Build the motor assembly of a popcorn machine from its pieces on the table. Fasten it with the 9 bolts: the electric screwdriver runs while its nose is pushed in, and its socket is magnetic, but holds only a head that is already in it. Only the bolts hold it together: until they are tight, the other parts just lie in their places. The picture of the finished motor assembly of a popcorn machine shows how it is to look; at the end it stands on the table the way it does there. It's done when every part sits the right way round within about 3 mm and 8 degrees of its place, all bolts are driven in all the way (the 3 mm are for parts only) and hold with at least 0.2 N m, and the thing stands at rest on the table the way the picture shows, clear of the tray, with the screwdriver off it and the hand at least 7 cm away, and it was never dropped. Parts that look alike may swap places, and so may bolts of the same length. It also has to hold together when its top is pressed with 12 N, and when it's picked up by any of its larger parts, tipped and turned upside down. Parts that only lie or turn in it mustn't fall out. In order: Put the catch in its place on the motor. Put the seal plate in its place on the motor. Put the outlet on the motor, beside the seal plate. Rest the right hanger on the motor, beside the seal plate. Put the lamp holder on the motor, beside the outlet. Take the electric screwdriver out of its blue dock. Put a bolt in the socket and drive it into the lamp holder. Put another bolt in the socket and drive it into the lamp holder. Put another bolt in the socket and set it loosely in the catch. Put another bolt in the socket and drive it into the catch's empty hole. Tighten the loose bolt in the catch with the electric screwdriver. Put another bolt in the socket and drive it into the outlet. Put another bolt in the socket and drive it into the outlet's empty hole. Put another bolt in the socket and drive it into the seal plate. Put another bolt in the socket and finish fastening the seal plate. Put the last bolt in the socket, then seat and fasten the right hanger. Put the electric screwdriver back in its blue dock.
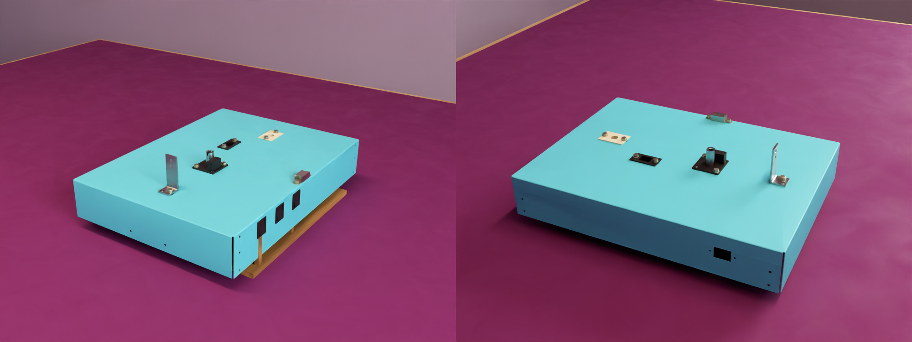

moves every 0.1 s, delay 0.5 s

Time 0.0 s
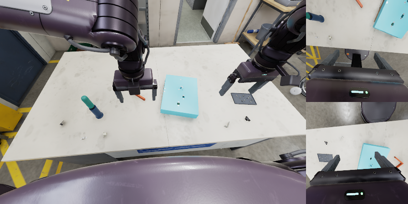C557 R578586321500600500400500492110e614506257 L483587314500600500600500509110e416496284

R499499499 L499499499
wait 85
L500499499500500499460
L502496499498498496460
L504491500495496492460
L508484501492494487500
L512478502488492483500
L514474502485490480460
L515473501484490479460
L512475503485490480460
L506477506485489481473
L498482510484486482500
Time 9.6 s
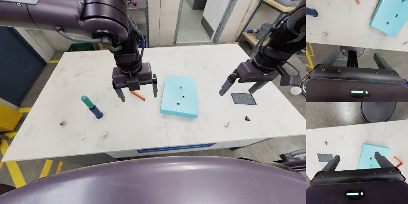C557 R578586322500600500400500492110e614506257 L486582315515598491598486517094e408501284

R499499498 L490488514484483482500
L483493517484481482500
L477497519484481483500
L473500516485482485500
L470505511486482487500
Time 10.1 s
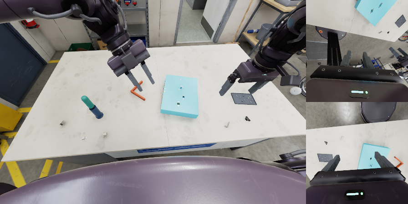C557 R578586321500600500400500492110e614506256 L492569318554580472581461544031e394516284

L465512505488483491500
L460518500490484494500
L459520497491485496500
L459519497492485497500
L460519497492486497500
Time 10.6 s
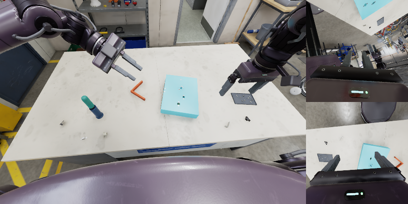C557 R579586321500600500400500492110e615506256 L483567327582552476549459577031e380533276

L461520495492487496500
L463523492492488497500
L466526489494490499500
L468531486495493501500
L469536484496495502500
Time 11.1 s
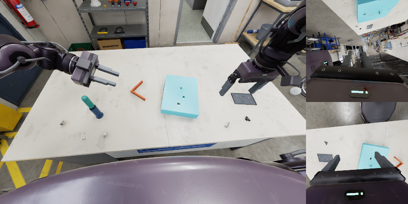C557 R579586321500600500400500492110e615506257 L461576329592539495518472594031e369545255

L471537483497495503500
L473536483497495503500
L472536484496495503500
L471536485496495503500
L470537484497495503500
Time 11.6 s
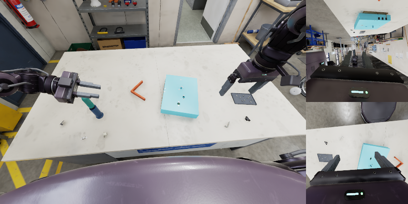C557 R579586321500600500400500492110e615506257 L441590324593535509496484599031e366548238

L470537484497495502500
L470536483497495502500
L472535484497495503500
L474533485497495503500
L476533485497495502500
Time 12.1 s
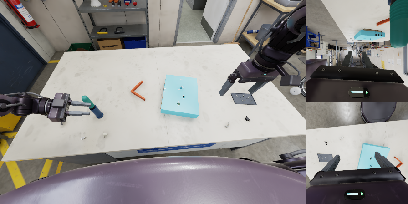C557 R579586322500600500400500492110e615506257 L423613315590541516486491599031e366548229

L474536485497495502500
L473537484497495502500
L475535484497495502500
L478530485498495502500
L484521489499497502500
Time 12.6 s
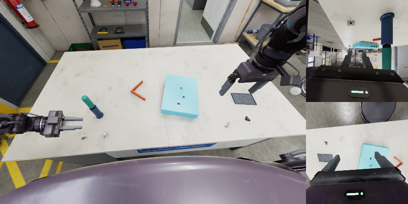C557 R579586322500600500400500492110e615506257 L409631307586545522478495597031e366549229

L489511493499498501500
hold
L500500499
L501499500500500501500
hold
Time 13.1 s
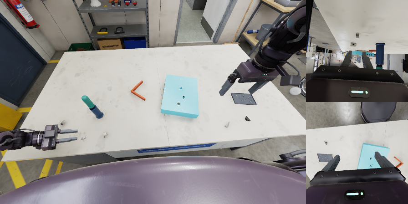C557 R579586322500600500400500492110e615506257 L394650299583549527469500595031e366552232

hold
hold
hold
hold
hold
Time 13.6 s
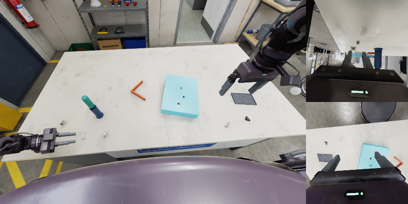C557 R579586322500600500400500492110e615506257 L391654297582551528468500595031e366552233

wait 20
L501499499500500500490
L502501500
L504504501
L507509501
L509513502
L510514502
L510512502501499500500
L508509502
L505505501
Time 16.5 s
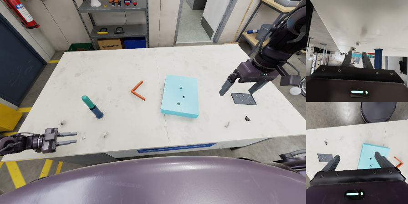C557 R579586322500600500400500492110e615506257 L392655298582551528468500595029e366553234

L503502500
L502501500
L502500500
hold
hold
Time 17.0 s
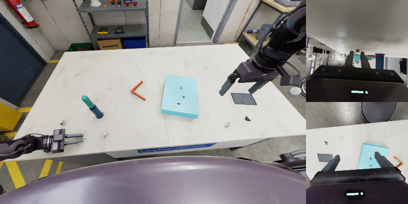C557 R579586322500600500400500492110e615506257 L397662299582550529467500594021e367557238

L500499499500500500479
hold
hold
hold
hold
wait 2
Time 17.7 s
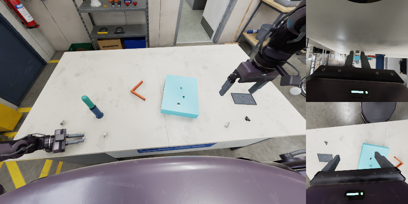C557 R579586322500600500400500492110e615506257 L398662299582550529467500594021e367557239

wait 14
L501497499
L501495499
L502489500500499501500
L503483501499498501500
L510476504499496501500
L519473507499493501500
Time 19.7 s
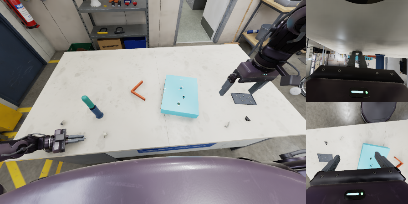C557 R579586322500600500400500492110e615506257 L398662299582550529467500594009e367557239

L527473508500492501500
L533475508500492501500
L538475509499491501500
L540474509499491501500
L540473510499491501500
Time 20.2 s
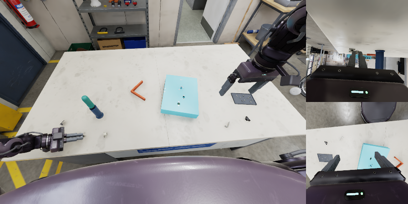C557 R579586322500600500400500492110e615506257 L400655300580551531463501593008e366553233

L540474511500491501500
L540480512500491501500
L539487514500491501500
L541492516500491500500
L542495517500491500500
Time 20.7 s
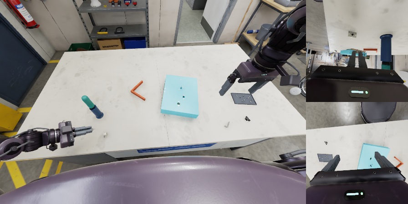C557 R579586322500600500400500492110e614506257 L418641306573554543449501586008e367545222

L542496518500491501500
L541496518500492501500
L540497520500491500500e503521546
L540499524500490500500
L539499529501491501500
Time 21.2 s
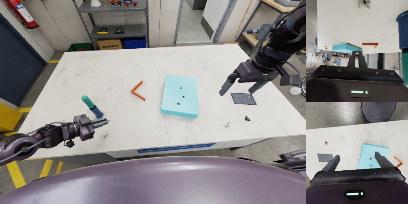C557 R579586322500600500400500492110e614506257 L440632314563556554435501576008e367546224

L537502530501491501500
L535502530501491500500
L534502529501491500500
L535503529501491500500
L536503530501491499500
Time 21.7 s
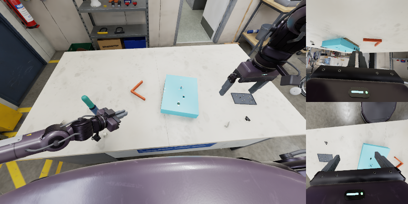C557 R579585322500600500400500492110e614506257 L465630327552556565422500562008e369560253

L535506531501491499500
L532510530501491500500
L530511529501491500500
L528509530501491499500
L528509530502491499500
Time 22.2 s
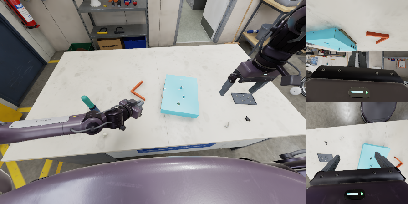C557 R579585321500600500400500492110e614506257 L485632344539555573412499548008e385573278

L528509532502491500500
L527510530502492500500
L524510526502493499500
L517507519501495499500
L510505512501496500500
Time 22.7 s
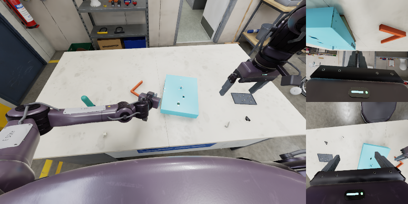C557 R578586321500600500400500492110e614506256 L503637362526553580405500531008e408583292

L504503506
hold
hold
hold
hold
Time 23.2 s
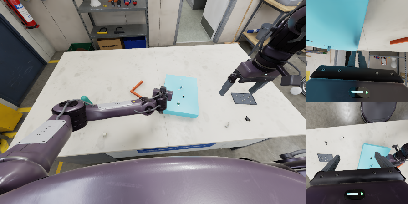C557 R578586321500600500400500492110e614506256 L516642376516551585402500518008e428587296

hold
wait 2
L498501499
L497503500501500499500
L497503500502500499500
L498501499
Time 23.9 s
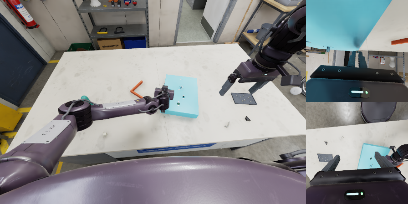C557 R578586321500600500400500492110e614506256 L517643377515550585401500517008e429587297

L500501498
hold
L499501499
hold
L499500499
L499501499
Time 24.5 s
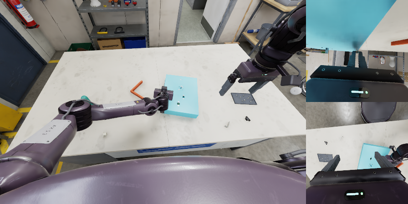C557 R578586321500600500400500492110e614506256 L516644377515549586401500517008e430587297

hold
L500501498
hold
hold
hold
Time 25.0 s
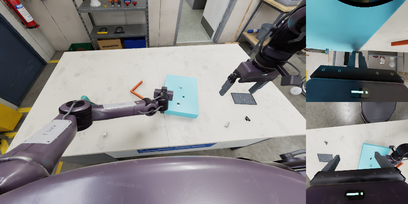C557 R578585321500600500400500492110e614506256 L516645377515549586401500517008e430588297

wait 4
L499501499500500500514
L499501499500500500508
hold
hold
L500500499
L499498498
L498494496500500500522
L497487493
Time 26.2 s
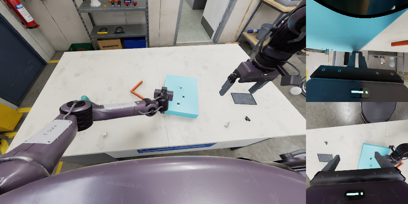C557 R578586321500600500400500492110e614506256 L516646377515549586401500517017e430588297

L497481489
L497482488
L498486490
L498492495
L499497498
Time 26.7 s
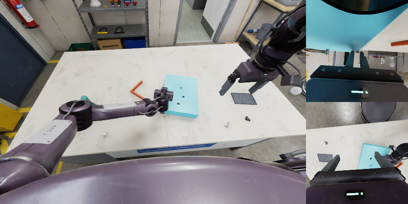C557 R578586321500600500400500492110e614506256 L516645377515549586401500517016e429587297

hold
hold
hold
hold
hold
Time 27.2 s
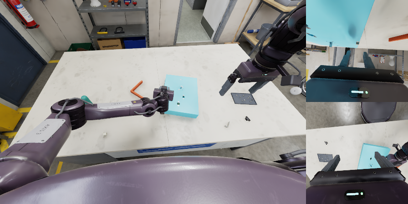C557 R578585321500600500400500492110e614506256 L515637372515549586401500517038e425585297

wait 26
L497499498499500500514
L491499495499498500500
L481500491498496499500
L470500486496495497500
L460501482494493496500
L455501480493491496500
L454501479493491497500
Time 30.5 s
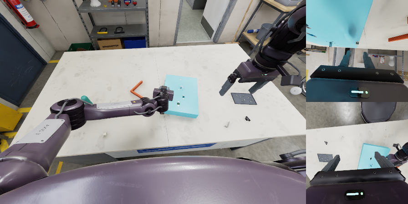C557 R578586321500600500400500492110e614506256 L514638371514550586401500516038e423586296

L453501478494491497500
L452502475494490497500
L453502472494490497500
L456503470494490497500
L459505468494491498500
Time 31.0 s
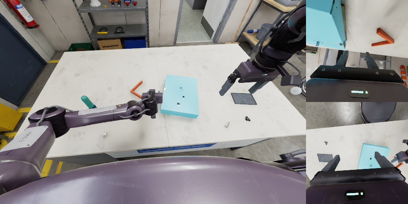C557 R578585321500600500400500492110e614506256 L493638362506558581400508502052e406589287

L461506466495491498500
L462505466495491498500
L463506465495491498500
L463508464495492498500
L462508465496492498500
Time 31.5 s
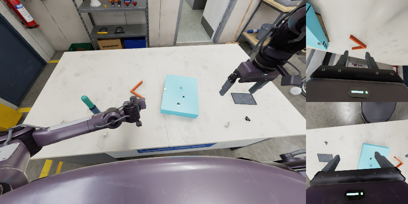C557 R578585321500600500400500492110e614506256 L469640346496567574402512483052e389590269

L461507467496491498500
L459506470495490499500
L458505473495490499500e490488458
L456502476495490499500
L455499478495489499500e492478475
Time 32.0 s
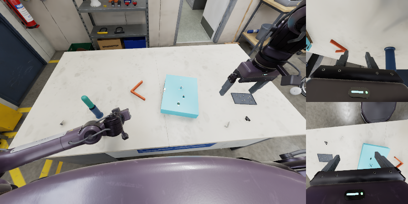C557 R579585321500600500400500492110e614506257 L448644327487574566407514466052e376582251

L454497479496489499500
L454497479496489499500
L453498480495488499500
L452498486495488500500
L451501494496488500500
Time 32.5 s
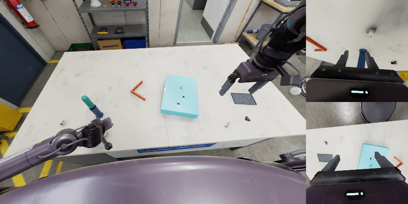C557 R579586322500600500400500492110e614506257 L424646314478580556416513448052e370572232

L451505503496488500500
L452507511496489500500
L453508515496489500500
L453507517497489501500
L454506519497489501500
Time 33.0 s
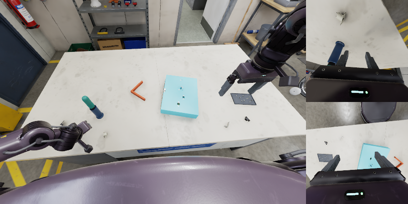C557 R579586322500600500400500492110e614506257 L401645306469584545428510432052e366552232

L457506520497489502500
L461506518498490502500
L468504514498492501500
L478502509499495501500
L488501506500497501500
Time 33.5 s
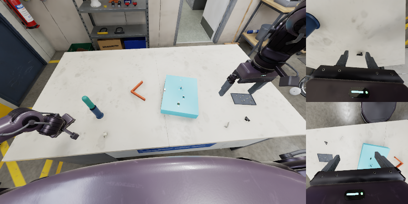C557 R579586322500600500400500492110e615506257 L372649314460587530446504416052e366557232

L496500502500498501500
hold
hold
hold
hold
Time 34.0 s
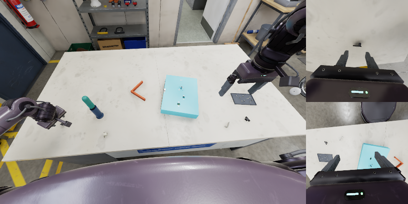C557 R579586321500600500400500492110e615506257 L357652322456587521457500410052e369570236

hold
hold
hold
hold
L500499499
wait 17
L500499499500500500490
L500503499500501500500
L499507499
L498513500500501500500
L498518501500502500500
L497518501500502500500
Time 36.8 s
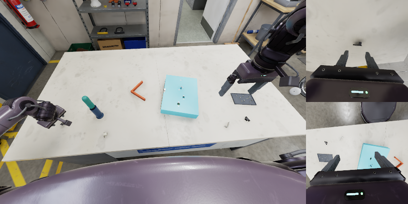C557 R579586322500600500400500492110e615506257 L356652322455587521458500409052e370570236

L496515501500502500500
L496511501
L499508501
L500504501
hold
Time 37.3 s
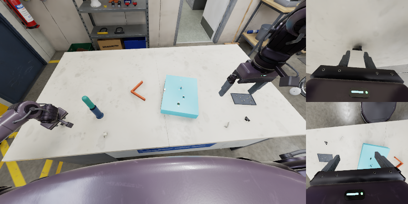C557 R579586322500600500400500492110e615506257 L355659322456587521456499410042e370572236

L499499499
L499499499501500500460
L500499499501500500460
L501499499500500500460
hold
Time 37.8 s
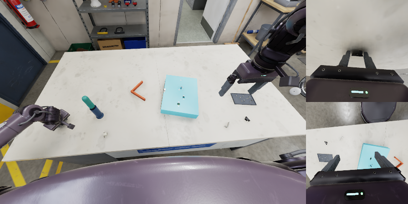C557 R579586322500600500400500492110e615506257 L354664323456587522454499411042e371575237

L500499499500500501464
hold
hold
L501499499
hold
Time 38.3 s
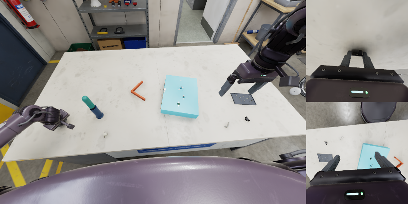C557 R579586322500600500400500492110e615506257 L354664323456587522455500411031e371575237

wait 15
R499500498500498501460 L500498499
R497501497501494503460e498498495 L500496498
R493502494501488507460e497496487 L501491498501499498500
R488502491502480511460e502500483 L503483498502498496500
R483503489504473515460 L507476497503497494500
R481505489506470517460 L515470494504495490500
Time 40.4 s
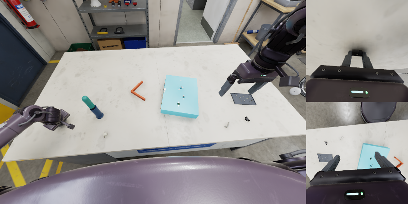C557 R579586321500600500400500491110e615506257 L354664323455587522455500411031e371575237

R481506489508470517460e516527485 L524467490505493486500
R481506488510471516500 L531467488506492485500
R478506488511471516500 L535468487505491485500
R475507489513470516500 L537469487504492484500
R472509491515469516500 L537470488504492484500
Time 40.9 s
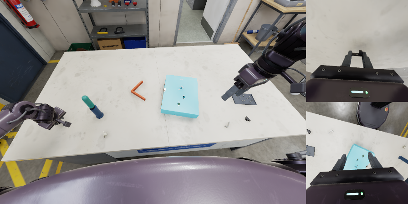C557 R571588317477597501415480451053e619511248 L357653322463590525459508409031e369566234

R469511493516469516500 L538470489503491483500
R466512494518470515500 L540471491503491483500
R465511495520470515500 L543475495502491483500
R464510495521471515500 L545480498502491483500
R464511494522473516500 L545483501501492484500
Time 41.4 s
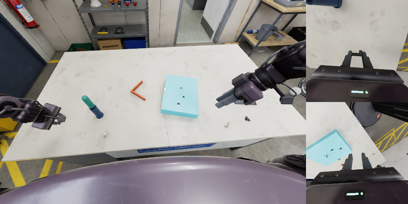C557 R557592312448585499465478409027e624523242 L375636316485594529479526406031e367534233

R466510495523474516500 L545484502500492484500
R469509497524476515500 L547484502500492484500
R470506499524476514500 L549484502500492484500
R469501500526475513500 L547484504499492484500
R467498501527474514500 L546484507498493484500
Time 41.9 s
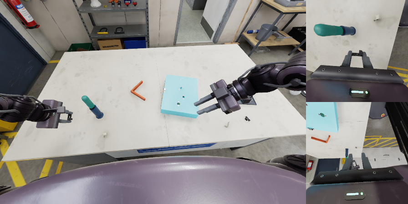C557 R537599309427567492522513403027e627534248 L399624314509594532505532405031e369525229

R466498501528473514500 L547484510497493483500
R465498502529474515500 L548486510496492483500
R466497503529476516500 L548487508496492483500
R468497504529476517500 L548489505496493484500
R472498505529477517500 L547495503496494485500
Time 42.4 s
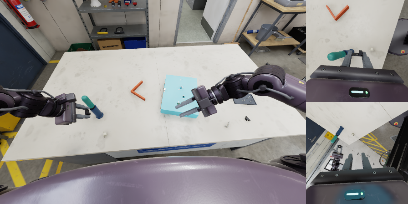C557 R521601309417553483550558435027e626553258 L423616316529589534527526407031e367532229

R478500508529477517500 L547501502495495485500
R486502511530477516500 L548505502494495484500
R492504515530477515500 L549508502494494483500
R496504517530476515500e479481535 L549509500493494483500
R497503517529476516500e480471535 L545509499493495485500
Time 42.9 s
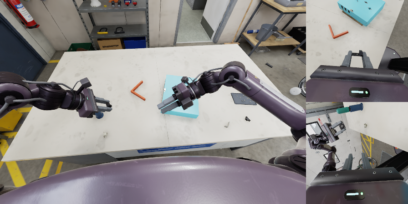C557 R503600311414540467542591502027e615576276 L450609321551579534546508411031e368566240

R497503517528477516500e479466532 L540510500493496486500
R497504516526478517500e476467529 L533509501494497489500
R498505515524479517500e474466527 L524505501496498492500
R499504513520482515500 L515502500498499495500
R499502509514488510500
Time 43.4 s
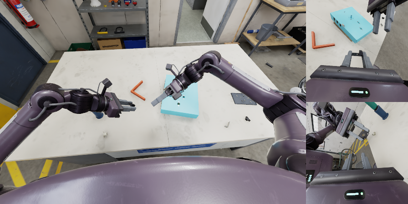C557 R496602320423538449493575566027e600571297 L479613322572563531553479418031e380589249

R499502503508493506500
R500501500 L500499499
R500500499501499500500
hold
hold
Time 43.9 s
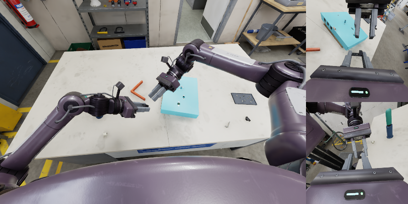C557 R495604328432539439451537579027e588555309 L490616323579554529552466422031e387597250

hold
hold
R501499498
hold
hold
hold
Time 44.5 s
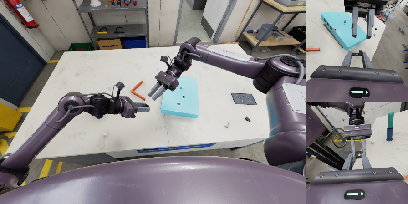C557 R495605329433540438448534578027e587554311 L490616323579555529552466422031e387597250

R500499499500500500491
R498500497
R496502495
R493503492
R490504489
R489505488
R490504490
R492504491
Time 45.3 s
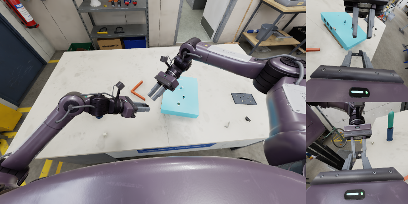C557 R494605328433540438448534578027e587554311 L490616323579555529552466422031e387597250

R494503493
R496502494
R497500496501500499500
hold
R500499499500500500500
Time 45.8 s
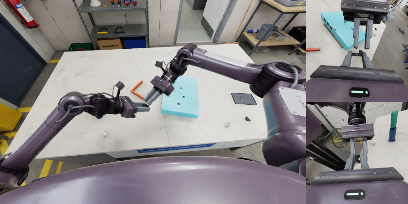C557 R489608323433540438448534578018e587559310 L490616323579555529552466422031e387597250

R500499499500500500482
hold
hold
hold
R501500499
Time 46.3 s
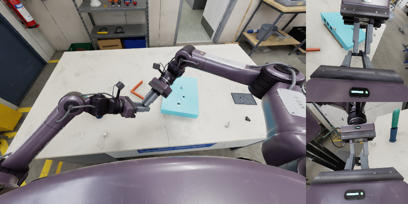C557 R487608322433541438448534578018e587560310 L490616323579555529552466422031e387597250

hold
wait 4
L500499499500500500514
L500499499500500500507
hold
hold
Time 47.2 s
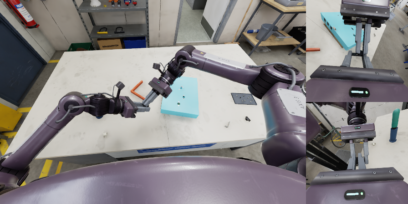C557 R487608322433541438448534578006e587560310 L490616323578555529552466422031e387597250

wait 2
L499499498
L497497497
L493493496
L486488493
L481485491
L481485491
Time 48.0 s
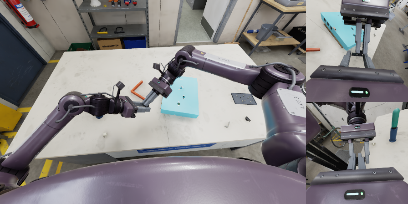C557 R487608322433541438448534578006e587560310 L490616323579555529552466422038e387597250

L485488493
L492493496
hold
hold
hold
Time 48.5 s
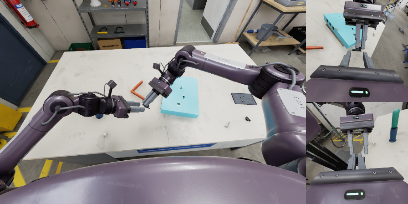C557 R487608322433541438448534578006e587560310 L482610320578555529553466422038e381591245

hold
hold
hold
hold
hold
R502501501500502499500 L497499500500499501492
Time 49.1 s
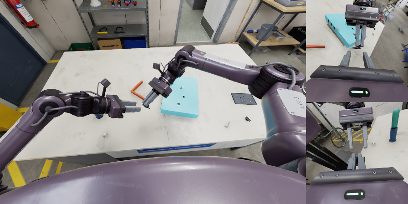C557 R487608322433541438448534578006e587560310 L480608319579555529552466422038e379589244

R506503505499504495500 L492499501500498502500
R512506512499509489500 L483499503499495504500
R519510520499514483500 L471498506497492506500
R525513526498519478500 L462498509496489508500
R529515531497524475500 L457498511497488509500
R531516533497527475500 L455497512497487509500
R530515533498527477500 L454497511497486510500
R530515533498527478500 L454497511497486510500e491475496
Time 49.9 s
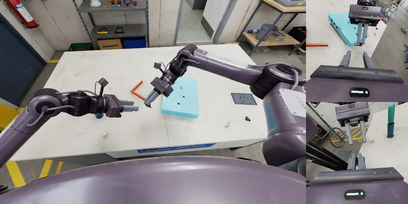C557 R491611326433549444461540583006e590559308 L474608321574559533558468425030e376584242

R530515533499528479500 L454496512498486509500
R531516533500529481500 L453496512498486509500
R533516532500529482500 L452496511498486509500
R534516531500530483500 L451495510499486509500
R532514530502531484500 L453495508499486509500
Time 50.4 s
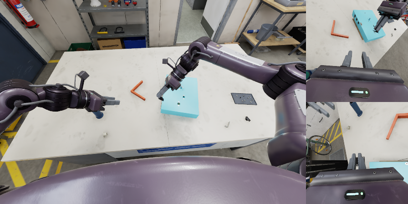C557 R507619344441575472523550584006e595556306 L450607327553572544579476444030e369569238

R532514532503533487500 L455496508500486509500
R533515535504535490500 L457497508500487508500
R533515535505536493500 L465497507500489506500
R530513533505534497500 L477497504500493504500
R524510527505527500500 L488498500500496503500
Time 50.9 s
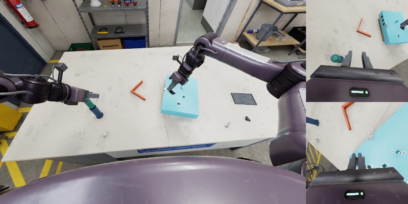C557 R524629363463593499578532553006e595555306 L423605334527581552594488469030e367558235

R517506518504518500500 L496499498
R510503509503510500500
hold
hold
R500499499500500500500
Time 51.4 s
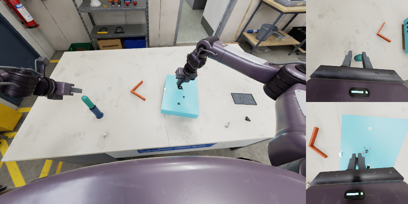C557 R540636380482596521598519500006e595557306 L405604339508583555599499487030e367556235

hold
L500499498
hold
hold
R501500499
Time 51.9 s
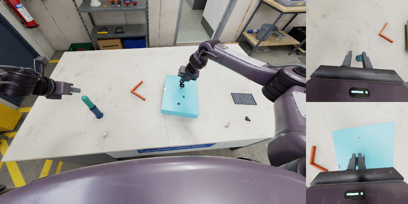C557 R545638386486595528597519483006e595559305 L404603339506583555599500488030e367557236

R502502499
R502503498499500500500
R501503498
R501503498
R501504498
R501503498
R501502498
R500501498
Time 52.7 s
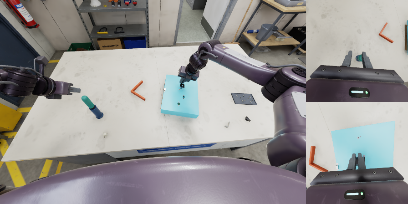C557 R545639386486595527597519482006e595559305 L404603339506583555599500488030e367557236

R499501498
R498501499
R498502499
R497502499500500499500
R497502499499500496500
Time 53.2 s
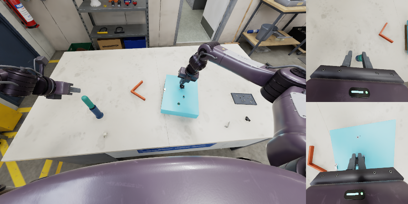C557 R545640386486595527597519482006e595560305 L404603339506583555599500488030e367557236

R497503499499500494500
R497503499499500492500
R498504498498499492500
R498505498498500492500
R498505498499500494500
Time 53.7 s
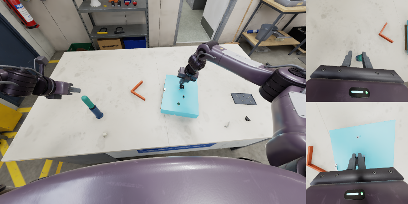C557 R545640386489596527597517482006e593560306 L404603339506583555599500488030e366557236

R499505498
hold
hold
hold
hold
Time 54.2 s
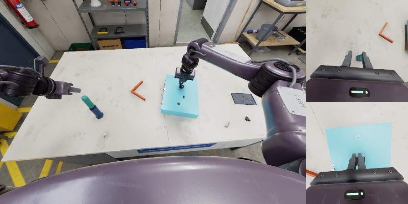C557 R544641386504597525598501482007e586558311 L404603339506583555599500488030e367557236

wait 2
R500501498
R500503498
R500504498
R500504498
R500504498
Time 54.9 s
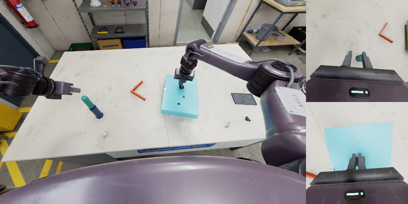C557 R544642386504597525598500482007e585559311 L404603339506583555599500488030e367557235

R500503498
R500503498
R500504498
R500504498
R499503498
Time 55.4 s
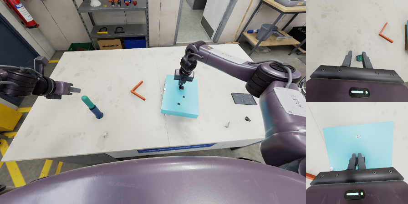C557 R544644386504597525598500482007e584559311 L404603339506583555599500488030e367557236

hold
R499502498499500500514
R499502498499500500508
hold
hold
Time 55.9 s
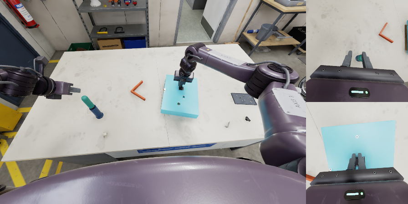C557 R544646386505597525598500482007e584560311 L404603339506583555599500488030e367557236

hold
hold
hold
R501497499
R501495499
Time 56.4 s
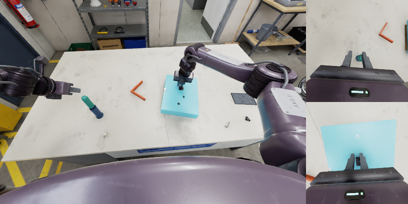C557 R544647386505597524598499482015e583561311 L404603339506583555599500488030e367557236

R501491498
R500486497500500500522
R500480496
R501478495e503488500
R501481496
R501487497
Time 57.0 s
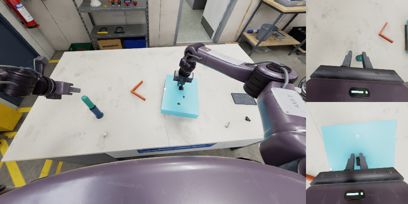C557 R544645385505597524598500482015e584560311 L404603339506583555599500488030e367557236

hold
R501498499
hold
hold
hold
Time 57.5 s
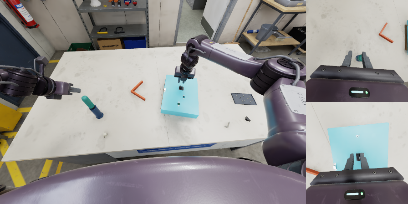C557 R544636384505597524598500482033e586555311 L404604339506583555599500488030e367557236

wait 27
R502500497500501501516
R506500493499503502500
R511500486498505505500
R518501475496510508500
R524502467494514511500
R525503464493516512500
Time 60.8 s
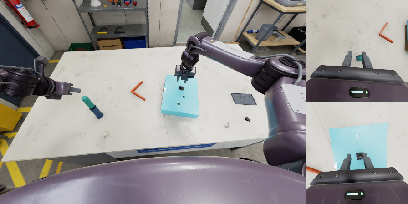C557 R544635384505597524598500482037e587555311 L404604339506583555599500488030e367557236

R526504463491517512500
R527506460490517513500
R527508459489517512500 L499500498
R526509461489517511500
R525510464488517510500
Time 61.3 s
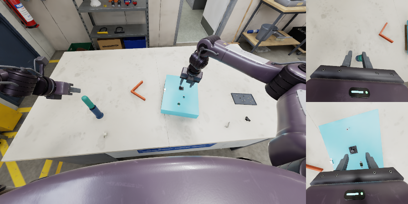C557 R551636374496598518594509467053e598557304 L404604339507583555599500488030e367557236

R526512465487517510500
R526514465486517510500
R526516464486517509500
R525515465486515507500
R523514467487514506500
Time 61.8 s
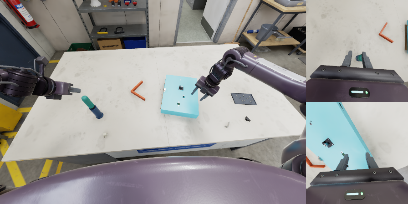C557 R565639353478597504575519436053e614559286 L404604339506583555599500488030e366557236

R519512473488512505500
R513508482492508504500
R507504489496504502500
R503501495498502501500
R500500498
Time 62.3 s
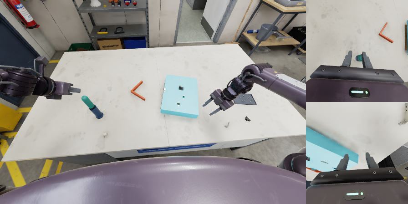C557 R581648333459590488544508411053e622559272 L404604339506583555599500488030e366557236

hold
hold
hold
B500495500
B500485500
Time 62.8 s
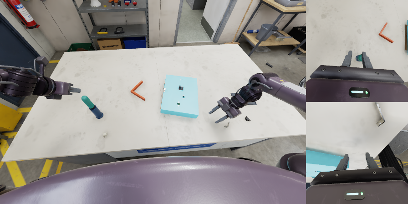C557 R586651326453586483534500406053e622559270 L404604339506583555599500488030e366557236

B500474500
B500464500
B500455500
B500449500
B500444500
B500442501
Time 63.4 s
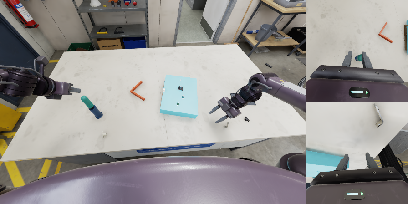C557 R587651326453587483534500406053e626559271 L405604339507583555599500488030e370557236

B500441501
B500443500
B500447500
B500453500
B500460500
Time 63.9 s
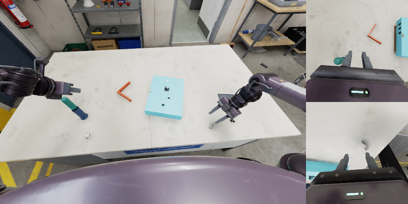C557 R586652326453587483534500406053e626559271 L404604339506583555599500488030e370557236

B500470500
B500481500
B500491500
hold
hold
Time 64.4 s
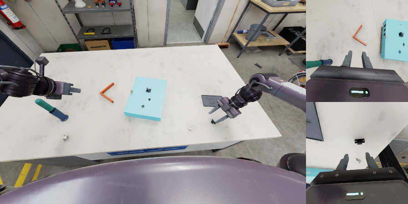C557 R585652326453586483534500406053e623559270 L404603339506583555599501488030e367557236

hold
hold
hold
hold
hold
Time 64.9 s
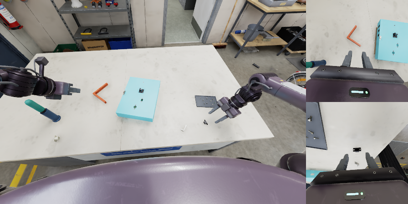C557 R586651326453587483534500406053e622559270 L403604339506583555599500488030e366557236

hold
hold
hold
hold
hold
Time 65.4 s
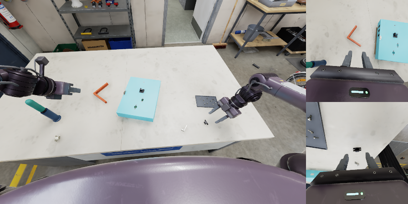C557 R586652326453586483534500406053e622559270 L404604339506583555599500488030e366557236

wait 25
R499500499500500500490
R498503499
R496507498
R493513497500501500500
R492517496
R493517496
R494515497501501499500
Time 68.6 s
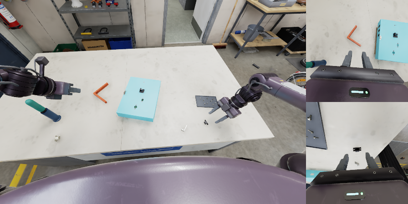C557 R586652326453586483534500406053e622559271 L404604339506583555599500488030e366557236

R496511498
R497507499
R498504499
R499502498
hold
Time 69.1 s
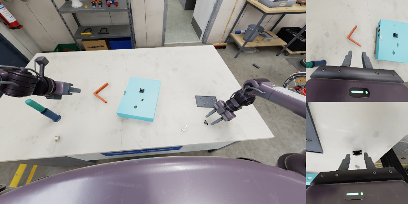C557 R582660324453587483533500406043e621562271 L404604339506583555599500488030e366557236

hold
R500499499500500500460
R500499499500500500460
R500499499500500500460
hold
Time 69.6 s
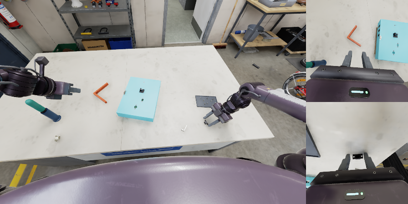C557 R581663324453587484532500405043e621563272 L404604339506583555599500488030e366557236

R500499499500500500463
hold
hold
hold
hold
hold
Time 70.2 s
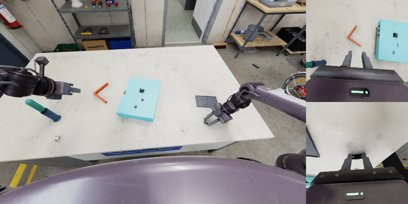C557 R581663324453587484532500405032e621563272 L404604339506583555599500488030e366557236

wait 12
R500498499
R500495499
R499489500503496501500
R496483500506491503500
R487479503511485504500
R477478507516479506500
R468481510519476506500
R462486511520475506500
R457488513520475506500
R455488514521474505500
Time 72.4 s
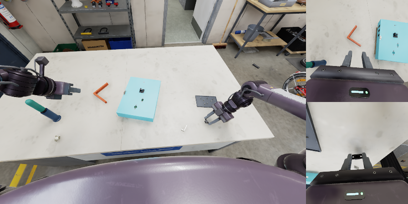C557 R580658324452587485541507409032e622560269 L404604339506583555599500488030e366557236

R454488514523473505500
R454489514523473505500
R454491514523474504500
R453492514524474503500e488506520
R453493514524474502500
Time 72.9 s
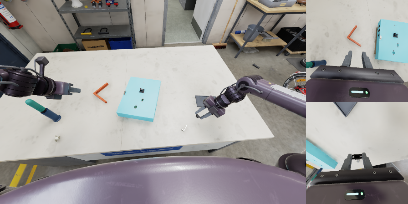C557 R562650330448585492571538441032e622560271 L404604339506583555599500488030e366557236

R454494513524474501500
R453495512524474501500
R452494512525475501500
R454495512525476500500
R457497512524477499500
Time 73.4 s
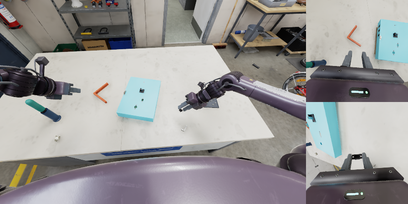C557 R534645339443582502582556512032e616565282 L404604339506583555599500488030e366557236

R458499513523477498500
R455499515524477498500e472503526
R455499514525477498500
R459499512524479497500
R468499508519483498500
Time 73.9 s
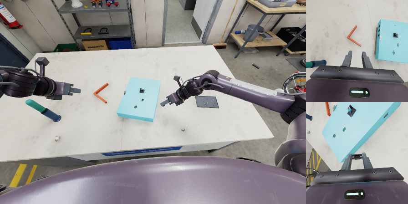C557 R508642346439579511560537571032e605570293 L404604339506583555599500488030e367557236

R479499505512489498500
R489498503507494499500
hold
hold
hold
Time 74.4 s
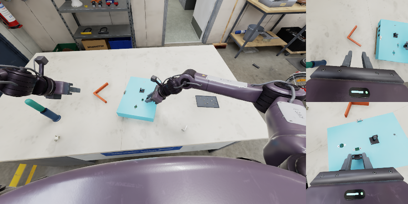C557 R484642354436575519524496597032e591570305 L404603339506583555599500488030e367557236

hold
hold
hold
R501500499493501501500
R502501500480502504500
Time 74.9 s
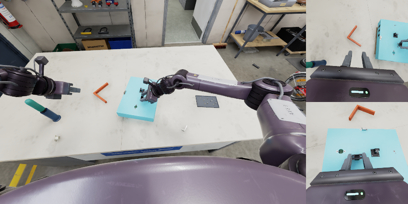C557 R479641355436574521516487598032e588570306 L404603339506583555599500488030e367557236

R502502500476502505500
R502503500486501503500
R502504499
R501504498
R501503499
R501502500
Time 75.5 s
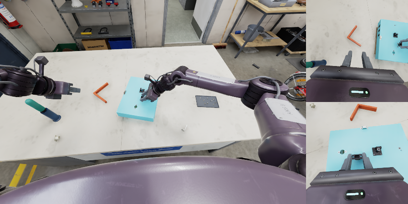C557 R480642356433574508518506598032e586571308 L404603339506583555599500488030e367557236

R500502500
R499501500
R500500501
R500499501
R500499501501500501500
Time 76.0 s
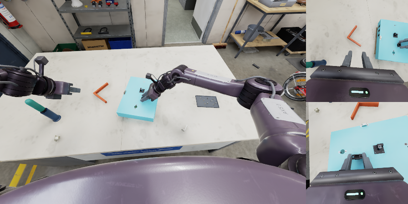C557 R480644356432573502519514597032e584572308 L404603339506583555599500488030e367557236

R500498500503500502500
R500499499506500504500
R501499499508500506500
R501500498508500506500
R501500498508500506500
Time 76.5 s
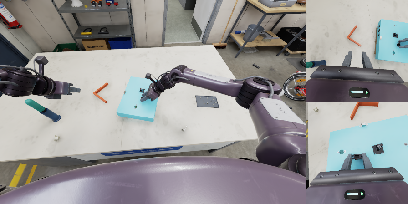C557 R479645356432573503518514597032e583572309 L404603339506583555599500488030e367557236

R501500498506500504500
R501500498503500502500
hold
hold
R501500499
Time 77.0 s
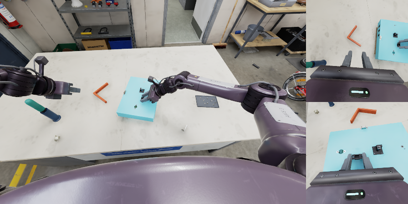C557 R480645356426566512518502598032e589575304 L404603339506583555599500488030e367557236

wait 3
R501500499
R501501499
hold
R501500499500500500514
R502499499500500500507
hold
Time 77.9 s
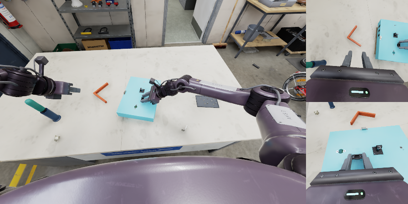C557 R480645356425564514518500598032e590576303 L404603339506583555599500488030e367557236

R501499499
hold
hold
R501499499
R502497499
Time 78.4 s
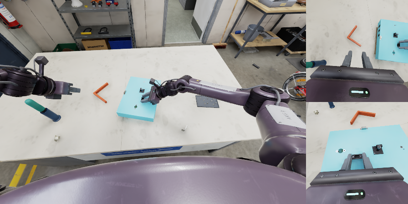C557 R480646356425564514518500598039e590576303 L404603339506583555599500488030e367557236

R503493498500500500522
R506487497
R509482497
R510480498
R509481497
R506489498
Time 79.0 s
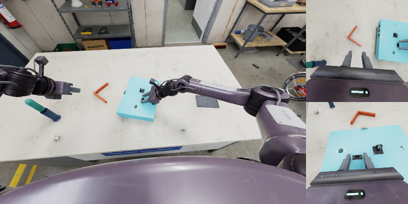C557 R480645355425564514518500598039e591575303 L404603339506583555599500488030e367557236

hold
R501499499
hold
hold
hold
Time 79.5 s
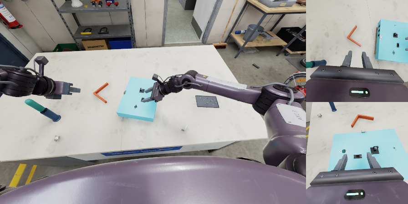C557 R484636354425564514518500598061e596571301 L404603339506583555599500488030e367557236

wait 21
R502500498499500500464
R507500495496503499500
R515500492492508497500
R526500485485514494500
R535500479479519492500
R540498475477524490500
R542496472476527489500
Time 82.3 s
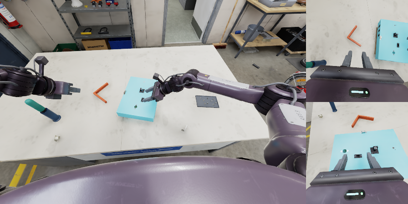C557 R485636354425564513518501598061e596571301 L404603339506583555599500488030e367557236

R542494472477529489500
R542493473478530488500
R542495474481529488500
R540499476483529488500
R540504476484531488500e507491493
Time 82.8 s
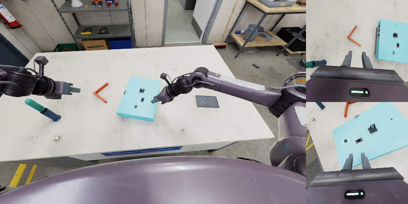C557 R502636344440579512553528580025e606567294 L404603339506583555599500488030e367557236

R540510476486533487500
R538519477488534486500
R535526477490534486500e499501501
R532527480492533486500e498497505
R528524483494529488500e496496507
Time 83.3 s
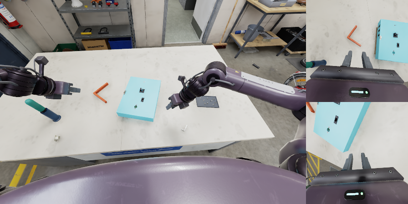C557 R522634331462592508589534532025e612562289 L404603339506583555599500488030e367557236

R520517488497521491500
R512510493499513494500e496498506
R506505496499506497500
hold
hold
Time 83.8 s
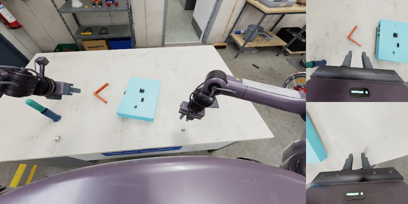C557 R542645320490599503593510465025e613561287 L404604339506583555599500488030e366557236

hold
hold
hold
hold
hold
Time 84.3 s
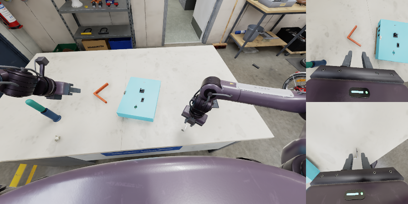C557 R548651316500600500584500445025e612560288 L404604339506583555599500488030e367557236

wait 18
R500500499500500500490
R501503499
R501507499
R500513498500499500500
R500518497
R500519498500499500500
R500517499
R501513500
R501510499
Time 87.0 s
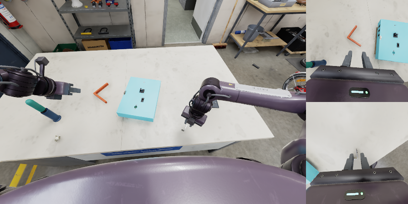C557 R548653316500600500584500445015e612560289 L404604339506583555599500488030e367557236

R500506500
hold
hold
R500500499500500501485
hold
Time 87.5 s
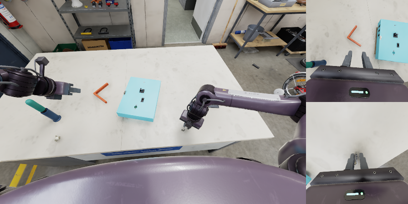C557 R548663316500600500584499446015e611564289 L404604339506583555599500488030e367557236

hold
hold
hold
hold
hold
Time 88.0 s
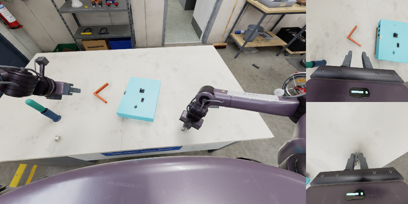C557 R548664316500600500584500446015e611565289 L404604339506583555599500488030e367557236

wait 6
R500499500 L502497499500501500491
R500497500 L507494501499504498500
R499491500501499501500 L514488505498509496500e504517519
R497483499501499503500 L522480510497515494500e506516531
R492477500500498506500 L529474512496518493500e508510539
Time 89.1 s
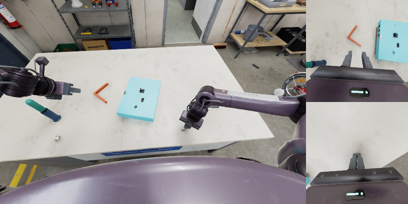C557 R548664316500600500584500446002e611565289 L404604339506583555599500488030e367557236

R484474502500498509500 L533473512497519492500e507498539
R477473503500497511500 L535473511498520491500e505487533
R469472504500497512500 L538476507498521490500e506487530
R462471506500497514500e497493506 L542480502499522489500e508491527
R457470508501496515500 L547487495500522488500e507493520
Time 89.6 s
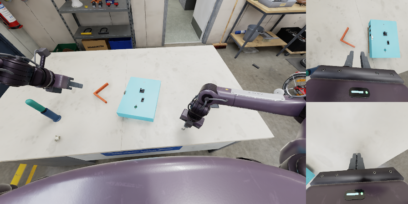C557 R546657316495600501585505448002e613562287 L413596343525584548594491468021e369563248

R455468509502496515500 L550492488501522487500e504493512
R455469509501496515500 L552494479502523486500e502495506
R457470509501497515500 L553496473503523485500
R458469509502497515500 L549500472503521484500
R459469508502497514500 L543507472503520483500
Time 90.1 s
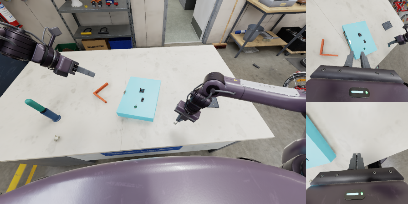C557 R530643319474597500585523452002e613559287 L433585347554579531574474437021e371558260

R462471508502497513500 L535516476504519483500
R467475507502498512500 L527525481505518483500e507518506
R476483505502499509500 L522532484505518482500
R485490502501499506500 L519537485505517481500
R493495500 L517538486505514482500
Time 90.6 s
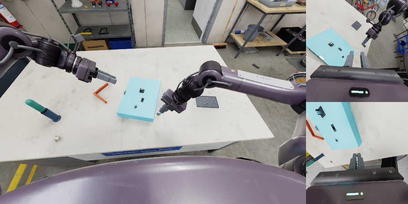C557 R503624325446584500577549460002e608559294 L463585333583556502528462412021e373561264

L514535488505512484500
L510525492503509488500
L507515495502505492500
L504507496
L502502497501501499500
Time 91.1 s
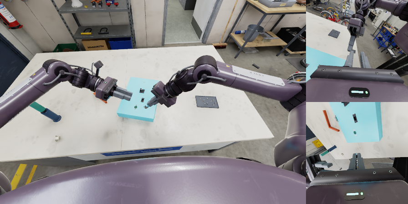C557 R491616327435576500570561463002e605561297 L475603324594526476485469406021e380572269

hold
L500499499500500501500
hold
hold
hold
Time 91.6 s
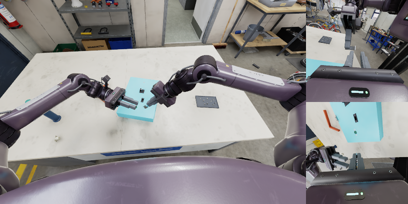C557 R491616327435576500570561463002e605561296 L478612322594514468472475407021e384576274

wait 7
L501499499500500500492
L504500499
L507500499
L511500499
L515500499
L515500498499500500500
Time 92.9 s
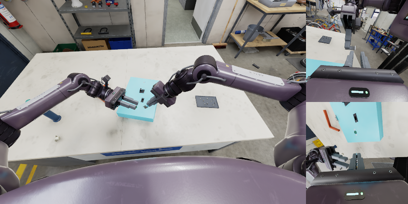C557 R491616327435576500570561463002e605561297 L478611322594515468472475407021e384575274

L513499497
L510500497500499500500
L507501497
L504501497
hold
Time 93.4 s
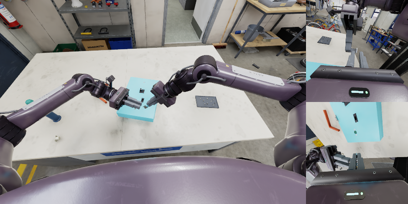C557 R491616327435576500570561463002e605561297 L484612322593515468472475407013e386577275

hold
L500500499500500500487
hold
hold
hold
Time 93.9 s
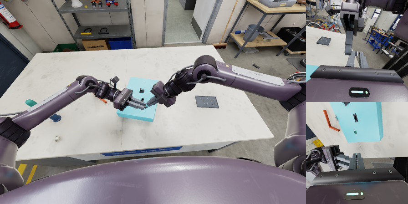C557 R491616327435576500570561463002e605561297 L488612321594515468473474407013e387580276

hold
hold
hold
hold
hold
L501499499
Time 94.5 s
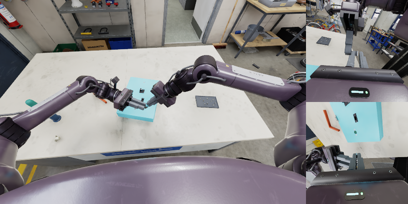C557 R491616328435576500570561463002e605561297 L488613321594515468473474407001e387580275

hold
hold
R500499498501500501514
R500499498501500501508
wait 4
R502498500
R504495500
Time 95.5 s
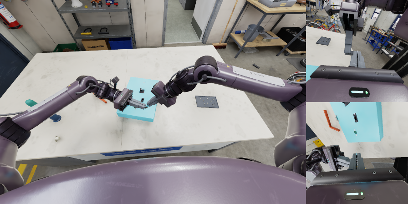C557 R491616327434575500570561463002e605561296 L488613321594515468472475407001e387580276

R509489499
R515483499
R518480499
R517480499
R512485499
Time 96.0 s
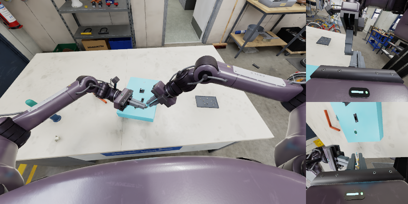C557 R492616327434575501570562463010e606560296 L488613321594515468473474407001e387580275

hold
R500498499
hold
hold
hold
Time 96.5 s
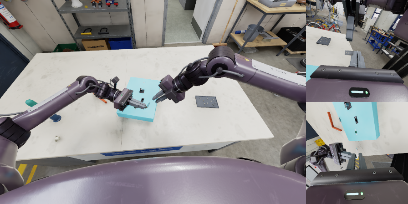C557 R500606328434575501570562463010e611556290 L488613321594515468473474407001e387580276

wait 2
R500500499500500500520
R503500500499502499500 L500500501503500500500
R507499502497506498500 L499502504508498499500
R516499505493514498500 L501505509515497499500
R526500507490523497500 L502507514522495499500
R533500510488529496500 L503509520529494500500
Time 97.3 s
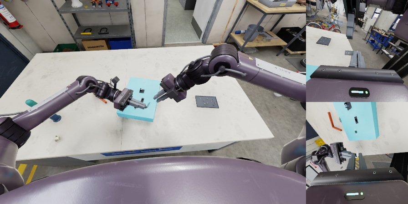C557 R500606328434575501570561463010e611556290 L488613321594515468473474407001e387580275

R535500513487532496500 L503512523534494502500
R536500514487533498500 L503512525536494503500e496496499
R537499514487534499500 L503511525535495504500
R537498513489534500500 L502510525534496506500
R537499513490535501500 L502511524535496509500
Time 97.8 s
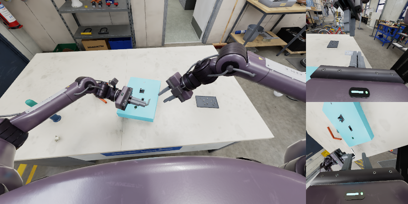C557 R509606331439578508559552438030e614555286 L488616327595521479478501402001e386580274

R539499513490536502500 L502512525536497511500
R540498512491537503500 L502512526535498512500
R541498513493538504500 L502511525534499514500
R540498514494537506500 L502511523532499515500
R538497513495535507500 L502511523530500517500
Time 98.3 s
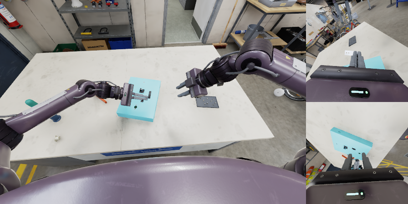C557 R532606340453584527500530405030e622552274 L490623343593536509482566427001e384578273

R536497512496535507500 L502511524531501519500
R535497511498534508500 L501511526531501521500e510498513
R533498510499532509500 L501513525529501523500
R527498507499526507500 L500511525528502524500
R518498505500516504500 L499511523525502524500
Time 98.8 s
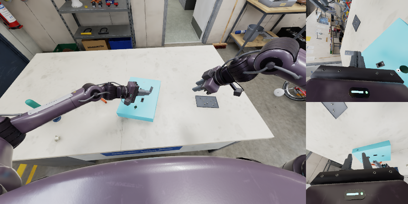C557 R554605348469585542435514426030e625549263 L491630357581546536459589478001e386578276

R509499502500508502500 L498510523524502526500
R502499500 L497510523523502528500
L498508522521503527500
R499499499501500500500 L499507518517502525500
L499505514513501521500
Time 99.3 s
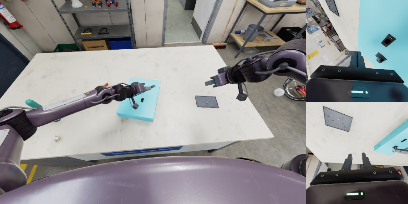C557 R570604353483583553405501468030e627547257 L492636372561551560425562524001e393578283

R499499498 L499504509509501514500
L498501505505501508500
hold
L499499499
hold
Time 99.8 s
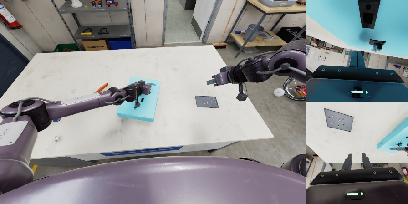C557 R571604353484583553404500471030e627547256 L491641382541551575409512541001e400577290

hold
hold
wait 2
L499500500
L499503501499500500500
L499505500
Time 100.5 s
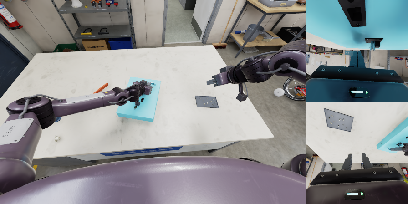C557 R571604353484583553404500471030e627547256 L491642385536551578409500542001e404577293

L499505499
L499505499
L499504499
L499503499
L499503499
L499503499
L499502499
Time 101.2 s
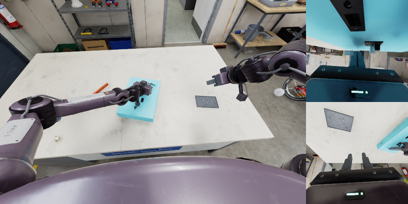C557 R571604353484583553404500471030e627547256 L491644385536552578409500542001e405578293

L500502499
hold
L499503499
hold
hold
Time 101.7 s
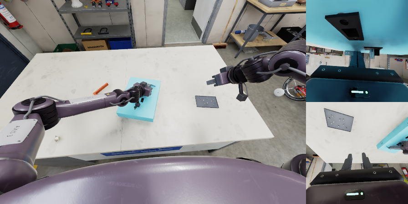C557 R571604353484583553404500471030e627547256 L490646385536551578409500542001e406578293

hold
hold
hold
L499502499
L500500500500500500514
L500500500500500500511
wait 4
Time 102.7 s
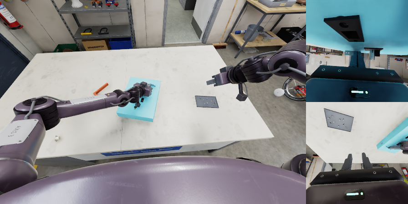C557 R571604354484583553404500471030e627547257 L491646386536551578409500542001e406579293

hold
L498497498
L497495495500500500510
L495488491e491492500
L494481487
L493480487
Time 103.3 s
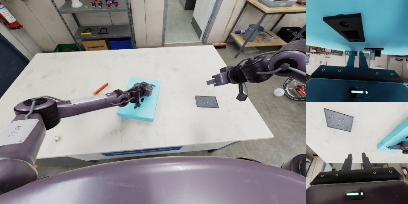C557 R571604353484583553404500471030e627547256 L491646386536551578409500542012e406579293

L494484489
L496490493
hold
hold
hold
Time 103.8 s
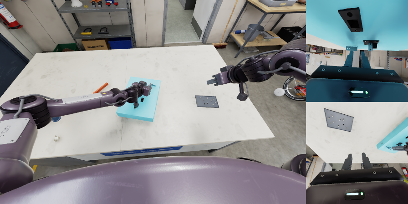C557 R571604353484583553404500471030e627547256 L488639381536551578409500542022e400574291

hold
hold
hold
hold
hold
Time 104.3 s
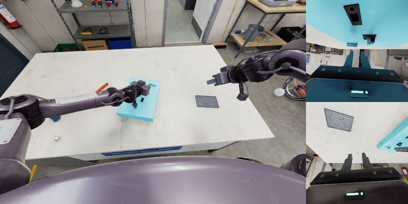C557 R571604353484583553404500471030e627547256 L488637379536551578409500542022e398573291

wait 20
L499499498500500500532
L495499496499499498500
L489500493497498496500
L478500487493495492500
L467500480489493488500
L459499476487492485500
L457499474486491484500
L457500474486490485500
L458501475485490485500
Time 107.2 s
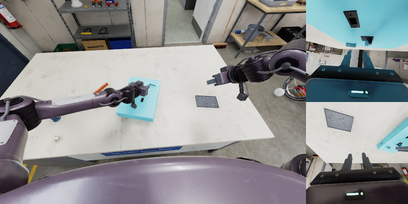C557 R571604353484583553404500471030e626547256 L483637376537553576408508538049e393573287

L459501475485489485500e479485470
L459500473485489486500
L458500472485489486500
L457502472484488487500
L457502473484488488500
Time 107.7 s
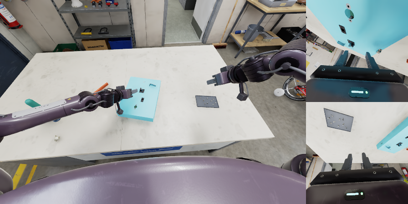C557 R571604353484583554404500471030e627547257 L460637363540561568411543515054e377568269

L459502474484488487500
L458503474484487488500
L457503473484487489500
L457504472484486489500
L456505471483485489500
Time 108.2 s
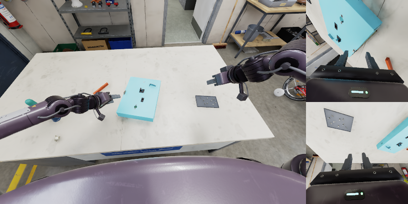C557 R571604354484583553404500471030e627547257 L439638350542568559424562483054e369561253

L457506471483485490500
L460506472483486490500
L460506474484486491500
L459506475484485492500
L459507475483485493500
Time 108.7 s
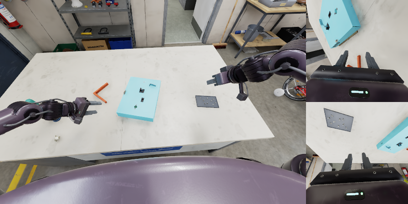C557 R571604354484583553404500471030e627547257 L413640333545576547452565441054e366551235

L459507474483485493500
L459508473484485493500
L459508473484485494500
L459507474483484495500
L460506475483484495500
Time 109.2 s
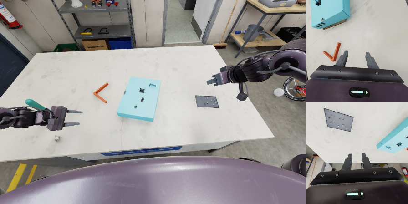C557 R571604354484583553404500471030e627547257 L390644319546581535483547414054e366547229

L461506476485485496500
L464507479486486497500
L473505483489490498500
L484503488493494499500
L493501493496497500500
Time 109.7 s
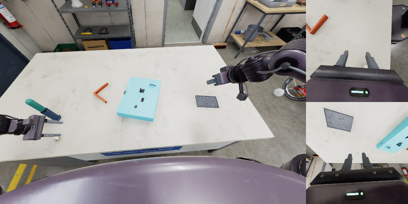C557 R571604354484583553404500471030e627547257 L367648304548585523516518403054e366548230

hold
L501499499
L501499499500500500500
hold
hold
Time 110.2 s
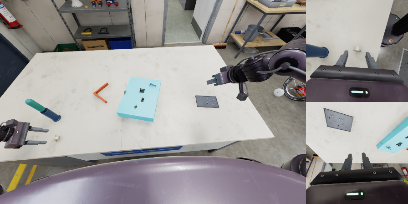C557 R571604354484583553404500471030e627547257 L354651296548586516533500406054e366552236

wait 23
L501501500500500500490
L502504500500501500500
L503510500500502500500
L505516501500503500500e501505512
L507518502500504501500
L506515503
L506513501500501500500
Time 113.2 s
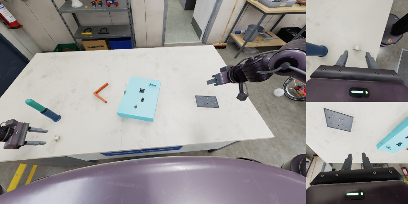C557 R571604354484583553404500471030e627547257 L354651297548586516533499405054e366553237

L505509500
L504506499
L502503499
hold
hold
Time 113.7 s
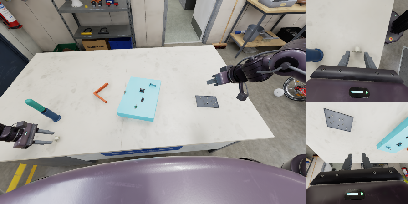C557 R571604354484583553404500471030e627547257 L356659297548587513528499404044e367555241

L501499499500500500460
L501499499500500500460
L501499499500500500460
hold
hold
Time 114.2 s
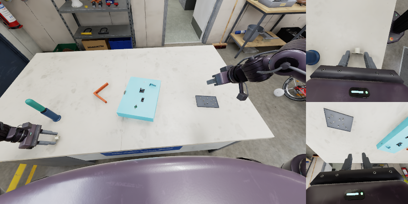C557 R571604354484583553404500471030e627547257 L358663298549586513528499404044e367557242

L500499499500500500466
hold
L501499500
hold
hold
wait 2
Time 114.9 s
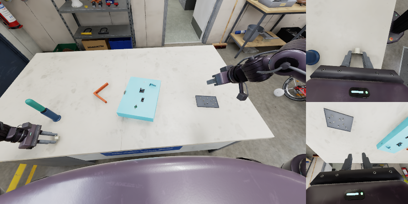C557 R571604354484583553404500471030e627547257 L358663298549586513528499404032e367557243

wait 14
L500497499
L500493499501501501500
L502485499503505501500
L506478499505510500500
L513472499508515499500
L521469500510519499500
L530468499512522500500
L538467498514524500500
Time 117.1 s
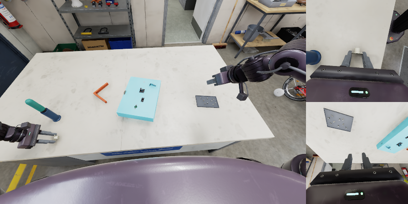C557 R571604354484583553404500471030e627547257 L358660298548587513524501403032e367555241

L541467497514525499500
L541468498514525498500
L540473500515524498500
L541478502516525498500
L544485505519529498500
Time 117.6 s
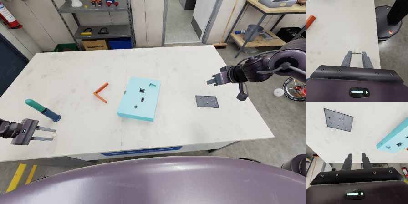C557 R571604354484583553404500471030e627547257 L370643298553584512487521403032e366548230

L547491507522532498500
L550495508523533498500
L550496509524533497500
L549497511524533496500
L547497513524532496500
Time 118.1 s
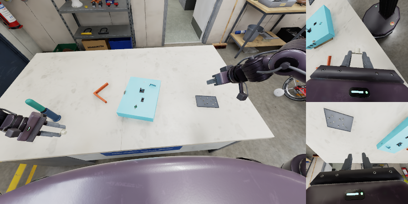C557 R571604354484583553404500471030e627547257 L393630299560580508445548432032e367545224

L544500517524530496500
L542502520524529496500
L539502522524527496500
L537501522523526496500e506511536
L537502523523526497500
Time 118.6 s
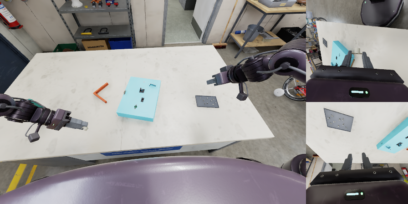C557 R571604354484583553404500471030e627547257 L418628304567574503426567496032e366547230

L538504525523526498500
L537508527523525499500
L535510528523525500500
L532513528521524501500
L529514528520523501500
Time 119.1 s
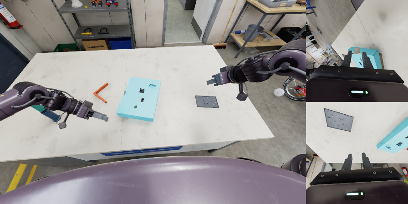C557 R571604354484583554404500471030e627547257 L442630318573569496451556567032e368556252

L529513525519522501500e528501540
L528511522518521500500
L521507517513516500500
L513504510508509500500
L506501504504504500500
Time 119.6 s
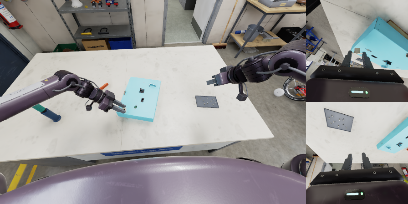C557 R571604353484583553404500471030e627547257 L459636332570571491488525596032e377562271

hold
hold
hold
hold
hold
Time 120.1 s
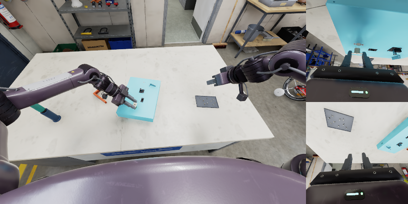C557 R571604353484583553404500471030e627547256 L471641342567574488517501598032e389562287

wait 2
L499501499
L498503501
L498504501500500499500
L499504500
L500504498
L500503498
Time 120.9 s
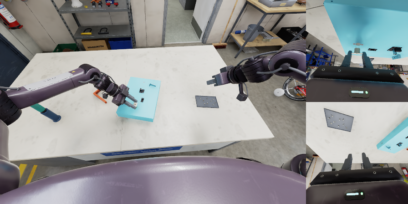C557 R571604353484583553404500471030e627547256 L471641342567574488517501598032e390562288

L500502499
L499502500
hold
L501500499
hold
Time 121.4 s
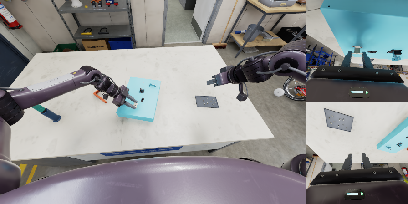C557 R571604353484583553404500471030e627547256 L471643342567573488518501598032e391563288

L502499498
L501499498500500499500
L499500499500500496500
L497500499499500493500
L497500499499500491500
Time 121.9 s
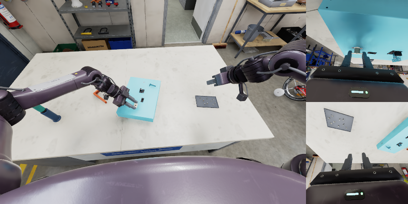C557 R571604353484583553404500471030e627547256 L471644342567573488518501598032e391563288

L497500499499500491500
L497501500498500491500
L498502499499500493500
hold
hold
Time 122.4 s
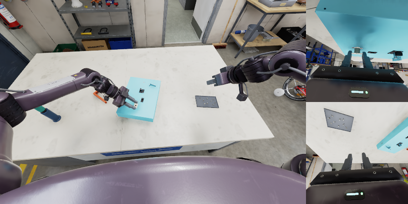C557 R571604353484583553404500471030e627547256 L471644342574566487518500598032e391566287

L499503498
hold
hold
hold
L499502498
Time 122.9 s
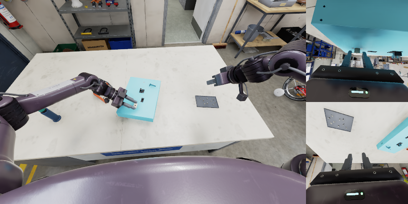C557 R571604353484583554404500471030e627547257 L471644343580558486518499598032e391568287

L499501499
L498499499
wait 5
L500500499
L500501499
L500502499
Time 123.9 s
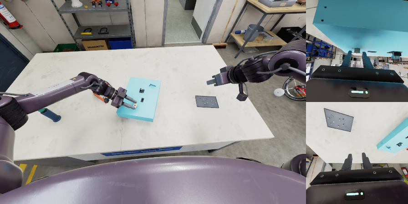C557 R571604353484583553404500471030e627547256 L470644343580559486518500598032e391567286

L499503498
hold
hold
L499502498
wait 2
L498502498
L498502499
L500502499
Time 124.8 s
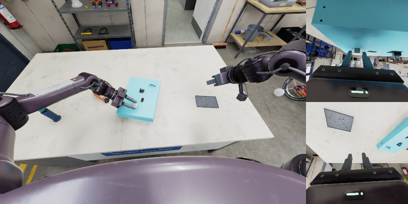C557 R571604353484583553404500471030e627547257 L470644343580558486518499598032e391568287

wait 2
L501502498
L501502497
L500502496
hold
L498502496
L497502496
L497503497
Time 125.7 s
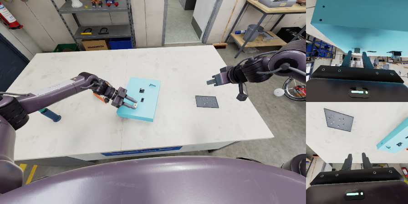C557 R571604353484583553404500471030e627547257 L471644343580558486518499598032e391568287

L498503499
L499503499
L499503499500499501500
hold
hold
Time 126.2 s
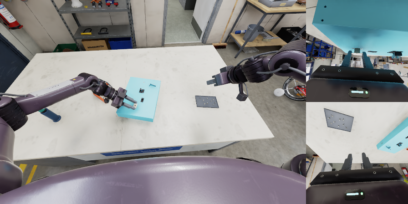C557 R571604353484583553404500471030e627547256 L470644342580558486517499598032e390568286

L499500499
L499502499
L499503499
L499502499
L499501499
L499502499500500499500
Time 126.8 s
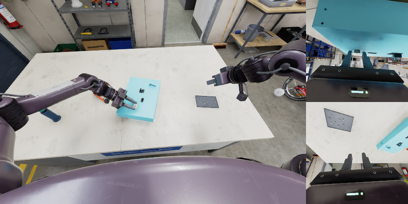C557 R571604353484583553404500471030e627547256 L471646342580559487517500599032e390568286

hold
L500503498
hold
L500502498499500500500
hold
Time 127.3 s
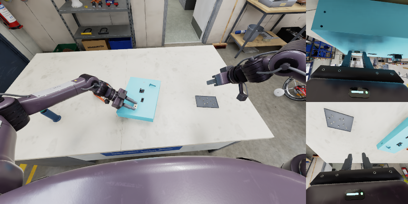C557 R571604353484583554404500471030e627547257 L471646343580558486517500599032e391569287

L500502498499500500500
hold
L500499499500500500500
hold
hold
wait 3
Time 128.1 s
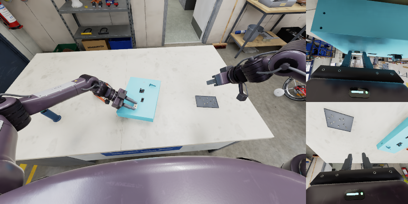C557 R571604353484583553404500471030e627547257 L471646343581557486517500599032e391569287

hold
L499499499500500500514
L499499499500500500508
hold
L500500499
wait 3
L500495498
L500491498500500500469
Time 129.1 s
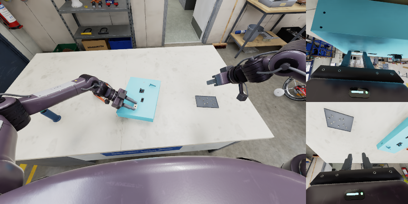C557 R571604353484583553404500471030e627547256 L471646343581557486517501599040e391569286

L500492499
hold
hold
hold
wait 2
L500501499
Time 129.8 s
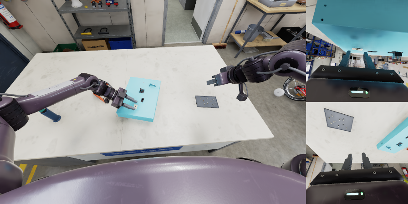C557 R571604353484583553404500471030e627547256 L471644342581557486517501599040e390568286

L500502498
L500504498
L500505499
L500506499
L499506499
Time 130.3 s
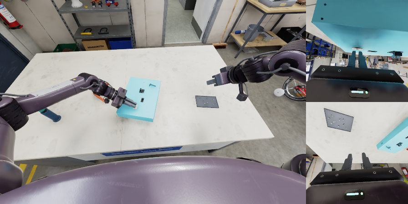C557 R571604353484583553404500471030e627547256 L471644342581557486517501599008e391568286

L499508499
L499509498
L499509497
L499510497
hold
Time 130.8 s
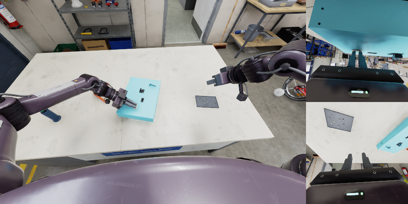C557 R571604353484583554404500471030e627547257 L471646343581556486517500599008e392569287

hold
hold
hold
hold
hold
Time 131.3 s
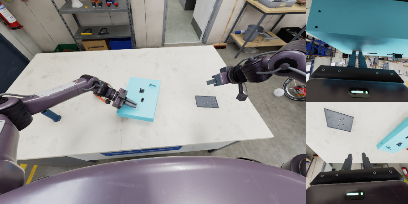C557 R571604354484583554404500471030e627547257 L471646344582555486517499599008e392570288

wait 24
L498507496
L498503496
L497495497498498502500
L495485498496496502540
L491474500494493502540
L485468500491489502540
L477465498487485502540
L473462496484483502540
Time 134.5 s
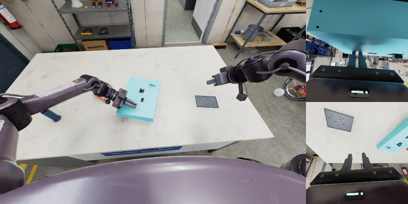C557 R571604354484583553404500471030e627547257 L471646343582556486517501599008e391569286

L471460494483482502540
L471459493483482501531
L471459494483482500500
L471460495484482500500
L472463495484482499500
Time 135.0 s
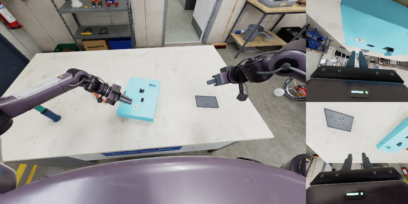C557 R571604353484583554404500471030e627547256 L463630342582557493496519598025e381563276

L472466496483482499500
L472469496482481499500
L470474495481479498500
L465481493479476498500
L460487491476473497500
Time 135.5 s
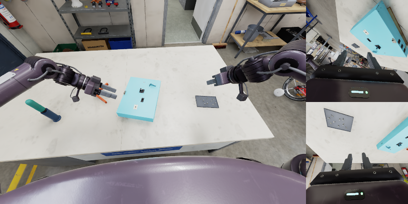C557 R571604353484583553404500471030e627547257 L448610340581558502465545582063e373557264

L456492490475470496500
L455495491474469495500
L455495492474469494500
L456496494475469494500
L459498494477470493500
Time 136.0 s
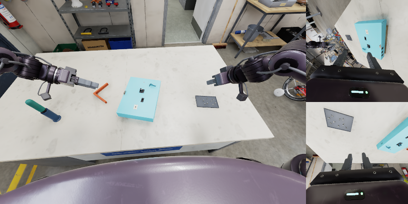C557 R571604353484583553404500471030e627547257 L429594337579559516440572535063e367551247

L460500492478470493500
L457502490478469492500
L455504489479467491500
L455505490479466490500
L455506490480467489500
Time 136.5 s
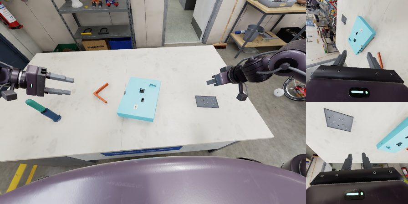C557 R571604354484583554404500471030e627547257 L406592334572562530446578468063e366548236

L455511491482468489500
L456516493483468489500e501502494
Re500501502 L457521494484468489500
L458524494486469490500e500503500
L459523492488470490500
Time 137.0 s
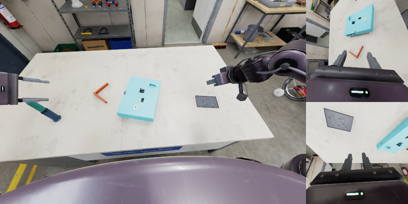C557 R571604354484583554404500471030e627547257 L379594329559567546502555417063e367543224

L463523491489472489500
L466522491490473490500
L472518493492476491500
L479512494495482494500
L487506497497489497500
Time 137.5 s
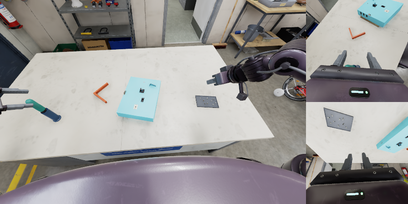C557 R571605354484583553404500471030e627547257 L355605325542572556561523424063e367544221

L495502498
hold
L501499499500500500500
hold
hold
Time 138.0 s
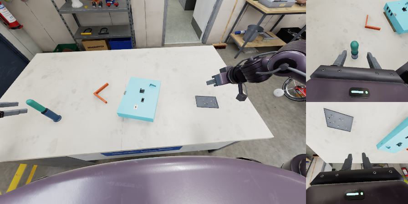C557 R571604354484583553404500471030e627547257 L339615321529574560590501456063e367545221

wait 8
L502501502
L504505505
L506510510
L507515513
L508519515
L509520515
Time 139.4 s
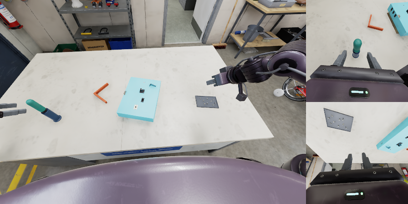C557 R571604354484583553404500471030e627547257 L338616321529575560591500458063e367545221

L508518514501500500500
L506514512
L505511509
L504507506
L503504503
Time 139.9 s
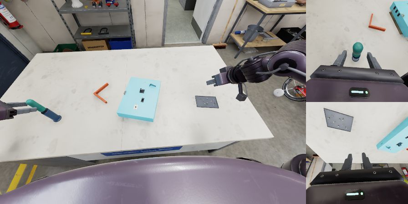C557 R571605354484583553404500471030e627547257 L342625329529575560590499457063e366547228

L502502501
L501501500
L501500500
hold
L501498499500500500460
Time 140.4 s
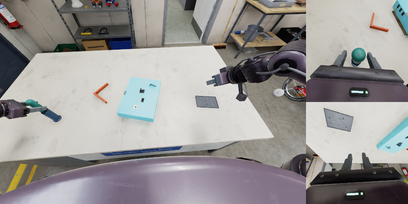C557 R571604354484583553404500471030e627547257 L344631334529574561591500457063e366549232

L501498499500500500460
L501499499500500500460
hold
hold
L500499499500500500460
L501499499500500500465
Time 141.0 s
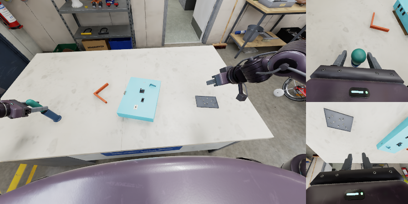C557 R571604354484583553404500471030e627547257 L344631335529574561591499458063e366549233

L500499499
hold
hold
hold
hold
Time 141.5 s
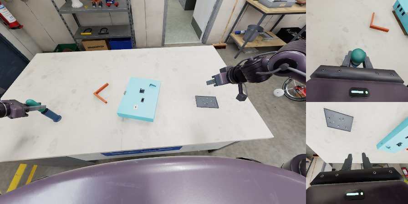C557 R571605354484583553404500471030e627547257 L344632335529574560590499457030e366549233

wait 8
L500496499
L500493499
L500487498
L501482497
L501475498
L500468499
L500462499
L501457500
L502458500
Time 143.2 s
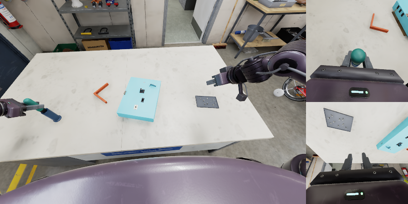C557 R571604354484583553404500471030e628547257 L344627334529574560591499458030e366548231

L503463501
L503473501
L503483500
L502491500
hold
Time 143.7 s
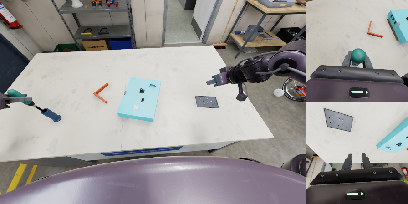C557 R571604354484583553404500471030e627547257 L344607334529574560591499458030e366546229

L501498499
hold
hold
hold
hold
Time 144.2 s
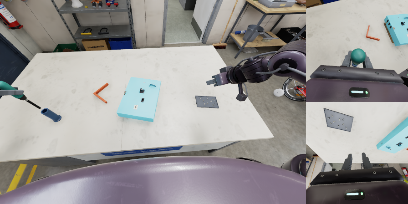C557 R571604354484583553404500471030e627547257 L344599335529574560590499457030e366546229

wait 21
R500502500500500500478 L504498499
R498506502498499499500 L509498499500501501500
R494513505496497498500 L519499500500502501500
R488522509494495497500 L532500502500503500500
R484530512492494496500 L542501503500504500500
R483533514490493496500 L547501503500505500500e501503494
R482534515489491495500 L549502503499505500500
R481533515489490494500 L551501503500505501500
R481532513489490494500 L552500503500506501500
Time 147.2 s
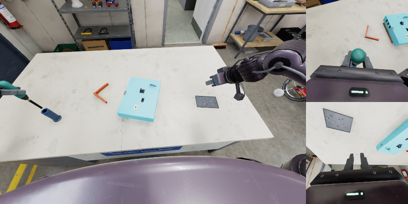C557 R569609356484585549405501468006e626551265 L350600335530575560590500456030e367546227

R481532512489490494500e466508541 L552500502500506500500
R482531512490490494500e463501540 L552500504500505500500
R483529512490490494500 L551500506500505500500
R486524509492491495500e462498531 L551500507500505500500
R490516505495494496500 L552500506500505500500
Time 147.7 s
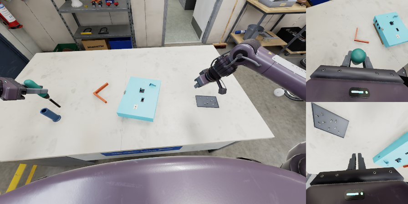C557 R558627364486595528412502452006e612559289 L376600338534575556585501448030e367545224

R496508503498497498500 L552501503500505500500
R500503499499499499500 L549500502500505500500
L548498502500505500500
L549499503500505500500
R500499500 L550501503500505500500
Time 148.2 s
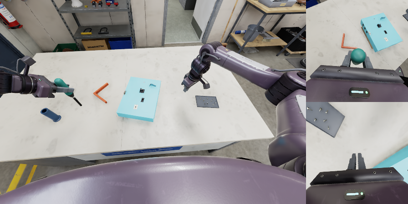C557 R549643370493599509422500438006e596560304 L402602341539576553580500440030e366546229

L550501503500505500500e506505535
L550501503500505500500
L551501504500505500500
L551502503500506499500e514505541
Re499498502 L550501504501505499500
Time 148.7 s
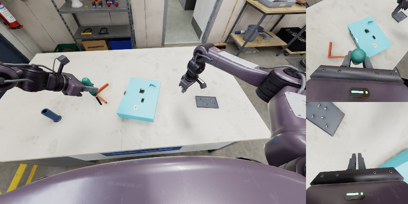C557 R548645371495600506423500436006e592561307 L429603343544576548574500433030e366549242

L548499505501505500500
L548499505500505500500
L546501504500505500500
L544500503501505500500
L537500501501504499500
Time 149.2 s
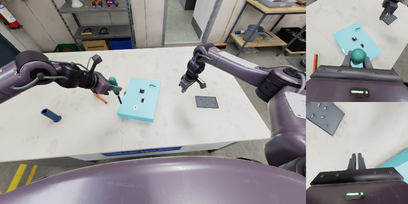C557 R548644371495600506423500436006e592559307 L460604346549576543566500425030e373551266

R500499498 L525499499
L513498498500501500500
L504498498500501500500
hold
hold
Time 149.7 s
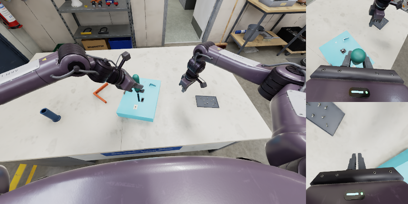C557 R548644371495600507423500436006e592559306 L485605349553575539559500419030e386554284

hold
hold
B500493500
B500481500
B500467501
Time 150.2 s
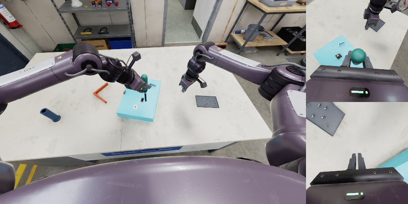C557 R548644371495600507423500436006e592559306 L491605349554575538557500418030e388554287

B500456500
B499449500
B499448500
B500453501
B500461501
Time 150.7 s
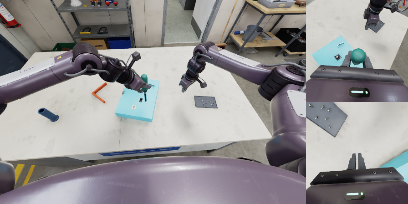C557 R549644371495600507423501436006e595559307 L492605349555575538557499418030e391554287

B500473500
B500487500
hold
hold
hold
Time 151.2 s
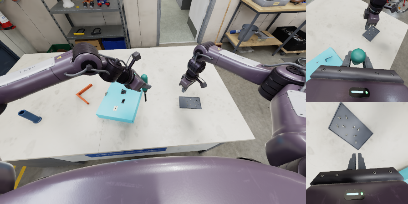C557 R547644371494600507423500436006e590559306 L490605349554575538557500418030e386554286

hold
hold
hold
hold
hold
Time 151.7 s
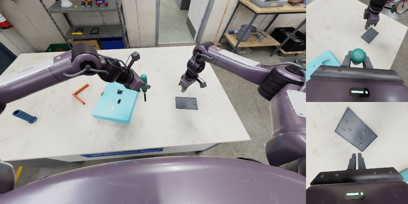C557 R548644371495600507424500436006e593559307 L491605349554575538557500418030e389554286

hold
hold
hold
hold
hold
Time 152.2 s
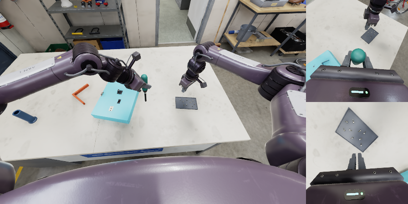C557 R548644371495600507423500436006e592559306 L491605349554575538557500418030e388554287

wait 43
R500499498500499500500
R500500497500494500500
R500502496500487499500
R500505493500477498500
R500506490501469497500
R501507489501464497500
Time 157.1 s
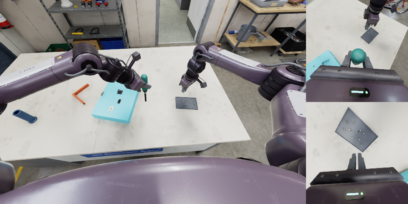C557 R548644370495600506424500435006e592559306 L491605349554575538557500418030e388554287

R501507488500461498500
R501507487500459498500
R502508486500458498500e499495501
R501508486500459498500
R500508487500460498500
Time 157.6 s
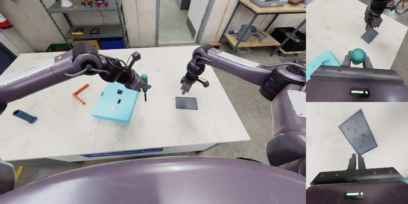C557 R548647367496600505455503411006e593558306 L491605349554575538557500418030e388554287

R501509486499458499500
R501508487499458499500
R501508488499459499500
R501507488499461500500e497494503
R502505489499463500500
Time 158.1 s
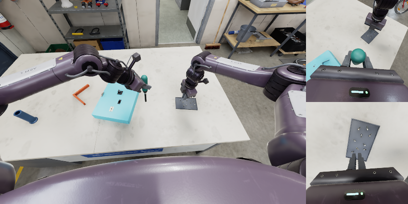C557 R548653361497600502532503405006e594557306 L491606349554575538557500418030e388554287

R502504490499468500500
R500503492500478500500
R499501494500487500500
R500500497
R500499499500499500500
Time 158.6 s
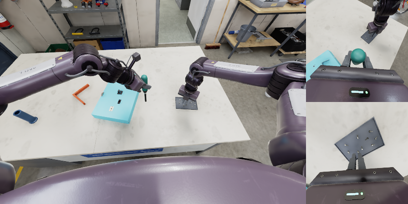C557 R549657354499600497592500462006e594554306 L491605349554575538558500418030e388554287

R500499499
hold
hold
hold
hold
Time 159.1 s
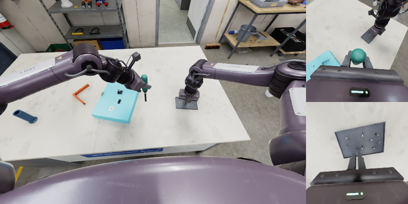C557 R549658352499600497599500484006e594554306 L491605349554575538557500418030e388554287

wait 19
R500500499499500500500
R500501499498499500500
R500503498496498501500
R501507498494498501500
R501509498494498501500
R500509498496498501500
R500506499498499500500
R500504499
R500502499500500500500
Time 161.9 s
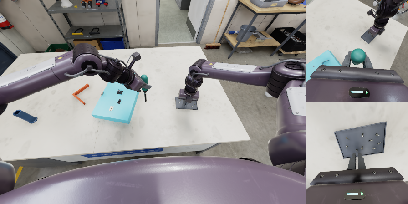C557 R550660352499600492599500485006e591555308 L491605349554575538557500418030e388554287

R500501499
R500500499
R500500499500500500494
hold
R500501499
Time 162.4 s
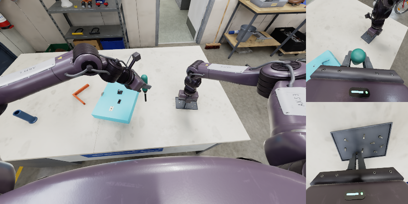C557 R550664352498599486599500488006e588557309 L491605349554575538557500418030e388554287

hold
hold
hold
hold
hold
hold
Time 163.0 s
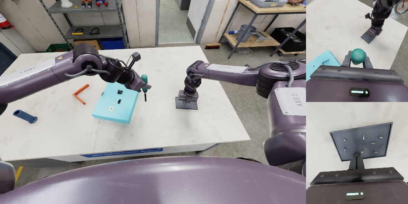C557 R550664352498599486599500488001e588557309 L491605349554575538557500418030e388554287

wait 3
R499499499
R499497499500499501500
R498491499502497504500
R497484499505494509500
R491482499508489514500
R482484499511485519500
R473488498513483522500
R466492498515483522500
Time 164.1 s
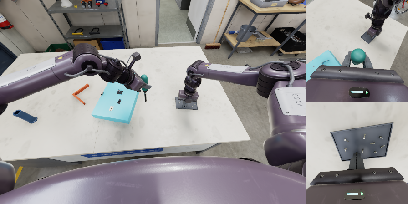C557 R550663352497599486599501489001e588557309 L491605349554575538557500418030e388554286

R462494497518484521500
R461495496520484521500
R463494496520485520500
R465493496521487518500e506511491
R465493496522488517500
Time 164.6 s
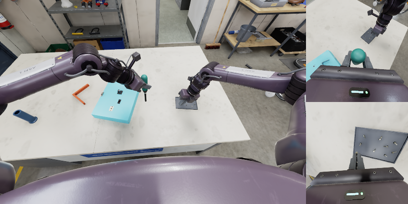C557 R538655352463593502591535521001e604555297 L490605349554575538557500418030e388554287

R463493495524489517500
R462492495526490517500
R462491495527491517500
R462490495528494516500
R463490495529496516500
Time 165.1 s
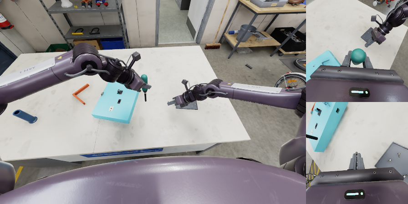C557 R520652350434572518567548556001e610559291 L490605349554575538557500418030e388554287

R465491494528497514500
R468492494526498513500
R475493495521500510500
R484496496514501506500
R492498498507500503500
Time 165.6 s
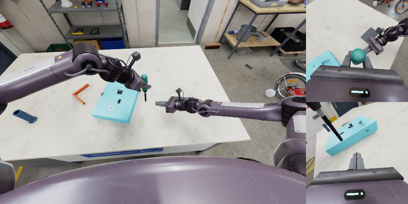C557 R498647348411530534542524588001e606575290 L491605349554575538557500418030e388554287

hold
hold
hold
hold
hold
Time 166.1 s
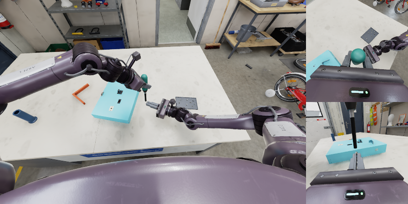C557 R486644347408504539539500592001e597587290 L491605349554575538557500418030e388554287

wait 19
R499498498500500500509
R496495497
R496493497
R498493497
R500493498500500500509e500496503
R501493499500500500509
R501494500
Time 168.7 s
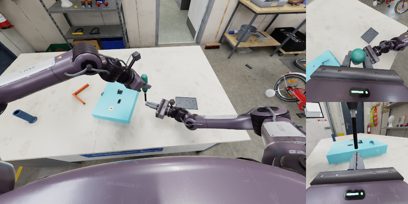C557 R486644346408504539539500592001e597587290 L491605349554575538557500418030e388554287

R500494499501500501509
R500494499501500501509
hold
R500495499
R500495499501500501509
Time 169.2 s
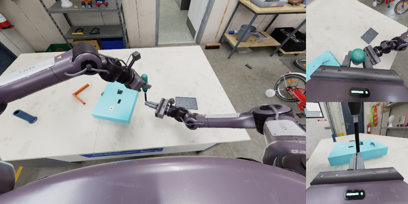C557 R485641346408505538539501592002e598585291 L491604349554575538557500418030e388554287

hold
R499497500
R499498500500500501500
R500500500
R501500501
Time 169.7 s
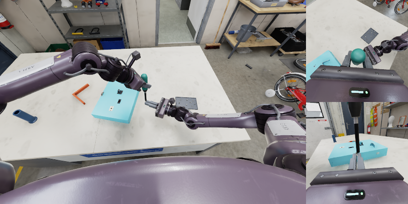C557 R486640346408504539539500592003e598584291 L491604349554575538557500418030e388554287

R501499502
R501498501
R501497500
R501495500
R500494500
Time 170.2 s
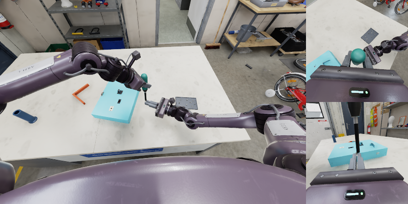C557 R486640346408504538538500592002e598585291 L491604350554575538557500418030e388554287

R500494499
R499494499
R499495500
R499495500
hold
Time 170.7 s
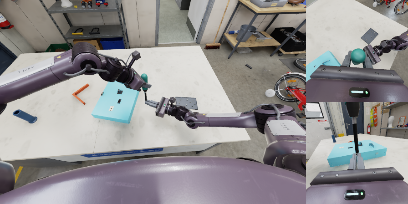C557 R486639347408504539539500592002e598584291 L491604350555574538557500418030e388554287

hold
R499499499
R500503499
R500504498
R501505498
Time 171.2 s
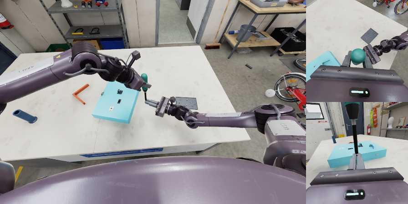C557 R486638347408504539539501592003e599584291 L491604350554575538558500418030e388554287

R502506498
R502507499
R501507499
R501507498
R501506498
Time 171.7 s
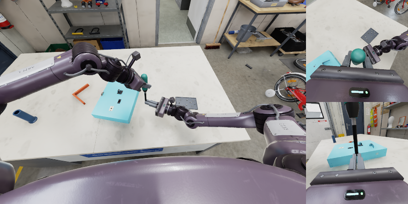C557 R486640347408503538538500592003e598585291 L491605349554575538557500418030e388554287

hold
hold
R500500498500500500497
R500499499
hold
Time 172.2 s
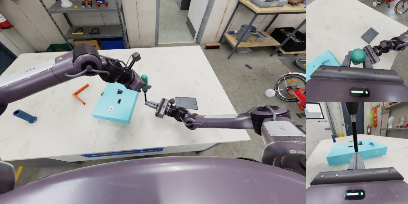C557 R486643347408503539539500592003e596587291 L491605349554575538557500418030e388554287

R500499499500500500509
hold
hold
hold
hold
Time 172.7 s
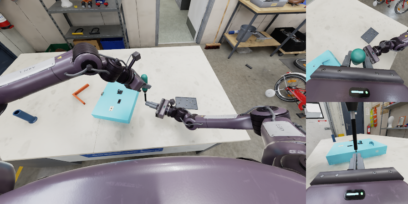C557 R486643347408503539539500592002e596587290 L491605349554575538557500418030e388554287

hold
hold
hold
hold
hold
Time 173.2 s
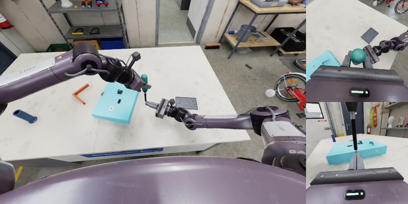C557 R486643347408503539539500592001e596587290 L491605349554575538557500418030e388554287

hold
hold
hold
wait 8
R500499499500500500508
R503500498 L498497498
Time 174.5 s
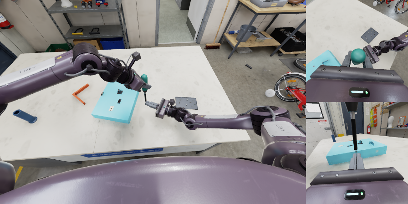C557 R486643347408503539539500592001e596587290 L491605349554575538557500418030e388554287

R506500497500500499500 L495496498500501500500
R512500493501498497500 L486495497500503500500
R516499491501497495500 L476495496500506500500
R506497490501495493497 L466497492500508500500
R490497490501493490500 L458501489500510500500
R474496493502492488500 L453504487500511500500
R461496496502491488509 L452504488500511500500
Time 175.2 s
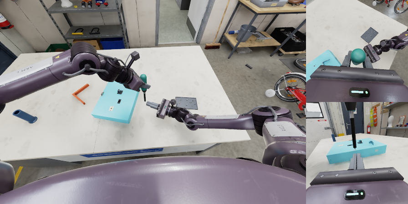C557 R489644345407505538538499593008e599585290 L488604349555575537556500417030e386554285

R455495497501491488500 L455504490500510500500
R454495497501491488500 L458503491500510499500e490494479
R455494497502490488500 L459504490500510499500
R455494498502490489497 L458505489501510500500
R456494499501490489500 L464506489501509500500
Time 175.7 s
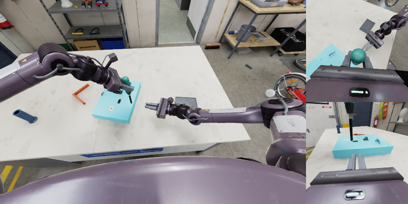C557 R484642342406519527526492596004e600578293 L468605344560575527541500409030e376553272

R456493500501490490500 L473505492500506499500
R459495500501491491509 L484506494500504500500
R461498500501492491500 L494506496
R469501500501494493500 L500503497
R478503499501496496500
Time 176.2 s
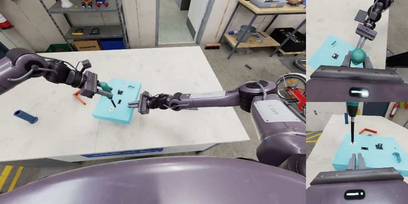C557 R455641341409541509503485599007e579572310 L442609339566574514521500402030e370552258

R488505498
R495505498500499500497
R499503499500500500500
R500500499
R501499499500500500509
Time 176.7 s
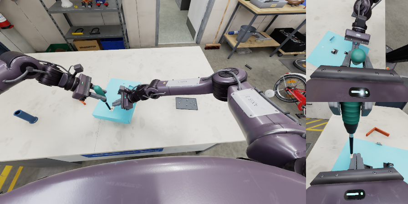C557 R436641341415553497487485598006e558568316 L438612337566574512518500402030e370552256

hold
R501499499
hold
R501499499500500500497
hold
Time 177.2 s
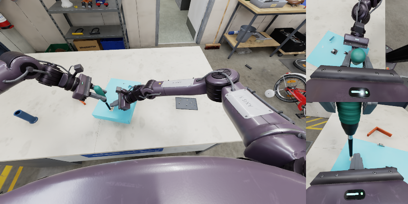C557 R434643341416554497487485598000e555569315 L438612337566574512518500402030e370552256

hold
R501499499501500500509
hold
hold
hold
hold
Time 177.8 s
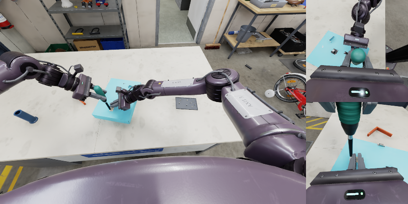C557 R434643341416554497487485598005e555569315 L438612337566574512518500402030e370552256

R501499499500500500497
hold
hold
R501498499500500500509
R501498499500500500497
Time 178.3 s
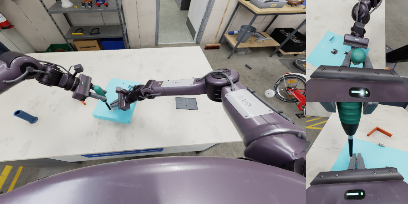C557 R434643341416554497487484598004e555569316 L438612337566574512518500402030e370552256

hold
hold
hold
hold
hold
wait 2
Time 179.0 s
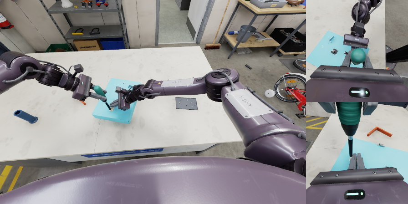C557 R434643341416554497487484598003e555569316 L438612337566574512518500402030e370552256

hold
hold
hold
hold
hold
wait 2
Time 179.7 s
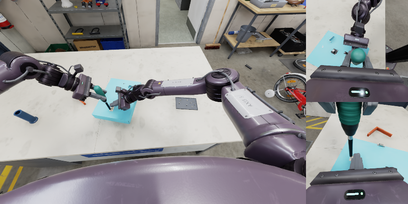C557 R434643341416554497487484598000e555569316 L438612337566574512518500402030e370552256

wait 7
R501500499
R498503499 L500500498500500499500
R496505498500500501500 L499502498
R496505498 L499503498500500499500
R498505498 L500502499
R500505498
R501505498 L501499499
R501504499 L500499498
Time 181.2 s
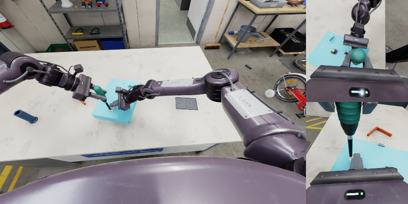C557 R433644341416554497487484598000e554570315 L438613337567573512518500402030e370552256

R501504499 L500499497
R502505499 L502499497
R502507499
R502509500 L502498501
R502511500 L501498502
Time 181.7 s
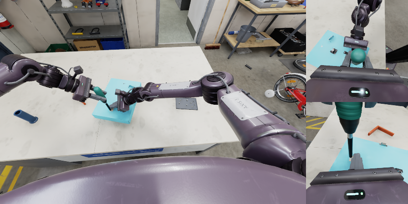C557 R432647341415553497487484598000e552572315 L437614337567573512518499402030e370552256

L499499502
L498500501
L499500499
L501500498
L501501499
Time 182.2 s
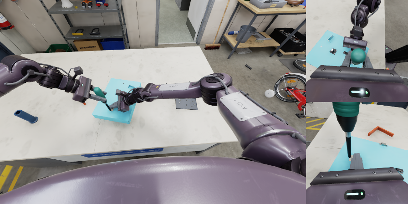C557 R432647342414552497487484598000e551573315 L437614337567573512518500402030e369552257

hold
L501502500
hold
hold
hold
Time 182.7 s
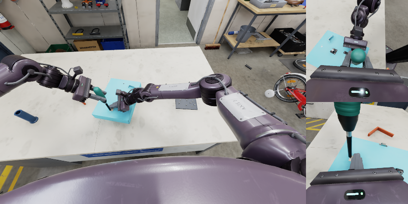C557 R431647342414551497487484598000e551573315 L437614337567573512518500402030e369552256

hold
L500501499
L500500499
L500499499
hold
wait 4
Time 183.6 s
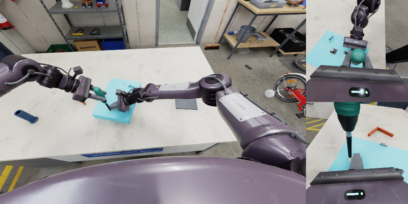C557 R431647342414551497487484598000e551573315 L437614337567573512518500402030e369552256

L501498499
L501496499
L501496501
L502499502
hold
L501501500
L500502500
L500502500
hold
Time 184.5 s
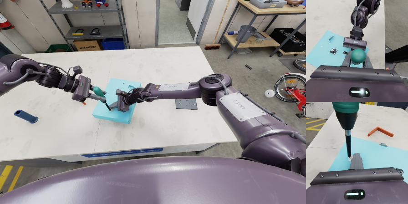C557 R431647342414551497487484598000e551573315 L437613337567573512518500402030e369552256

hold
hold
hold
hold
L501500499
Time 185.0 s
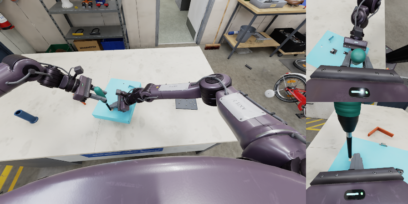C557 R431647342414551497487484598000e551573315 L437614337567573512518499402030e369553257

L501498499
L500497500
hold
L500499501
hold
L501501500
L501502500
hold
L500500500
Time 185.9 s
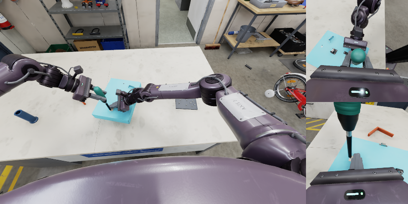C557 R431647342414551497487484598000e551573315 L437614337567573512518500402030e370552257

hold
hold
hold
hold
L500500500
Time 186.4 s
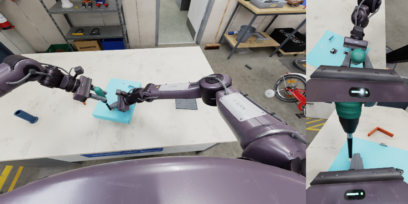C557 R431647342414551497487484598000e551573315 L437615338567573512518500402030e370553257

L500501499
hold
hold
L501499500
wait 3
L500500500
hold
L500500499
hold
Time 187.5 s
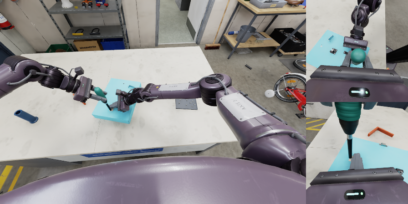C557 R431647342414551497487484598000e551573315 L437615337567573512518500402030e370553257

hold
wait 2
L500501499
L499502498
L499503498
L500504499
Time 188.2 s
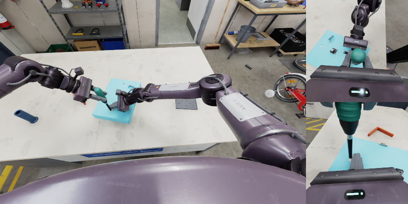C557 R431647342414551497487484598000e551573315 L437615337567573512518500402030e370553257

L500504499
L501504499
L501504497
hold
L500503499
L500503500
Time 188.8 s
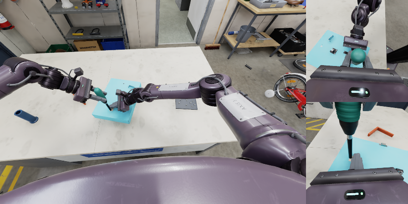C557 R431647342414551497487484598000e551573315 L437616337568573512518500402030e369553257

L499503501
L499504501
hold
L500503498
L500503497
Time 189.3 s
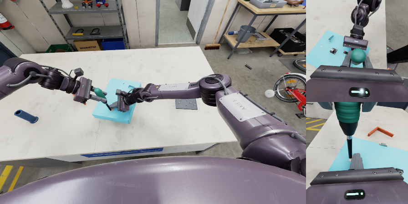C557 R431647342414551497487484598000e551573315 L437616337568573512518500402030e369553257

hold
L500503499
L500503500
L500503501
L499503501
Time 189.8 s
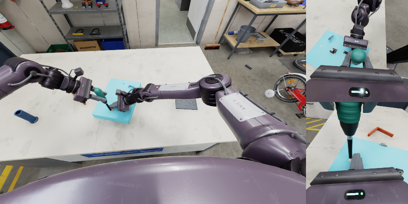C557 R431647342414551497487484598000e551573315 L437616337568572512518500402030e369553257

L499503500
L500503498
L500503497
hold
L500503499
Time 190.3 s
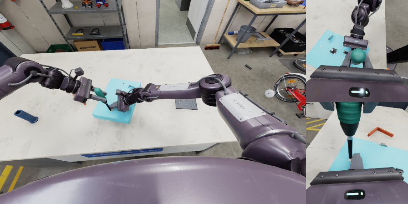C557 R431647342414551497487484598000e551573315 L437616338568572512518499402030e370553257

L500503500
hold
L501502500
L501500499
L501499499
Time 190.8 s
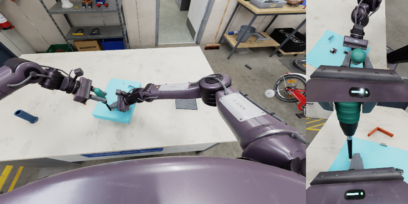C557 R431647342414551497487484598000e551573315 L437616337568572512518500402030e369553257

hold
L500500499
hold
hold
hold
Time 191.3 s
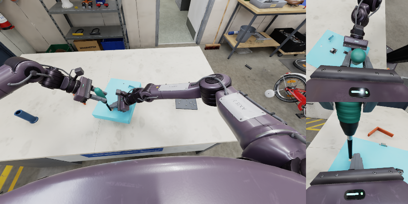C557 R431647342414551497487484598000e551573315 L437616337567573512518500402030e369553257

L501501499
L501503498
L500504498
L500504499
L500504499
hold
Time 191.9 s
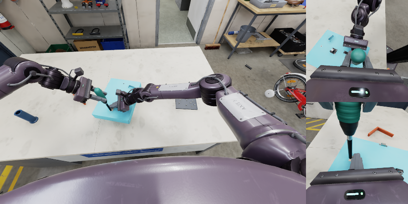C557 R431647342414551497487484598000e551573315 L437616337568573512518500402030e369553257

L500504498
hold
hold
hold
L500504499
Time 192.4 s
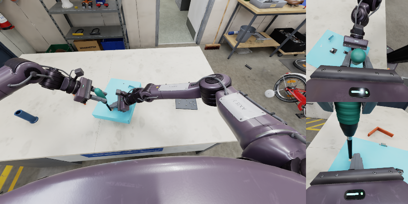C557 R431647342414551497487484598000e551573315 L437616337568573512518500402030e369553257

hold
L500504498
L500504498
hold
L501504499
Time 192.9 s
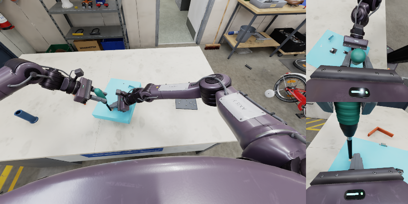C557 R431647342414551497487484598000e551573315 L437617337568572513518501402030e369553257

hold
hold
L500504499
L499504499
hold
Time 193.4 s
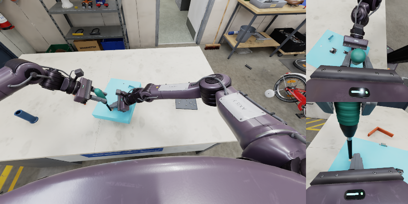C557 R431647342414551497487484598000e551573315 L437617337568572513518501402030e369554257

hold
hold
hold
hold
hold
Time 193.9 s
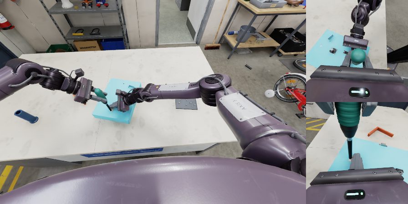C557 R431647342414551497487484598000e551573315 L437617338568572512518500402030e369554257

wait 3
L500502499
L500500500
R503510499 L500498501498499501500
R503506499 L500497502497498501500
R503502499 L499497502497498500500
R503497500 L499496502497498500500
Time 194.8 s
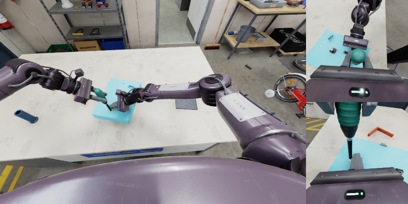C557 R431647342414551497487484598000e551573315 L437617337568572512518500402030e369554257

R503493500 L500496501
R504489500 L501494500
R504489499
R503493499 L500495499500500501500
hold
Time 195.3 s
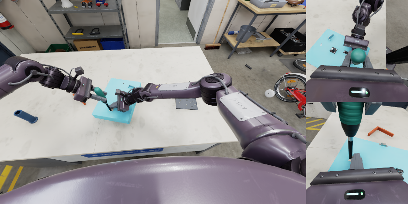C557 R432647341415552497487484598000e552572315 L437616338568572511520496402030e370553257

hold
hold
hold
R501499498
hold
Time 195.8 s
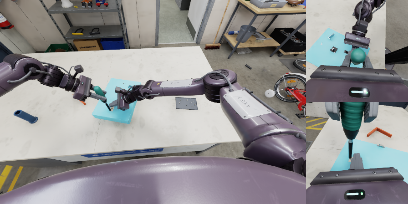C557 R433643342415553497487484598000e554570316 L436615338567573511521495402030e370553258

hold
hold
hold
hold
hold
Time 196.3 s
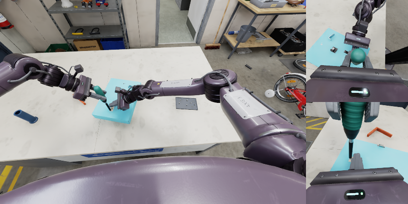C557 R433643341416553497487484598000e554570315 L437615338568573511521495402030e371553258

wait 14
R502499499500500500514
R504497499500500500509
R507495499
R515494499497502498500
R525493501493505496500
R535494504488509493497
R543498505482513489500
R547501506479517487509
R549504505478519486500
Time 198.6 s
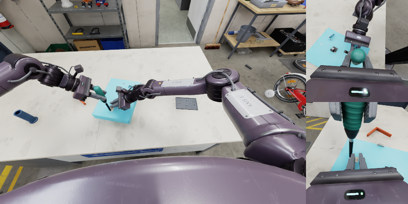C557 R436642341416555497488487598008e557568316 L437615338568573511521495402030e371553258

R551505505478521486500
R552504505480522486500
R553506506481523485500
R554507507481524485497
R553509507483525485500
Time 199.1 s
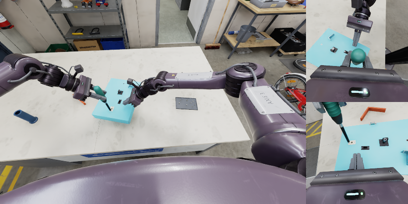C557 R456641344427568498511516598000e569563315 L437615338568573511521495402030e370553258

R552510506485526485500e509493497
R552512506486527485509
R553513506488527485500
R553514505489527485500
R553512506491528485500
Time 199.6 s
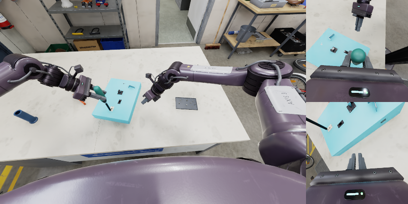C557 R488645349449586497563539567008e583558312 L436615338568573511521495402030e370553258

R553511507493529485500
R552511506494529485500
R548512505495528486500
R543511504497525488500
R532509503499519490500
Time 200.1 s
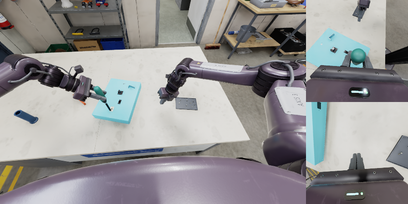C557 R514652352471596497593529522007e587557310 L436615338568573511521495402030e370553258

R519505503499512493500
R508502501500505497500
R503500499
R501499499500500500500
R501499499
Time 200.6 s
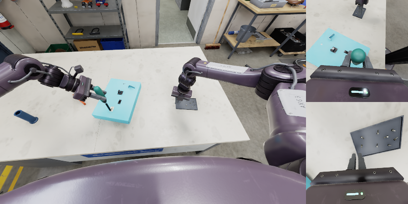C557 R541659356496600497594503467007e589559308 L436615338568573511521495402030e370553257

hold
hold
hold
hold
hold
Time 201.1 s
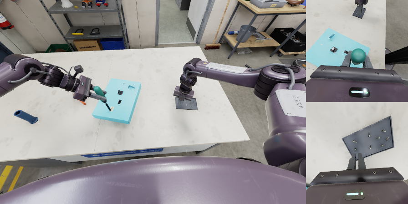C557 R543660356498600496593500462007e589559309 L436615338568573511521495402030e370553257

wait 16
R500501500
R500504500e493500504
R499507501
R499508502
R500508500
R500507499
R501505499
R501503499
R501502498
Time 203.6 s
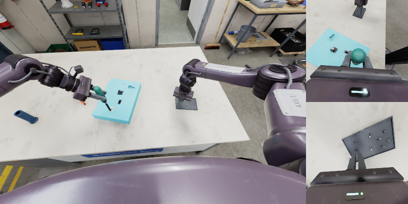C557 R542662357498600497593500462007e587559309 L436615338568573511521495402030e370553258

hold
R501500498
R501500498500500500493
R501501499
hold
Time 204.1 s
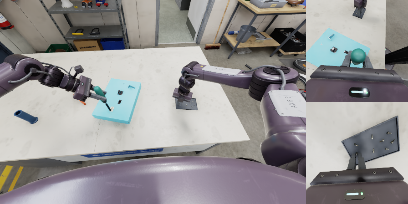C557 R542666357498600496593500462007e586561310 L436615338568573511521495402030e370553257

hold
hold
hold
hold
hold
hold
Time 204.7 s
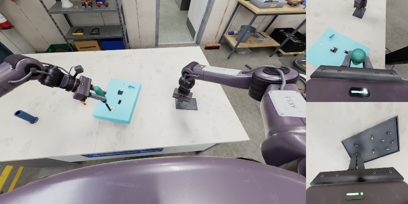C557 R542666358499600497593500462001e586561310 L436615338568573511521495402030e370553258

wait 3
R500500499
R499497499500499501500
R498491498502495504500
R497485498505491508500
R492483497508486513500
R485483496511481517500
R478487497514479519500
R472492497515479520500
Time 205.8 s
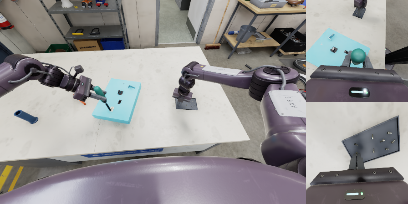C557 R542665357497600497593501464001e586561309 L436616338568573511521495402030e370553257

R467493496518479519500
R465491494520480518500
R465491492522481517500
R465492492523482517500
R467493493524483516500
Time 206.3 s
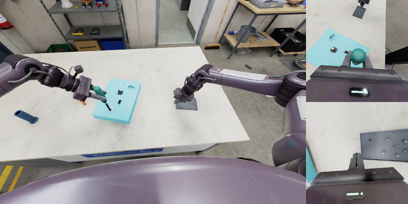C557 R532657356464593512593535503001e603559299 L436615338568573511521495402030e370553258

R469493493526485515500e500515496
R469492493528487515500
R468491493529488514500
R469491492529491513500
R470491492529493513500
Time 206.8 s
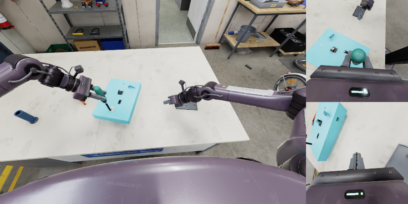C557 R512653353431568527569550552001e609565291 L436615338568573511521495402030e370553258

R472492491529494513500
R475492492527496511500
R481494494520498508500
R488495495513499506500
R495497497507500503500
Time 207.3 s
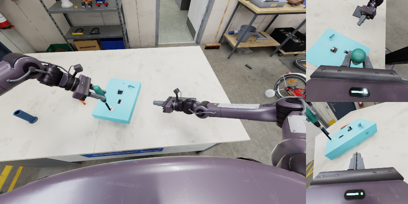C557 R495647349412529537544525586001e604576290 L436614339568573511521495402030e370553258

hold
hold
hold
hold
hold
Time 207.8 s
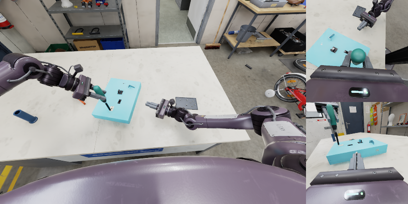C557 R486644346408504539539501592001e597587291 L436614338568573511521495402030e370553258

L501497499
L501494499
L504491499500499501500
L510488501500497501500e500495502
Re496499502 L519486503501495501500
L530487506501493501500e503501508
Re494498501 L540491507501491501500
R501501498 L543496506501491500500e507509516
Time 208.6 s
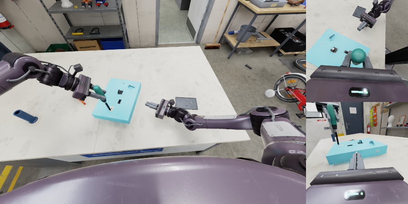C557 R486644347408504539539501592001e597587290 L436613339568573511521495402030e370553258

L543494507502491500500
L544498506501491500500
L546494508501491500500
L546495506501491500500
L544494505502491500500
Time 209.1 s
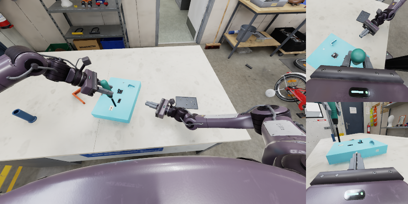C557 R486644346408504539539501592001e597586291 L449608341564574518532496405030e371550260

L540493505502492500500
L534494505501493500500e521500527
L525496505501495500500
L515498503
L507499500500499500500
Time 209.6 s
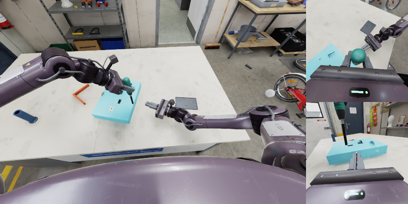C557 R486644346408504539539501592001e596587291 L476606346559574532549499413030e380556276

hold
hold
L499498499
hold
hold
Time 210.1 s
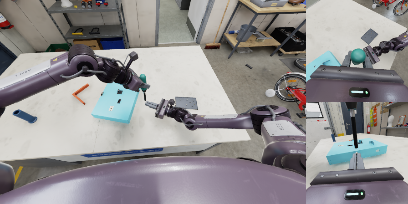C557 R486643346408504539539501592001e596586291 L490604349556573539557500418030e387556285

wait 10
R500499499501500500509
R500498499
R500496498
R501493498500500500509
R501493498500500500509
R500493499
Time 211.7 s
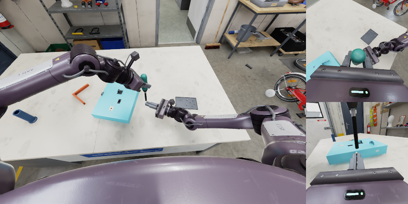C557 R486643346408504539539501592001e596586291 L490604349556573539557500418030e387556286

R500493499500500500509
R500494499
R499495499
R499495499
R499495499500500501509
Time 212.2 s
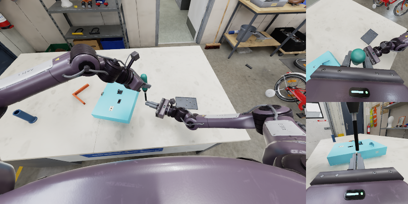C557 R486641346408504539539500592002e598585291 L490604349556573539557500418030e387556286

hold
hold
R500497499
R500499500
R501500501
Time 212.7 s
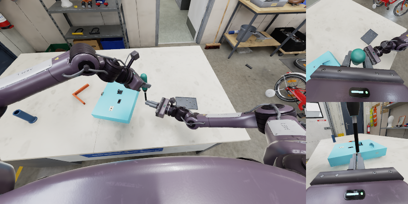C557 R486640346408504539539500592002e599584291 L490603349556573539557500418030e387556286

R501500502501500501500
R501499502
R501497501
R501496500500500500500
R500494499
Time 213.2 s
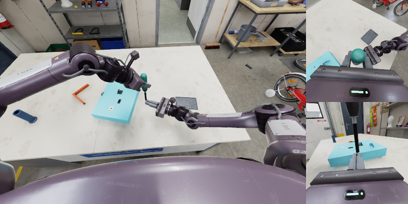C557 R486639346408504539539501592003e598584291 L490603349556573539558500418030e387556286

R499493498
R499493498
hold
R499495499
hold
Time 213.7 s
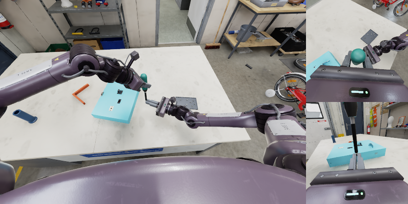C557 R487639347408504539539501592002e598584291 L491603349556573539557500418030e387556285

hold
R500499499501500501509
R499502498
R500505499500499501500
R500506498
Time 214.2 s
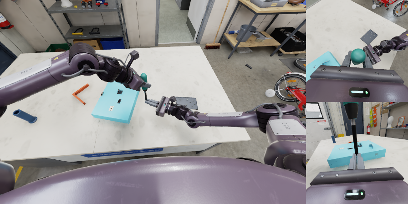C557 R486638347408504539539501592003e599583291 L490603349556573539558500418030e387556285

R501506498
R502507498
R502508499
R501508499
R500505498
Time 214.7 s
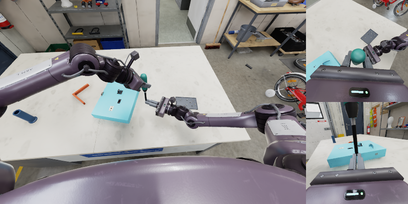C557 R486639347408503539539500592002e598584291 L490604349556573539558500418030e387556286

R500503498
R500501499500500499497
R500499499500500500500
hold
R500499499500500500509
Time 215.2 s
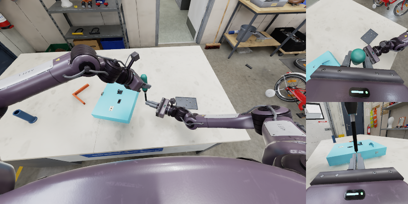C557 R486642347408503539539501592002e597586291 L491604349556573539557500418030e387556286

R500499499
hold
hold
hold
hold
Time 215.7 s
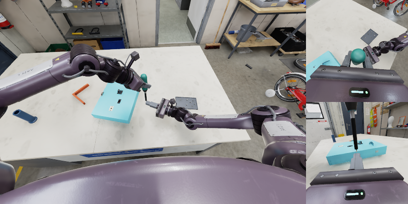C557 R486643347408503539539501592000e597586291 L490604349556573539557500418030e387556286

hold
hold
hold
hold
hold
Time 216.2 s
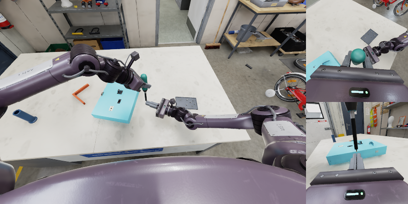C557 R486643347408503539539501592001e597586291 L490604349556573539557500418030e387556286

hold
hold
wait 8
R501499498500500500508
R503500497499500500500 L498497498
R507500496497500500500 L494496498
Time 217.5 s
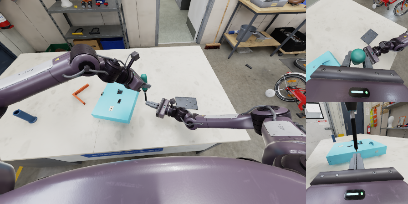C557 R486643347408503539539501592001e597586291 L490604349556573539557500418030e387556286

R514500494490501499500 L484496498
R521501492482502498500 L473498496
R524503493474503497500 L465501494
R525504496468505496500 L460504494
R526505501466507496500 L455504495
R527508504466509495500 L452504496
R528508507466511495500 L453504495
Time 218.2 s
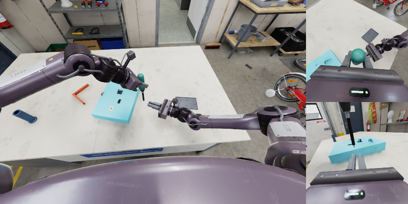C557 R492643344409511539540515590008e603582288 L483603348556573539558500418030e382555280

R529507508466513495500 L454503494
R530507508467516494500e505483502 L456504495
R530507508469518493500 L459505497e493493478
R531507509469520492500 L467507498
R531508509469522492500 L476508498
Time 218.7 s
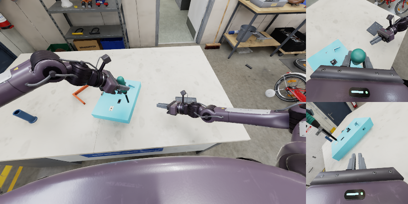C557 R507647346416542536555560558008e613570283 L459606346556573539557500418030e372555262

R531509508471524492500 L487507498
R530506508473525491500 L496503499
R530506507476526490500 L500501499
R529505506478527489500
R529505505479528489500
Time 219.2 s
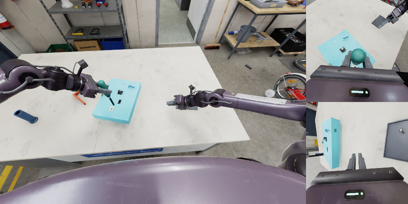C557 R524653351436572527573568492008e614563285 L439611345556573539557500418030e368553250

R530506505481529488500
R531506507483530487500
R532505507485530487500
R529503506488528487500
R524502505490525487500
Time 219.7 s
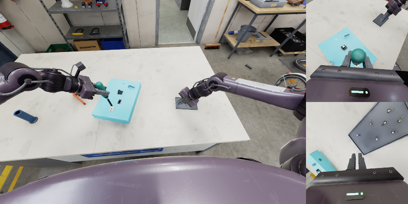C557 R539656355460590517564541436008e611562289 L438612345556573539557500418030e368553250

R518502504493518490500
R512501502496511494500
R506500500499506497500
hold
hold
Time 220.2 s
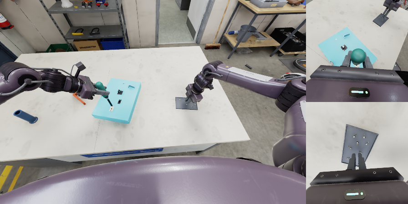C557 R556659359489599504523507403008e603562298 L438612345556573539557500418030e368553249

hold
hold
hold
hold
hold
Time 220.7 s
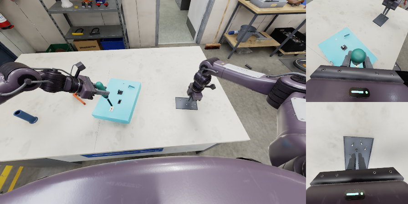C557 R560659360497600500508500400008e599562301 L438612345556573539557500418030e368553249

hold
hold
hold
hold
hold
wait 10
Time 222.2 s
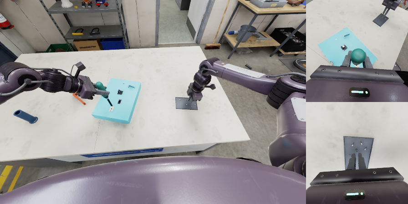C557 R560659360497600500508500400008e599562301 L438612345556573539557500418030e368553249

hold
hold
hold
hold
hold
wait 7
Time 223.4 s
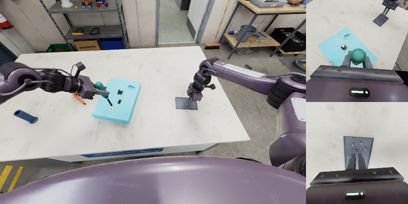C557 R560659360497600500508500400008e599562301 L438612345556573539557500418030e368553249

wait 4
L500499499
R501501499 L500501499
R501503499 L499504500
R501506499 L500505500500500501500
R501508499 L501504500
R502508499
R502507498 L500499499
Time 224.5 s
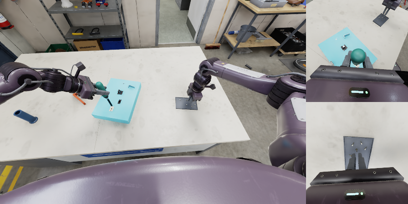C557 R560659360497600500508500400008e599563301 L438613345556573539557500418030e368553249

R500505498 L500498498
R499503499500500500492 L500497497
R500502500 L501498497
R501501499 L503498499
hold
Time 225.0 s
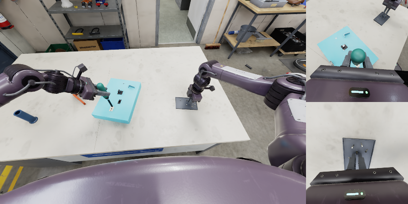C557 R561664360497600500508500400008e598564301 L438615345555574539557500418030e368554250

L501499501
L499499501500500499500
L498499500
L499499499
L500500498
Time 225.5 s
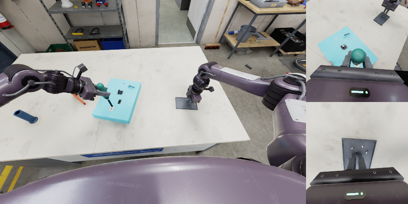C557 R561665360497600500508500400002e597565302 L438614345555574539557500418030e368554250

L501501498
L501502499
hold
hold
hold
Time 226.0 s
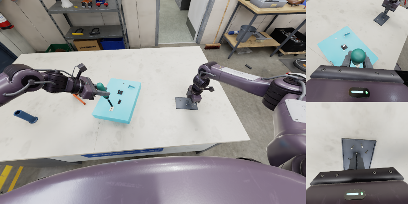C557 R561665360497600500508500400001e597565302 L438615345556574539557500418030e368554250

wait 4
R500499499500499500500 L500502498
R499496499500498501500
R498491500502495503500 L500504498
R498486500504490505500 L500505497
R493484499506484508500
R486485498508478511500 L499504498
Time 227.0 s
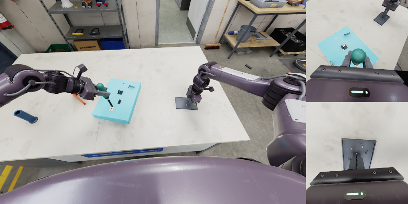C557 R561665360497600500508500400001e597565302 L438615346555574539557500418030e368554251

R479488496511473513500 L500504498
R473491494513471513500
R469492493516471513500
R467493493518471513500 L499504499
R467494494519473511500 L498504500
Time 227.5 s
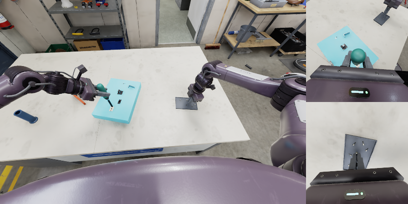C557 R559660360489599504524507403001e602563299 L437616345556573539557500418030e368554250

R467495494520475510500 L498504500
R469496495521476509500e504502494
R470496494522477509500 L499503498
R468495495525478509500 L500503497
R467495493527478508500 L501503496
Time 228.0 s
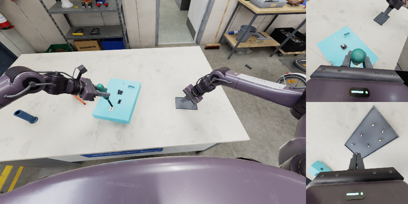C557 R542655358458589518567544440001e611563289 L437616346556573539557500418030e368554251

R467493493529479507500 L500503497
R467492493530481507500 L499503498
R469493493530484506500 L498503499
R470494493530486506500 L498503500
R470494493530487505500
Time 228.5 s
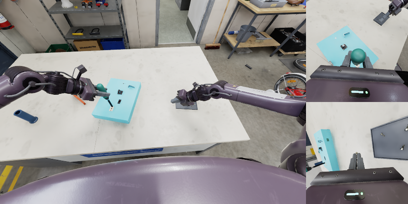C557 R524652355434570528572569498001e613565285 L437616345556573539557500418030e368554250

R471493493530489504500 L499503498
R470492492532491505500e484518508 L500503497
R469492492534492505500 L500503496
R470493492533494504500 L500503497
R473494494530496503500 L500503498
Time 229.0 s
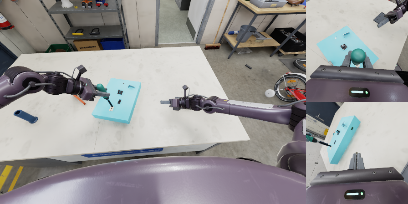C557 R508649352418545535557562553001e611572286 L437616346556573539557499418030e368554250

R481495496522498503500 L500503499
R490496497514499502500
R496498497507500501500 L500501498
L500499498
L500499499
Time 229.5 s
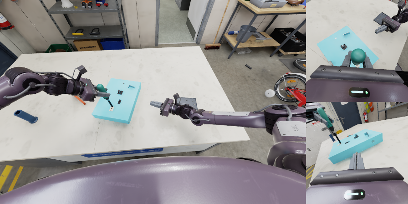C557 R490645348409512539540516590001e599585290 L438616345556573540557500418030e368554250

R501499500
hold
hold
hold
L500501498
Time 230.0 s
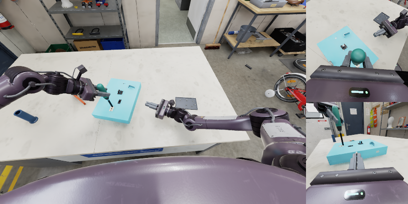C557 R486644346408503539539500592001e596588290 L438616345556573539557500418030e368554250

L500503498
L500504498
L500505498
L500505498
hold
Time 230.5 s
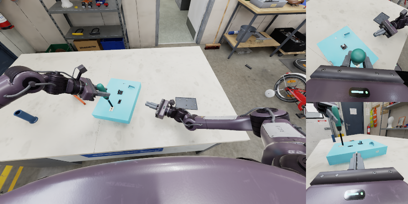C557 R486644347408503539539500592001e597588290 L438616345556573539557500418030e368554250

hold
hold
hold
hold
L500504498
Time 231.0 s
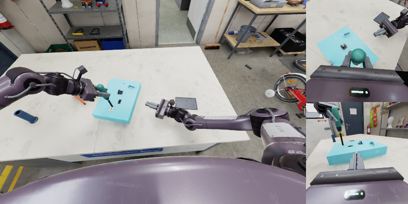C557 R486644347408503539539500592001e596588290 L437616345556573539558500418030e368554250

L500504499
L500504499
hold
L499504499
hold
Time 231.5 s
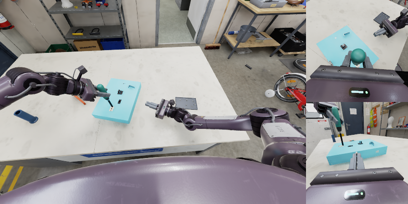C557 R486644347408503539539500592001e596588290 L437616345556573539557500418030e368554250

hold
L500504498
hold
hold
hold
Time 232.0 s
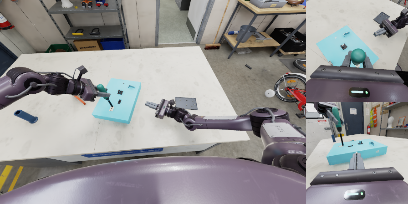C557 R486644347408503539539500592001e596588290 L437617346556573539557500418030e368555250

hold
hold
hold
hold
hold
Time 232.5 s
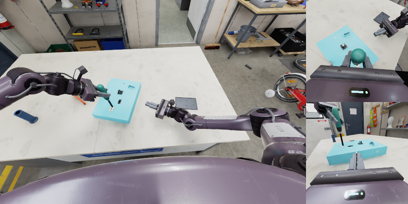C557 R486644347408503539539500592001e596588290 L437617346556573539557500418030e368555250

hold
hold
hold
hold
hold
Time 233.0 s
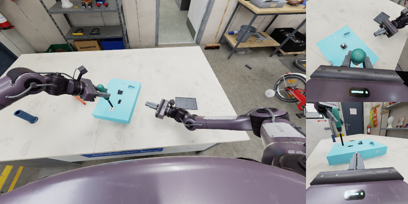C557 R486644347408503539539500592001e596588290 L437617345556573539558500418030e368555250

hold
L500501499
L500499499
L500499500
hold
L500502499
L500504498
L499505498
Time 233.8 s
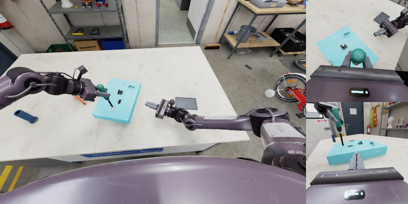C557 R486644347408503539539500592001e596588290 L437616346556573539557500418030e368554250

L500505498
hold
hold
hold
hold
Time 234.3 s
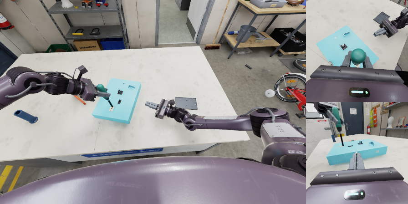C557 R486644347408503539539500592001e596588290 L437617346556573539558500418030e368555250

hold
hold
L500501498
L500499499
L500499499
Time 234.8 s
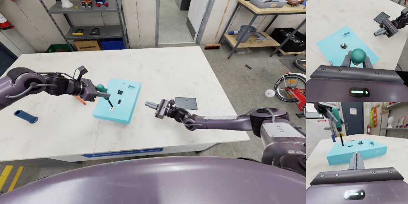C557 R486644347408503539539500592001e596588290 L437617346556573539558500418030e368555250

hold
L500502498
L500504498
L500505498
L500505498
hold
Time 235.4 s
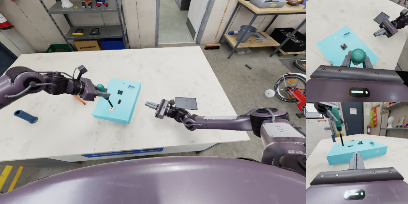C557 R486644347408503539539500592001e596588290 L438616345556573539557500418030e368554250

hold
hold
hold
hold
hold
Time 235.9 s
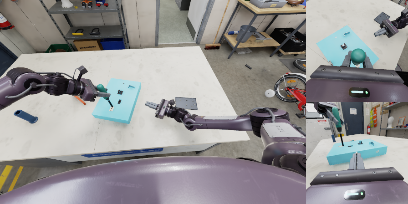C557 R486644347408503539539500592001e596588290 L437617346556573540558500419030e368555250

L501502498
L501499499
hold
L500500499
L500502499
L500504498
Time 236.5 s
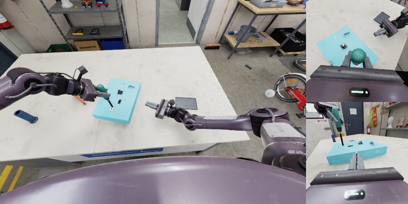C557 R486644347408503539539500592001e596588290 L437617345556573539558500418030e368555250

L500505498
L500505498
hold
hold
hold
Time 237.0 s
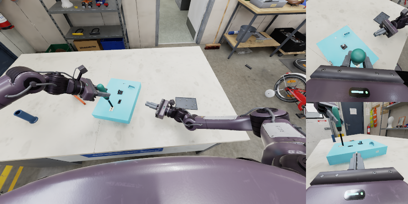C557 R486644347408503539539500592001e597588290 L438616345556573539557500418030e368555250

hold
hold
hold
L501502498
L501499499
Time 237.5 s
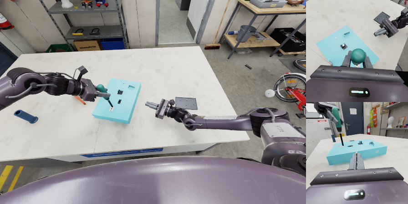C557 R486644347408503539539500592001e596588290 L437617346556573539558500418030e368555250

L501499499
L501500499
L501502499
L501505498
L500506498
L500505498
hold
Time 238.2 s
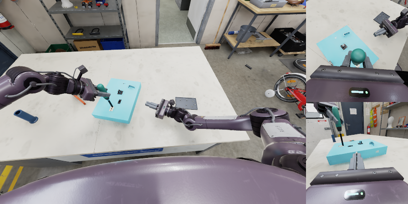C557 R486644347408503539539500592001e596588290 L438616345556573539558500418030e368555250

hold
hold
hold
hold
hold
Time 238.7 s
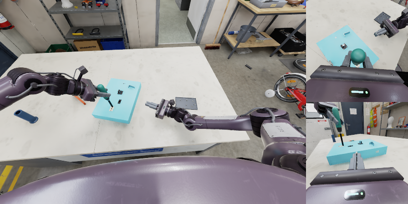C557 R486644347408503539539500592001e596588290 L437617346555573540558500419030e368555250

L500502499
L500499499
L501498499
hold
L500502499
L500504498
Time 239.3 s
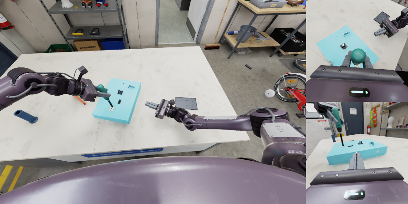C557 R486644347408503539539500592001e596588290 L438617346556573539558500418030e368555251

L500505498
L501505498
L501505498
hold
hold
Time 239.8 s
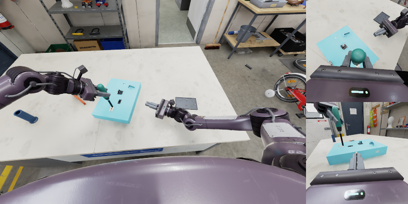C557 R486644347408503539539500592001e597588290 L438617346556573539557500418030e368555250

hold
hold
hold
hold
hold
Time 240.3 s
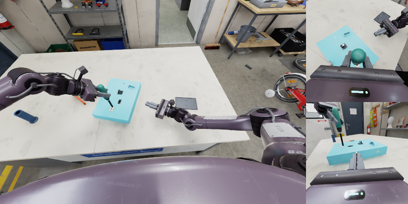C557 R486644347408503539539500592001e596588290 L438617346556573539558500418030e368555250

hold
L500503499
L501500499
L501498500
L501498500
hold
L500502499
L500504499
L500505498
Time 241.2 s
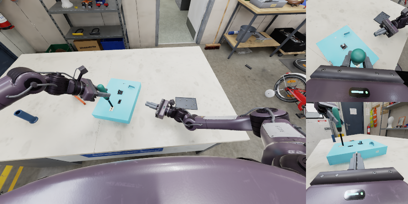C557 R486644347408503539539500592001e596588290 L438616346556573539558500418030e368555251

hold
L500504498
hold
hold
hold
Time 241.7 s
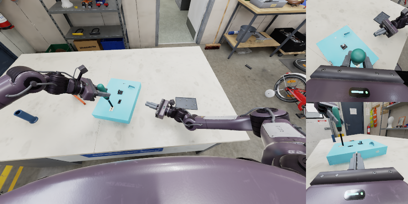C557 R486644347408503539539500592001e597588290 L438617346556573539558500418030e368555251

hold
L501502499
L501500499
L501498499
L501499500
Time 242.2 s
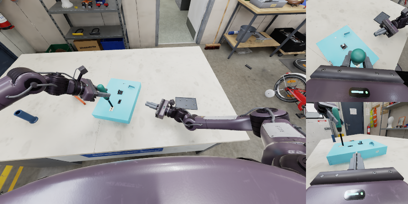C557 R486644347408503539539500592001e596588290 L437617346556573539558500418030e368555250

hold
L501503498
L501504498
L501505498
L500505498
hold
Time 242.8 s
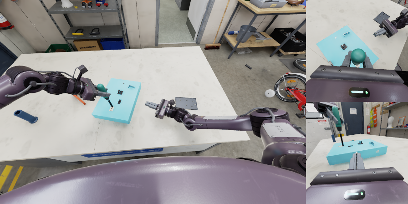C557 R486644347408503539539500592001e597588290 L438616346556574539557499418030e368555251

hold
hold
hold
hold
hold
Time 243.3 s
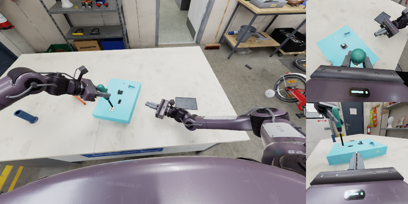C557 R486644347408503539539500592001e596588290 L438617346555573540558500419030e368555250

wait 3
L501501499500500501500
L501499499500499501500
L502498498501499501500
L502497497502498502500
L503497497502498502500
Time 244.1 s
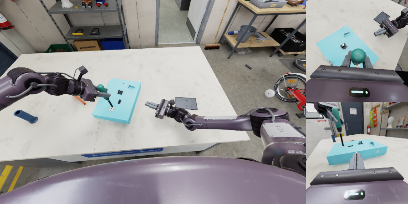C557 R486644347408503539539500592001e596588290 L438617346556573539558500418030e368555251

L502496497502498502500
L502494498
L501493499
hold
hold
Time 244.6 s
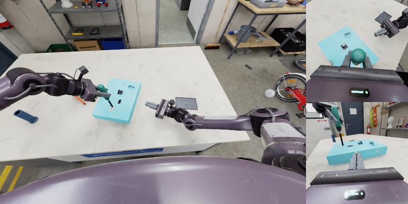C557 R486644347408503539539500592001e597588290 L438616345553574542560503420030e368555249

hold
hold
hold
hold
hold
hold
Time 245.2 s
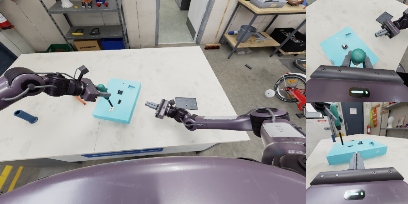C557 R486644346408503539539500592001e597588290 L439615344552574543561504421030e368554248

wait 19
L501497499
L501494499
L503491499
L509488499
L519488500500501500500
L529490501e505501520
L537492502499501499500
L542494503
L545496503499501499500
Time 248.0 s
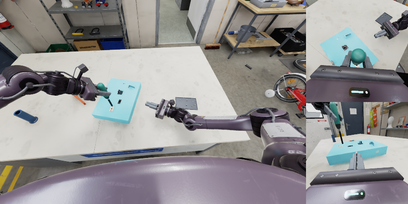C557 R486644347408503539539500592001e597588290 L440612345552574543560504420030e368554249

L548496504
L548495504500501499500e520505538
L547495503
L542494502499501500500
L535494501
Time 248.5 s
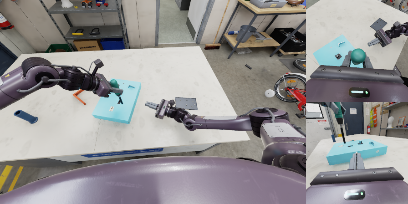C557 R486644346408503539539500592001e596588290 L458609346553574541559503419030e371556259

L527495500500500499500
L519497499500500499500
L512498498
L505498498
hold
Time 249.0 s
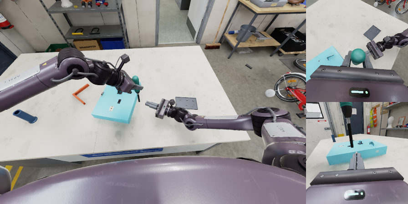C557 R486643346408503539539500592001e597587289 L484606349554574539558501418030e384558281

hold
hold
hold
hold
hold
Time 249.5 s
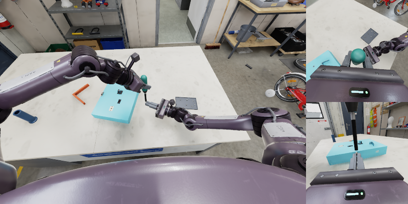C557 R486643346408503539539500592001e597587290 L490605349555574539558500418030e387559285

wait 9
R500499499500500500509
R500497497
R499494495
R499493496
R499493498500500500509
R499494499500500500509
R499494499
R499495499501499501509
R499495499
hold
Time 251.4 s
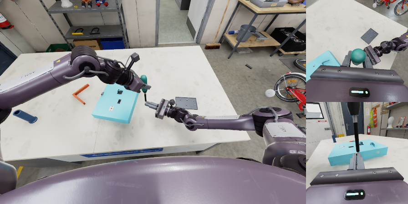C557 R486641345408503539539500592002e598586289 L490605349555574539558500418030e387559285

hold
R499498500
R500499501
R501500502
R502500503
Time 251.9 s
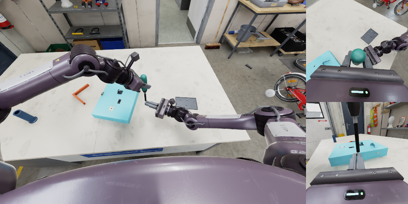C557 R485640345408504538538500592003e599585290 L490604349555574539558500418030e387558285

hold
R501497500
R500495500
R500494500
R499494499
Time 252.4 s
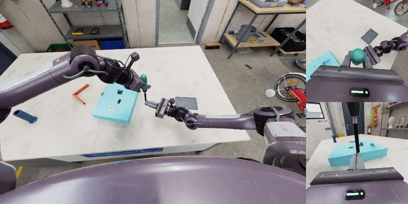C557 R486640346408503538538500592002e598586290 L490604349555573540558501418030e387559285

R499493499
hold
R500495499500500500509
hold
R500496498501500501500
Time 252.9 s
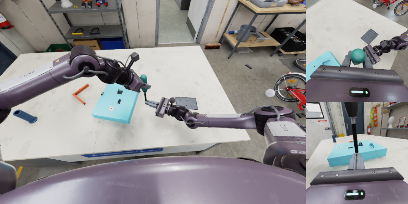C557 R486640347408504538538500592002e598585290 L490604349555573540558501418030e387559285

R499499498501500501509
R499503499
R499504499
R500505499500500501500
R501506499
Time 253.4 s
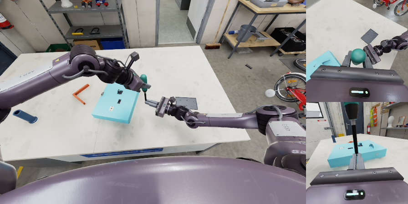C557 R486639347408504539539500592003e599584290 L490604349555573539558500418030e387558285

R501507498
R501507498
R501507498
R501506499
hold
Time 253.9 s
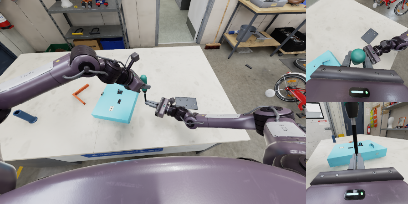C557 R486640347408502539539500592002e597587290 L490605349555574539558501418030e387559285

R500501498500500500497
hold
R500499499
R500498500500500500509
hold
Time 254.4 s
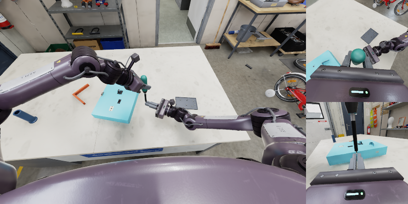C557 R486643347408503539539500592002e597588289 L490605349555574539558500418030e387559285

hold
hold
hold
hold
hold
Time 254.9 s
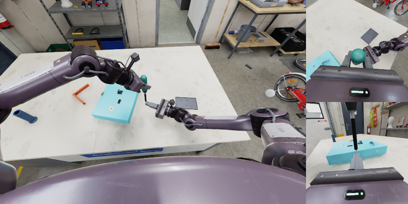C557 R486643347408503539539500592000e597588289 L490605349555574539558500418030e387559285

hold
hold
hold
hold
hold
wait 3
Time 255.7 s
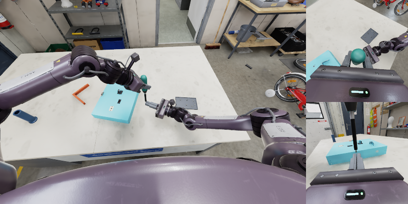C557 R486643347408503539539500592001e597588289 L490605349555574539558500418030e387559285

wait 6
R500499499500500500508
R502500498 L498497499
R506500497499500499500 L495496499
R513501494496500495500 L487495501
R520502491492500491497 L478496503
R527504493488501486500 L467498506
R530507498485501482500 L460501508
R531508505483502480500 L455502510
R531509511482503480505 L453502511
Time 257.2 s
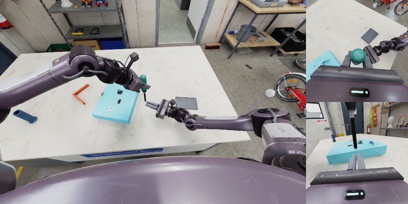C557 R488644346408505539539501592008e599585288 L489604349555574539558500418030e386558284

R532510514482504479500 L452502511
R534510514482504478500 L450501512e490493484
R536510513482505478500 L451502512
R537510514483507477500 L454502510
R536510514484507476500e480483527 L456504509
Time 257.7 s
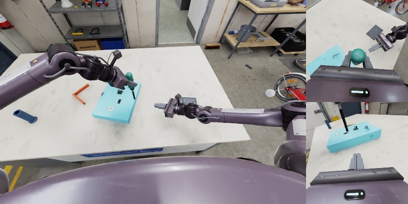C557 R503648346416542535544513589000e611569287 L468605354555574539558500418030e377557272

R534509514484507476500 L456504511
R533508514485508476500 L455504511
R533506514487508477500 L457502511
R533504513488508477500 L464503509e503496507
R530503511489507479500e458496527 L473505506
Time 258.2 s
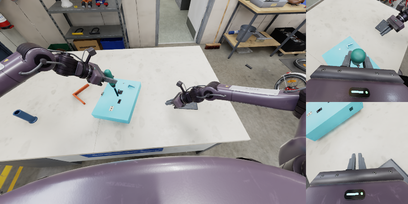C557 R521653353442578523558520579007e609560292 L444606360555574539557500418030e373555265

R522502508492505484500 L484506503e502499506
R514502504495504489500 L494504499
R506499502498502494500 L500498499
R503501498
hold
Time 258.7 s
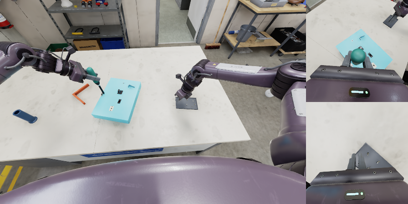C557 R540658361484599505576509564007e594554306 L421610366555574539557500418030e373555264

hold
hold
hold
hold
L501498498
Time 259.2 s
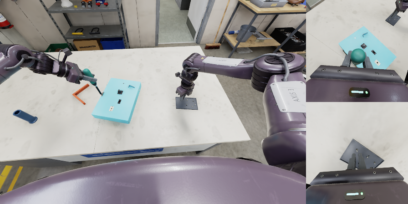C557 R547658364502600497581500559007e583553312 L416612367555574539558500418030e373554264

hold
hold
hold
hold
hold
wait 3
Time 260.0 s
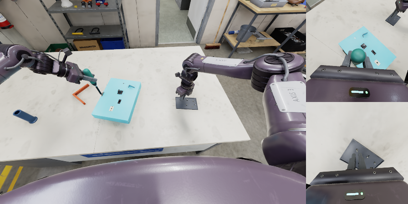C557 R547658364502600497581500559007e583553312 L416612367555574539558500418030e373554264

hold
hold
hold
hold
hold
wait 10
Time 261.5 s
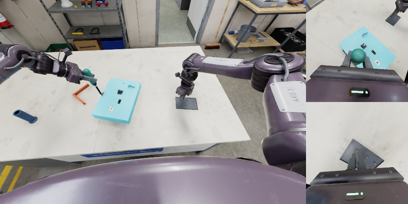C557 R547658364502600497581500559007e583553312 L416612367555574539558500418030e373554264

hold
hold
hold
hold
hold
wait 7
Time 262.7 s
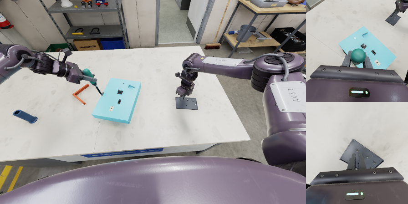C557 R547658364502600497581500559007e583553312 L416612367555574539558500418030e373554264

R501500499 L501499498
R501502499 L501501498
R501505499 L501502498
R501508499 L501503498
R500509499501501500500 L501502498
R500508500 L501501499
R500507499 L501499499500500500500
R501505498 L501498498
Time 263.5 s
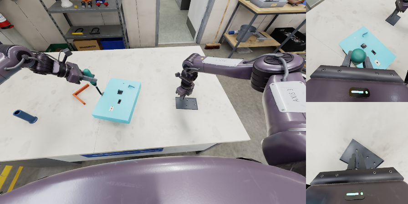C557 R547659364502600497581500559007e583553312 L416612367555574539558500418030e373554264

R501503498500500501492
R501502499 L502498498
R501501499500500500500
L502498500
L501498500
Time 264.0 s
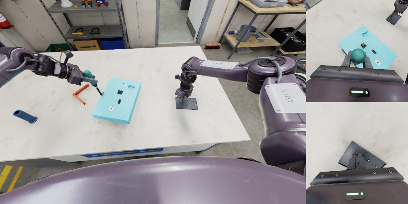C557 R547664364502600497581500558007e581556312 L416614366555574539558500418030e373555264

L500498500
L500499499
hold
L501500498
L501501499
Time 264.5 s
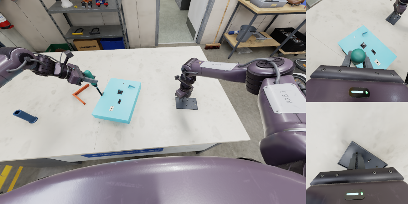C557 R547664364502600497581500558002e581557313 L417614367555574539558500418030e373555264

L501501499
hold
hold
hold
hold
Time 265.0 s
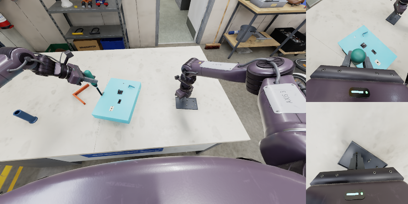C557 R547664364502600497581500558001e581557313 L416614367555574539558500418030e373555264

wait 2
R501500499
R501498498 L501501499
R500494498501499503500 L501502498
R498487499503497507500 L500503498
R493483498506496512500 L500504498
R484483496509494518500
R474486494511492522500 L501503498
R464489492512491524500 L502503497
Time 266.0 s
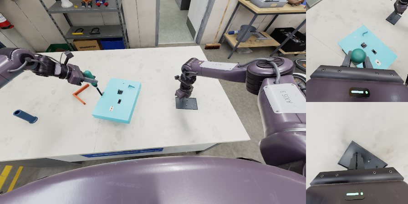C557 R547664364502600497581500558001e581556313 L416615367555574539558500418030e373555264

R458491490514491524500
R457491490515492523500
R458490489516492523500 L499504499
R458490487516493524500 L498504500
R459491487517494523500
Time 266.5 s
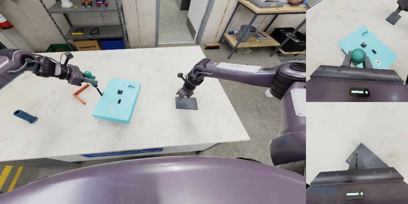C557 R538656362471595511572514568001e600555302 L416615367556573539558500418030e372555264

R460491487518494522500
R460490487519495522500 L500503499
R461488487519496523500 L501503498
R463489487519497522500e483532501
R465490487518498520500 L500502499
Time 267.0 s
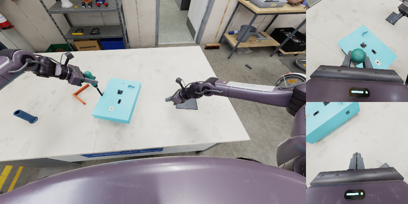C557 R514651357432568527553519583001e608565292 L416615367556573539558500418030e372555265

R470492489515499517500 L499503500
R479495492511500512500
R488498494506500507500 L500503500
R495499497503500503500 L501503499
L502503498
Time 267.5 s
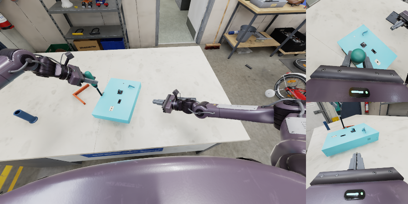C557 R493645350410523537540507591001e602580290 L416615367555574539558500418030e372555264

hold
hold
hold
L500503500
hold
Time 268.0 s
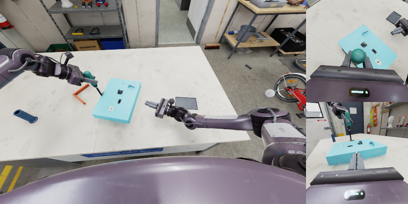C557 R485643347408503539539500592001e597588290 L416615367555574539558500418030e373555264

L501502500
L501500500
L502499499
hold
hold
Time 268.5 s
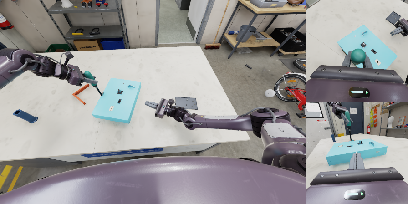C557 R485643347408503539539500592001e597588290 L416615367556574539558499418030e373555265

L501500499
hold
hold
hold
L501500498501499500500
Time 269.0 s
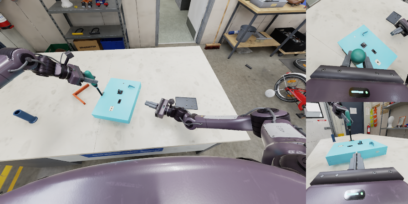C557 R485643347408503539539500592001e597588290 L416615367555574539558500418030e373555264

L502498497502499501500
L502497497502499502500
L502496497502498502500
L502495497502498501500
L502494497
L502493498
L501496499
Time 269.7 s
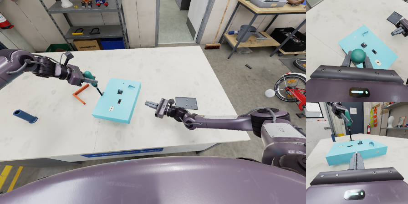C557 R486643347408504539539500592001e597588289 L417615366554574541559502419030e372555262

hold
hold
hold
hold
hold
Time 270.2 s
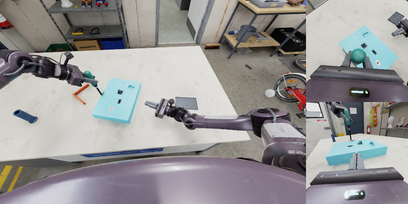C557 R486643347408504539539500592001e597588289 L417613365552574543560504420030e371555260

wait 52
L501496499
L501492499
L507488498
L516487496
L528488493
L538491490
L542495490499501500500
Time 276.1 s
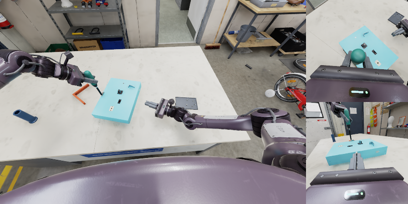C557 R486643347408504539539500592001e597588289 L417612366552574543560504420030e371554260

L543496491499501499500
L545496490e506501513
L546496489500501499500
L547497487
L547499486499501500500
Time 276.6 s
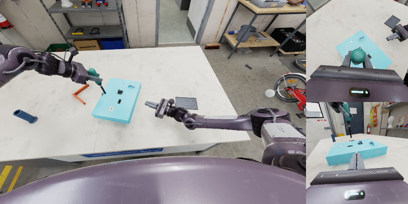C557 R486643347408503539539500592001e597588289 L430608363552574543560504420030e372555262

L546497487e511503521
L545497487
L544496486499501499500
L543495486
L541496488
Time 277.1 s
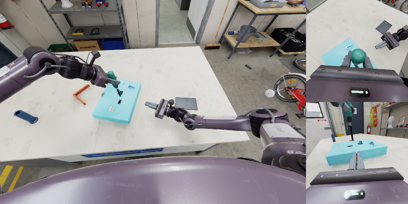C557 R485644347408503539539500592001e596589289 L455608357554574541559502419030e375558269

L538495490
L528496492e515499517
L517498495
L507499497500501499500
L502499498
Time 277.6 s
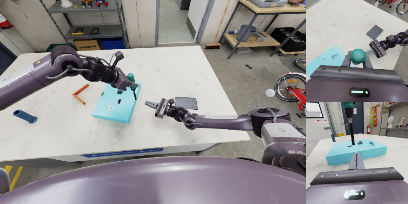C557 R485643347408503539539500592001e597588289 L480605351555574540558501418030e383559280

L499499499500500500500
hold
hold
hold
hold
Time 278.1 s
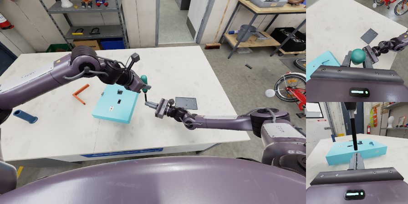C557 R485643347408503539539500592001e596588289 L491605348555574539557500418030e387559285

hold
hold
hold
hold
hold
hold
hold
L500498498
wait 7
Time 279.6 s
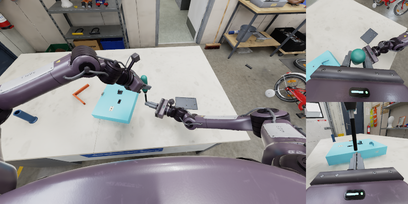C557 R485643347408503539539500592001e597588289 L491605348555574539557500418030e387559285

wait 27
R500499499500500500509
R501499496
R502499494
R502496495
R501492497
R500492498500500500509
R500493499500500500509
R499494499
R499495499500500501509
R500495499
R500495500
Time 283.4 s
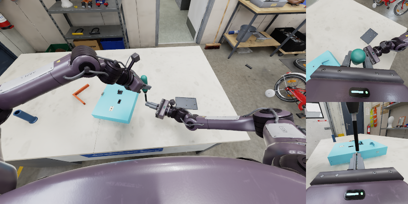C557 R486641345408503539539500592002e599587289 L491605348555574539557500418030e387559285

R499496500501500500509
hold
R500498500
R500499500
R500499501
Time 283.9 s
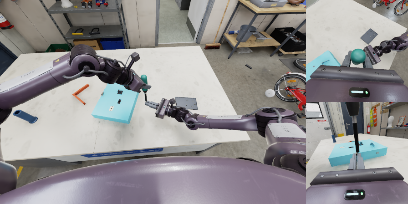C557 R486640345408504539539501592002e599586288 L491604348555574539557500418030e387559285

R501499502
R501498502
R501497500
R501496499
R500494499
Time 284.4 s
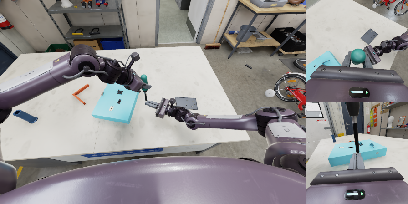C557 R486640346408504539539500592002e599586289 L491604348555574539557501418030e387559285

R500494499
R500494499
R500495499501500501509
R500495499
R500496499
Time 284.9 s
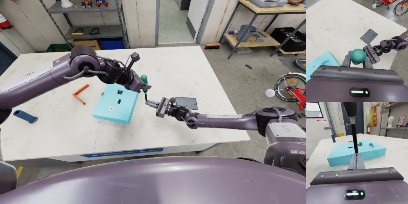C557 R487640346408504539539500592002e599585289 L491604348556573539557500418030e387559285

R500498499
R499501499
R500499499500500500500 L500499499500500500500
hold
L500499498
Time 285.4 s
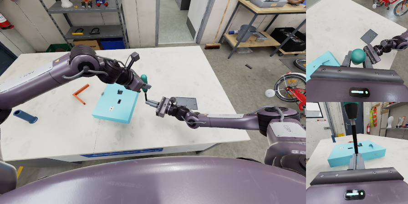C557 R487639346408504539539500592003e600585289 L491604348555573539558500418030e387559285

hold
hold
hold
hold
R499502499
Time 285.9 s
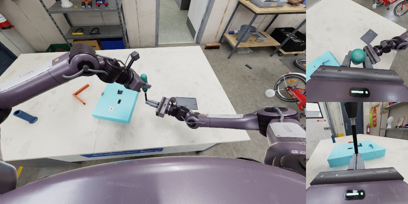C557 R487639347408504539539500592002e600585289 L491603348555573539558500418030e387559285

R499505499500500501500
R500507498500500501500
R501508498
R500508498
R499507498
R500505499
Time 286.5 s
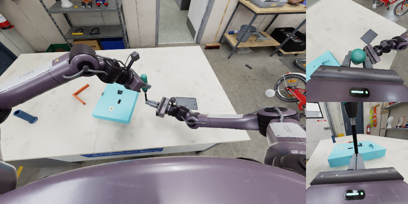C557 R486639346408503539539500592002e599586289 L490604348555574539558500418030e387559285

R500503500
hold
hold
hold
hold
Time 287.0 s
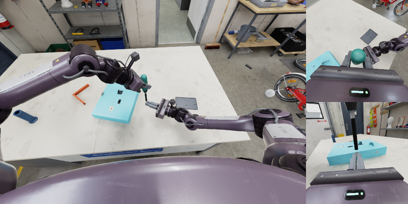C557 R486643346408503539539500592002e597588288 L491604348555573539558500418030e387559285

hold
hold
hold
hold
hold
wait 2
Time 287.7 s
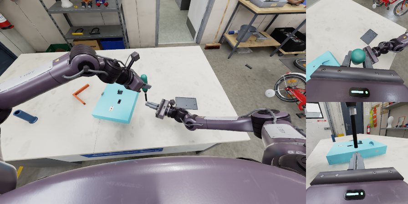C557 R486644346408503539539500592002e597588288 L491604348555573539558500418030e387559285

hold
hold
hold
hold
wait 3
R501496497
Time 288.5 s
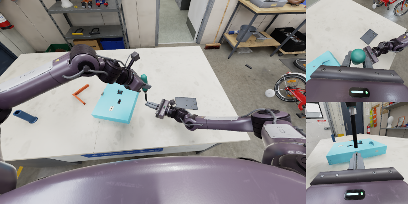C557 R486644346408503539539500592002e597588288 L491604348555573539558500418030e387559285

R501492496
R501491496
R500491497
R500493498
R500494499
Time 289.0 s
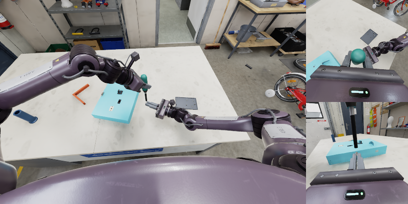C557 R486644346408503539539500592002e598588288 L491604348555573539558500418030e387559285

R500495500
R500495499
hold
R500495499
hold
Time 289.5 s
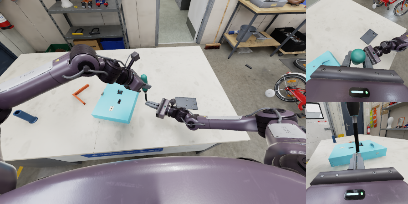C557 R487640345408503539539500592002e600586288 L491604348555573539558500418030e387559285

R499495500
hold
R499497499
R499499499
R500500500
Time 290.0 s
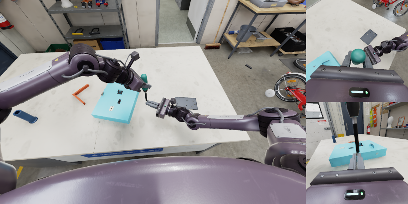C557 R487639345408504539539500592002e600585288 L491603348556573539558500418030e387559285

R501500502
R502499502
R502498501
R501497500
R500495500
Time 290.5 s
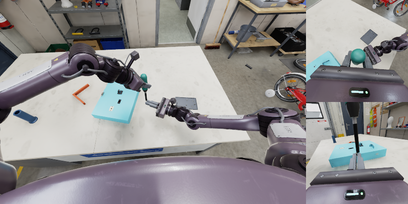C557 R486639345408504539539500592002e600585288 L491603348555573539558500418030e387559285

R500494499
R500494499
R499494499
R499495499
R500495499
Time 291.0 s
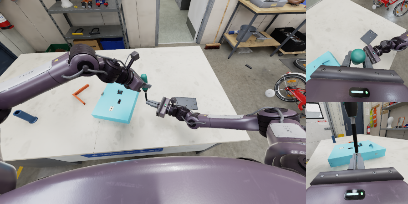C557 R487639346408504539539500592002e600585288 L491603348556573540558500418030e387559285

hold
R500498498
R499500498
R499503498
R499504498
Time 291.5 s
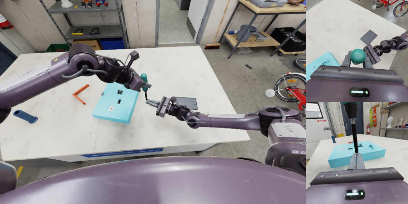C557 R487638346408504540540500592002e601584288 L491602348556573540558500418030e387559285

R500505499
R500505498
R501507498
R501507498
R501507499
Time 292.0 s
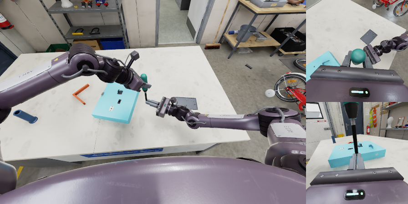C557 R487638346408503539539500592002e600585288 L491603348556573539558500418030e387559285

hold
R501503499
hold
R500500499500500500497
hold
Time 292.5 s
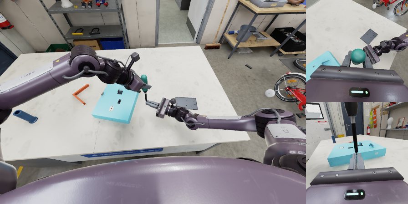C557 R487641346408502539539500592003e598587288 L491604348555573539558500418030e387559285

hold
R500499499500500500509
hold
hold
hold
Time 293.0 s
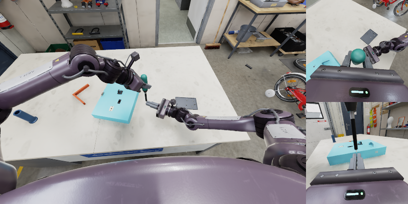C557 R487642346408503539539500592002e598588288 L491604348555573539558500418030e387559285

hold
hold
hold
hold
hold
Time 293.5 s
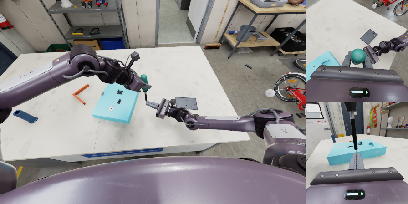C557 R487642346408503539539500592001e598588288 L491604348555573539558500418030e387559285

hold
hold
hold
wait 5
R500499499500500500508
R502499498 L498497500
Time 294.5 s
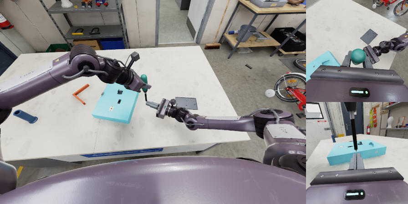C557 R487642346408503539539500592001e598588288 L491604348555573539558500418030e387559285

R506500496498500500500 L495495501
R514500492491501501500 L486496504
R521499489483502501500 L475497508
R525493487475503502500 L464499511
R526486485467505504500 L457501513
R524480484463507505500 L453502514
R521477484461509504500e525467482 L452503515
R522475484460511504500 L453504515
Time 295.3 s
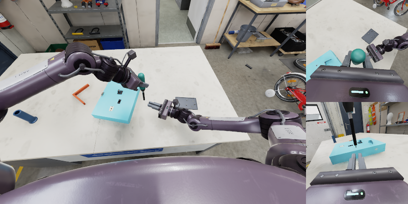C557 R493642343409508540541514590007e604584285 L484603351555574539558500418030e384558282

R524474484460513505500 L455503514e493494490
R523477486461515505500 L458502513500500501500
R519483488463516504500 L459503513
R517490492464518504500 L457504513
R517495496465520504500 L455503513
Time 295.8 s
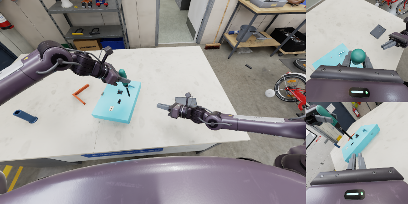C557 R506632335414530541549570552007e619567273 L459605359556573539557500418030e377557272

R517498496466521503500 L454503514
R516498496466523503500 L456504513
R517498496468525503500 L463506510
R518497497469526502500 L472507506
R517499499470527502500 L484506503
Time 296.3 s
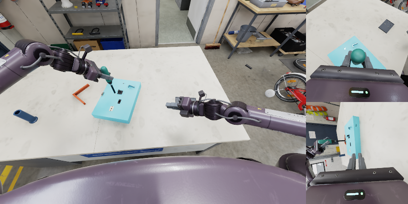C557 R517624330424552539546586477007e625555262 L435607367555574539557500418030e374555268

R516501503471528502500 L494505502
R516503506473529501500 L499503500
R516505509474530500500
R516506511475531500500 L500499499
R516506512477532499500e491503525
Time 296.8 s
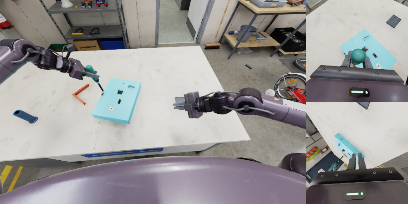C557 R527623329439571534515553417007e626552260 L417611373555574539557500418030e376555270

R517507511479533498500
R518508510480535498500
R519514512481537497500
R519521516481538497500e484508530
R518528519483538496500
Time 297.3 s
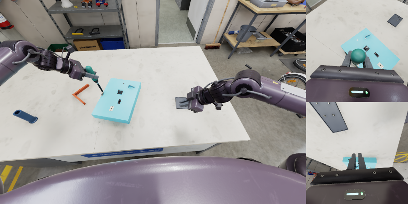C557 R535626334454585527467512406007e624554267 L417612373555574539557500418030e376555270

R518531521486538495500
R517533521487538494500 L501497499500500500500
R518532522489538493500
R517530520491536493500
R516529517493533493500
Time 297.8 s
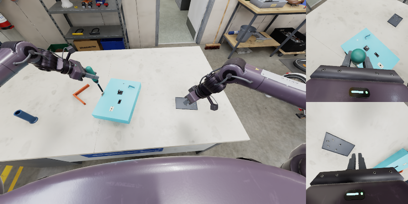C557 R546636344477596516411486457007e616558283 L417612373555574539557500418030e376555270

R512522513496525494500
R507515507498516496500
R504507503499508498500e490501508
R502501500500503499500
hold
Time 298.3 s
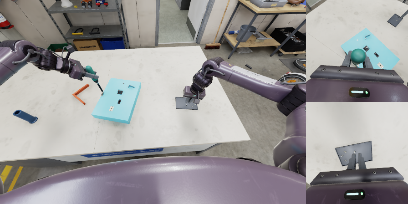C557 R555654355497600505404495528007e603566297 L417612373555574539557500418030e376555270

hold
hold
hold
hold
hold
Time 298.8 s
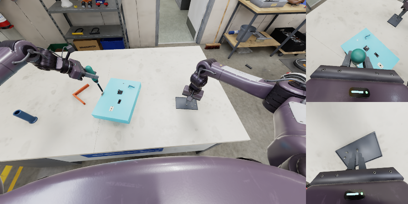C557 R557658358502600503410500543007e599567300 L417612373555574539557500418030e376555270

hold
hold
hold
hold
hold
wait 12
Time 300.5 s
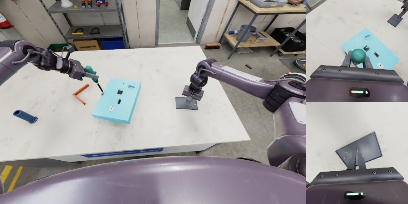C557 R557658358502600503409500542007e599567300 L417612373555574539557500418030e376555270

hold
hold
hold
hold
hold
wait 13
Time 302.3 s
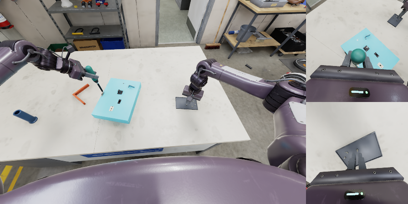C557 R557658358502600503409500542007e599567300 L417612373555574539557500418030e376555270

hold
hold
hold
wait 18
R500500499
R500502499 L502500499
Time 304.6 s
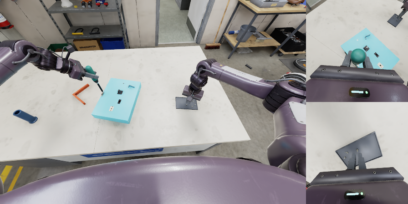C557 R557658358502600503409500542007e599567300 L417612373555574539557500418030e376555270

R500505499 L502502500
R500509499 L502503500
R500510499 L501502499
R499509499 L500501499
R499507499 L499500498
R499505499 L500501497
R500503499500500500492 L501501497
L502501497499500501500
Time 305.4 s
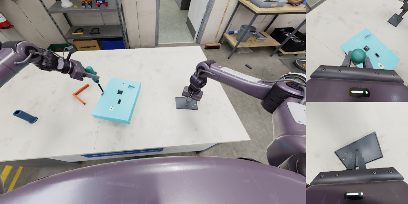C557 R557661358502600503410500543007e598568300 L417613373555574539557500418030e376556270

L503501498
L502501500
L501502501
L500501500
L500501499
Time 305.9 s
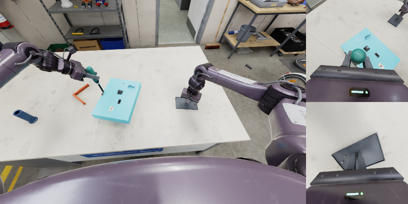C557 R556664358502600503409500542007e597570300 L417613373555574539557501418030e376556270

L500502498
L501503498e501498502
L501504499
L501504499
L501504499
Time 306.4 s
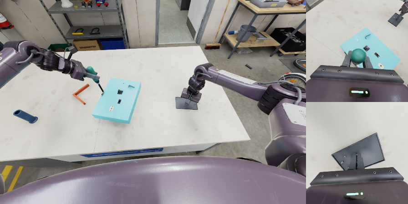C557 R556664358501600503409500542001e597570301 L417614374555574538557500418030e376556271

hold
hold
hold
hold
hold
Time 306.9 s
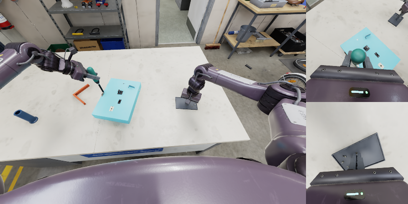C557 R556665358502600503409500542001e597570301 L417615374555575538558500418030e376555272

hold
R500499499500499500500 L500504499
R500496499500498501500 L499504499
R500490500501492503500 L498505498
R498485501502485504500 L498506499
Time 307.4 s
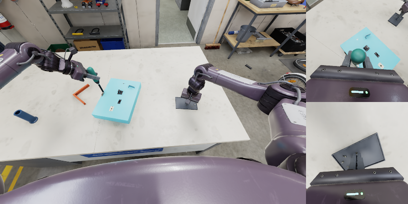C557 R556665358502600503409500542001e597570301 L417615374555575538558500418030e376555272

R494484500503476507500
R490485499504468509500
R484489497506465509500 L501506497
R478492495508464510500 L502505496
R475495494510463510500e507496495
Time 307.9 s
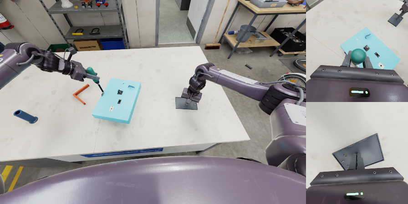C557 R556663358499600503407498537001e598569300 L417615373555574538557499418030e376555271

R474496495512463509500 L499503498
R473496496514464508500
R475496495515465508500 L499504499
R477496495517466508500
R479496495519466508500 L500504497
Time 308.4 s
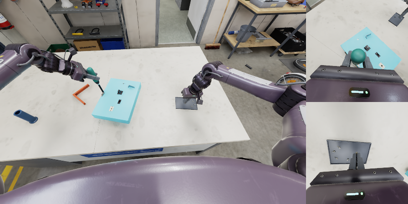C557 R548656357478597508406481471001e605565295 L417616373555574539558500418030e376556271

R479496496521467507500 L500503496
R479496497522468507500 L500504496
R480497498524469506500e502500498
R481497498526470506500 L499504498
R482496497526473505500 L498503499
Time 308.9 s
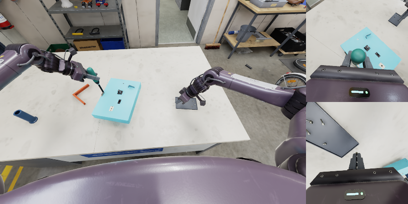C557 R535654355459590512444485419001e608565292 L417615374555574538557500418030e376556271

R482496496526475504500 L498503499
R482495497528475504500 L499503498
R482496496530476504500 L500503497
R481495496532477503500 L501503496
R481494496534478502500e497503502
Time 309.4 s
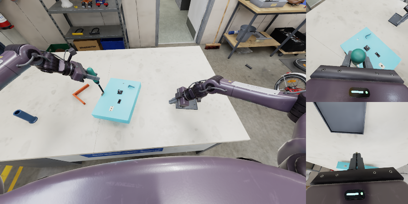C557 R522652354437576518506528404001e610565289 L417615374555574539557500418030e376556271

R481494496534480502500
R481494496535481502500 L500503498
R481495495536483501500 L500503499
R481495495537485500500
R482496495538486500500 L500501498
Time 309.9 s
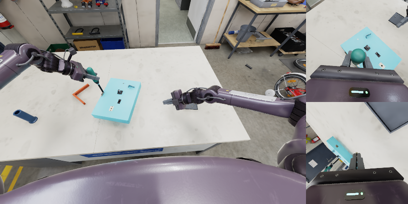C557 R512650352423559524540574446001e610568288 L417615373555574539558501418031e376556270

R483495496538488499500 L499499499
R483496497538491498500e488511508
R482496497539492498500
R482495497540493497500
R483495496540495496500
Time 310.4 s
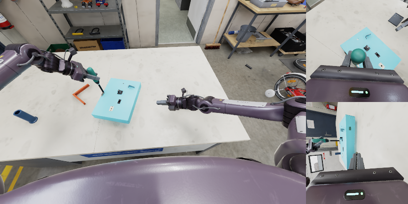C557 R502647350414541530546588512001e608572289 L417615374555574539557500418031e376556271

R485495496537497497500
R486496496534498497500
R490497497526499497500
R494498498516500498500
R497499499508500499500
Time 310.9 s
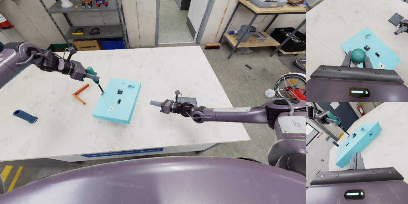C557 R493645348409520536540552575001e602578292 L417614374555574538557500418031e376555271

R499499498
hold
hold
hold
L500502498
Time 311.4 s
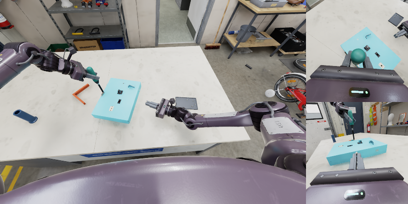C557 R486643347408504539539501592001e595585294 L417614374555574538557500418031e376555271

L500504498
L500506498
L500506498
hold
L500505498
hold
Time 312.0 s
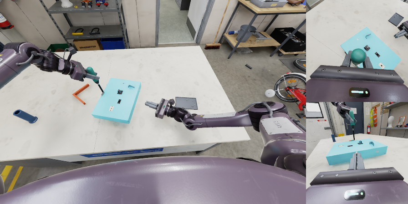C557 R486643347408503539539500592001e595585294 L417615374555574538557500418031e376555271

L499504498
hold
L501504497
hold
hold
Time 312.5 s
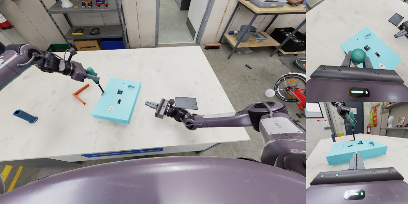C557 R486643347408503539539500592001e595585294 L417616374555574539557500418031e376556271

hold
L500505498
hold
L500506497
hold
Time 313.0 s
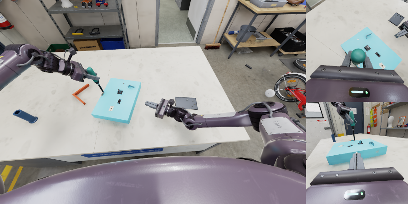C557 R486643347408503539539500592001e595585294 L416615374555574539558501418031e376556271

hold
hold
L501506497
hold
L501507498
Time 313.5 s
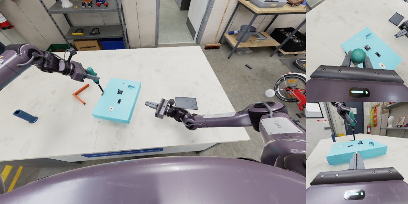C557 R486643347408503539539500592001e595585294 L416615374555574539557501418031e376556271

hold
hold
L500507497
L501506497
hold
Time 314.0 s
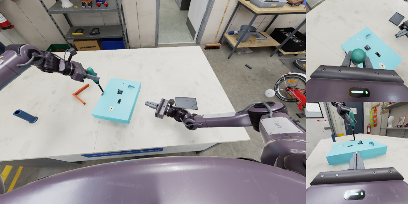C557 R486643347408503539539500592001e595585294 L416615374555574539558501418031e376556271

hold
L501507498
hold
hold
hold
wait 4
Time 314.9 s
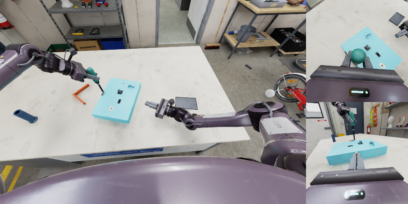C557 R486643347408503539539500592001e595585294 L416615374555574539558501418031e376556272

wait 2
L501504497
L502501497500499500500
L503499497501498501500
L503498496501498501500
L503499496501499501500
L503500496501499501500
L502499497501499501500
L501498498
L501497498
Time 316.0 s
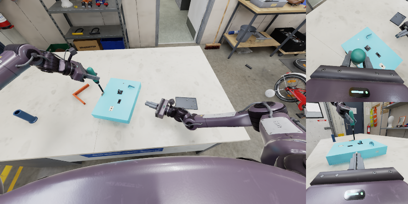C557 R486643347408504539539500592001e595585294 L417615373553574541559503419031e376556270

hold
hold
hold
hold
L500498500498501499500
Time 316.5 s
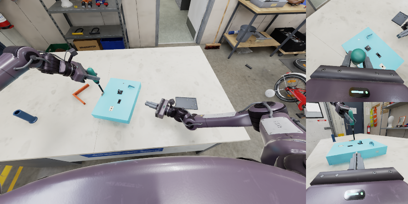C557 R486643347408504539539500592001e595585293 L418614372551574544560505420031e374556267

L499498502496503497500
L498498503495504497500
L498498503494504497500
hold
L502497496502499501500
L504498493505496503500
L504498492506495504500
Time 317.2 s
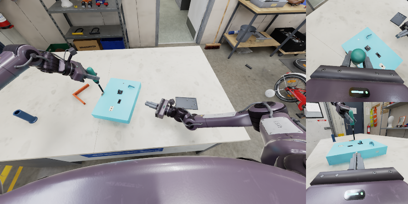C557 R486643347408504539539500592001e595585293 L417614373554574540558502419031e376556269

L504497495504497503500
hold
L502500500
R501500500
hold
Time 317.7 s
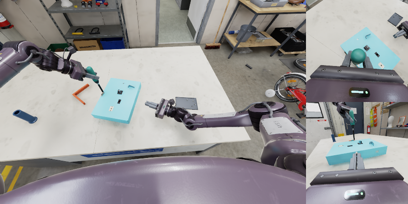C557 R486643346408504539539500592001e595585293 L417614373554574540559501419031e375556268

L501497498501499500500
L501498498
hold
hold
hold
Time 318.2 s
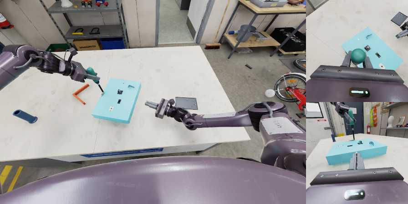C557 R486643347408504539539500592001e595585293 L418614372552574542560504420031e375556267

hold
hold
hold
hold
hold
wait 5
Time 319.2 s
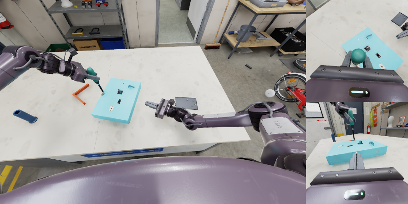C557 R486643347408504539539500592001e595585293 L418614372551574543561505421031e374556267

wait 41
L501497498
L501496498
L501495499
L501494499
L501494499
L501493499
L501494499
L501495498
hold
hold
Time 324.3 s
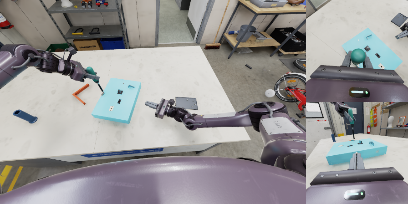C557 R486643347408504539539500592001e595585293 L418612372551574543561505421031e374556267

hold
L501498499
hold
hold
hold
hold
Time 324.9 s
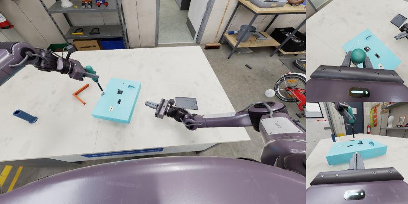C557 R486643347408504539539500592001e595585294 L418611372551574543561505421031e374555267

hold
hold
hold
hold
hold
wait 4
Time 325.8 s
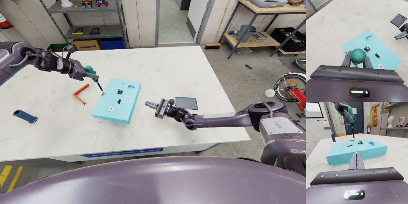C557 R486643347408504539539500592001e595585293 L418611372551574543561505421031e374555267

hold
hold
hold
hold
hold
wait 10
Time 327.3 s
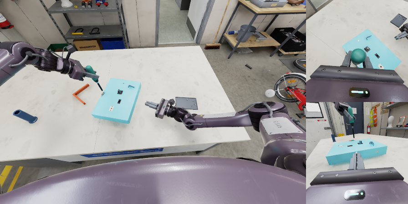C557 R486643347408504539539500592001e595585293 L418611372551574543561505421031e374555267

hold
hold
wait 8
L500499501498502499500
L499498503496504498500
L505497500497503498500
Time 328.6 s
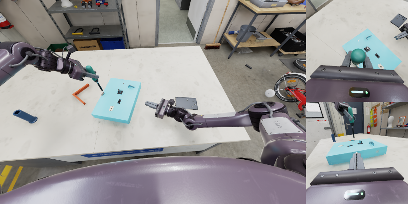C557 R486643347408504539539500592001e595585293 L418611372551574543561505421031e374555267

L512498493
L511500491
L505502494
L502504498
L501504500
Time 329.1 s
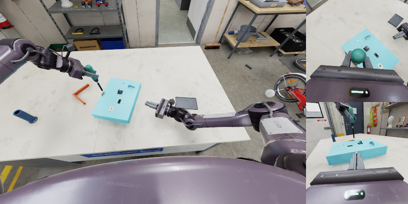C557 R486643347408504539539500592001e595585293 L418611373555574538557500418031e376555270

L499502500
L497500499
L496498499
L496497499
L498498499
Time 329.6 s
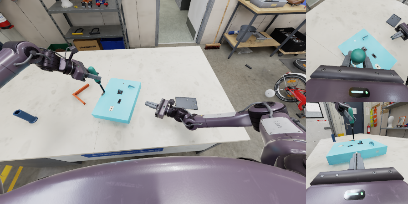C557 R486643347408504539539500592001e595585294 L421613371555574538557500418031e376556269

L499498499
hold
hold
L502497499
L503496499
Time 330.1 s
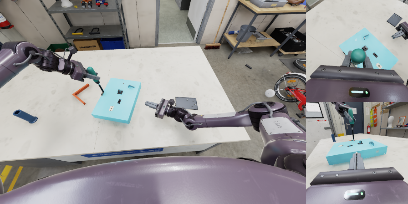C557 R486643347408504539539500592001e595585294 L419613371555574538558500418031e376556269

L504494499
L502492499e502495504
L499493502
L496497506
L496501505
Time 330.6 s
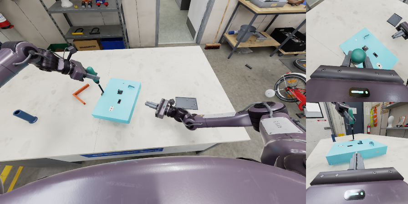C557 R486643347408504539539500592001e595585293 L419612372555574538558500418031e376556269

L498502501
hold
L501499498
hold
hold
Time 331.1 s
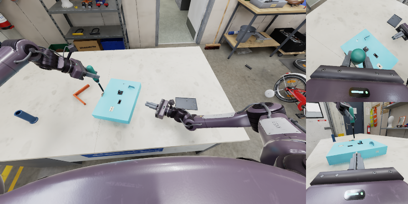C557 R486645347408504539539500592001e595586293 L418612374555574538557500418031e376555271

hold
hold
hold
hold
hold
hold
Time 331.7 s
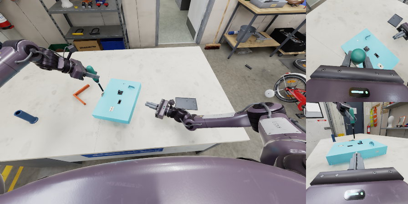C557 R486645347408504539539500592001e595585293 L417613374555574538558500418031e377556271

hold
hold
hold
hold
hold
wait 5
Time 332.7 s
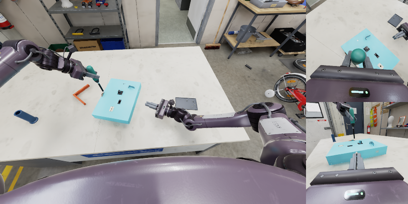C557 R486645347408504539539500592001e595585293 L417613374555574538558500418031e377556271

hold
hold
hold
hold
hold
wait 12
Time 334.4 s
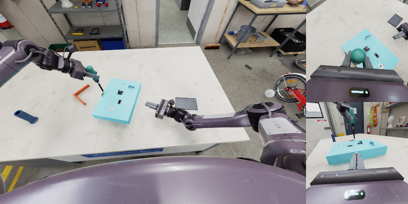C557 R486645347408504539539500592001e595585293 L417613374555574538558500418031e377556271

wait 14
L500499498
L500500497
L500500497
L500500498
hold
hold
hold
hold
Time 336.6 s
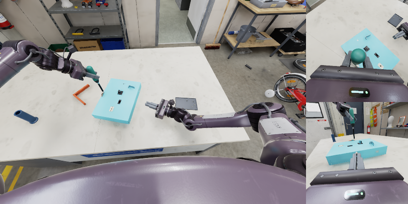C557 R486645347408504539539500592001e595585293 L417613373555574538557500418031e377556271

hold
L501499499
L501501499500500501500
L501502498
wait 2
L501499497
L502499497
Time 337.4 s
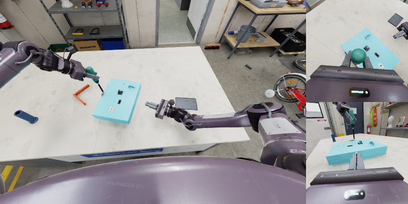C557 R486644347408504539539500592001e595585293 L417614374554575538557500418031e377556271

L502499498
L502499500
L502499501
L501498501
L500498500
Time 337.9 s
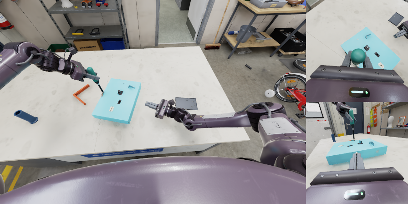C557 R486645347408504539539500592001e595585293 L417615373554575538558500418031e376556271

L499498498
L500499497
L502501497
L502502498
hold
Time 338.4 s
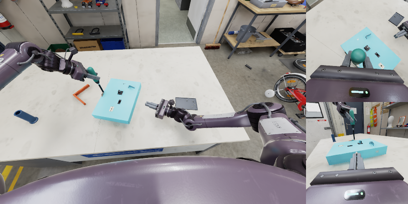C557 R486645347408504539539500592001e595585293 L417615374554575538557500418031e377556272

hold
hold
hold
hold
hold
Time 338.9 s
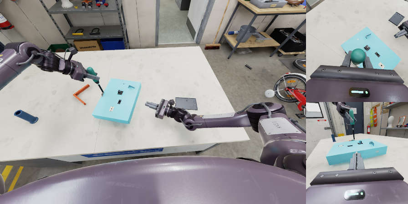C557 R486644347408504539539500592001e595585294 L417615374554575539558501418031e377556271

hold
hold
hold
hold
hold
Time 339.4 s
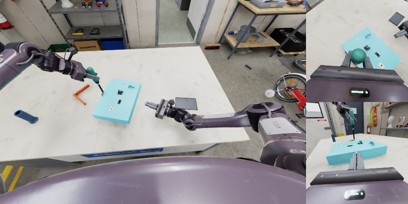C557 R486645347408504539539500592001e594586294 L417615374554575538558501418031e377556271

hold
hold
hold
hold
hold
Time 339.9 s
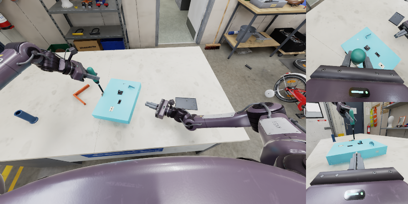C557 R486644347408504539539500592001e594585294 L417615374554575538558501418031e377556271

hold
hold
hold
hold
hold
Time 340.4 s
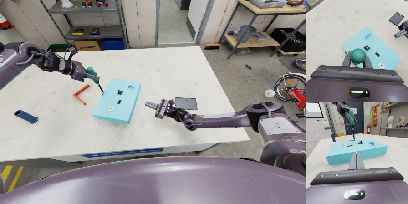C557 R486644347408504539539500592001e595585294 L417615374554575538558501418031e377556271

hold
hold
hold
hold
hold
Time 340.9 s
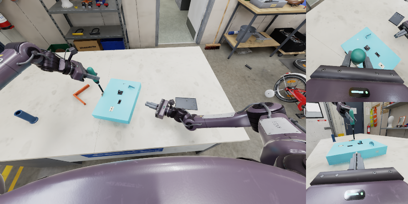C557 R486644347408504539539500592001e595585294 L417615374554575538558501418031e377556271

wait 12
L501501499
L501500499
hold
L502499498
hold
L503499498
L503499499
hold
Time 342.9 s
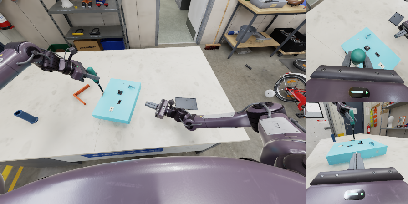C557 R486644347408504539539500592001e595585294 L417615374554575538557500418031e377556272

L502498499
hold
L501498498
hold
L501499499
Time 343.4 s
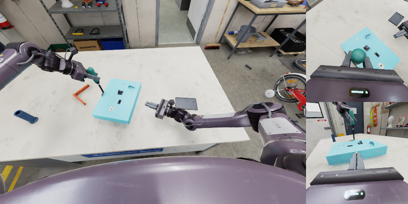C557 R486644347408504539539500592001e595585293 L418615373554575538558500418031e377556271

hold
hold
hold
hold
hold
hold
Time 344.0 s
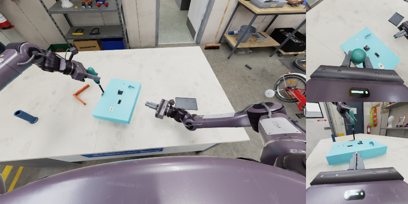C557 R486645347408504539539500592001e595585293 L418615373554575538558500418031e377556271

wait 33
L500499499
hold
L501500499
hold
hold
L501500498
hold
hold
hold
hold
hold
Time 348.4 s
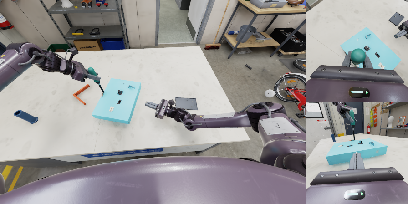C557 R486644347408504539539500592001e595585293 L418616374554575538557500418031e377557272

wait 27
L500502498
L500503498
L500504498
L500505497
hold
L501504497
hold
L502503498
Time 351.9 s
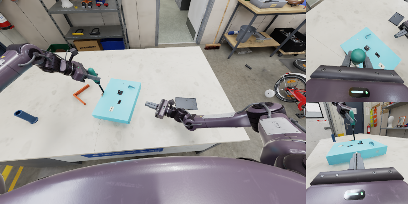C557 R486644347408504539539500592001e594585294 L417616374554574539557500418031e377557271

L501503499
L500503500
L499503500
hold
hold
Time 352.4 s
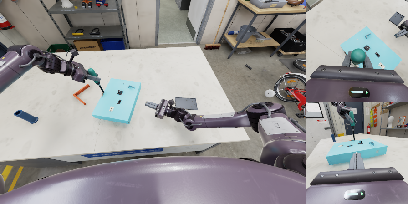C557 R486645347408503539539500592001e594586294 L418617373554574539557501418031e376557271

L500503498
L500503497
hold
hold
L499503499
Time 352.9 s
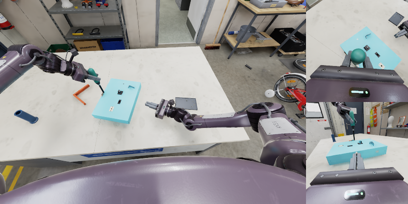C557 R486644347408503539539500592001e594586294 L417617374555575538557500418031e377557272

L499503500
L499502499
hold
L500502497
hold
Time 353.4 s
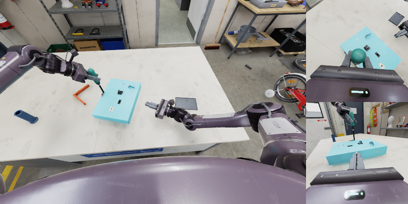C557 R486644347408503539539500592001e594586294 L417617373555574539557500418031e376557271

hold
hold
L500502499
hold
L500501499
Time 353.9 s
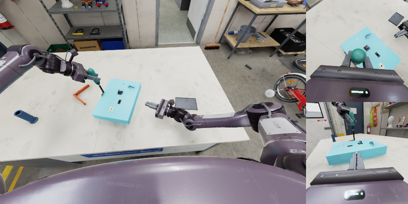C557 R486644347408504539539500592001e594585294 L417617373555574539557500418031e376557271

L500499499
L500498499
hold
hold
hold
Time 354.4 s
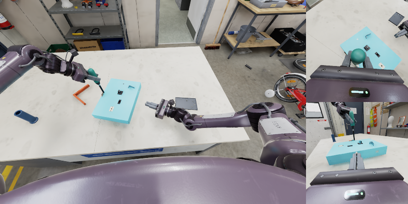C557 R486644347408503539539500592001e594585294 L417617373555574538557500418031e376557271

hold
L500499499
hold
hold
hold
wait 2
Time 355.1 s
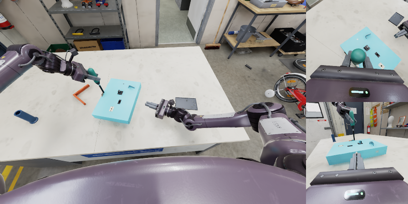C557 R486644347408504539539500592001e595585293 L417616373555574538557500418031e377557271

hold
hold
hold
hold
hold
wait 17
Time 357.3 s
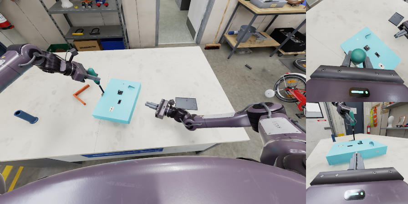C557 R486644347408504539539500592001e595585293 L417616373555574538557500418031e377557271

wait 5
L500498499
L500497499
hold
L501496499
hold
hold
hold
hold
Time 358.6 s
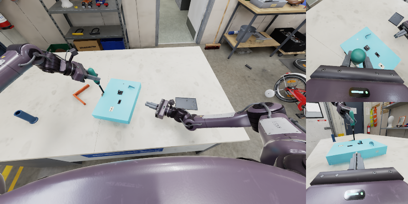C557 R486645347408504539539500592001e595585293 L417616373555575538557499418031e377557271

hold
hold
hold
L501499498
hold
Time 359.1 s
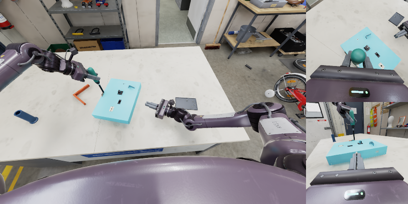C557 R486644347408504539539500592001e595585293 L417616374554575538558500418031e377557271

hold
hold
hold
hold
hold
hold
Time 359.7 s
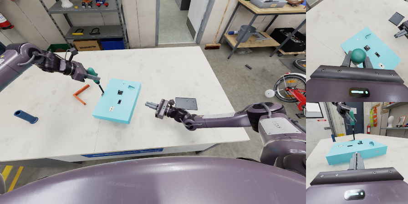C557 R486644347408504539539500592001e595585293 L417616373554575538557500418031e377557271

hold
hold
hold
hold
hold
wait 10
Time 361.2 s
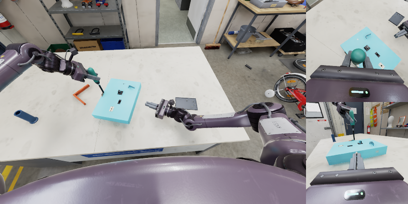C557 R486644347408504539539500592001e595585293 L417616373554575538557500418031e377557271

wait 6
L502499498501499501500
L502499496502498502500
L502499495503498502500
L502498496503498501500
L502497497
L502496498
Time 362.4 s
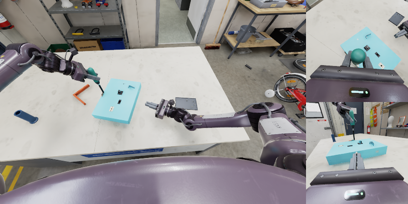C557 R486645347408504539539500592001e595585293 L417616373554575538558500418031e376557271

L502496499
hold
L501497499
hold
hold
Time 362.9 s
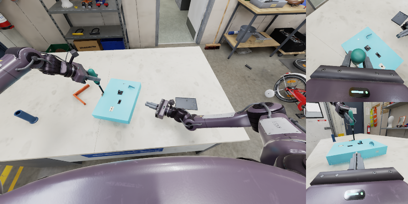C557 R486644347408504539539500592001e595585294 L418616372551574543560505420031e375557267

hold
hold
hold
hold
hold
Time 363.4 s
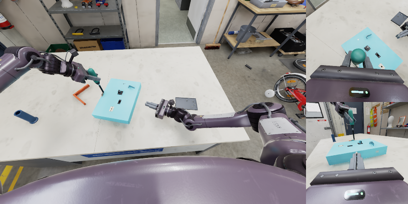C557 R486645347408504539539500592001e595585293 L418615372551574543560505420031e375557267

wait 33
L500498501498501499500
L499497503496503498500
L500497503497503498500
hold
L501499498
L501499497
L501500498
hold
hold
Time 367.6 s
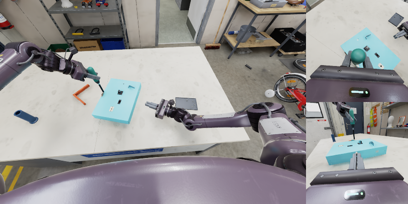C557 R486645347408504539539500592001e595585293 L418615373554575538558500418031e377557271

hold
hold
hold
hold
hold
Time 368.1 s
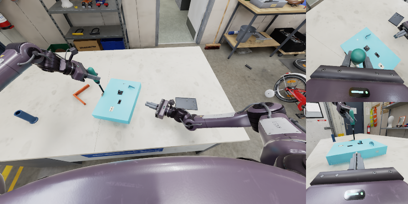C557 R486645347408504539539500592001e595585293 L418615373554575538558500418031e377557271

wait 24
L501499499
L501500499
L501501499
hold
hold
hold
hold
hold
L500500498
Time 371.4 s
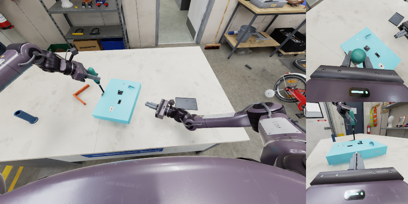C557 R486644347408504539539500592001e595585293 L418616374554575538558500418031e377557271

L500501498
L500502497
L500504497
L500505497499500500500
hold
hold
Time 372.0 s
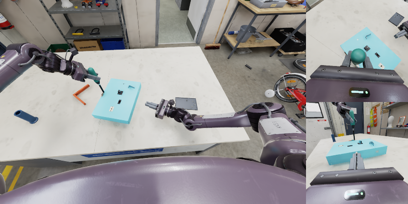C557 R486644347408504539539500592001e594585294 L418616374555574539558500418031e377557271

L500503498
hold
hold
L501502498
hold
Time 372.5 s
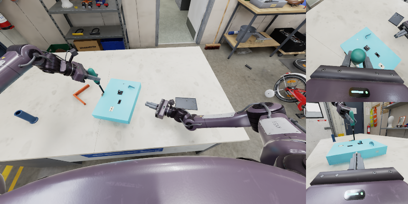C557 R486645347408503539539500592001e594586294 L417616374555574539558500418031e376557271

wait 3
L500500498
L500498498
hold
hold
L501499498
hold
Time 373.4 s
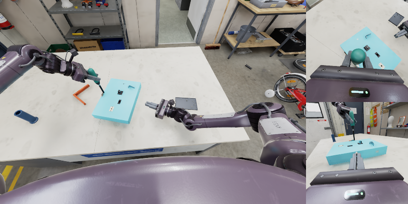C557 R486644347408504539539500592001e594585294 L417617373555574538558500418031e377557271

hold
hold
hold
hold
hold
hold
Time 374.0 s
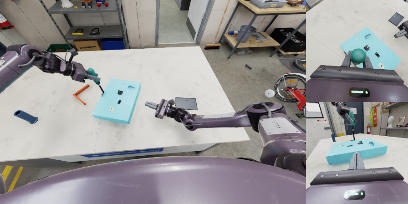C557 R486644347408504539539500592001e595585293 L417616373555574538558500418031e377557271

hold
hold
hold
hold
hold
hold
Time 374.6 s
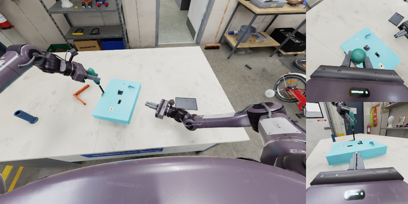C557 R486644347408504539539500592001e595585293 L417616373555574538558500418031e377557271

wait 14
L501500498
L501503498
L501504498
L501505498
hold
hold
hold
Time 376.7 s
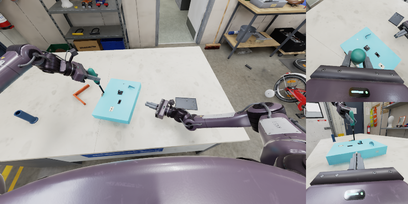C557 R486644347408504539539500592001e595585294 L417617373555574539558500418031e376558271

hold
L500504498
hold
L500504498
hold
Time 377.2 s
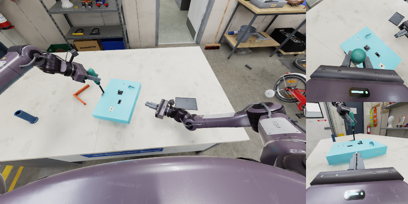C557 R486645347408504539539500592001e594586294 L417617373555574539558500418031e377558271

hold
hold
hold
hold
hold
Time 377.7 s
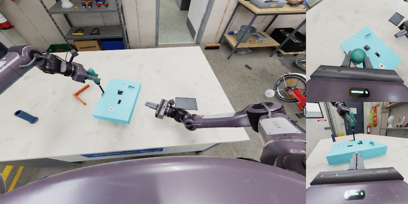C557 R486644347408503539539500592001e594586294 L417617374555574539558500418031e377558271

hold
hold
hold
hold
hold
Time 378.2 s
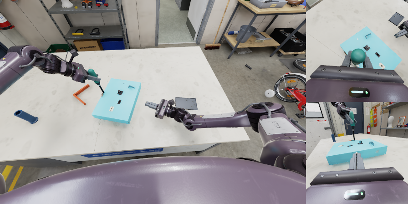C557 R486644347408503539539500592001e594586294 L417617374555574539558500418031e377558271

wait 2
L501502499
L502499499500500501500
L502497498501499501500
L503496497502498501500
L503496496502498502500
L503495496502499501500
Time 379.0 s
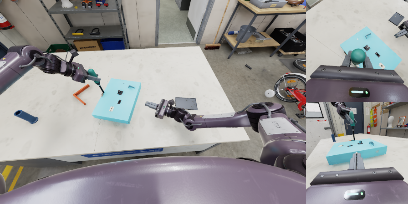C557 R486644347408503539539500592001e594586294 L417617374555574539558500418031e377558271

L502494496502499501500
L502493497
L502496498
hold
hold
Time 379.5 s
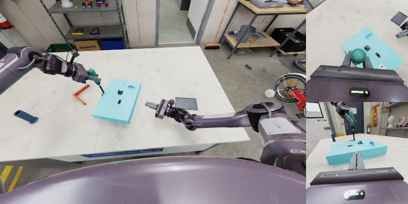C557 R486644347408504539539500592001e595585293 L418617372552575542560503420031e376558268

L501498499
hold
hold
hold
hold
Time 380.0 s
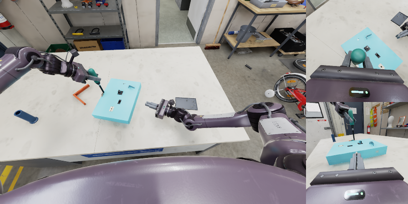C557 R486645347408504539539500592001e595585293 L419615372551574543560505420031e375558267

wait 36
L501494498
L501489497499501499500
L498487492498502499500
L495488486497503498500
L495495486497502498500
L497502491
L500504495
hold
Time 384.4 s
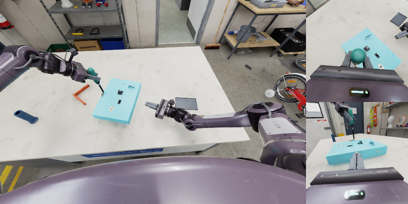C557 R486644347408504539539500592001e595585293 L419613372552574542560504420031e375557267

hold
hold
hold
hold
hold
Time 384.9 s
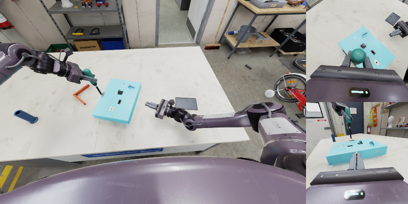C557 R486644347408504539539500592001e595585293 L417612367555575538558500418031e373556265

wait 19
L501500499
L500503498
L500505498
L500503498
L501501499
L501501499
L501501499
hold
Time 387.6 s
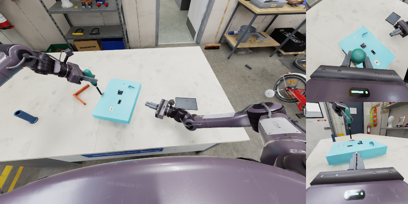C557 R486645347408504539539500592001e595585293 L416614367555575538558500418031e373557265

L500499499
hold
L501499499
hold
hold
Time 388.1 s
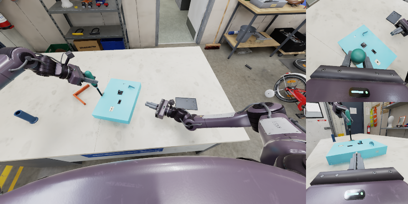C557 R486644347408504539539500592001e595585293 L416615367555575538558500418031e373557265

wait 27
L501498499
hold
L502498499
hold
L502499499
hold
hold
L501499499
hold
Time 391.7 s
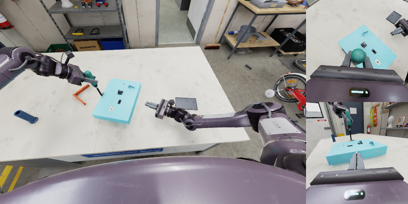C557 R486645347408504539539500592001e595585293 L416615367555575538558500418031e374557265

hold
hold
L501499499
L500500498
L500500498
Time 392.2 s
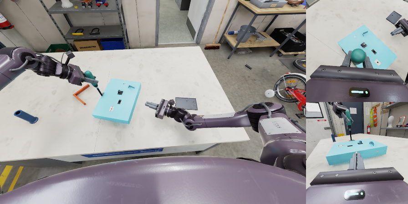C557 R486644347408504539539500592001e595585293 L416615367555575538558500418031e374557265

L500502498
L500503498
hold
hold
L500503497
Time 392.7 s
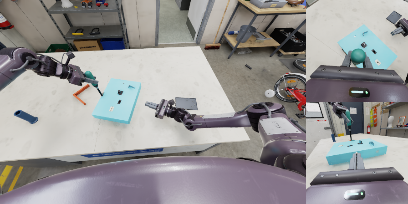C557 R486644347408504539539500592001e595585293 L416616367555574538558499418031e374557265

hold
L501502497
L501502498
hold
L500502499
hold
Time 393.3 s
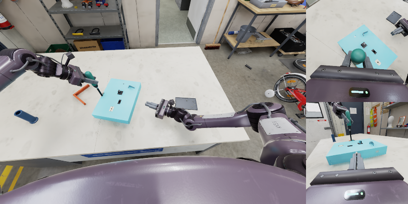C557 R486645347408504539539500592001e594586294 L416616367555574538558500418031e373558265

L500500499
L501499498
L501499498
hold
hold
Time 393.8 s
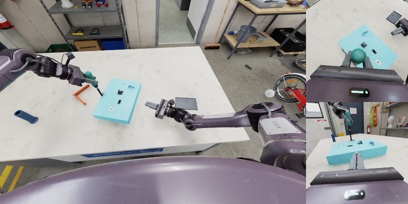C557 R486645347408504539539500592001e594586294 L416616367555574538558500418031e373558265

hold
hold
hold
hold
hold
hold
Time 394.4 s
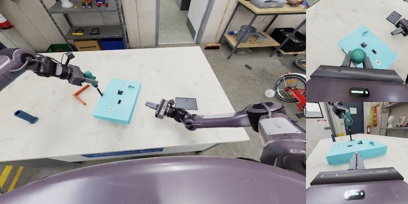C557 R486644347408504539539500592001e595585293 L416616367555574538558500418031e373557265

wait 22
L501500499
L500503498
L500504498
L500505498500500500500
L500505499
hold
hold
hold
L501504498
hold
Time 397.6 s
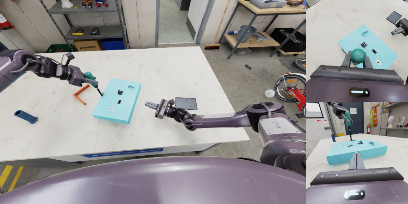C557 R486644347408503539539500592001e594586294 L416617367555574539558500418031e373558265

hold
hold
hold
L500504498
hold
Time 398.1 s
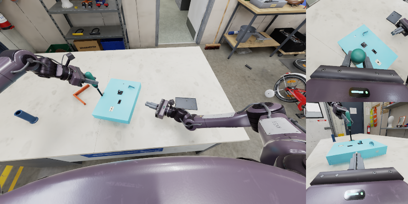C557 R486645347408503539539500592001e594586294 L416617367555574539558500418031e373558265

hold
L501503498
hold
hold
L500503498
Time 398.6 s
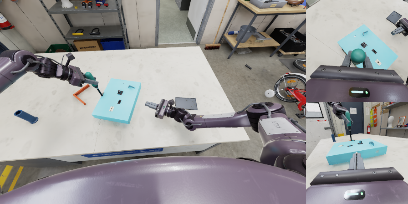C557 R486644347408503539539500592001e594586294 L416617367555574539558500418031e373558265

hold
hold
hold
hold
hold
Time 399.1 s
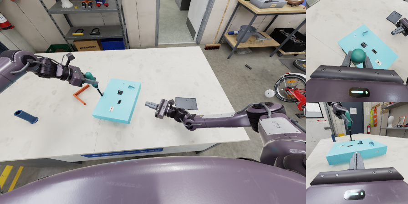C557 R486644347408504539539500592001e594586294 L416617367555574539558500418031e373558265

hold
hold
L501503498
hold
hold
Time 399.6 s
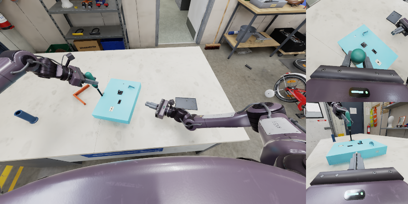C557 R486644347408503539539500592001e594586294 L416617367555574539558500418031e373558265

L500503498
hold
hold
hold
hold
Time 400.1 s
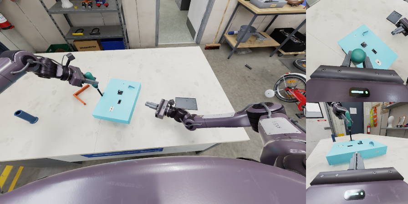C557 R486644347408504539539500592001e594586294 L416617367555574539558500418031e373558265

hold
hold
hold
hold
hold
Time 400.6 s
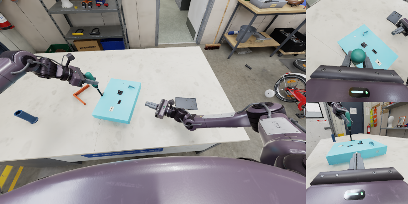C557 R486644347408504539539500592001e594586294 L416617367555574539558500418031e373558265

hold
L501502498
L501500499
L501499499
L501499499
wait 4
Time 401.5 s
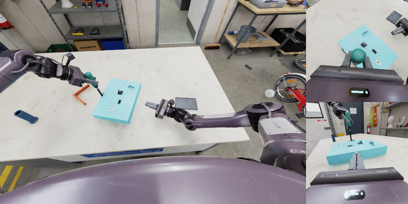C557 R486644347408504539539500592001e594586294 L416617367555574539558500418031e373558265

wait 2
L501499498500500501500
L501498498501499501500
L501497497502498501500
L502495496502498502500
L503494497502499502500
L502494497501499502500
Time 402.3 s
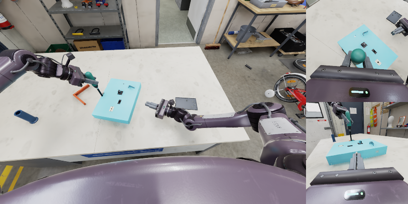C557 R486644347408504539539500592001e595585294 L416617367555574539558500418031e373558265

L502495498501499501500
L501496499
hold
hold
hold
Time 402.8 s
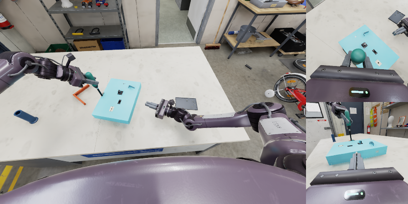C557 R486644347408504539539500592001e595585293 L417616366552574542560504420031e372558261

L502498498
hold
hold
hold
hold
hold
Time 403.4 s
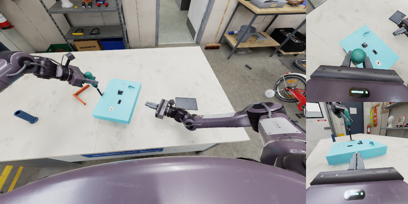C557 R486644347408504539539500592001e595585293 L417615366551574543560505420031e372557261

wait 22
L501495499e501496504
L502492498
L508489496
L517487495500501500500
L527488493
L535492491499500499500
L541495489499500499500
L543495489
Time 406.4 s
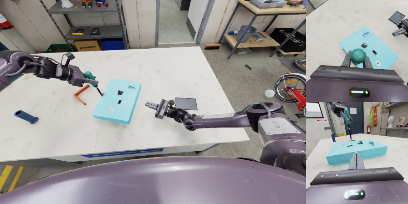C557 R486645347408504539539500592001e594586293 L418614365551574543560505420031e372556260

L545497490499501500500
L546497490499501499500e508503517
L549497490500501499500
L550496489500501499500
L547496488
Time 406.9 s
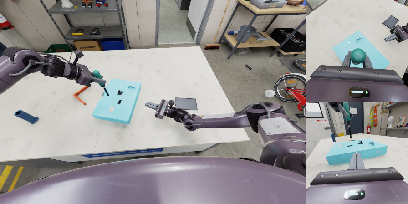C557 R486645347408504539539500592001e594586293 L435610361552574542560503420031e372558262

L544496487499501500500
L543496486e514503522
L542496487500501499500
L541497488500501499500
L538498489
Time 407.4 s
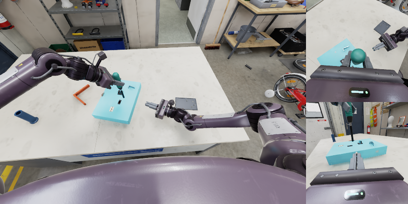C557 R486645347408504539539500592001e594586293 L461609356554574540558502419031e377560271

L528498492
L517497496
L507498498
hold
hold
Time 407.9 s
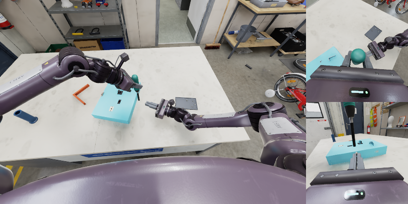C557 R486644347408504539539500592001e595585293 L484607350555574539557500418031e386562283

hold
hold
L500498498499500500500
hold
L500498499
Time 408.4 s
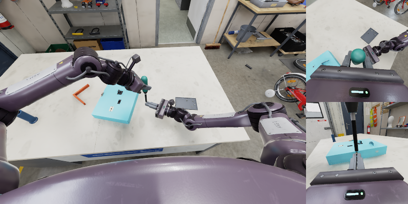C557 R486644347408503539539500592001e594585293 L491607349555574539557501418031e388563285

hold
hold
hold
hold
hold
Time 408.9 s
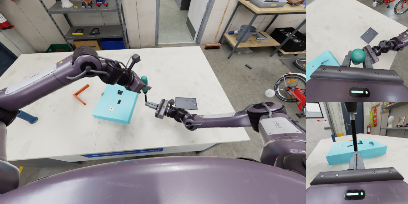C557 R486644347408503539539500592001e594585293 L491606349555575538557500418031e388562286

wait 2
R500498498500500500509
R500496496
R501495496
R500495497
R500495499500500500509
R500495499
R500495500501500501509
R500495500
R500495500501500501509
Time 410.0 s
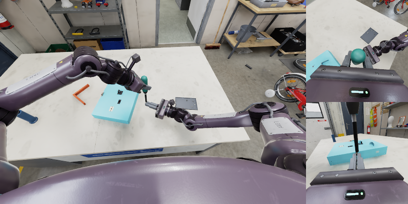C557 R486643346408504539539500592002e596584293 L491606349555575538557500418031e388562286

hold
R500497500
R500499500
R500500501
R500500501
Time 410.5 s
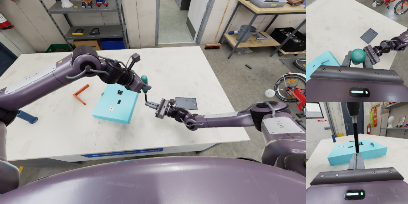C557 R486642346408504539539500592003e596584293 L491606349555574538557500418031e388562286

R501499501500500500500 L500501498500500500500
R501498501
R501496500
R500495499
R500494499
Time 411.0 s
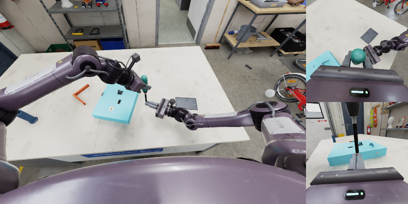C557 R486642346408503539539500592002e596584293 L491606349555574538557500418031e388562286

R500494499
R499494499
R499495498500500501509
hold
R500496499
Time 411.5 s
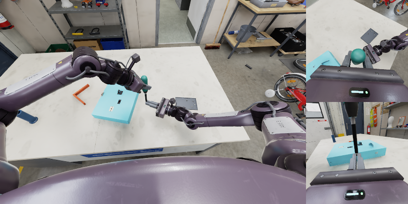C557 R486641347408504539539500592002e596583293 L491606349555574539557500418031e388562285

R499497499
R498501499
R499505499
R500505499
R501505499
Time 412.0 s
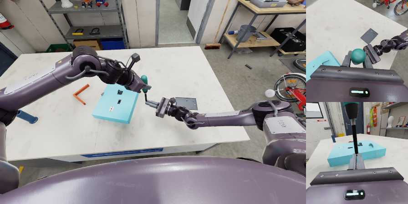C557 R486640347408505539539500592003e597582293 L491606349555574539558500418031e388562285

R501506499
R501507499
R501507499
R501506499
hold
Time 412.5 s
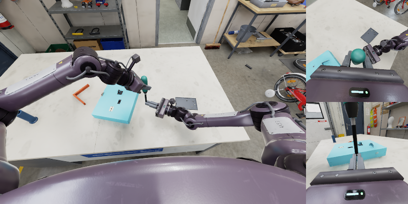C557 R486642347408503539539500592002e596584293 L491606349555574539557501418031e388562285

R500500499500500500497
hold
hold
R500499499500500500509
hold
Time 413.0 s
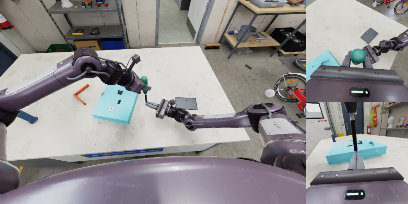C557 R486645347408503539539500592002e594586293 L491607348555574538557500418031e388562285

hold
hold
hold
R500499499500500500497
hold
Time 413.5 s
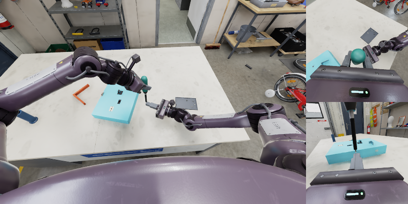C557 R486645347408503539539500592000e594586293 L491606349555574538557500418031e388562285

hold
R500499499500500500509
hold
hold
hold
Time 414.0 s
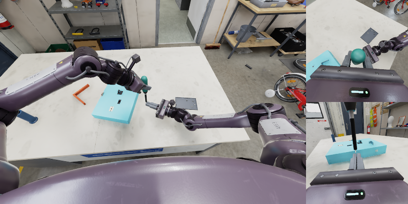C557 R486645347408503539539501592001e594586293 L491606349555574538557500418031e388562285

hold
hold
hold
hold
hold
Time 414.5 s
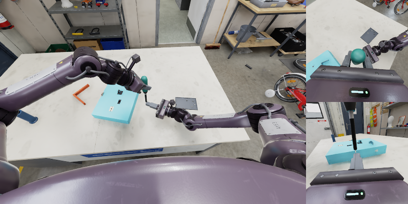C557 R486645347408503539539501592000e594586293 L491607349555574538557500418031e388562285

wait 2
R502499498500500500509 L498498498
R505499496500500499500 L496496498
R512500493498500496500 L489496499
R521502491494500492500 L480497500
R530505492489500487497 L469500501
R537507498485501483500 L459502502
R543509504484502480500 L453504503
R546509510483502478500 L453503504
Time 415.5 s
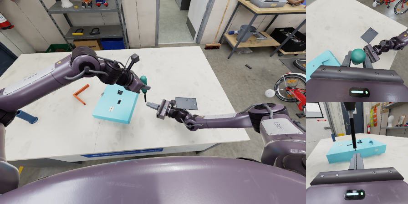C557 R489645346408506539539501592008e597584292 L488606348555574538557500418031e387562284

R546509513482503478508 L454503504
R547509514483504478500e504471503 L454503502
R547509512484504478500 L460504500
R545508510485505478500 L469506500
R546509509485506478500 L481508500
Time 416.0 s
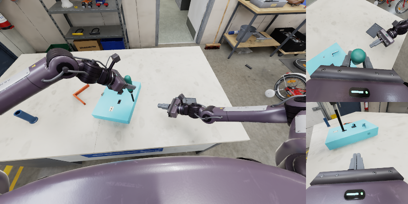C557 R510649347418545534544512589000e611565288 L466607351555574538557500418031e377560271

R548509511485506477500 L491506501
R550508512486506476500 L497503500
R549506513486507476500e474486528 L499500499
R547505512487508476500 Le500500503
R544503512489507477500e469498527
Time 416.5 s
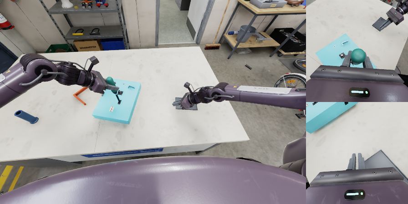C557 R533655352443579523556517581006e613555289 L448611352555574538557500418031e372559261

R535502509492505481500 Le502497503
R524503505494504487500e478507516
R513501503497502493500 Le502497503
R506502499e492506505
R501498501501500499500 Le502497503
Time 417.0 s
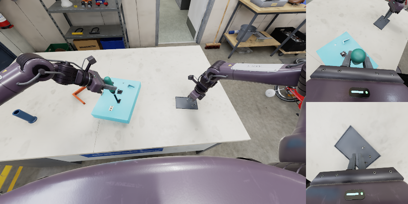C557 R560657359485599504572508569006e603545300 L446610352555574538557500418031e371557260

hold
hold
hold
hold
hold
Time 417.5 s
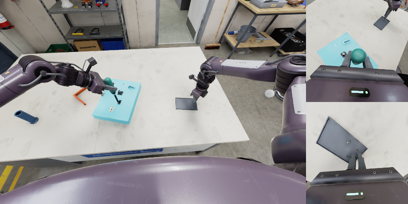C557 R570661361502600497576501565006e594550306 L446613352555574538557500418031e371558260

hold
hold
hold
hold
hold
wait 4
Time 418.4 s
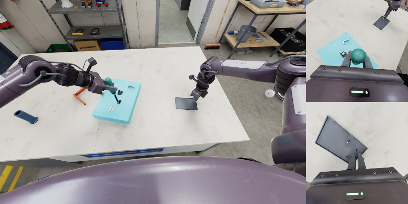C557 R569660361502600497576500565006e595549306 L446613352555574538557500418031e371558260

hold
hold
hold
hold
hold
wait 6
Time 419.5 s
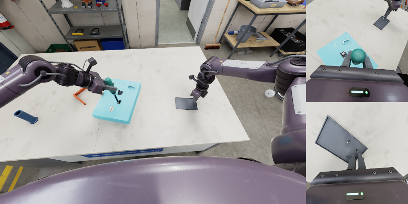C557 R569660361502600497576500565006e595549306 L446613352555574538557500418031e371558260

hold
hold
hold
hold
hold
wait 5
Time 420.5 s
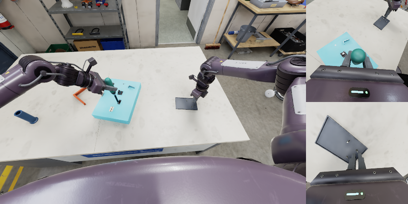C557 R569660361502600497576500565006e595549306 L446613352555574538557500418031e371558260

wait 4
L500499499
L500500499
L500501498
L500501498
hold
L500499499
hold
hold
hold
R500499499500500500504
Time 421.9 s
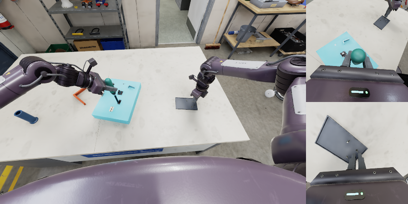C557 R569660361502600497576500565006e595549306 L446613352555574538557500418031e371559260

R499501500 L500499498
R499504501 L499500498
R499507502 L499502498
R498509502500501500500 L500502498
R499508501 L500501499
R499506499500500500497
R500504498 L500500498
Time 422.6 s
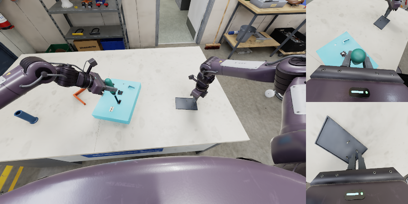C557 R569661362502600497576500565006e594550307 L446614352555574538557500418031e371559259

R500502499 L501500497
L502500498
R501500499 L503500499
R501500499500500500497 L502500501
L501500502
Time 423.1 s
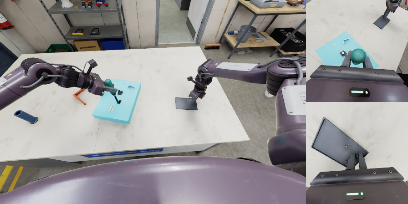C557 R568665363502600497576500564010e591553308 L446615351555574538557500418031e371559259

R499500499 L500500501
R498500499500500500508 L498500500
R497500499 L498499498500499500500
R497500498500500500514 L500499498
R498500498500500500505 L502500498
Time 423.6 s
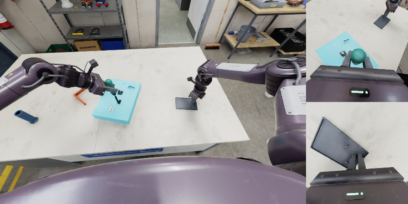C557 R568665363502600497576500564006e591553308 L447615352555575538557500418031e372559260

L501501499
hold
hold
hold
hold
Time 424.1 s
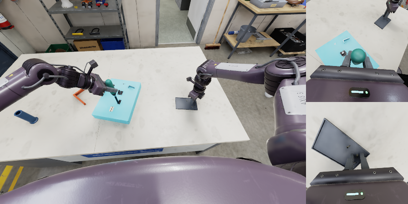C557 R567666363502600497577500564020e591553308 L446616352555575538558500419031e372559260

R501497499
R501494498
R502494497
R502496496
R502499496
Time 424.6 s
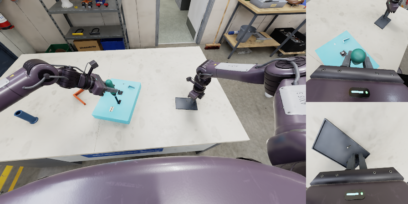C557 R567666363502600497577500564011e591553308 L446616352555574539558500418031e371560260

R502502497
R501504498
R500504499500500500489
R499502499
R500501499
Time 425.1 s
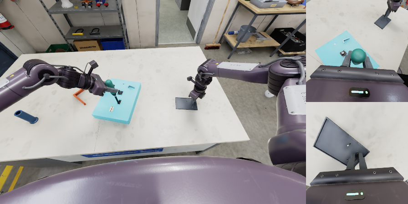C557 R568664362502600497577500564011e592552308 L446616352555574539558500418031e371560260

hold
hold
hold
hold
hold
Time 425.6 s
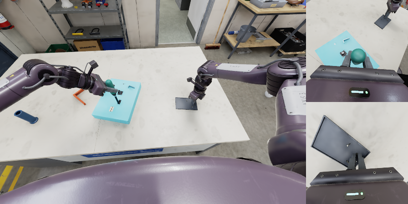C557 R568666362502600497577500564005e592553308 L446616352555574539558500418031e371560260

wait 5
R500500499500500500515
R500500499500500500505
hold
hold
hold
R501498498
R501497498
R502497498
R502499497
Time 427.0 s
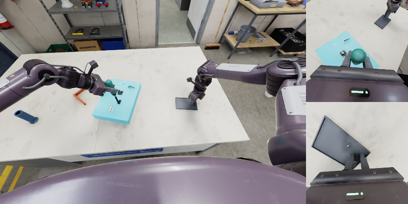C557 R568666362502600497576500564014e592553308 L446616352555574539558500418031e372560260

R501501498
hold
R500500499
R500500499501500500490
hold
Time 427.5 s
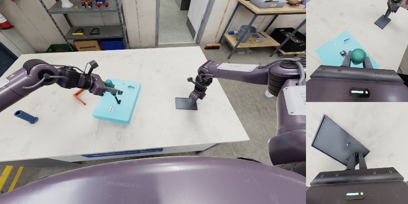C557 R569665361502600497577500564010e593553307 L446616352555574539558500418031e371560260

R500500499500500500500
hold
hold
hold
hold
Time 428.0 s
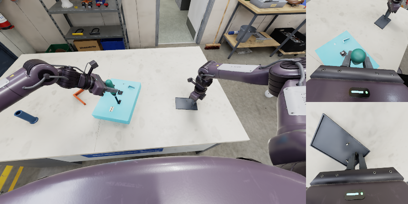C557 R569666361502600498577500564010e593553307 L446616352555574539558500418031e371560260

hold
hold
hold
hold
hold
hold
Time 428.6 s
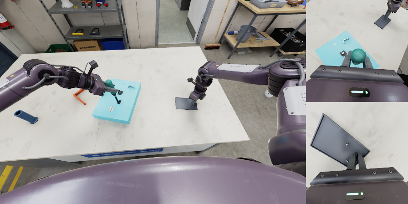C557 R569666361502600497577500564002e593553307 L446616352555574539558500418031e371560260

hold
R500500499500500500514
R500500499500500500507
hold
hold
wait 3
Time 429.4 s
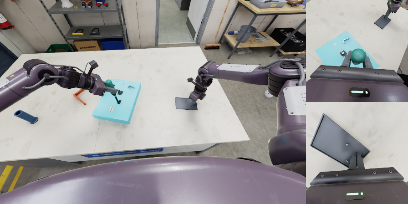C557 R569666361502600497577500564001e593553307 L446616352555574539558500418031e371560260

R500499498
R500497498
R500497500
R499497501
R499499500
R500501499
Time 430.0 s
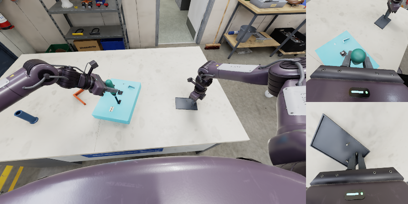C557 R569666361502600497577500564007e593553307 L446616352555574539558500418031e371560260

R500502499
R500501499
hold
R500500499500500500493
hold
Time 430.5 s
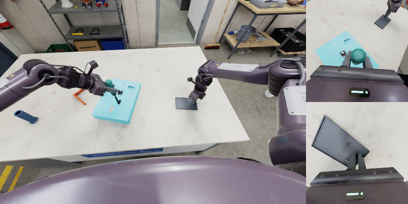C557 R568665362502600497577500564007e592553307 L446616352555574539558500418031e371560260

hold
hold
hold
hold
hold
hold
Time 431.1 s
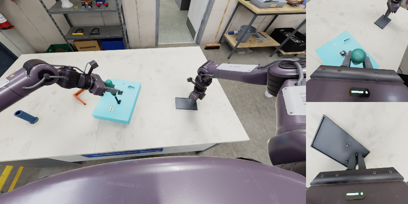C557 R568666362502600497577500564003e592553308 L446616352555574539558500418031e371560260

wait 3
R500499498 L501500498
R500497499 L500502498
R498492499501499503500 L500503498
R493485499503498508500 L499505498
R484482497506496513500 L499505498
R470483494510494519500e528494478 L500504498
R458485492512493523500 L501504498e501501504
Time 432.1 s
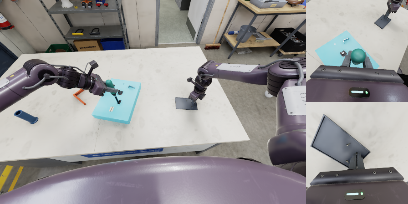C557 R568665361502600497576500564001e592553308 L446616352554574539558500418031e371560260

R451490491513492524500e523508477 L502504497
R448494489513493524500
R447491491514493524500 L500504499
R448493489515493523500 L499504500
R447492491515494523500 L499503501
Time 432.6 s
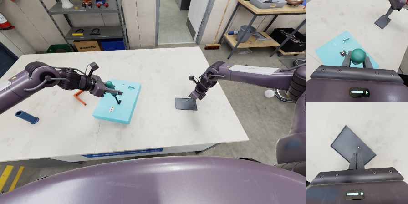C557 R558659360479597508570510571001e602551300 L446618352555574539558500419031e371561259

R446492491516495523500 L499503500
R447492492517496522500e493525503 L500503499
R447492490517496522500 L501503497
R446491489518496523500 L501503496
R449490488518498523500
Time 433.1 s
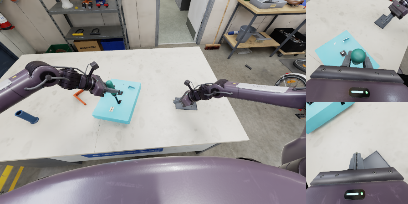C557 R526654355434571526552517584001e612559289 L446617352555574538558500418031e371560261

R455489488517499521500 L500504497
R463490490514499517500 L499503498
R475493492510500512500 L498503499
R486496495506500507500
L500503498
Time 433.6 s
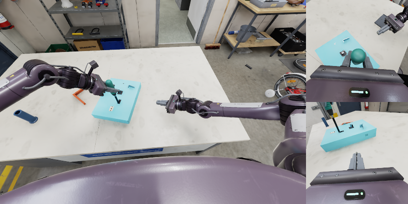C557 R498647350411527537540507591001e604575291 L446616352554574539558501419031e371559260

R499500499 L501503496
L501503495
hold
L500502498
R500499499
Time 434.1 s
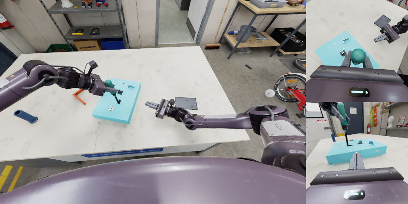C557 R486644347408503539539500592001e596587292 L446616352555574539558500418031e371559260

L500503499
L499502499
L499500498
L499499498
hold
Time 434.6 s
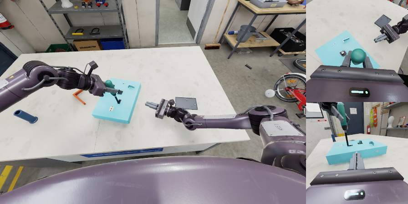C557 R486644347408503539539500592001e596587291 L446616352555574539558500418031e371559259

hold
L500500498
hold
hold
L500502498
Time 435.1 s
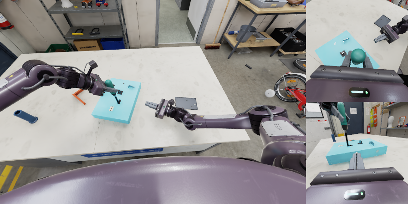C557 R486644347408503539539500592001e596587291 L446616352555574539558500418031e371559259

L500505498
L499506498
L499505498
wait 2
L500504498
hold
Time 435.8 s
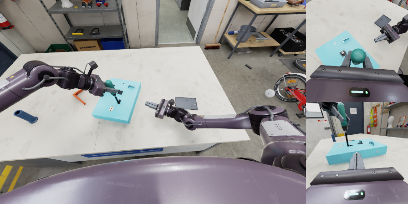C557 R486644347408503539539500592001e596587292 L446616352555574539558500418031e371559259

hold
L501504499
hold
L500504498
hold
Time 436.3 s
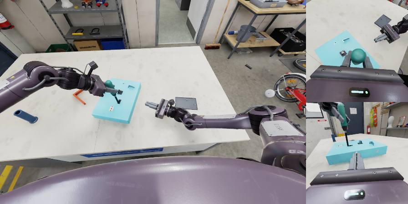C557 R486644347408503539539500592001e595587292 L446617352555574539558500418031e371559259

hold
hold
L500503498
hold
hold
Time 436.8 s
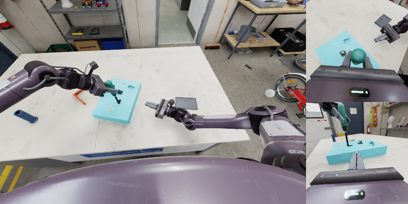C557 R486644347408503539539500592001e595587292 L446617352555574539558500418031e371559260

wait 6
L500501499
L500500499
L500500499
hold
L500501499
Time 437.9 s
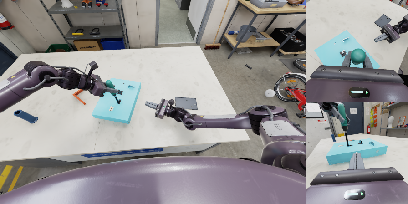C557 R486644347408503539539500592001e595587292 L446617352555574539558500418031e371559260

hold
hold
L500501499
hold
L501501499500500501500
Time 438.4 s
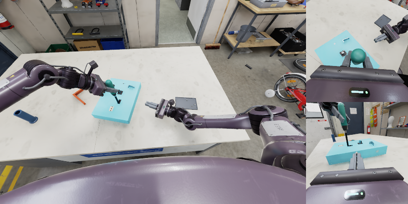C557 R486644347408503539539500592001e596587292 L446616352555574539558500418031e371559260

hold
L501499498501499502500
L502497497502498502500
L502497496502498502500
L502496496502498502500
L501495497
L501494498
hold
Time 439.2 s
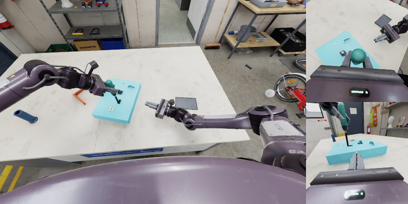C557 R486644347408503539539500592001e596587291 L447616352553574540559502419031e371559259

L501497499
hold
hold
hold
hold
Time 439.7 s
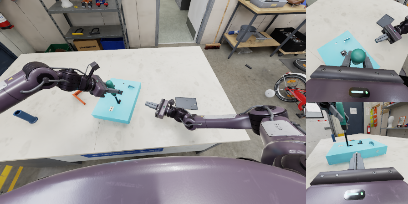C557 R486644347408503539539500592001e596587291 L447615351551575543561504421031e371559258

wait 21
L501497499
L501494499
L506490498
L513487498500501499500
L523487498
L532490498499501500500
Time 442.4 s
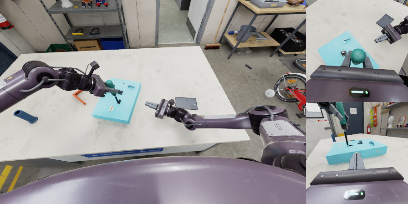C557 R486644347408503539539500592001e596587291 L447615351551575543561504421031e371559258

L539492498499501500500e513503527
L543494498499501499500
L544495496
L543495495499501499500
L541494496499501499500
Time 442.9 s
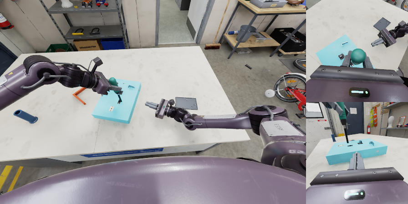C557 R486644347408503539539500592001e596587291 L455610350552574542560504420031e372559261

L540493497499501499500
L531495497e518500522
L520497498
L509498498
hold
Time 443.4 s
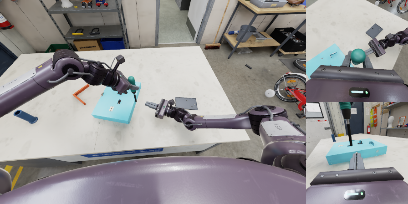C557 R486644347408503539539500592001e595587291 L480607349554574539558501419031e382562279

hold
hold
hold
hold
L500498499
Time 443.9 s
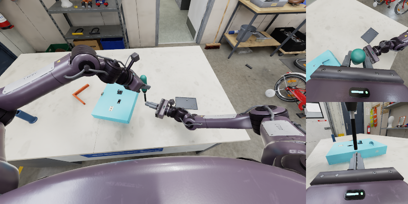C557 R486644347408503539539500592001e596587291 L490605349554574539558500418031e388562285

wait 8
R499497498500500500509
R497494496
R497492495
R499492497e500494502
R500493499500500500509
R500495500500500500509
R500496500501500501509
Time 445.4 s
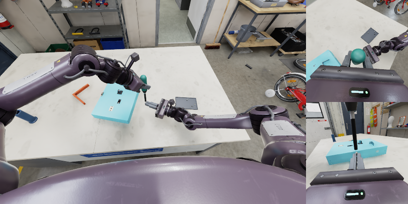C557 R485643346408503539539500592001e596586291 L490605349555574539558500418031e388562285

R500495500501500501500
R499495499501500501509
hold
R500497500
R500499500
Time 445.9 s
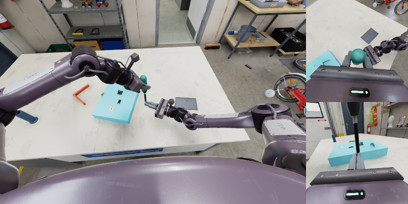C557 R485642346408505539539500592002e597585292 L490606349555574539558500418031e388562285

R501500501
R501500502
R501498501500500500500
R501497500
R500495500
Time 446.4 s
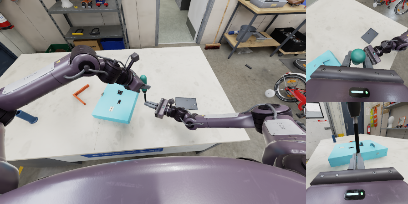C557 R485641346408504539539500592002e597585292 L490605349555574539558501418031e388562285

R500494499
R500494499
R500494499
R499494498
hold
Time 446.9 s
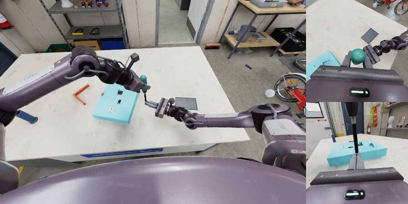C557 R485641347408504539539500592002e597585292 L490605349555574539558500418031e388562285

hold
R499497498
R499498498500500501509
R500502499
R500499499500500500500 L500499499
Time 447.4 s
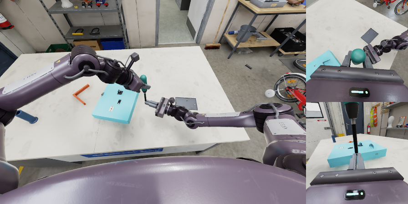C557 R485640346408504539539500592003e598584292 L490605349554575539558500418031e388562285

hold
L500499499
hold
hold
hold
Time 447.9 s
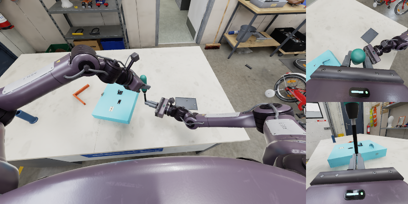C557 R485641346408504539539500592003e597584292 L490605349555574539558500418031e388562285

R500499499
R500502499501500501500
R500505499501500502500
R500508498
R500509498
R501509498
R501507498
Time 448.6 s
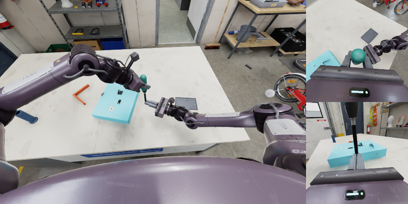C557 R485640347408504539539500592002e597585292 L490605349555574539558500418031e388562285

R500504498500500499497
R500502499
R500499499500500500500
R500498499500500501509
R500498499
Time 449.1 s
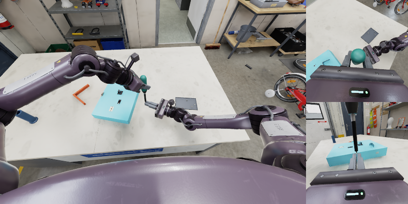C557 R485643347408502539539500592002e595587291 L490605349555574539558500418031e388562285

hold
hold
hold
hold
hold
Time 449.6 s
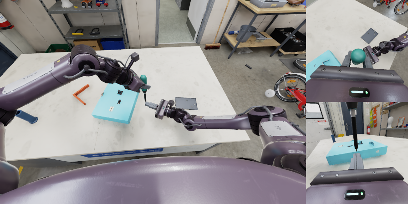C557 R485644346408502539539500592000e595588291 L490605349555574539558500418031e388562285

hold
hold
hold
hold
hold
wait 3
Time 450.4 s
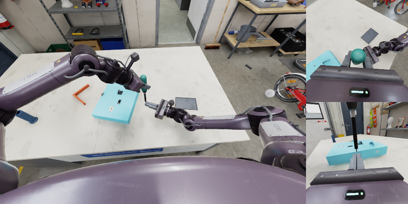C557 R485644346408502539539500592001e595588291 L490605349555574539558500418031e388562285

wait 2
R500499499500500500508
R502499498 L498498499
R505499496499500500500 L496496500
R511500494493501500500 L489496501
R518500492485502501500 L479497503
R524498491476504502500 L469500504
R526496490468506503500 L460502507
R526492490463508504500 L456504508
R526487490462510504500 L456507509
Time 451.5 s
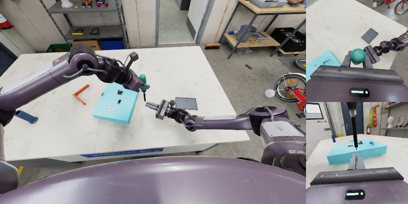C557 R487644345408503539539503592008e596587290 L489604349555574539558500418031e388562285

R525485491463512504500 L456508509
R525485491463513505500 L455506508
R523487493464515505500 L461506507e492494487
R521492495465517504500 L471506505
R519495498466519505500 L482506503
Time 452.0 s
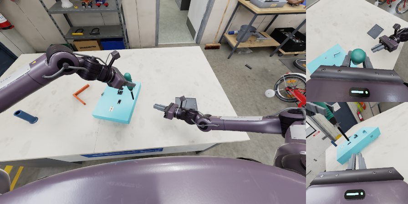C557 R501642341412522543548552571008e609578283 L469606353555574538558500418031e379560275

R518498501466520505500 L492507501
R518500502467522505500 L498504500
R518500502469524504500
R519501501470525504500
R520501501471526504500e501492502
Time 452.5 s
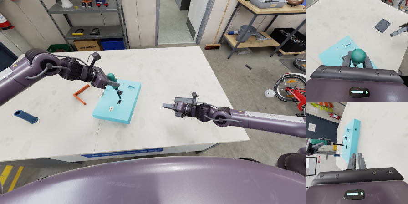C557 R514636338424547544552586498008e621563271 L448611358555574538558500418031e374559266

R519501503473527504500
R517501506475527504500
R517502508475528503500
R519503510475530503500
R520503512476532503500
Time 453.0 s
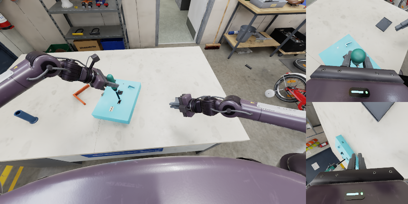C557 R524636339437565542531571436008e623559269 L447613358555574538558500418031e374559265

R518502512477533502500
R517503512479534501500
R518505512480535501500e488501523
R518508514481536500500
R518511516482536499500
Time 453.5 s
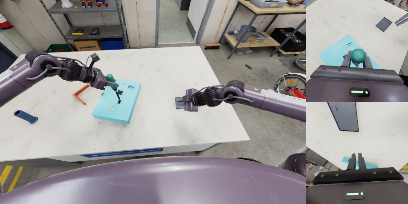C557 R535638344456582535475527407008e621557273 L447612358555574538558500418031e374559265

R518516517484536499500
R518521518485537498500
R517523519486537497500
R516521520487537496500
R516520518489536495500
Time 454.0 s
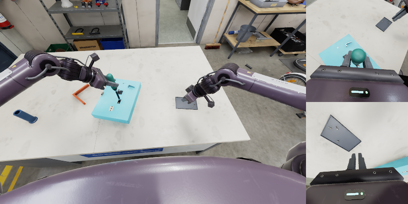C557 R545641353476594525421495439008e615558285 L447612358555574539558500418031e374559265

R515519516491534495500
R512515512494527495500e472505519
R508509508497518496500
R505504505499510498500
hold
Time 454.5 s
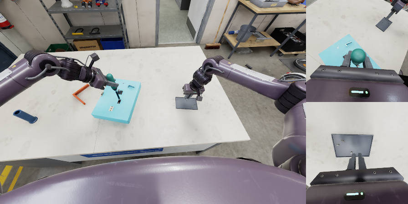C557 R554652363492599511400492501008e604564296 L447612358555574538558500418031e374559265

hold
hold
hold
hold
hold
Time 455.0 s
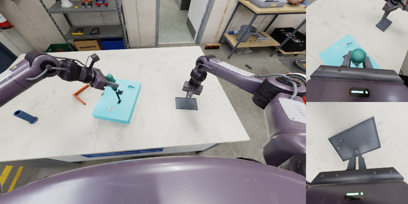C557 R559659368501600503408500538008e592567304 L447612358555574538558500418031e374559265

hold
hold
hold
hold
hold
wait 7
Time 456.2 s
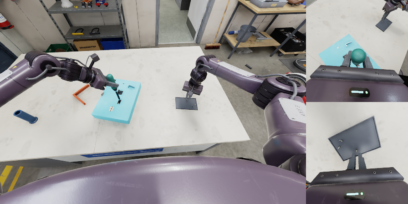C557 R559659368501600504407500538008e593567304 L447612358555574538558500418031e374559265

hold
hold
hold
hold
hold
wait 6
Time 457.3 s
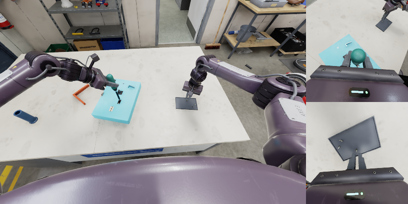C557 R559659368501600504407500538008e593567304 L447612358555574538558500418031e374559265

hold
hold
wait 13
L500499499
hold
L500500499
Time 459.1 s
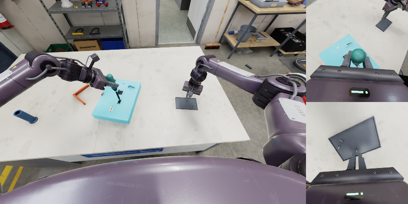C557 R559659368501600504407500538008e593567304 L447612358555574538558500418031e374559265

L500501499
hold
L500499499
hold
hold
hold
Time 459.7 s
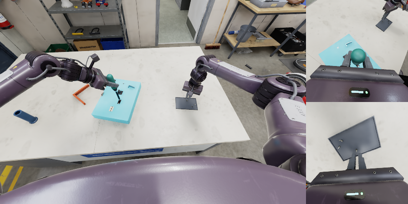C557 R559659368501600504407500538008e593567304 L447613358555574538558500418031e374559265

R500500499500500500506
R500501498
R500503497 L500500498
R500506495500499500500 L500501498
R499508494500498500506 L500502498
R499508496500499500497 L500501499
R500507498500500500493 L499500499
R500505498 L499499498
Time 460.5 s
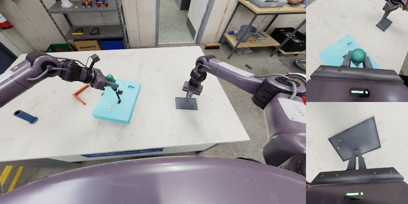C557 R559660368501600503407500538008e592568304 L447613358555574539558500418031e374559265

R499503498 L500499497
L501498497
L502498498
L502499500
L501499501
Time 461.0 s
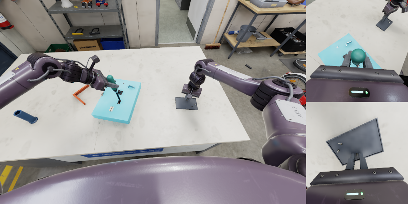C557 R558664367501600503407500536014e592569304 L447614358555574538558500418031e374560265

R500500497 L499498500
R500500496 L498498499
L498499498
R501500497500500500504 L500500498
R501500497 L501501498
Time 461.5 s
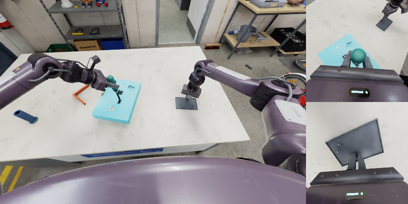C557 R558665366501600503407500536006e592570304 L448614358555574538558500418031e374560265

L501502498
hold
hold
hold
R500498499
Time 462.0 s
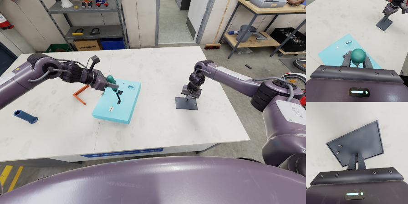C557 R558665365501600503407500536010e593570303 L447615358555574539558500418031e374560265

R500496499
R500494500
R501495501
R502497502
R501500502
R501502502
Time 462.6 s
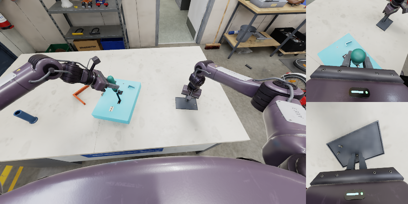C557 R558665365501600503407500536010e593570303 L447615358555574539558500418031e374560265

R500503500
R500503499500500500490
R500503498
R500502498
hold
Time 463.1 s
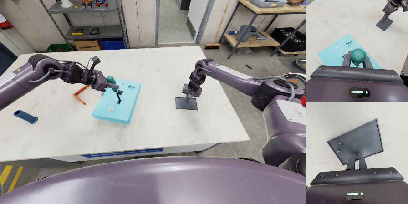C557 R558664367501600503407500536010e592569304 L447615358555574539558500418031e374560265

hold
hold
hold
hold
hold
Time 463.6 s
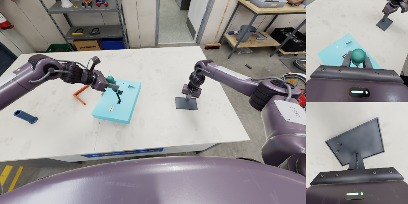C557 R558665367501600503407500536001e592570304 L447615358555574539558500418031e374560265

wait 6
R501499498500499500500 L500501499
R501496498500498500500 L500502499
R500491500501494502500 L499504498
R498486500502488504500 L499505498
R495484499503478506500
R490484498505470507500 L500504498
R484488495507465508500e513492493
R478492493508463509500 L501504497
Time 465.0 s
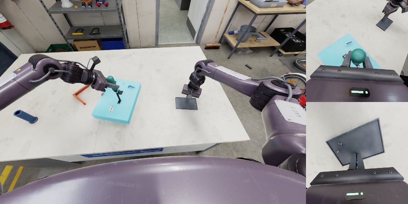C557 R558664367501600503406500534001e593569304 L447615358555574539558500418031e374560265

R475495492509464508500
R473497491511465508500 L499503498
R473497491513465508500 L498503499
R475496491515465507500 L497503500
R476496492517465507500e507497494 L499503499
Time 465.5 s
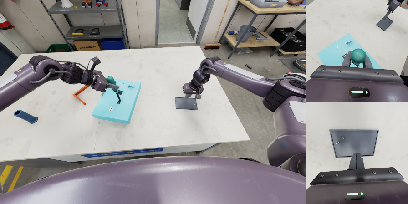C557 R553657366485598509403487482001e600565299 L447616358555574539558500418031e373560265

R478497493518466506500 L500503498
R479496494520467506500 L501503496
R480496494520469506500 L501503496
R480495494522470505500
R480495495524470505500 L499503498
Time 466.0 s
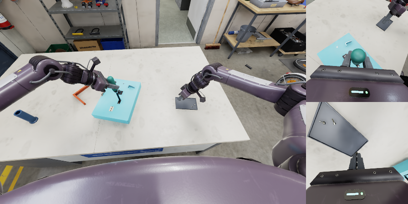C557 R538655362463592514439488422001e606565295 L447616358555574539558499418031e374561265

R480496495526470504500
R480496495528471504500 L499503499
R480496494529473504500 L499503498
R480496494530475503500e499502500 L499502497
R480496494531477502500 L499502496
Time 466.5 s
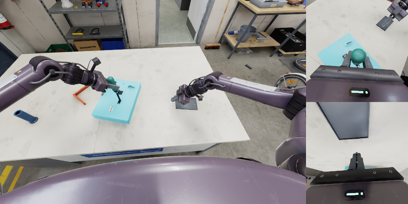C557 R526653359443580519496521402001e609565291 L447616358555574540558501418031e373561265

R481495494531479502500 L500503496
R482495493532480502500 L500504497
R481495493534481501500 L500503499
R481495494536482500500
R481494493536483500500
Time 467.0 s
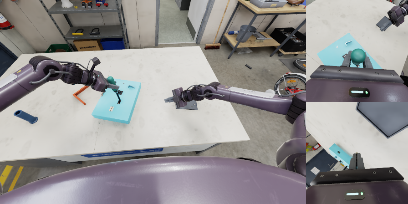C557 R515652356427564525538568437001e609567290 L447616358555574539558501418031e373561264

R482495493536486500500e492508506 L499501499
R482496494536488499500 L499499499
R482495495537490498500
R482495494538491498500
R482495493539492498500 L500500498
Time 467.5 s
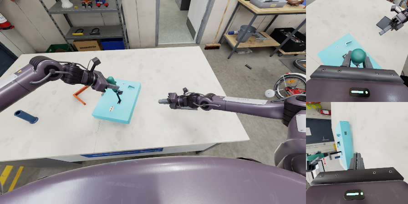C557 R505649353416544530548587507001e607571290 L447616358555574539558500418031e374561265

R482495492540494497500
R484495493537496497500
R485495494532498497500
R489497495524499498500
R493498497517500499500
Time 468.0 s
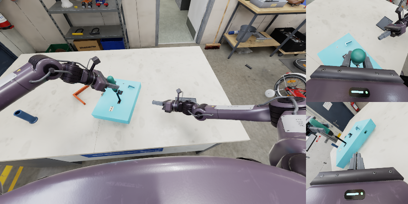C557 R495646350409523535542557571001e601577293 L447615358555574539558500418031e374560265

R497499498509500499500
hold
hold
hold
hold
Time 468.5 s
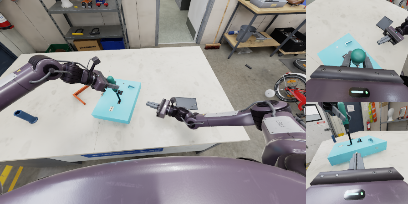C557 R487644347408505539539505592001e595584294 L447616358555574539558500418031e374560265

hold
R500499499 L500502498
L500504498
L500505498
hold
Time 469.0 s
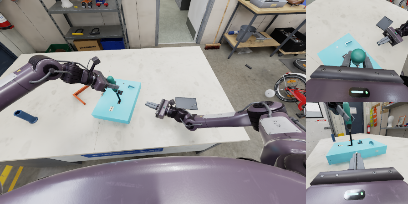C557 R486644347408504539539500592001e594585294 L447616358555574539558500418031e374560265

L500504498
hold
hold
hold
L500503499
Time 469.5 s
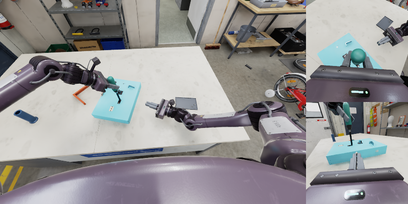C557 R486644347408504539539500592001e594585294 L447616358555574539558500418031e374561265

hold
hold
hold
L499503499
hold
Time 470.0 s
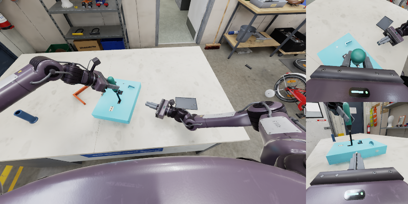C557 R486644347408504539539500592001e594585294 L447616358555574539558500418031e374561265

hold
L500504498
hold
hold
hold
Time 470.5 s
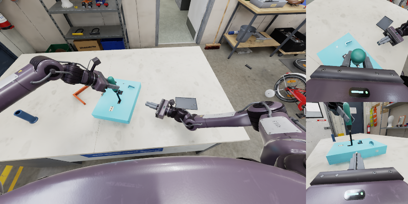C557 R486644347408504539539500592001e594585294 L447616358555574539558500418031e374561265

hold
L499504498
hold
hold
hold
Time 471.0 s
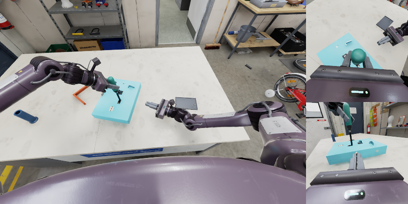C557 R486644347408504539539500592001e594585294 L447617358555574539558500418031e374561265

hold
L499504498
hold
hold
hold
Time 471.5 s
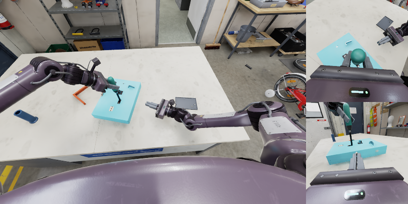C557 R486644347408504539539500592001e594585294 L447617358555574539558500419031e374561265

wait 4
L500502499
L500500499
L500499499
L499499498
hold
hold
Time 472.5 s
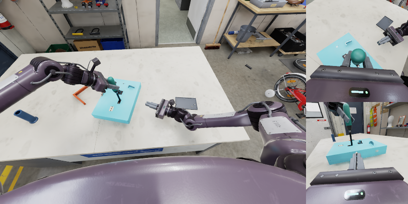C557 R486644347408504539539500592001e594585294 L447617358555574539558500418031e374561265

L500500499
hold
hold
L500500498
L500500498500500501500
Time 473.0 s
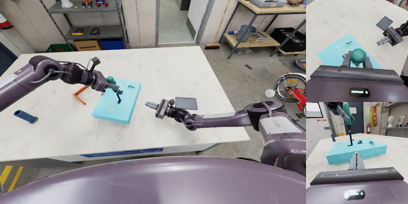C557 R486644347408504539539500592001e594585294 L447616358555574539558500418031e374561265

L501499497501499502500
L502497497
L502496497501499502500
L503496497502498502500
L502495496
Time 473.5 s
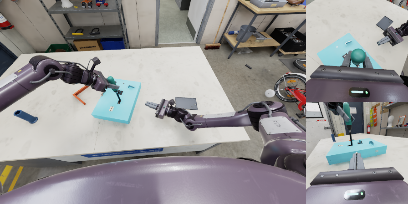C557 R486644347408504539539500592001e595585294 L447616358555574539558500418031e374561265

L502494497
L501495498
L501497500
hold
hold
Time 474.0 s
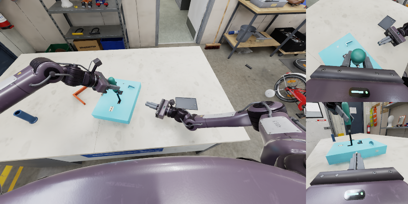C557 R486644346408504539539500592001e595584294 L448616357552574543560505420031e373561263

hold
hold
hold
hold
hold
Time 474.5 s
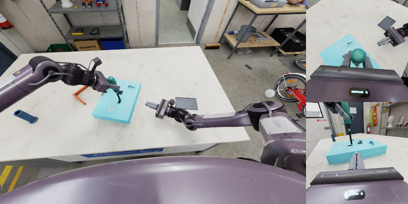C557 R486644347408504539539500592001e595585294 L448615357552574543560504420031e373560263

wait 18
L501498499
L501495499
L502492498
L508489497
L517487495e503496509
Re496499503 L528488493499501500500
L537490492499501499500
L543492492
L544494491499501499500
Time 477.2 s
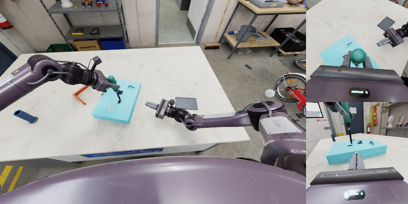C557 R486644347408504539539500592001e595585294 L450612356552574543560504420031e373560264

L542493493
L539494493499501499500
L538495492
L535496492
L525497493500501500500
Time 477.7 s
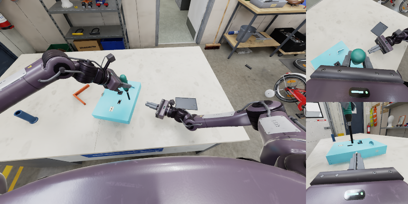C557 R486645347408504539539500592001e594584295 L467608353553574541559503419031e377560271

L514498495
L506499497
hold
hold
L499498498
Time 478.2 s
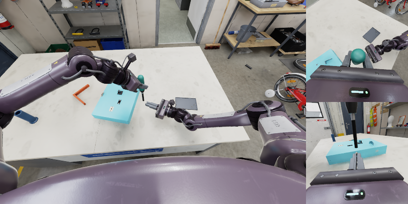C557 R486645346408504539539500592001e594584294 L488606350554574539558501418031e386563283

hold
hold
hold
hold
hold
hold
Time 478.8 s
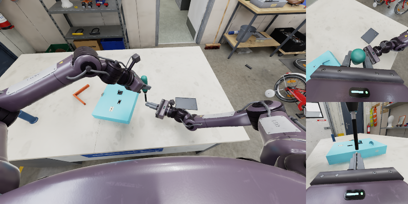C557 R486645347408504539539500592001e594584295 L490606349555574539557501418031e388563285

L500499499
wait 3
R500499499501500500509
R499496499
R499493498
R499492498
R500493498
R499494498500500500509
R499494499
R499494499501499501509 L500500499500500500500
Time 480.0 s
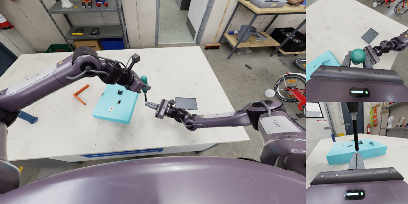C557 R486643346408504539539500592002e594584295 L490606349555574539557501418031e389563285

L500501499
R500496499500500501509
hold
R499497500
R499498501501500501509
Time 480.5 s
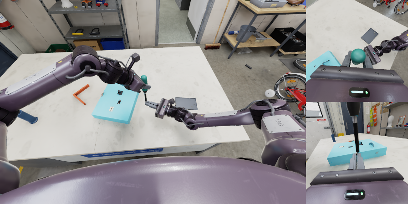C557 R486642346408505539539500592002e595582295 L490606349555574539557501418031e389563286

R500499502
R500499502
R500498501 L500502497499500500500
R500497500
R500495499
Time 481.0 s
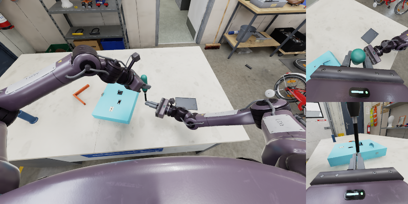C557 R486641346408505539539500592003e596582295 L490605349554574539557501418031e389563286

R500494499
R500494499
R500494500
R500494500
hold
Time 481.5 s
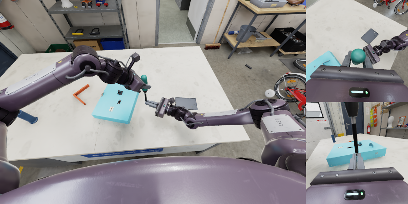C557 R486641347408504539539500592003e595582295 L490605349555574539557501418031e388563285

R500496499
R500497499
R500501499
R500499499500500500509 L500499499500500500500
hold
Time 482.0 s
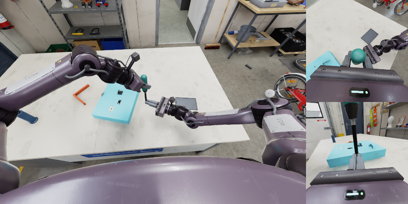C557 R486640347408505539539500592003e596581295 L490605349555574539558501418031e388563285

hold
L500501498
hold
hold
R500500499
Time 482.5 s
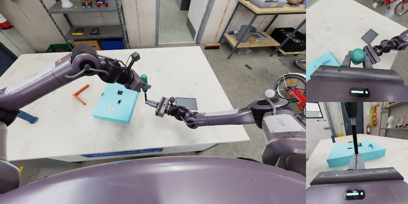C557 R486640347408505539539500592002e596581295 L490604349555574539558500418031e389562286

R500503498501500501500
R499506498
R500507498500500501500
R501507499
R501507498
R500507498
R500506498
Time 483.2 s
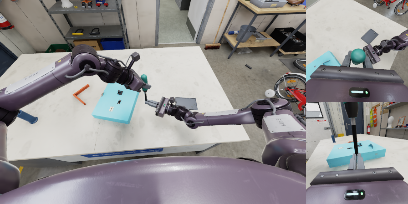C557 R486641347408503539539500592002e595583295 L490605349555574539558501418031e389563286

R500503499500500500497
hold
R500498499
R500498499500500500509
hold
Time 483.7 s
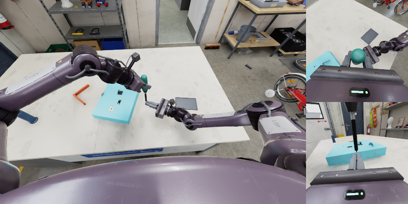C557 R486644347408503539539500592002e593585294 L491605349555574539558500418031e389563286

hold
hold
hold
hold
hold
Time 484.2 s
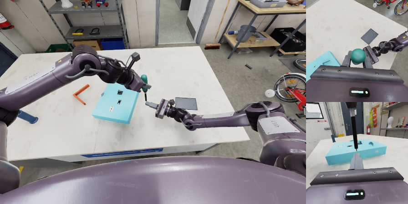C557 R486645347408503539539500592000e593585294 L491605349555574539558500418031e389563286

hold
hold
hold
hold
hold
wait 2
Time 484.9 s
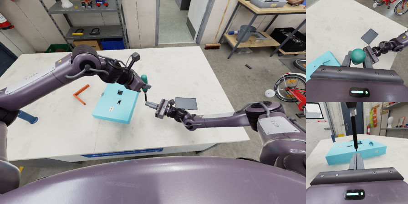C557 R486645347408503539539500592001e593585294 L491605349555574539558500418031e389563286

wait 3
R500499499500500500508
R503499497 L498497500
R507499496500500499500 L495495501
R516501493498501495500 L485494505
R526502492496501491500 L474495510
R536504494494502486500 L462499514
R542508497491503482500 L453504517
R545509502490503479500 L450504519
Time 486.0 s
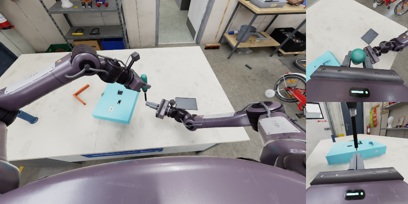C557 R487645346408503539539500592008e595585294 L490604350555574539558500418031e388562285

R545510505490503478500 L452501520
R544511506489502476500 L455500520
R544513506488502475500e510477493 L458501519e497493497
R545511506488502474500 L461504517499500501500
R547509506488502473500 L463506514
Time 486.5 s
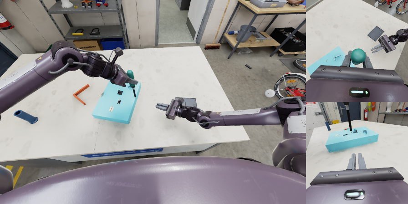C557 R508648345415534541544501590008e610568288 L468605359555574539558500418031e380561277

R547507506488501473500 L474509509
R545505504487500474500 L486511505
R545506504487499475500e482484526 L495510502
R544507504487498476500 L499506499
R542505503487497477500 L500503499
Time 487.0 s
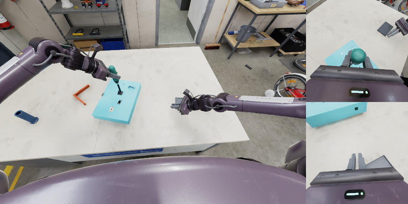C557 R533655349444577532547498588008e615555285 L445608369555575538557500418031e378559274

R539503502487497478500
R530503501490498483500e476501523
R518502500494498489500 Le501497502
R509501499497499495500e489505509
Le502498502
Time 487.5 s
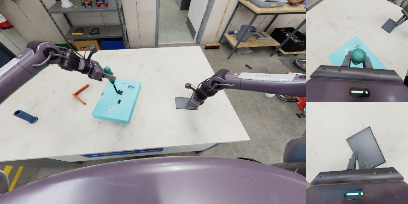C557 R555658351481597512545498589008e610548293 L442612371554575538557500418031e378560273

Re496504503
Le502504503
Re495499504
Le501504503
Re495499504
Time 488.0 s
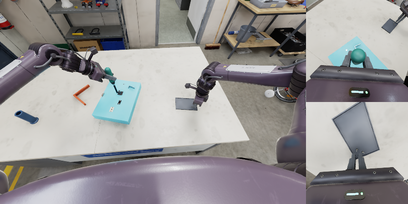C557 R567660351502600499542500591008e601549301 L442613371554575538558500418031e378560273

Le501504502
Re495498504
Le501504503
Re495499504
Le501504503
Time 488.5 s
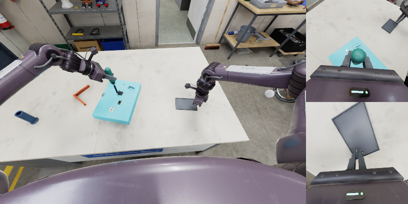C557 R567661351503600498542501591008e601550301 L442614370554575538557499418031e378560273

Re495499504
hold
hold
hold
hold
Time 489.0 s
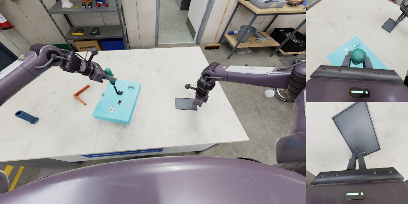C557 R567661351503600499542500591008e601550301 L442614371554575538558500418031e378561273

hold
hold
hold
hold
hold
hold
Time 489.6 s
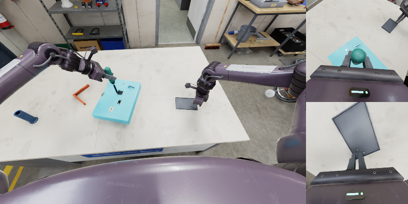C557 R567659351502600499542500591008e601548301 L442612371554575538558500418031e378559273

hold
hold
hold
hold
hold
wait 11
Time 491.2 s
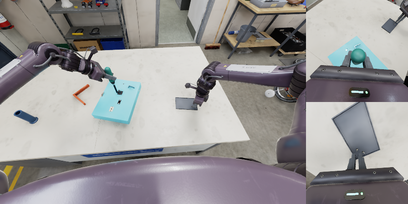C557 R567659351503600499542500591008e601548301 L442612371554575538558500418031e378559273

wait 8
L500499498
L500501499
L500503500
L500502500
L500501499
hold
hold
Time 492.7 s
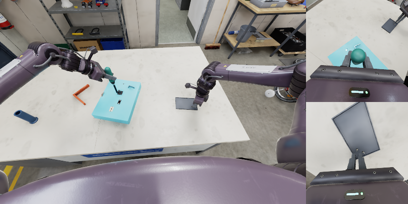C557 R567659351502600499542500591008e601548301 L442613371554575538558500418031e378559273

hold
hold
R500500499
R500501499 L500498498
R500502499500500499500 L500498498501500499500
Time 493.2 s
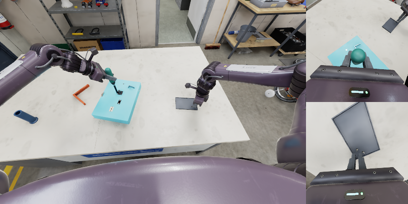C557 R567659351502600499542500591008e601548301 L442614371554575538558500418031e379560274

R499505499 L500499498
R499509499 L500501499
R500509499 L500501500
R500507499 L500500499
R500505499
R499504499500500500492 L501498497
hold
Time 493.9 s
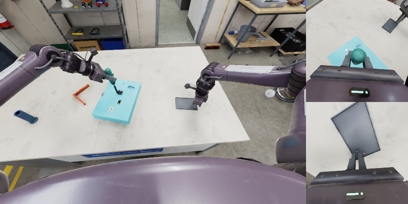C557 R567661351503600498542500591008e600549302 L442614371555574538558500418031e378560273

R499503499 L502499499
L502499501
L501499502
L499499502
L499499500
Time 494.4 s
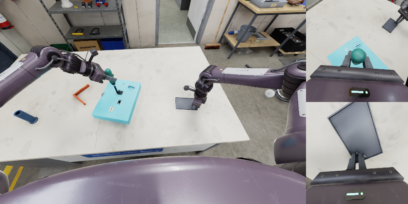C557 R567665351504600498542500591008e599551303 L442615371555574539557500418031e378560273

L500500499
hold
L501501499
L501501499
hold
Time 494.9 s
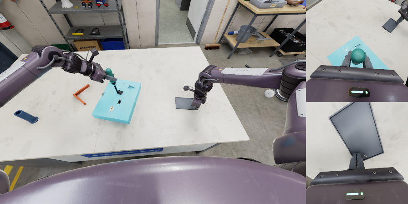C557 R567665351504600497542501591001e598551304 L442615372555574538557500418031e379561274

hold
L500501499
hold
hold
hold
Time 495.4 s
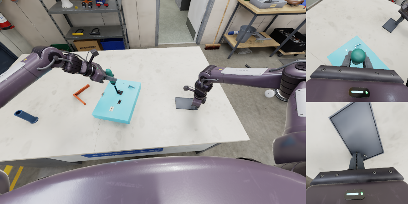C557 R567665351504600497542501591001e598551304 L442615372555574539558500418031e379561274

L501500500
L501499500
hold
hold
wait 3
L500500499
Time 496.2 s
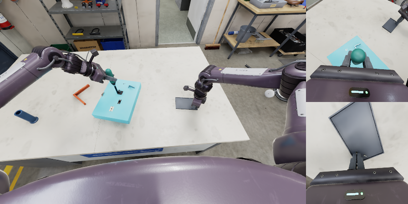C557 R567665351504600497542501591001e598551304 L442615372555574539558500418031e379561274

hold
L500501499
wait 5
R500502502
R500499502502500501500
R499495502502500503500 L500502499
R495487502504500507500 L500504498
R488482500505500512500 L500504498
R475482499507499517500
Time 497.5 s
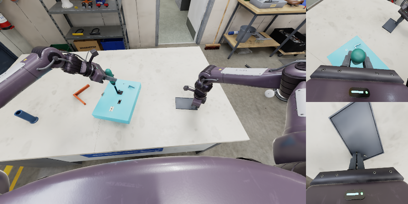C557 R566665351504600497542501591001e598551304 L441615372555574539557500418031e379561274

R463486499509499522500e520501480 L500504498
R454488499510500524500 L501504499e502501503
R448487499511500525500 L502503499
R445485497511499525500 L501503500
R445483495511499525500
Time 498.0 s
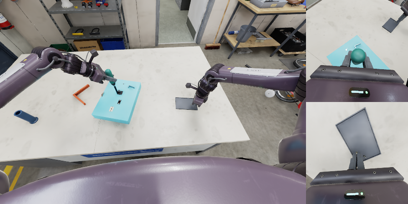C557 R560658352486599506541501591001e606549296 L441616371555574539557500418031e378561274

R447481496511500526500 L499503501
R450482496511500526500
R450483496512500525500 L500502500
R449486496512500525500 L500502498
R449493495511500525500 L501502498
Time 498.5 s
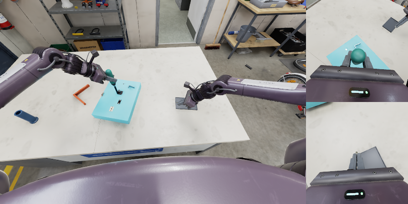C557 R532651351444579523540501592001e614554288 L441616371555574538558500418031e379561274

R450500495511500525500
R454505494511500524500
R460506494509500521500 L499502500
R472504495507500514500 L499502501
R483502496504500508500 L499502501
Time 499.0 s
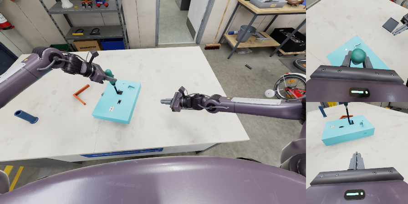C557 R507643350417544535539501592001e613563287 L441616371555574539558500418031e378561274

R492501497502500504500 L500502499
L500502498
L501502497
hold
L500502499
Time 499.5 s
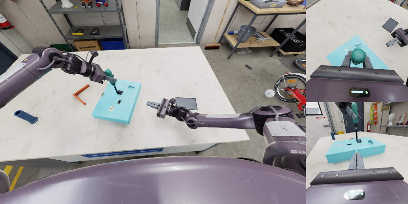C557 R487645347408505539539500592001e597587290 L441616372556574538557499418031e379561274

L499502500
hold
L500501500
L500499500
L501498500
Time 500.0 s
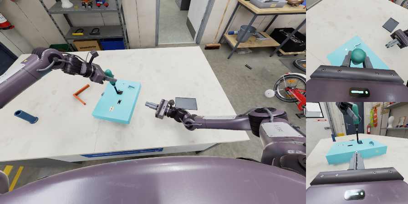C557 R486645347408503539539500592001e596588290 L441616371555574539558500418031e378561273

hold
hold
hold
hold
hold
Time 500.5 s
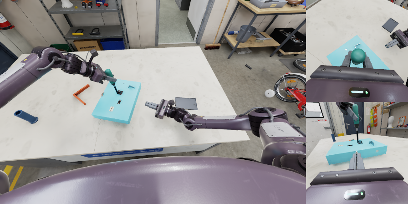C557 R486645347408504539539500592001e596588290 L441616371555574538557499418031e379561274

L500500499
L499503498
L499504497
L499505498
L500505498
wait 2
L500504498
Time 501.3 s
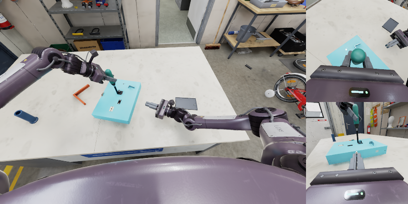C557 R486645347408503539539500592001e596588290 L441616371556574539558500418031e378561273

L500505498
hold
hold
hold
hold
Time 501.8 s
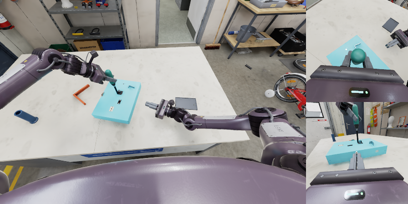C557 R486645347408503539539500592001e596588290 L441617371555574539558500418031e378561273

hold
hold
L501504499
hold
L501504498
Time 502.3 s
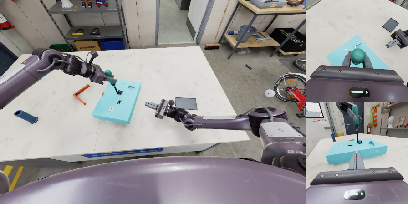C557 R486645347408503539539500592001e596588290 L441617371555574539558500418031e378561273

L500505498
hold
hold
hold
L500504499
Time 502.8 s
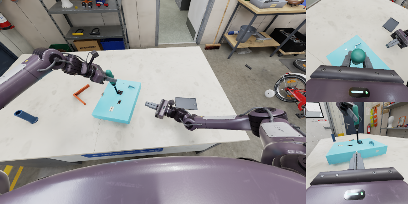C557 R486645347408503539539500592001e596588290 L441617371555574539558500418031e379561274

hold
hold
hold
hold
hold
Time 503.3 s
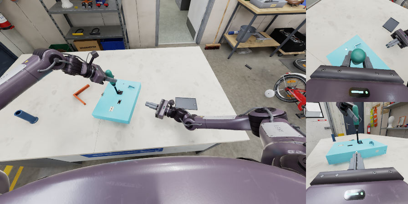C557 R486645347408503539539500592001e596588290 L441617371555574539558500418031e378561274

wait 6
L500502499
L500500499
L501500499
L501500499
L501500499
hold
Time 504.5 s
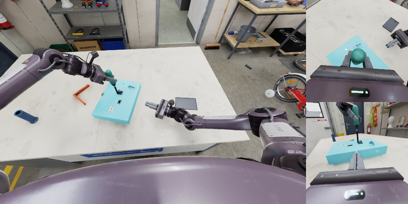C557 R486645347408503539539500592001e596588290 L441617371555574539558500418031e379561274

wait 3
L501500499
L502500499501500501500
L503499498502499501500
L502498498502498501500
L501497498502498501500
L502496497503498501500
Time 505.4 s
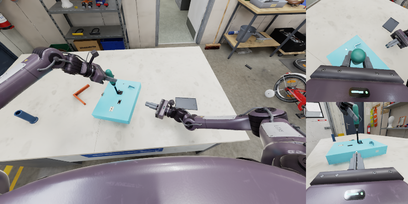C557 R486645347408504539539500592001e596588290 L442616371555574538558500418031e379561274

L501495498
L501494500
L500494500
hold
L500498499500500501500
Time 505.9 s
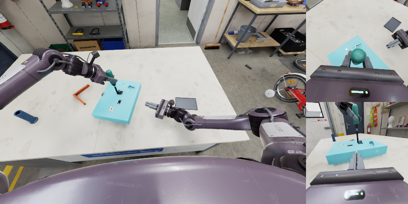C557 R486645347408504539539500592001e596588290 L442616370553574541559502420031e378561272

L501498499
hold
hold
hold
hold
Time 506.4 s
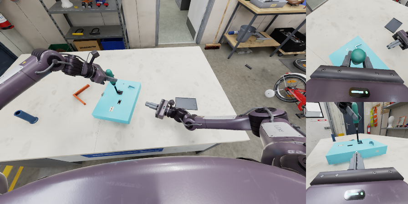C557 R486645347408504539539500592001e596588290 L442615370552574543560504420031e377561271

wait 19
L501497498
L501494498
L502490498
L505485497
L511483494500501499500
L521485490499501499500
L530489486
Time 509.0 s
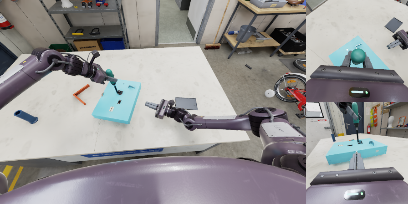C557 R486645347408504539539500592001e596588290 L443615370551574543560505420031e377561271

L537495483499501500500
L542499481e508503511
L546500478499501499500
L547498476499501499500
L545497477499501499500
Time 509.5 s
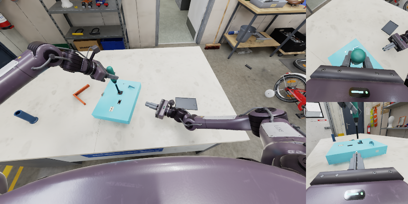C557 R486645347408504539539500592001e596588290 L449608367552574542560503420031e378560273

L542497479
L538497481499501499500e514502517
Re498499504 L531497485
L522497490
R500499500500500500500 L514497493500501500500
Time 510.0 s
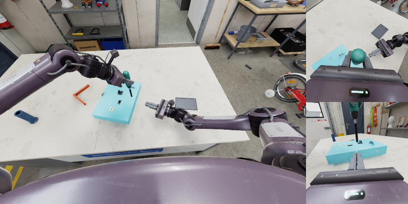C557 R486645347408504539539500592001e596588290 L471608358553575540559502419031e381562277

hold
R500498499
L499499499
R500499499
hold
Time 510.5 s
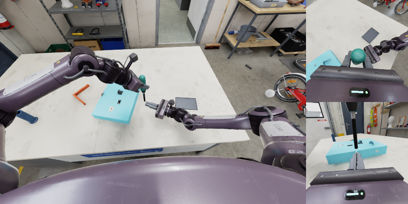C557 R486645347408504539539500592001e595588291 L490606349555574538558500418031e388563286

hold
hold
hold
hold
hold
hold
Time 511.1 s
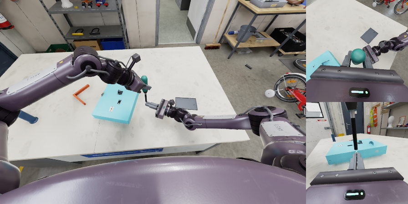C557 R486645347408503539539500592001e595587291 L491606349555575538557500418031e389563286

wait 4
R500498498500500500509
R500496497
R500493496
R500491496
R500492498500500500509
R500494499500500500509
R499495499501500500509
R499495499501500501500
R500495499500500501509
R500495499
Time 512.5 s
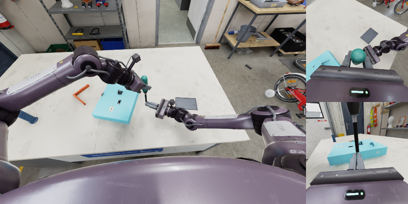C557 R486643346408504539539500592002e597586291 L491606349555574538557500418031e389563286

hold
R500498499
R500499500
R500500501
R501500502
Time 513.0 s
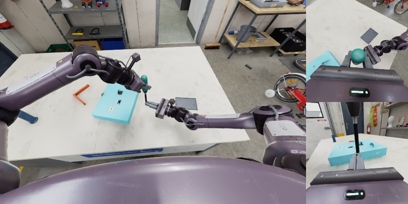C557 R486641346408505539539500592002e598585291 L491606349555574538557500418031e389563286

R501498501
R500496500
R500494500
R500493500
R500493499501500501500
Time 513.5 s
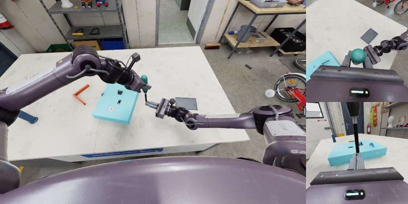C557 R486642346408504539539500592002e598585291 L491606349555574538557500418031e389563286

hold
R499495499
hold
R499496499500500501509
R499498498
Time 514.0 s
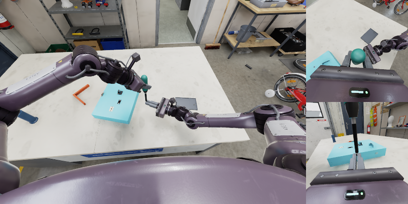C557 R486641347408505539539500592002e598584291 L491605349555574539557500418031e389563286

R499501499
R499504499
R500505499
R500505499
R500506499
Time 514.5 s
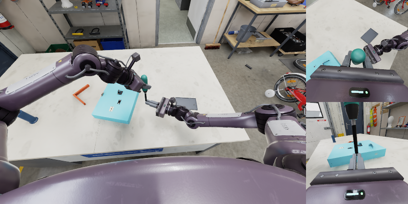C557 R486640347408504539539500592003e598584291 L491605349555574539557500418031e389563286

R501507499
R501508498500500499500
R501508498
R501506498
hold
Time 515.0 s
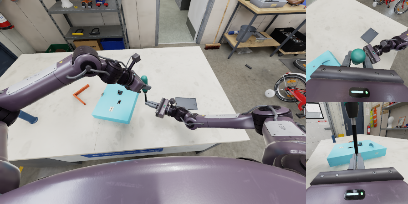C557 R486642347408503539539500592002e597586291 L491607349554575538557501418031e389563286

R500501499500500500497
hold
R500498499
R500498499500500500509
hold
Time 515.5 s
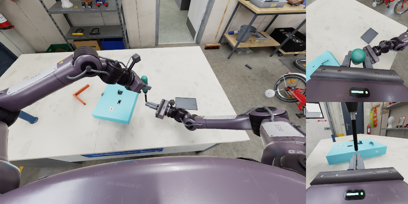C557 R486645347408503539539500592002e596588290 L491606349555574538557500418031e389563286

hold
hold
hold
hold
hold
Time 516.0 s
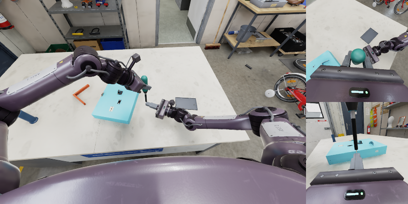C557 R486645347408503539539500592000e596588290 L491606349555574538557500418031e389563286

hold
hold
hold
hold
hold
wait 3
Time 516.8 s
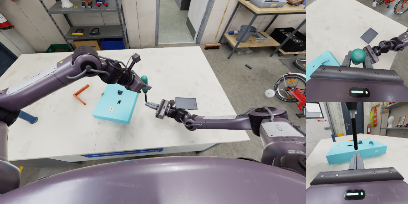C557 R486645347408503539539500592001e596588290 L491606349555575538557500418031e389563286

hold
R500499499500500500508
R503499498500500499500 L499497499
R507500496 L497496500
R515501493501500495500 L490496505
R523501491501500491500 L481497510
R534503493500499486500 L473499515
R542506496500498480500 L467502519
R544507503501497478500 L464503522
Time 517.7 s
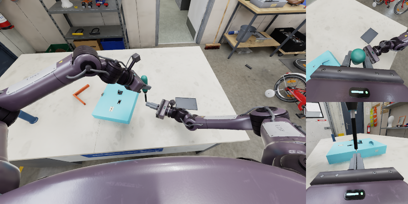C557 R488645346408504539539500592003e597587290 L490606349555575538557500418031e389563285

R542508508501497477500 L462504524
R542510510500496475500 L462503524
R542510510500495474500 L462501523
R541509509500494474500 L463502522501499500500
R539507508499493474500e500477507 L465505520
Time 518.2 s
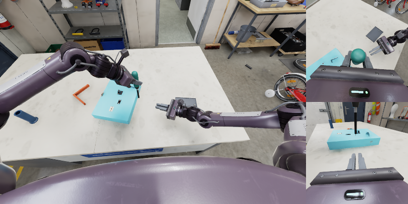C557 R507648345412531537535487593008e610571286 L475607359555575538557500418031e384562281

R540507507498493474500 L471508517e502496504
R541508507498492473500 L478508513
R542507506497491473500 L488505508
R543506505496490475500 L495504502
R544505506494489475500
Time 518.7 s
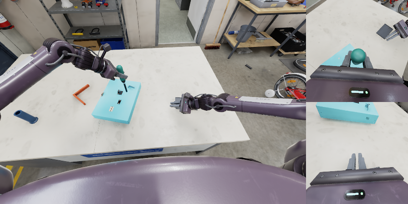C557 R528653349431565531519475595008e615559284 L456609371555574538557500418031e382561279

R544506508493488474500 L500499498
R540504508493489476500
R534503506493490479500 L499499499
R526502504494492484500
R517502503496494490500
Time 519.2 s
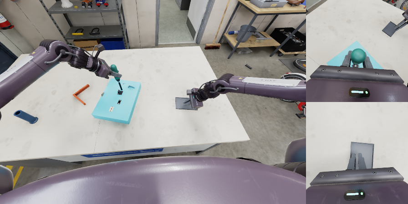C557 R551657353465592517490478597008e612549289 L448613376555574539558500418031e383560279

R509501501498497495500
hold
R500500499500500499500
hold
hold
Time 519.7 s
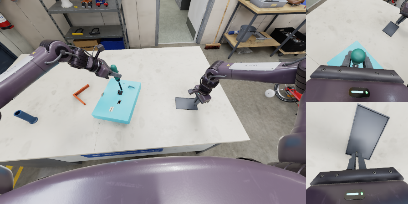C557 R570659356500600502467498594008e601544301 L448613376555574539558500418031e383560279

hold
hold
hold
hold
hold
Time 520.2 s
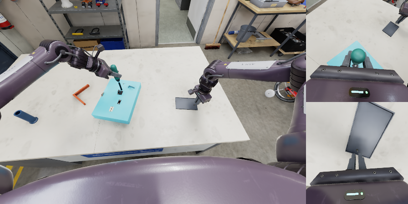C557 R572660357503600501465500594008e598544303 L448613376555574539558500418031e382560279

hold
hold
hold
hold
hold
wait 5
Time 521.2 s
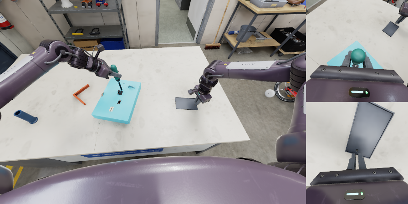C557 R572660357503600501465500594008e598544303 L448613376555574539558500418031e383560279

hold
hold
hold
hold
hold
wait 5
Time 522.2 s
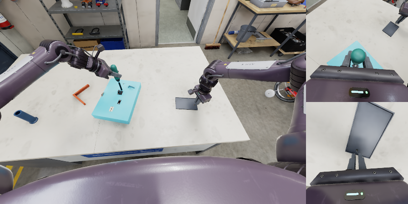C557 R572660357503600501465500594008e598544303 L448613376555574539558500418031e383560279

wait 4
L500499498
L501499497
L501499497
L500499498
hold
hold
hold
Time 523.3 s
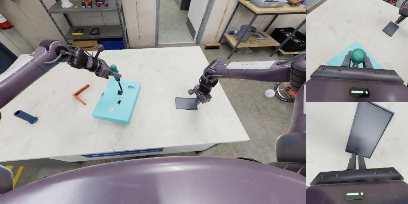C557 R572660357503600501465500594008e598544303 L448613376555574539558500418031e382560279

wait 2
R499500499500500500503
R498502498 L500499498499500500500
R496505497 L500501498
R494507497 L500502498
R494509497 L500502498
R496509498 L499500499
R498506498500500500497
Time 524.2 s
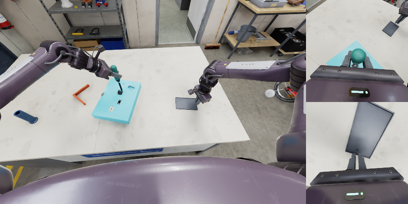C557 R572660357503600501465500594008e598544304 L448613376555574539558500418031e382560279

R500503499 L500499498
R501501499 L501499498
L502499499
R500500499500500500497
L501499500
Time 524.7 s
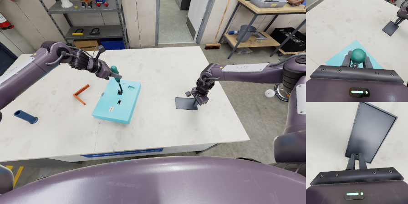C557 R569665356503600501465500594011e596547305 L448614376555575538558499418031e383561279

R499500499 L500500500
R496500499 L499500499
R493499500 L499500498
R492499500 L500499498
R494499499501500500504 L501500498
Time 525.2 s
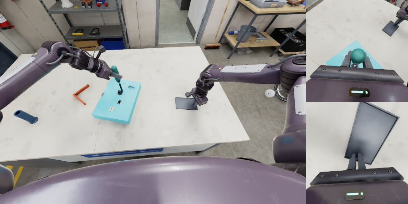C557 R569665356503600501465500594006e595547306 L449614376555575538558499418031e383561280

L500501498
hold
L500500499
R500499500
hold
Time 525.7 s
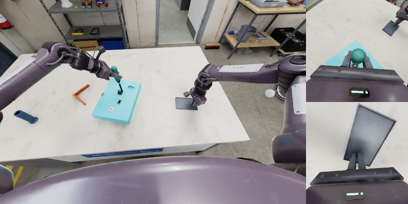C557 R566665356503600501466501594006e594548306 L449615376555575538558499418031e383561279

R500497499
R501495499
R503494500
R506496500
R507499500
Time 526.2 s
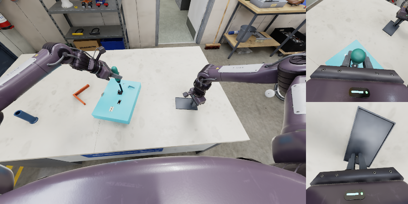C557 R566665357503600501466500594010e594548306 L449615376555575538558499418031e383561279

R505502501
R503504500
R501504499
R500503499500500500490
R500501499
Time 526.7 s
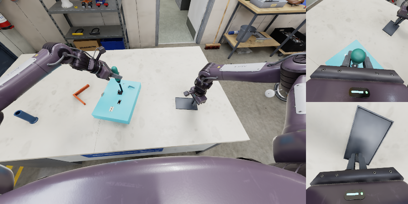C557 R567663357503600502465500594010e595547306 L449615376555575538558499418031e383561280

R500500499
hold
hold
hold
hold
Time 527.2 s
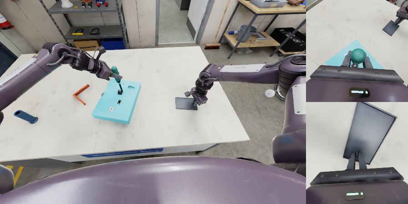C557 R568665357503600501466500594010e595548306 L449615376555575538558499418031e383561279

hold
hold
hold
hold
hold
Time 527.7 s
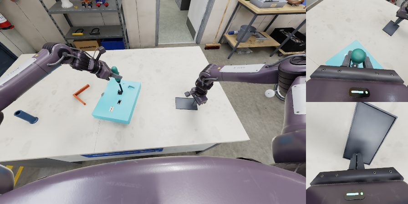C557 R568665357503600501465500594001e595548306 L449615376555575538558499418031e383561280

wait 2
R500499499 L500501498
R500496499500500501500 L500502498
R496490499502502505500 L500503498
R491484499504505510500 L500504498
R478482497506508516500 L500504498
R464483496507511523500
R454486495507512526500e523507478 L501504498
R449490495506511526500 L502504497
R447492494505511527500
R447492493505511528500 L500502499
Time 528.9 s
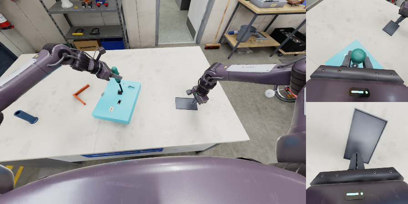C557 R565661357493600506471492595001e600546302 L449616376555574538558500418031e383562279

R448491492504510528500 L499502499
R449491492502509528500 L498502499
R448492493501508529500 L499503498
R446493493501507529500 L499503497
R446492491501506530500e483535507 L500503496
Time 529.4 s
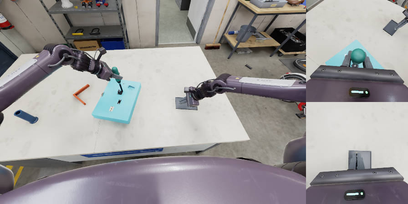C557 R536654354446581524504474596001e612553289 L449616376554575539558500418031e383562280

R448491489500505531500 L500503495
R452491490499504530500 L500503496
R456491491499503527500 L500503498
R466493493500502520500 L499503499
R477495494500501512500 L498503499
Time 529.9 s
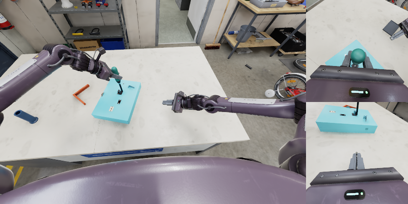C557 R507650351417542535531482594001e609568289 L448616376555574539558500418031e382562279

R488497496500500506500
L500503497
L501503496
L500503495
L500503496
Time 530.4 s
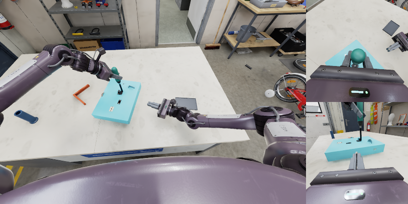C557 R487646347408505539539499592001e597588289 L448616376555574539558500418031e383562279

L499502498
hold
L500503498
L500502498
L500499498
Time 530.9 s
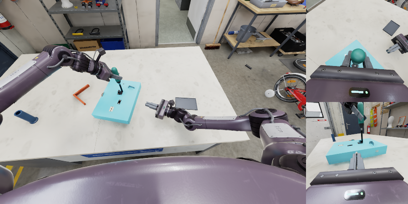C557 R486645347408504539539500592001e596589289 L448616375555574540558501418031e382562278

hold
L500500498
hold
hold
hold
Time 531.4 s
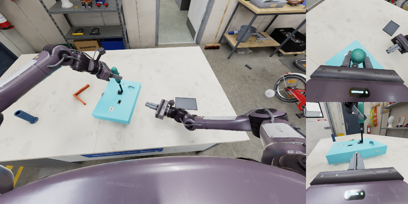C557 R486645347408504539539500592001e596589289 L448616376555574539558500418031e382562279

L500501498
L500502498
L501504498
L501505498
hold
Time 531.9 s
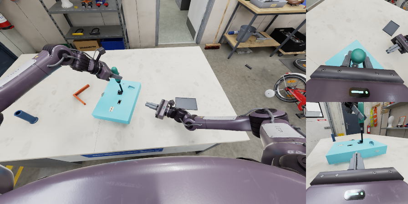C557 R486645347408504539539500592001e596589289 L448616376555574539558500418031e383562279

hold
L500504498
hold
hold
hold
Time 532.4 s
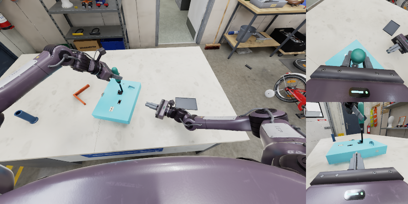C557 R486645347408504539539499592001e596589290 L449617376555574539558500418031e383562279

hold
hold
L500504498
hold
hold
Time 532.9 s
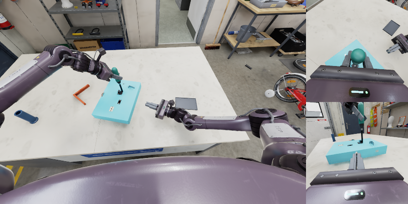C557 R486645347408504539539500592001e596589290 L448617376555574539558500418031e383562279

hold
L500504498
hold
hold
hold
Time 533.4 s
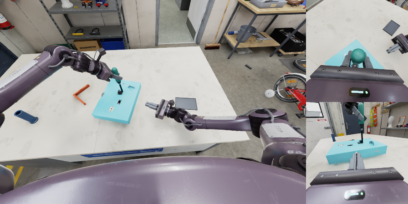C557 R486645347408504539539500592001e596589290 L448617376555574539558500418031e383562279

L501504497
hold
hold
hold
hold
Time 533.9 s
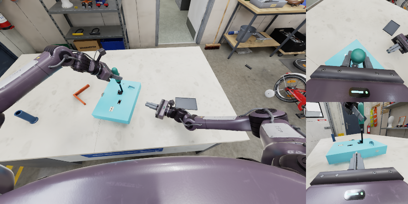C557 R486645347408504539539500592001e596589290 L448617376555574539558500418031e383562279

hold
hold
hold
hold
hold
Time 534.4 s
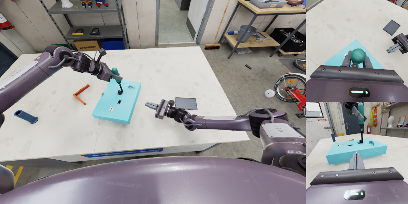C557 R486645347408504539539500592001e596589290 L449617376555574539558500419031e383562279

hold
hold
L500502498
L500500498
L501499498
L501499498
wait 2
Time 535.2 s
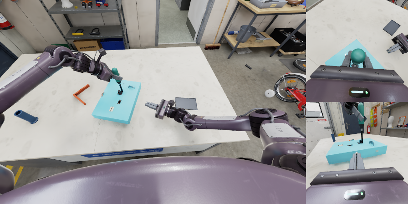C557 R486645347408504539539500592001e596589290 L449617376555574539558500418031e383562279

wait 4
L501500498
L502499497500499501500
L502497497501498501500
L501496497501498501500
L502495497501499501500
L503494497501499501500
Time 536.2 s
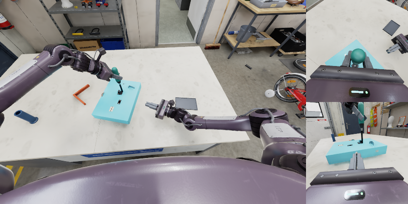C557 R486645347408504539539500592001e596589289 L449617376555574539558500418031e383562279

L502493497501499501500
hold
L500497499
hold
L501498499
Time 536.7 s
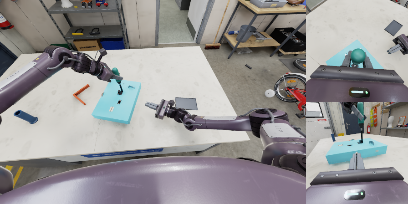C557 R486645346408504539539500592001e596589289 L450616375552574542560504420031e382562277

hold
hold
hold
hold
hold
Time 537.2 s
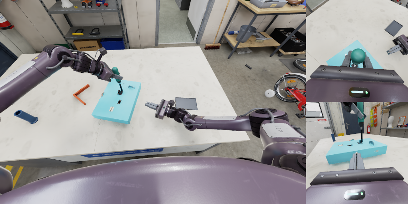C557 R486645347408504539539500592001e596589289 L450615375551575543560504420031e382562277

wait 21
L500495498
L501491497
L504485496
L509483494500501500500
L516484490499501499500
L525488484499501499500
L531492480
L537496477499501499500e505501506
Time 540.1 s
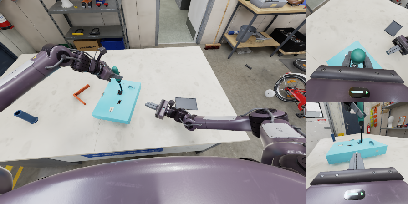C557 R486645346408504539539500592001e596589289 L450613374551574543560504420031e381561277

L540499475
L541500475499501499500
L539501474
L536499475499501500500
L532498476
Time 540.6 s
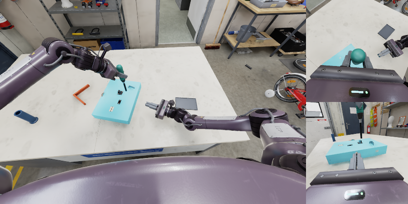C557 R486645346408504539539500592001e596589289 L460607368552574542559503420031e382561278

L527498480500501499500
L519498487
L510498493e505498507
Re498501502 L504498497499501500500
hold
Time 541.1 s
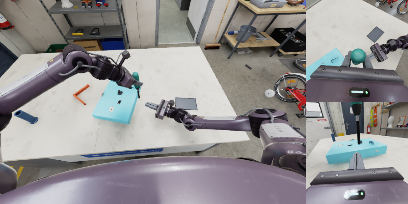C557 R486646347408504539539500592001e596589289 L482607355554575539558501419031e386563282

hold
hold
hold
hold
hold
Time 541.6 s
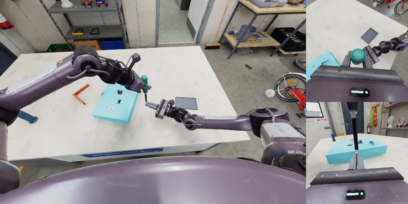C557 R486645347408504539539500592001e596588290 L491606349555575538557500418031e389563286

hold
L500499498
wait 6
R500497499500500501509
R500494497
R500492497500500500500
R500491498
R499492499500500500509
R499493500500500500509
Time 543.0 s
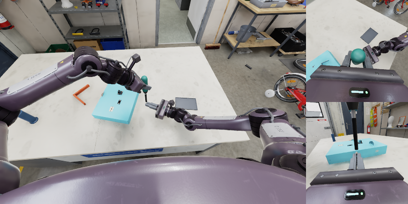C557 R486645347408503539539500592001e596588289 L491607349555575538557499418031e389563286

R499494500501500501509
R499494500501500501500
hold
R499496499
hold
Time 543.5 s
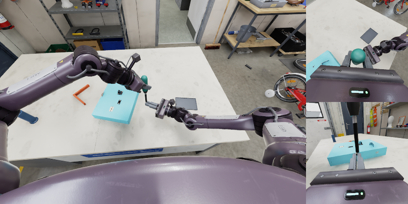C557 R486642346408504539539500592002e598586290 L491606349555575538557500418031e389563286

R500498500
hold
R501499501
hold
R501497501 L500502498500500500500
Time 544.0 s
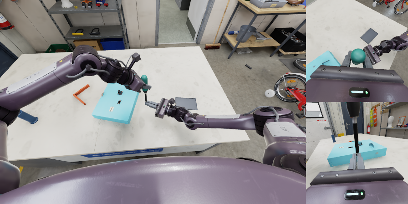C557 R486642346408504539539500592003e598586290 L491606349555575538557500418031e389563286

R501495500
R500494499
R500494499
R500494499
R500494498
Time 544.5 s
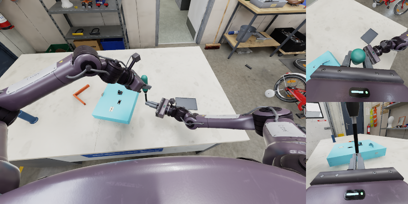C557 R486642347408504539539500592002e598586290 L491606349555574539557500418031e389563286

R499494498 L499504498
hold
R499496498501499501509
R499498499
R499502498
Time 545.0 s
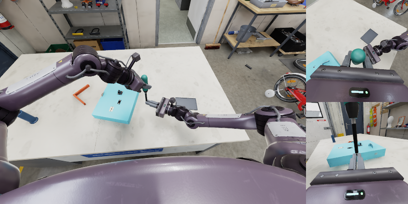C557 R487640347408505539539500592003e599585290 L491606349555574538557500418031e389563286

R499504499500499501500
R499505499
R500505499
R501506498
R501507498
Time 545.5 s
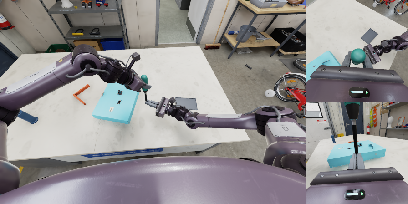C557 R486640347408504539539500592003e599585290 L491605349555575538558500418031e389562286

R502508499
R501507499
hold
hold
hold
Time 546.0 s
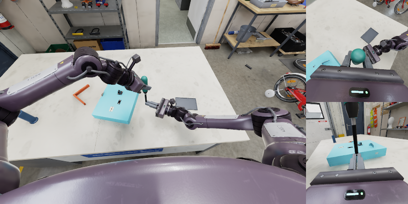C557 R486643347408503538539500592003e597588289 L491607349555574538557500418031e389563286

R501500499500500500497
hold
R500499499
hold
hold
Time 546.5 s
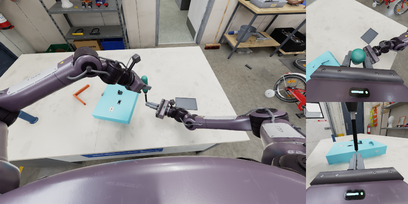C557 R486645347408503539539500592002e596588289 L491607349555574538557500418031e389563286

hold
hold
hold
hold
hold
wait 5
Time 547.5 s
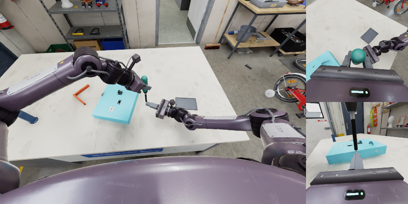C557 R486645347408503539539500592000e596588289 L491607349555574538557500418031e389563286

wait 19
R502499498500501500514 L499498499
R505499497499501500509 L499496501
R510499495495500500525 L497493507
R516500492487501501500 L494491516
R520499494479503501500 L490491525
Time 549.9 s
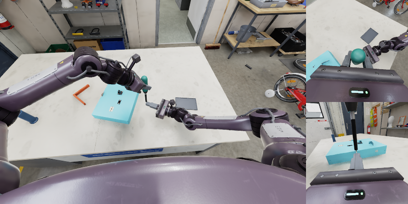C557 R486645347408503539539500592000e596588289 L491607349555574538557500418031e389563286

R518497500471505501500 L488492532
R513494510465507502500 L487494537
R507493521461510503500e507482506 L487495539
R503493526460512503500 L487495539
R502494523462514502500 L485494539
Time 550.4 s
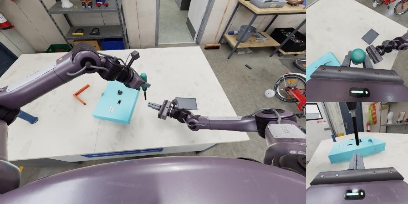C557 R492645345409509540541514590008e603584286 L489604355555574538557500418031e390561287

R502494519464516502500 L484493537
R502495517465518503500 L484494534
R502495517466519503500 L487495528
R503496517467521503500 L492496519
R503496516468522502500 L496497509
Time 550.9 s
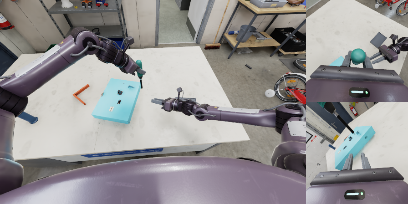C557 R497642353414530541550564558025e607576287 L483602374555575538557500418031e395559292

R503496515468523502500
R503494515469525503500e484495518
R504495515470526502500 L499498498500499500500
R504495516471527502500
R503495517471530501500
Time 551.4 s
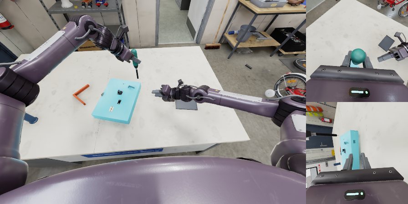C557 R499640364428556540552583479025e604573292 L475600392555575538557500418031e404554299

R503495517471531501500
R503495515472531500500
R503495513474529499500
R503494512477528499500
R503495510482524498500
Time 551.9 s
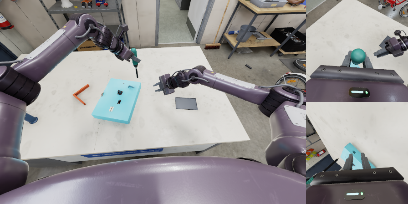C557 R501638374443575534522553418025e594571301 L475600392554575538558500418031e404554299

R503497506488517498500
R502498502493510499500
hold
hold
hold
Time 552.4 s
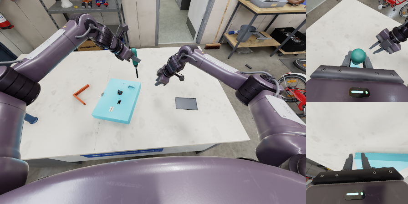C557 R503636382459589520470508405025e577568311 L475600392555575538558500418031e404554298

hold
hold
B500507500
B500520500
B500534499
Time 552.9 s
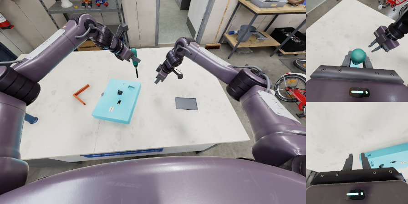C557 R503635384463591517458500409025e574567312 L475600392555575538558500418031e404554298

B499544500
B499551500
B499552500
B500548499
B500540499
B500528500
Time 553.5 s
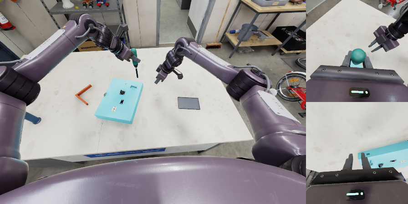C557 R502635384462591517458500409025e571567312 L474599392554575538558500418031e401554298

B500513500
hold
hold
hold
hold
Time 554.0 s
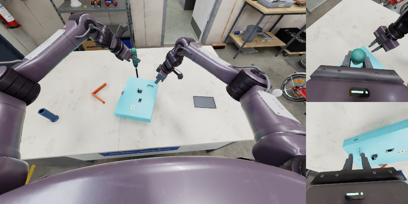C557 R504635384463591517458500409025e574567312 L476600392555574538558500418031e405554299

hold
hold
hold
hold
hold
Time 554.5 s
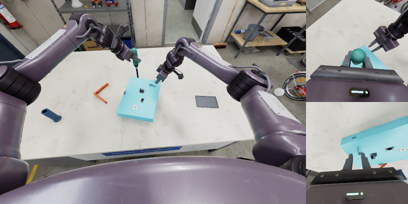C557 R503635384463591517458500409025e573567312 L475599392554575538558500418031e403554298

hold
hold
hold
hold
hold
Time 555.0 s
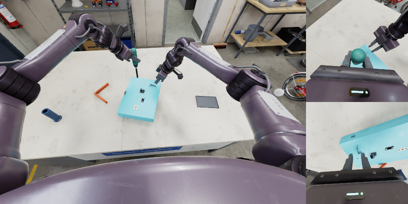C557 R503635384463591517458500409025e574567312 L475600392555575538558500418031e404554298

hold
hold
hold
hold
hold
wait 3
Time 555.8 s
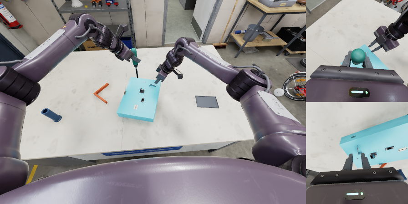C557 R503635384463591517458500409025e574567312 L475600392555575538558500418031e404554298

hold
hold
hold
hold
hold
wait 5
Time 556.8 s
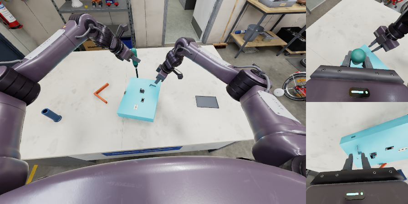C557 R503635384463591517458500409025e574567312 L475600392555575538558500418031e404554298

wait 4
R500499498500500500490
R499501498
R497505499
R494512499
R492517499
R493519499
R496517501
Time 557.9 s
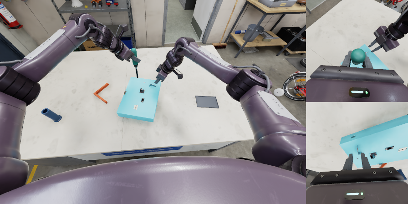C557 R503635384463591517458500409025e574567312 L475600392555575538558500418031e404554298

R497513500
R497508500
R498505500
R498502499
R499500499500501500500
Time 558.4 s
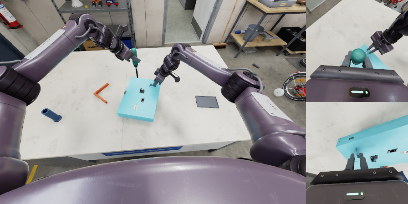C557 R500644384463591517458500409015e569571313 L475600392555575538558500418031e404554298

hold
hold
R501499498500500500485
hold
hold
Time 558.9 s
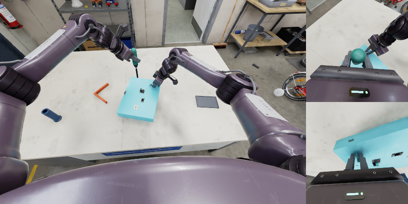C557 R498648385463591517458500409015e567572313 L475600392555575538558500418031e404554298

hold
hold
hold
hold
hold
hold
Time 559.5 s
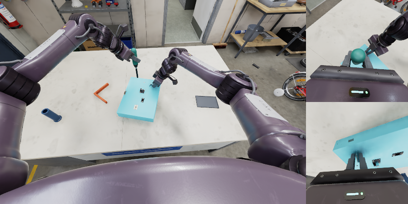C557 R498648385463591517457500410005e567572313 L475600392555575538558500418031e404554298

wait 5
R500498498 L499498498
R500496498501499500500 L496498499
R500492499502496500500 L496498499
R500487498504491501500
R499483498508483502500
R497482499513473503500 L500498498
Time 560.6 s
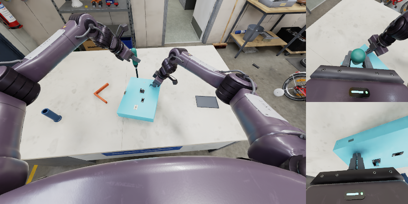C557 R499648385463591517457500410002e567572313 L475600392555575538558500418031e404554298

R495483500516467503500
R492485502519466503500
R489488503521465503500
R489492503523466503500
R490493503525467503500
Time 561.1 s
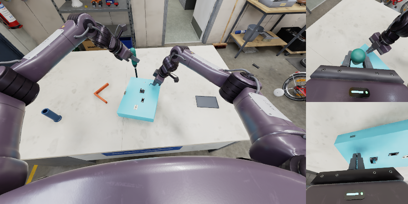C557 R498642385458589518477508403002e571569313 L474599392555575538558500418031e404554298

R493495503526468502500
R493496503528468502500
R492497502530468502500
R493498502531469502500
R494500502532470502500e496497502
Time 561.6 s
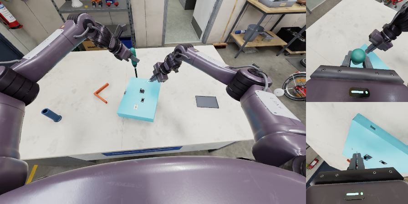C557 R493636387442579517537545419002e575566312 L474599392555575538558500418031e404554298

R494501503532472501500
R493500502533474501500
R493501501534475501500
R495502501534476501500
R495503501534476501500
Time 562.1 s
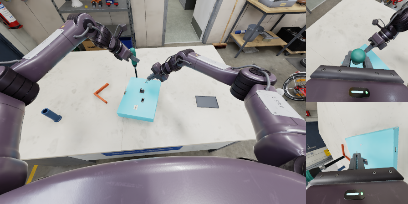C557 R488635389428567518566575488002e576565312 L474599392555575538558500418031e404554298

R494504500536477501500
R494504501536479501500
R494503501533481500500
R496501500528485500500
R497501499520490501500
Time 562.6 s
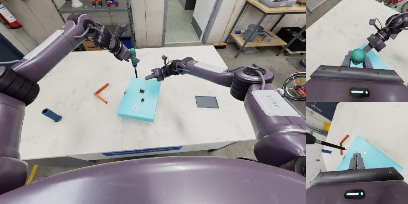C557 R485636391417553518551557564002e573566313 L474600392555575538558500418031e404554298

R499500499511495501500
R500499498504498500500
hold
hold
hold
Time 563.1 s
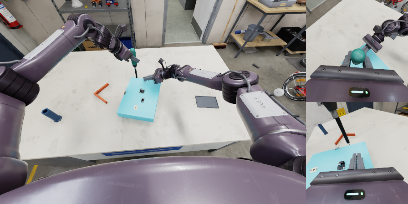C557 R482639392411542516521507598002e568571313 L474600392555575538558500418031e404554298

hold
hold
hold
hold
hold
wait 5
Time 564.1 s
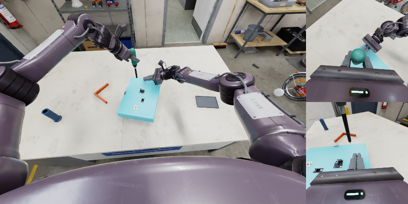C557 R482639392410541516518501598002e567571313 L474600392555575538558500418031e404554298

hold
hold
hold
hold
hold
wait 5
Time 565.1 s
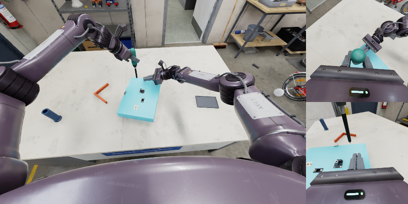C557 R482639392410541516518501598002e567571313 L474600392555575538558500418031e404554298

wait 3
R500499498
R500501498
R500504498
R500504499
R500503499
R499501498
R499501497
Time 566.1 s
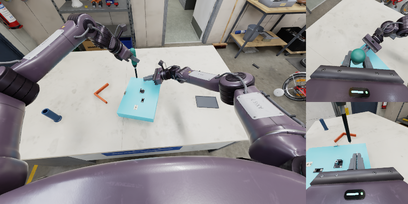C557 R482639392410541516518501598002e567571313 L474600392555575538558500418031e404554298

R500501498
R501501498
R501501498
R501501498
R501501498
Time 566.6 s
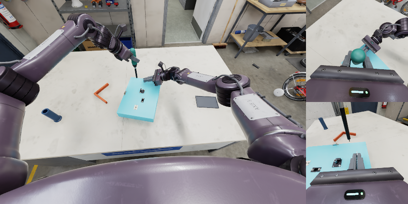C557 R481642393410541516518501598002e565573313 L474600392555575538558500418031e404554298

hold
R500499498500500500500
hold
hold
hold
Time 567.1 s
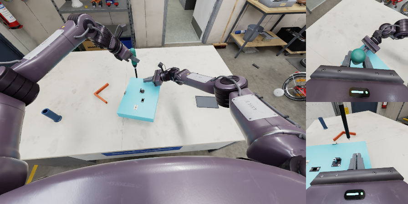C557 R481643393410540516518501598002e564574312 L474600392555575538558500418031e404554298

hold
hold
hold
hold
hold
R500499497
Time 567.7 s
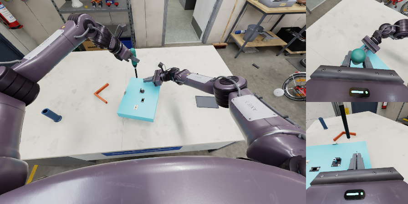C557 R481643393410540516517501598002e564574312 L474600392555575538558500418031e404554298

R500500496500501500500
R500500495
hold
R500500496
R501500496500500499500
hold
R501500497
R501499498
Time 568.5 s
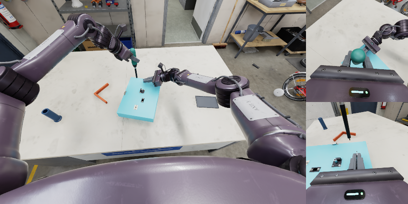C557 R481643392410540517518500598002e565574312 L474600392555575538558500418031e404554298

R501499499
hold
R500500499500500500500
R499500498
hold
R499501497
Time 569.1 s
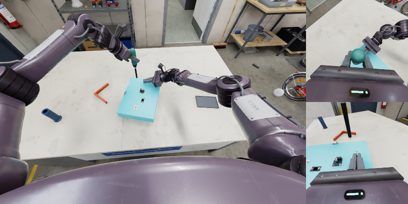C557 R481643392410541517518500598002e566574312 L474600392555575538558500418031e404554298

hold
R500501498
hold
hold
hold
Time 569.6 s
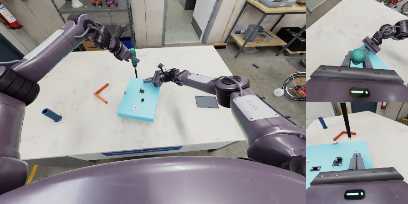C557 R481643392410540517518500598002e565574312 L474600392555575538558500418031e404554298

hold
hold
hold
hold
hold
hold
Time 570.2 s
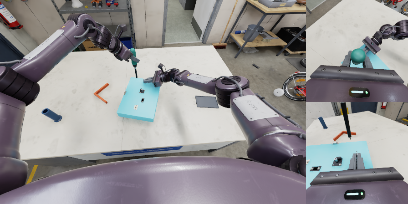C557 R481643392410540517518500598002e565574312 L474600392555575538558500418031e404554299

hold
hold
hold
hold
hold
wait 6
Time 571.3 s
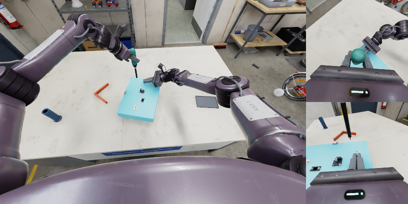C557 R481643392410540517518500598002e565574313 L474600392555575538558500418031e404554299

hold
hold
hold
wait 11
R500500498
R500500498500500500514
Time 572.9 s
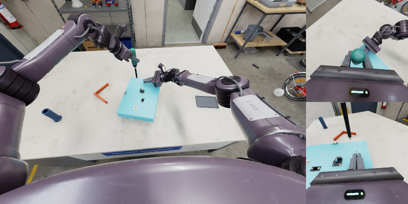C557 R481643392410540517518500598002e565574313 L474600392555575538558500418031e404554299

R500500498500500500506
hold
hold
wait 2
R501497499501500500505
hold
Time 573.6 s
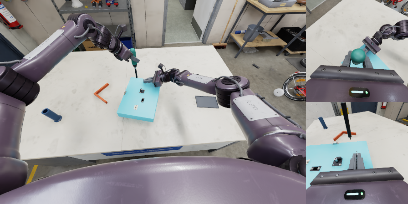C557 R481644392410540517518500598010e565574312 L474600392555575538558500418031e404554298

hold
hold
hold
hold
hold
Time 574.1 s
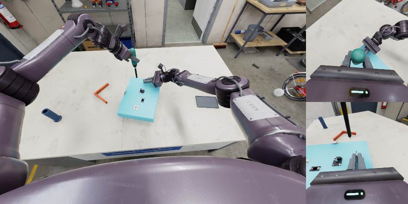C557 R481644392410540517518499598006e565574312 L474600392555575538558500418031e404554298

R500499499
R500499500500500500505
hold
hold
hold
hold
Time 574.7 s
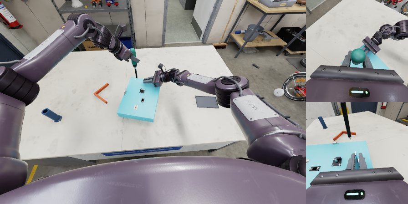C557 R481644392410540517518499598011e565574312 L474600392555575538558500418031e404554298

hold
R501498499
R501498500
R501498500500500500505
hold
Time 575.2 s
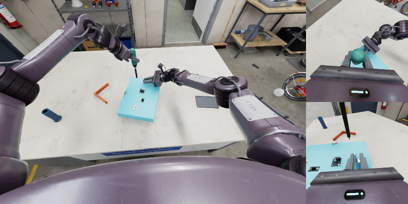C557 R481644392410540517518500598016e564575312 L474600392555575538558500418031e404554298

hold
hold
hold
hold
hold
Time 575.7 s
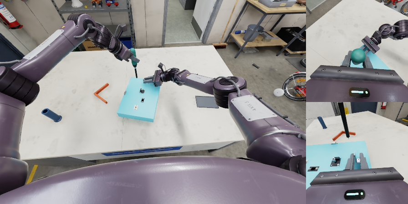C557 R481644393410540517518500598016e563575312 L474600392555575538558500418031e404554298

hold
hold
R501498499
R501498500
hold
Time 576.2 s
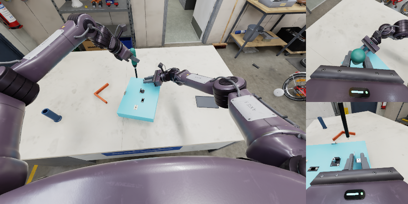C557 R481644393410540517518500598021e563575312 L474600392555575538558500418031e404554298

hold
hold
hold
hold
L503498499
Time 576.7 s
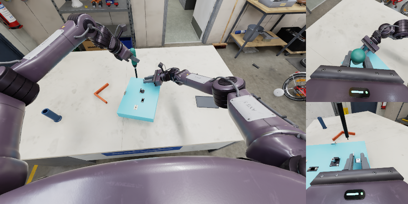C557 R481643394410540517518500598021e563575312 L474600392555575538558500418031e404554298

L508498502
L515500505
L522502506
L523505506
L519508506
L511513504
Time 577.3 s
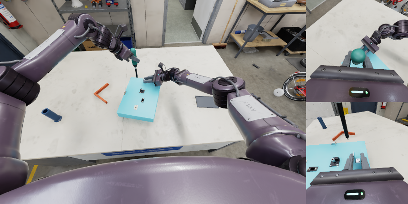C557 R482643394410540517518500598021e563575312 L476600393555575538558500418031e405554299

L504516501
L500517498
L498515498
L499511497
L500506498
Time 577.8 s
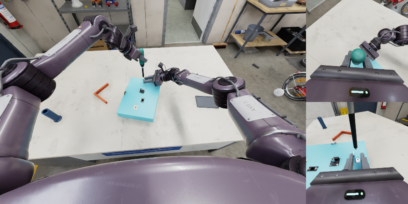C557 R481644394410540517518500598021e562575312 L485604397554575538558500418031e414555303

L500503498
hold
hold
hold
hold
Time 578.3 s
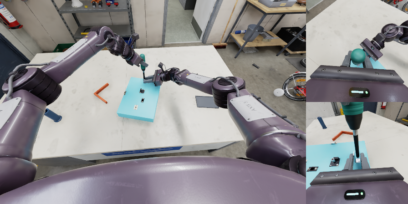C557 R482643394410540517518500598021e563575312 L486612397555575538558500418031e415559303

hold
hold
hold
hold
hold
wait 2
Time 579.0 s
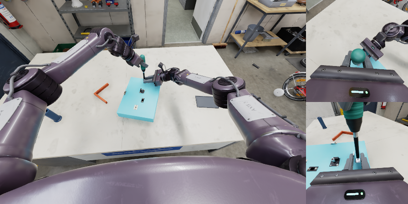C557 R481644394410540517518500598021e563575312 L485613397555575538558500418031e415559303

hold
hold
hold
hold
hold
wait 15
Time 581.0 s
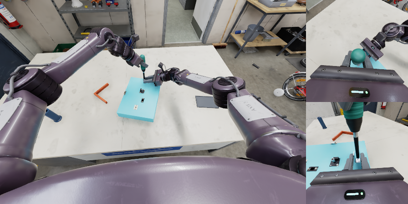C557 R481644394410540517518500598021e563575312 L485613397555575538558500418031e415559303

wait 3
L499500498
L498501498
L498501498
L498500498
hold
hold
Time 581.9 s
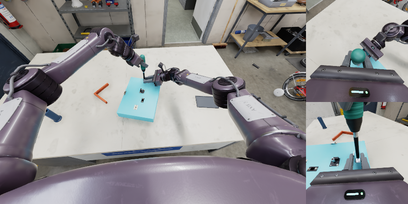C557 R481643394410540517518500598021e563575312 L485613397555575538558500418031e415559303

hold
hold
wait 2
L500499498
L500501498
L501502498
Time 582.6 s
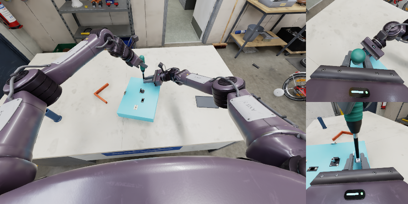C557 R481644394410540517518500598021e563575312 L485614397555575538558500418031e414560302

hold
L499499498
hold
L500499496
hold
L502498498
L501498499
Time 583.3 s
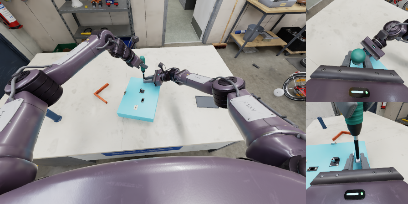C557 R481644394410540517518500598021e563575312 L485615397555575538558500418031e415560302

L500498500
L499499500
L498499499
L498499498500499500500
L499500498
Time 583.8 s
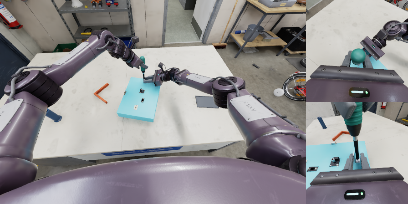C557 R481643394410540517518500598021e563575312 L485615397554575538558500418031e415560302

L500500497
L500500497
hold
hold
hold
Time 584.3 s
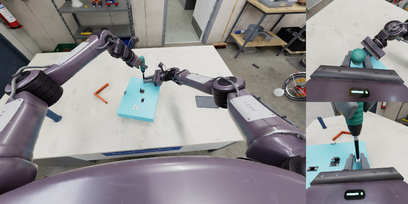C557 R481644394410540517518500598021e563575312 L485615397554575539558500419031e415560302

hold
hold
L500499498
L500500498
hold
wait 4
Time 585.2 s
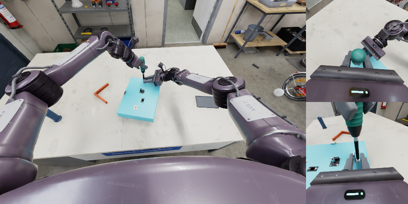C557 R481643394410540517518500598021e563575312 L485616397554575539558500419031e414561302

hold
L499501498
L498502498
L499503497
L499504498
L499504498
L499504498
L501504498
L502504497
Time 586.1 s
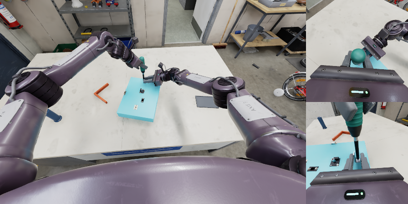C557 R481643394410540517518500598021e562575312 L484616397555574539558500419031e414561302

L501503498
L499503499
L498502500
L498503500
L498503499
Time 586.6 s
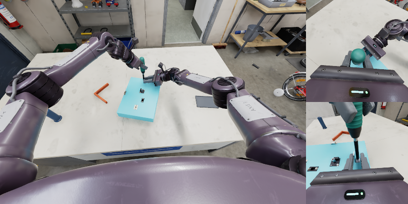C557 R481643394410540517518500598021e562575313 L485616397554575539558500419031e414561303

L498503497
L499503496
L500503496
hold
L498502499
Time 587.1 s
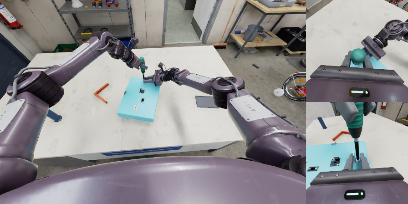C557 R481643394410540517518500598021e562575313 L485616398555574538558499419031e415561303

L497502500
L496502500
L497502498
L498502497
L499503496500500502500
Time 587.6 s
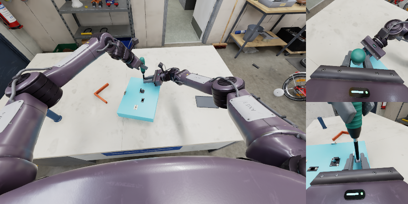C557 R481643394410540517518500598021e562575312 L485616397555574539558500419031e414562302

L499503496
L499503497
L498503498
L498503499
hold
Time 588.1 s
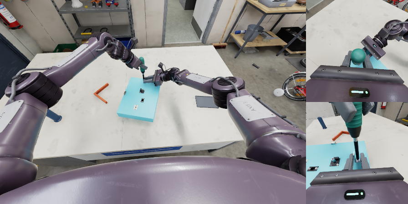C557 R481643394410540517518500598021e562575312 L484616397555574539558500419031e413562302

L499501498
L499498498
hold
L499499498
hold
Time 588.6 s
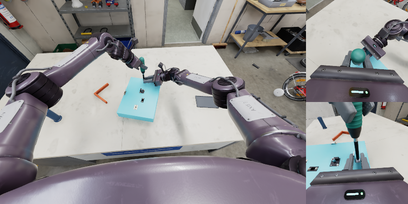C557 R481643394410540517518500598021e562575312 L484616397555574539558499419031e414562302

hold
hold
L499500498
L499502497
L500503497
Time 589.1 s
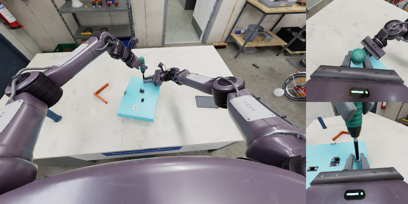C557 R481643394410540517518500598021e562575312 L485616397555574539558499419031e414561302

L499504497
L499505498
hold
hold
L499504497
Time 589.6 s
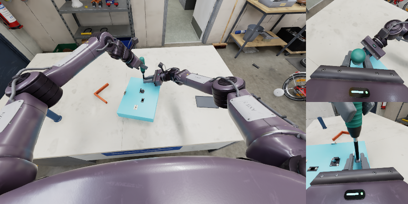C557 R482643394410540517518500598021e562575312 L485616397555574539558500419031e414562302

hold
hold
L499504498
L499505498
hold
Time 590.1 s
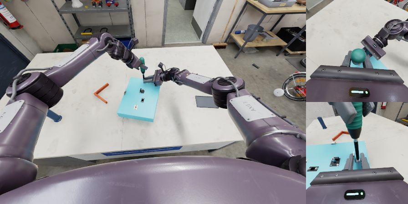C557 R481643394410540517518500598021e562575313 L485616397555574539558500419031e414562302

hold
hold
hold
hold
hold
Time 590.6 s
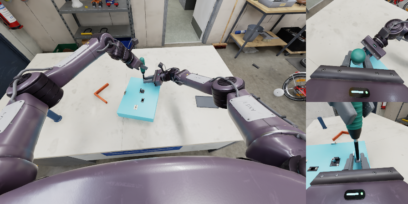C557 R481643394410540517518500598021e562575313 L484617397555574539558500419031e414562302

L500504497
hold
hold
hold
hold
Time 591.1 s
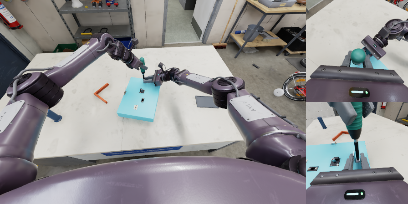C557 R481643394410540517518500598021e562575313 L485617397555574539558500419031e414562302

L499504498
hold
L499504497
hold
L498504498
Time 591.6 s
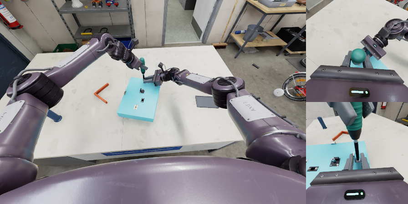C557 R481643394410540517518500598021e562575313 L485617397555574539558500419031e414562302

hold
hold
hold
hold
hold
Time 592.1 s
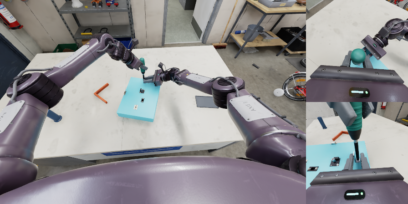C557 R481643394410540517518500598021e562575313 L484617397555574539558500419031e414562302

L499504497
hold
hold
L499502498
L499500498
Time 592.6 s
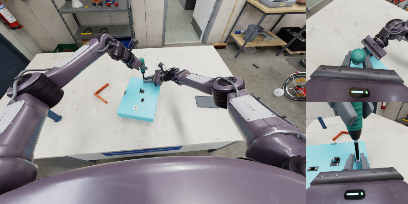C557 R481643394410540517518500598021e562575313 L484617397555574539558500419031e414562302

L499500498
L500500498
L500499498
L499500498
hold
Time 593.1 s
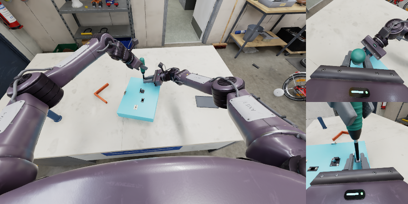C557 R481643394410540517518500598021e562575313 L484617397555574539558500419031e414562302

hold
hold
hold
L500500498
L500499498500499501500
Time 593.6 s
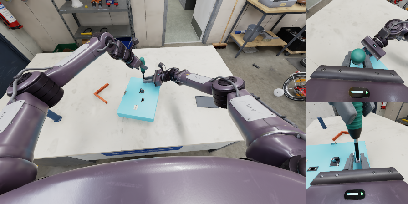C557 R481643394410540517518500598021e562575312 L485617397555574539558500419031e414562302

L500498498
L500496498500498501500
L500495498
L500494498499498500500
L500493498
L501494497500500500500
hold
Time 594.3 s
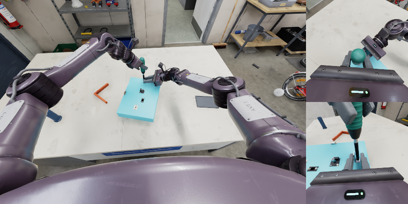C557 R481643394410540517518500598021e562575312 L485617397554574540559500419031e414562302

hold
hold
hold
R500498498500500500505
hold
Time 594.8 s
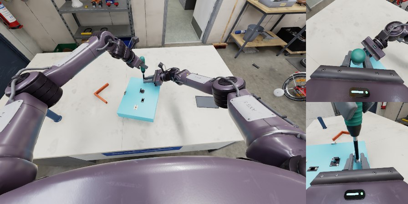C557 R482643394410540517518500598021e563575312 L485615397553575540561500421031e414561302

hold
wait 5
R500499497
L500496498500501500500
L499493498500502500500
L499486499500502500500
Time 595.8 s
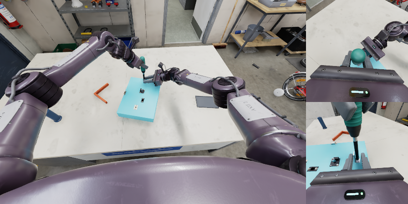C557 R481643394410540517518500598026e562575312 L485615397553575540561500421031e414561302

L499479500500502500500e506485505
L501471499
R502498498 L502468498
R505496497 L502472498
R509494496 L501481498
R515488495 L500490499
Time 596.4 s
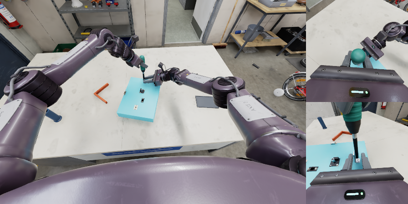C557 R481643394410540516518500598026e562575312 L485612397554575539559499419031e414560302

R521481495
R524476494 L500498498
R523473494 L500498498501501500500
R519476495500500500500
R513484495 L499499498500500500500
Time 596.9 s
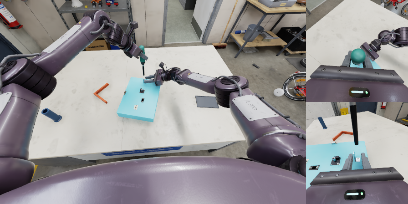C557 R483642393410540517518500598026e565574312 L486599397554575538558500419031e415552304

R507492496
hold
R500498498
hold
hold
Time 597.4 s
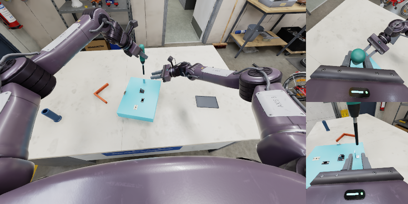C557 R496630391410540517519500598026e582562311 L485598398554575538558500418031e415552304

hold
hold
hold
hold
hold
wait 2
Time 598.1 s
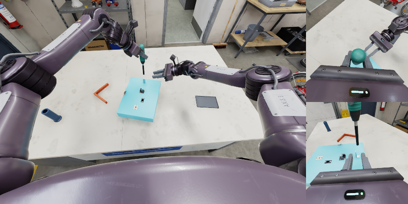C557 R497629391410540517518500598026e583562310 L485598398554575538558500418031e415552304

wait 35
R500499498500500500504
R502498497497502500500 L495498496
R505497496492505501500 L490498493500499499500
R508494495485510503500 L481498488499497498500
R512493492478514504500 L472498483499496497500
R516491490472517505500 L464496480499496497500
R518491489467520507500 L460497478498496496500
R520491488465522508500 L457499478498495496500
R522492488465522509500 L456501478498495496500e469504474
R522492488466523509500 L456500478498495496500
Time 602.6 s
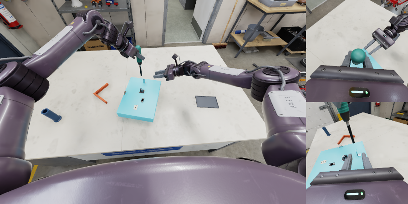C557 R500627389411541520529518594030e587561308 L479598394554574539560498420031e409553301

R522491488466523509500 L456500478498495497500
R522492488467522509500 L456500478499495497500
R523493488469521508500 L457499478499496498500
R523493487470522508500 L456499478499495499500
R524492486469523508500 L455498477500495499500
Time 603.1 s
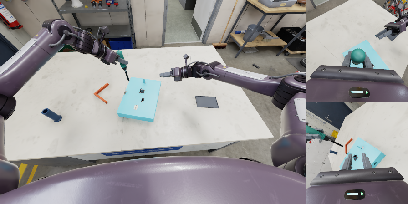C557 R512623384415544529553575540030e603561297 L454598382556571543568490427031e386559284

R525491485468524509500 L455497476500495498500
R524490485469526509500 L454497476500495498500
R525490485470527508500e512490482 L456498477500495499500
R527490485472527507500 L459497479500495500500
R527491486474527507500 L459498479500496501500
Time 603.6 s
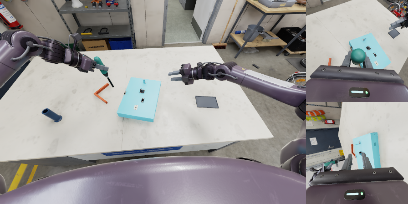C557 R525619377422551536540585467030e614560286 L429598370554570547574487434031e374558265

R526493486475527506500 L458500478500496501500
R526492485477529506500 L456499479500495501500
R527490483478531506500 L456498478500495502500
R528491483480532506500 L458497477500496502500
R529491484482533505500 L461497477500496502500
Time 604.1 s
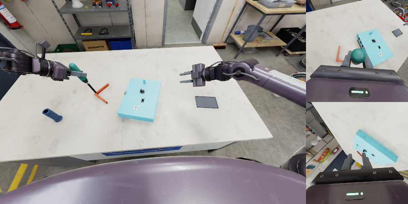C557 R540615370434562542497554416030e621556274 L405598359550569552580486441031e367554247

R530491485484534504500 L461498477499496503500
R531489485487534503500 L459500478498496504500e500497488
R529490486489532502500 L456501478498496505500
R526492488492529502500 L454501477497497506500
R520494491495522502500 L453499476496497506500
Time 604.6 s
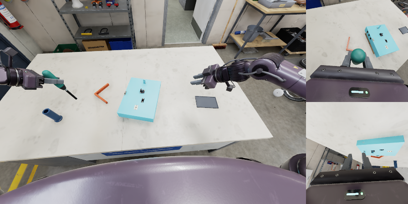C557 R553611362452573548447519418030e625552265 L384598348545570555584488448031e366549236

R514497493496515502500 L455500476495497506500
R508498496498509501500 L458500478495498507500
L463499481496498506500
R501500499 L471499485497498504500
L481499489498499503500
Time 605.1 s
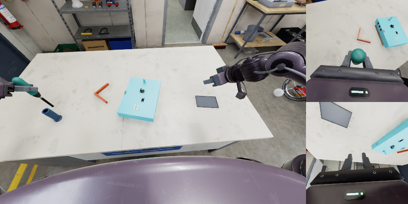C557 R569605355480582554407501463030e627548257 L356597335533577555589494455031e366544229

L491499493
hold
hold
hold
hold
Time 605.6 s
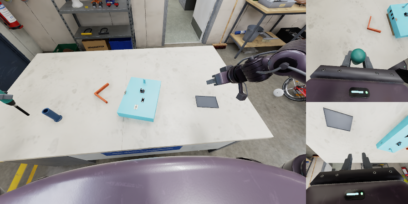C557 R571604354483583553404500471030e628547257 L337598326524583550591499458031e366546233

hold
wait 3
L502498500
L504499503502500500500
L509499508504500499500
L514499515506499497500
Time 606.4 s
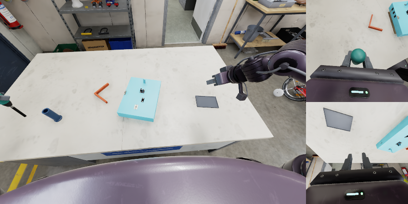C557 R571604354483583553404500471030e627547257 L337598325524583550591499458031e366546233

L517501518507499497500
L516506516507500497500
L512512511505500498500
L506518505503500499500
L502525500
L500531497
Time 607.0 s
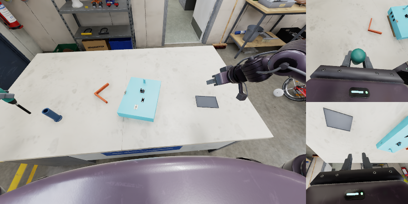C557 R571604354483583553404500471030e627547257 L340598330525580555591499459031e366545231

L501534497
L502533498
L501529499
L500523499
L500517498
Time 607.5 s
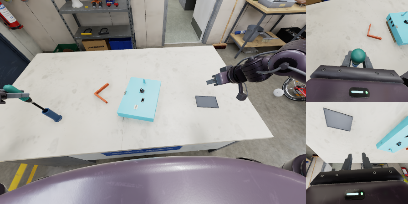C557 R571604354483583553404500471030e627547257 L344608335528575560591500458031e366545229

L500509498
L500504497
hold
hold
hold
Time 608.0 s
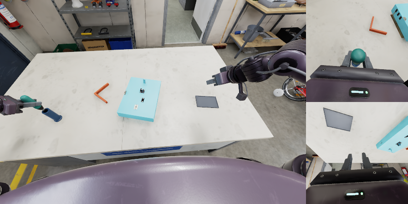C557 R571604354483583553404500471030e627547257 L344626335528574561591499458031e366548232

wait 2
L502501499
L504503499
L504504499
L502504499
L501504499
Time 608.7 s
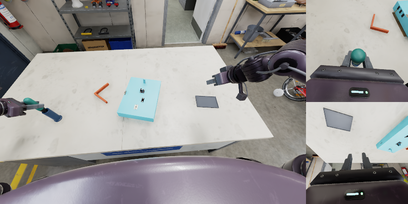C557 R571604354483583553404500471030e627547257 L344629335528575561591500459031e366548232

L501504499
L501503498
L501504498
hold
L500499499
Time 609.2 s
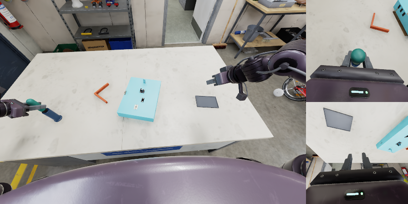C557 R571604354483583553404500471030e627547257 L345631335528575561591500459031e366549232

hold
L501499499
hold
hold
hold
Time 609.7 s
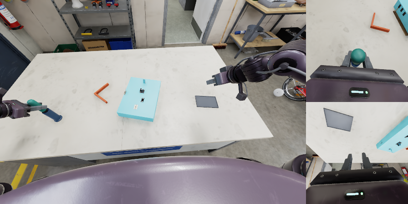C557 R571604354483583553404499471030e627547257 L345632335528574561591500459031e366550233

hold
L501500499500500500531
hold
hold
hold
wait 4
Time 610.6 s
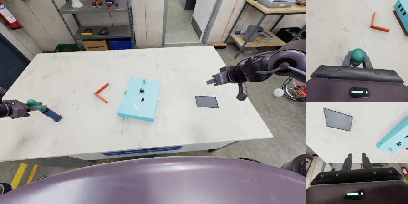C557 R571604354483583553404500471030e627547257 L345632335528574561591500459031e366550233

L501498498
L500496496
L499494494
L497488490
L495481486
L494474483
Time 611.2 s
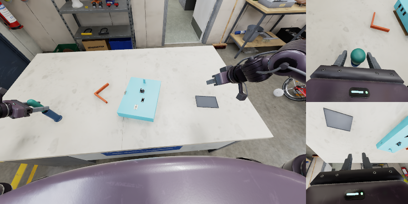C557 R571604354483583553404500471030e627547257 L345632335528574561591500459062e366549233

L493470481
L492467479
L492467480
L495476485
L498486491
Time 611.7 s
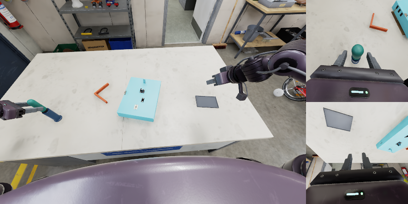C557 R571604354483583553404500471030e627547257 L342625329528575561591500459062e366544227

L500493496
hold
hold
hold
hold
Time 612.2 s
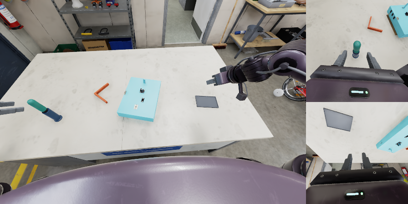C557 R571604354483583553404500471030e627547258 L339611321528574561591500459062e368536220

hold
hold
hold
hold
hold
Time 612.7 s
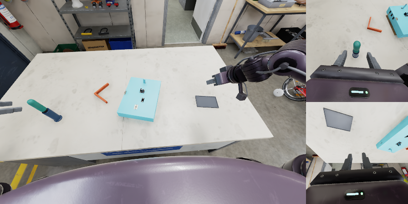C557 R571604354483583553404500471030e627547257 L339610321528574561591500459062e368536220

hold
hold
hold
hold
hold
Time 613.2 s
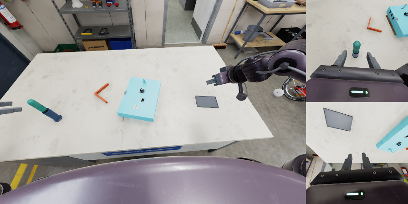C557 R571604354483583553404500471030e627547257 L339610321528574561591500459062e368536220

done
